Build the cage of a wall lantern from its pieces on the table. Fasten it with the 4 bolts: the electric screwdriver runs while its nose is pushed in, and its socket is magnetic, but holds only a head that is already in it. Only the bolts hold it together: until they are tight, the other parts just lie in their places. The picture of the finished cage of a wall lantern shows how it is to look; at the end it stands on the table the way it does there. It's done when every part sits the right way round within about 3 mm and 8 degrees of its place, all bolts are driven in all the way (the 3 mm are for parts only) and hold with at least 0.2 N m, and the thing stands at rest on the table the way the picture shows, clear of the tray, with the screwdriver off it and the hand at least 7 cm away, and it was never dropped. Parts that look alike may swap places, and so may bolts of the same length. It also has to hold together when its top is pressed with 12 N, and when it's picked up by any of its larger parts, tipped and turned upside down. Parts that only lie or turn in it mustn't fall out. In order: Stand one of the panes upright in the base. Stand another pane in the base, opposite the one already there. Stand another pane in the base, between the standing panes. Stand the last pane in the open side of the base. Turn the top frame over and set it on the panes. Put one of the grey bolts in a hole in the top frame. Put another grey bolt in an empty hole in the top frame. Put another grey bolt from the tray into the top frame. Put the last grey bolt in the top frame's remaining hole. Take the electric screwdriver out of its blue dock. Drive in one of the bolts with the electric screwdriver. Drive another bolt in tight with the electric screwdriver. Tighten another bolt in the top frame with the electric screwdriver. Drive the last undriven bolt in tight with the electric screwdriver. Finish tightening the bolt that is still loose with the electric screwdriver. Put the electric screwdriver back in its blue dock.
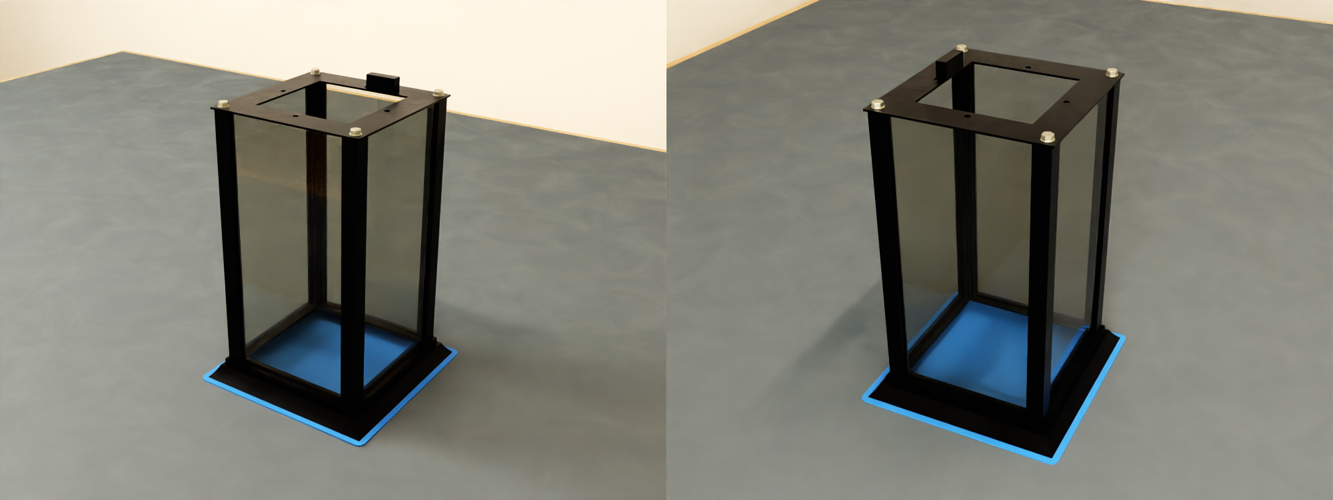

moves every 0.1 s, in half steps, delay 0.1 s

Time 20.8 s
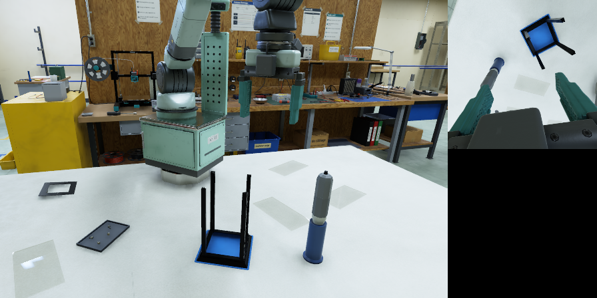C519 R525531391500600500412500547094e486453461

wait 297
R501504503500498500500
R504510508500496500500
R507520515500490500500
R512534526500484500500
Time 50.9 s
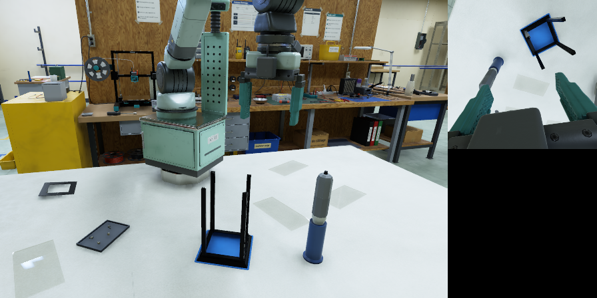C519 R525532392500600500411500545094e486453461

R518548537500478500500
R526560546500472500500
R529570554500466500500
R527576559500464500500
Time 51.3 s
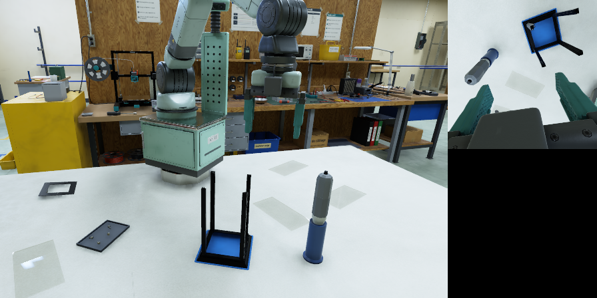C519 R529543400500600500404500529094e487452462

R526576561500464500500
R526578561500464500500
R526580561500464500500
R526582561500464500500
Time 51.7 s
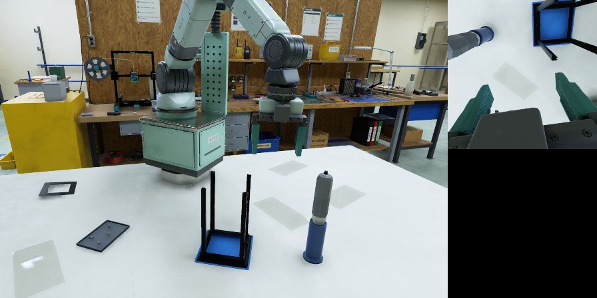C519 R535559412499600500400499504094e490453463

R527580559500466500500
R526586557500468500500
R524586551500468500500
R524590551500468500500
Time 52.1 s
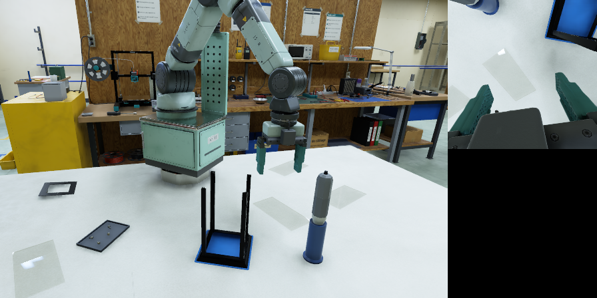C519 R540576424499600500402499480094e497458461

R524592551501470498500
R522592549501470498500
R522586544500472500500
R520584544500474500500
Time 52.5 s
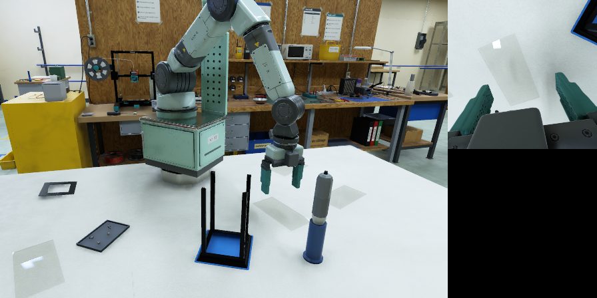C519 R545595434500600500409500459094e505467459

R517574534500480500500
R512566526500484500500
R509554516500490500500
R504542508500494500500
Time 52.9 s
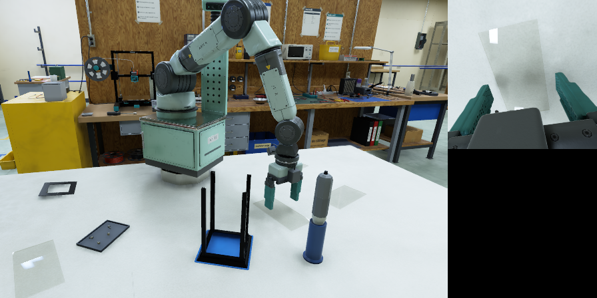C519 R548610441499600500415500447094e515477458

R502530505
R501518503
R502510501
hold
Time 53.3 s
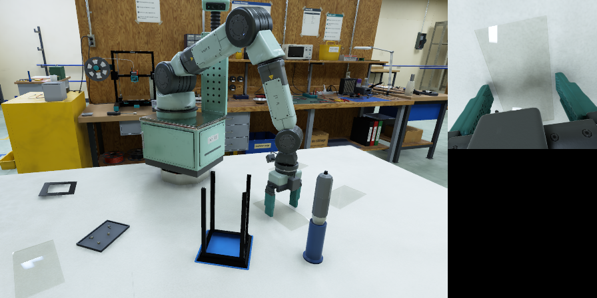C519 R549615442499600500416500445094e518483457

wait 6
R500502500
R499506502
R499508502
R500506500
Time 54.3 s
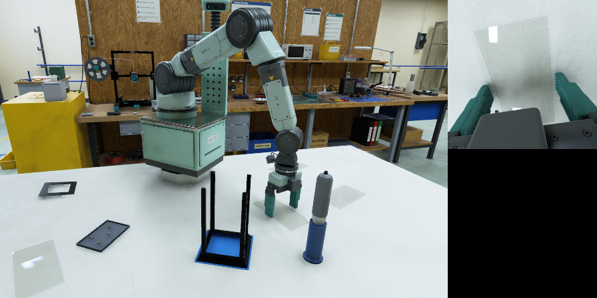C519 R549616442499600500416500445094e518483457

R501506498
R500506500
R499506502
R500500500
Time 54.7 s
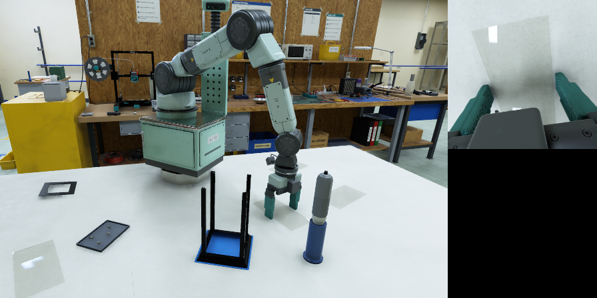C519 R549617442499600500416500445094e519484457

hold
R500500500
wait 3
R500500500500500500480
hold
R497502501
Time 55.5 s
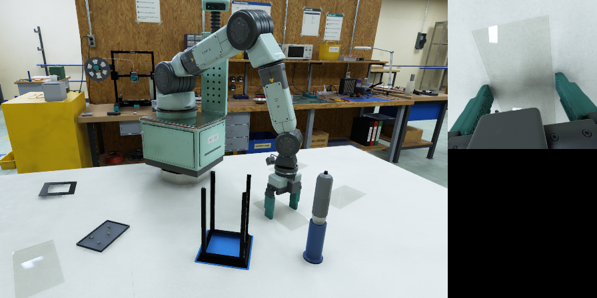C519 R549617442500600500416500445093e519484457

hold
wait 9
R500498500
R500494500
R499484497
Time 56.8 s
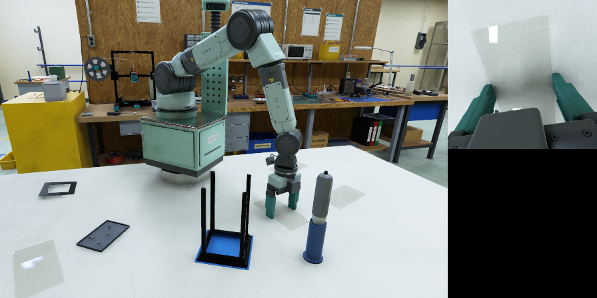C519 R549617442499600500416500445085e519484457

R496472494500498500500
R492454488500494500500
R486438486500490500500
R478424479500488500500
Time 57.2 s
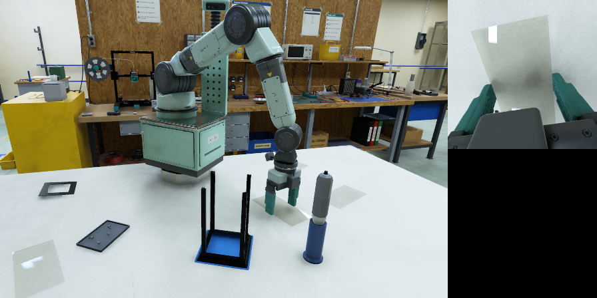C519 R548612441499600500417500444085e516480457

R470414472500484500500
R465410468500480500500
R461404462500478500500
R460404459500480500500
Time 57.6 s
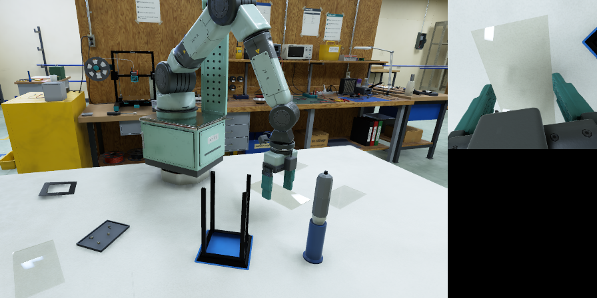C519 R542595436500600500424500435085e504467457

R461406460502480501500
R458410457502478501500
R456420452500476500500
R448432444500472500500
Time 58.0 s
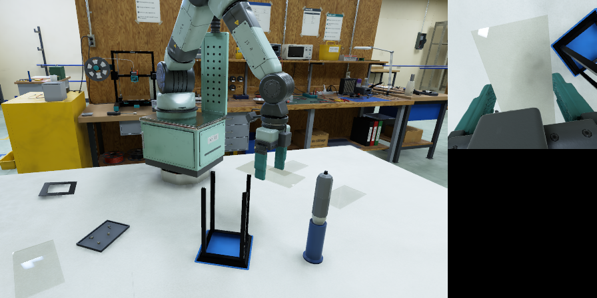C519 R534576428500600501435500424085e488456458

R441448442500468500500
R432466436500466500500
R431480432500464500500
R432492430500464500500
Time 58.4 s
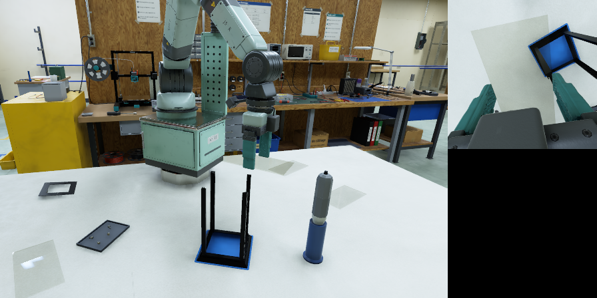C519 R522565416500600500453500412085e476453457

R439500435500466500500
R449508447499472502500
R458518457499478502500
R473522471498486499500
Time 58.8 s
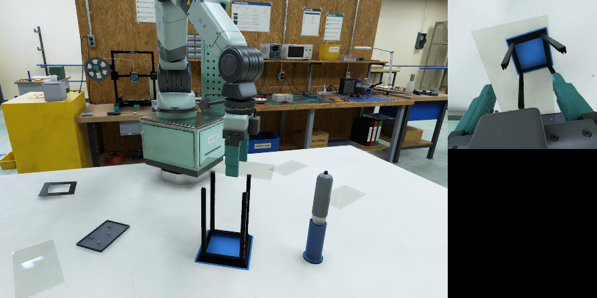C519 R509564403500600501475501403085e466456451

R484522486500492500500
R494516493500496500500
R499512497
R500506500
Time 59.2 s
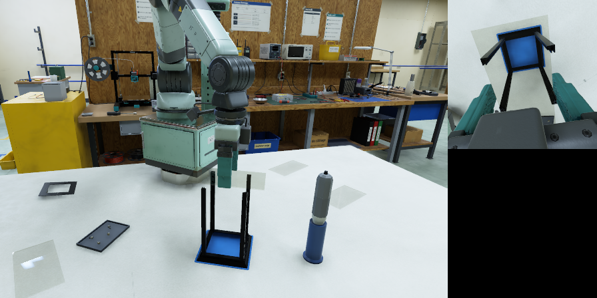C519 R505568399500600501482501402085e464459448

hold
hold
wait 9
R501502498
R499504497
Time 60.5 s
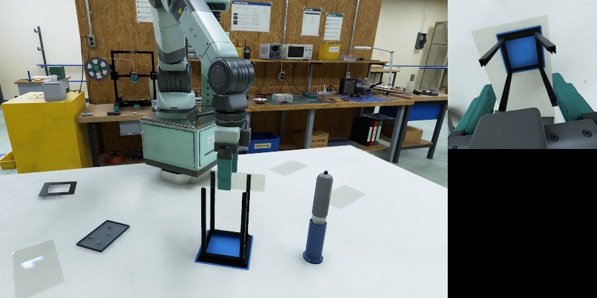C519 R505569399500600500482500402085e464459447

R498504499
R500504500500500500514
hold
hold
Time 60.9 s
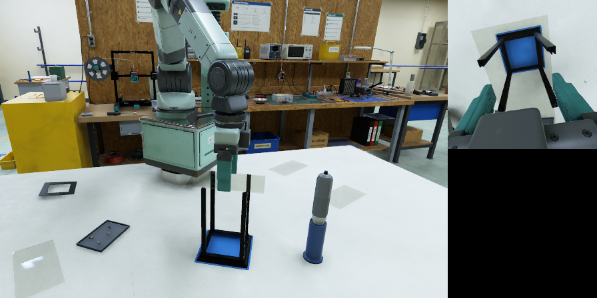C519 R505570399500600500482500402085e464460447

hold
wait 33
R500494500
R500488500
R500482500501502498500
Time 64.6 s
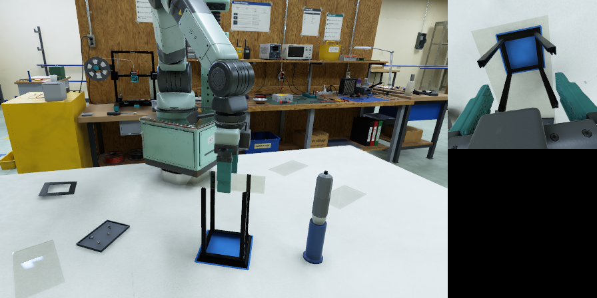C519 R505570399500600501482500402094e464460447

R497476501504504495460
R495472502506510489460
R490472505510514485460
R487480506514516480460
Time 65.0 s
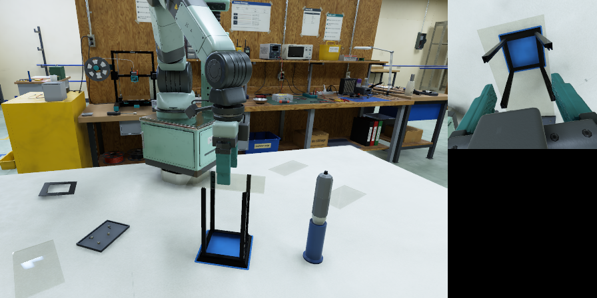C519 R505565399503600503479503402076e462458449

R485484507517520477460
R485488507518522475471
R486492510519522473500
R482494508519522473500
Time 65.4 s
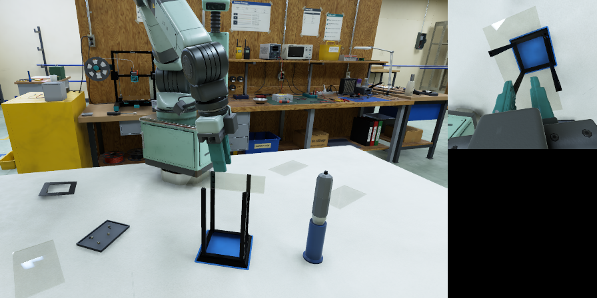C519 R502561400519597511468517407018e451458448

R483496506519524473500
R483496506519524473500
R483498506519522473500
R483498504519522473500
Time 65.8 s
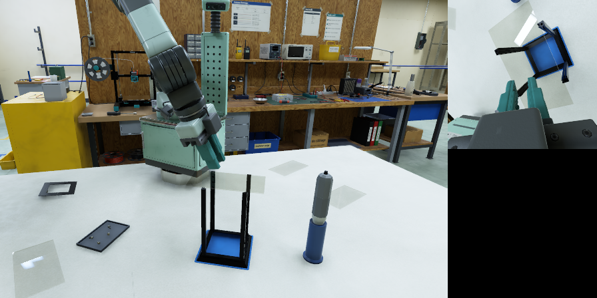C519 R499561402540590519458536417018e439461448

R483498504521522473500
R483496504521524473500
R482494504519524473500
R482496504519524473500
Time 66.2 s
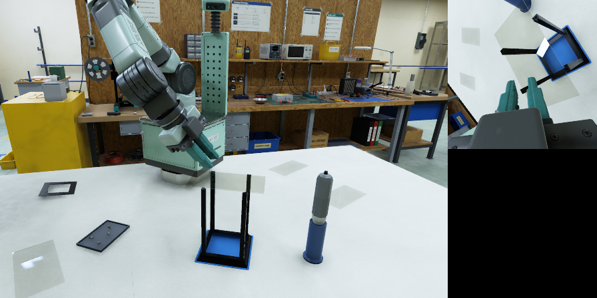C519 R495560403559578522454555430018e426467447

R482496504519522473500
R482498504519522473500
R480498501519522473500
R480498501519522473500
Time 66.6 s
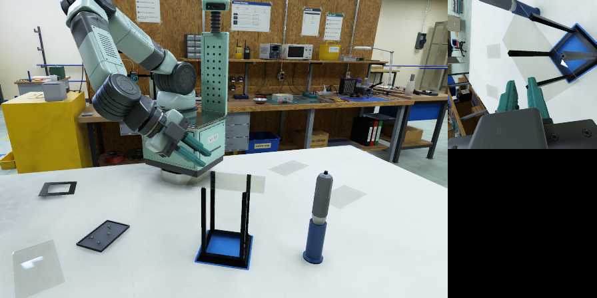C519 R491559404576562520456571445018e414474449

R480496501519524473500
R480498501519524473500
R480500501519524473500
R480502501518522475500
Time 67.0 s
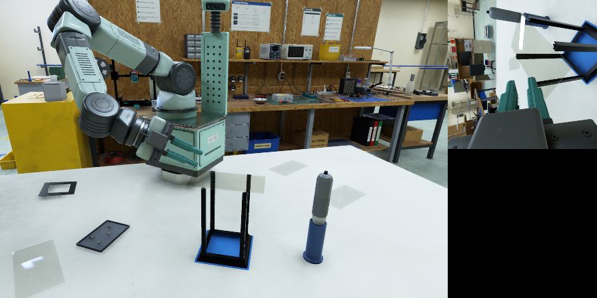C519 R487558404589543513464585463018e402483452

R478504501519522473500
R478508501519522473500
R478512501519522473500
R478518501518522475500
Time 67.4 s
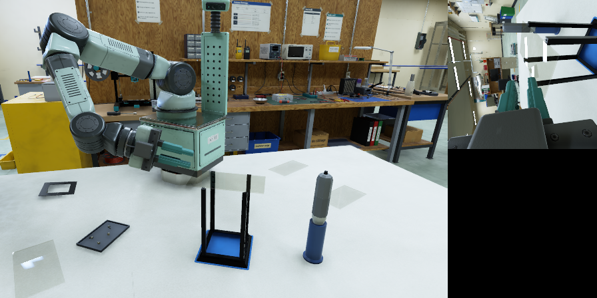C519 R483559404597524502477595479018e391494457

R479526499518522475500
R486532497515520476500
R495534496514518480500
R508532495509514486500
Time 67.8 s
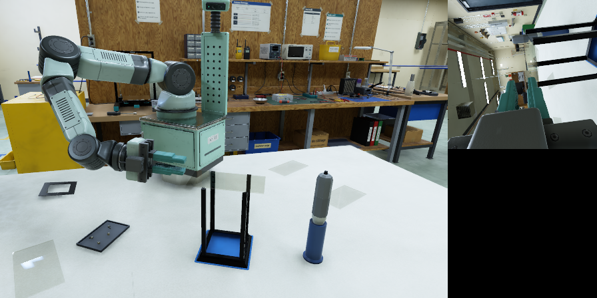C519 R479564404599507489492599494018e383509461

R519528494507510492500
R530518494504504495500
R534508494
R530502494
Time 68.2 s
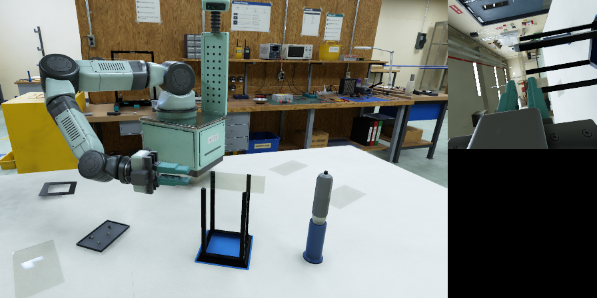C519 R483570403598500482500600500018e382519461

R521500495500502500500
R514500497
R509500499
hold
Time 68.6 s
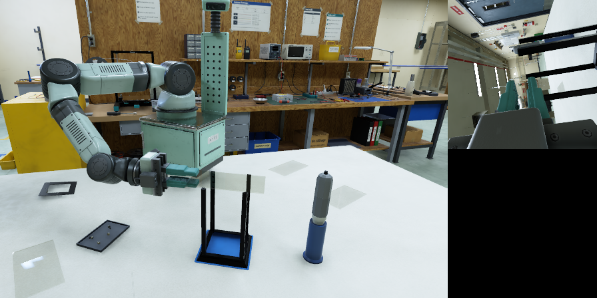C519 R488570402598500482500600500018e383522459

hold
R500500500500500500482
hold
hold
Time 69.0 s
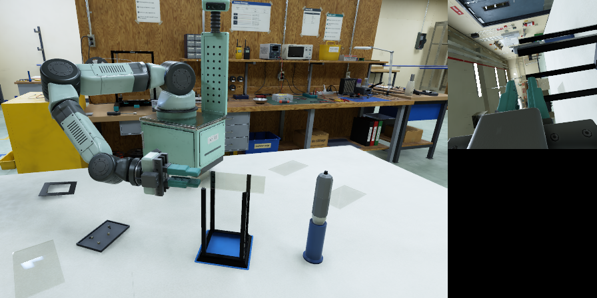C519 R488570402598500482500600500015e384522459

hold
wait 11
R500498500
R500494500
R500488500
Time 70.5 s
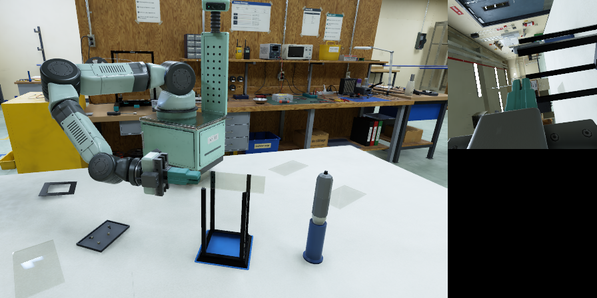C519 R488570402598500482500600500001e384522459

R502482501501500503500
R502474501502498507500
R504462500503498514500
R505454498503498520500
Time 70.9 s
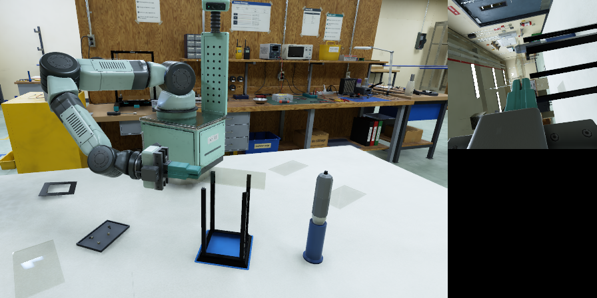C519 R489566402598504482496600501001e384517459

R507452498505500527500
R507452498507500533500
R508454496508498535500
R508452496508498537500
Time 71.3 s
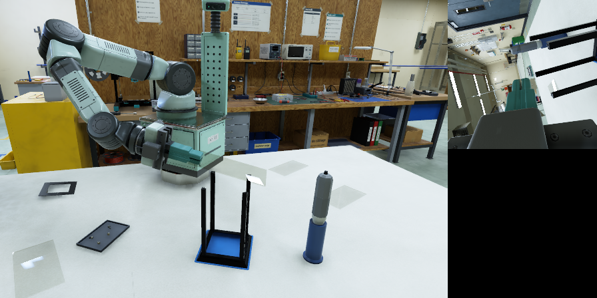C519 R490556402595525483476597505001e388496459

R505452498507498539500
R505452498508498537500
R506452496508498537500
R506450496509498538500
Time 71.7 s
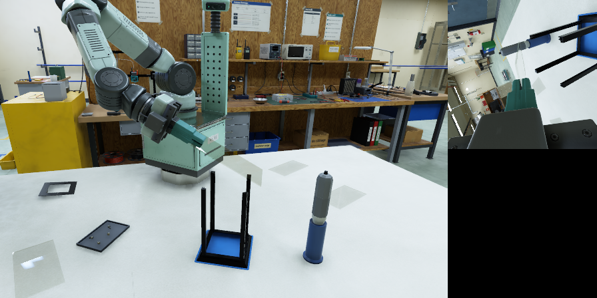C519 R491546401585550487451586510001e405468462

R504452495509498538500
R504454495507498539500
R503458497507498539500
R505460498508498537500
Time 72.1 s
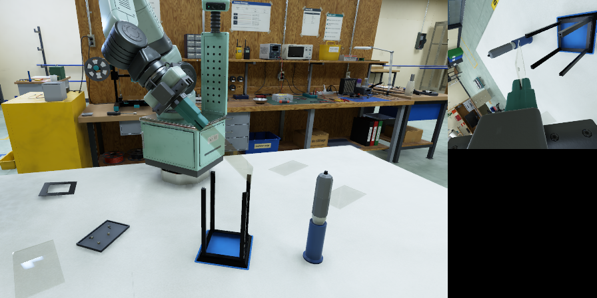C519 R492537400568572492429569514001e428449468

R503464497509500540500
R501470496509500540500
R501474498507498539500
R501480498508498537500
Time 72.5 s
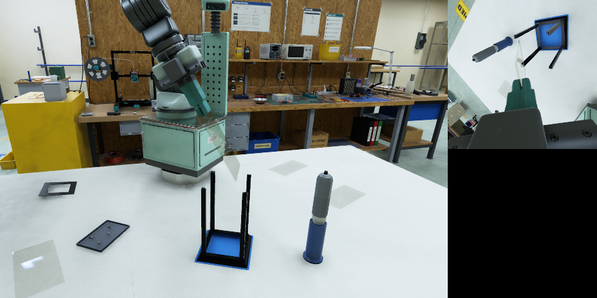C519 R492530400546589497413546517001e443442472

R503482499507498539500
R501486498508500537500
R501490498508500537500
R501496498507500533500
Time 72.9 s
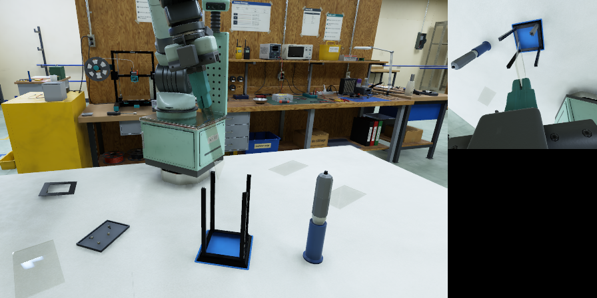C519 R492526399521598502404520518001e453441471

R503502499505498525500
R500508500504498518500
R500514500504498512500
R502514501502500507500
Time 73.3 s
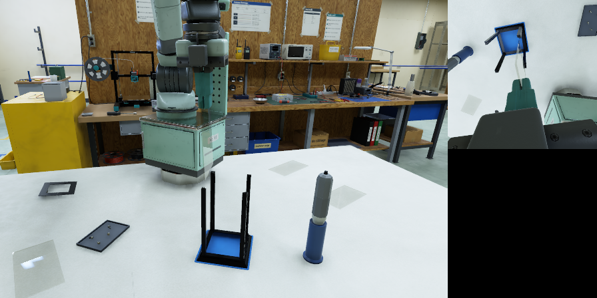C519 R492527399503600506402502517001e458443467

R502512501501500503500
R500508500
hold
hold
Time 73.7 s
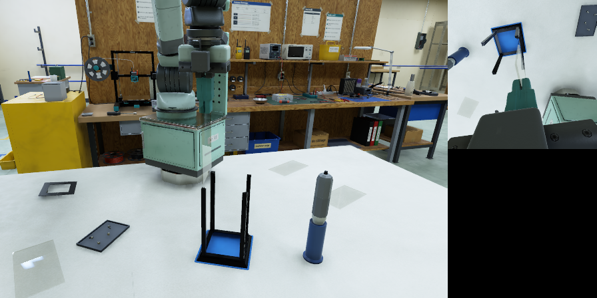C519 R492529399501600507402500517001e459444465

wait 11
R500504500
R502510501
R502512501
R500508500
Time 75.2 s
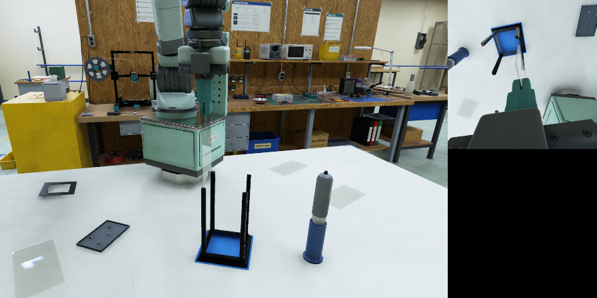C519 R492530399501600507402500517001e459445465

R499504497
R498502495
hold
R501500496
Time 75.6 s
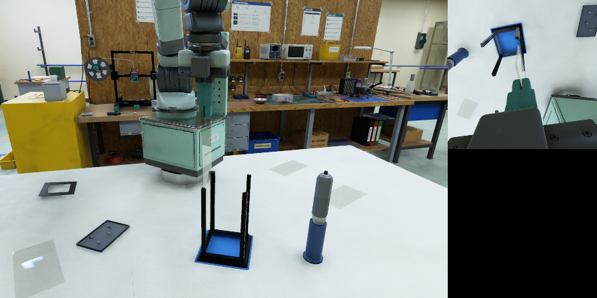C519 R492532399501600507401500517001e459445464

R504500495
R507500494
R506500496
R505500498494500500500
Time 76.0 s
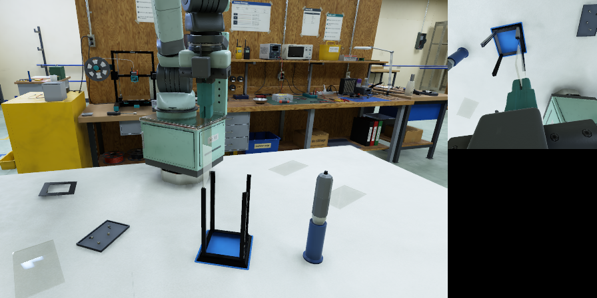C519 R493532398501600508402500517001e460446463

R503502503492500499500
R500500504491500501500
R500500506491500501500
R500500506491500501500
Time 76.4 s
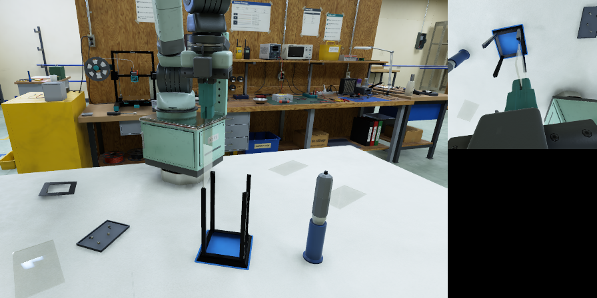C519 R493532399500600505402500518001e460445465

R500500504492500499500
R501500503494500500500
R499500502494502500500
hold
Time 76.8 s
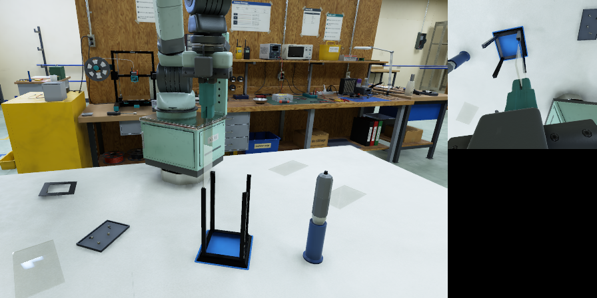C519 R493532400500600501402500518001e460443468

R500502500
hold
R500502500496500500500
R500500500
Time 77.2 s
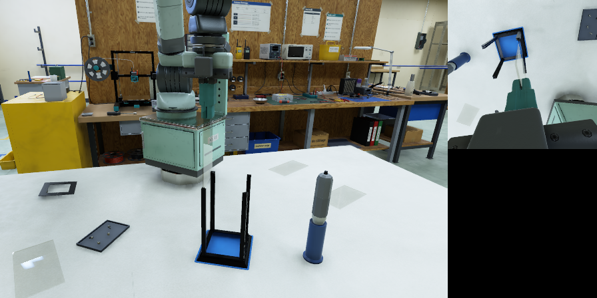C519 R494533401500600500402500518001e460443468

hold
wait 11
R501500498
R500504500498500499500
R500508500
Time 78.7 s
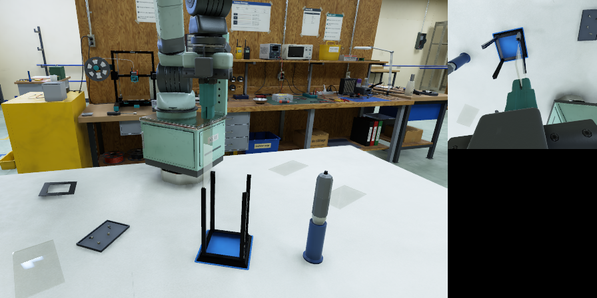C519 R494533401500600499402500519001e460442469

R499518502
R499530502
R500546500
R500562500
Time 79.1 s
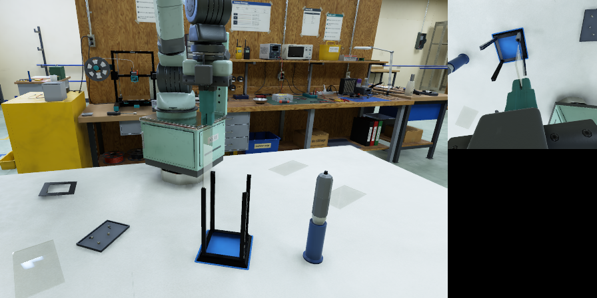C519 R493538401500600499402500518001e461443468

R501572498
R501578498
R503580499500498500500
R503578499
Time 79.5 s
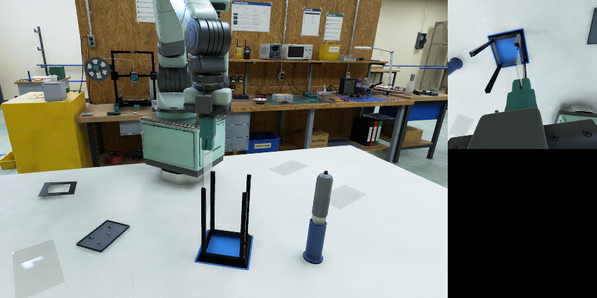C519 R493553401500600499402500518001e461447462

R503578499
R502574501
R502562501
R502548501
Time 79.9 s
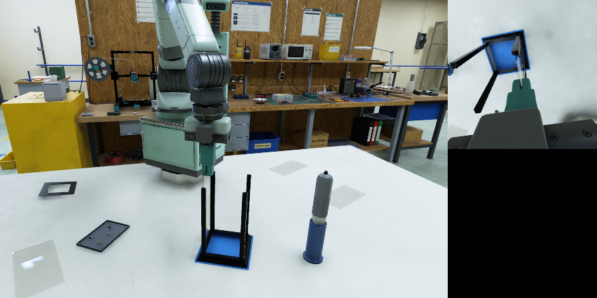C519 R494568401500600499402500518001e464453454

R502534501
R500520500
R500512500
R500506500
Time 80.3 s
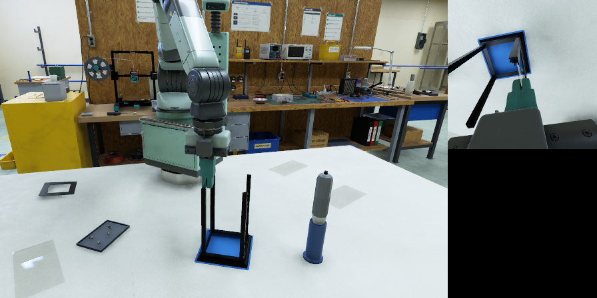C519 R493575401500600499402500518001e465456450

R500504500
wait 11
R500502500500500500515
R500502500500500500511
hold
hold
hold
hold
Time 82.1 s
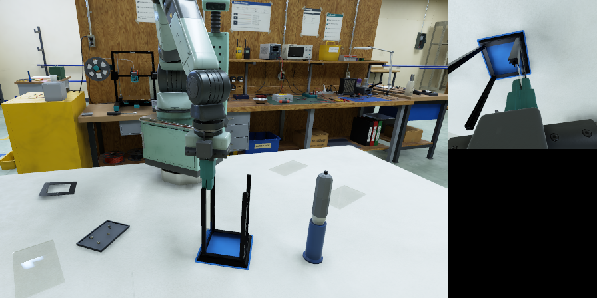C519 R493575401500600499402500518001e465457450

hold
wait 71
R500498500
R500492500
R500486500
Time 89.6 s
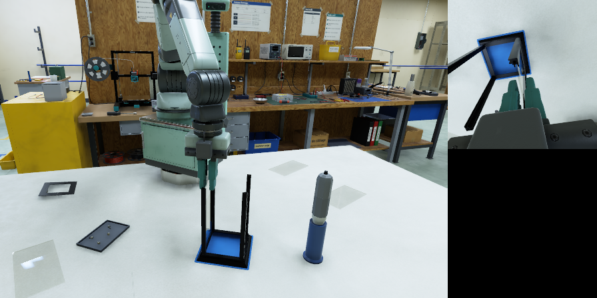C519 R493575401500600499402500518012e465457450

R498476499
R490468498500498500500
R476462495500494500500
R459464491500490500540e461486513
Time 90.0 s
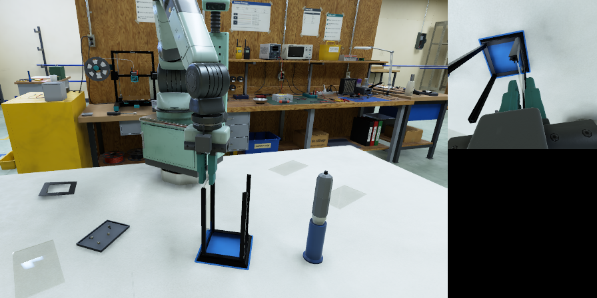C519 R493571401500600499402500517012e464455452

R441476487500486500540
R423492482500480500540
R411512482502478501540
R403528479502476501540
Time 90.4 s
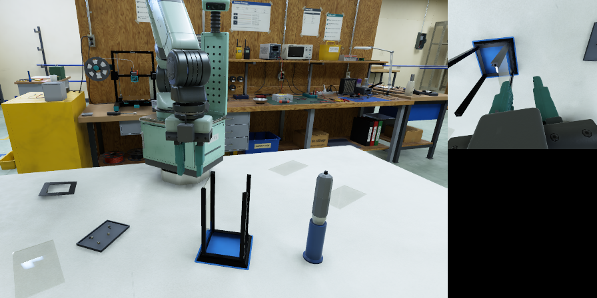C519 R481566398500600499400500507039e455453454

R401542478500476500540
R401550478500476500500
R406554478500476500500
R404554477500476500500
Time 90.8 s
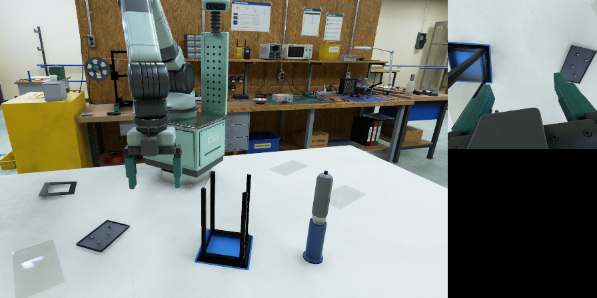C519 R462573394500600500400500490094e443458450

R407554476499476502500
R405554473499478502500
R403554475500476500500
R402552476500476500500
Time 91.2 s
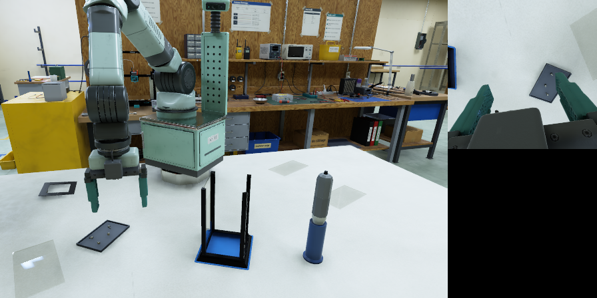C519 R442585389500600500404500474094e431467445

R400550478497476501500
R399550479497478501500
R399550479500478500500
R403552479500476500500
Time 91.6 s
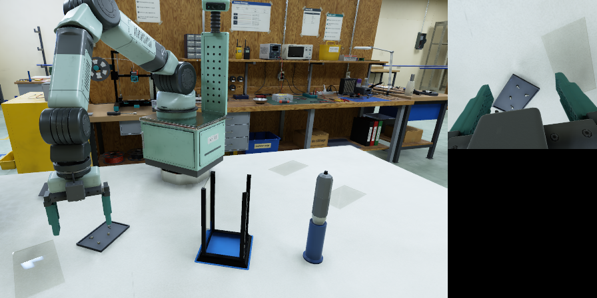C519 R422595385500600500409500458094e418479443

R412552478499478502500
R423552482499482502500
R441548487499486502500
R455544490500488500500
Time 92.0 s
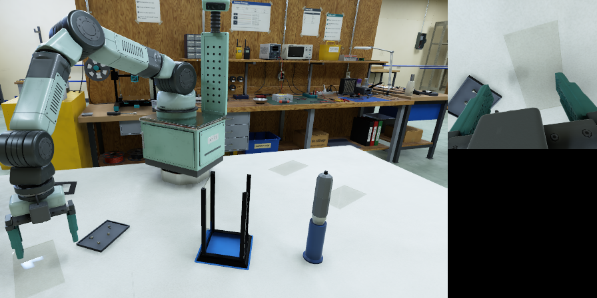C519 R403606381500600500417500444094e407493442

R473538492
R486532497
R496524500
R500512500
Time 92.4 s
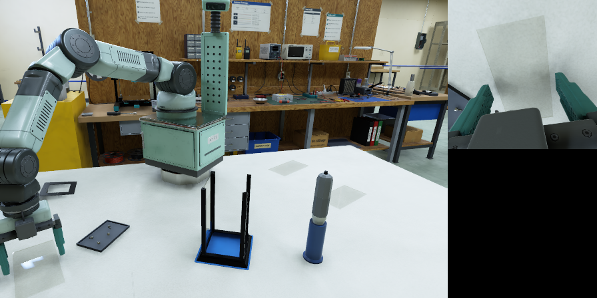C519 R397614380501600501420501440094e404503441

R502506501
hold
hold
hold
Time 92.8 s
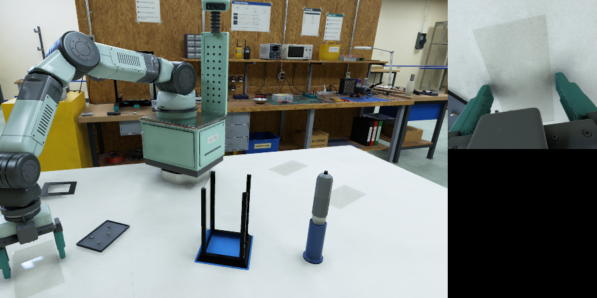C519 R397616380500600500420500440094e404504441

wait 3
R500502500
R500506500
R499508502
R499508502
R498506499
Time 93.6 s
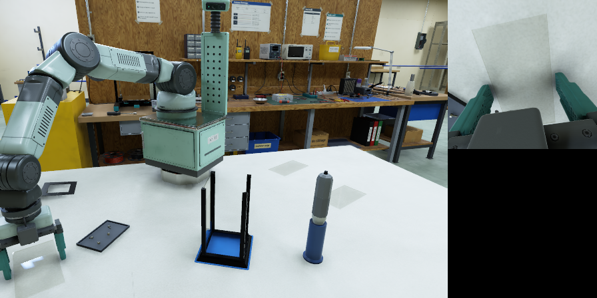C519 R397617380500600500420500440094e404504441

R498506499
R500506500
R500500500
hold
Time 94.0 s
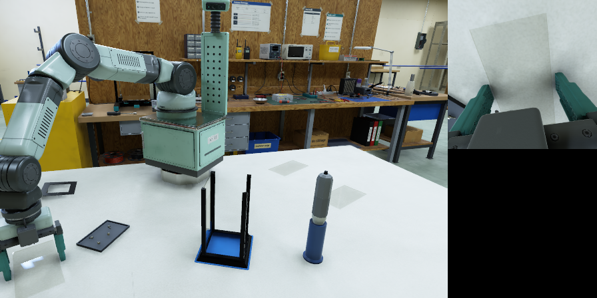C519 R397617380500600500420500440094e404505441

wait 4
R500500500500498500480
hold
hold
hold
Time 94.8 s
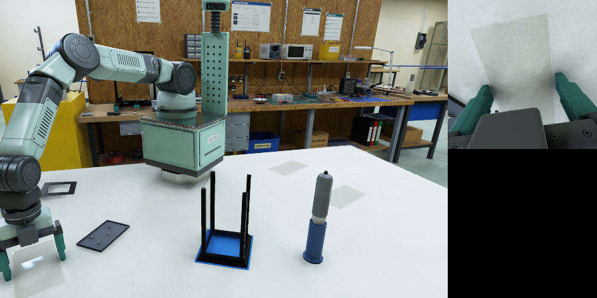C519 R397617380500600500420500439090e404505441

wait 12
R500498500
R502492501
R504482500
R511472500
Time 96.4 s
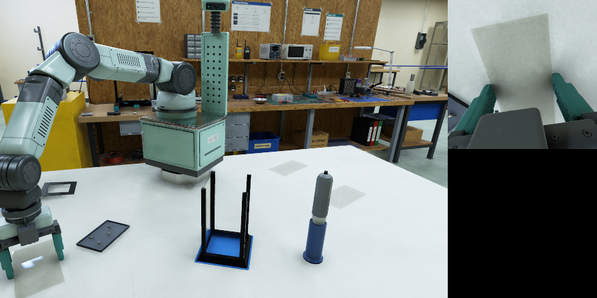C519 R397616380500600500420500439085e404505441

R523462502500496500500
R537452505500492500500
R554444509500490500500
R570438513500488500500
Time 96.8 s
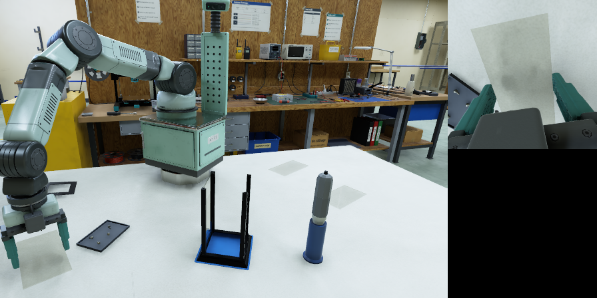C519 R402608380500600500423500437085e406497442

R582436515500484500500
R586434515500482500500
R588436516503482499500
R593436515503482499500
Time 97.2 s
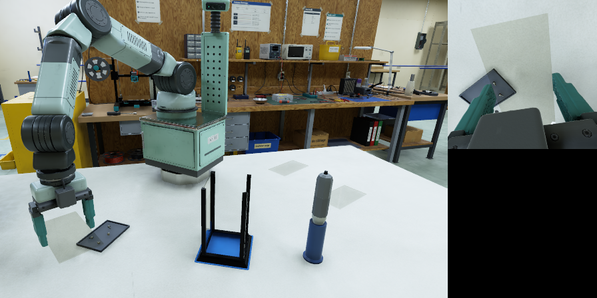C519 R419595383500600499430499428085e413483444

R589438518500482500500
R589436518500482500500
R592434517500482500500
R590438516501484498500
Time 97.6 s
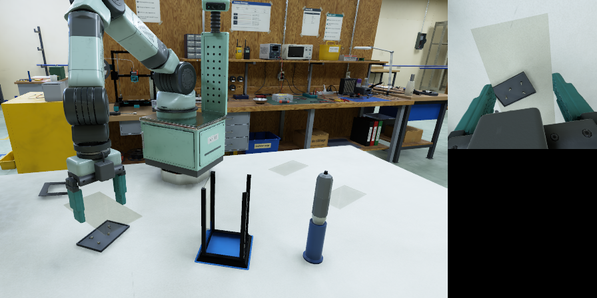C519 R437582387499600500440499420085e422471446

R593438515501482498500
R592440517500482500500
R596446518502482501500e538470512
R597454521502482501500
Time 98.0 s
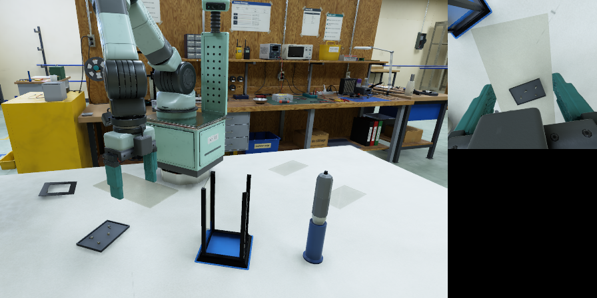C519 R456569390500600499450499413085e431462450

R597466519501480498500
R604476519501478498500
R606488520500478500500
R608496519500478500500
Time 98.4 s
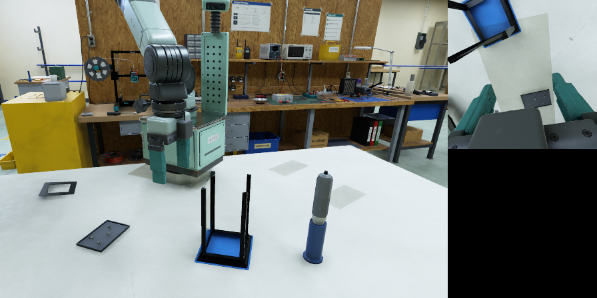C519 R477563394500600500463500407085e439458451

R604502519500480500500
R596504517500482500500
R581508513500484500500
R564516511501488498500
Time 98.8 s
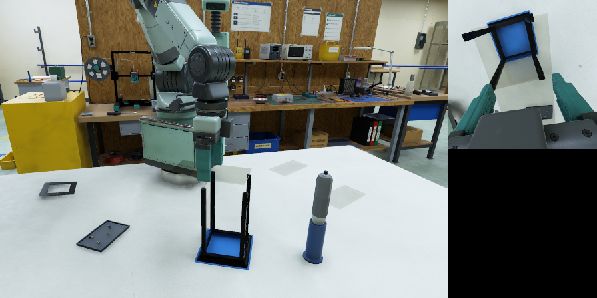C519 R497564397499600500477500403085e450459448

R542520507501492498500
R523520502
R508518501498498499500
R502514501
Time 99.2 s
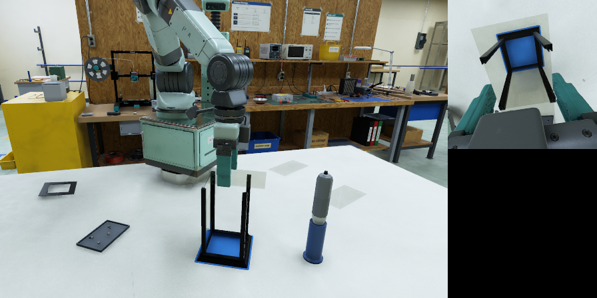C519 R505568399500600500482500402085e456462444

R500506500
hold
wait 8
R500502500
hold
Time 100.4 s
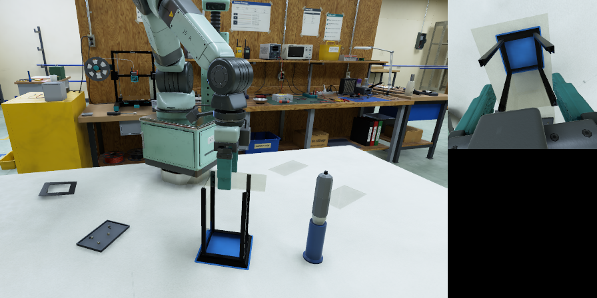C519 R505569399500600500482500402085e456463444

R500504500
R497504501500500500514
R497506501
hold
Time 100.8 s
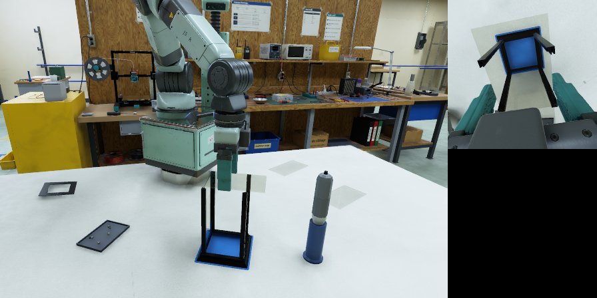C519 R505570399500600500482500402085e456463444

hold
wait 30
R500496500
R500490500
R500484500502502501500
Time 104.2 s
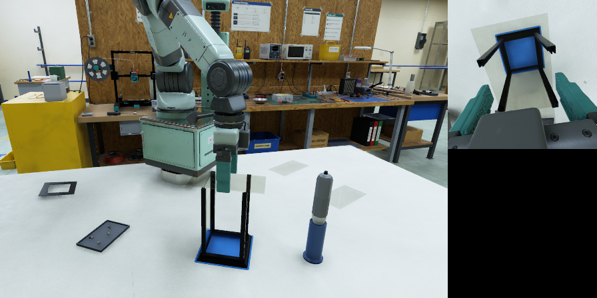C519 R505570399500600500482500402094e456463444

R497478501506504500460
R495474502510506497460
R492470504515510495460
R491474507521514495460
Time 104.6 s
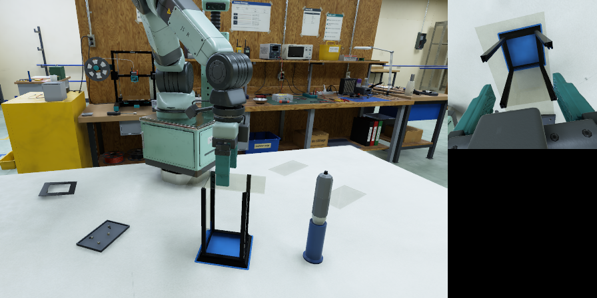C519 R504566399501600503479503402080e455462444

R488480508528518493460
R488486510531520492467
R483490511533522493500
R485494512533522493500
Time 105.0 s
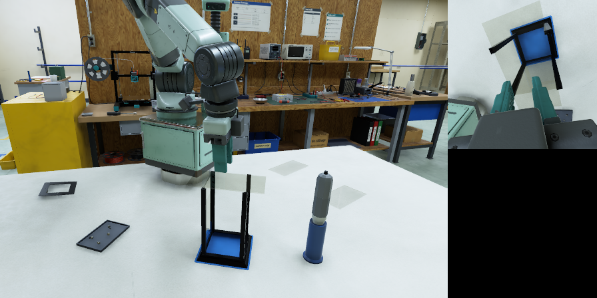C519 R502561401507598520469521408022e450465442

R485496512533522493500
R486498510533522493500e472538479
R484498509532524495500
R483498511530524494500
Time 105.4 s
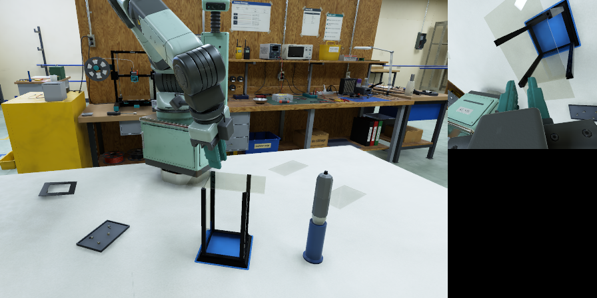C519 R499560403517590540456543421018e445472438

R483498511531524492500
R482498508529526491500
R483498506529526491500
R483498506527528491500
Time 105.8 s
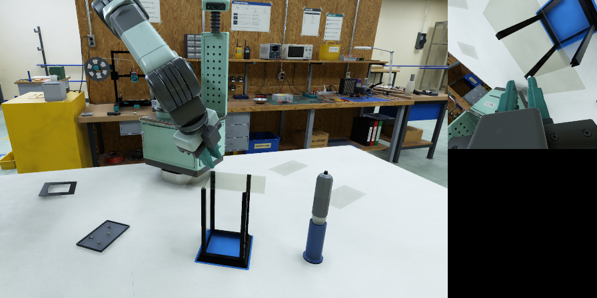C519 R496560405529579554447560440018e439478436

R483498506524528488500
R483498506522530487500
R482498502520532486500
R483498500516532485500
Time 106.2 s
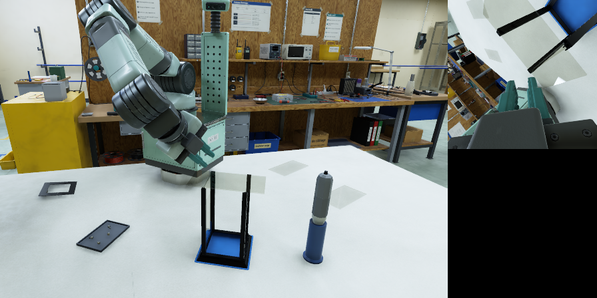C519 R492559406547566559443573464018e430482436

R480500501513534483500
R481500499509536482500
R484500498504534482500
R484500498503534482500
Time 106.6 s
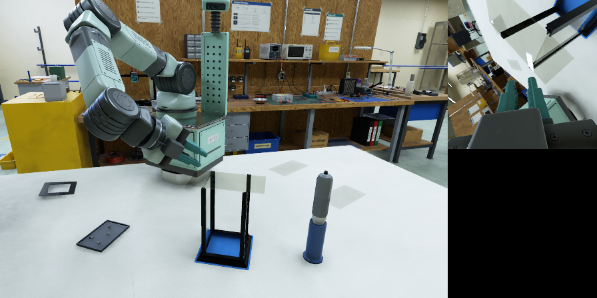C519 R489559407567554551445582484018e419484439

R484498498501534481500
R482500497499534478500
R482502496498534478500e427526541
R482502496496532477500
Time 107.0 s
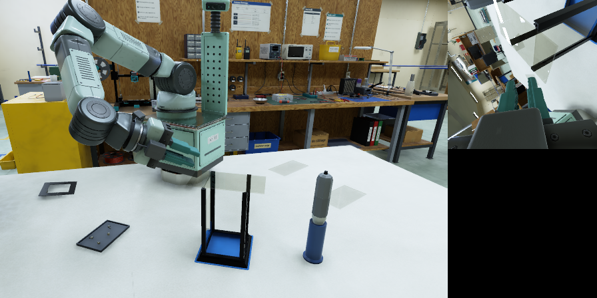C519 R485559406584544533455589497018e407486446

R482502496494532476500
R482506496495532475500
R482512496495530475500
R482518496495528475500
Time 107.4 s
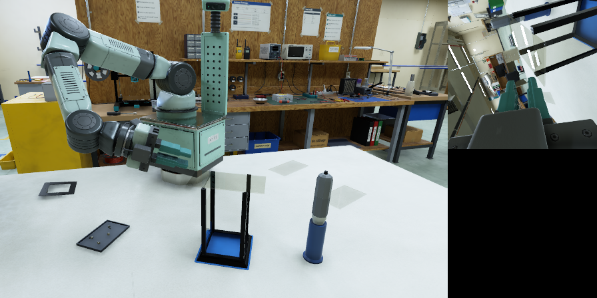C519 R482560405595529511471596502018e392494455

R482524496493528474500
R491530495495526475500
R498532495496522477500
R508530495496516482500
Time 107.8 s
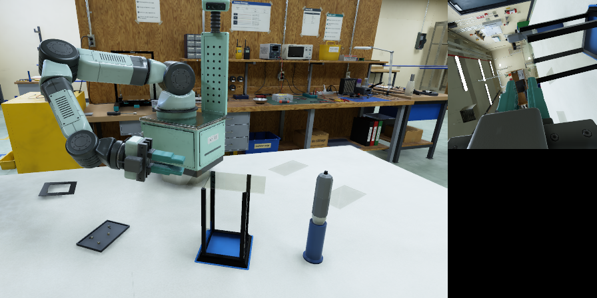C519 R479564404599511491489599502018e381511464

R517526494497512486500
R526518493498508493500
R533510493499504497500
R534504495
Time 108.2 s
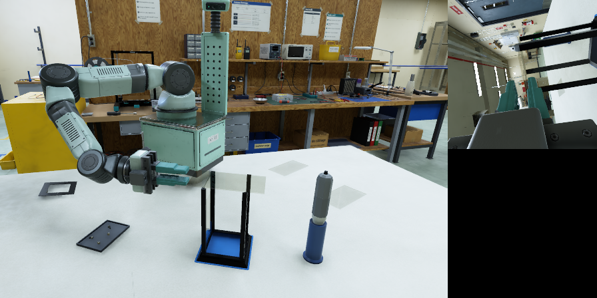C519 R482569403598500482500600500018e379526466

R527502497
R518498498
R511498498
R507500498
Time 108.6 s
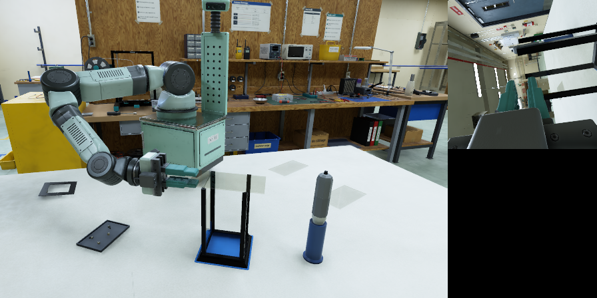C519 R488570402598500482500600500018e381528463

hold
R500500500
R500500500500500500482
hold
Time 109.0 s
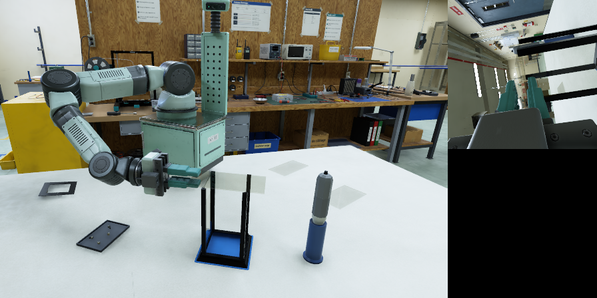C519 R488570402598500482500600500018e381529463

R500500500
hold
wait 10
R500496500
R500490500
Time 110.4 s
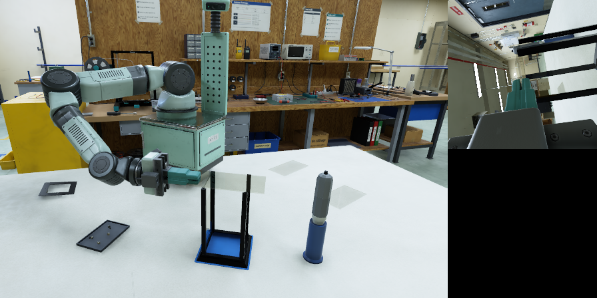C519 R488570402598500482500600500001e381529463

R502482501501500503500
R504474500502500505500
R510468497502500511500
R514462497504498518500
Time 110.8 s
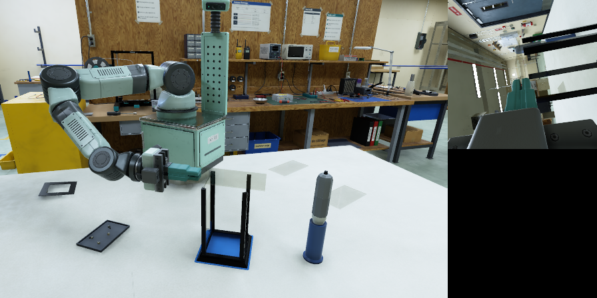C519 R489567402598502482498600501001e381525463

R520462497505498525500
R525464495507498533500
R528464493508498537500
R528466493508498537500
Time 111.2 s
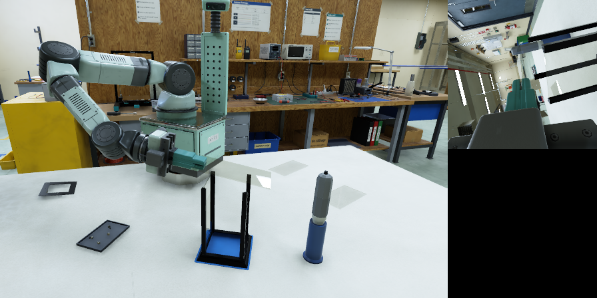C519 R493559401596520483480598504001e385506460

R526468493508500537500
R529466496509498538500
R529466496509498540500
R526466493508498537500
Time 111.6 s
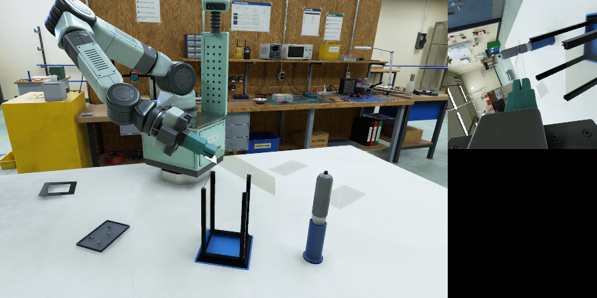C519 R498553400587547486454588510001e402478456

R527464491508498537500
R528462493509498538500
R527462495509498540500
R524462494507500539500
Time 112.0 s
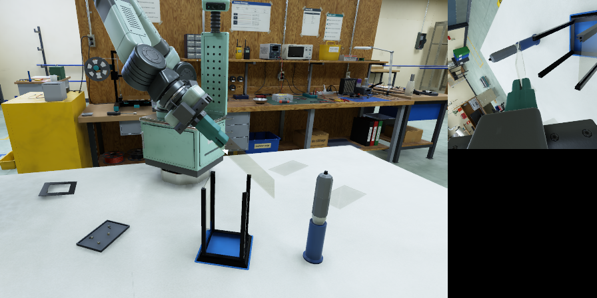C519 R504546398572569491432572514001e427455459

R524460492508500537500
R522460491508498537500
R522460491509498540500
R522462493509500540500
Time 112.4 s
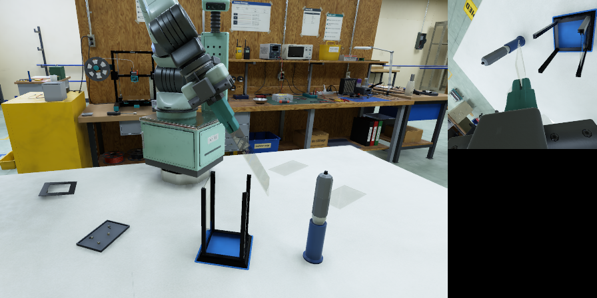C519 R509538397550586496415550517001e449446463

R524462494508500537500
R523466496508498537500
R523472496508498537500
R520480497507498533500
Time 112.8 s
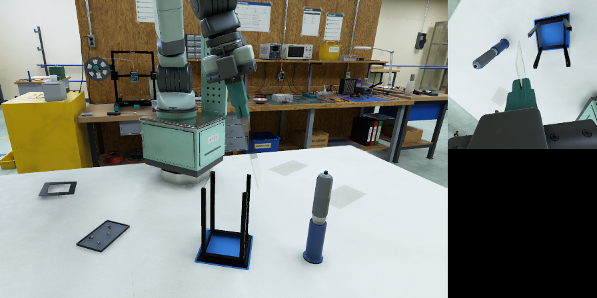C519 R513530396525597502405524519001e462446463

R516492497507500526500
R511500498505500521500
R507510498503500514500
R503512497
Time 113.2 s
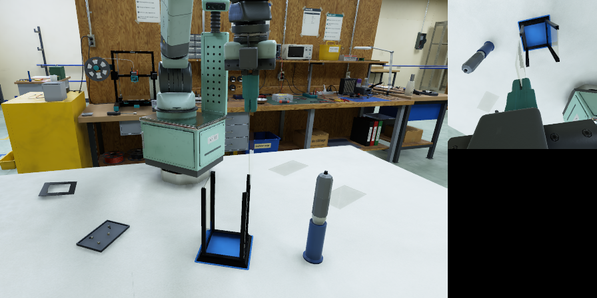C519 R516527395505600507402504519001e472450459

R501512498501500503500
R502508501
R502504501
hold
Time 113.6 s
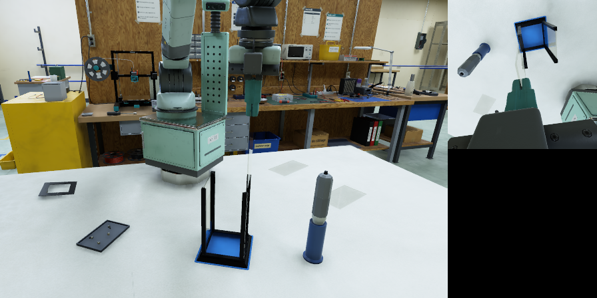C519 R517529395501600508402500519001e473452457

hold
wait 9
R500500500
R500504500
R501508498
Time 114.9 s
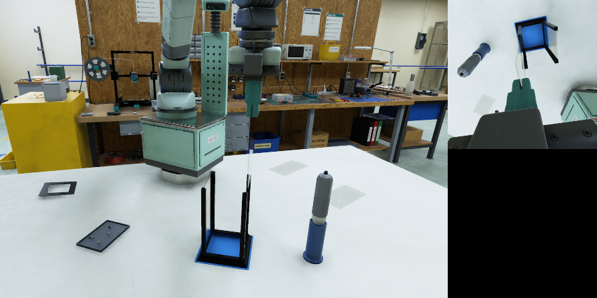C519 R517530395502600508402500519001e473452457

R499510497
R500508496
R500504496
R500502496
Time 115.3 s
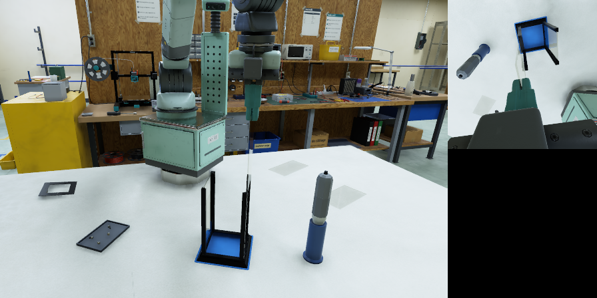C519 R517532394502600508402500519001e474452456

R497500497
R495500496
R493500497
R492500499
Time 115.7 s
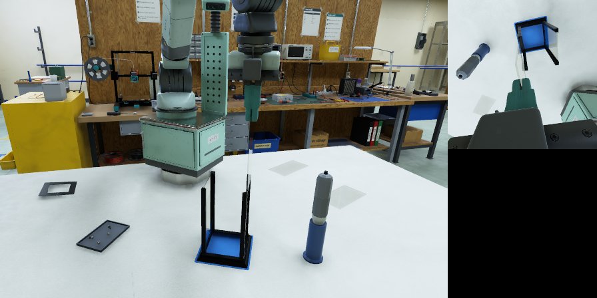C519 R517532394502600509402500519001e473453456

R494500500495500502500
R497500503493500502500
R499500504492500504500
R500500504492500504500
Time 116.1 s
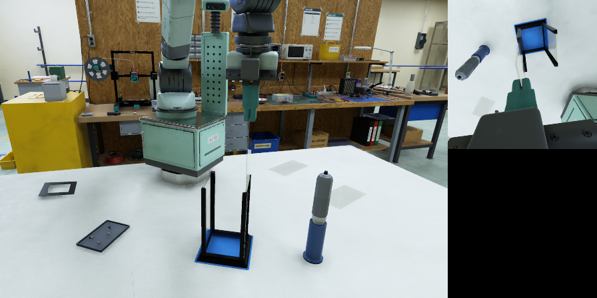C519 R516532394502600506402501519001e473452457

R502500505490500503500
R500500504
R500500504492500504500
hold
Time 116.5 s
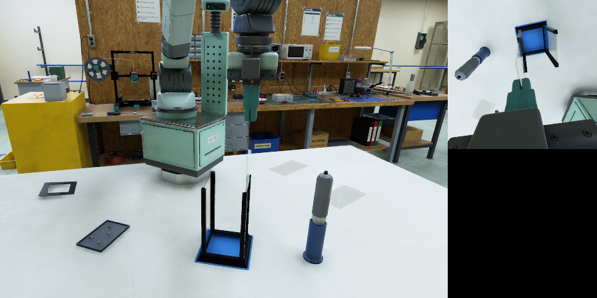C519 R516532396501600503402501518001e473450460

R499500502495498502500
hold
R497500501
hold
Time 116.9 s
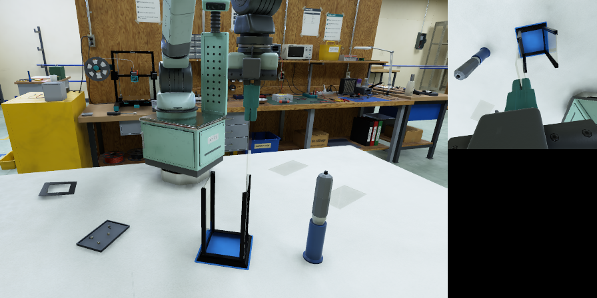C519 R516532396501600501402501517001e473449461

R500500500
R500500500497500501500
hold
hold
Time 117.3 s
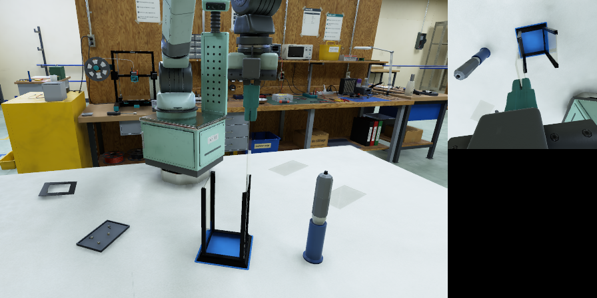C519 R516533396501600500402501517001e473449461

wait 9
R500502500
R500504500
R501508498
R503512499
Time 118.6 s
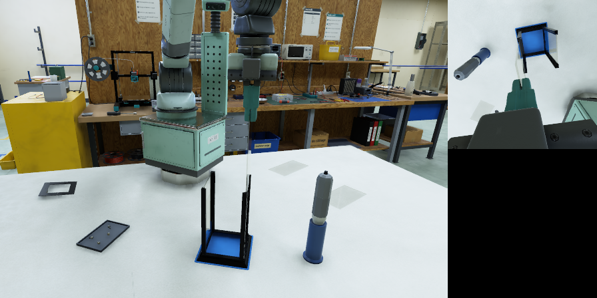C519 R516533396501600500402501517001e473449461

R503524499
R502540501
R502558501
R502570501
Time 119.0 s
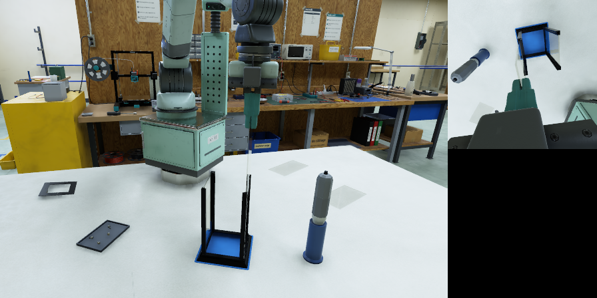C519 R517538396500600500402500517001e474450460

R500576500
R497580501
R497582501
R498580499
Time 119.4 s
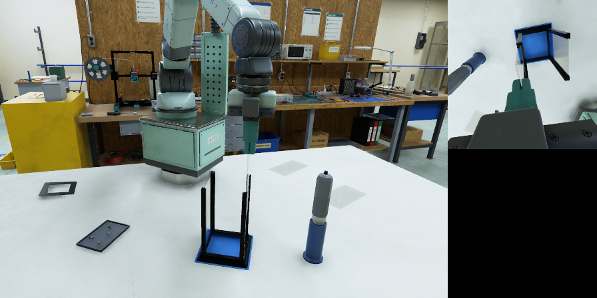C519 R517553397500600499402500517001e476454455

R498574499
R496568499
R498552499
R498540499
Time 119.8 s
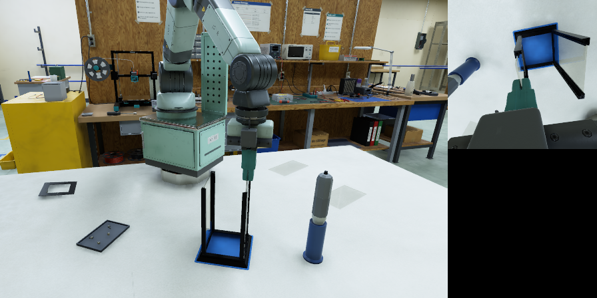C519 R517569397501600499402501518001e478460449

R498524499
R500514500499500502500
R500508500
hold
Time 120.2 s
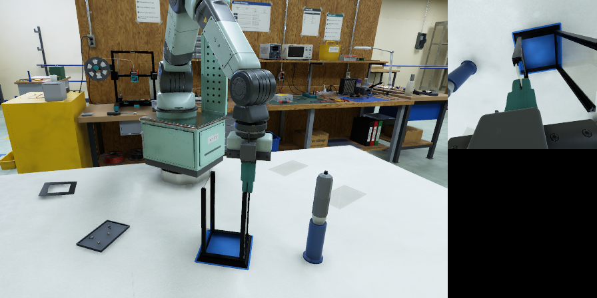C519 R517575397500600499402500518001e480463447

R500500500500500500500
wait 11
R500502500500500500514
R500502500500500500511
hold
hold
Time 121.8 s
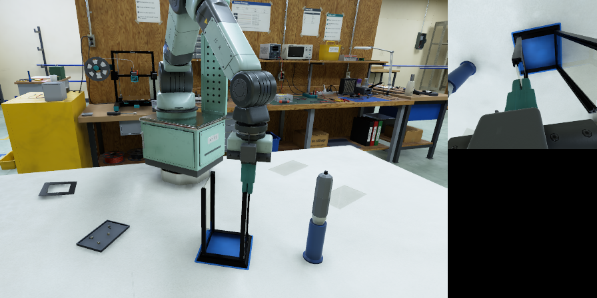C519 R517575397500600499402500518004e480463447

hold
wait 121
R500496500
R500490500
R502480501
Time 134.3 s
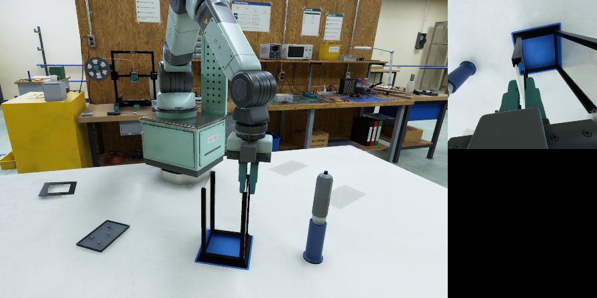C519 R517575397500600499402500518012e480463447

R501472503500498500500
R504464512500494500500
R508460524500488500540
R515462540500480500540
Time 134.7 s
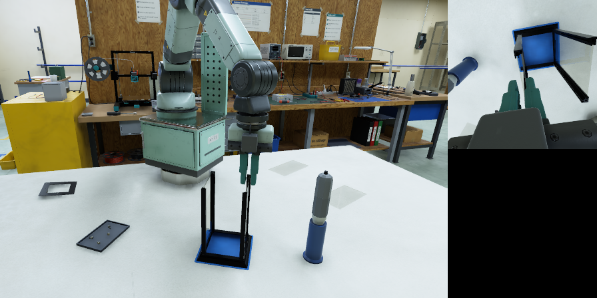C519 R517569398500600499401500515012e479460449

R522470551500474500540
R528482562502468501540
R532494569502464501540
R532506574500462500540
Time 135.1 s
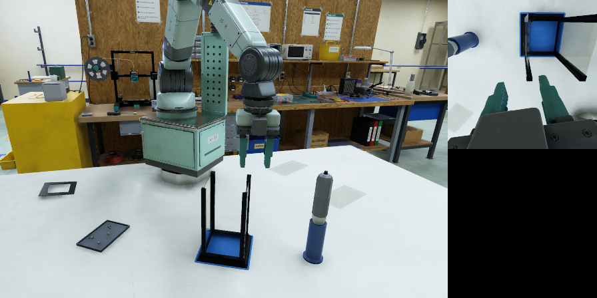C519 R522564409500600500400500496055e479454456

R533512576500460500532e506488517
R533518578500460500500
R531524578500460500500
R532526576500460500500
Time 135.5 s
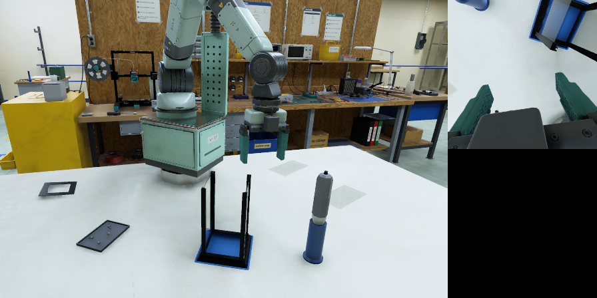C519 R529566425500600499405500468094e480452460

R534528575502460501500
R536528575502462501500
R532528576500462500500
R531530578500460500500
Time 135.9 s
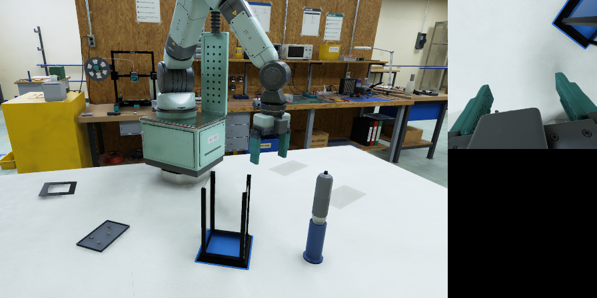C519 R536572440500600500418500443094e486452462

R526530578500460500500
R526530578500460500500
R528530574501462498500
R530532573501462498500
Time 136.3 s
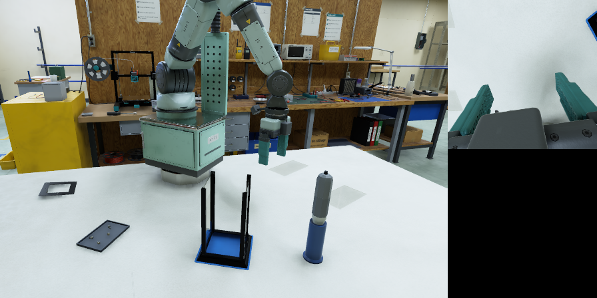C519 R542578456500600499437499422094e493453465

R530532573500462500500
R530530573500460500500
R532528576500460500500
R532526574500462500500
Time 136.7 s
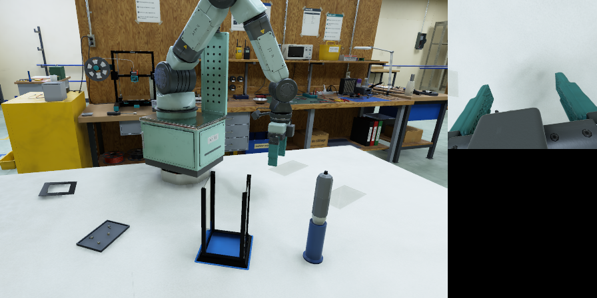C519 R548585471500600500461500408094e503456469

R532526574500462500500
R532528576502460501500
R531528578500460500500
R531528578500462500500
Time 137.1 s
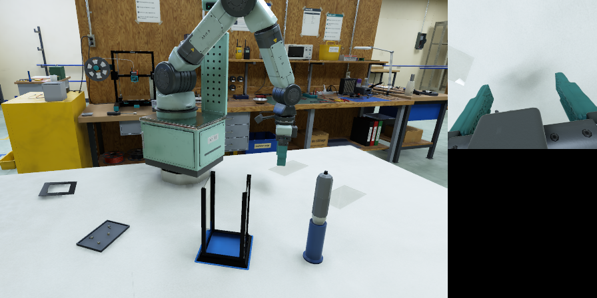C519 R555590486500600500488500401094e513461474

R529528577500462500500
R532530576500460500500e544534525
R534528575500460500500
R535528573500462500500
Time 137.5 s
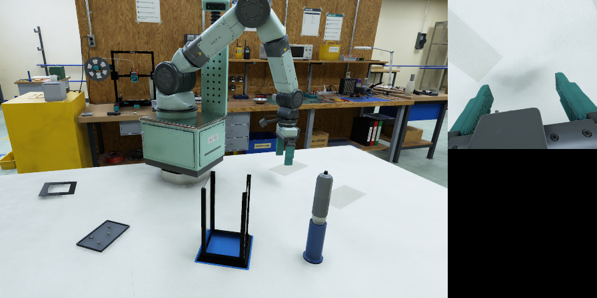C519 R561596502500600500516500401094e523467481

R536528575501462498500
R534528575501460498500
R532528576500460500500
R527530570500464500500
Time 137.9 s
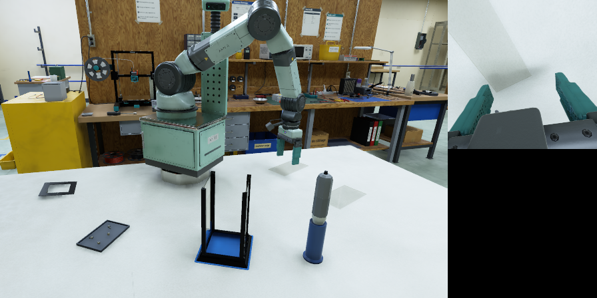C519 R568602517500600500543500409094e532475487

R526534567500466500500
R522536555500472500500
R516536542500478500500e525546518
R511534528501486498500
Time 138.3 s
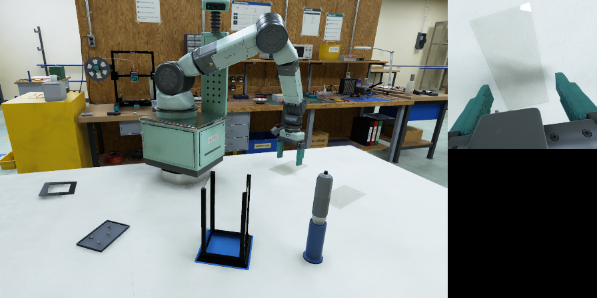C519 R574609530500600500562500421094e539484494

R506530513501492498500
R502524505e509524499
R501518503
R502510501
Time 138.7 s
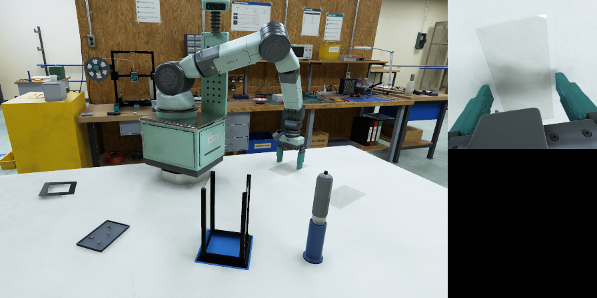C519 R575615532500600500566500425094e542491495

hold
hold
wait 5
R500504500
R500508500
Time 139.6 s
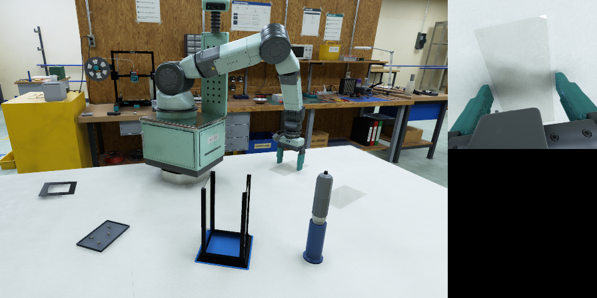C519 R575615532500600500566500425094e542492495

R500508500
R500506500
R500506500
R500508500
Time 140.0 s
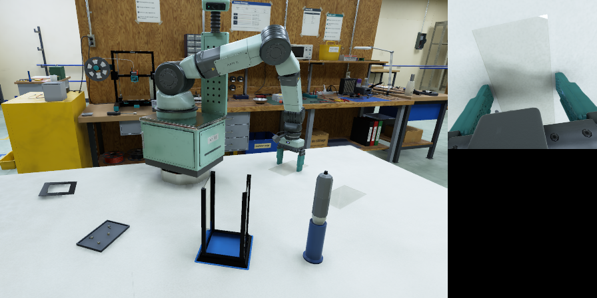C519 R575617532500600500566500425094e543493495

R500508500
R500500500
hold
hold
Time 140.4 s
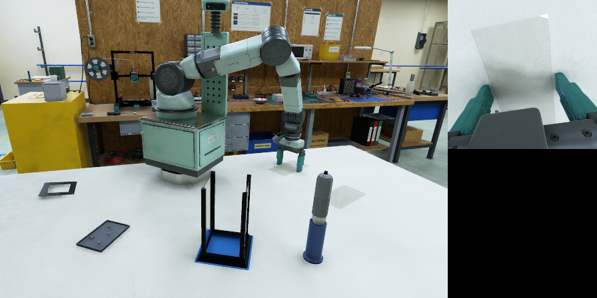C519 R575617532500600500566500425094e543494495

hold
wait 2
R500500500500500500480
hold
R502502501
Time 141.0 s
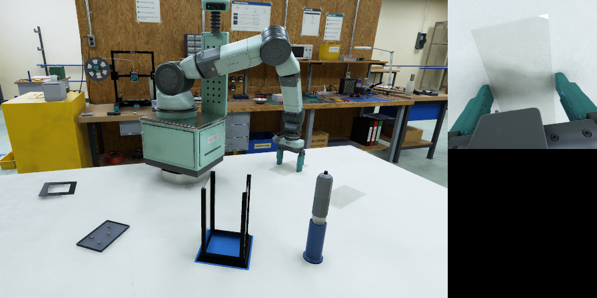C519 R575617532500600500566500425094e543493495

hold
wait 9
R500496500
R501490498
R498482493
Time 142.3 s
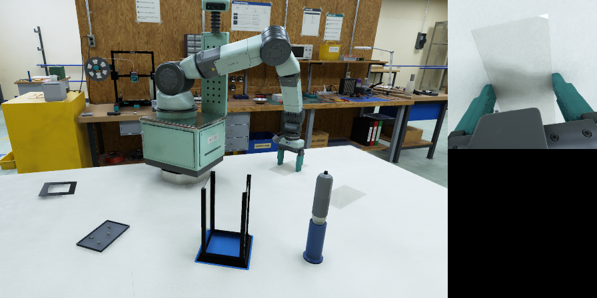C519 R575617532500600500566500425085e543493495

R495474485500502500500
R489466472500506500500
R484460456500510500500
R477456436500512500500
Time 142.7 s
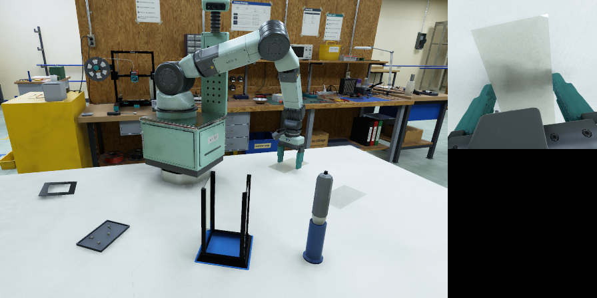C519 R574612529501600500564500423085e540489493

R470456421499514502500
R465458410499516502500
R465460404500518500500
R463460403500518500500
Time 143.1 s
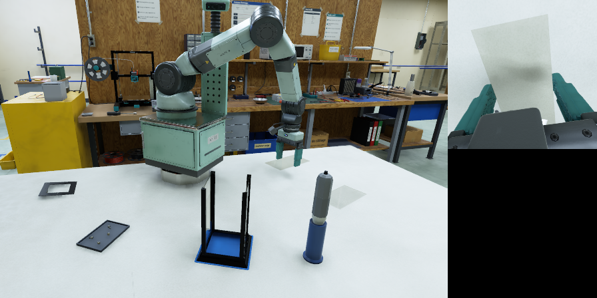C519 R568604514500600500557500418085e532478483

R460460400500518500500
R457460403499518502500
R457458399499518502500
R458456399500518500500
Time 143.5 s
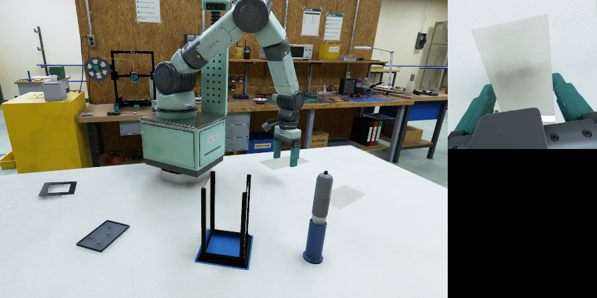C519 R560595495500600500546500411085e520469472

R458456406500518500500e421470447
R455456404500518500500
R454458406500518500500
R452458405500518500500
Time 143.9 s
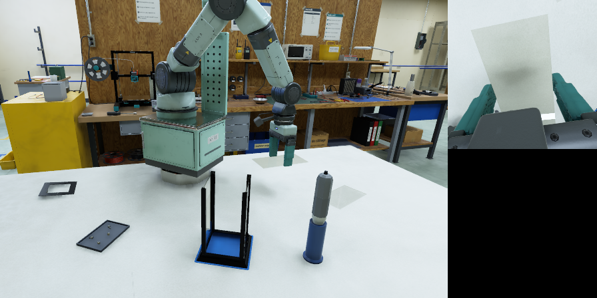C519 R551587475500600500534500406085e503463461

R453460408500518500500
R454462406500518500500
R453460403500518500500
R450460405499518502500
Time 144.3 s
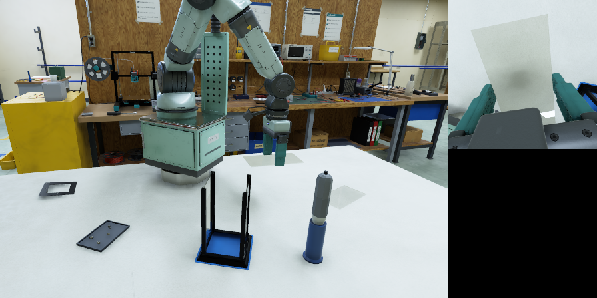C519 R541578456501600500522500402085e487458456

R450460411499516502500
R448460410500518500500
R448462410500518500500
R447468408500518500500
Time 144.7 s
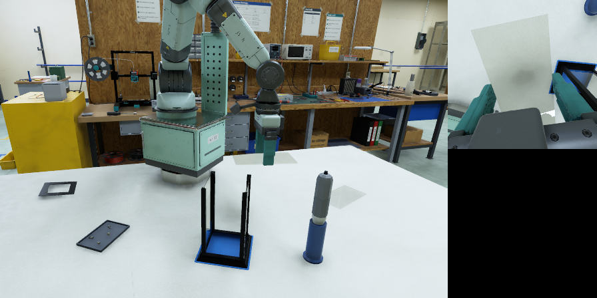C519 R530570437500600500509500400085e474455454

R446474405500518500500
R442480404500520500500
R440486407500520500500
R444496415499518502500
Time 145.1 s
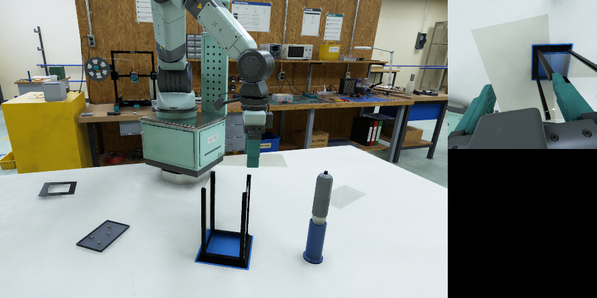C519 R519564418500600500496500400085e464456451

R448504421497516501500
R457512437498512499500e475524476
R467516456500508500500
R479518475500506500500
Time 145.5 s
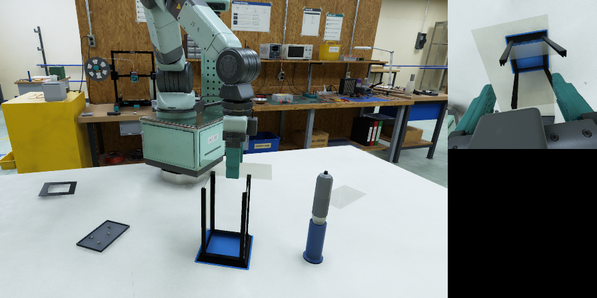C519 R508565402500600500485500401085e458460447

R490518488
R495516496
R498512499
hold
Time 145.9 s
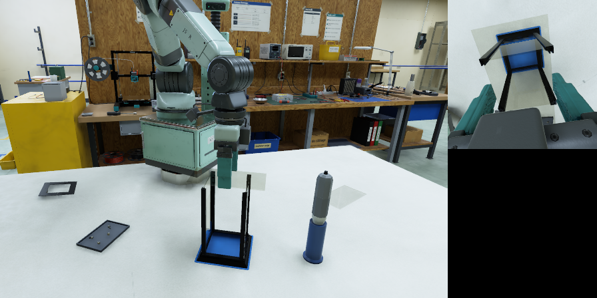C519 R505568399500600500482500402085e456463444

hold
hold
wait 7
R500502500
R500504500
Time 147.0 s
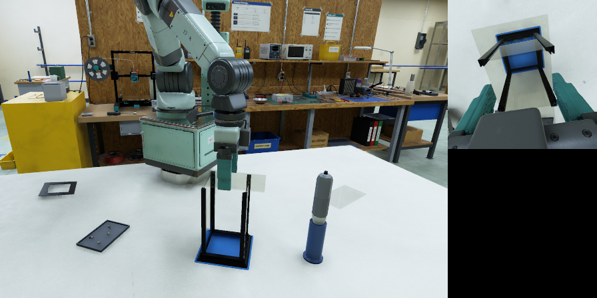C519 R505569399500600500482500402085e456463444

R500504500
R500504500500500500514
hold
hold
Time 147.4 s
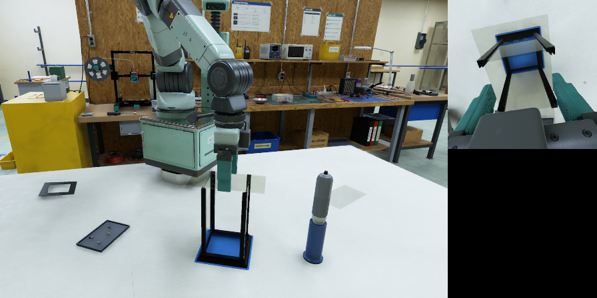C519 R505570399500600500482500402088e457463443

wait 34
R500498500
R500492500
R500486500502502501500
R499478502504504500500
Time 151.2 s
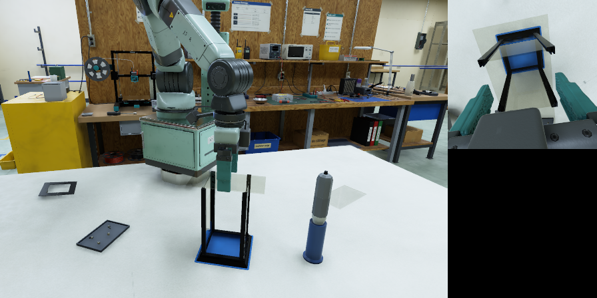C519 R505569399500600500482500402094e456463444

R495474502510506497460
R492472504515510495460
R489476507521514495460
R488478508525518495500
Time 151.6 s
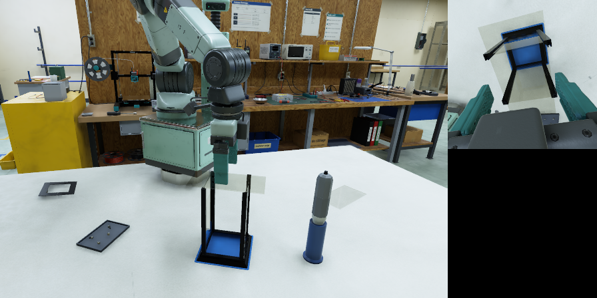C519 R504564399503600508477508403086e454462444

R486484510531520492460
R485490512533520493460
R483492511533522493468
R485494512533522493500
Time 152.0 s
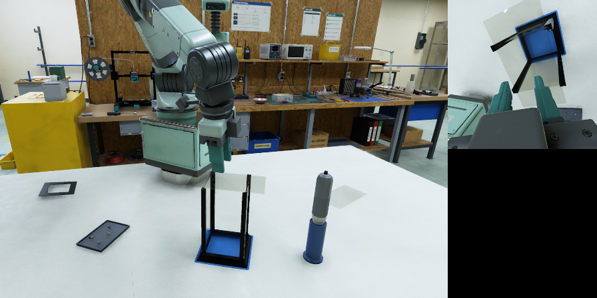C519 R501561402510596528465529411028e449466441

R485496512533524493500
R485498512532522495500
R484498509531524492500
R484498509531524492500
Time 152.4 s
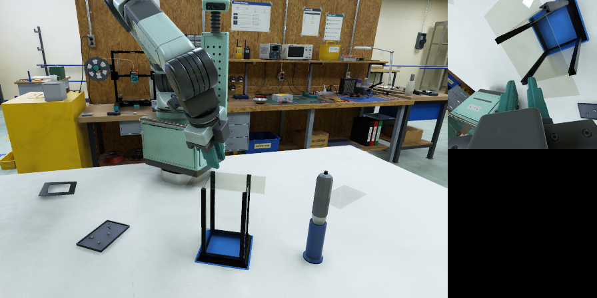C519 R498560404520587546453549427018e445473438

R485500507529526491500
R484500509529526491500
R483498506527528491500
R483498506526528488500
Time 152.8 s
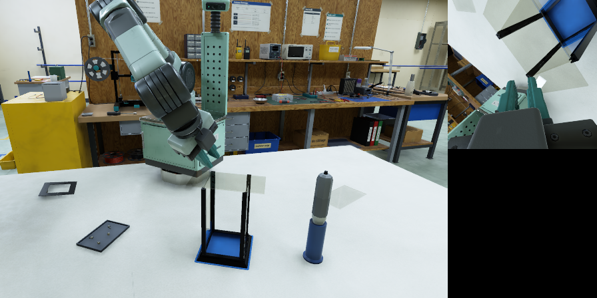C519 R495560405535574557445565448018e438479435

R482498504522530487500
R480498503520532486500
R482496502516532485500
R482498502513532483500e437512519
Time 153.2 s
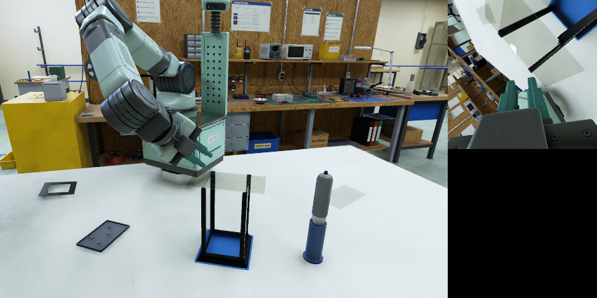C519 R491559406554562558443577471018e429483436

R481500499508534484500
R481500499506534483500
R482498497503536480500
R482500497501534479500
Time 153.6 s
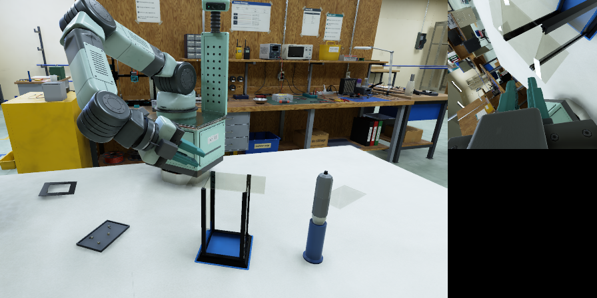C519 R488559406573551546448585489018e417484440

R482500497499534478500
R484502496498534478500
R482502496496534477500
R482504496496532477500
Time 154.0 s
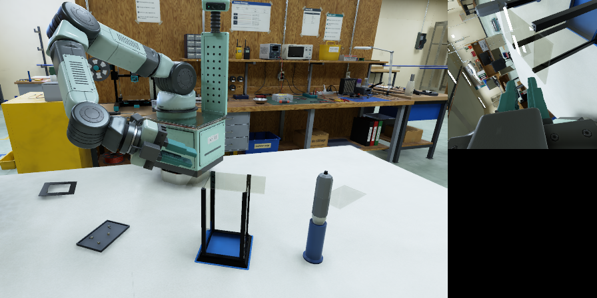C519 R484559406589538526460592499018e404487448

R482506496496530477500
R484510496495530475500
R485516494495530475500
R482522496495528475500
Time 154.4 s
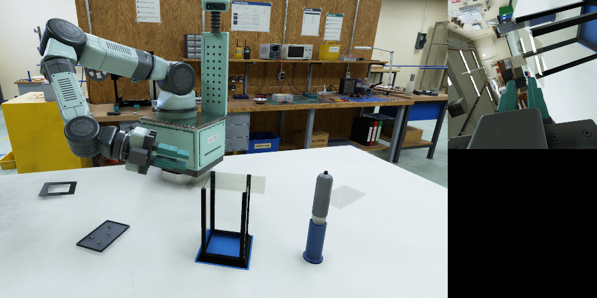C519 R481561405597523504477597503018e391496456

R487528495495526475500
R495532496494522476500
R507530494494518481500
R517526494497512486500
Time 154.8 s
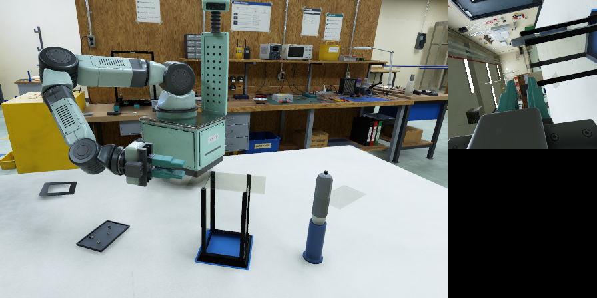C519 R479566404599506487494600501018e381514464

R526518493499508491500
R533510493
R534502495
R529500496
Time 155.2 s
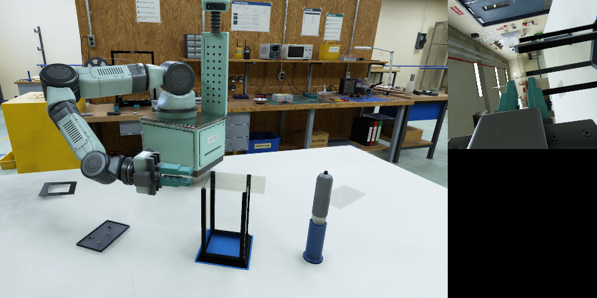C519 R485569402598500482500600500018e380525464

R518500496
R511500498
R505500498
hold
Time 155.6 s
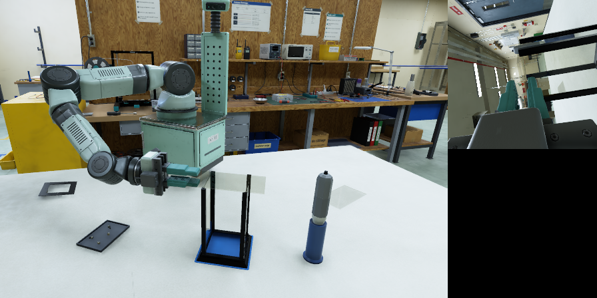C519 R488569402598500482500600500018e382526462

hold
R500500500500500500482
hold
hold
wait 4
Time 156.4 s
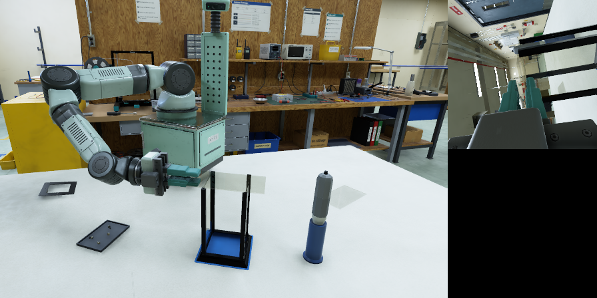C519 R488569402598500482500600500006e382527462

hold
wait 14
R500498500
R500494500
R500488500498500499500
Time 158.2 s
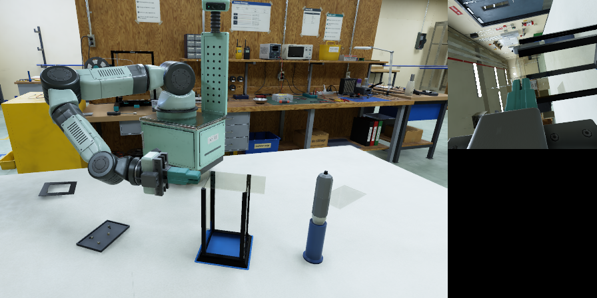C519 R488569402598501482499600500001e382526462

R502482501497498501500
R506476502496494505500
R509470505494490511500
R511468506490486515500
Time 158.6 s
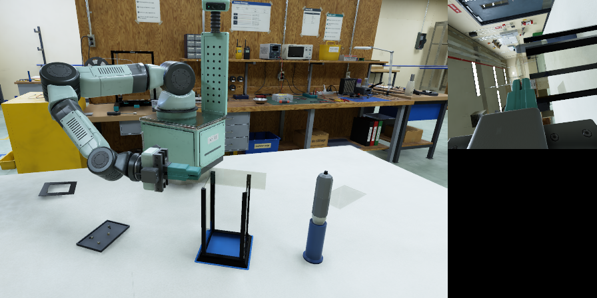C519 R489566402599502484498600499001e382523461

R514468507487482519500
R518470509483478523500
R517472511482478525500
R517474513484478526500
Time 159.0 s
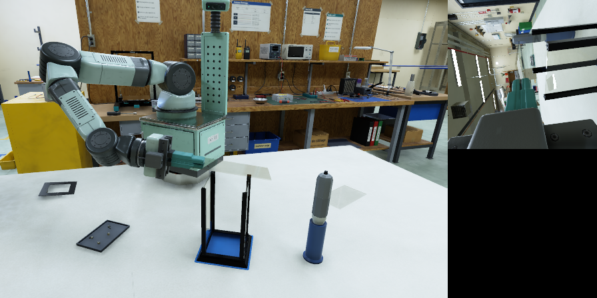C519 R492560403599515495485598489001e387508457

R517476511484478526500
R517474511482476525500
R515474510482476525500
R514476509484476526500
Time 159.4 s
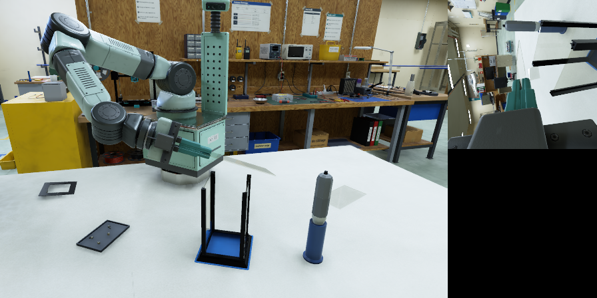C519 R495555406594533508470592474001e396491453

R514476507484476526500
R514474507481476527500
R514472507481476527500
R514472507484478526500
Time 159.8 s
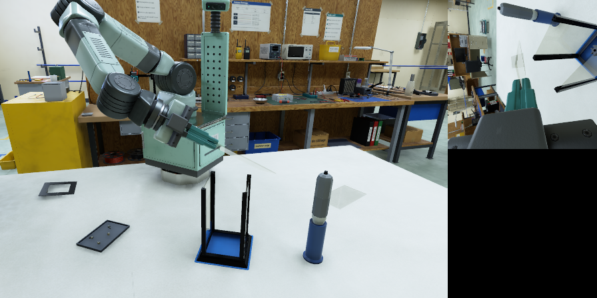C519 R498550407584552518459581457001e408476452

R515474506484478526500
R515476506482476525500
R515474506482476525500
R512474507484476526500
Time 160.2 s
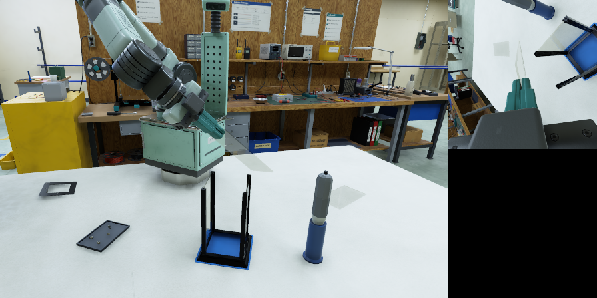C519 R501545409569569523453566441001e420464454

R512472507483476528500
R511472504482478525500
R511472504482478525500
R511472504483478528500
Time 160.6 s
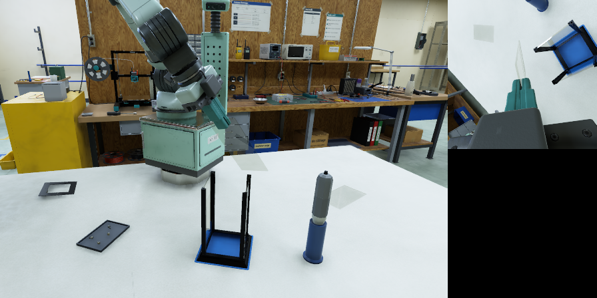C519 R503539410550583524454549426001e432455457

R514470503483476528500
R514472503484476526500
R511472504482476525500
R511472504481476527500
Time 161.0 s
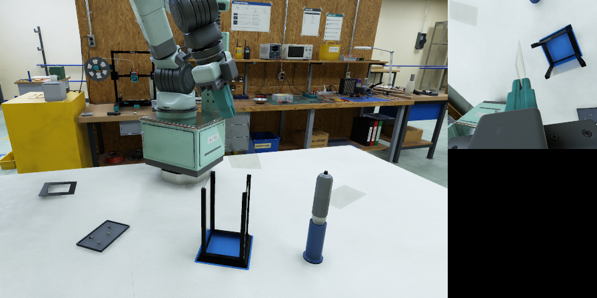C519 R506533410529594520459531414001e443449460

R512474502481478527500
R512480502484478526500
R510484502485478524500
R509488499486480520500
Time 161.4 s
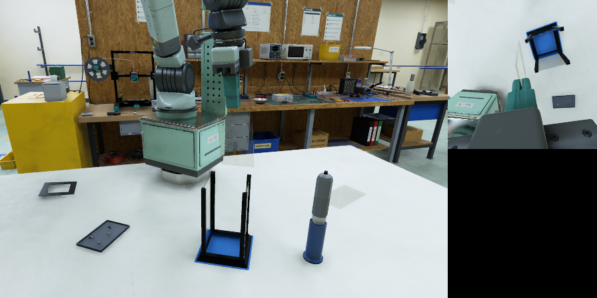C519 R508528411508599510470512405001e452445464

R506496500489484517500
R504506500493490514500
R502514501495494509500
R502514501
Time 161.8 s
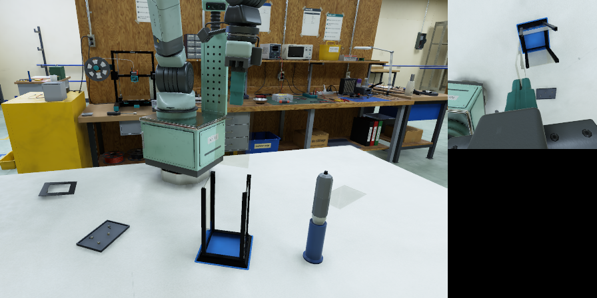C519 R509527411494600502480501402001e458445465

R500512500
R500506500
hold
R500500500
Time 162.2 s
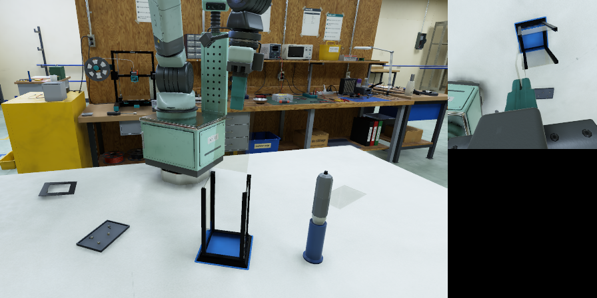C519 R509530411493600501481500402001e458445464

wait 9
R500502500
R500506500
R500510500
R502508501
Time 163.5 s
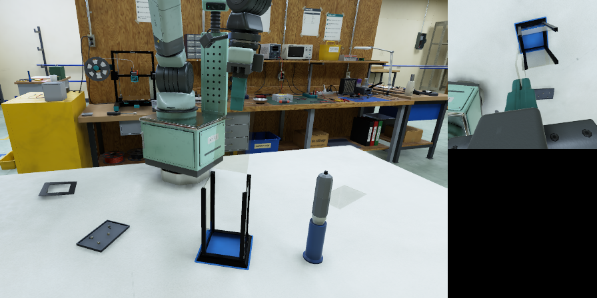C519 R509530411493600501481500402001e458445464

R504506500
R504502500
R505500498500500500500
R504500495
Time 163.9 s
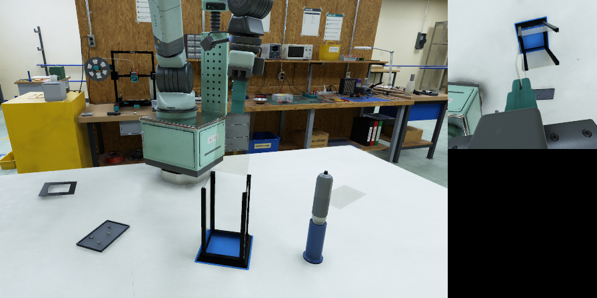C519 R510532411492600501481500402001e459446463

R503500493
R503500491
R503498493
R500498496498500495500
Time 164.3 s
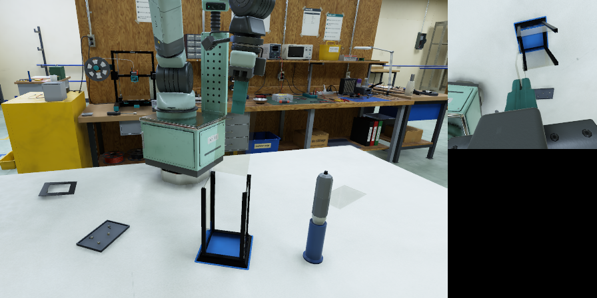C519 R510532410492600502481500402001e460446462

R496500499496500492500
R495500502497500490500
R495502502497500490500
R495502502497500490500
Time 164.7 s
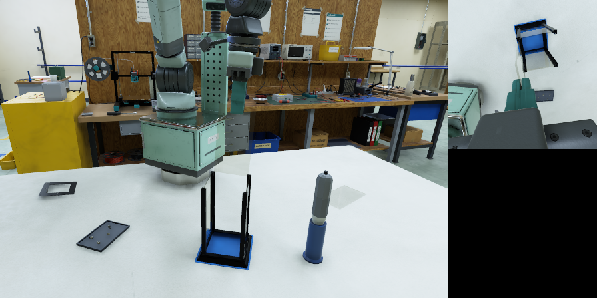C519 R509532410495600502482501402001e458446463

R496502500
R498500499498498495500
R500500500498498495500
R500500500
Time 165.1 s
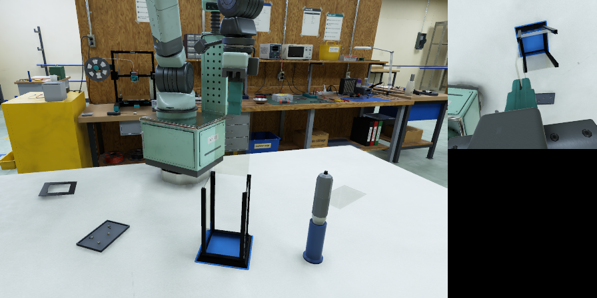C519 R508532410498600501482500402001e456445464

R500500500498500495500
R500500500
hold
hold
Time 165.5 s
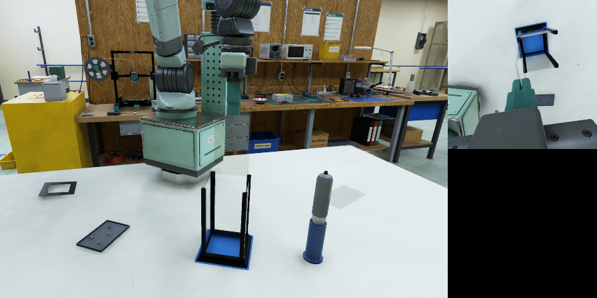C519 R508533410500600500483500402001e455444465

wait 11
R501500498
R501502498
R500508500
R499514502
R499526502
R499538502
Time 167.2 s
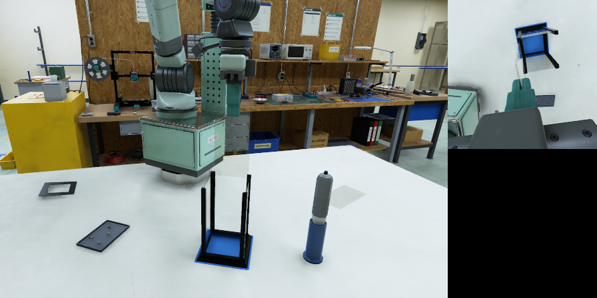C519 R507534410500600500483500402001e455445465

R501556503500500500500
R501566503
R500576500
R500578500e502530460
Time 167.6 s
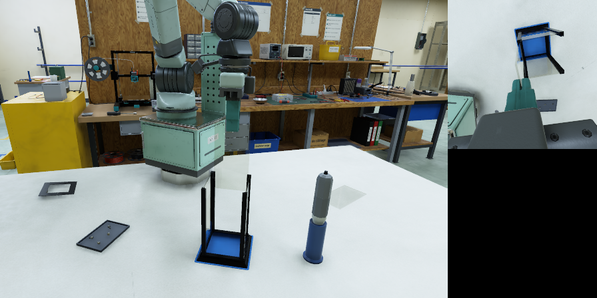C519 R508545411500600500482500402001e456447461

R498582499
R498582499
R498576499
R499570502
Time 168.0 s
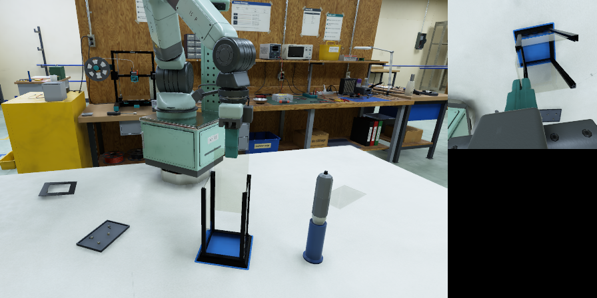C519 R507561411500600500482500402001e457454453

R500554500
R501538498
R501524498
R500514500
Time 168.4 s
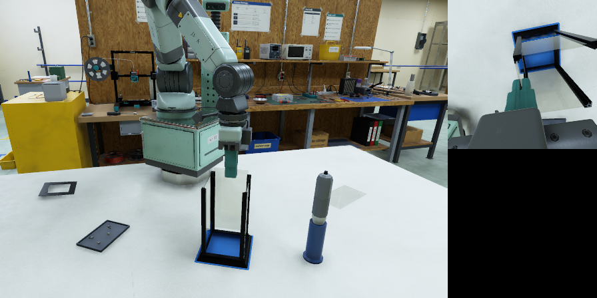C519 R507573411500600500482500402001e459459447

R500508500
hold
R500502500
hold
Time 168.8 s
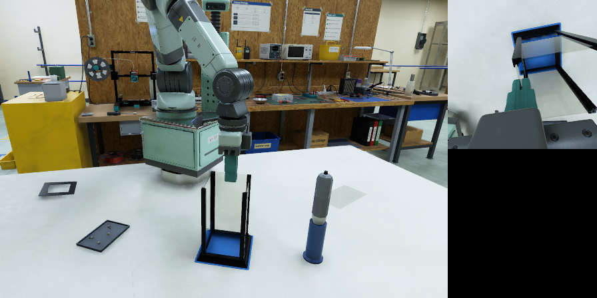C519 R507575411500600500482500402001e460460446

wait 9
R501504498500500500514
R501504498500500500511
hold
R500502500
hold
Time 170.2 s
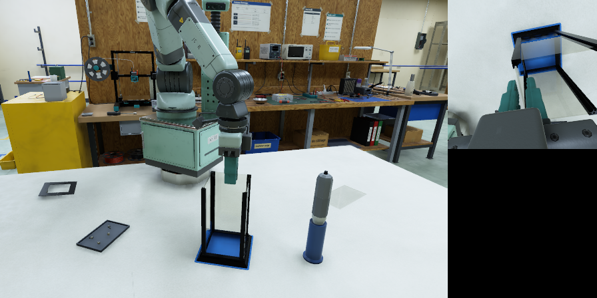C519 R507576410500600500482500402012e460461446

hold
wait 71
R500494500
R499488502
R501476503
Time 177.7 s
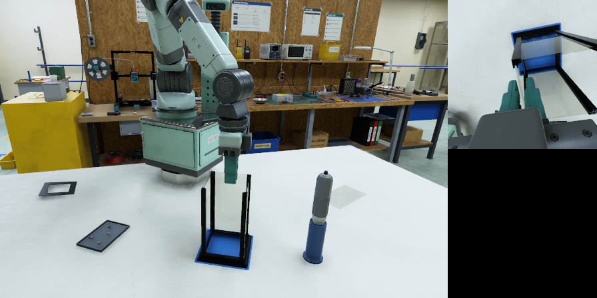C519 R507575410500600500482500402012e460460446

R507466505
R520460510500496500500
R532460518500492500540
R549468529500488500540
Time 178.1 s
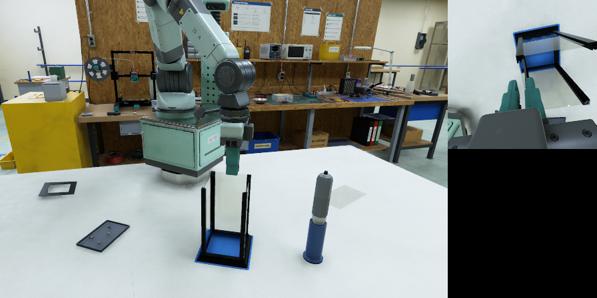C519 R509569411500600500483500401012e460457449

R561478538500486500540
R577496546500482500540
R584512550500480500540
R587526552500478500540
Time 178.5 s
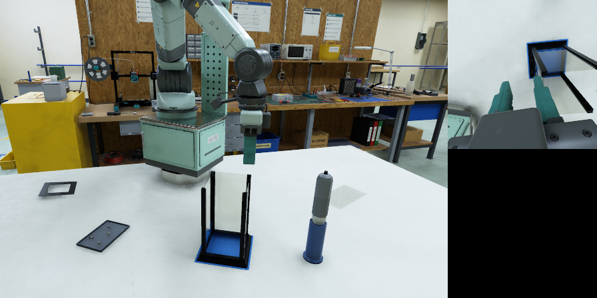C519 R521564418500600500493500400041e466455452

R586534549500480500539
R584542548500480500500
R587546552500480500500
R584546550500480500500e569544487
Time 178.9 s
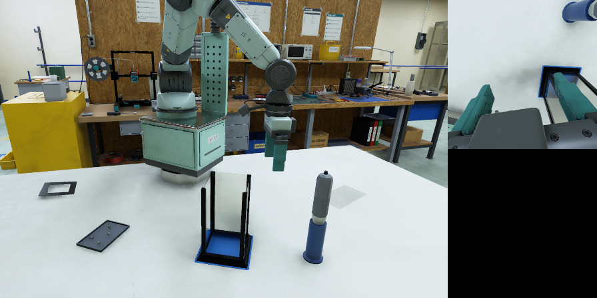C519 R539571429500600500508500400094e479461449

R587548554500480500500
R587548552501478498500
R586546549501480498500
R586546549500480500500
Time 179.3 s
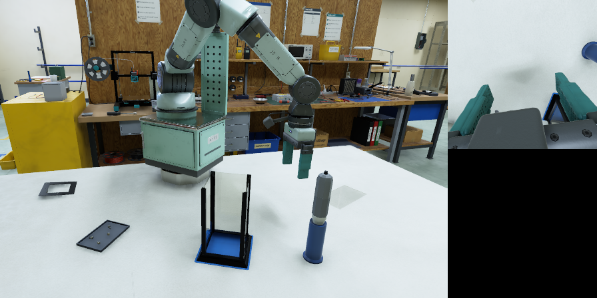C519 R556581439500600500522500403094e494470448

R586546551500480500500
R585544553500480500500
R587544554499480497500
R584542550499480497500
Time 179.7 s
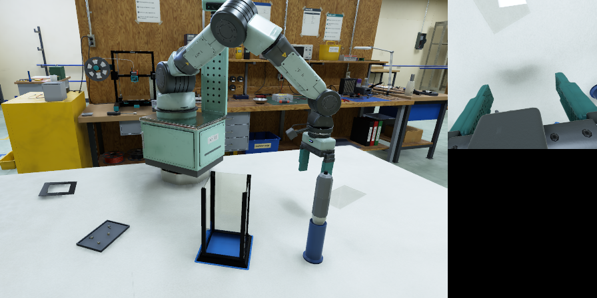C519 R574590449499600501536501407094e510482450

R586544549501480498500
R586546551500480500500
R582544550500480500500
R576546549498480499500
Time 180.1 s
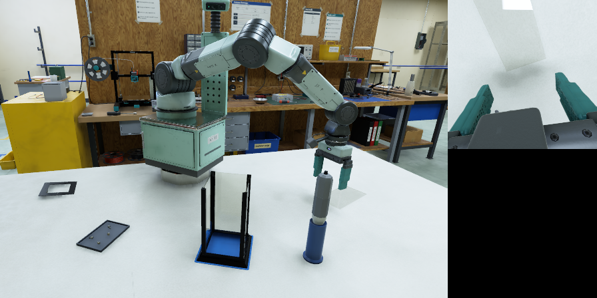C519 R592599459500600500549500413094e524495456

R566544540499484497500
R553544530499488497500
R537542520500492500500
R520538514500494500500
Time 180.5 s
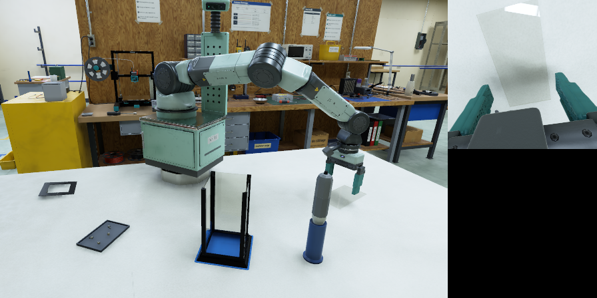C519 R605608468500600500559500419094e534509465

R508532507
R502522501
R503512499
R503506499
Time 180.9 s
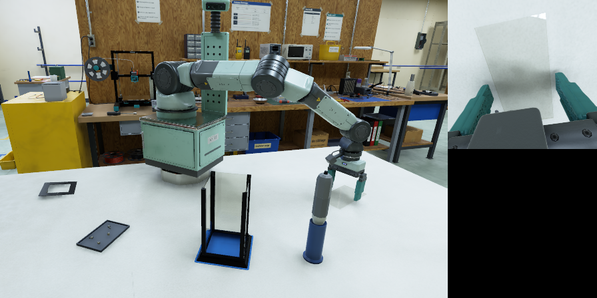C519 R608615470500600500561500421094e537516468

hold
hold
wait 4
R500502500
R499504502
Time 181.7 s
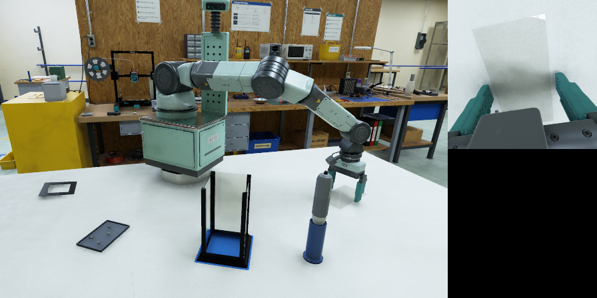C519 R608616469500600500561500421094e537517468

R499508502
R499508502
R499506502
R499506502
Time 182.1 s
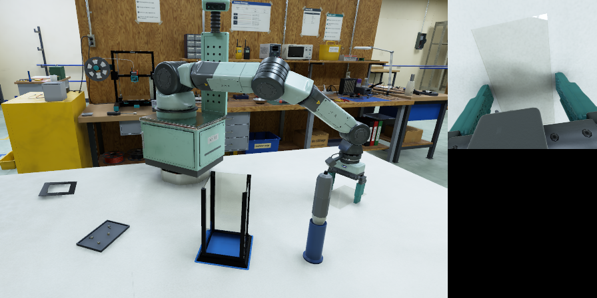C519 R608617470500600500561500421094e537518469

R497506501
R500508500
R500500500
hold
hold
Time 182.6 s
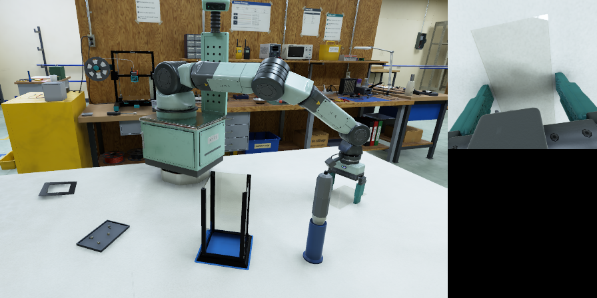C519 R608617470500600500561500421094e537518469

hold
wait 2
R500500500500500500480
R500502500
hold
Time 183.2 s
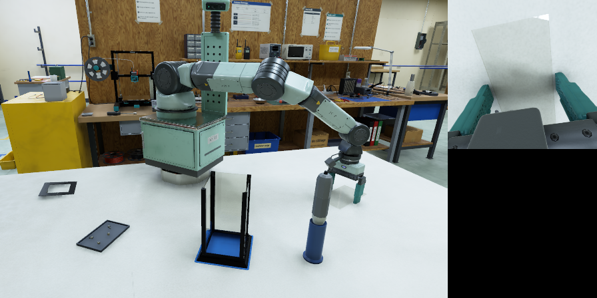C519 R608617470500600500561500421092e537518469

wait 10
R500498500
R500494500
R496484499
R489472494500502500500
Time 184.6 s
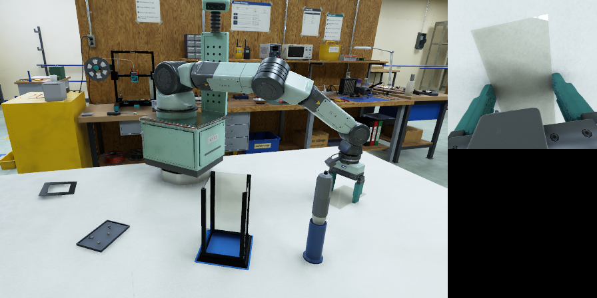C519 R608617470500600500561500421085e537518469

R478458485500506500500
R464450476500508500500
R449446466500512500500
R437444457500516500500
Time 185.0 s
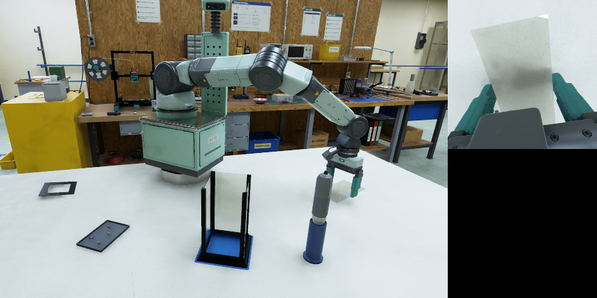C519 R604610467500600500558500419085e534509465

R428442448502518501500
R423442444502518501500
R422442441501518503500
R422444441499518502500
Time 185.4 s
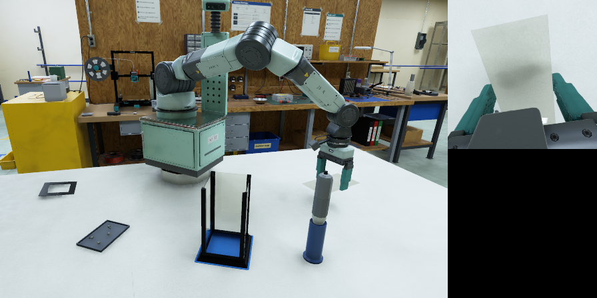C519 R590598458501600500548500412085e522493456

R424444442500518500500
R421442443500518500500e424440474
R420440445501518503500
R416440445501520503500
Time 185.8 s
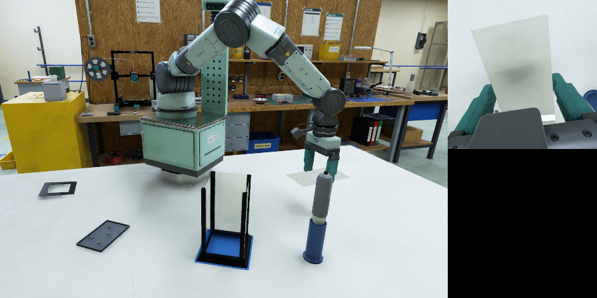C519 R574586446501600500537499407085e508479450

R418442444500520500500
R419442442500518500500
R422444441500518500500
R421446443500518500500
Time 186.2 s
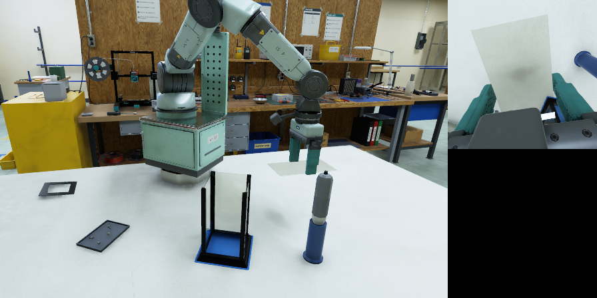C519 R557574435500600500524500403085e492468449

R419454442500520500500
R416464443502520501500
R413478442501520503500
R412486439499520502500
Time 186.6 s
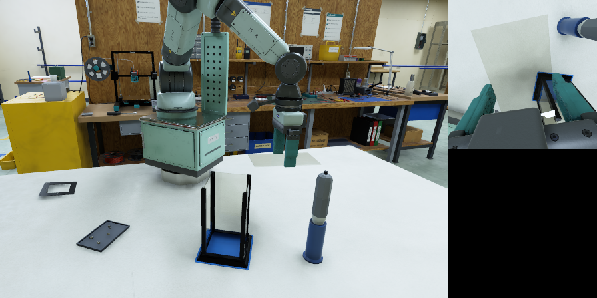C519 R540565423501600500510500401085e478460449

R410492437500522500500
R410496439500522500500
R412500439500522500500e446502491
R416502443499518502500
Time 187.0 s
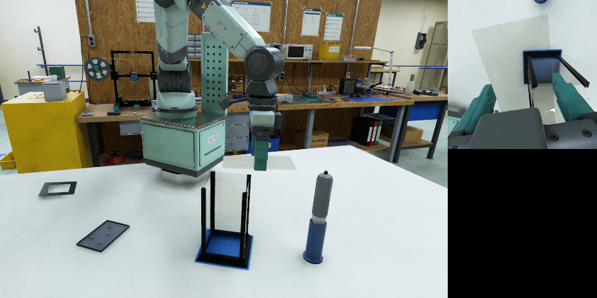C519 R522563411500600500495500400085e466458449

R430508453499516502500
R449516464500512500500
R470520476500508500500
R484522486
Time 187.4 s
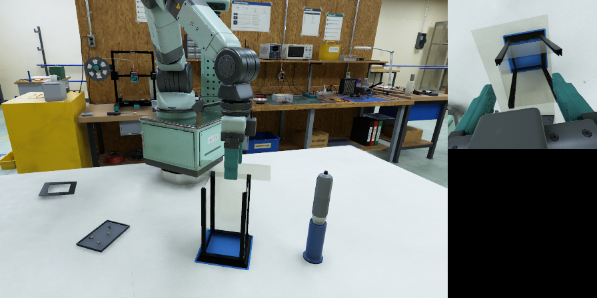C519 R507565401500600500484500401085e459459447

R496518494
R499514497
hold
hold
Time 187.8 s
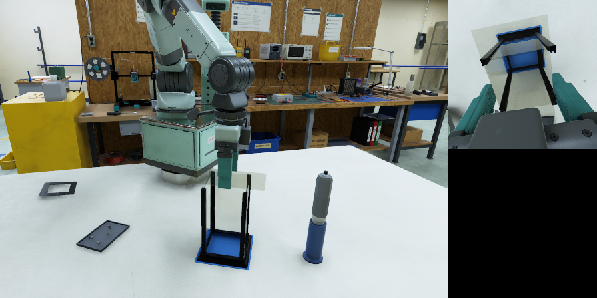C519 R505569399500600500482500402085e458462445

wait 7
R500500500
R500502500
R499506497
R499506497
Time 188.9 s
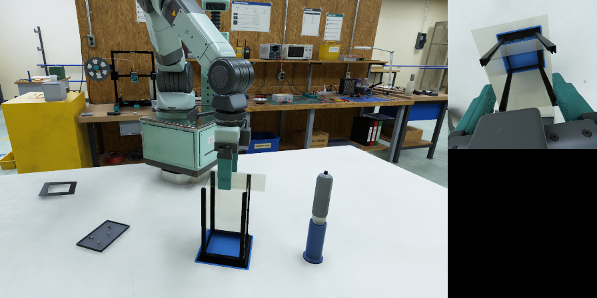C519 R505569399500600500482500402085e458462445

R501506498500500500514
hold
hold
hold
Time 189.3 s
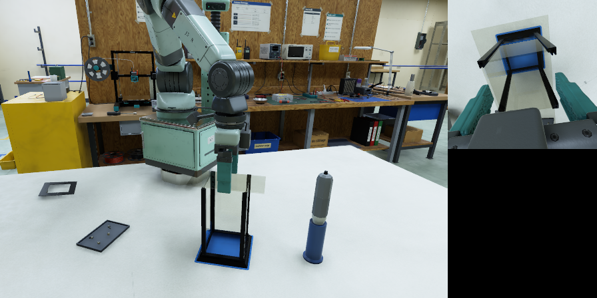C519 R505570399500600500482500402094e458463444

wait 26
R500496500
R500490500
R499482502501502498500
R497478503504502495460
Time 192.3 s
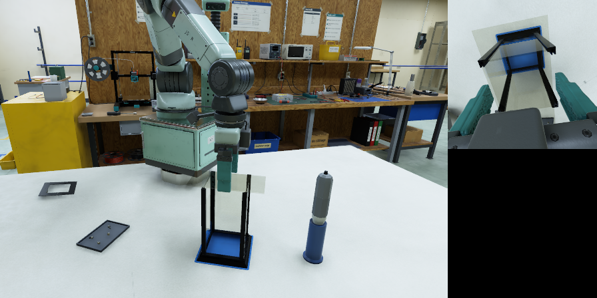C519 R505569399500600500482500402094e458462444

R492474505510504491460
R489472507516506487460
R486476510520510482460
R481482512523512479460
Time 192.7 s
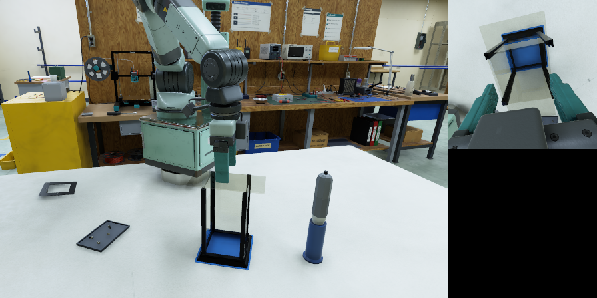C519 R504564400506600506480507402071e453461445

R477488511526516476461
R478490509526518476500
R478494509526518476500
R479496509524520475500
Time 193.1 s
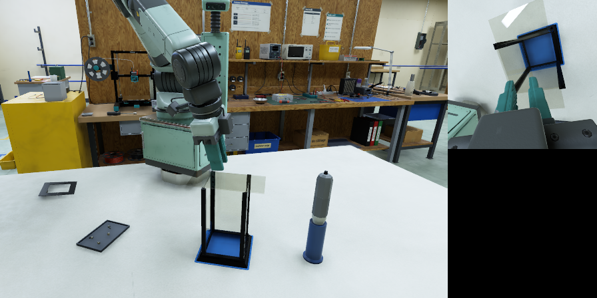C519 R500561402523595521472527408018e441465444

R480498508524522475500
R481496506522524476500
R480498503519526477500
R481498506519526477500
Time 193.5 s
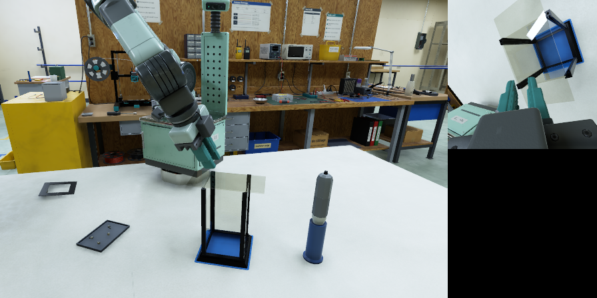C519 R496560403543585531465547419018e429470443

R482496504519526477500
R482496504517528477500
R484496503515530476500
R484496503515530476500
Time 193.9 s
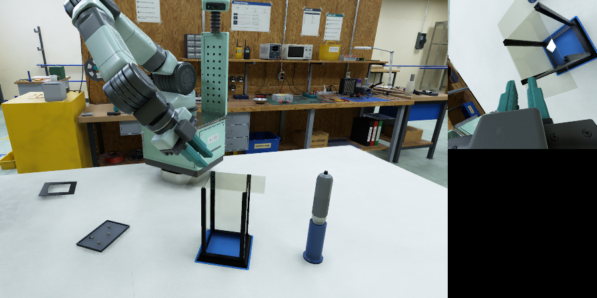C519 R492560404561573531460562433018e418476445

R483496500515530476500
R483496500515528478500
R481500499515528478500e440540525
R481500499515530476500
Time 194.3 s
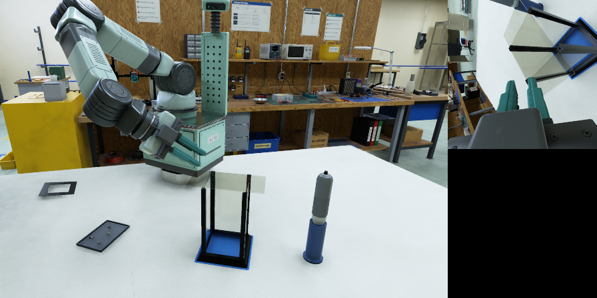C519 R489559405578558523459575449018e406481450

R481502499515530476500
R484502498515528476500
R484504498515526476500
R481506499516526474500
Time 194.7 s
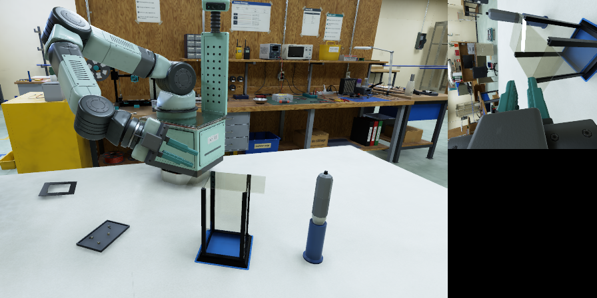C519 R485559405590542511464587465018e394490455

R482508502516524474500
R481510499516524474500
R481516499519524473500
R481524499519522471500
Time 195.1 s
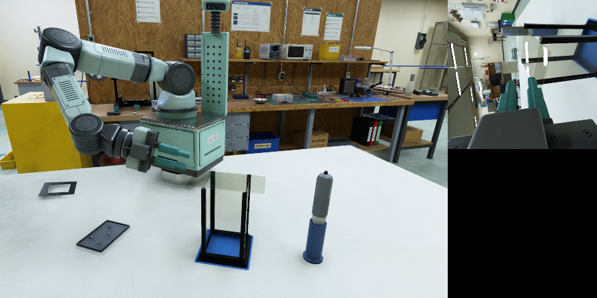C519 R481561405597524498476595481018e384503462

R487530500517518472500
R496532499515516478500
R508528496511512483500
R519524494509508486500
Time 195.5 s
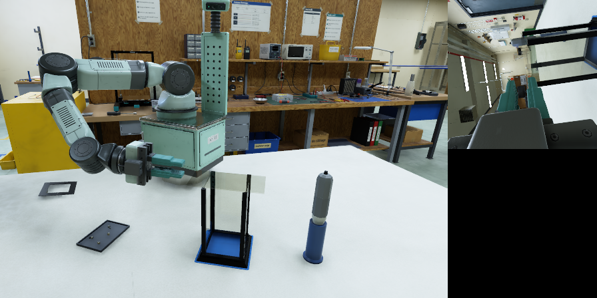C519 R479566404599506486493600495018e378519467

R528516493505504491500
R534510494
R532504495
R527502495
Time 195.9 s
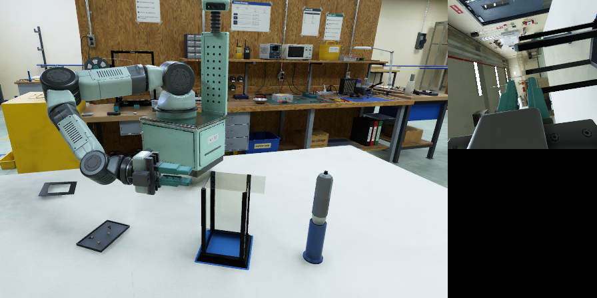C519 R484570403598500483500600500018e379528466

R518500496
R511500498
R504500500
hold
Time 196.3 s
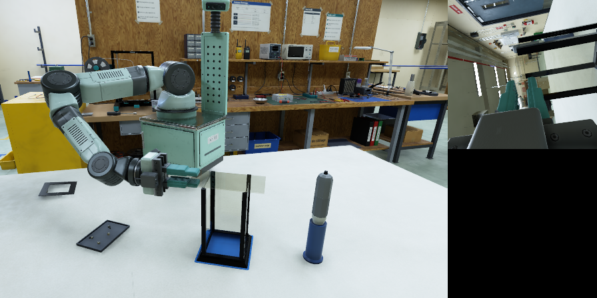C519 R488570402598500483500600500018e381530464

hold
R500500500500502500482
hold
hold
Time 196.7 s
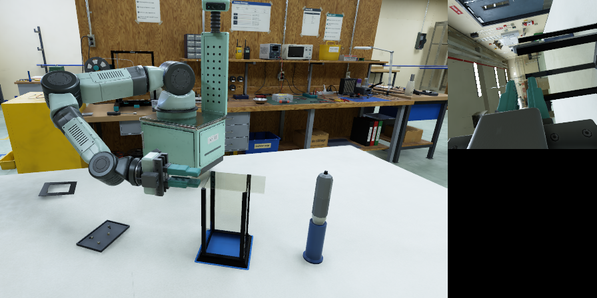C519 R488570402598500482500600500012e381530464

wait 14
R500498500
R500496500
R501490498
R503480497501498503500
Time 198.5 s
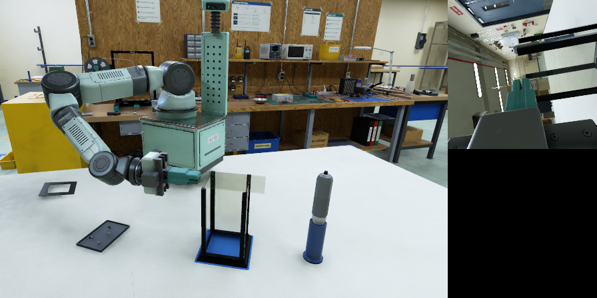C519 R488570402598500482500600500001e381530464

R504470495504498508500
R507460494506500513500
R509454493508500518500
R512452492512498524500
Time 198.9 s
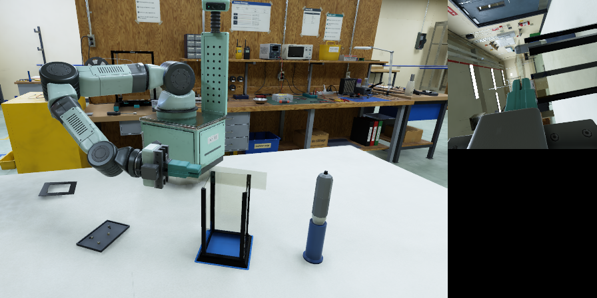C519 R489564401598506482494600502001e381522463

R512450490517500530500
R512450490519502530500
R512452490520502531500
R513454488523504530500
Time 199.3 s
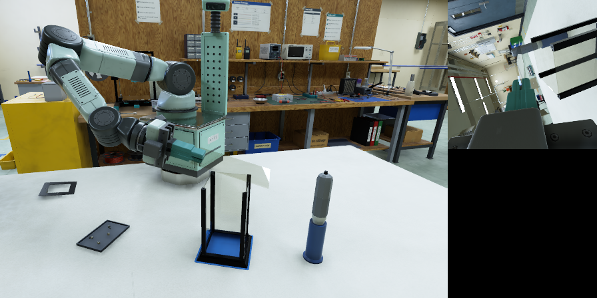C519 R491554399595527484475596513001e388496460

R511454487525506531500
R511458487524508528500
R511458487524510526500
R512460490526512527500
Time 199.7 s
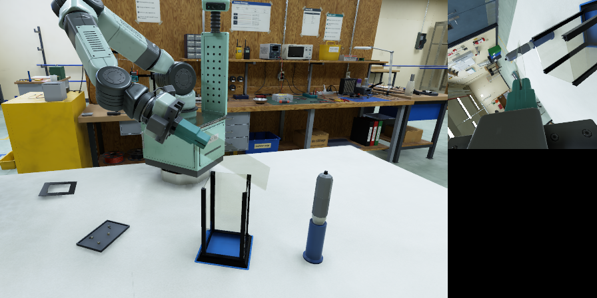C519 R494545397586549487456585530001e406469460

R510462491527514525500
R510462491525516524500
R508464490523518524500
R510464491523520524500
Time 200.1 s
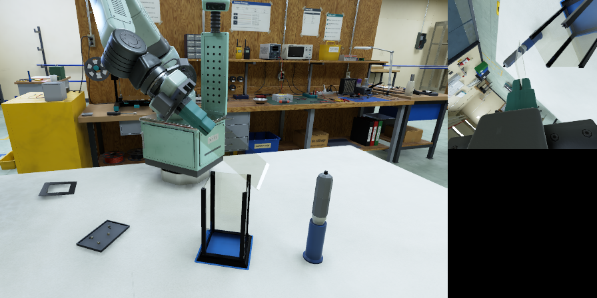C519 R496538395574566490446568550001e425453463

R508468490524522522500
R508474490524524522500
R506476489522526521500
R507482492520526520500
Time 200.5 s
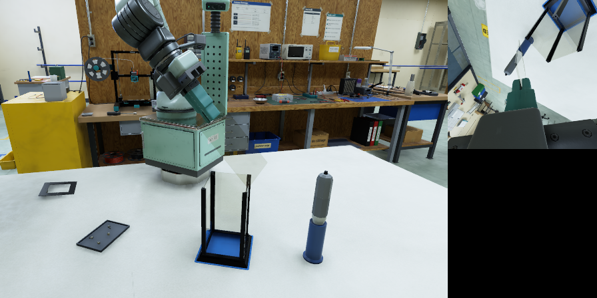C519 R497531393561579492445549568001e440446466

R507484492520526520500
R507486492520528520500
R505486491518530520500
R505490493516530519500
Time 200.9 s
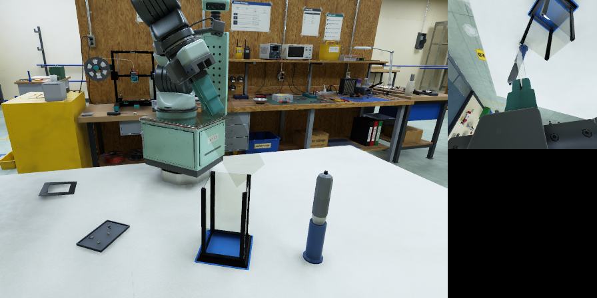C519 R499527391548588494454530583001e449444467

R503492493516530519500
R503492491515532518500
R505494491513532518500
R507496494513532518500
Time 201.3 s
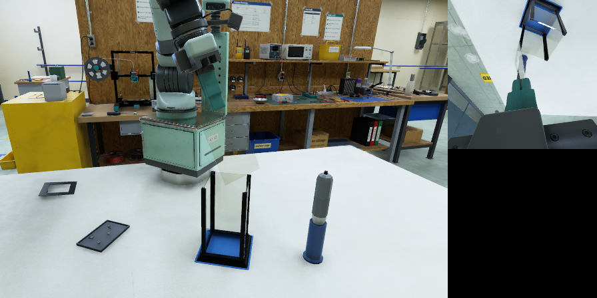C519 R499525389534594496471515594001e456444466

R507500494512534519500
R505500493508534518500
R503500493506534517500
R502500494507534515500
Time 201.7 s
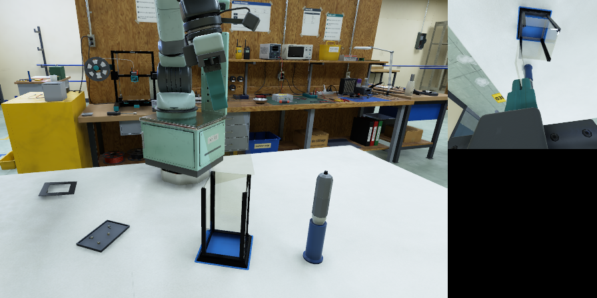C519 R500525388521598497492505600001e463445464

R504504495505530515500
R503510497504524512500
R503514497503518510500
R501516498502510505500
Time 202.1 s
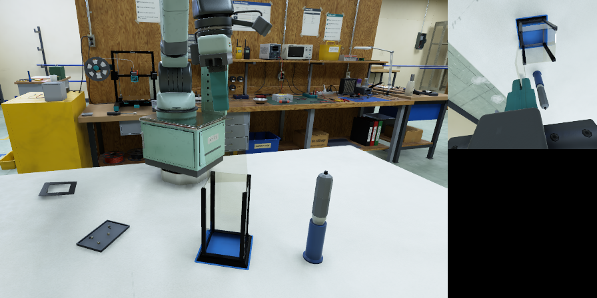C519 R501526387510600498513501599001e468447463

R500516500501506503500
R500512500
R501508498
hold
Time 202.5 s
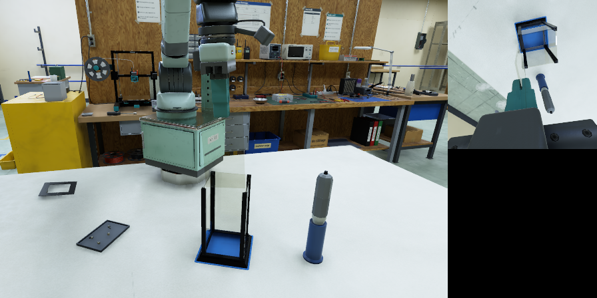C519 R501529387507600498519500598001e470448461

hold
hold
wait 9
R499504502
R499508502
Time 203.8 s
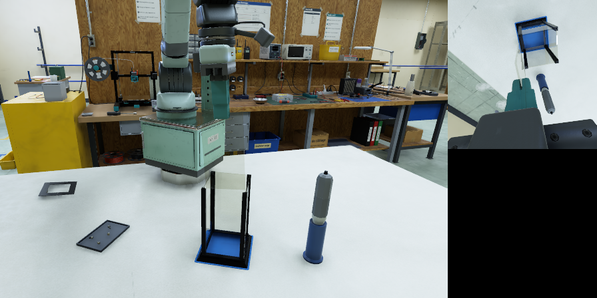C519 R501530387507600498519500598001e470448461

R499510502
R497508501
R496504500
R494500500
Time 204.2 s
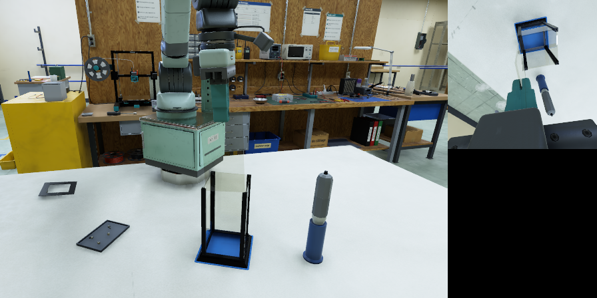C519 R501531387507600499519500598001e469448461

R493500502
R496500505
R498502506
R499502508
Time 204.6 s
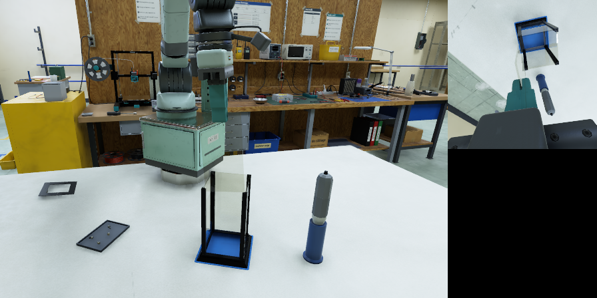C519 R500531387508600498519500598001e469448461

R500502506
R503500503502500507500
R506502500504500508500
R507502498504500508500
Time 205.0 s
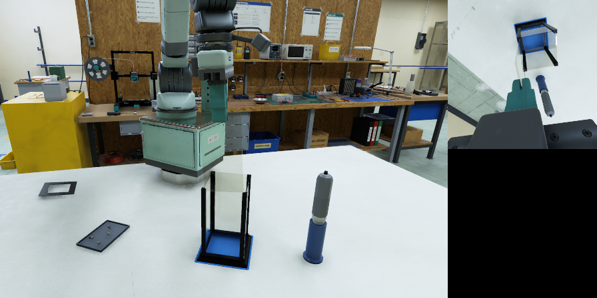C519 R501532388507600498519501598001e469447462

R505502498504500508500
R505502498502500507500
R503502499502500505500
R503500499502500505500
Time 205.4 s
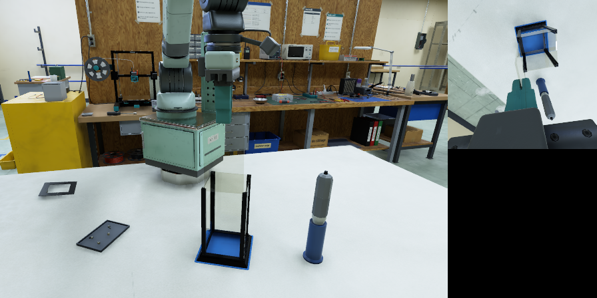C519 R502532388502600499518501598001e472449460

R502500501502498505500
hold
R500502500
hold
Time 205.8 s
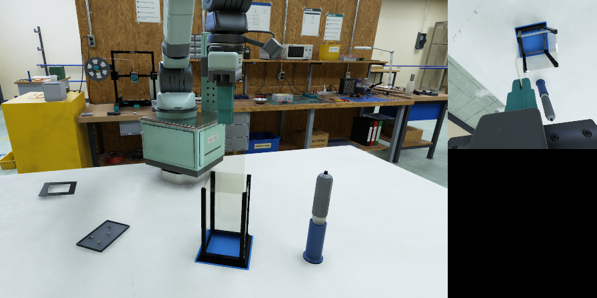C519 R503532387501600500518500598001e473450460

hold
hold
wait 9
R499500502
R500504500
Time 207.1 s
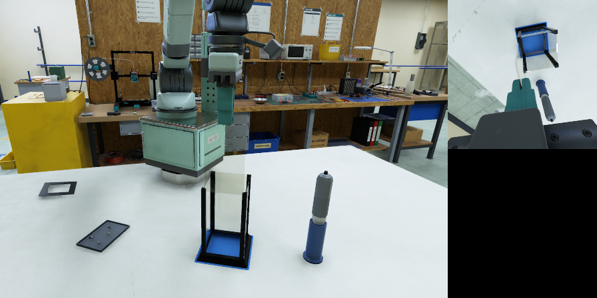C519 R503533387500600500518500598001e473450460

R502508501
R503518499
R503530499
R501546498
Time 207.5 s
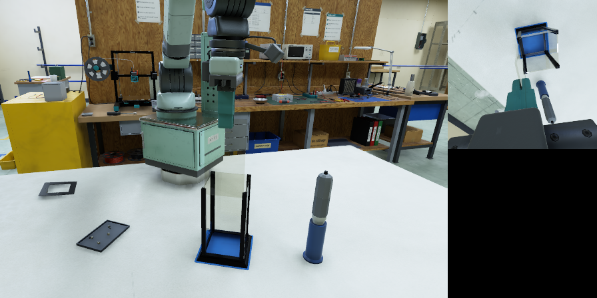C519 R503535387500600500518500598001e473450459

R500562500
R500572500
R499578502
R499582502
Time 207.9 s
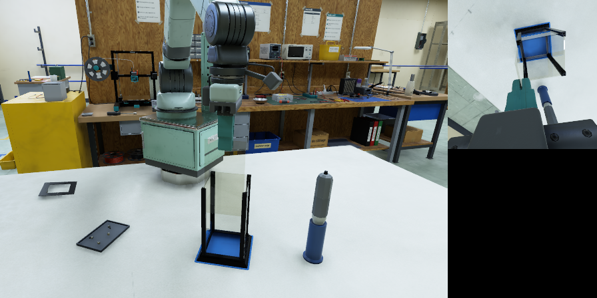C519 R503548387499600500518500598001e475453455

R502578501
R502576501e505530470
R501572503
R499562502
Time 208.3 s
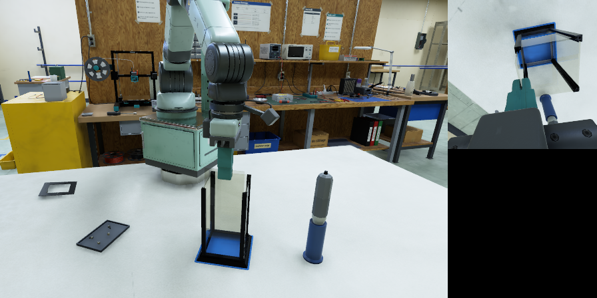C519 R503564387499600500518500598001e476459450

R499548502
R499534502
R499522502
R499514502
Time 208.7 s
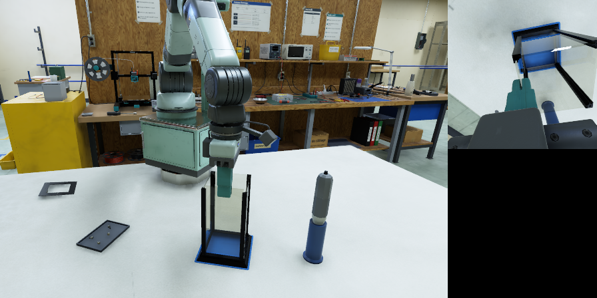C519 R503573387500600500518500598001e477464446

R501508503
hold
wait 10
R499500502500500500515
R499500502500500500511
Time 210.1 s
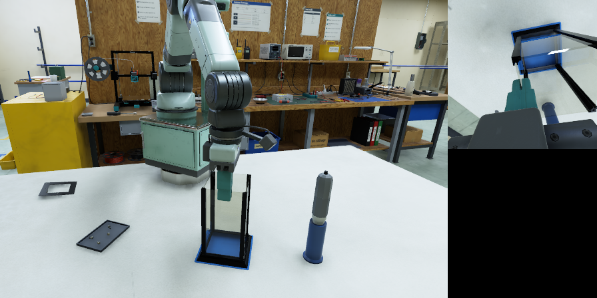C519 R503575387500600500518500598001e478465445

hold
hold
hold
hold
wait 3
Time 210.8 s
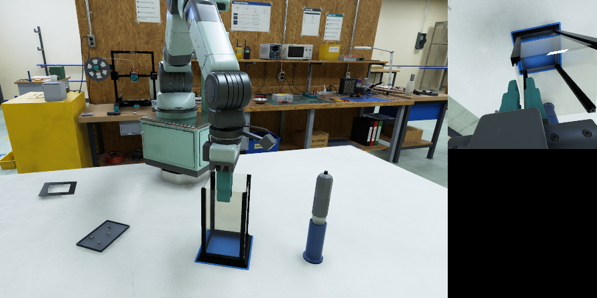C519 R503575387500600500518500598012e478465445

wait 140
R500496500
R500488500
R497478501
R493468502
R477462504500498500500
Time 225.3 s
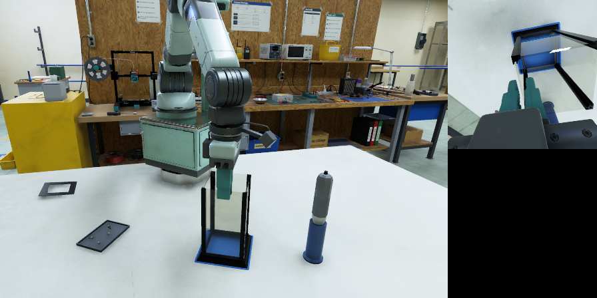C519 R503573387500600500518500598012e477463446

R461460507500496500519
R439468514501494503500
R423482518501492503500
R403498519501492503500
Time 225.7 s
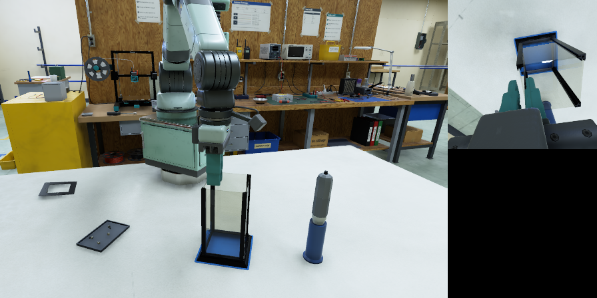C519 R496565389499600500515500599018e473458450

R396512521499490502500
R394522527499490502500e443486509
R394528533499490502500
R395530536501490503500
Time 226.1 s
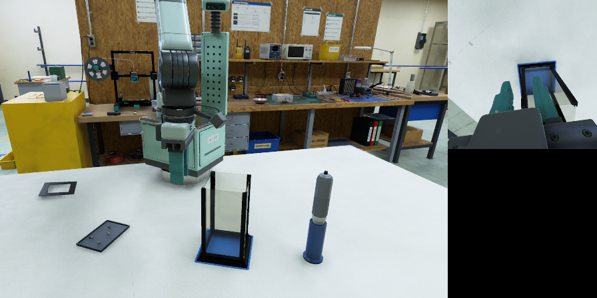C519 R475567394498600500509501600031e463454453

R396530538501490503500
R395530540499490502500
R397528541499490502500
R400530544499490502500
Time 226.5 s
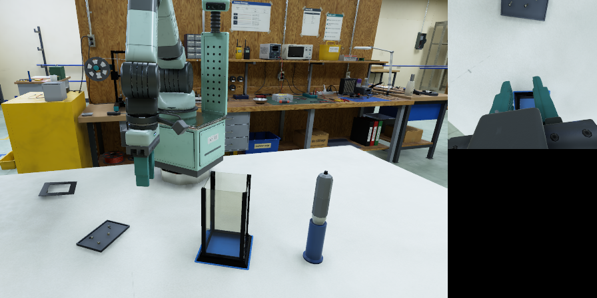C519 R454573402497600499501501600031e452452455

R409530545501490503500
R403532547500490504500
R404532545499490504500
R403532549499490502500e436510510
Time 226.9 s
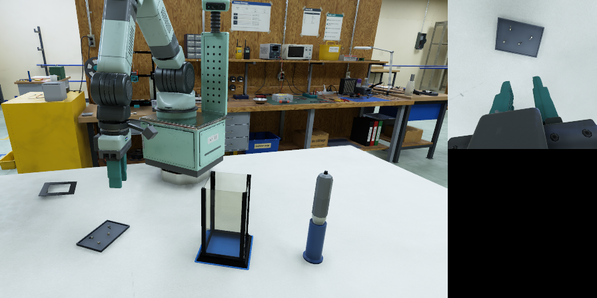C519 R434579411495600499494501600031e442452456

R406530552501490503500
R410528554501490503500
R410528554499490502500
R410532558499490502500
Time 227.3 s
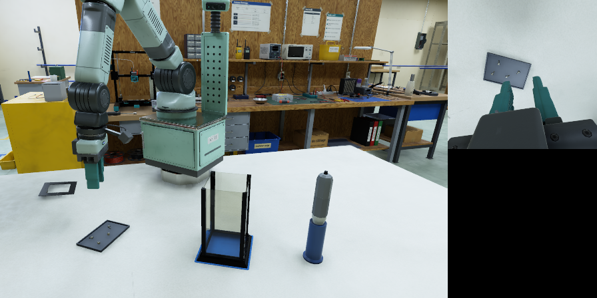C519 R415586421494600499487501599031e429455458

R412534559499490504500
R411534561500490504500
R412534565501490503500
R417530563499490502500
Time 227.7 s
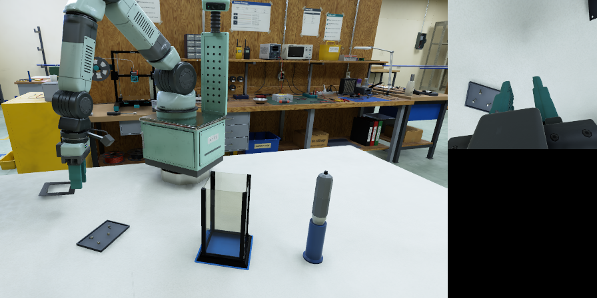C519 R397592434492600498479501598031e417458462

R417530567499488502500
R419530568500488504500
R420534571500490504500
R424536566499490502500
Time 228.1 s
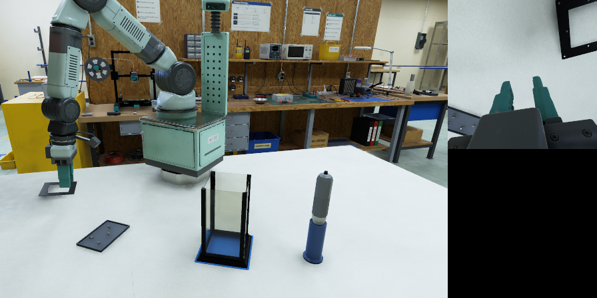C519 R380599447491600497472500596031e403463469

R431540560499490502500
R445540546499492502500
R457542535
R470538523499498502500
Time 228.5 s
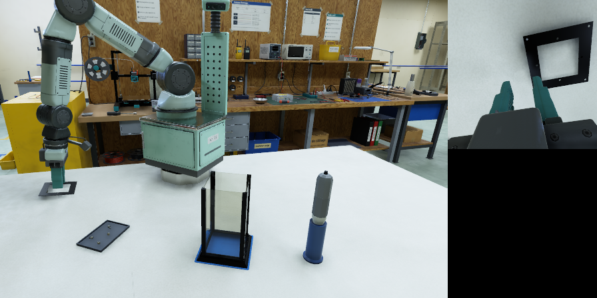C519 R366607460490599496465500594031e391470477

R485532512
R493522502502498501500
R498514499
R498506499
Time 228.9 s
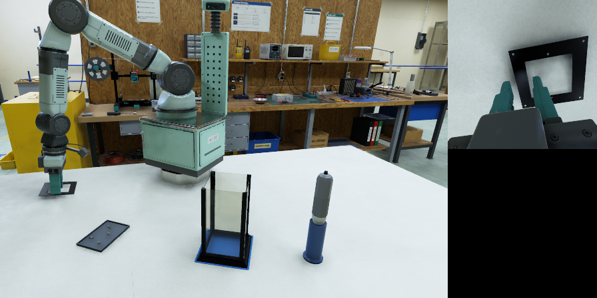C519 R362613463490599496464500593031e387477477

hold
hold
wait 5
R500502500
R500504500
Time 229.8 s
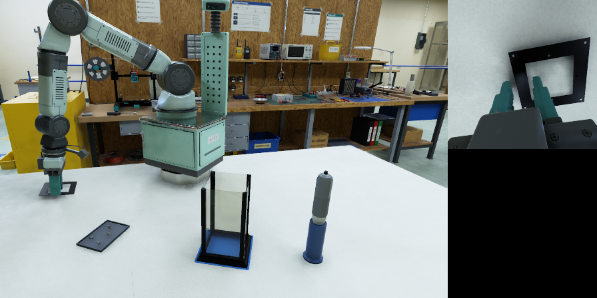C519 R362614463490599496464500593031e387477477

R500508500
R500510500
R500510500
R500506500
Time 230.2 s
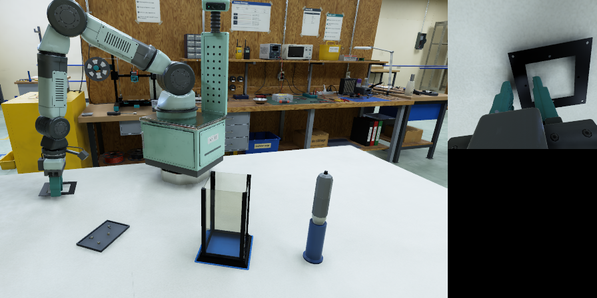C519 R362616463490599496464500593031e386479476

R500504500
hold
hold
R500500500500500500469
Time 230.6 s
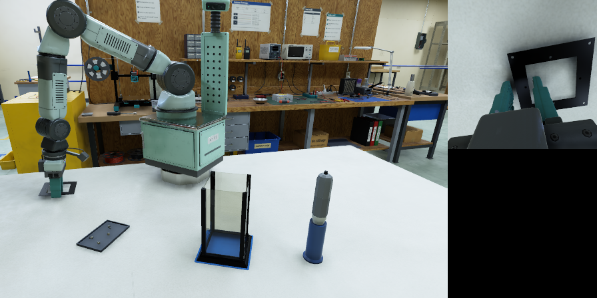C519 R362617463490599496464500593031e386479475

hold
hold
hold
hold
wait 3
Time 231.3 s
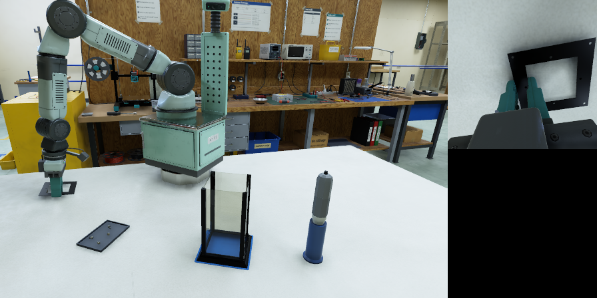C519 R362617463490599496464500593018e386479476

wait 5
R500496500
R501490498
R506482496
R512474490500502500500
R523466479500504500500
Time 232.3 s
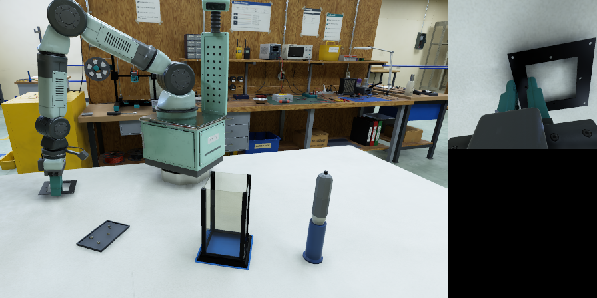C519 R362615462490599496464500593018e387478476

R534462466500506500500
R550460452499508497500
R563460440499508497500
R573462435501510496500e556466465
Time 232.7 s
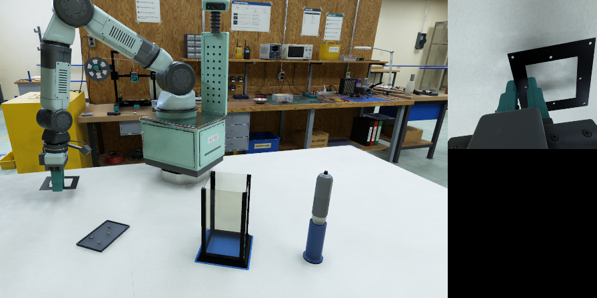C519 R369607456490599496468500595018e394471472

R581462430501512496500
R585462431501512498500
R587460432499510497500
R589460437499510497500
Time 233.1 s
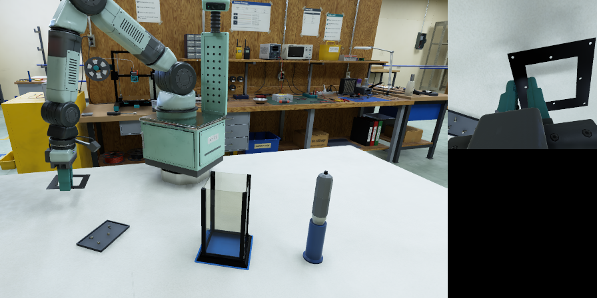C519 R385600442491600497475500597018e407464464

R591460438501512498500
R593462439501512496500
R593464439501510496500e560478488
R589464444499510497500
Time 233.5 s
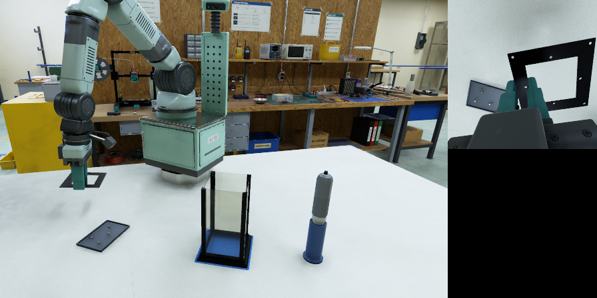C519 R403591429493600498483501599018e422458459

R589464445499510497500
R590464446499512497500
R592466447501510496500
R593466449501510498500
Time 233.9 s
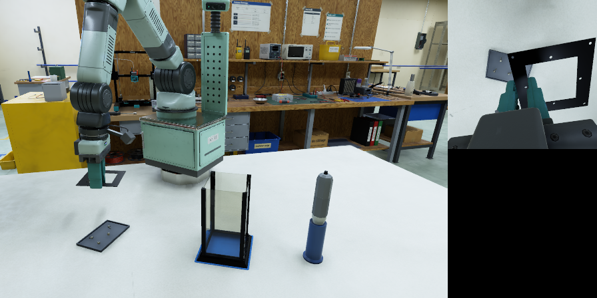C519 R422584418494600498490501600018e434454457

R594464454501510498500
R600462454499510497500
R601460457500510496500e547492500
R606460456501512496500
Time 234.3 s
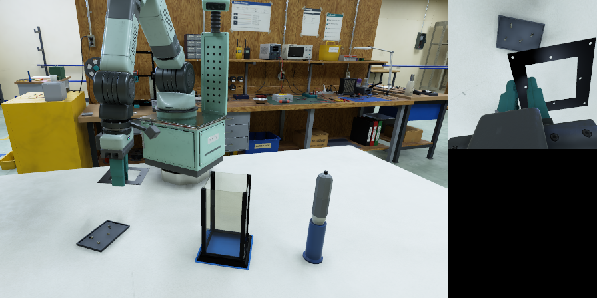C519 R441577408495600499498501600018e446452456

R600464460501512498500
R602468461501510498500
R602472466499510497500
R604474466500510496500
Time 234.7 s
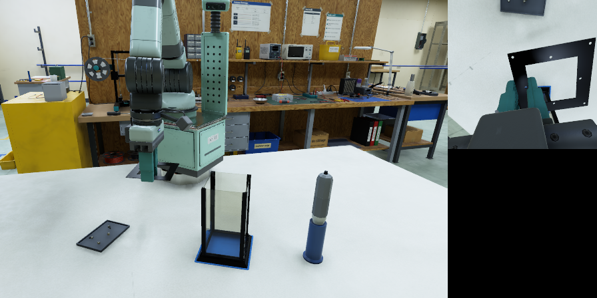C519 R462569399497600500506501600018e457451455

R605478471500510496500
R600488473501510498500e542518486
R594500477501510498500
R578510484501508498500
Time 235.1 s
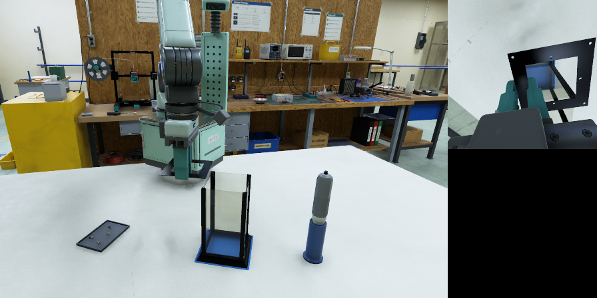C519 R483565393499600500513500599018e466454453

R559516490499506497500
R537518492498504499500
R521520495
R510516497
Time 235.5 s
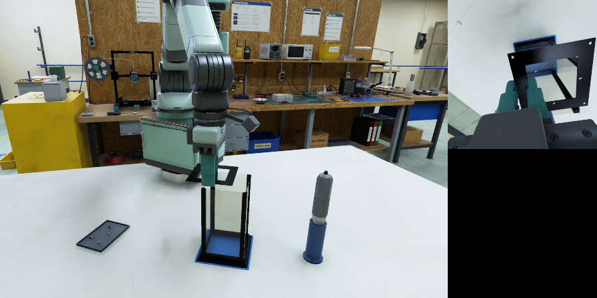C519 R496567390500600500518500598018e473458450

R503512499
hold
R498502499
hold
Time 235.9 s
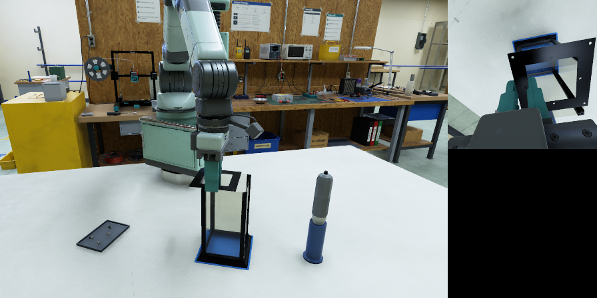C519 R497570390500600500518501598018e474460449

hold
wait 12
R500502500
R502504501
R502506501
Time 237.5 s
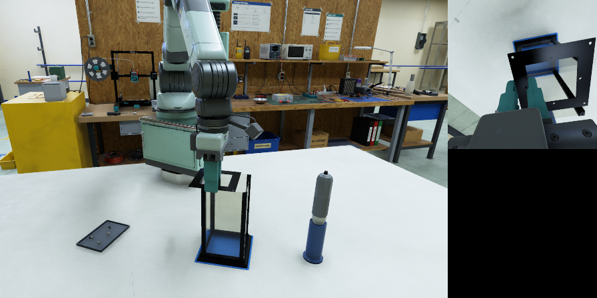C519 R497570389500600499518501598018e474460449

R502504501500500500515
R500502500500500500509
hold
hold
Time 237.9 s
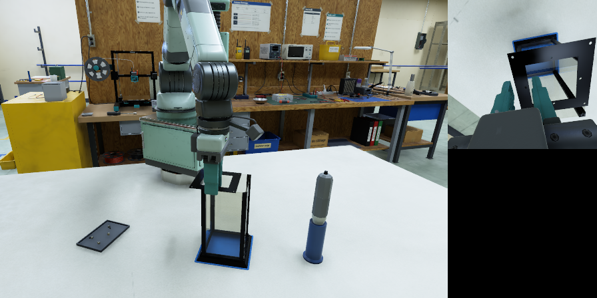C519 R497571390500600499518501598027e474460448

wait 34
R500496500
R500490500
R497484501503500497500
R497478503507500492506
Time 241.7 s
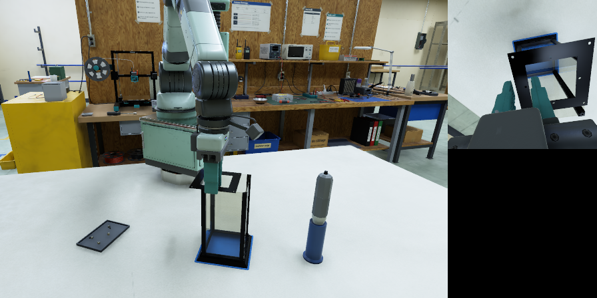C519 R497570390500600499518501598027e474460449

R493476506511500487500
R493474508514500484500
R491478512519500477500
R489480513523500472500
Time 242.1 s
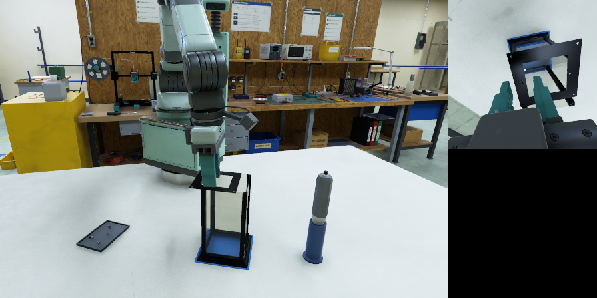C519 R496565391507600506518492598033e469458449

R486482514523502468500
R486486516521502467500
R486488516518502464500
R486492516516500463500
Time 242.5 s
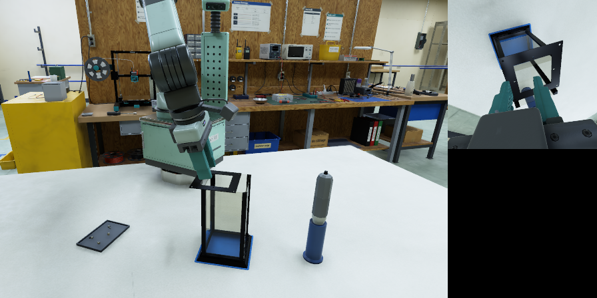C519 R493562394528594521515475596033e457460446

R486494514512502462500
R484494513508504460500
R485496512504506461500
R486496510499506461500e423524501
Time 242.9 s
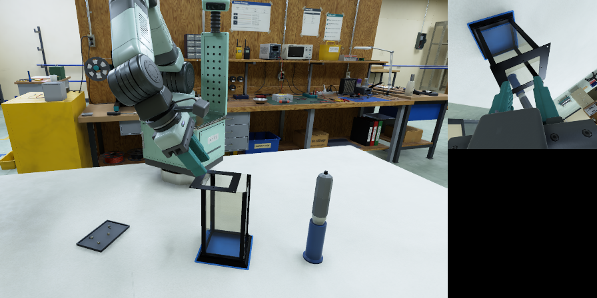C519 R491560397552581528508463593033e443464444

R485496507497506463500
R483496506493508461500
R487498506490510464500
R485500505487512465500
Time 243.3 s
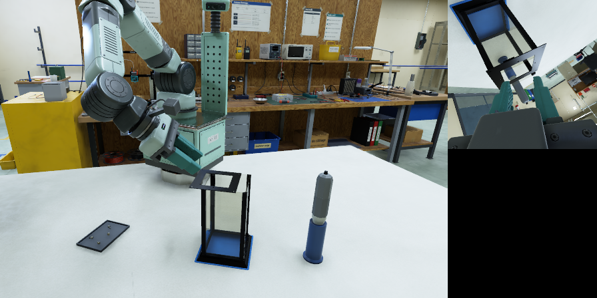C519 R488559398573564523502464593033e428469445

R485502505485512465500
R485502505484512464500
R486504503483514466500
R485506501482514468500
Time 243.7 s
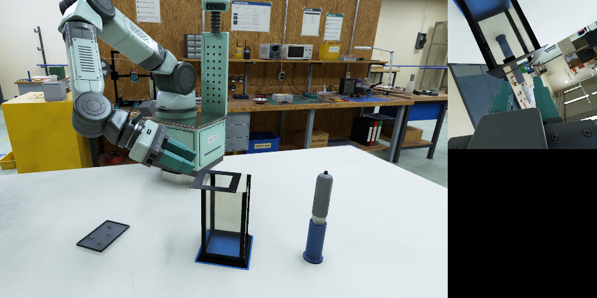C519 R485559400588546511502474596033e413476448

R487510501480514469500
R489512502480514469500
R488524504481514470500
R489534502481514471500
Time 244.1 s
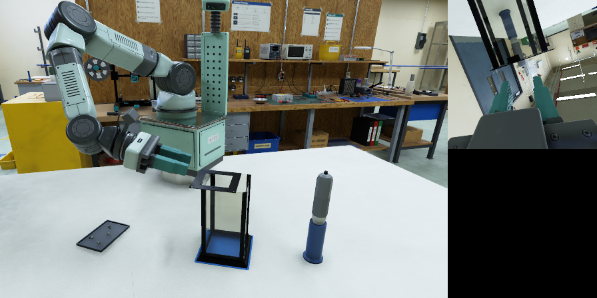C519 R482561400597525496508487599033e398488453

R494542500482514474500e446608518
R503544499484512479500
R511542498488508485500
R520538497493506489500
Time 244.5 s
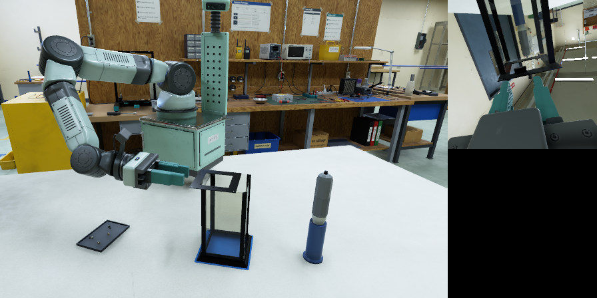C519 R481569400599506485515497599033e387509456

R530524494
R534512494499502497500
R530502494
R522500498
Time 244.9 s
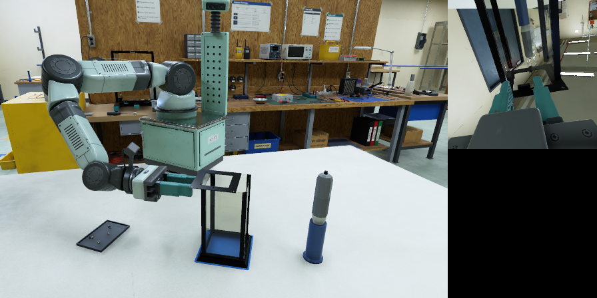C519 R487574399598500482518500598033e388519454

R516498497
R510500497
R504498500
hold
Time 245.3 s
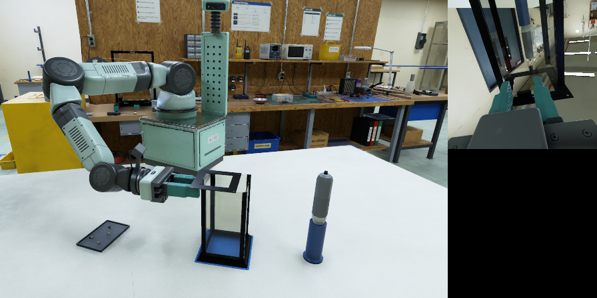C519 R490574398598500482518500598033e389521453

hold
hold
R500500500500500500467
hold
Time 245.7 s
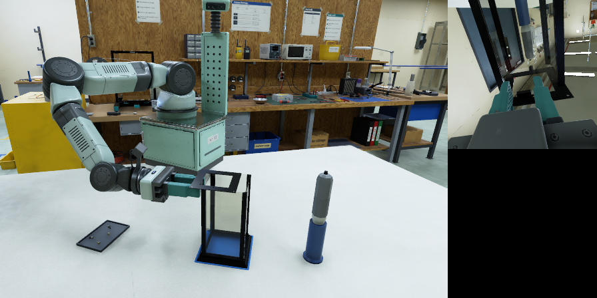C519 R490574398598500482518500598033e389520453

hold
hold
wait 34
Re493512508
Re481536523
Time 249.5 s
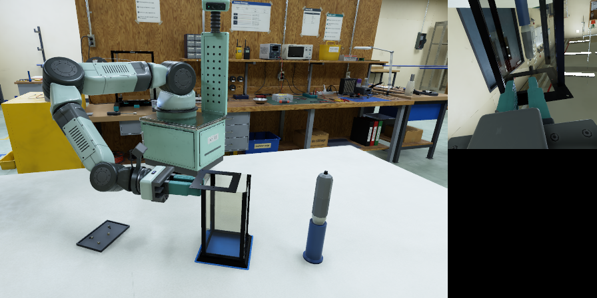C519 R490574398598500482518500598019e389520453

Re472558534
Re473566537
Re480566537
Re485564535
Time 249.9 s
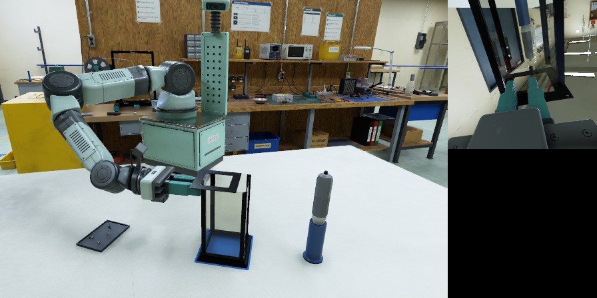C519 R490574398598500482518500598019e384530458

Re490564533
Re493562531
Re497562531
Re502560529
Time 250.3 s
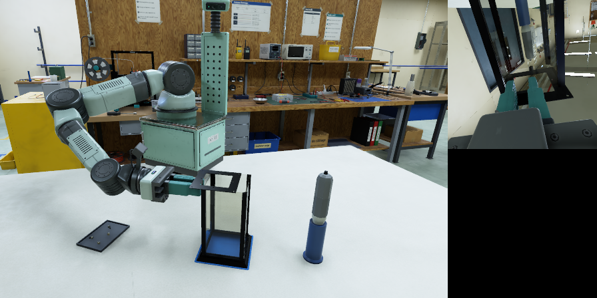C519 R490574398598500482518500598019e382543465

Re505562527
R500498500e506554524
R500494500e504534517
R500488500499500502500
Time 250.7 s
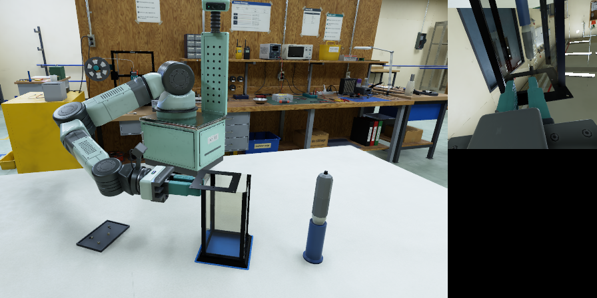C519 R490574398598500481519500598019e383554471

R504478501498500506500
R506470502496498511500
R507464503491498518500
R508458501489498524500e487418478
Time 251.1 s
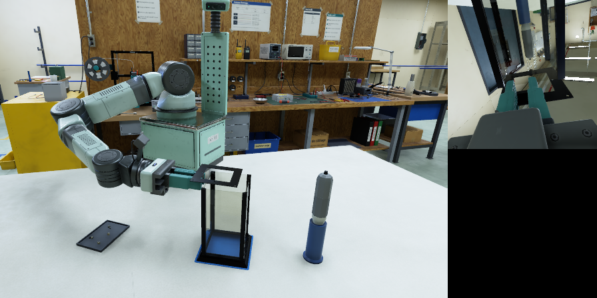C519 R491569398598506482518503598019e382551470

R508456501487498529500
R508456501486498533500
R509462503485496535500
R509464503482496536500
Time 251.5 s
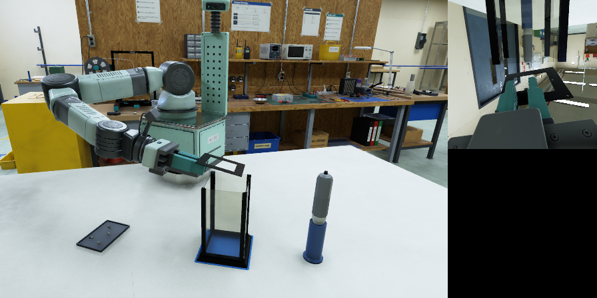C519 R493560399595525482514516598019e380531466

R510466502482496536500
R510464502482494536500
R510464502483494534500
R509464499482494536500
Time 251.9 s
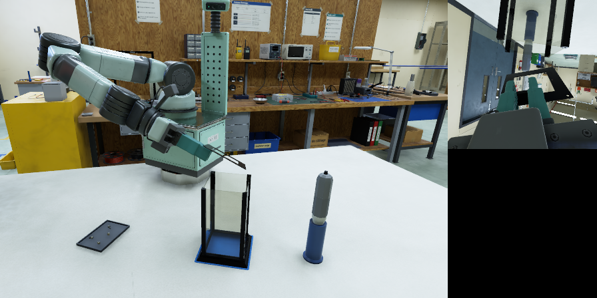C519 R495553399587546481505530595019e384503461

R509464499482494536500
R511464498480492535500
R511468500481492534500
R511472500481492534500
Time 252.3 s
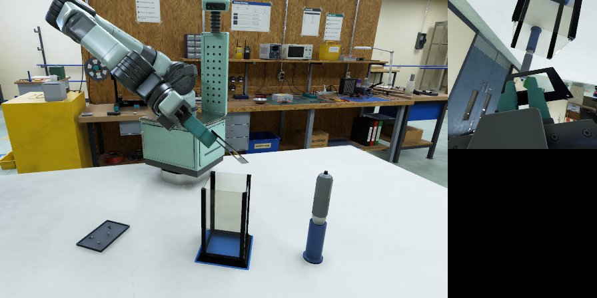C519 R497546399574563478491542590019e397477462

R509474499481492534500
R510476497479492533500
R510480497479492533500e580426526
R511482498479492533500
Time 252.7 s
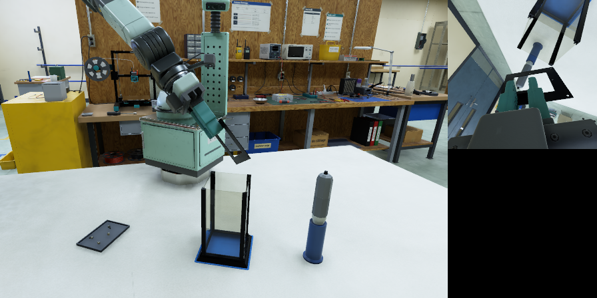C519 R499541398559576472475550583019e412459466

R511484500479492533500
R511486500477492532500
R511490498477492532500
R512492496476492531500
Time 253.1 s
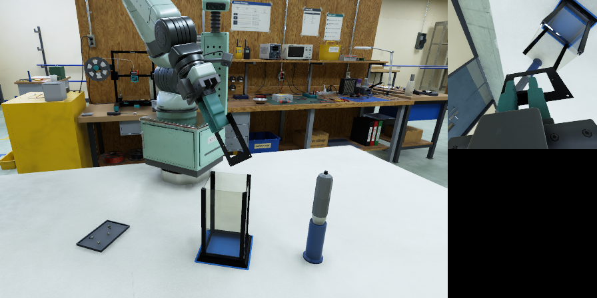C519 R501538398543583463459554573019e430446471

R511492498476492531500
R511494498476492531500e599470539
R511498498476494531500e591478536
R511500498476494530500
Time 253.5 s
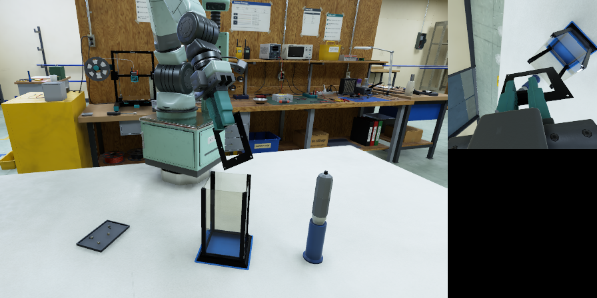C519 R503537398527583451443555561019e450438479

R511500500477494528500e571492526
R513502500477494528500
R511506500475494527500
R513508499474494529500
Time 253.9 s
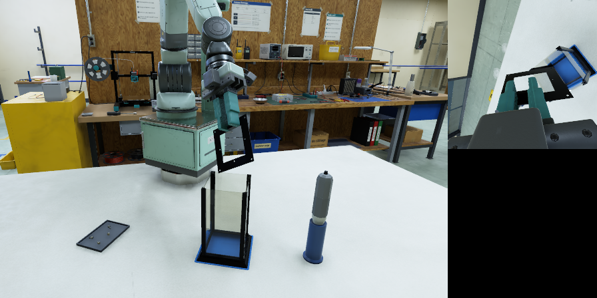C519 R506537397513578439430551550019e465436484

R513510499472494528500
R514512497472494528500
R515518499472494528500
R517520500472496528500e533526452
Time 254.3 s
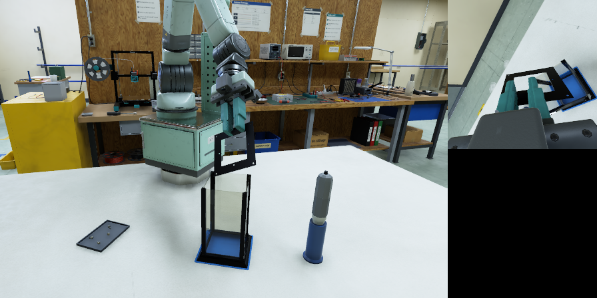C519 R508540397501566425418544537019e471438481

R515522501472496528500e527534440
R515526501472496530500e526544429
R511528504471496527500e530552424
R510530508471496527500e538560427
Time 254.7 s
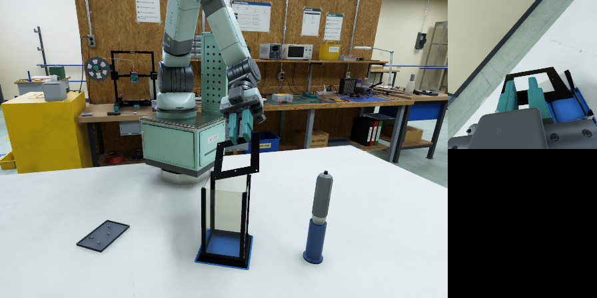C519 R512545397492550414409532527019e477444469

R507530511471498527500e544568429
R503532516470498529500e548576433
R497530520471500527500e550582435
R494530521471500527500e549586443
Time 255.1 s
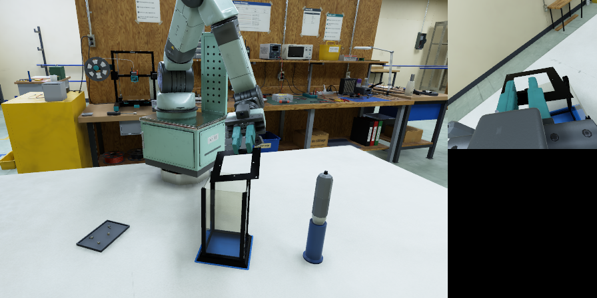C519 R513551400486529405404519520019e485458455

R492532522471500526500e548594445
R488532521472500524500e542592451
R489532517478502519500e532586461
R491536514481502516500e525580467
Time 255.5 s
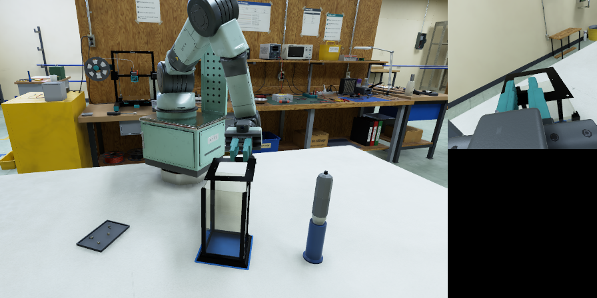C519 R511557405483508402402506517019e494475444

R495532509488500510500
R497526503
R500518500499500502500e502522490
R499512497
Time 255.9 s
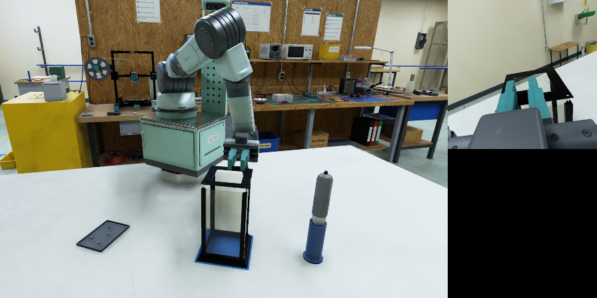C519 R510563406482500402402501518019e499488439

R500506500
R500502500
hold
hold
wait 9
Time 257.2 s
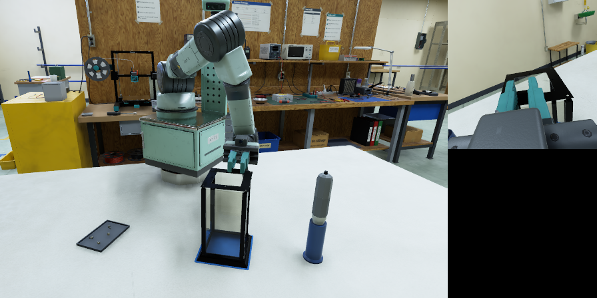C519 R510564406482500402402500518019e498490438

hold
hold
hold
R500502500
R500504500
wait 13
R501502498
R501506498
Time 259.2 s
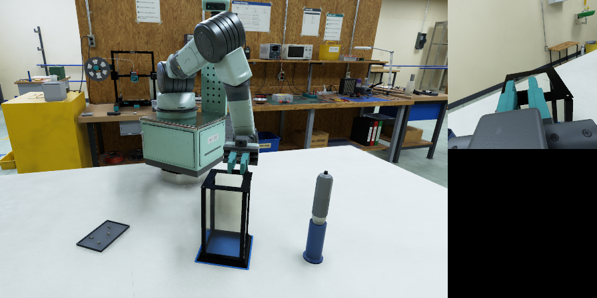C519 R510565406482500402402500518019e498490438

R500506500
R500504500
R500502500
hold
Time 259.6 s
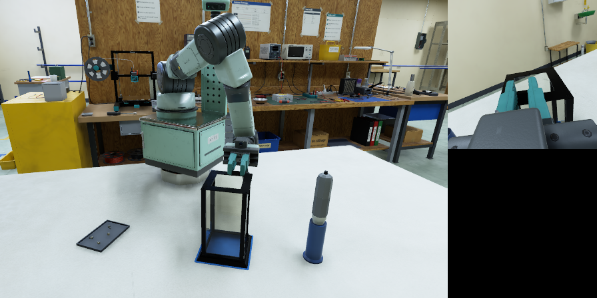C519 R510566406482500402402500518019e499491438

R500500500502500501500
hold
hold
hold
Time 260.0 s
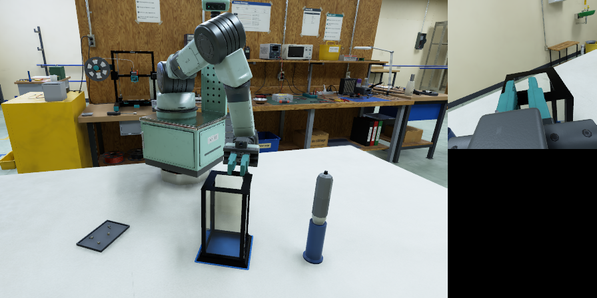C519 R510566406482501402402500518019e499491438

hold
hold
hold
hold
hold
hold
hold
R501500498499500502500
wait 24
R500500500498500499515
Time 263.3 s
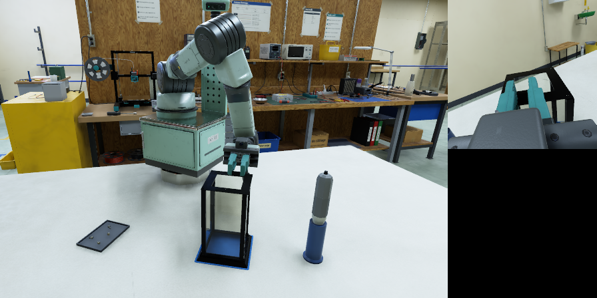C519 R510566405482500402402499518019e499491438

R500500500498500499512
R500500500500500500500
hold
hold
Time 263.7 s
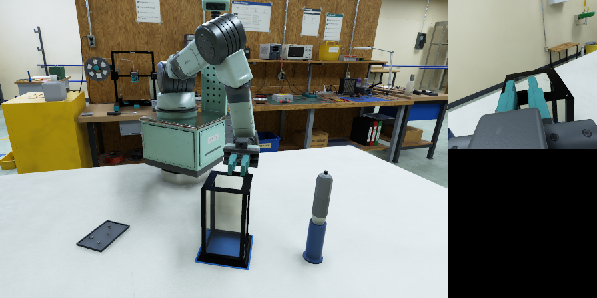C519 R510566405482500402402500518019e499492438

hold
hold
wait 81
R500500500502500501500
R501500498509500499500
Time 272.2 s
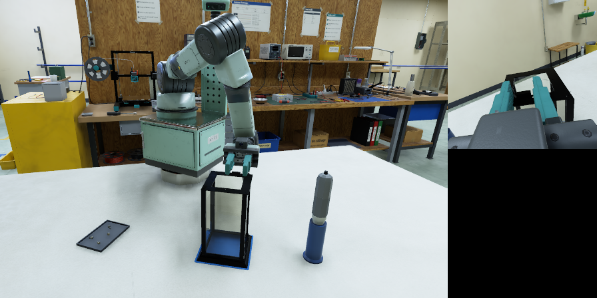C519 R510566405482500402402499518031e499492438

R500498496514502497500
R500498496518502496500
R499500497520500497500
R499500497520500497500
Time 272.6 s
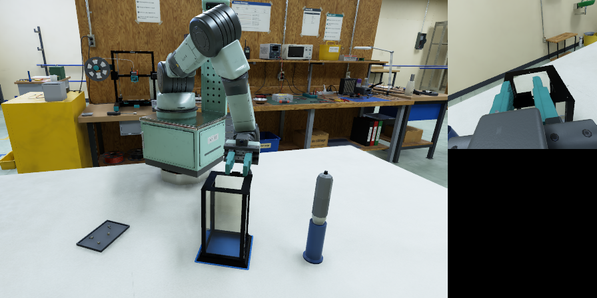C519 R510566405482510402402499519031e496487438

R501498496518500496500
R500498496518500496500
R499498497518500498500
hold
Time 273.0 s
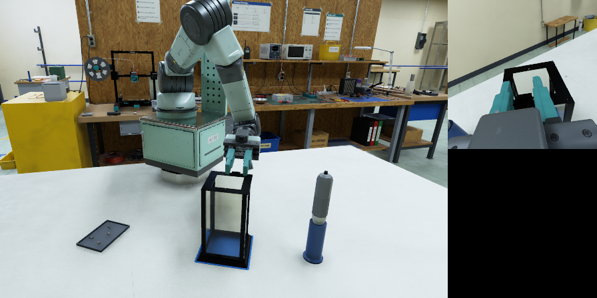C519 R510565404482524405402499518031e490480439

R502498501504500500500
R500500500
hold
hold
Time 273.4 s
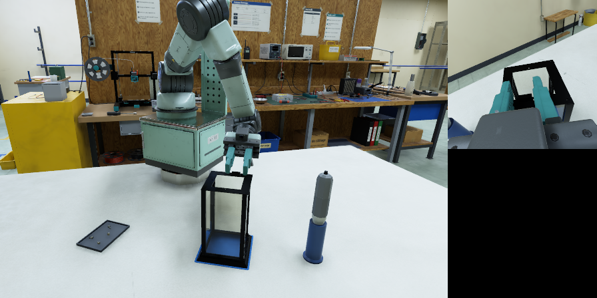C519 R510565404482527405402499518031e488477440

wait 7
R499502502
R499504502498500499500
R499504502
R499504502
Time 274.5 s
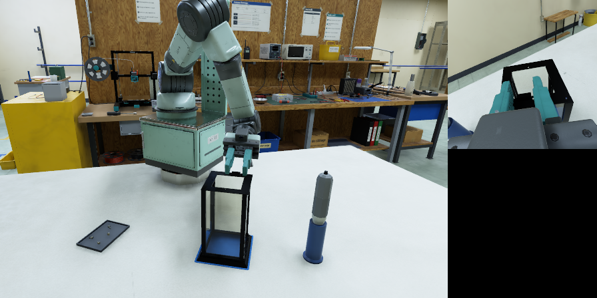C519 R510566404482526405402499518031e488478440

hold
hold
R500500500500500500469
hold
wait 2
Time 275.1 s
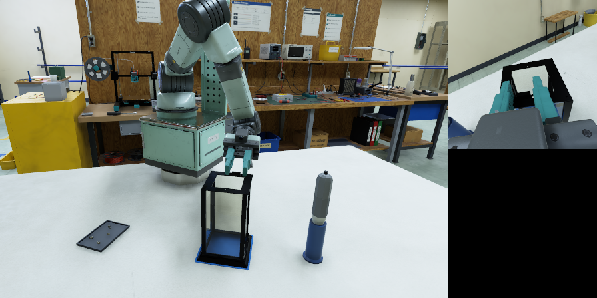C519 R510566404482526405402499518031e489479439

hold
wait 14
R500498500
hold
R499498502
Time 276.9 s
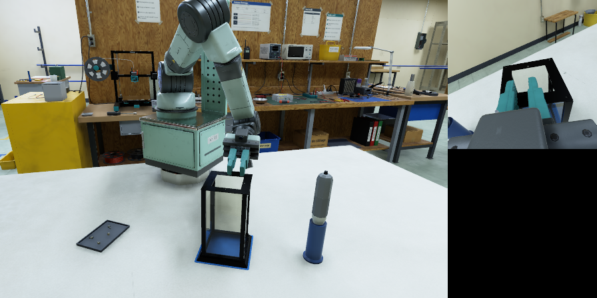C519 R510566404482526405402499518019e489478439

hold
R499498504
R499500504
hold
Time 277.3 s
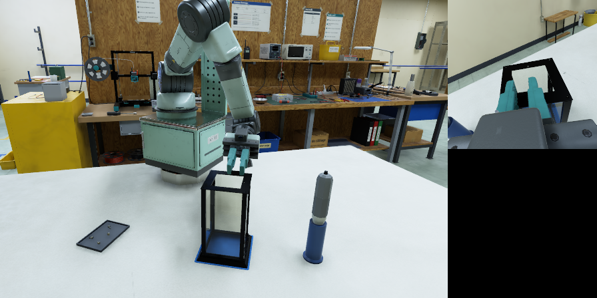C519 R510566405482526405402499518019e489478439

hold
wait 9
R500502500
hold
R500502500
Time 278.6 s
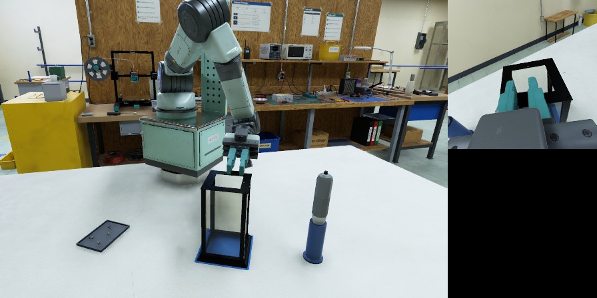C519 R510566405482526405402499518019e489478439

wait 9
R499500502500500500515
R499500502500500500512
hold
hold
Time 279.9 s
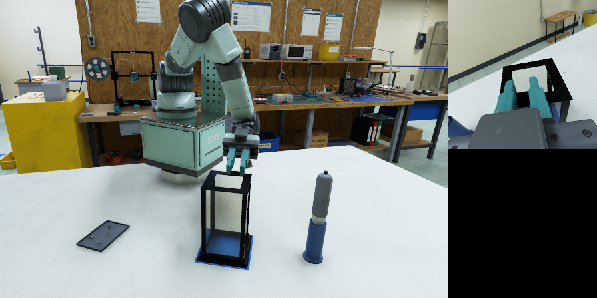C519 R509566405482526405402499518029e489479439

hold
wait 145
R500496500
R500490500
R496482499502500501500
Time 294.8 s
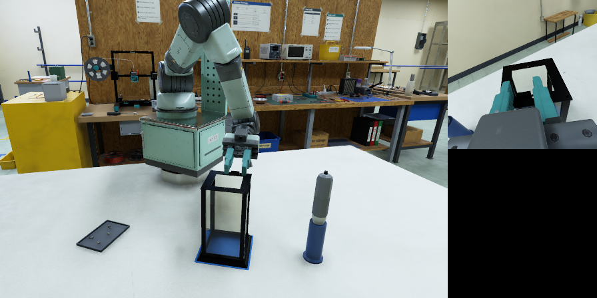C519 R509566405482526405402499518031e489478439

R495478496507500503481
R490476492512502507500
R487476489518504509500
R479480488525504514500
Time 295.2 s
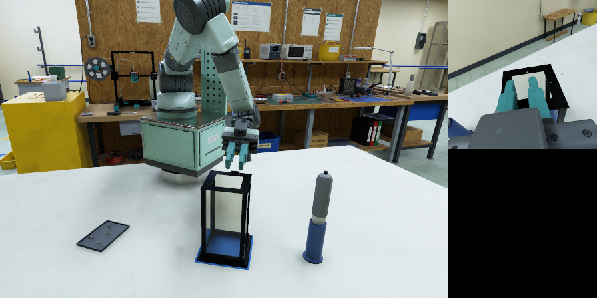C519 R508562405481530406402496519013e485472442

R474486488530504516500
R467492490532504516500
R465496491533502514500
R460500494535502515500
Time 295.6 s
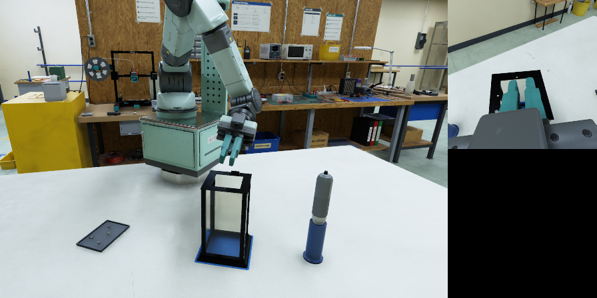C519 R503559402474545415404482519012e477462447

R456502497537502514500
R453504500537500514500
R451508499536498511500
R449514498537496509500
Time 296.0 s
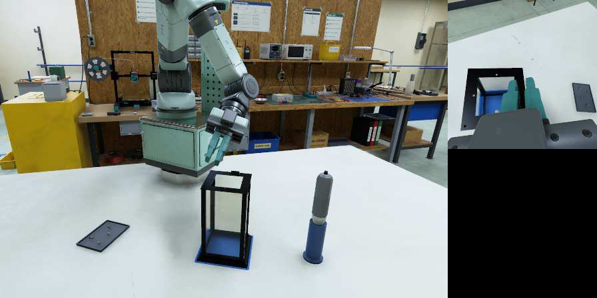C519 R494559402468562429406468514012e468455452

R451520499538496508500
R449528500538494506500
R449532500537492505500
R445538499537490503500
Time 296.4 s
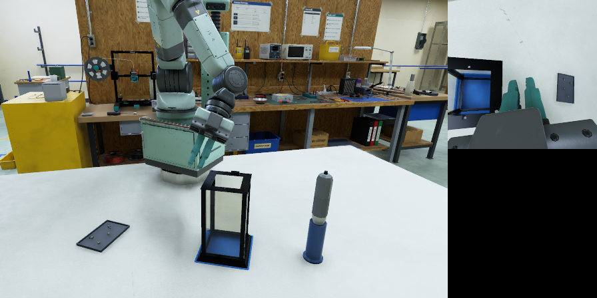C519 R484563401466577446408461501012e459453454

R443542498536490501500
R441544499536488496500
R438546500534486495500
R434548499533482493500
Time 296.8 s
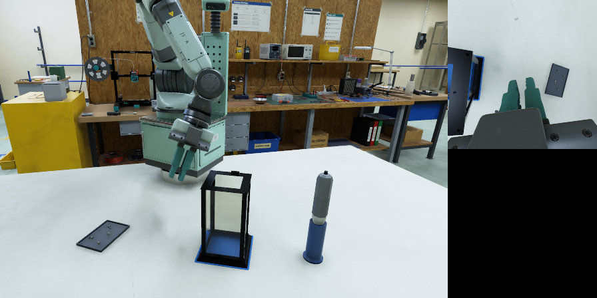C519 R473571401469589465409462485012e449456451

R430552498529480490500
R424554497525476486500e405542490
R422554497521474484500
R417560495516472480500
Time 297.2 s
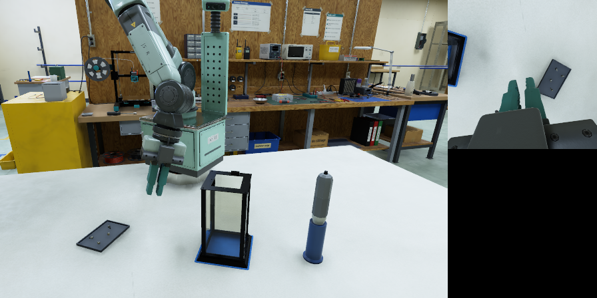C519 R459582401480596481410474465012e433462449

R420562492508472479500
R422562492501470481500
R424560491494470481500
R428560492490474481500
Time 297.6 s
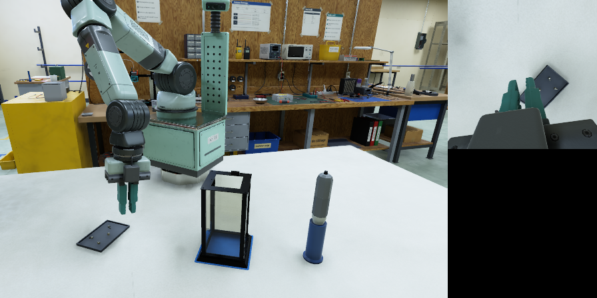C519 R442594400496599485416489446012e413473450

R436558493488476485500
R450552492489480489500e437560521
R462548492490486492500
R479538494493492495500
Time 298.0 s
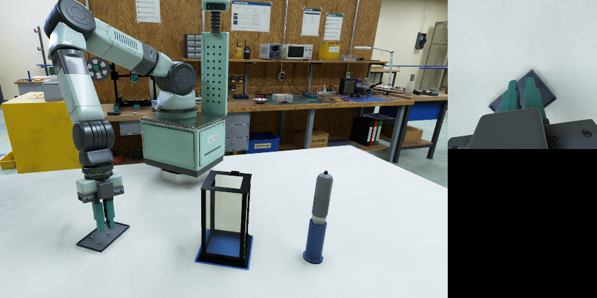C519 R429606399510597479426494433012e397486455

R490528498
R497518497
R498512499
hold
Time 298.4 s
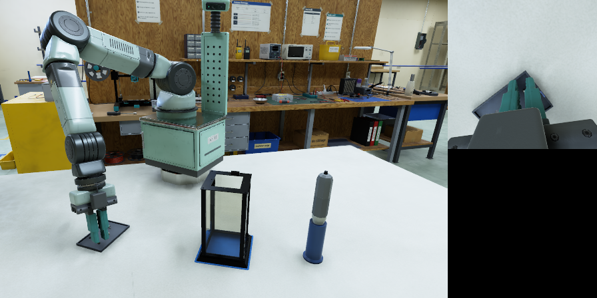C519 R426612398513596477428493431012e394492455

R500502500
hold
hold
hold
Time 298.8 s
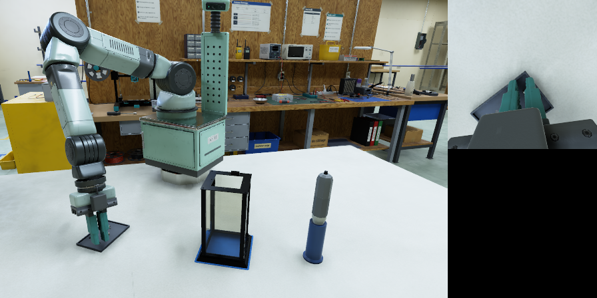C519 R426613398513596477428493431012e394492455

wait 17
R500502500
R500504500
R500506500
R499506497
R499506497
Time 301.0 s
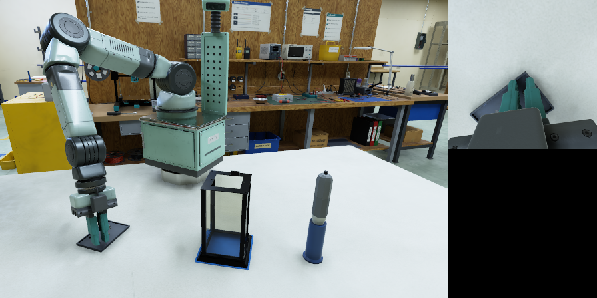C519 R426614398513596477428493431012e394493455

R500506500
R500508500
R500508500
R500508500
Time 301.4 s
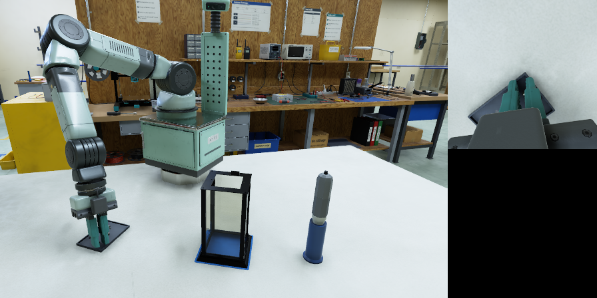C519 R426615397513596477428493431012e394494454

R500506500
R500500500
hold
hold
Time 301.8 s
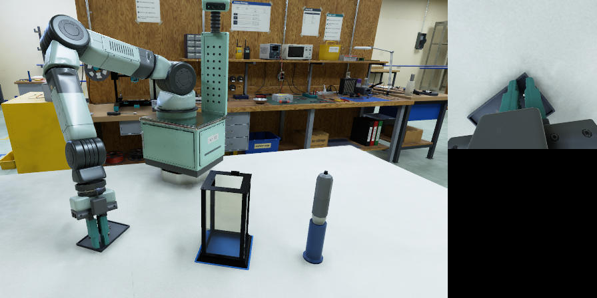C519 R426616397513596477428493431012e394494454

hold
hold
hold
R500500500500500500488
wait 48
R500498500
R500494500
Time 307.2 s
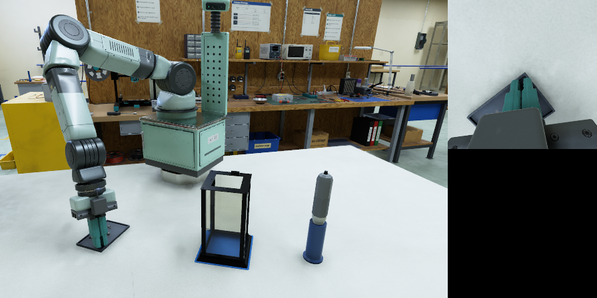C519 R426616397513596477428493431006e394494454

R503486499498498499500
R509478499497498497500
R519470501493496491500
R532460506490494488500
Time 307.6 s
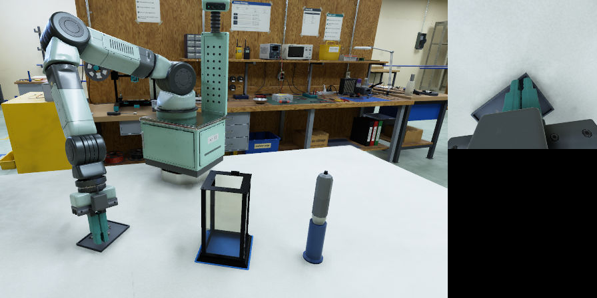C519 R427612397515596475429493430006e394492455

R544456508485490484500
R559452507481486478500e482482532
R567454510478484473500e461508543
R570448511477484470500e453518551
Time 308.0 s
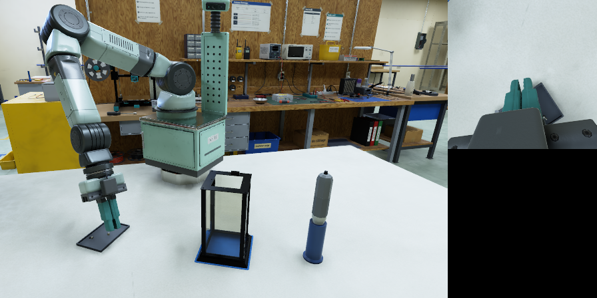C519 R437603398529590466434493426006e392487460

R570448513479484471500
R574448515480484469500
R574448515480484469500
R573448516480484467500e494498511
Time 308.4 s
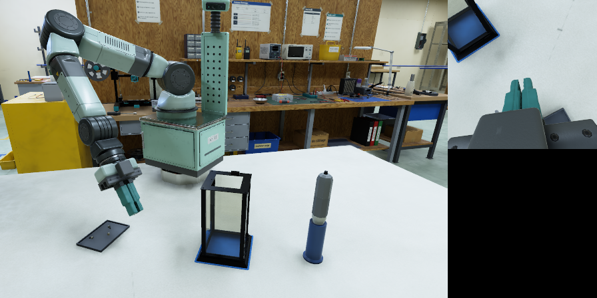C519 R452592401550576458441495420006e385489468

R568448517482484468500e505490498
R568448519483484466500
R568446517483484466500
R568444519485482467500
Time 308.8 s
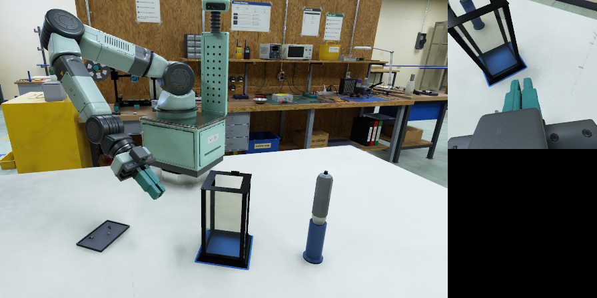C519 R466582404570556456449496414006e384489469

R568442519485482467500
R568442517485482465500
R569444515488484464500
R565448515490484464500
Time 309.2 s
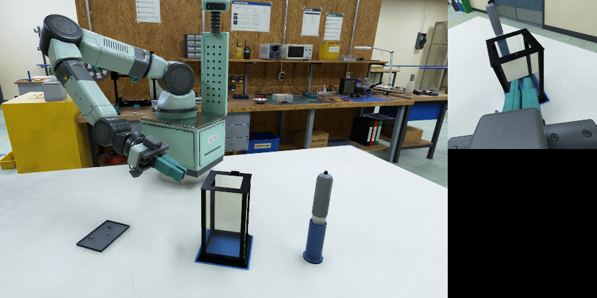C519 R480570408586532461460498409006e384492468

R561454519489484466500
R555464518490486469500
R548476516493488474500
R536492511495490479500
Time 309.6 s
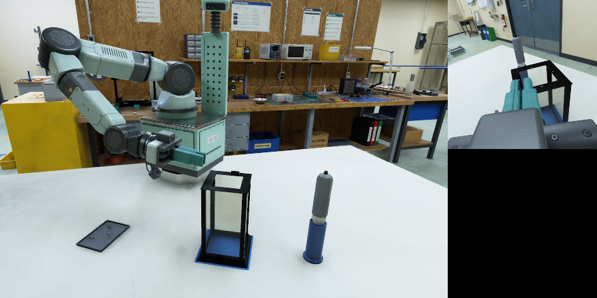C519 R492561411595509469469500405006e384501463

R525506507497492486500
R512514502
R504514501
R500512500500500500500
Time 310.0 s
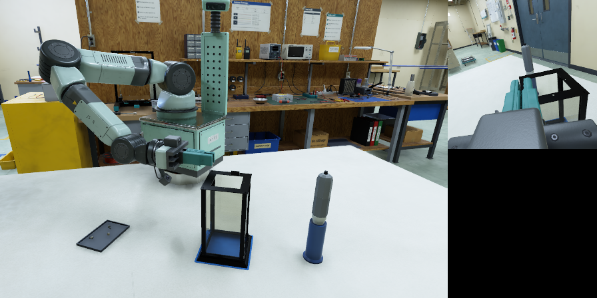C519 R496562412596501473473500404006e385509459

R500508500
hold
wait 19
R500502500
R500504500
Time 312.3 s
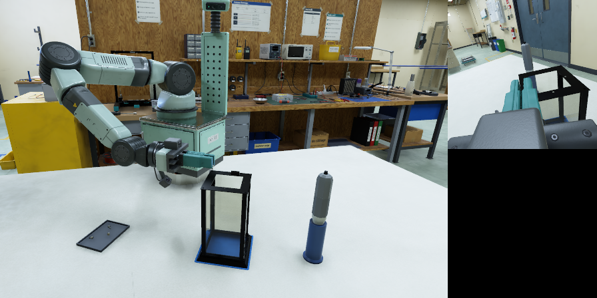C519 R496563413596501473473500404006e385510459

R500506500
hold
R500504500
Re497510503
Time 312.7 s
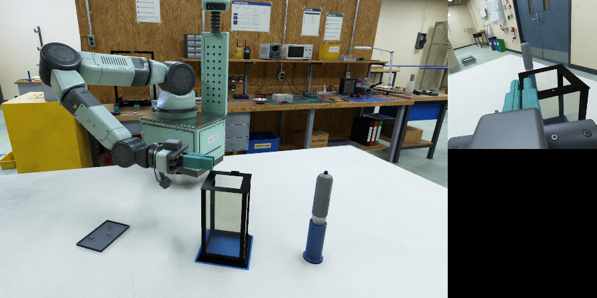C519 R496564413596501473473500404006e385511458

R500504500
R500504500
R500504500
R500504500
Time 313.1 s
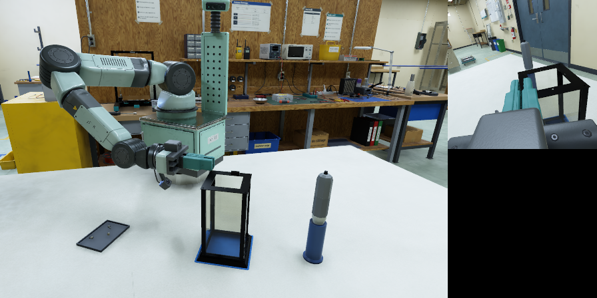C519 R496565412596501473473500404006e385513459

hold
R501504498
hold
R500504500
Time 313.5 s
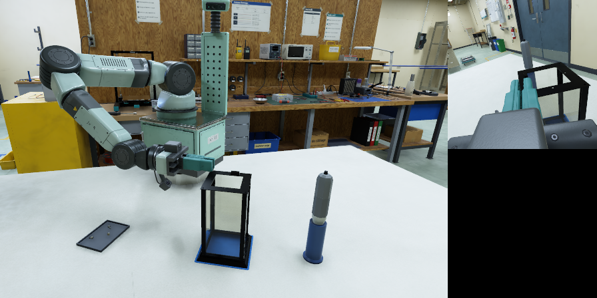C519 R496566412596501473473500404006e385513458

hold
hold
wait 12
R500500500500500500515
R500500500500500500507
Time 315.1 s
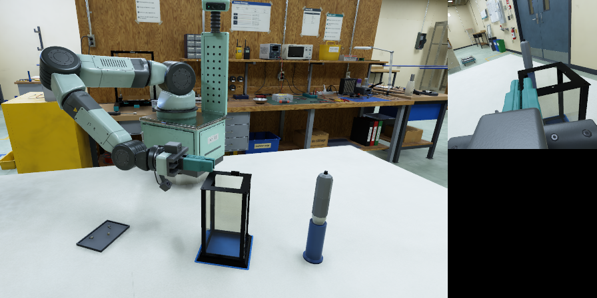C519 R496566412596500473473500404006e385514458

hold
hold
hold
hold
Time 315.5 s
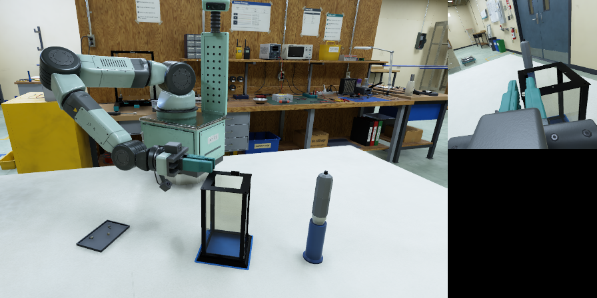C519 R496566412596500473473500404013e385514458

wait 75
R498498499
R496492500
R491486501502500501500
R487484500503502503500
R478484496504506506500
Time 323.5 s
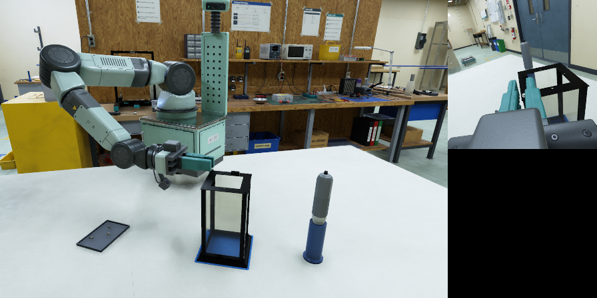C519 R495564412596500473473501404013e385512459

R471490491507508509500
R463500486514512514500
R457510484517514517500
R447524482520518520500
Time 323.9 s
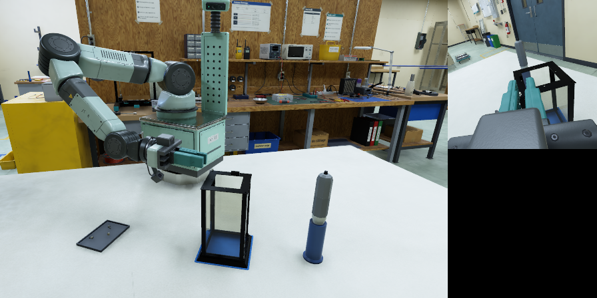C519 R490563411595508469468504405013e383503463

R445536482521518523500
R442542485523520525500
R443542487521520525500e499470521
R441546491523522525500
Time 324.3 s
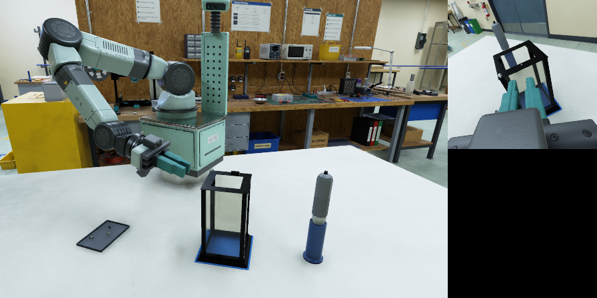C519 R479569407587528459455512411013e384494467

R443546494523520524500
R443544494523520525500
R445540492523520525500
R445542492523520525500
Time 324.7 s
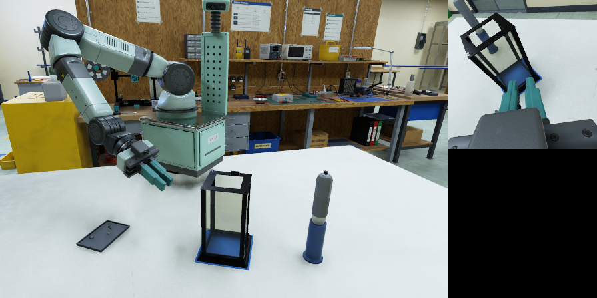C519 R467578406574549454440516421013e384489470

R446542495523520524500
R446542497523520524500
R447540499523520525500
R444542501523520525500
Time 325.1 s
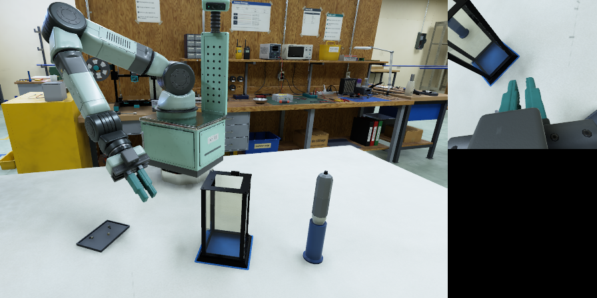C519 R456587405558567454427517434013e387483469

R444540501521520525500
R442542500521520525500
R442540500523520525500
R442540500523520524500
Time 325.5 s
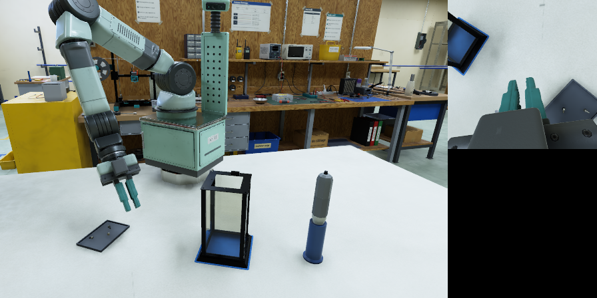C519 R445595405539582459416513447013e402474460

R442538500523520525500
R449538500519518522500
R457538501518516520500
R464540504515514516500
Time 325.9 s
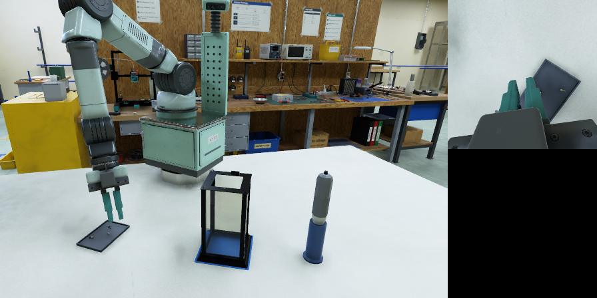C519 R433603405519593468408506460013e414472451

R474538501510510512500
R485534499505504508500
R494526500503502503500
R498518499
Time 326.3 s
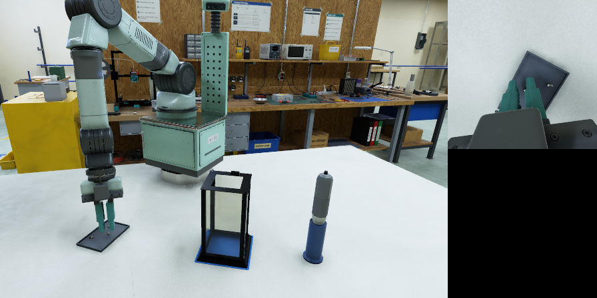C519 R428611406509596475405501467013e421476443

R497510501
R502506501
hold
hold
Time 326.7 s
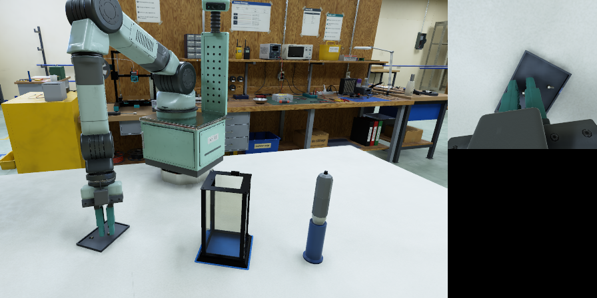C519 R427614406509597475405500468013e422478442

hold
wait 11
R500506500
R500510500
R500508500
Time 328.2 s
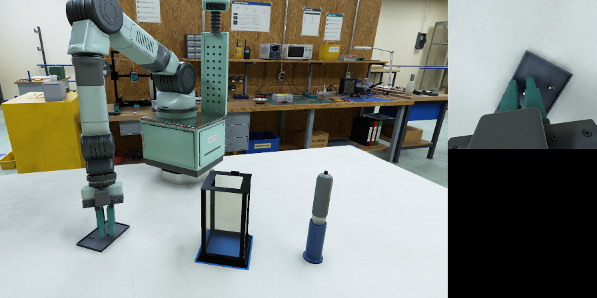C519 R427615406509597476405500468013e422479441

R500506500
R500506500
R501506498
R501506498
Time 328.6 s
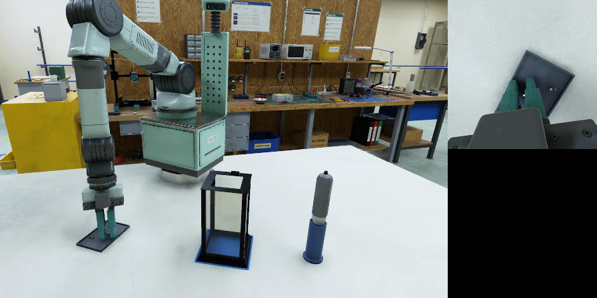C519 R428616406509597476405500468013e422480440

R500500500
hold
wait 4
R500500500500500500487
hold
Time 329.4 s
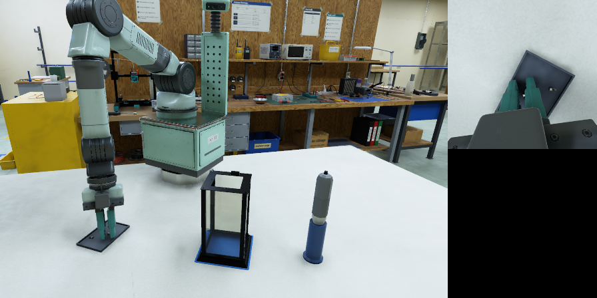C519 R428616406509597476405500468013e422480440

hold
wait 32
R500498500
R498494499
R501486498498500499500
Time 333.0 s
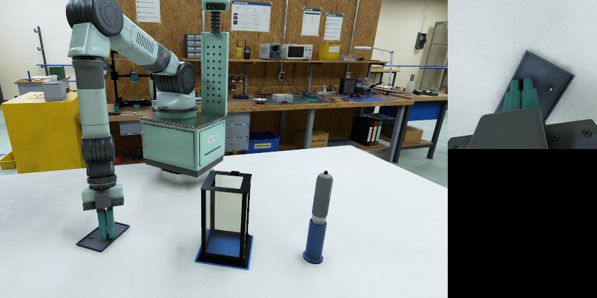C519 R428616406509597476405500468006e422480440

R504478495494498500500
R510472491488496498500
R516468485482494496500
R522468481476492495500
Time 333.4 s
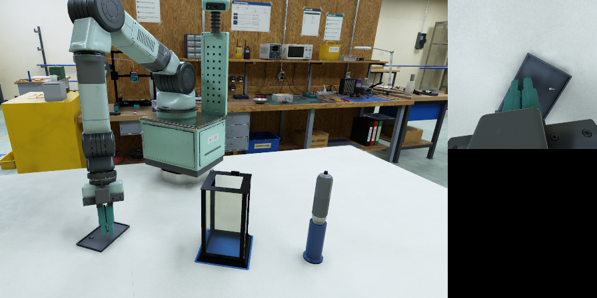C519 R428612405510595471406499467006e423477442

R527466474470488493500
R532464471465486491500
R532464471463488491500
R535462468463488491500
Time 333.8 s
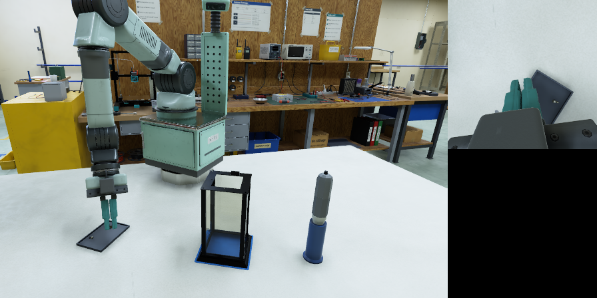C519 R433605400517588455408497460006e425473443

R535464468466488489500
R537464469464486489500
R540462472464486487500
R539460474466484487500
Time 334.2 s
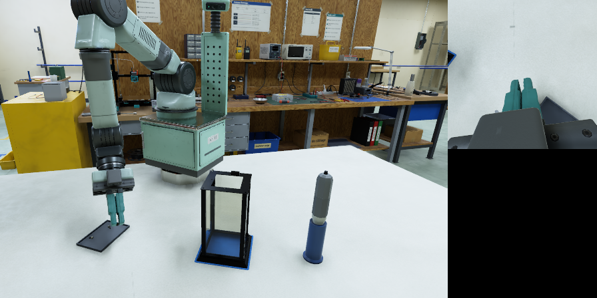C519 R441597393527572436412492453006e424474443

R544456474467484486500
R547454477468482484500
R549454482468482482500
R556452487471480481500
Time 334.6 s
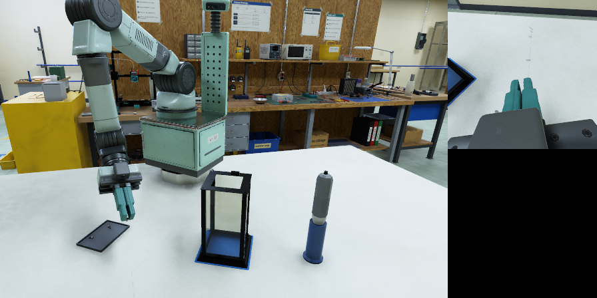C519 R450588388541552425417488446006e420477443

R562450493473478479500e493514495
R565448498477476481500
R568450502480474480500
R571446503483472477500
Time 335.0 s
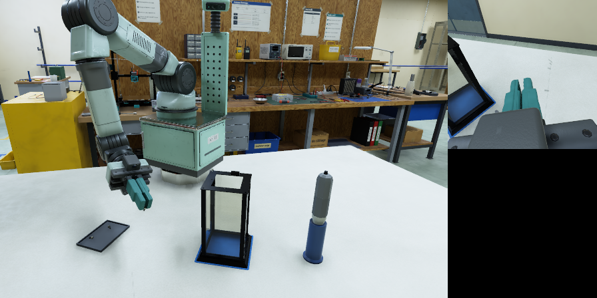C519 R462578386558531425424488436006e418480442

R573448504488470476500
R574446506491468478500
R574448508495468479500
R567456508496470482500
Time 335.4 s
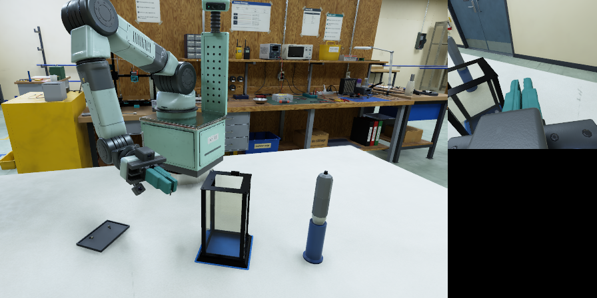C519 R477567387576513437437492423006e419481442

R561468508498472482500
R545486506499476487500
R535498504500482489500
R520510503500488494500
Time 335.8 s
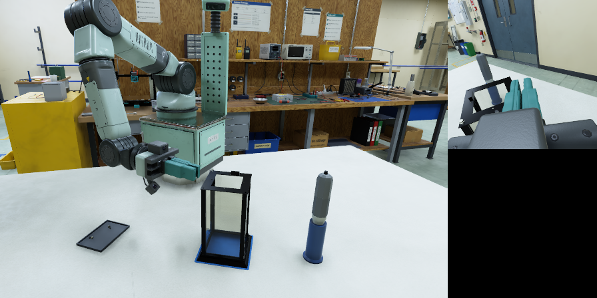C519 R489560389588502453453498412006e421482439

R510516502
R502516501
R500510500
R500506500
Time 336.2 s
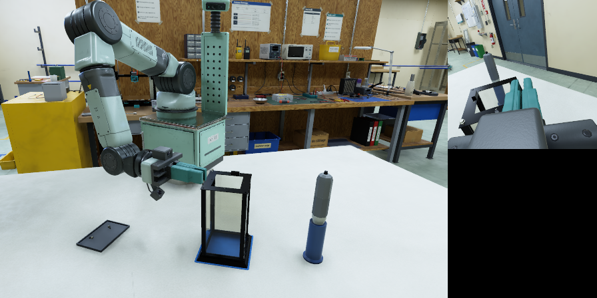C519 R492563389591500458458499409006e422487437

hold
hold
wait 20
R502502501
R502504501
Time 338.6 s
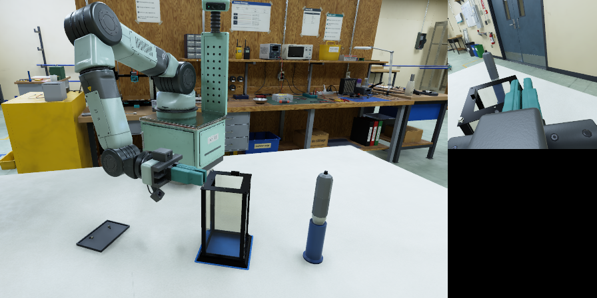C519 R492564389590500457457499410006e422487437

hold
R500504500
R500504500
R500504500
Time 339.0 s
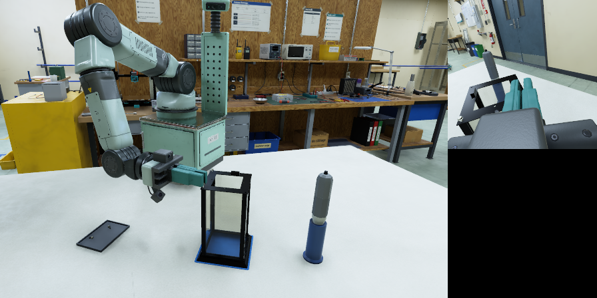C519 R492565389590500457457499410006e422488436

hold
R500502500
R500502500
R500504500
hold
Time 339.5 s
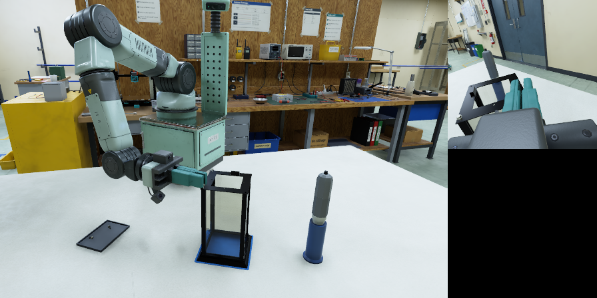C519 R492565389590500457457499410006e422489436

R500504500
hold
hold
hold
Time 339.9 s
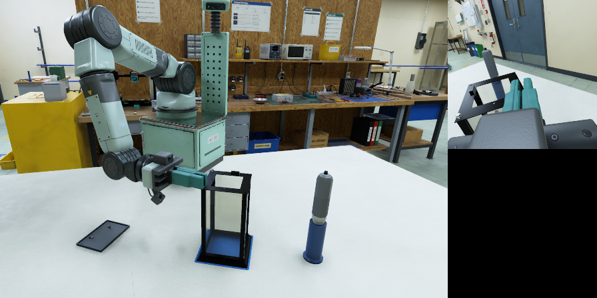C519 R492566389591500457457499410006e422489436

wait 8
R500500500500500500514
R500500500500500500506
hold
hold
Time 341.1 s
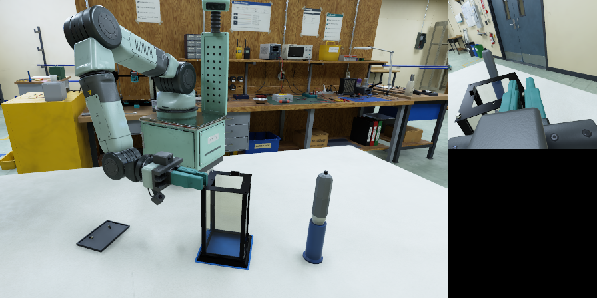C519 R492566389590500457457499410012e422489436

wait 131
R500498500
R497496501
R495490502
R492484504499502502500
R485480501496504505500
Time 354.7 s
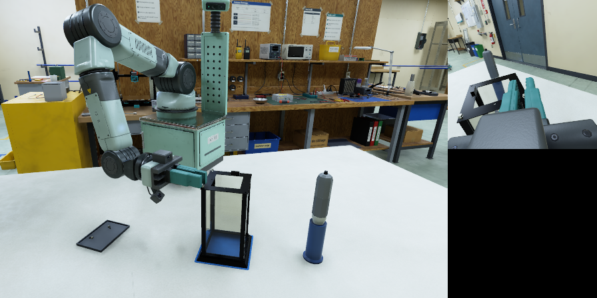C519 R492564390590500457457499410012e421488436

R477482500495508509500
R468488501490512515500
R462500499488514521500
R456512497486516525500
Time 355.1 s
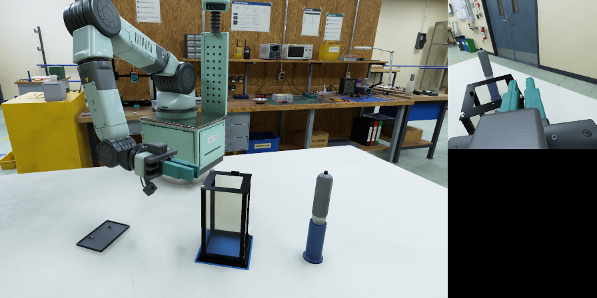C519 R486561390587505451452490413012e421482440

R452522497485520529500
R450528496484520530500
R450530496486518531500e507486505
R448534496490518533500
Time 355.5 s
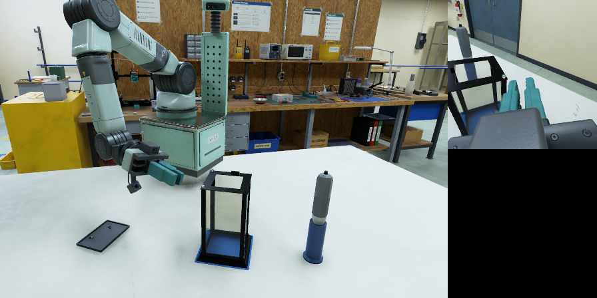C519 R477566389578516440445472421012e420478443

R448538498491518535500
R446538497495516537500
R447536499497514537500
R445538499501512539500
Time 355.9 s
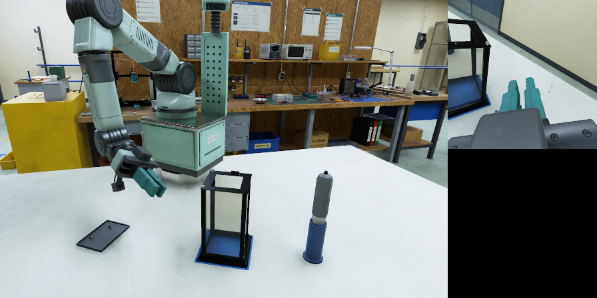C519 R466573388565530430446454430012e421476443

R444540501503512537500
R444538503508510537500
R447536506512508536500
R449536511516506536500
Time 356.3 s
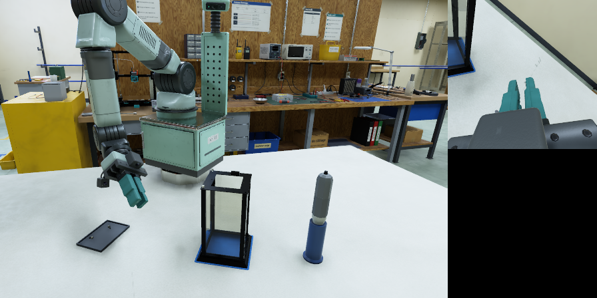C519 R454581389549548427455443432012e424473444

R452538514519504535500
R453538517522504534500
R458536516522502532500
R458534516526500529500
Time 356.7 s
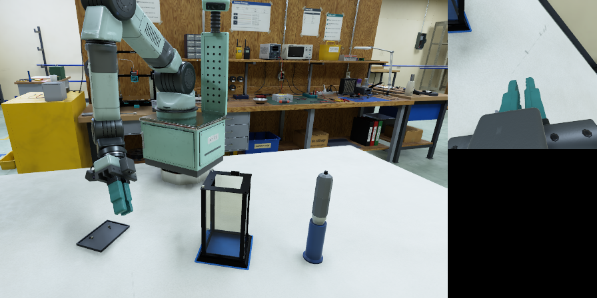C519 R445589392533567434466443425012e430469444

R457534518530500528500
R457534518531498526500
R458534521534498523500
R460532521535496521500
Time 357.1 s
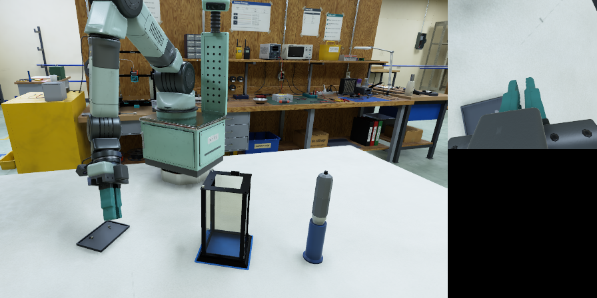C519 R436596396519584450478454414012e435468444

R464530523535496520500
R468530522532496516500
R472520513524498511500
R476512508518498509500
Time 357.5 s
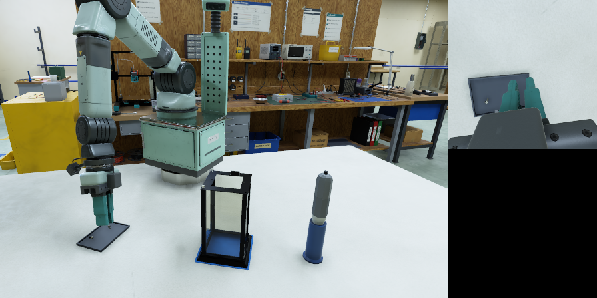C519 R429602400509595471485473405012e426469446

R478508509516498508500
R482516513522496508500
R477524515527496508500
R479530516528496506500
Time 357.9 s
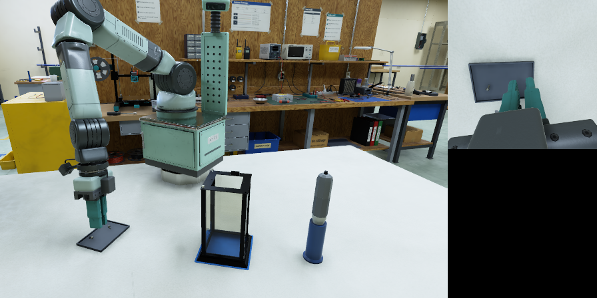C519 R424605402504599485487485402012e406477452

R482534515523496506500
R488532508516498504500
R492530505
R496522500504500501500
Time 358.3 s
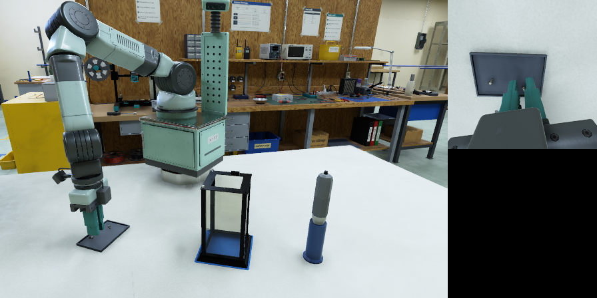C519 R421611404501600499490499401012e402486450

R498518499
hold
R500504500
hold
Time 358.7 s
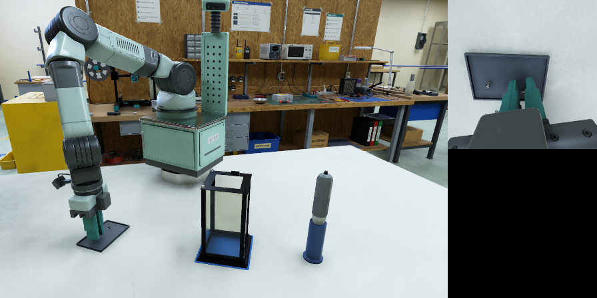C519 R420614404500600500490500401012e402489448

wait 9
R500502500
R500504500
R499506502
R499508502
R501508503
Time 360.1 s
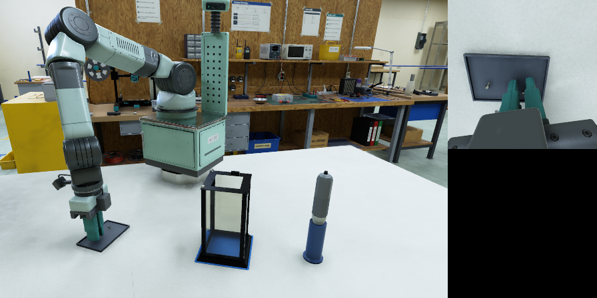C519 R420615404500600500490500401012e402490448

R500506500
R500506500
R500508500
R500508500
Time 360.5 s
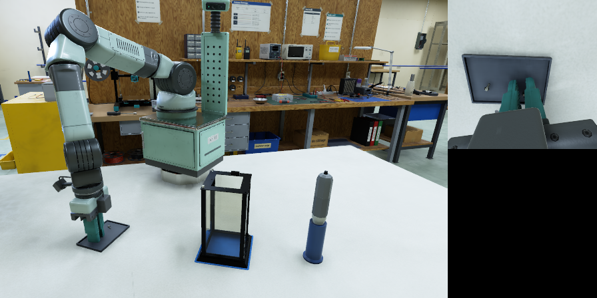C519 R420616405500600500490500401012e402491448

R500500500
hold
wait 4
R500500500500500500488
hold
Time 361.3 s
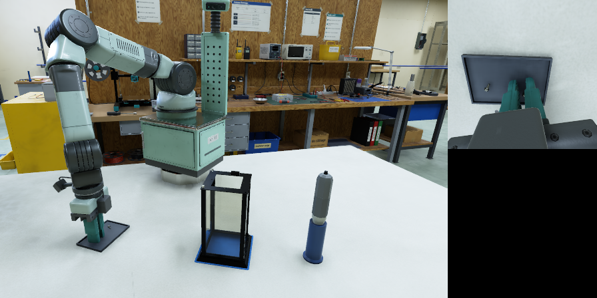C519 R420617405500600500490500401012e402491447

hold
hold
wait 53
R502498501
R502494501
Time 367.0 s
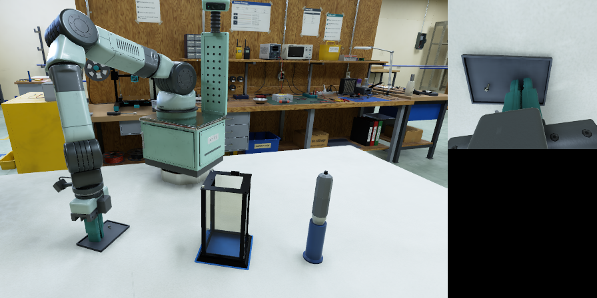C519 R420617405500600500490500401006e402491447

R502486501499502502500
R506478500499504502500
R514470497499510504500
R523464496499516508500
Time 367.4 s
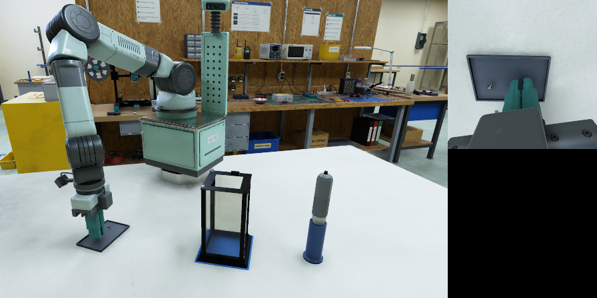C519 R421613405499600500488500401006e403488448

R532460495498522510500
R541458492497528514500
R547456490494532515500
R551454489494534517500
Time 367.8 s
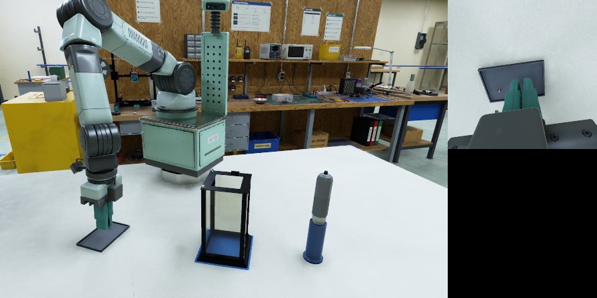C519 R428605403491600499471496404006e414479445

R550454491492534516500
R548456492490534515500
R550454491488536515500
R547454490486534514500
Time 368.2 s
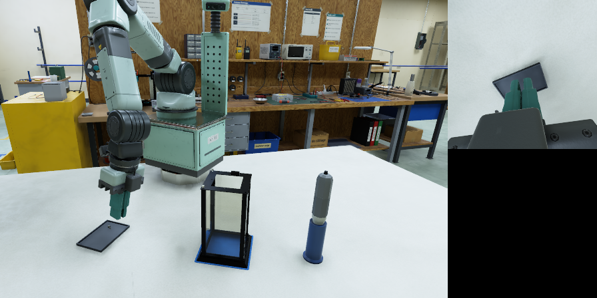C519 R439596401479598496450485415006e431470443

R547456488484534513500e564472507
R547456488484534513500
R549458488482532513500
R549456488481532512500
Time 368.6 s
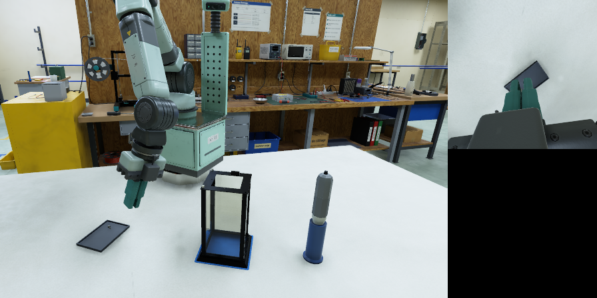C519 R448587399468595492433472432006e445464444

R550456491479532511500
R547458490477532511500
R547462490476530508500
R547462490476528508500
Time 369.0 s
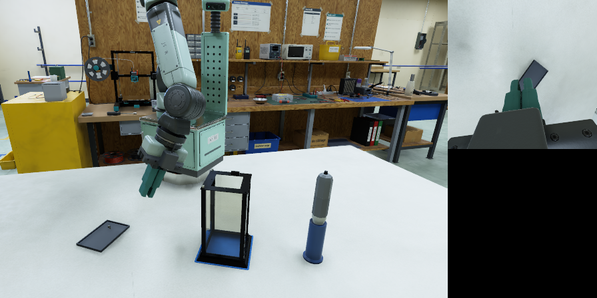C519 R458578397459590485423457454006e458459447

R549464488474528507500
R549468488472528507500
R547470490473526505500
R547470490471526504500
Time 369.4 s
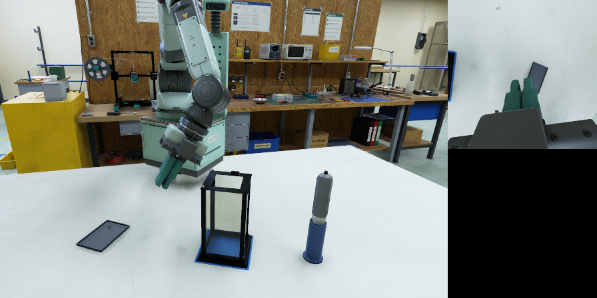C519 R468571394451584478418447479006e469457450

R547472490469524503500
R548472490470524501500
R548472490470524501500
R548472490468522499500
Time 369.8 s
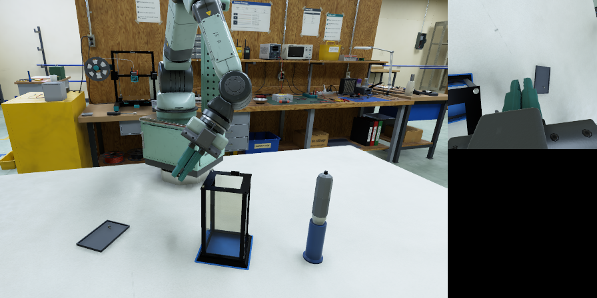C519 R478565392445578470418443506006e479457453

R547474490467520498500
R545476489467520498500
R548484490465520496500
R547490490465518496500
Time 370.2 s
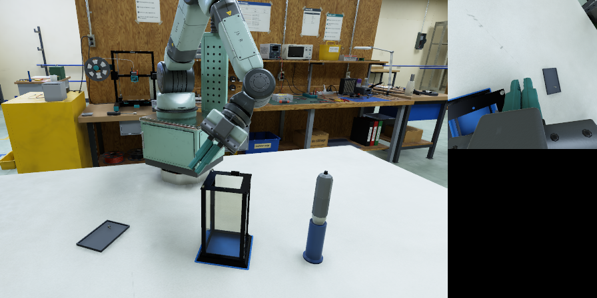C519 R487559390440570461420449531006e487458456

R545494489466518494500
R547498490464516493500
R545498489464516493500
R546500491465514491500e538524501
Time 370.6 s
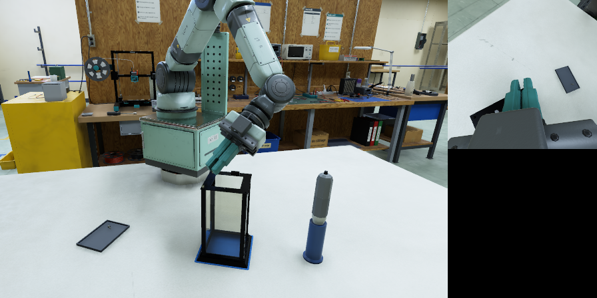C519 R497558388438562452423463552006e496461457

R544500491466512489500
R547502490464512489500
R542504490466512489500
R541508492468510488500
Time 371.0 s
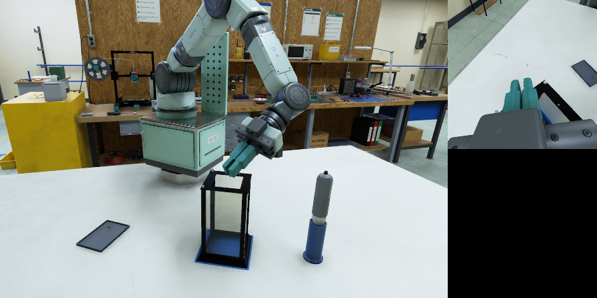C519 R506559386437553444427483566006e503466458

R533510493474506490500
R525516496481504493500
R516520497487502495500
R509520499493502497500
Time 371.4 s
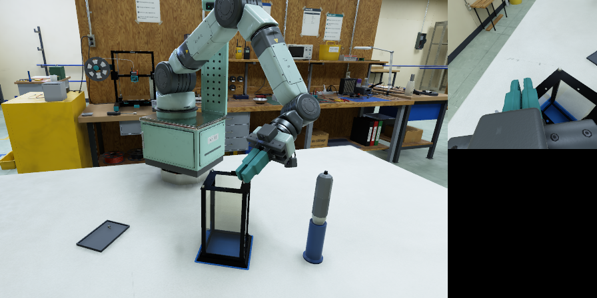C519 R512561384437547438429499571006e510471458

R503518499
R500512500
R501506498
R500504500
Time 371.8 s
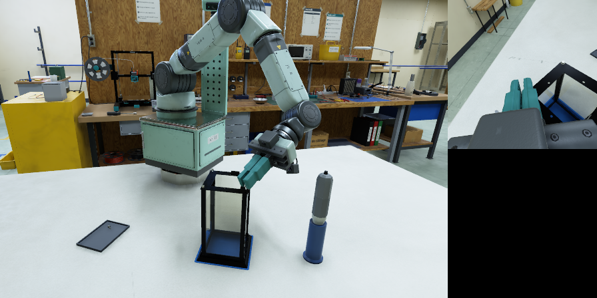C519 R513564384437546437430501571006e512474458

R500502500
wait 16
R500500500499500502500
R500500500497500503500
R500500500493500508500
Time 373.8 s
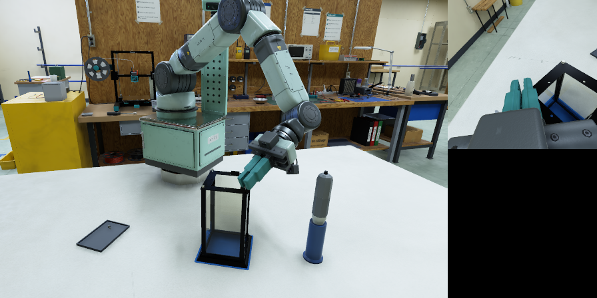C519 R513564384437546437430501571006e513475458

R502498501491500514500
R504498501487498517500
R502498501485498518500
R502500501487500517500
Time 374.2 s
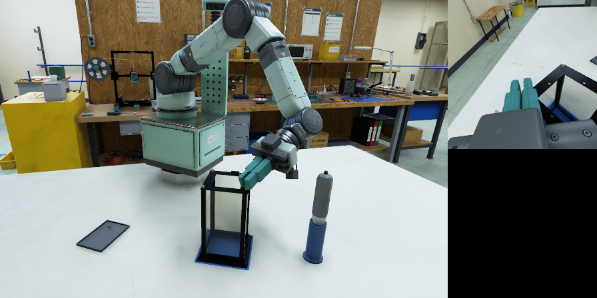C519 R513564384434537435430500571006e516479459

R500500500491500514500
R500498500493500506500
R500500500497500503500
hold
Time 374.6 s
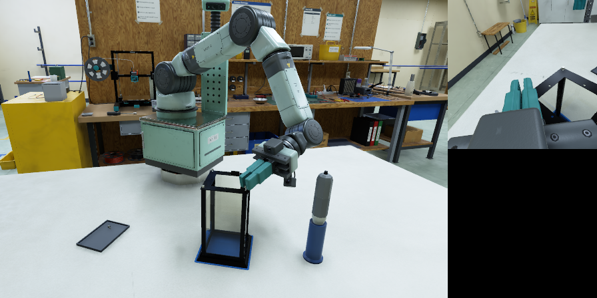C519 R514564384431526432429498571006e520483459

hold
hold
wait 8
R500502500
hold
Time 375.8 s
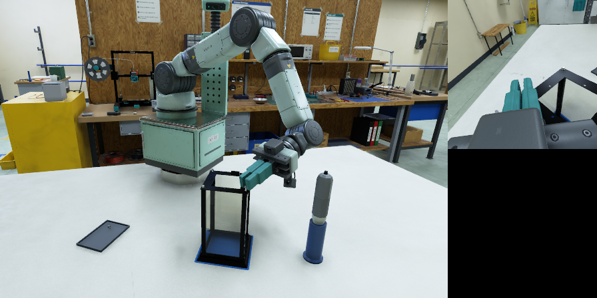C519 R514564384431525432430498571006e521484459

R500504500
hold
R500504500
hold
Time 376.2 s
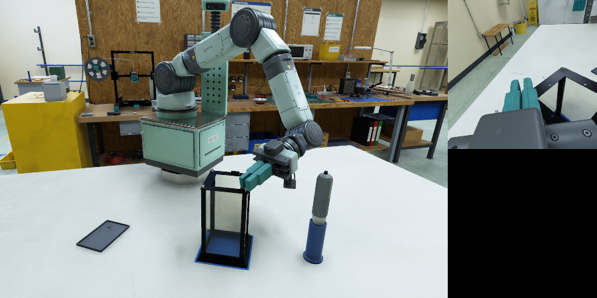C519 R514565384431525432430498571006e521484459

R500504500
hold
R500504500
hold
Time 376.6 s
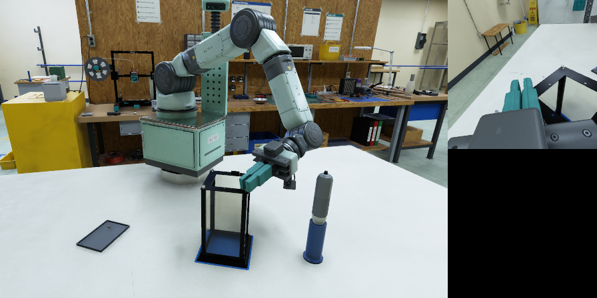C519 R514565384431525432430498571006e521485459

R500504500
hold
R500502500
R500502500
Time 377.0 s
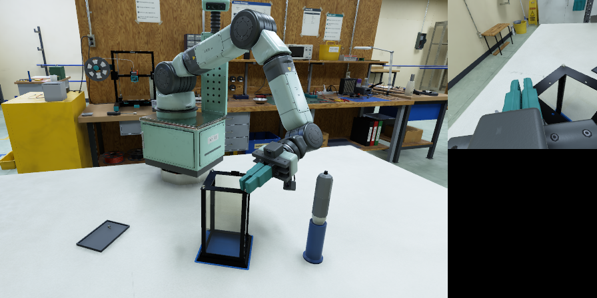C519 R514566384431525432430498571006e521485459

hold
hold
hold
hold
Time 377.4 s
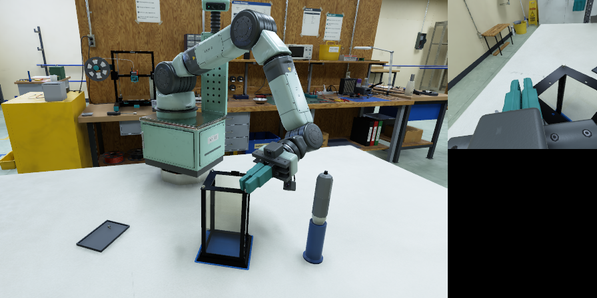C519 R514566384431525432430498571006e521485459

hold
hold
hold
hold
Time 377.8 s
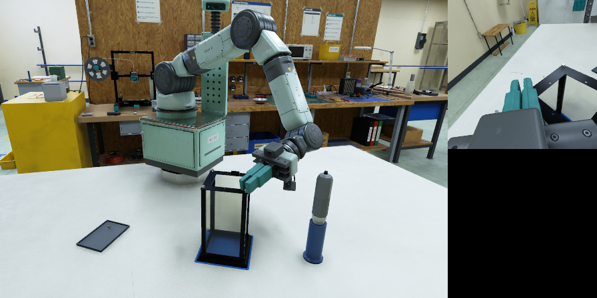C519 R514566384431525432430498571006e521485459

hold
hold
hold
hold
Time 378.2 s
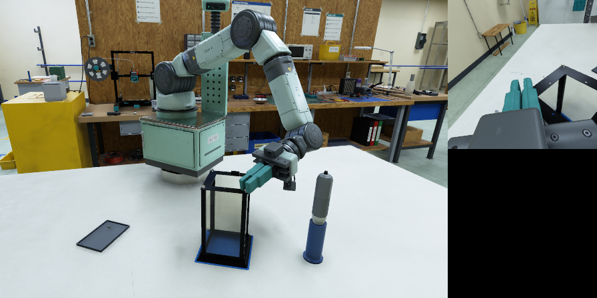C519 R514566384431525432430498571006e521485459

hold
R499502497
hold
hold
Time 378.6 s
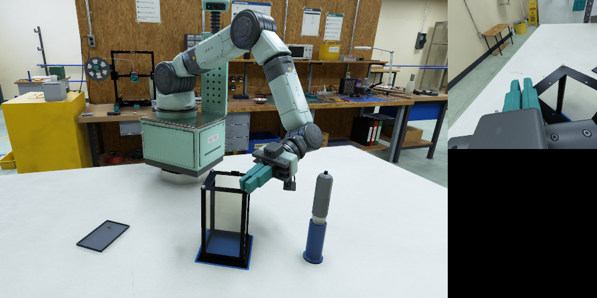C519 R513566384431525432430498571006e521485459

hold
hold
R500502500
hold
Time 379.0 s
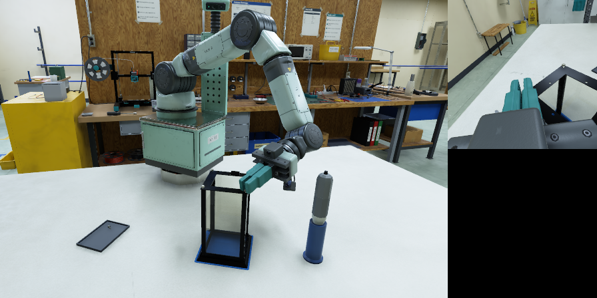C519 R513566384431525432430498571006e521485459

hold
hold
hold
hold
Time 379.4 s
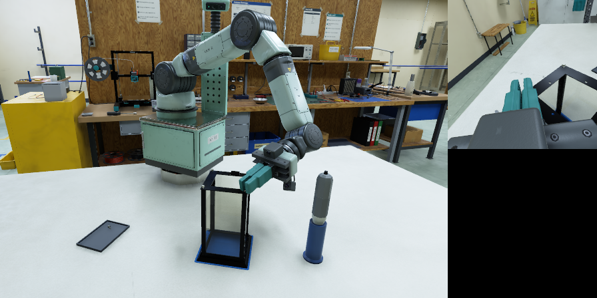C519 R513566384431525432430498571006e521485459

hold
hold
hold
hold
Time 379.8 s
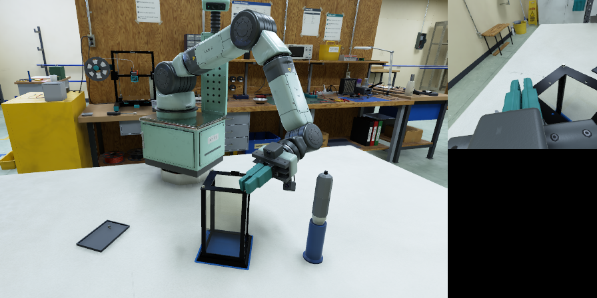C519 R513566384431525432430498571006e521485459

hold
hold
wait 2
R500500500500500500514
R500500500500500500506
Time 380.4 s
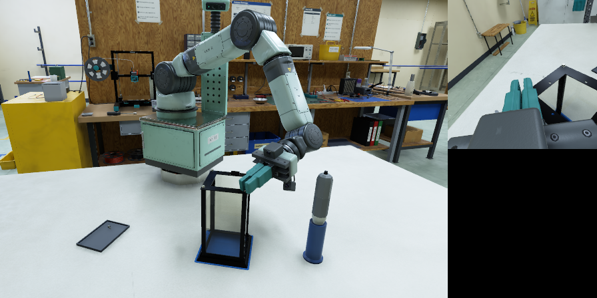C519 R513566384431525432430498571006e521485459

hold
hold
hold
hold
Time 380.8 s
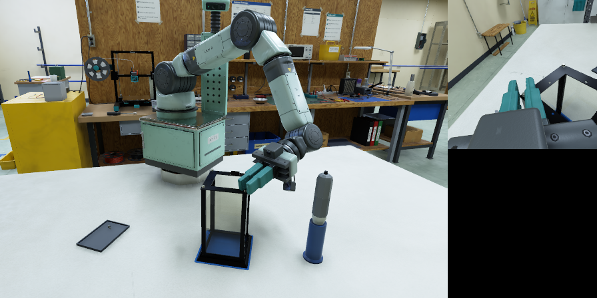C519 R513566384431525432430498571012e521485459

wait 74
R500498500
R502494501
R503488503501500498500
R502482507
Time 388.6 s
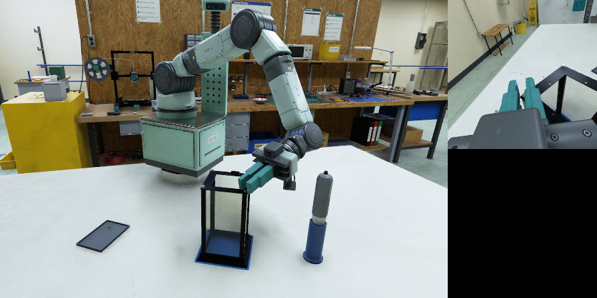C519 R514565384431525432430498571012e521485459

R489476511503504497500
R475472516507508494500
R456474520511514489500
R442476523513518483500
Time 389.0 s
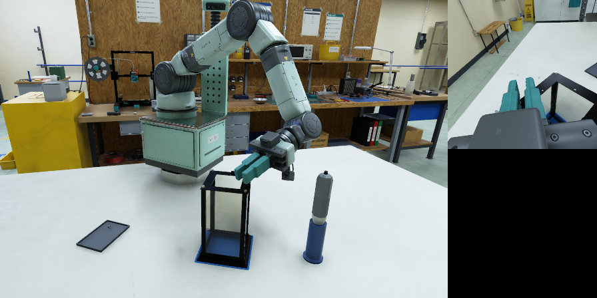C519 R510561387430530436432498573012e519479460

R427482524514522480500
R416490526515524478500
R412496529514528475500
R416500531512528474500
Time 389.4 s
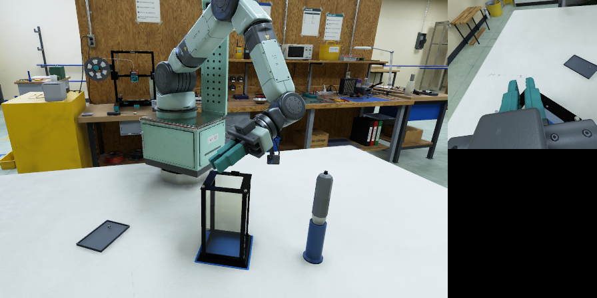C519 R495558392426546450444500583012e508468460

R421506530510528474500
R425514530507528475500
R425520530507530475500e440476488
R431522525505530476500
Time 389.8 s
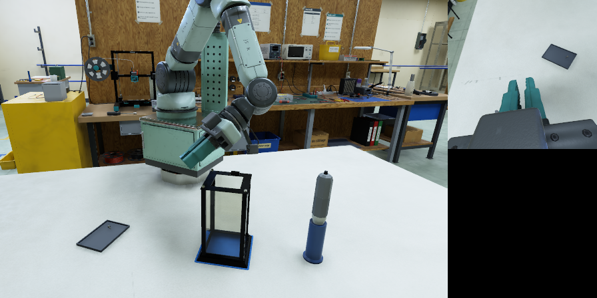C519 R479559398428562468462503592012e495459459

R429526525503532475500
R430530527503532475500
R429532529502532477500
R433534526500532477500
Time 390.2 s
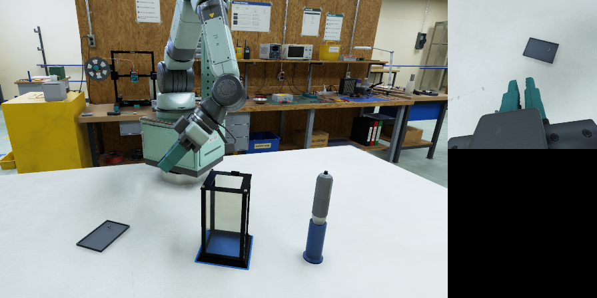C519 R464565404435574485484506599012e485456457

R438542524499532478500
R434550522498534478500
R439556522498534478500
R441558521497532480500
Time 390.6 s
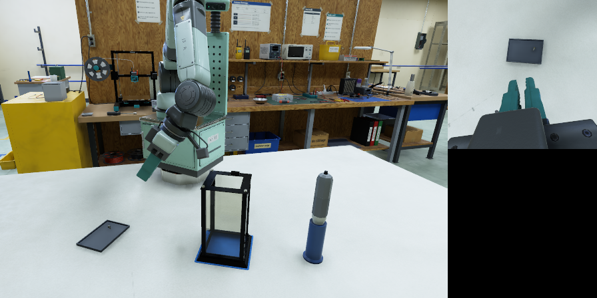C519 R451574409445583498508508599012e475456453

R442560519498534482500
R446560520498534482500
R446560520496536482500e438528466
R448558519496534482500
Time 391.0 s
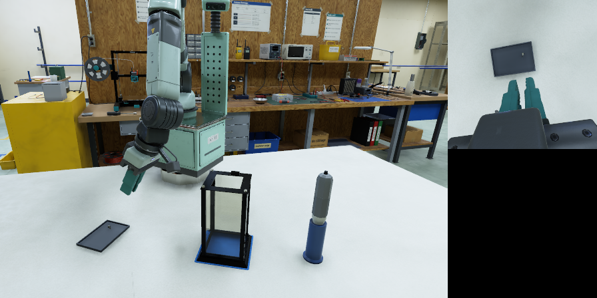C519 R440586413457590509533507594012e466460447

R451558518496534483500
R450558520497534484500
R451556518497534486500
R455554513496532488500
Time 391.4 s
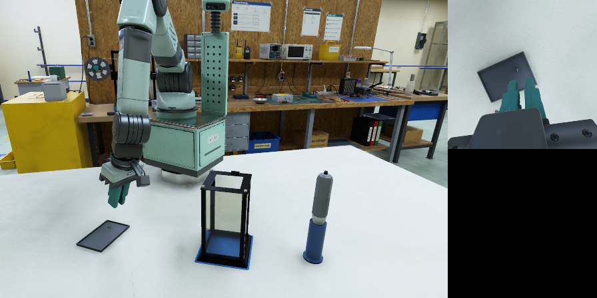C519 R429598418471594516556503583012e453467441

R462552509497526490500
R472548507499520491500
R482540504500512494500
R489532500499506497500
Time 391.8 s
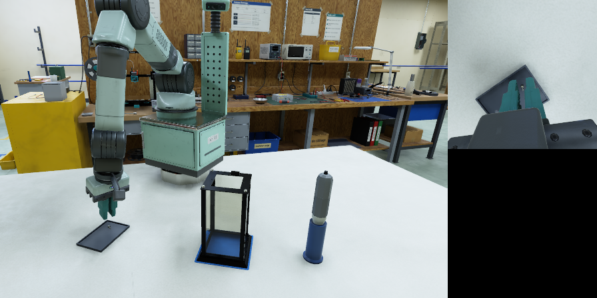C519 R422609420481596518570500572012e441475437

R496524500
R500516500
hold
R501502498
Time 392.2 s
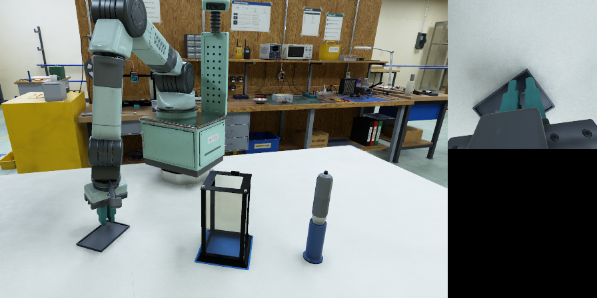C519 R421613420482597518571500571012e439479435

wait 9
R500502500
R500506500
R500508500e492506499
R502508501
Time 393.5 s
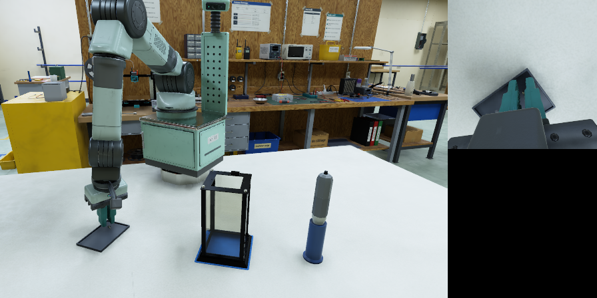C519 R421614419481597518570500571012e439480434

R500506500
R500506500
R498506499
R500506500e508506495
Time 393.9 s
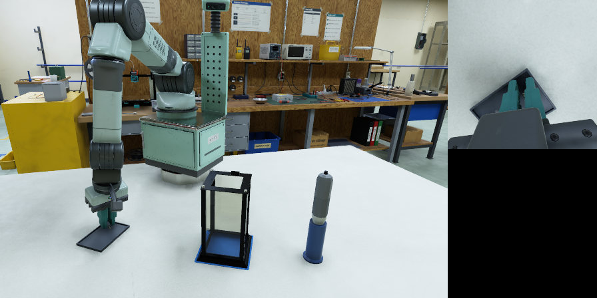C519 R421615419481597518570500571012e439481434

R500506500
R500500500
hold
hold
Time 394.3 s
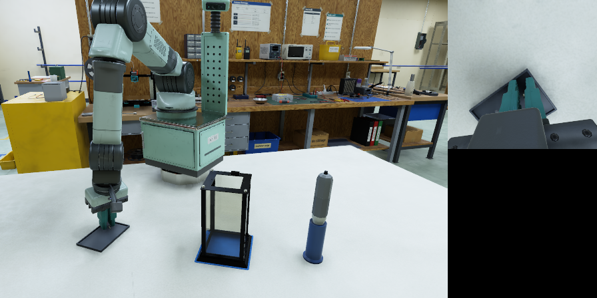C519 R421616419482597518570500571012e439482433

hold
hold
hold
R500500500500500500488
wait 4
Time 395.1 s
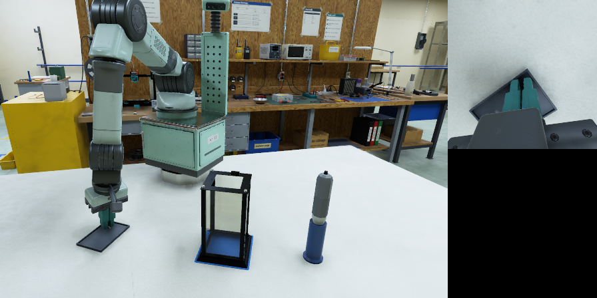C519 R421616419481597518570500571006e440482433

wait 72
R500498500
R501494503
R502488501
R506478500501498503500e503482510
R513464499502494505500
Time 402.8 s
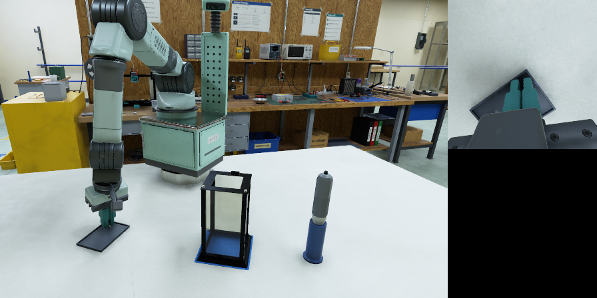C519 R421615420481597518570500571006e440481434

R524448498505490508500
R534436495508486514500
R547426494508482518500
R559420496511478521500
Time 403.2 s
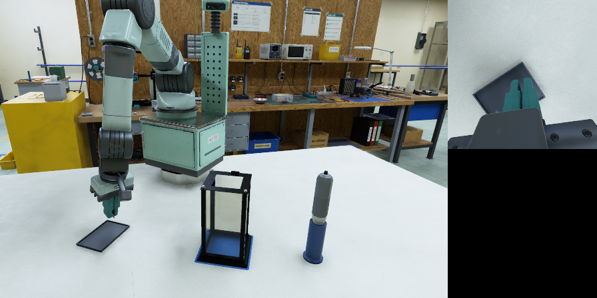C519 R426605419475595520566502575006e446473437

R565414497512476524500
R565414497510476525500e578458537
R566412495510474525500
R564414494510474525500
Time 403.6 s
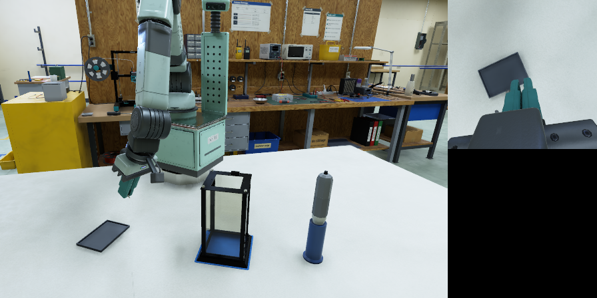C519 R438588418457588520552506585006e464464443

R566416490509476527500
R566422488509476527500
R568430489509476527500
R570436490507474528500
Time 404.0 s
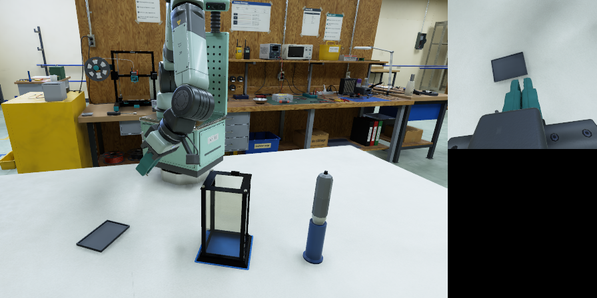C519 R452571416439577516535508593006e477458451

R572444490506474530500
R573452489506474530500
R574462489506474530500
R576468490504474529500e557526506
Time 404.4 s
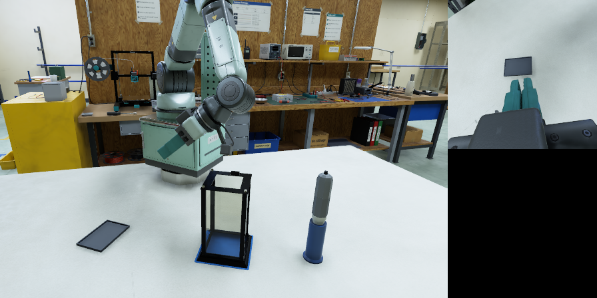C519 R466559414422563507515508598006e489458456

R578476491503474531500
R576482490501476530500
R576492490501476530500
R578500491501476530500
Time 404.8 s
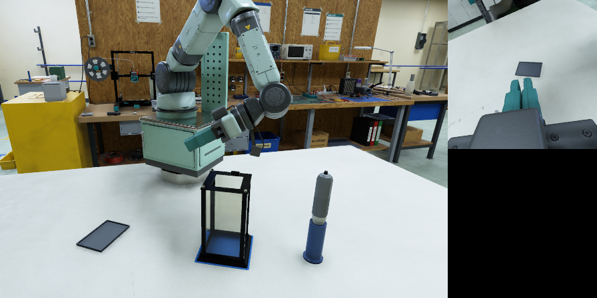C519 R482553412411545493496507600006e501464457

R581508489499474532500
R583514490497474531500
R580516491497476531500
R579520493497478531500e577578533
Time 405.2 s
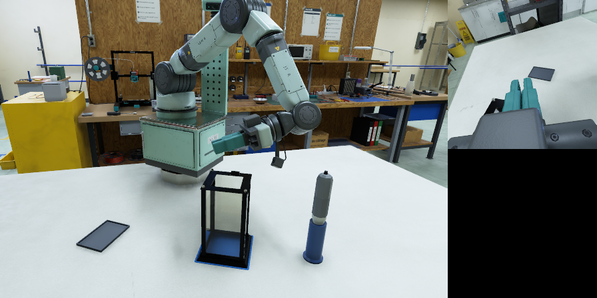C519 R498554410406525477478505597006e516476459

R569520493497480526500e576574548
R558522494496482522500
R544524495496486518500e547558535
R533526497498490512500e538552531
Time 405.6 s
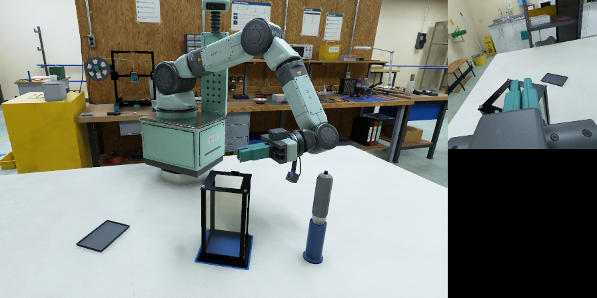C519 R513558408407507463463501593006e530491466

R520524499498494506500
R507520498499496502500
R502514501
R502508501
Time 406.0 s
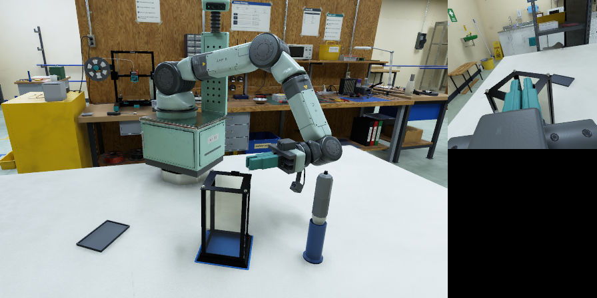C519 R518563408409500459459500591006e535500470

hold
hold
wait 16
R500502500
R502504501
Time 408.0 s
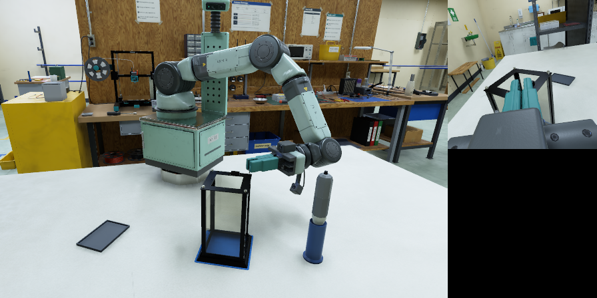C519 R518564408409501458458500591006e536501470

R503504499
hold
R501502498
R500504500
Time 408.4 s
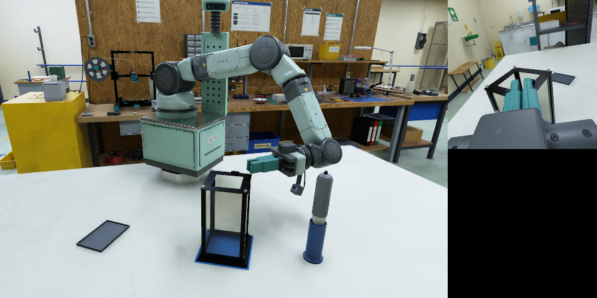C519 R518564408409501458458500591006e536501470

hold
hold
R502502501
R502504501
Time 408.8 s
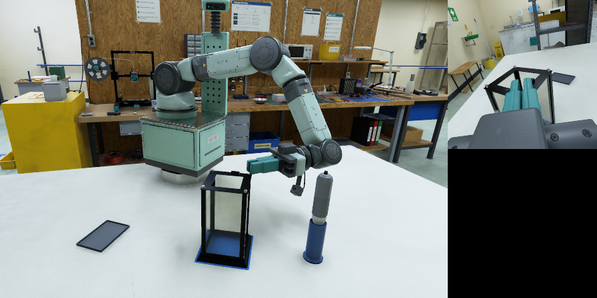C519 R518565408409501458458500591006e536502470

R500506500
R500504500
R500502500
hold
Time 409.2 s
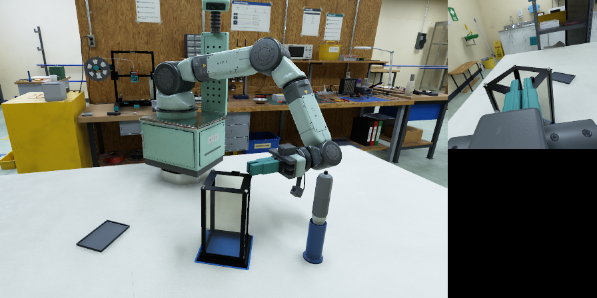C519 R518566408409501458458500591006e536502470

hold
hold
hold
hold
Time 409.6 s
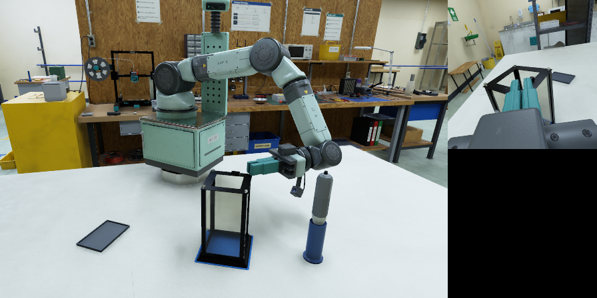C519 R518566408409500458458500591006e536503470

hold
hold
hold
hold
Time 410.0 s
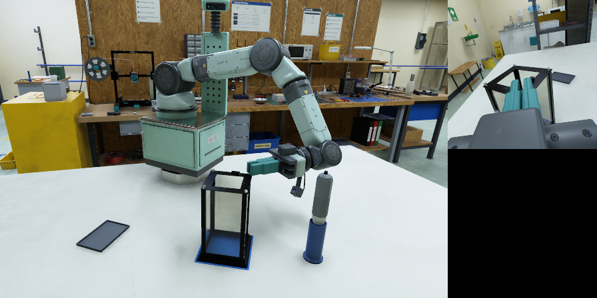C519 R518566408409500458458500591006e536503470

hold
hold
hold
hold
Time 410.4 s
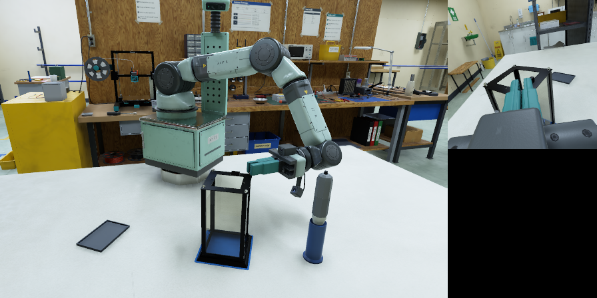C519 R518566408409501458458500591006e536503470

hold
R499502502
hold
R497502501
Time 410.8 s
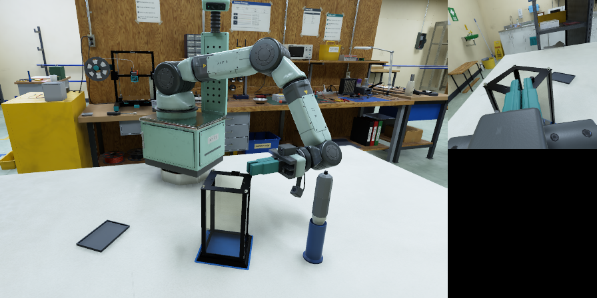C519 R518566408409500458458500591006e536503470

hold
hold
hold
hold
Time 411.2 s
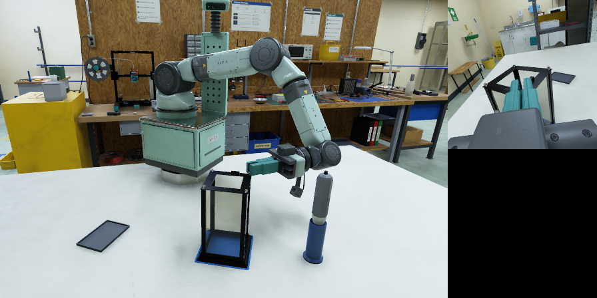C519 R518566408409500458458500591006e536502470

hold
hold
hold
hold
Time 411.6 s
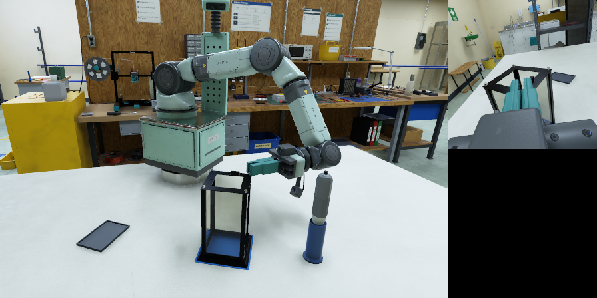C519 R518566408409500458458500591006e536502470

hold
hold
hold
hold
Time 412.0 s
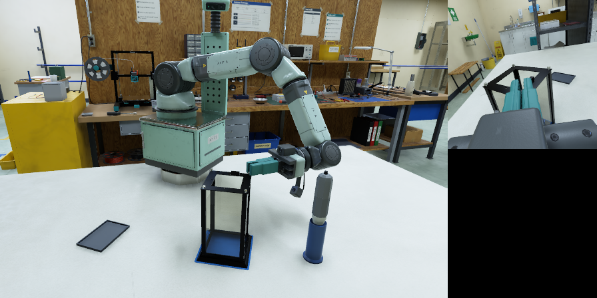C519 R518566408409500458458500591006e536502470

hold
hold
hold
hold
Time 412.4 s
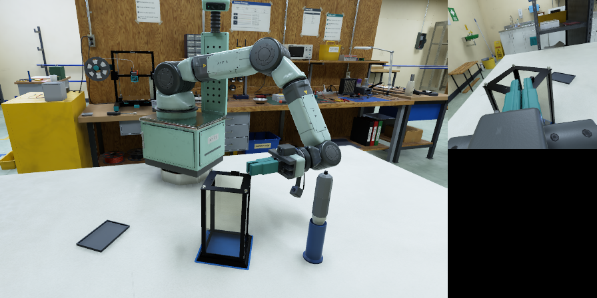C519 R518566408409500458458500591006e536502470

hold
R499500502500502500514
R499500502500502500506
hold
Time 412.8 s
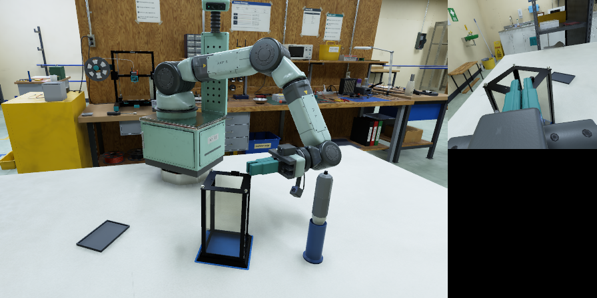C519 R518566408409500459459500591006e536503470

hold
hold
hold
hold
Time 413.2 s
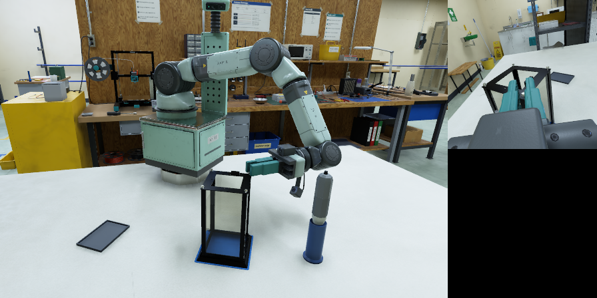C519 R518566408409500459459500591012e536503470

hold
hold
hold
hold
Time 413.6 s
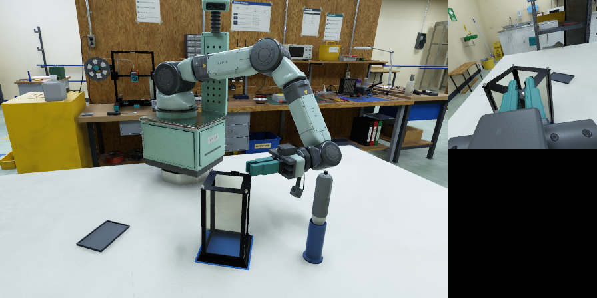C519 R518566408409500459459500591012e536503470

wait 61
R500498500
R502492501
R506484502
R510478502503498497500
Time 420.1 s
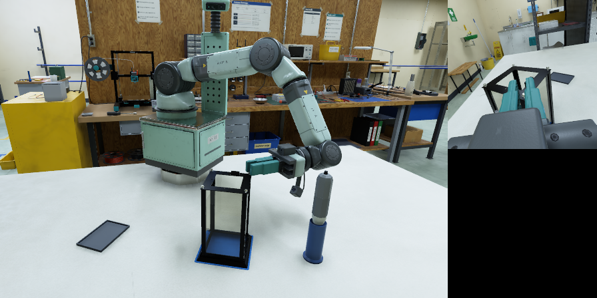C519 R518565408409500459459500591012e536502470

R515474499507496492500
R519470494509496486540
R522468491513496483540
R524470488517494478540
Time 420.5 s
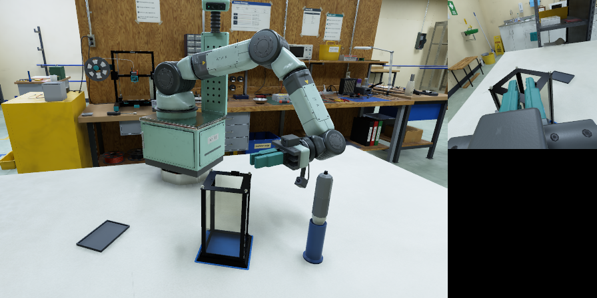C519 R521560408410507457457499590012e535496471

R527472484521492473531
R528478483522492470500
R530484483524492470500
R532486482524492470500
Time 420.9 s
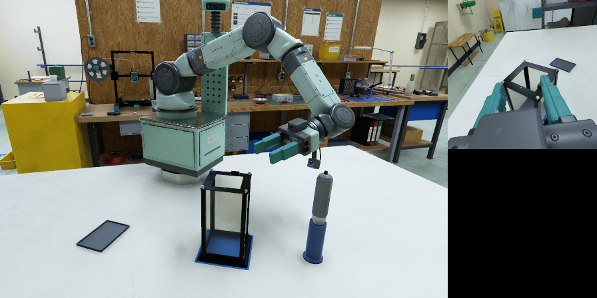C519 R526555405415528455452495588054e529484471

R533490485524492470500
R531494486522492470500
R531494486522492470500
R531492486522490470500
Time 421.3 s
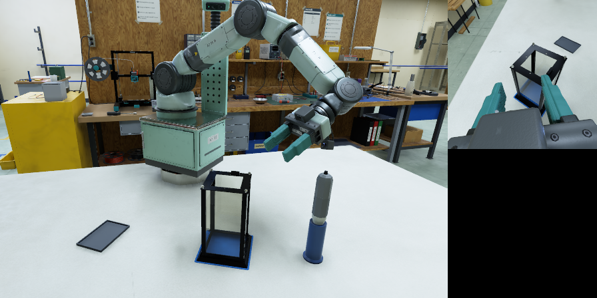C519 R533553402426552458446491584054e523476468

R533492487524490469500
R533492487524492470500
R533494485524492470500
R535494487522492470500
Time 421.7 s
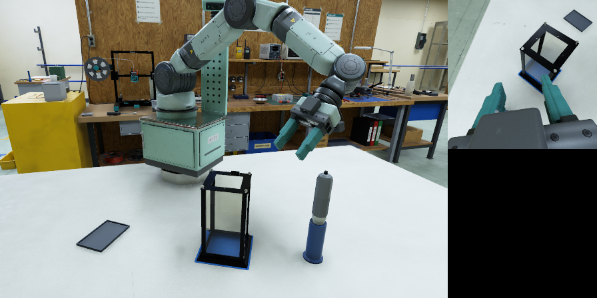C519 R539551399442573464439490579054e516471465

R535496487522492470500
R535500487522492470500
R532502488524492470500
R534502489524492470500
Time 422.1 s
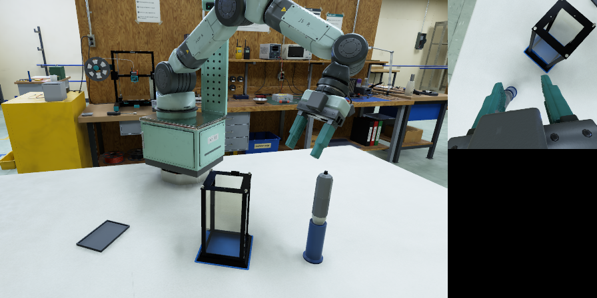C519 R546550396461588474433492573054e510470460

R535502487522492470500
R533502487522492470500
R532504488522492470500
R529508490521492473500
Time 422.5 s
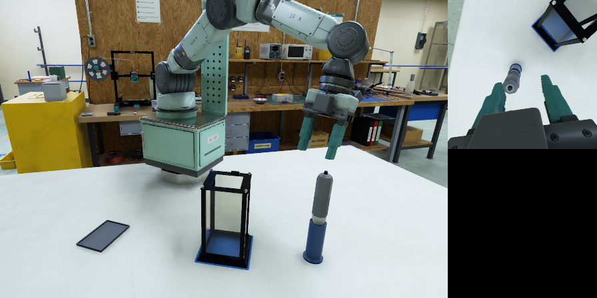C519 R553551394481597487427495568054e504472453

R524516492517494478500
R517520494512496485500
R510524497508496490500
R507522498
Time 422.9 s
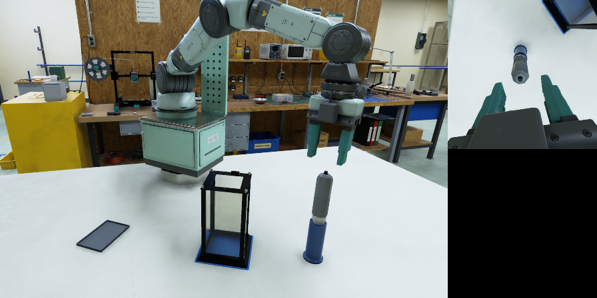C519 R558553392497600498424499565054e501477447

R503518499501500496500
R500510500
R498504499
hold
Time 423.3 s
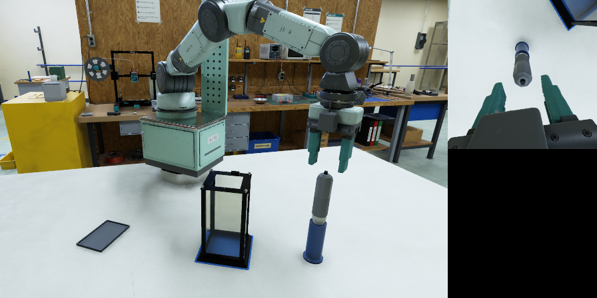C519 R559557392500600500423500564054e500478445

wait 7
R500504500
R500508500
R500518500
R500530500500498500500
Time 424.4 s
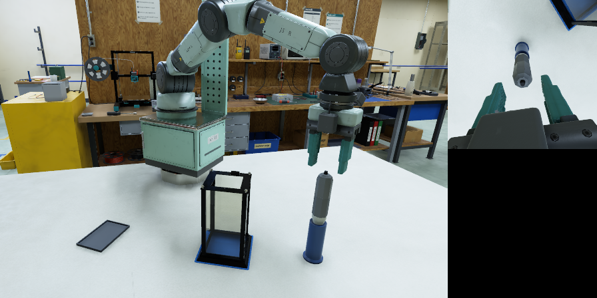C519 R559558392500600500423500564054e501479445

R499542502
R499552502e500522487
R503556499
R503556499
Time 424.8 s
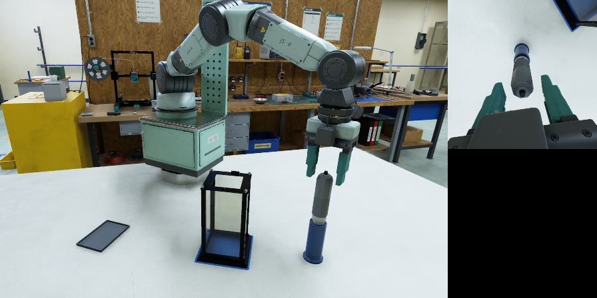C519 R559566392500600500423500563054e501482444

R502550501
R500540500
R500528500
R500516500
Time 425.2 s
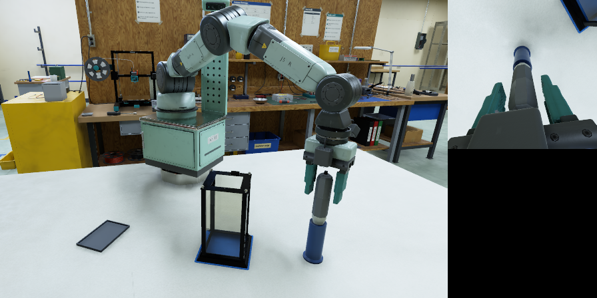C519 R559576392500600500423500563054e502487442

hold
R500502500
hold
R500500500500500500460
R500500500500500500460
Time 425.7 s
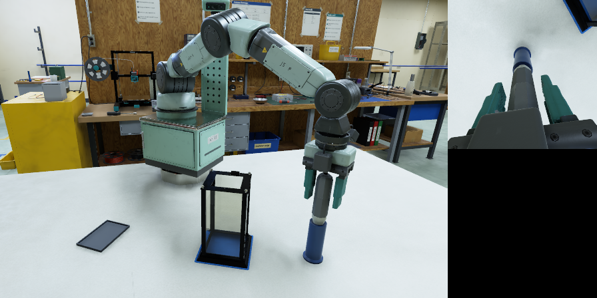C519 R559578392500600500423500563054e503488442

R500500500500500500460
hold
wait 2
R500500500500500500460
hold
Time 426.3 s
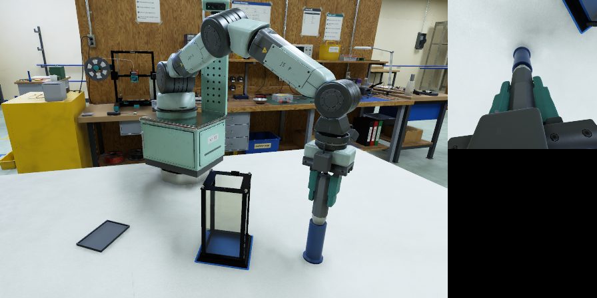C519 R559578392500600500423500563032e503488442

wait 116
R500496500
R500490500
R500476500
R498460499
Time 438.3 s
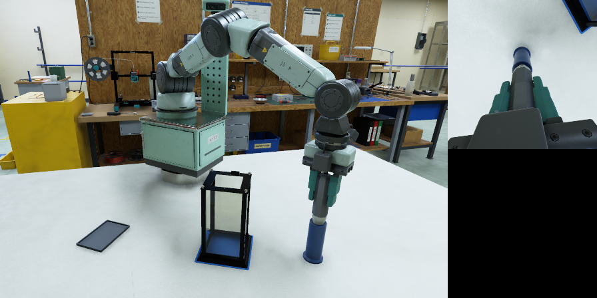C519 R559578392500600500423500563032e502487442

R498442499
R500426500
R499414502
R495410502500498500500
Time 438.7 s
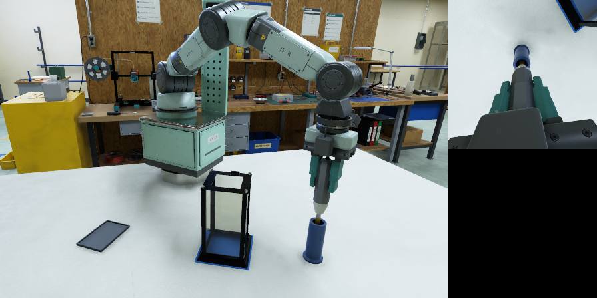C519 R559567392500600500423500564032e501482444

R485410507500494500500
R473416509500488500500
R458420514500480500500
R442428517499474502500e444438518
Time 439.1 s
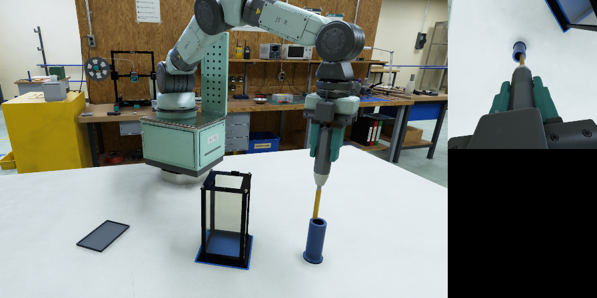C519 R556550393501600500420500560032e497473447

R427434524499468502500
R417440527500466500500
R412440531502464501500
R413444532502464501500
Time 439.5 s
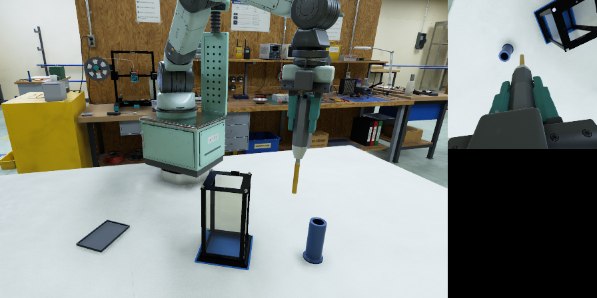C519 R542536398500600499409500542032e484459453

R418450531500464500500
R426462528500468500500
R438476524500474500500
R455492517502480501500
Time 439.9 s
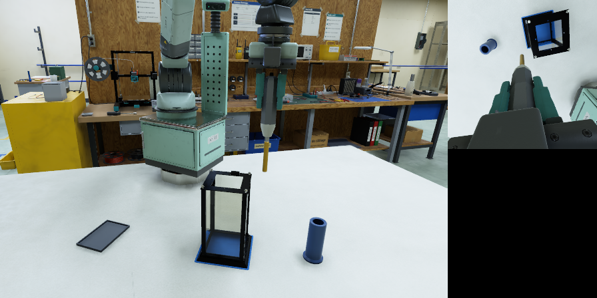C519 R525527404500600499402500518032e471447462

R471502510502486501500
R485508507
R495510502500498500500
R498508499
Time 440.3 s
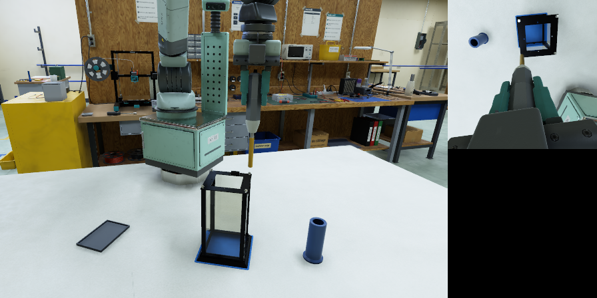C519 R518527407500600500400500508032e467445466

hold
hold
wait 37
R501498503
R501504509
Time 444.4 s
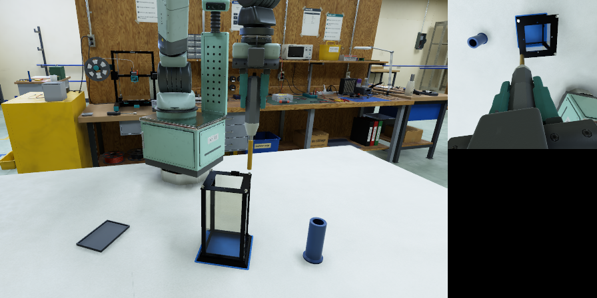C519 R518528407500600500400500508032e467445465

R501510513
R501510509
R501506503
R500506500
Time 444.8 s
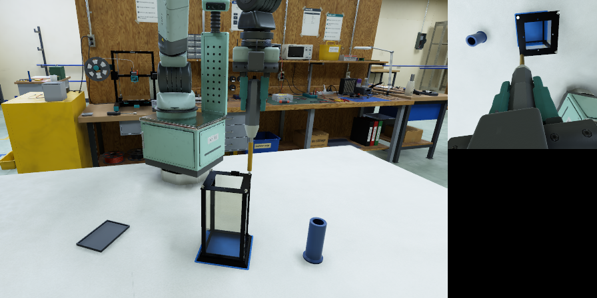C519 R519530409500600500400500508032e467444466

R501504498
R501502498
R501500498500504500500
R500500500500516500500
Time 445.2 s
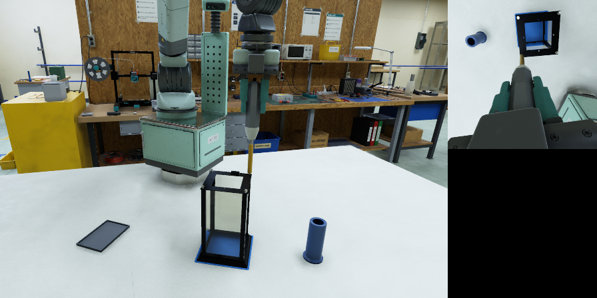C519 R519531408500600500400500508032e467445465

R500500500500534500500
R502498501500558500500
R502500501500578500500
R502500501499586502500
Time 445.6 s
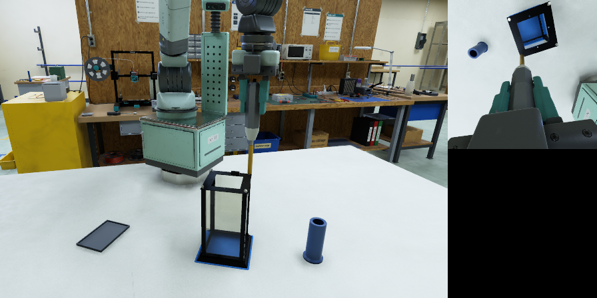C519 R519531408500600500407500537032e468444466

R500498500500590500500
R500498500500590500500
R500498500500588500500
R500498500500588500500e509498505
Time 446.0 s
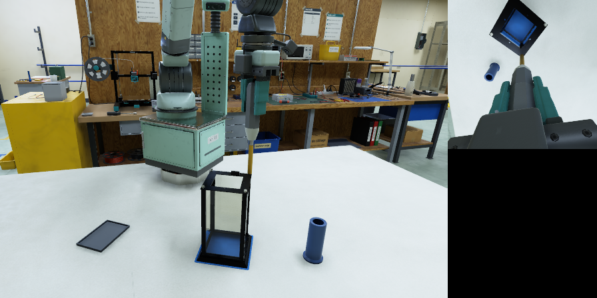C519 R519531408500600500447500585032e472444469

R500500500500580500500
R500500500500550500500
hold
hold
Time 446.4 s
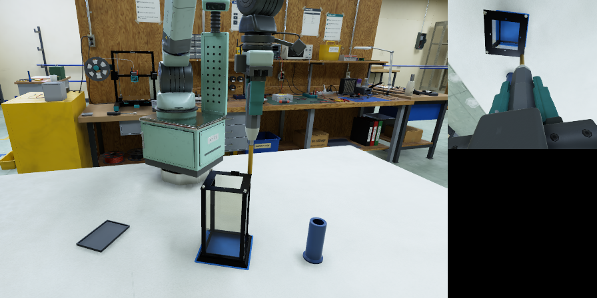C519 R519531408500600500490500599032e473443470

hold
hold
hold
R500502500
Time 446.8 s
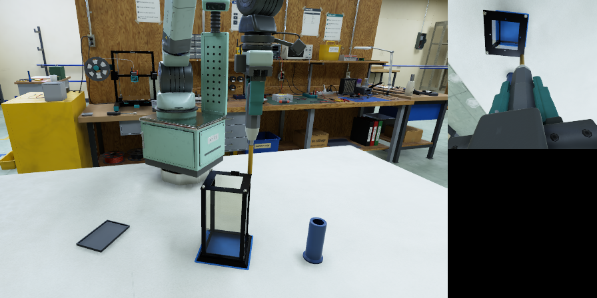C519 R519531408500600500490500599032e473443470

R500506500
R500510500
R500512500
hold
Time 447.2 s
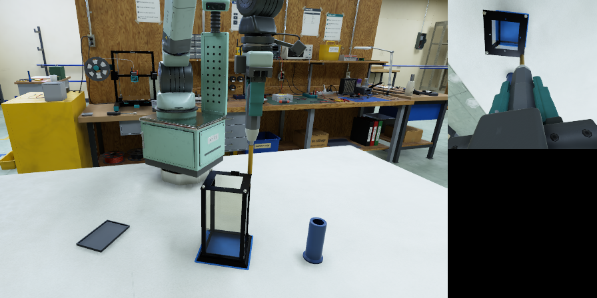C519 R519532408500600500490500599032e474443470

R500508500
R500508500
hold
hold
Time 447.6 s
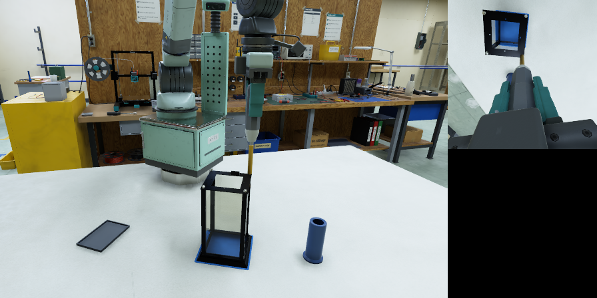C519 R519532408500600500490500599032e474443470

hold
hold
hold
hold
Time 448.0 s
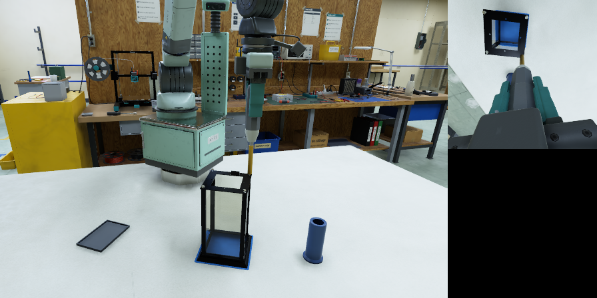C519 R519532408500600500490500599032e474444469

R500504500
R500500500
R500496500
hold
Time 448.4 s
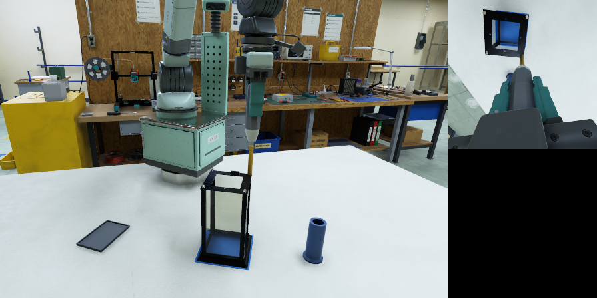C519 R519532408500600500490500599032e474443470

hold
hold
hold
hold
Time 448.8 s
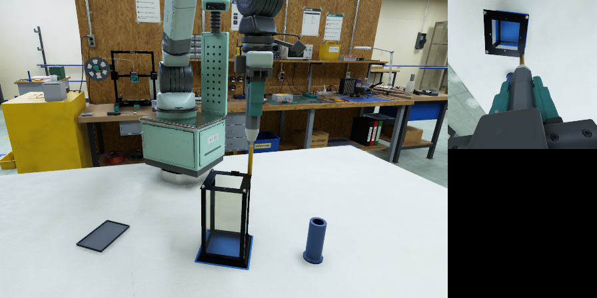C519 R519532408500600500490500599032e474443470

hold
hold
hold
hold
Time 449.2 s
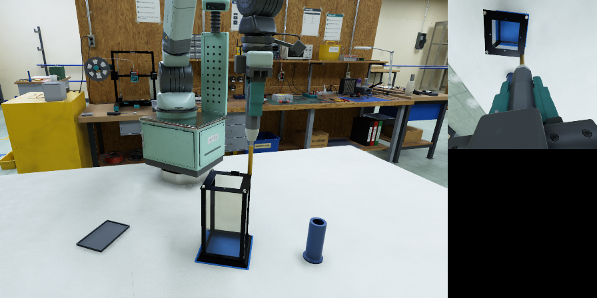C519 R519532408500600500490500599032e474443470

hold
hold
hold
hold
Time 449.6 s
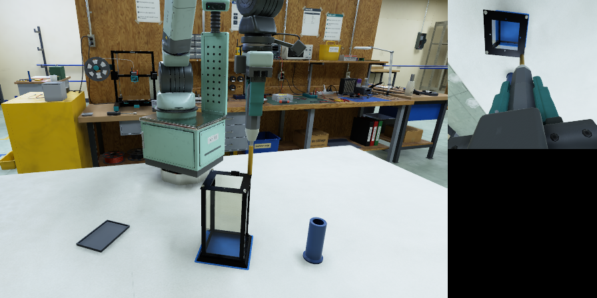C519 R519532408500600500490500599032e474443470

hold
hold
hold
hold
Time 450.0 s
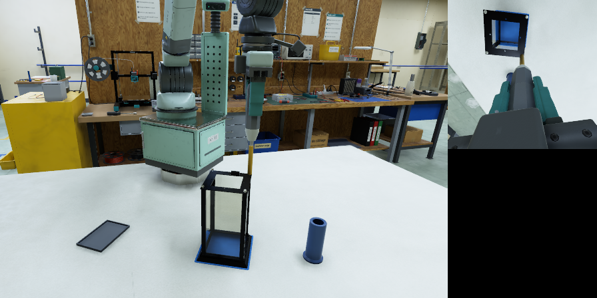C519 R519532408500600500490500599032e474443470

hold
hold
hold
hold
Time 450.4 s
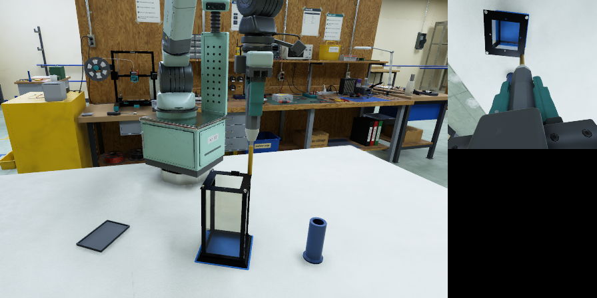C519 R519532408500600500490500599032e474443470

hold
hold
hold
hold
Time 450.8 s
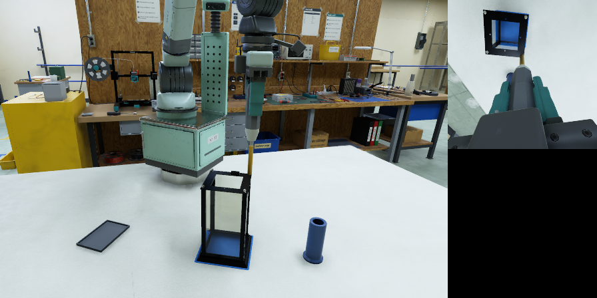C519 R519532408500600500490500599032e474443470

hold
hold
hold
hold
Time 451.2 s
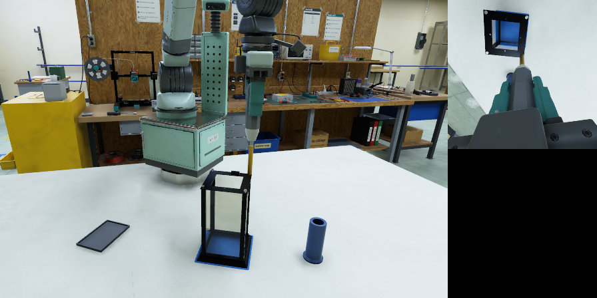C519 R519532408500600500490500599032e474443470

hold
hold
hold
hold
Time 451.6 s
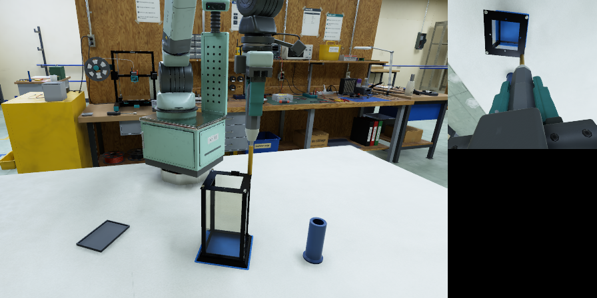C519 R519532408500600500490500599032e474443470

hold
hold
R500498500
R500496500
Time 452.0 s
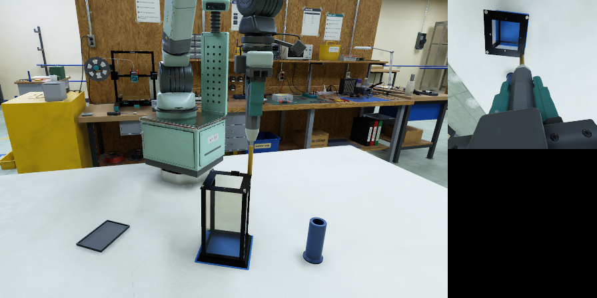C519 R519532408500600500490500599032e474443470

R499490497
R500482496500496500500
R499476491500490500500
R497480486500480500500
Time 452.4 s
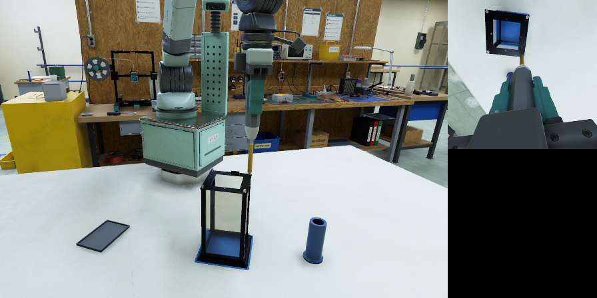C519 R519530408500600500488500599032e473443470

R495486479500474500500
R494492476500468500500
R495496473500464500500
R495498473500462500500
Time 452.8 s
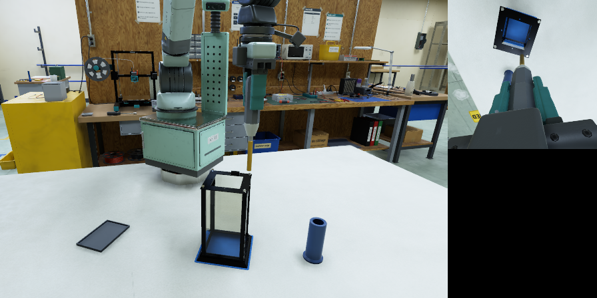C519 R518528404500600500469500595032e472444468

R495498473500462500500
R495498473500462500500
R495500475500462500500
R493498472500462500500
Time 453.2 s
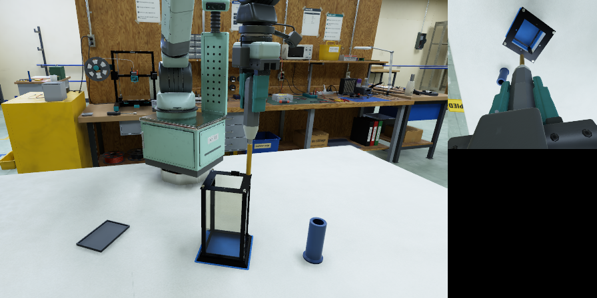C519 R517528398500600500445500583032e472447463

R494498470500462500500
R493496472500462500500
R491498473500462500500
R493498472498462499500
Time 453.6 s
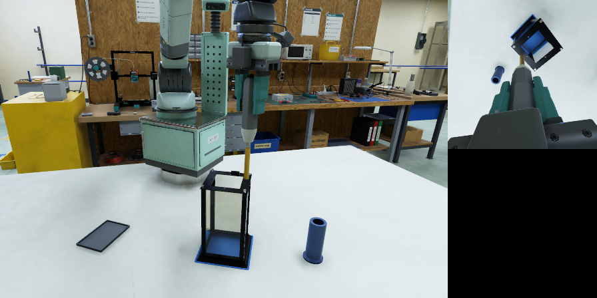C519 R515527392500600500424500565032e471450458

R495500473498464499500
R493498474500464500500
R494498476500466500500
R497498480500470500500
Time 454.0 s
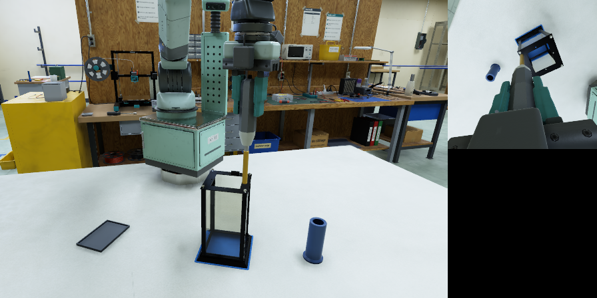C519 R514528387500600500410500543032e470453454

R497500486500478500500
R499500491500488500500
R500500496
R501500498500498500500
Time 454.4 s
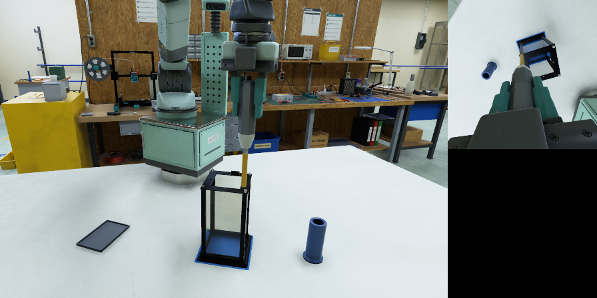C519 R513528384500600500405500531032e469456452

hold
hold
hold
hold
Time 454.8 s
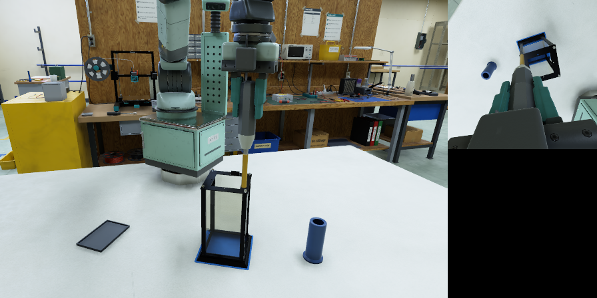C519 R514528384500600500405500530032e469456451

hold
hold
hold
hold
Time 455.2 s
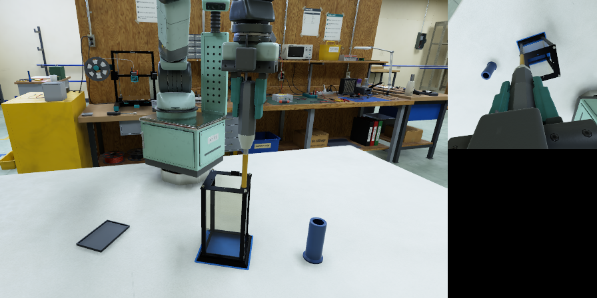C519 R514528384500600500405500530032e469456451

hold
hold
hold
hold
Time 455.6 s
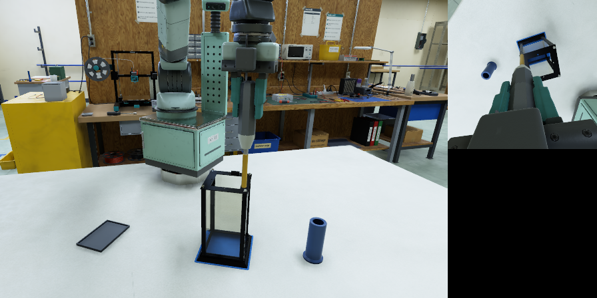C519 R514528384500600500405500530032e469456451

hold
hold
hold
hold
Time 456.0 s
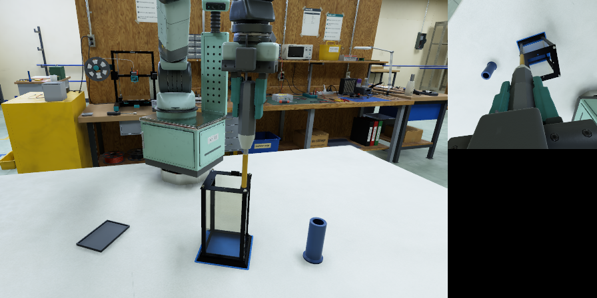C519 R514528384500600500405500530032e469456451

hold
hold
hold
hold
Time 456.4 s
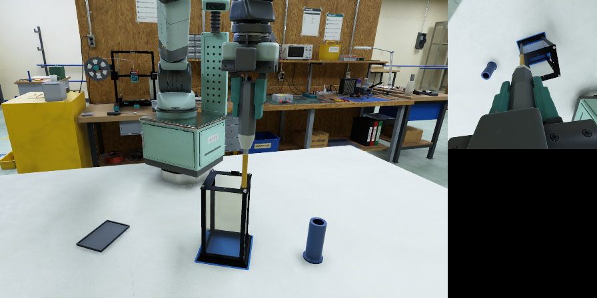C519 R514528384500600500405500530032e469456451

hold
hold
hold
hold
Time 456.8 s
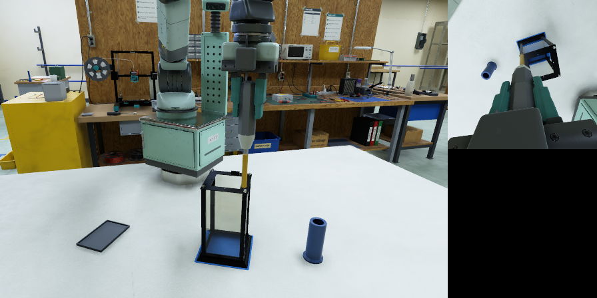C519 R514528384500600500405500530032e469456451

hold
hold
hold
hold
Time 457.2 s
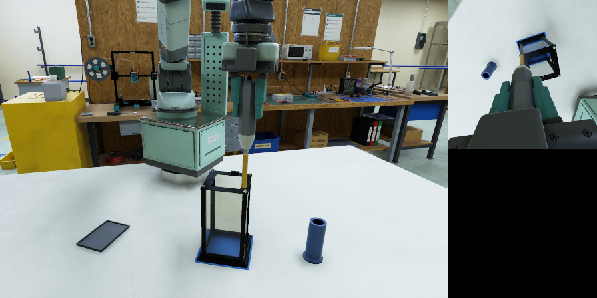C519 R514528384500600500405500530032e469456451

hold
hold
hold
hold
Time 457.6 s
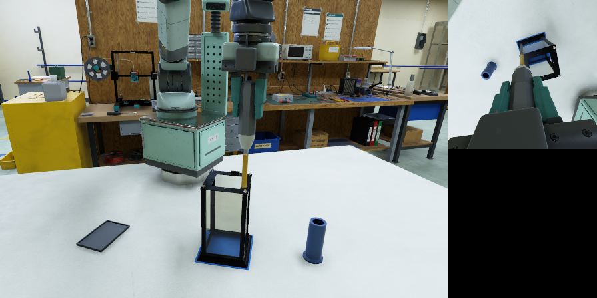C519 R514528384500600500405500530032e469456451

hold
hold
hold
hold
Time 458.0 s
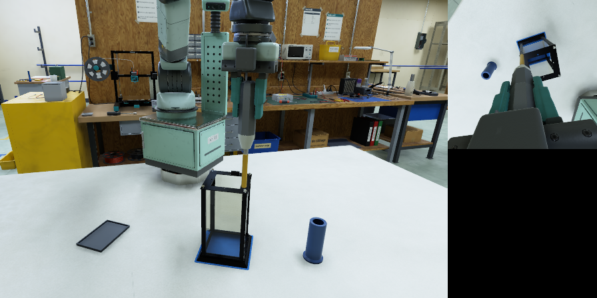C519 R514528384500600500405500530032e469456451

hold
hold
hold
hold
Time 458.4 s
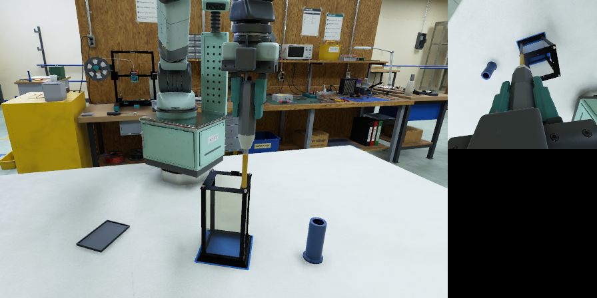C519 R514528384500600500405500530032e469456451

R501500503
R504504508
R505508510
R504508506
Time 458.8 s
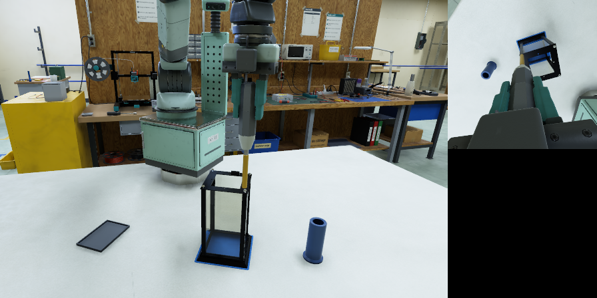C519 R514529385500600500405500530032e469456452

R502506501
hold
R502502501
R503502499
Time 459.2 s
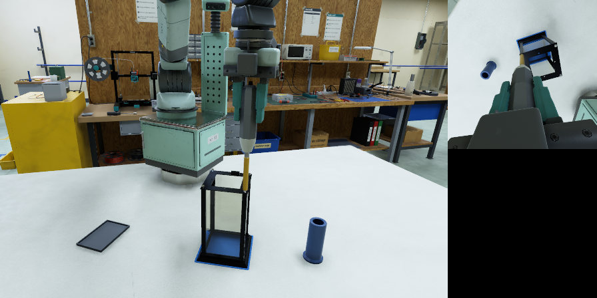C519 R514530385500600500405500530032e469456452

R503502499500510500500
R502502501500524500500
R502502501498548499500
R502502501498570499500
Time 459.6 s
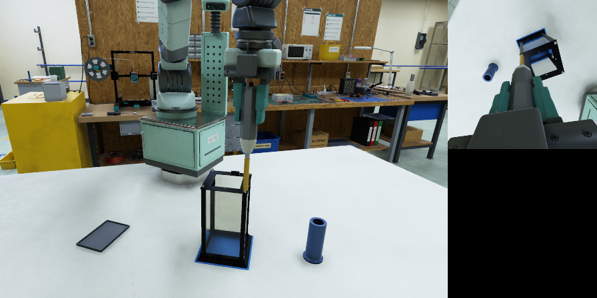C519 R515531385500600501409499541032e470456451

R501502498500584500500e509496505
R501502498500588500500
R501502498498590499500
R500502500498588499500
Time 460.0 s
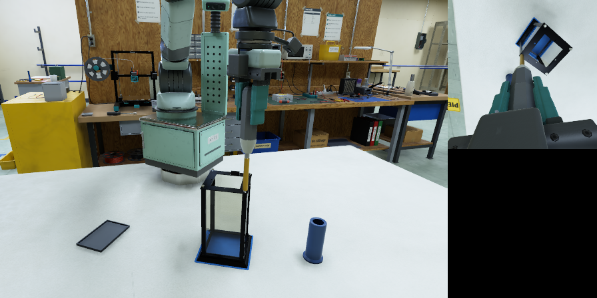C519 R515531385499600501446499584032e473455453

R500502500498590499500
R500502500498588499500
R500502500498566499500
R501502498500532500500
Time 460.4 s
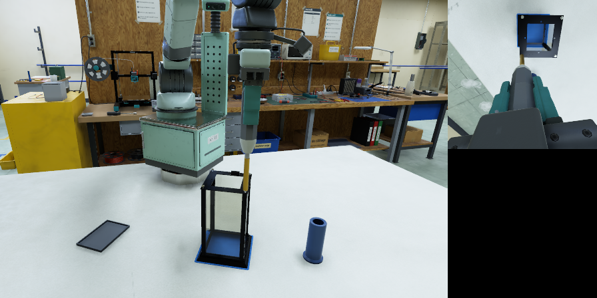C519 R515531386500600500505500600032e476454455

R500500500500508500500
hold
hold
hold
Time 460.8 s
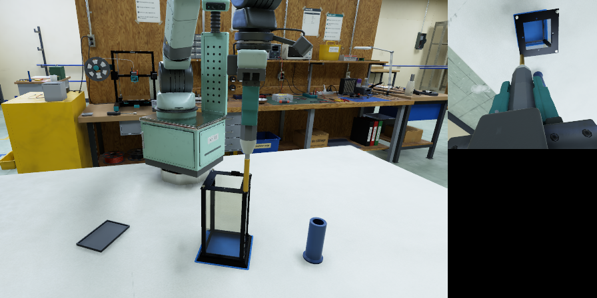C519 R515531385500600500513500599032e477454456

R500502500
R500504500
R500508500
R500512500
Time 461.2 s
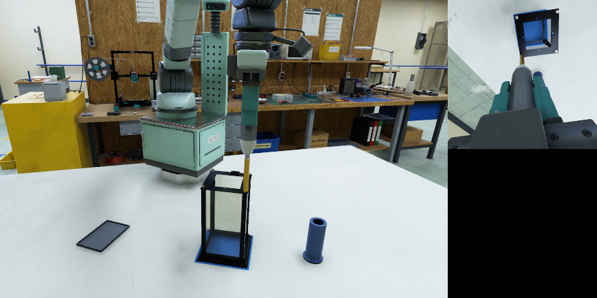C519 R515531385500600500513500599032e477454455

R500512500
R500512500
hold
hold
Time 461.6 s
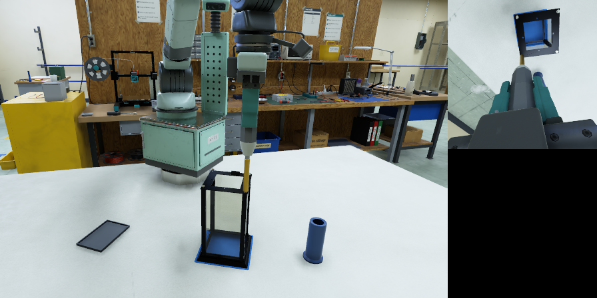C519 R515532385500600500513500599032e477454455

R500510500
hold
hold
R500510500
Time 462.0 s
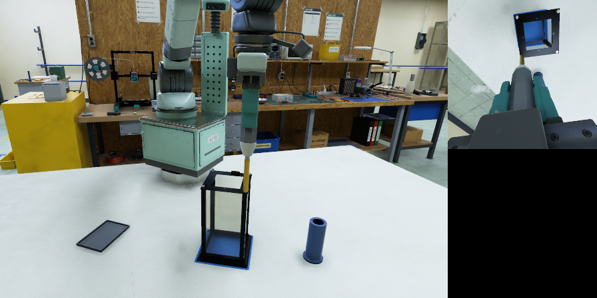C519 R515532385500600500513500599032e477454455

hold
hold
hold
R500510500
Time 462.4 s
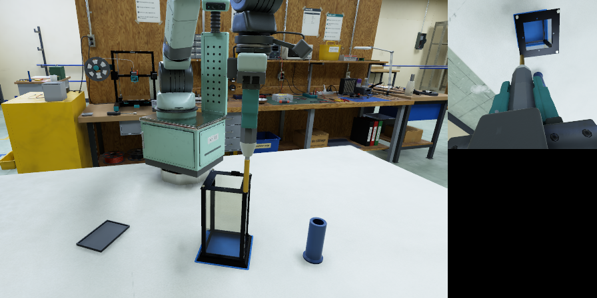C519 R515533385500600500513500599032e477454455

hold
hold
R500510500
hold
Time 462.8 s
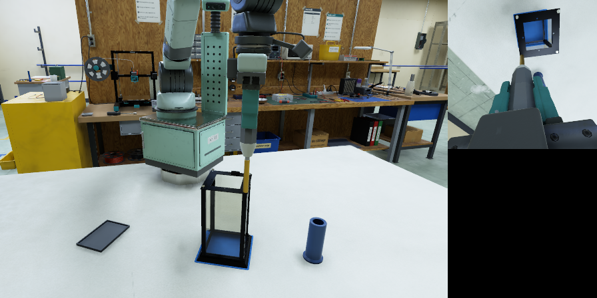C519 R515533385500600500513500599032e477454455

hold
hold
hold
hold
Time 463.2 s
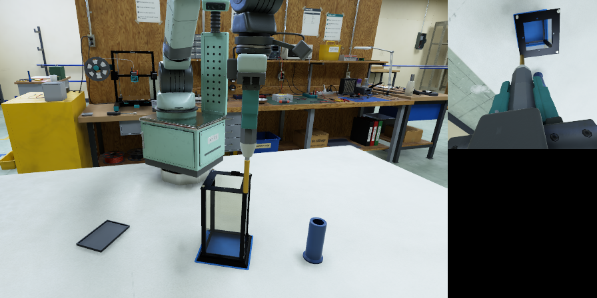C519 R515533385500600500513500599032e477454455

hold
hold
hold
hold
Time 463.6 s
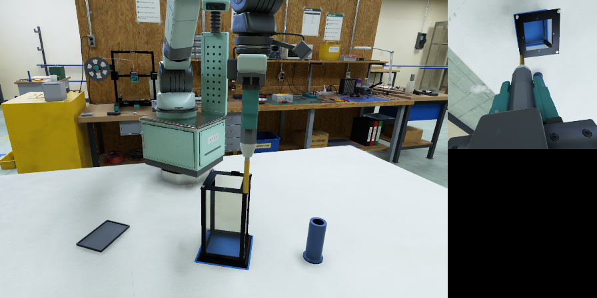C519 R515533385500600500512500599032e477454455

hold
hold
hold
hold
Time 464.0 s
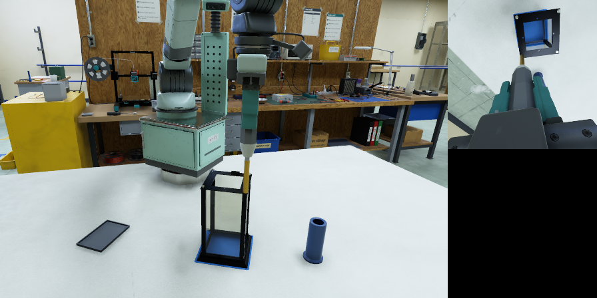C519 R515533385500600500513500599032e477454455

hold
hold
hold
hold
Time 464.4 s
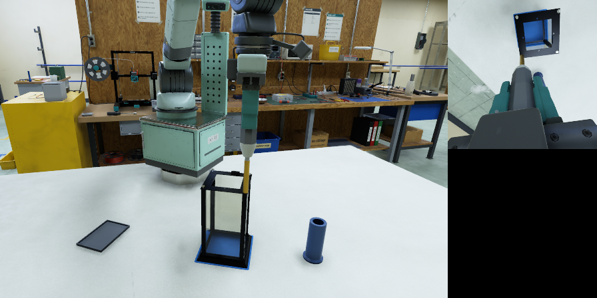C519 R515533385500600500513500599032e477454455

hold
hold
hold
hold
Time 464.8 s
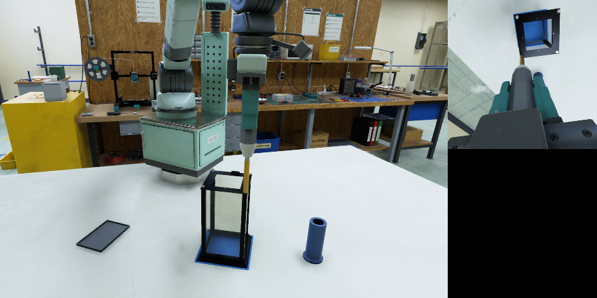C519 R515533385500600500513500599032e477454455

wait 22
R500506500
R500502500
R500496500
R500490500
R497482501500496500500
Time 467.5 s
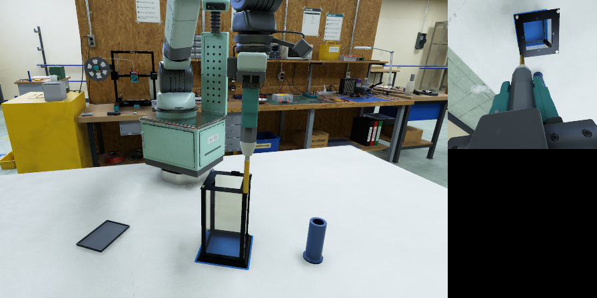C519 R515532385500600500513500599032e477454455

R494474500500490500500
R487472501500480500500
R482482502500474500500
R477490504500468500500
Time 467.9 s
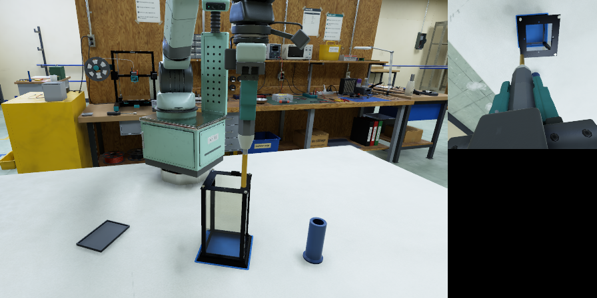C519 R513528385500600500503500600032e476453456

R473496503500462500500
R471498502500460500500
R473498503500460500500
R473498503500460500500
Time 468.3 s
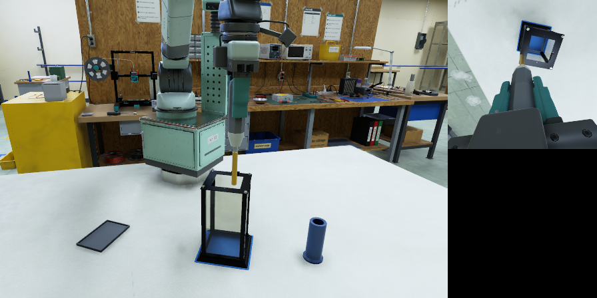C519 R508528386500600500477500597032e472451457

R473498503500460500500
R471498504500460500500
R473496503500462500500
R471496504500460500500
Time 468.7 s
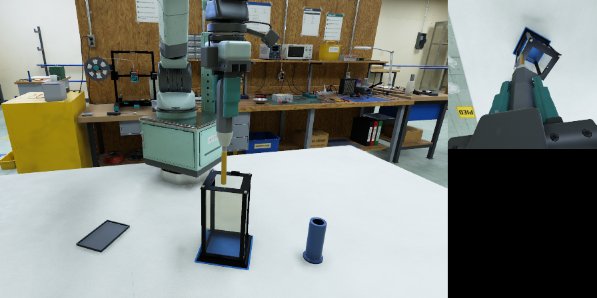C519 R502528387500600500450500587032e468450458

R471498504500460500500
R473498505500460500500e473496503
R475498504500462500500
R474498501500460500500
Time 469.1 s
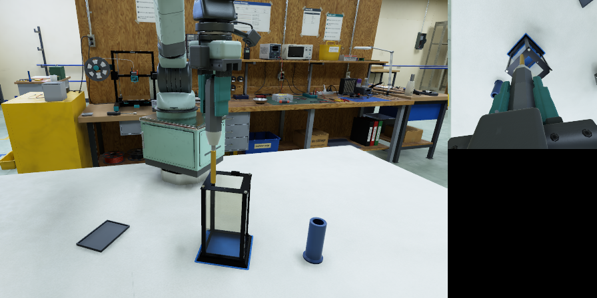C519 R496528388500600500428500569032e463449459

R476498502500462500500
R478498502499468502500
R482498502499474502500
R489500502500482500500
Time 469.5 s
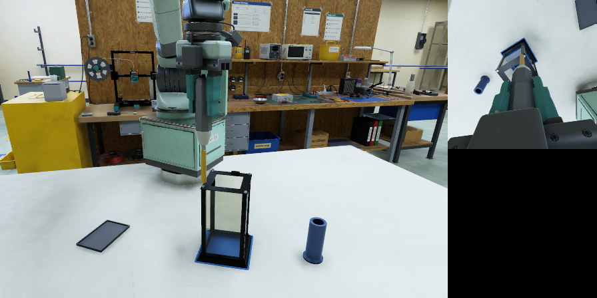C519 R492528388500600500413500549032e459448460

R493500502500490500500
R497500501500496500500
hold
R500498500
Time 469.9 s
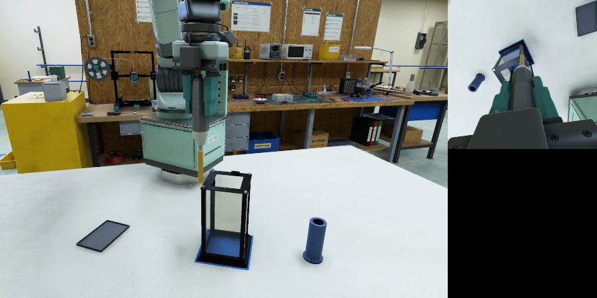C519 R490528388500600500410500543032e458448460

hold
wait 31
R504502506
R510506512
R508508512
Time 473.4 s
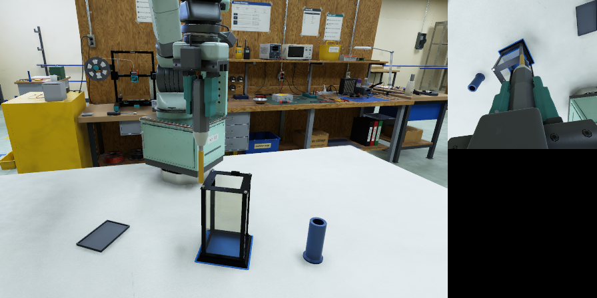C519 R491529389500600500410500543032e458448460

R504508506
R500506500
R500504500
hold
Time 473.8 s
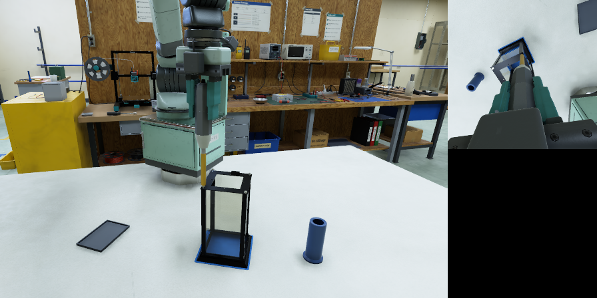C519 R492530390500600500410500543032e458447461

R500500500
R501500498
hold
R500498496
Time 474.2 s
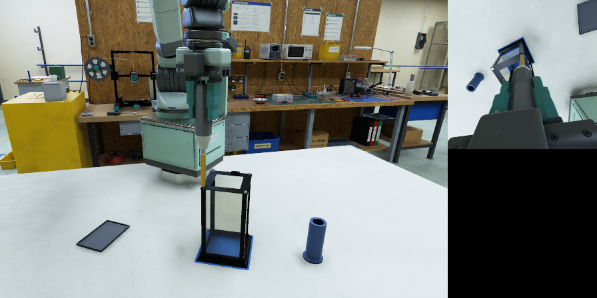C519 R492531390500600500410500543032e458448461

hold
hold
R501500498
hold
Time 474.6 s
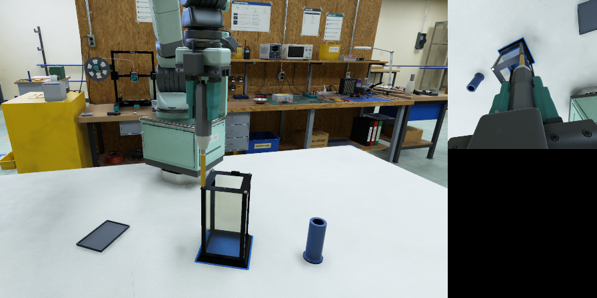C519 R492531390500600500410500543032e458448460

R501498498
R500500500
R499500502
R499500502500512500500
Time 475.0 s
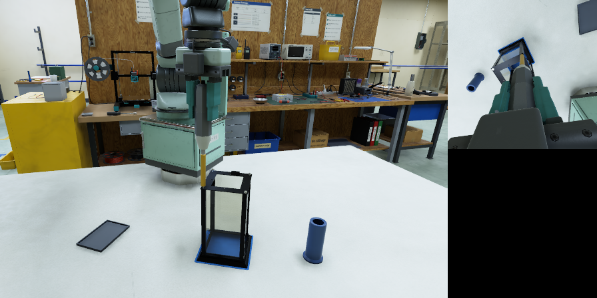C519 R492531390500600500410500543032e458448460

R500502500500528500500
R501502498500554500500
R500498500500574500500
R500498500500584500500
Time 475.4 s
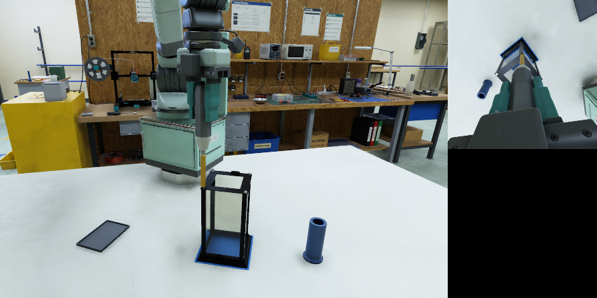C519 R492531390500600501425500566032e460448460

R500500500500588500500
R500500500500588500500
R500498500500588500500
R500500500500590500500
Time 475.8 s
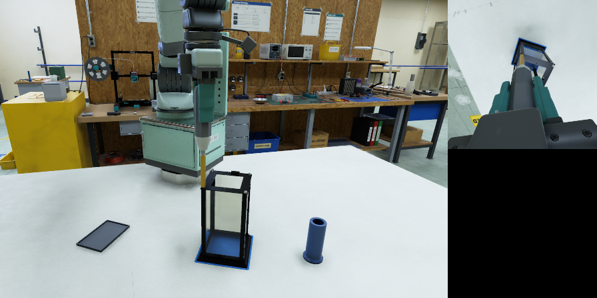C519 R492531390500600500477500597032e463447462

R500500500500586500500
R500500500500560500500
R500500500500526500500
hold
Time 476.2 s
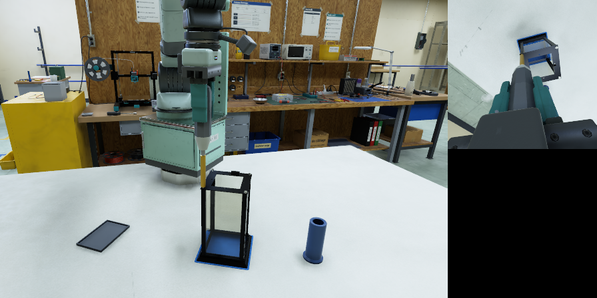C519 R492531390500600500526500597032e467446463

hold
hold
hold
R500502500
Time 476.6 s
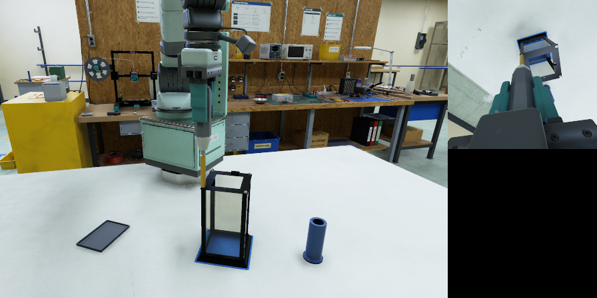C519 R492531390500600500527500596032e467446463

R500504500
R501508498
R501512498
R500512500
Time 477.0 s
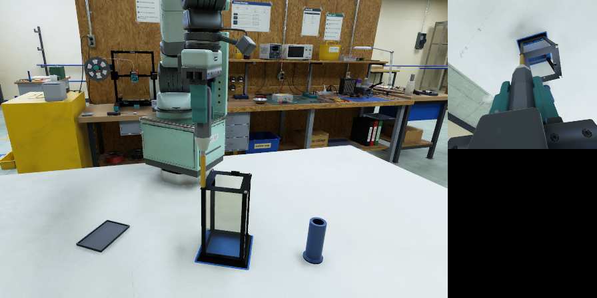C519 R492532389500600500527500596032e467447463

R500510500
hold
R500508500
hold
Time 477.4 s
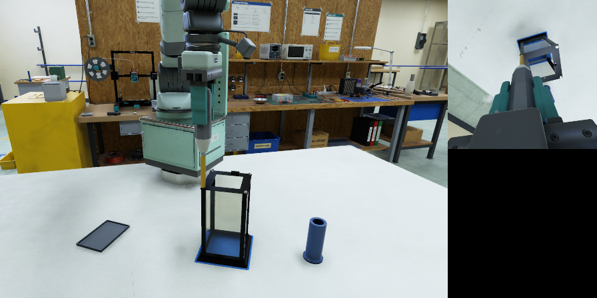C519 R492532389500600500527500596032e467447462

hold
hold
hold
R500508500
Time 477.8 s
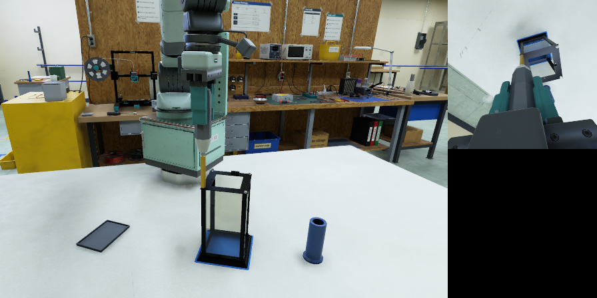C519 R492532389500600500527500596032e467447463

hold
hold
hold
R500508500
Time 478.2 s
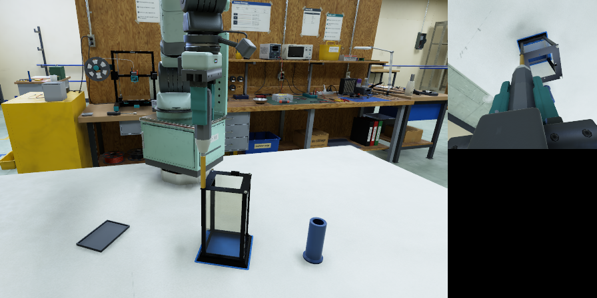C519 R492533389500600500527500596032e467447462

hold
hold
hold
hold
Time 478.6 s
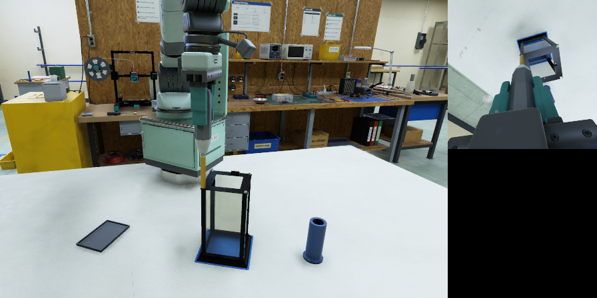C519 R492533389500600500527500596032e467447462

hold
hold
hold
hold
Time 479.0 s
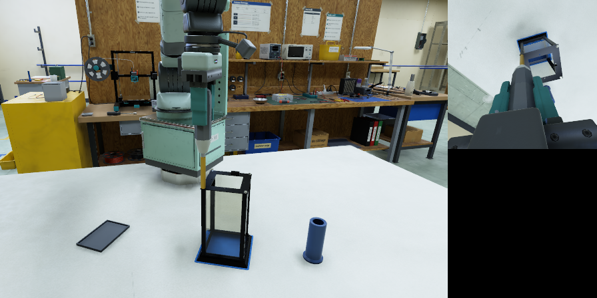C519 R492533389500600500527500596032e467447462

hold
hold
hold
hold
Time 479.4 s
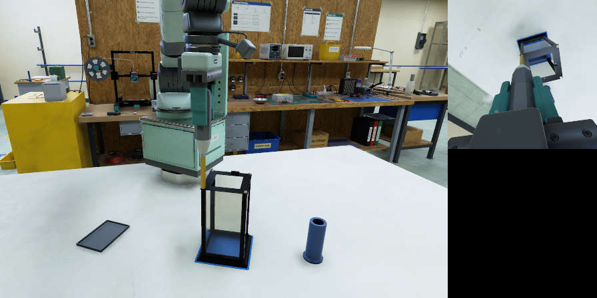C519 R492533389500600500527500596032e467447462

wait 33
R500504500
R499500502
R501494503
R501488503
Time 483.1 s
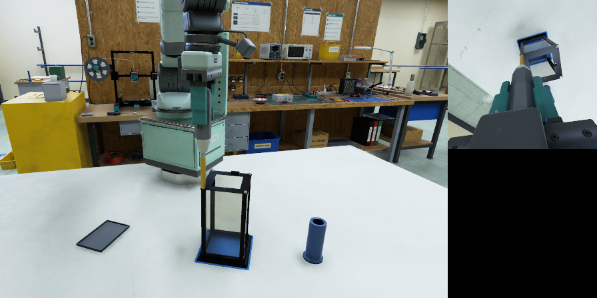C519 R492532389500600500527500596032e467447463

R500482504502496501500
R502474507502488501500
R502476511500480500500e488492508
R503484514500474500500
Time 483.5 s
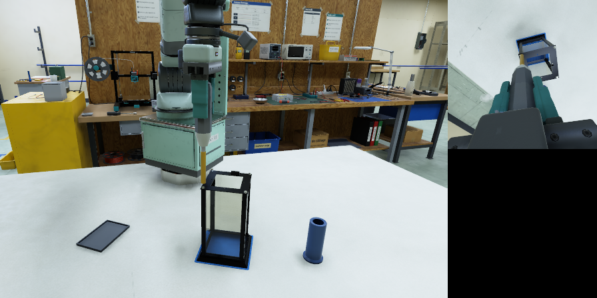C519 R492529391500600500522500598032e467446464

R501490520500468500500
R502494522500462500500
R504498525500460500500
R504498525500460500500
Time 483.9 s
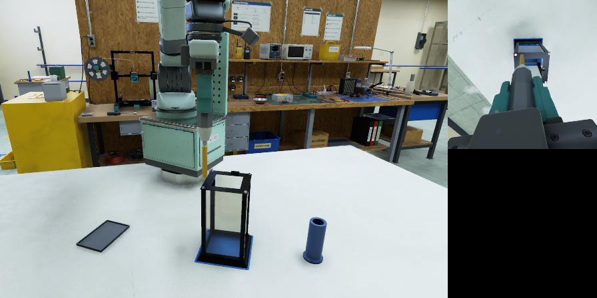C519 R492528395500600500498500600032e465444467

R504498525500462500500
R501498526500462500500
R503498527500462500500
R504498525500462500500
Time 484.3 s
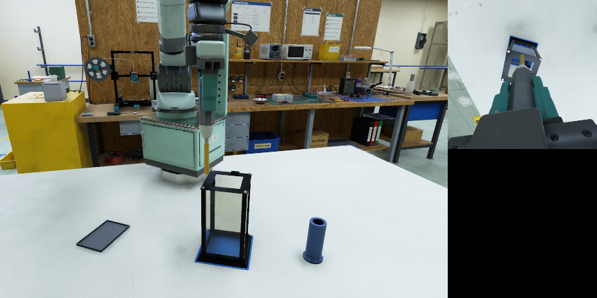C519 R493528400500600500470500595032e463442470

R504498525502462501500
R502498524502460501500
R501496526500460500500
R501498526500462500500
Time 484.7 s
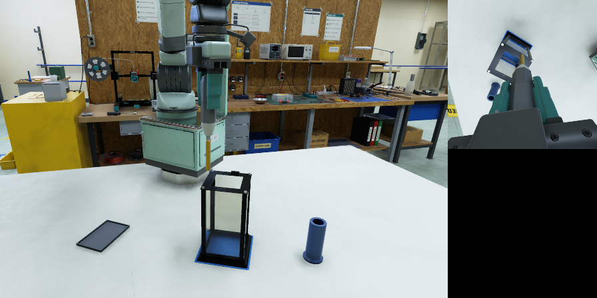C519 R494528405500600500445499584032e462440474

R502496524500462500500
R501498522500464500500
R502498518500470500500
R501498513500478500500
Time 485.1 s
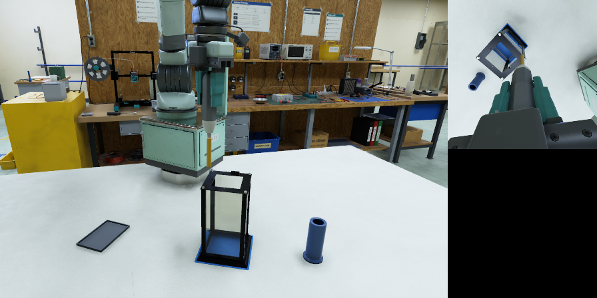C519 R494528410500600500425500566032e461438477

R502500507500486500500
R500500504501492498500
hold
hold
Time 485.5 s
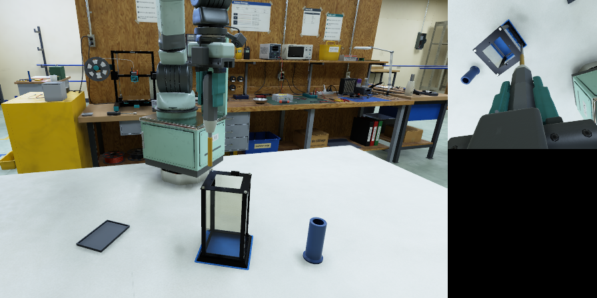C519 R494528411500600500419500559032e461438479

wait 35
R501500503
R504504508
R506508513
R505508510
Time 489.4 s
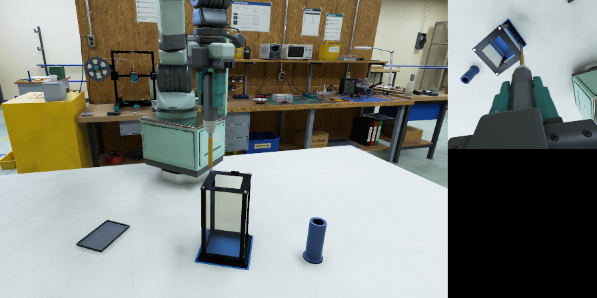C519 R495528412500600500419500559032e461437479

R503506503
R500504500
R498504499
R498504499
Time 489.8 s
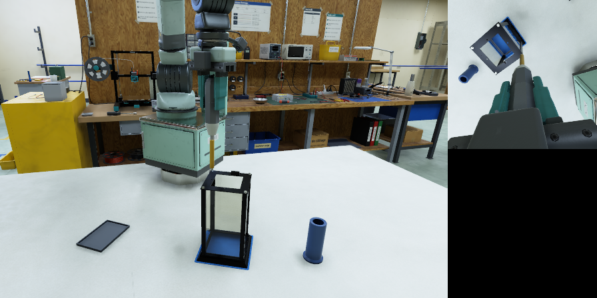C519 R495530413500600500419500559032e461437479

hold
R500500500
R503498499
hold
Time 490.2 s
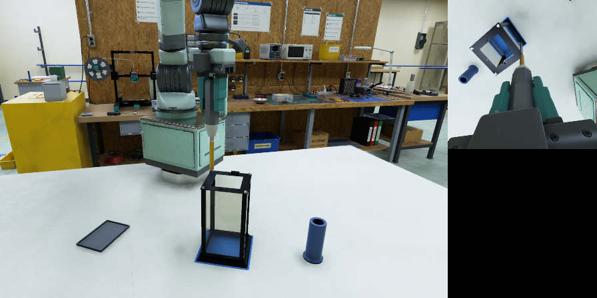C519 R495531413501600500419500559032e461437479

R503498497
R503498497
R503498497
hold
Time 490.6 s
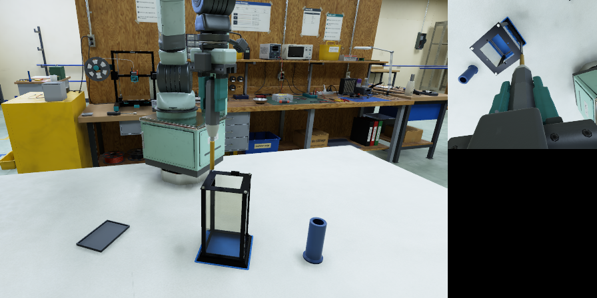C519 R496531413500600501419500559032e461438478

hold
R500498500
R499500502500502500500
R499500502500516500500
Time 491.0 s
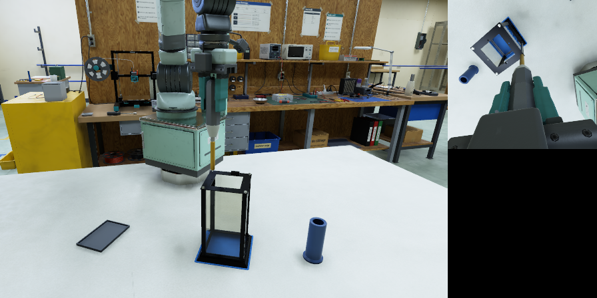C519 R496531412500600500419500559032e461438478

R502500501500536500500
R502500501500560500500
R503498499500576500500
R501498498500584500500
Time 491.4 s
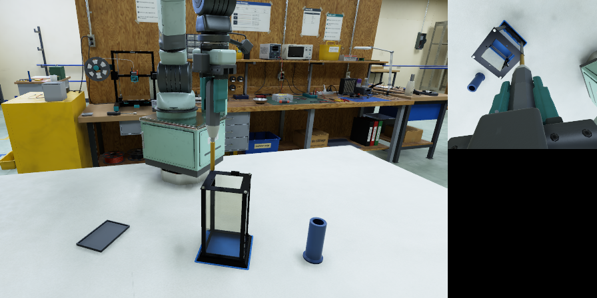C519 R496531413500600500436500577032e462438479

R501500498500588500500
R500498500500588500500
R500498500500588500500
R500498500500590500500
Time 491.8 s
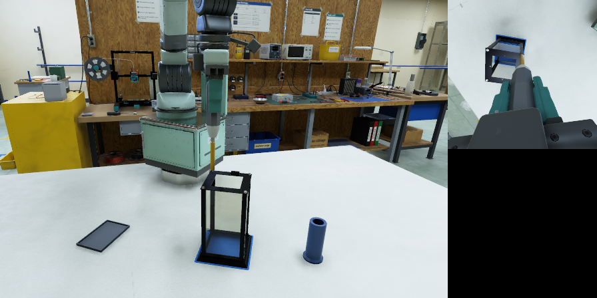C519 R496531412500600500491500600032e464438479

R500498500500582500500
R500498500500550500500
hold
hold
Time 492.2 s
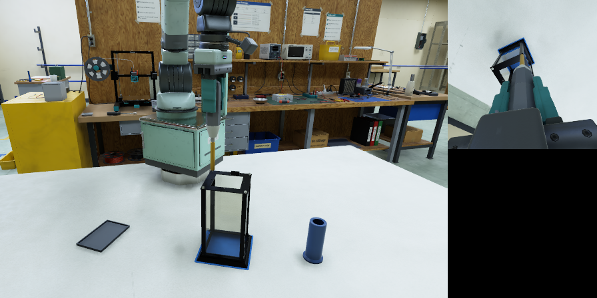C519 R496531412500600500543500591032e466437480

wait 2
R500500500
R500502500
R500506500
R500510500
R500512500
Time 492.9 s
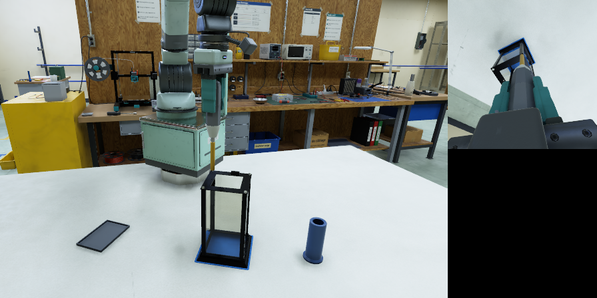C519 R496531412500600500543500590032e466437480

hold
R499508502
R497508501
hold
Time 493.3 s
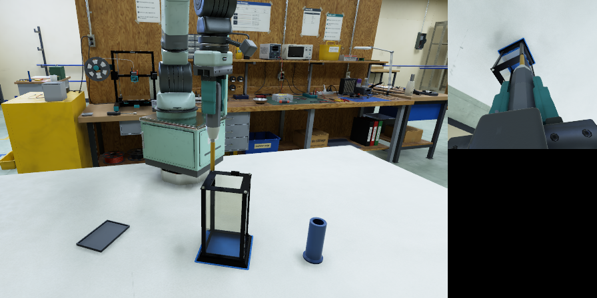C519 R496532412500600500543500590032e466438480

R500508500
R500508500500502500500
hold
hold
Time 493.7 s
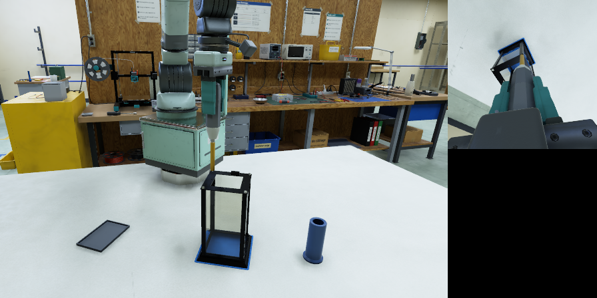C519 R496532412500600500544500590032e466438479

hold
R499508502
hold
hold
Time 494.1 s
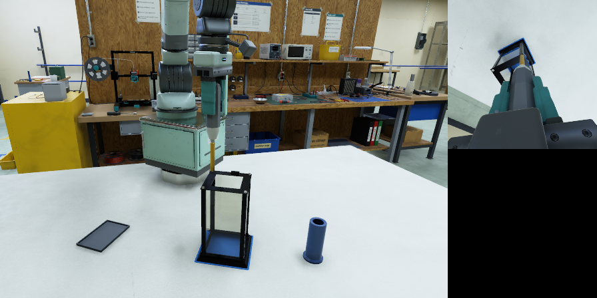C519 R496532412500600500544500590032e466438479

R500508500
hold
hold
R500508500
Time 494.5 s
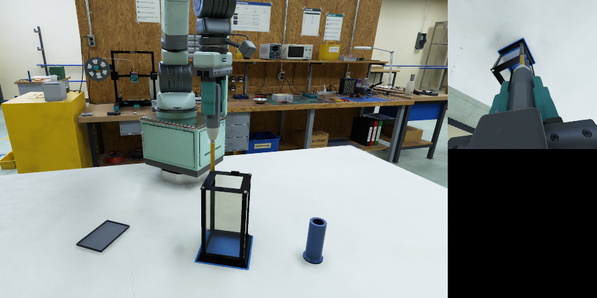C519 R496533412500600500544500590032e466438479

hold
hold
hold
hold
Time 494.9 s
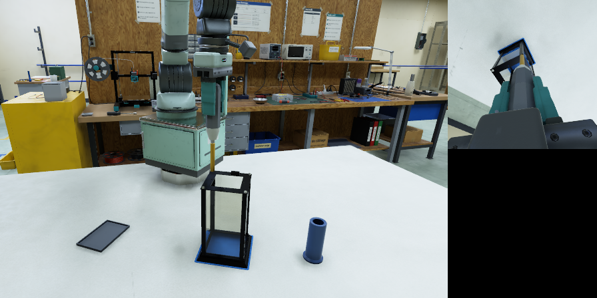C519 R496533412500600500544500590032e466438479

hold
hold
hold
hold
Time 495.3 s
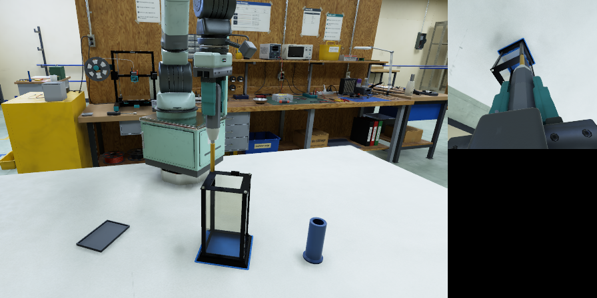C519 R496533412500600500543500590032e466438479

hold
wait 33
R500504500
R500498500
R500492500
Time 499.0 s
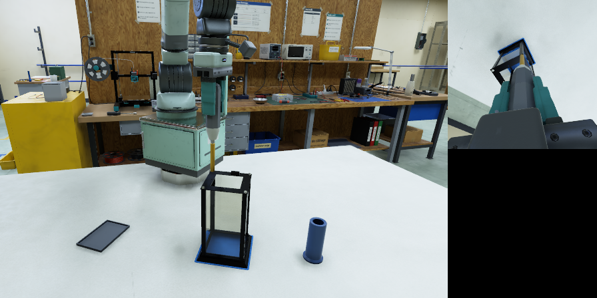C519 R496533412500600500544500590032e466438479

R504486501500498500500
R509480499500494500500
R516474497500488500500
R523478496500480500500
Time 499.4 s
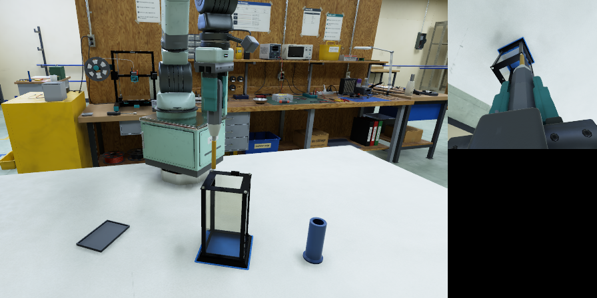C519 R497530412500600500542500591032e466437480

R532486495500474500500
R539494493500468500500
R541498492500466500500
R545498493500464500500
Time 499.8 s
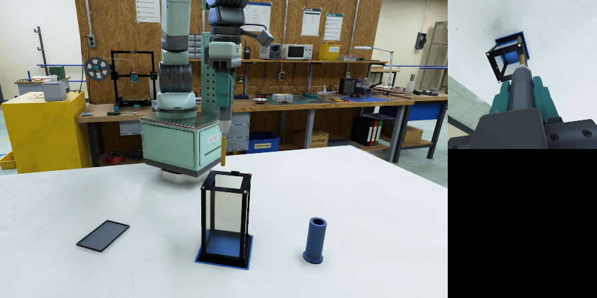C519 R504528411500600500523500597032e468438478

R546500491501464498500
R546500491501464498500
R539500493500468500500
R532498495498474499500
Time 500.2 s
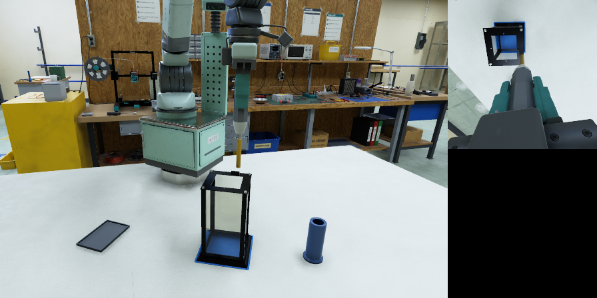C519 R513528409500600501498499600032e471441474

R522500498498482499500
R514500497500490500500
R507498498500494500500
hold
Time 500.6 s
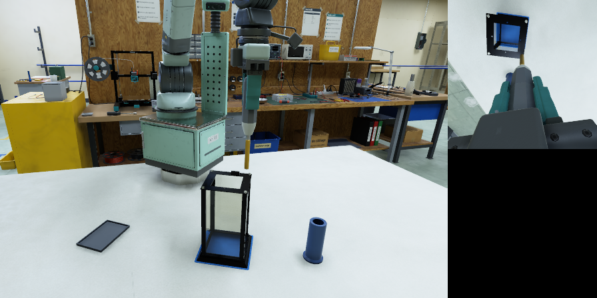C519 R517528408500600500487500599032e472442471

hold
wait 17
R502500501
R508506501
R513510500e500506487
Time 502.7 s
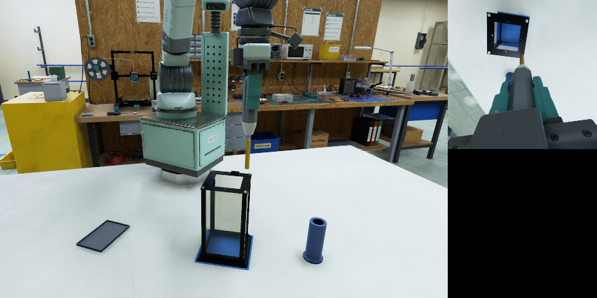C519 R517528408500600500486500599032e472442471

R509510499
R503508499
R502506501
R500504500
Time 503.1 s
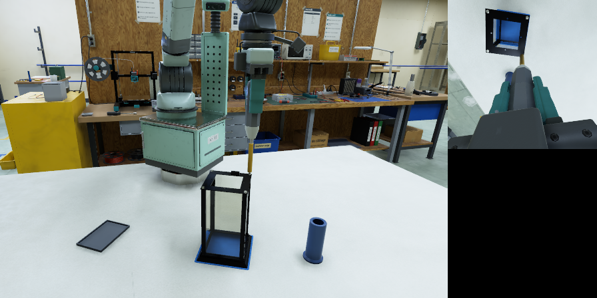C519 R519530408500600500486500599032e473443470

R500504500
R500504500
R500506500
R498506499
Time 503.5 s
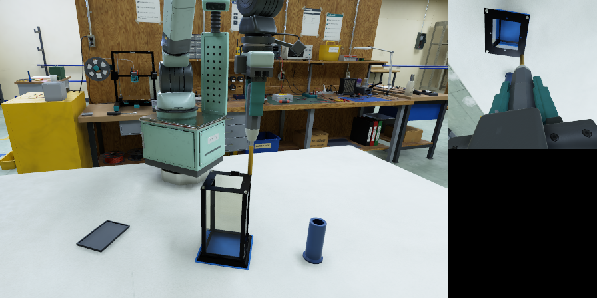C519 R519532408500600500486500599032e473444469

R500510500
R500512500
hold
R500510500
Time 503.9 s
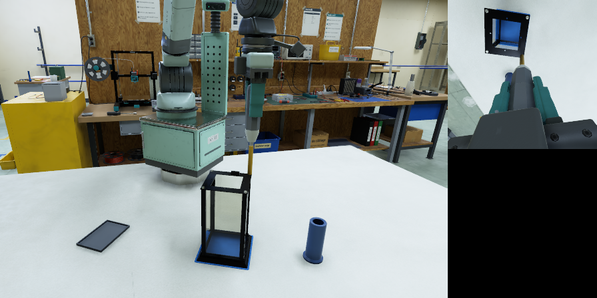C519 R519532408500600500486500599032e473444469

hold
hold
hold
hold
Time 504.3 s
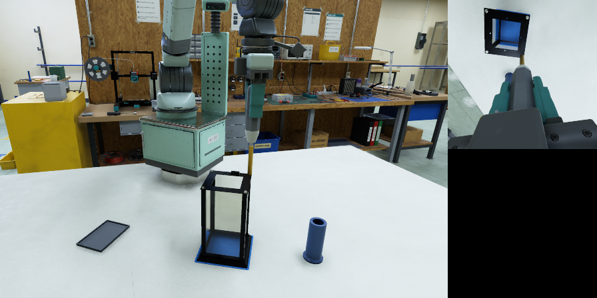C519 R519533408500600500486500599032e473444469

R500508500
hold
hold
hold
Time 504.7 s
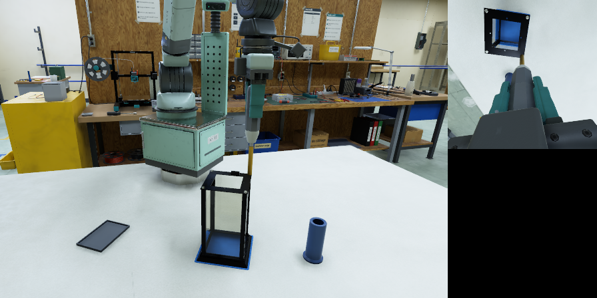C519 R519533408500600500486500599032e473444469

hold
hold
hold
hold
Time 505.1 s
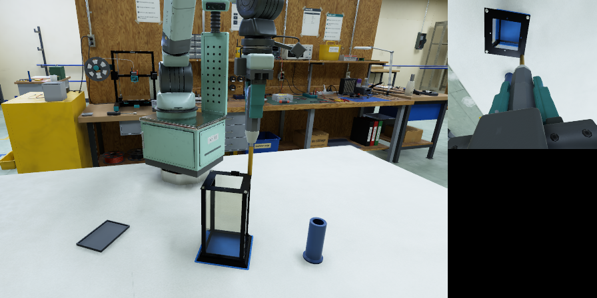C519 R519533408500600500485500599032e473444469

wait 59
R500506500
R498502499
R498496499
R503492497
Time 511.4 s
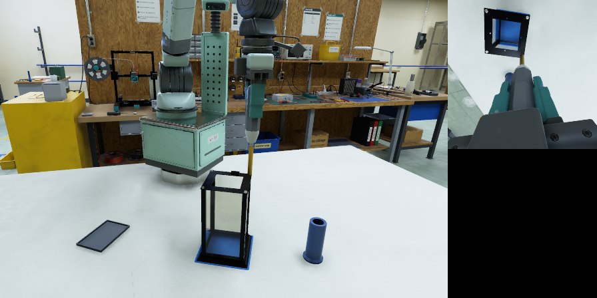C519 R519533408500600500486500599032e473444469

R510488495500496500500
R522482491500490500500
R537482486499484497500
R547496481498480499500
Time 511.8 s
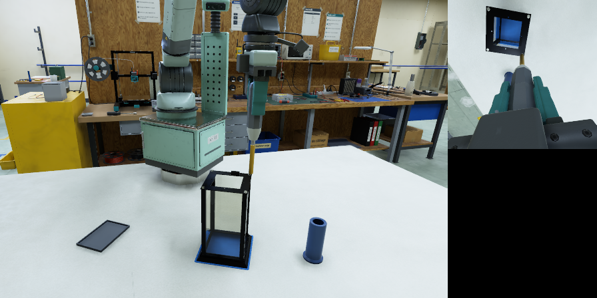C519 R521530407500600501483499598032e474445468

R565510475500472500500
R577522471500466500500
R582530469500464500500
R587538468500462500500
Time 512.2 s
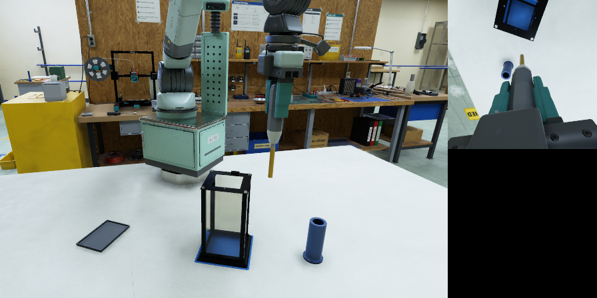C519 R533532402500600500465500594032e480451460

R583540467498464499500
R576544468499466497500
R567548474501470498500
R554552480500476500500
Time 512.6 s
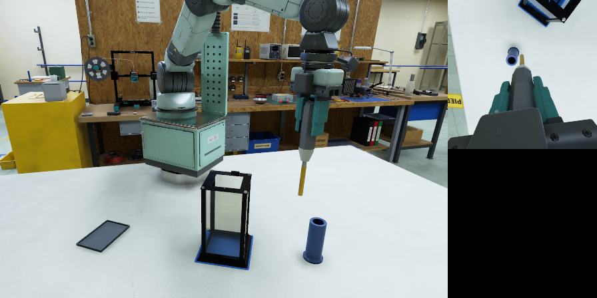C519 R550540396500600500442500582032e492465451

R538554484498484499500
R523560489498490499500
R511564493
R506564496500498500500
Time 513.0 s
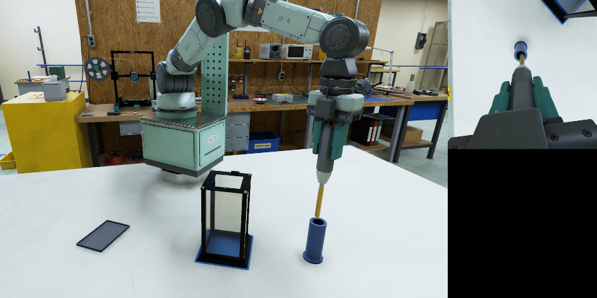C519 R558552392500600500432500574032e499476446

R501570496
R499570497
R500564500
R500556500e503530486
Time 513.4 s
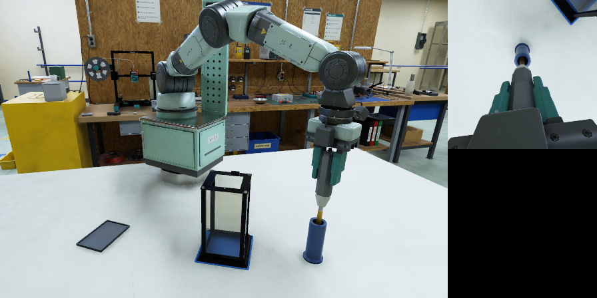C519 R559566391500600500432500573032e501482444

R502542501
R500534500
R500520500
R499512502
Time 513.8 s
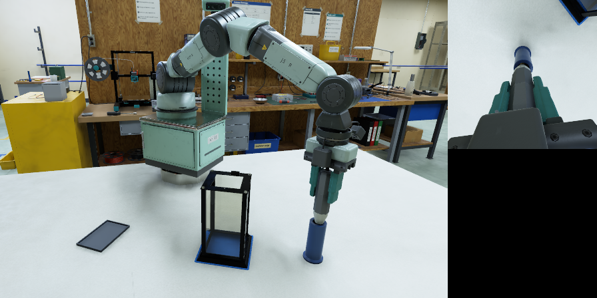C519 R559576391500600500432500573032e502487441

R502504501
hold
hold
hold
hold
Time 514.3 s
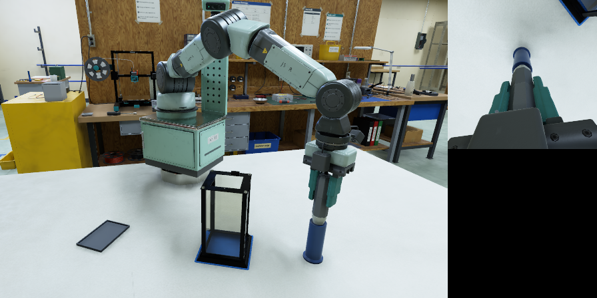C519 R559578392499600500432499573032e502488441

hold
hold
R501504498501500498521
hold
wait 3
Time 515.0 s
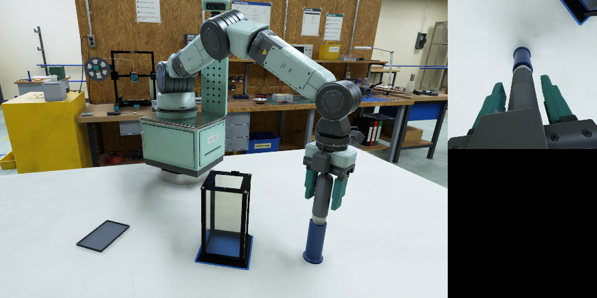C519 R559579392500600501432499573053e502489441

hold
R500496500
R500488500
R501476503
R501460503
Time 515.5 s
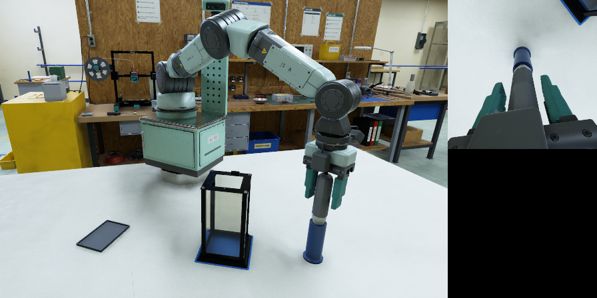C519 R559578392500600501432500573053e502488441

R501444503
R500428500
R500424500
R501428498
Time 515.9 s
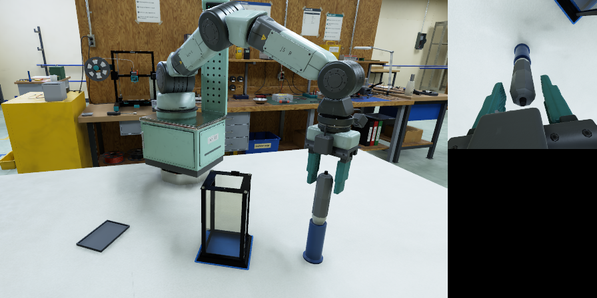C519 R559567392500600500432500573053e501483443

R501442498
R498462499
R499478502
R499490502
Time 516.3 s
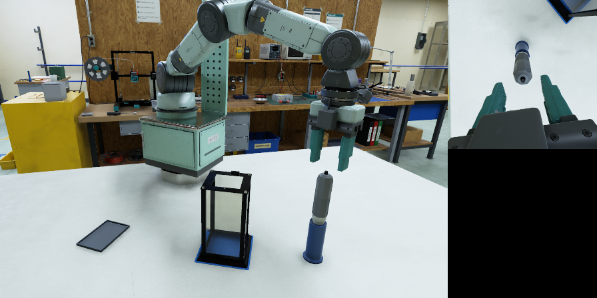C519 R559555392500600500432500573053e500479445

hold
hold
hold
hold
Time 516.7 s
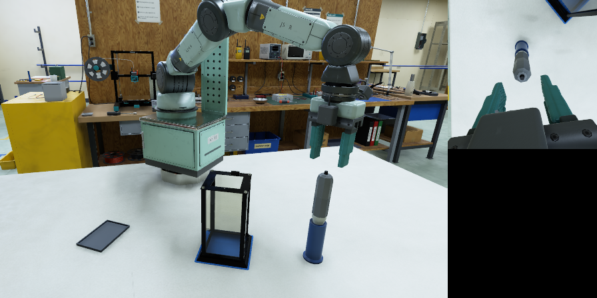C519 R559554392500600501432500573053e500478445

hold
hold
hold
hold
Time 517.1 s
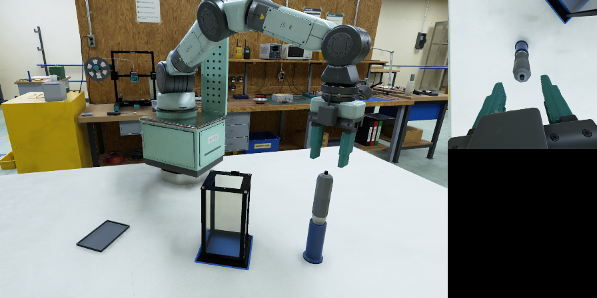C519 R559554392500600501432500573053e500478445

hold
hold
hold
hold
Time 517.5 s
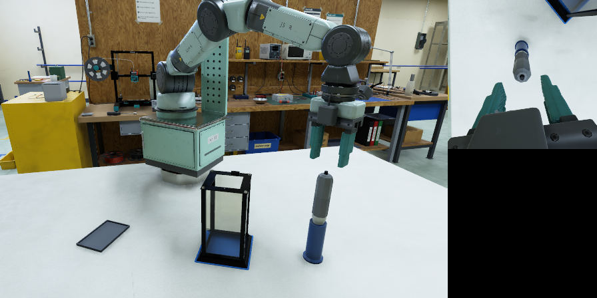C519 R559554392500600501432500573053e500478445

done
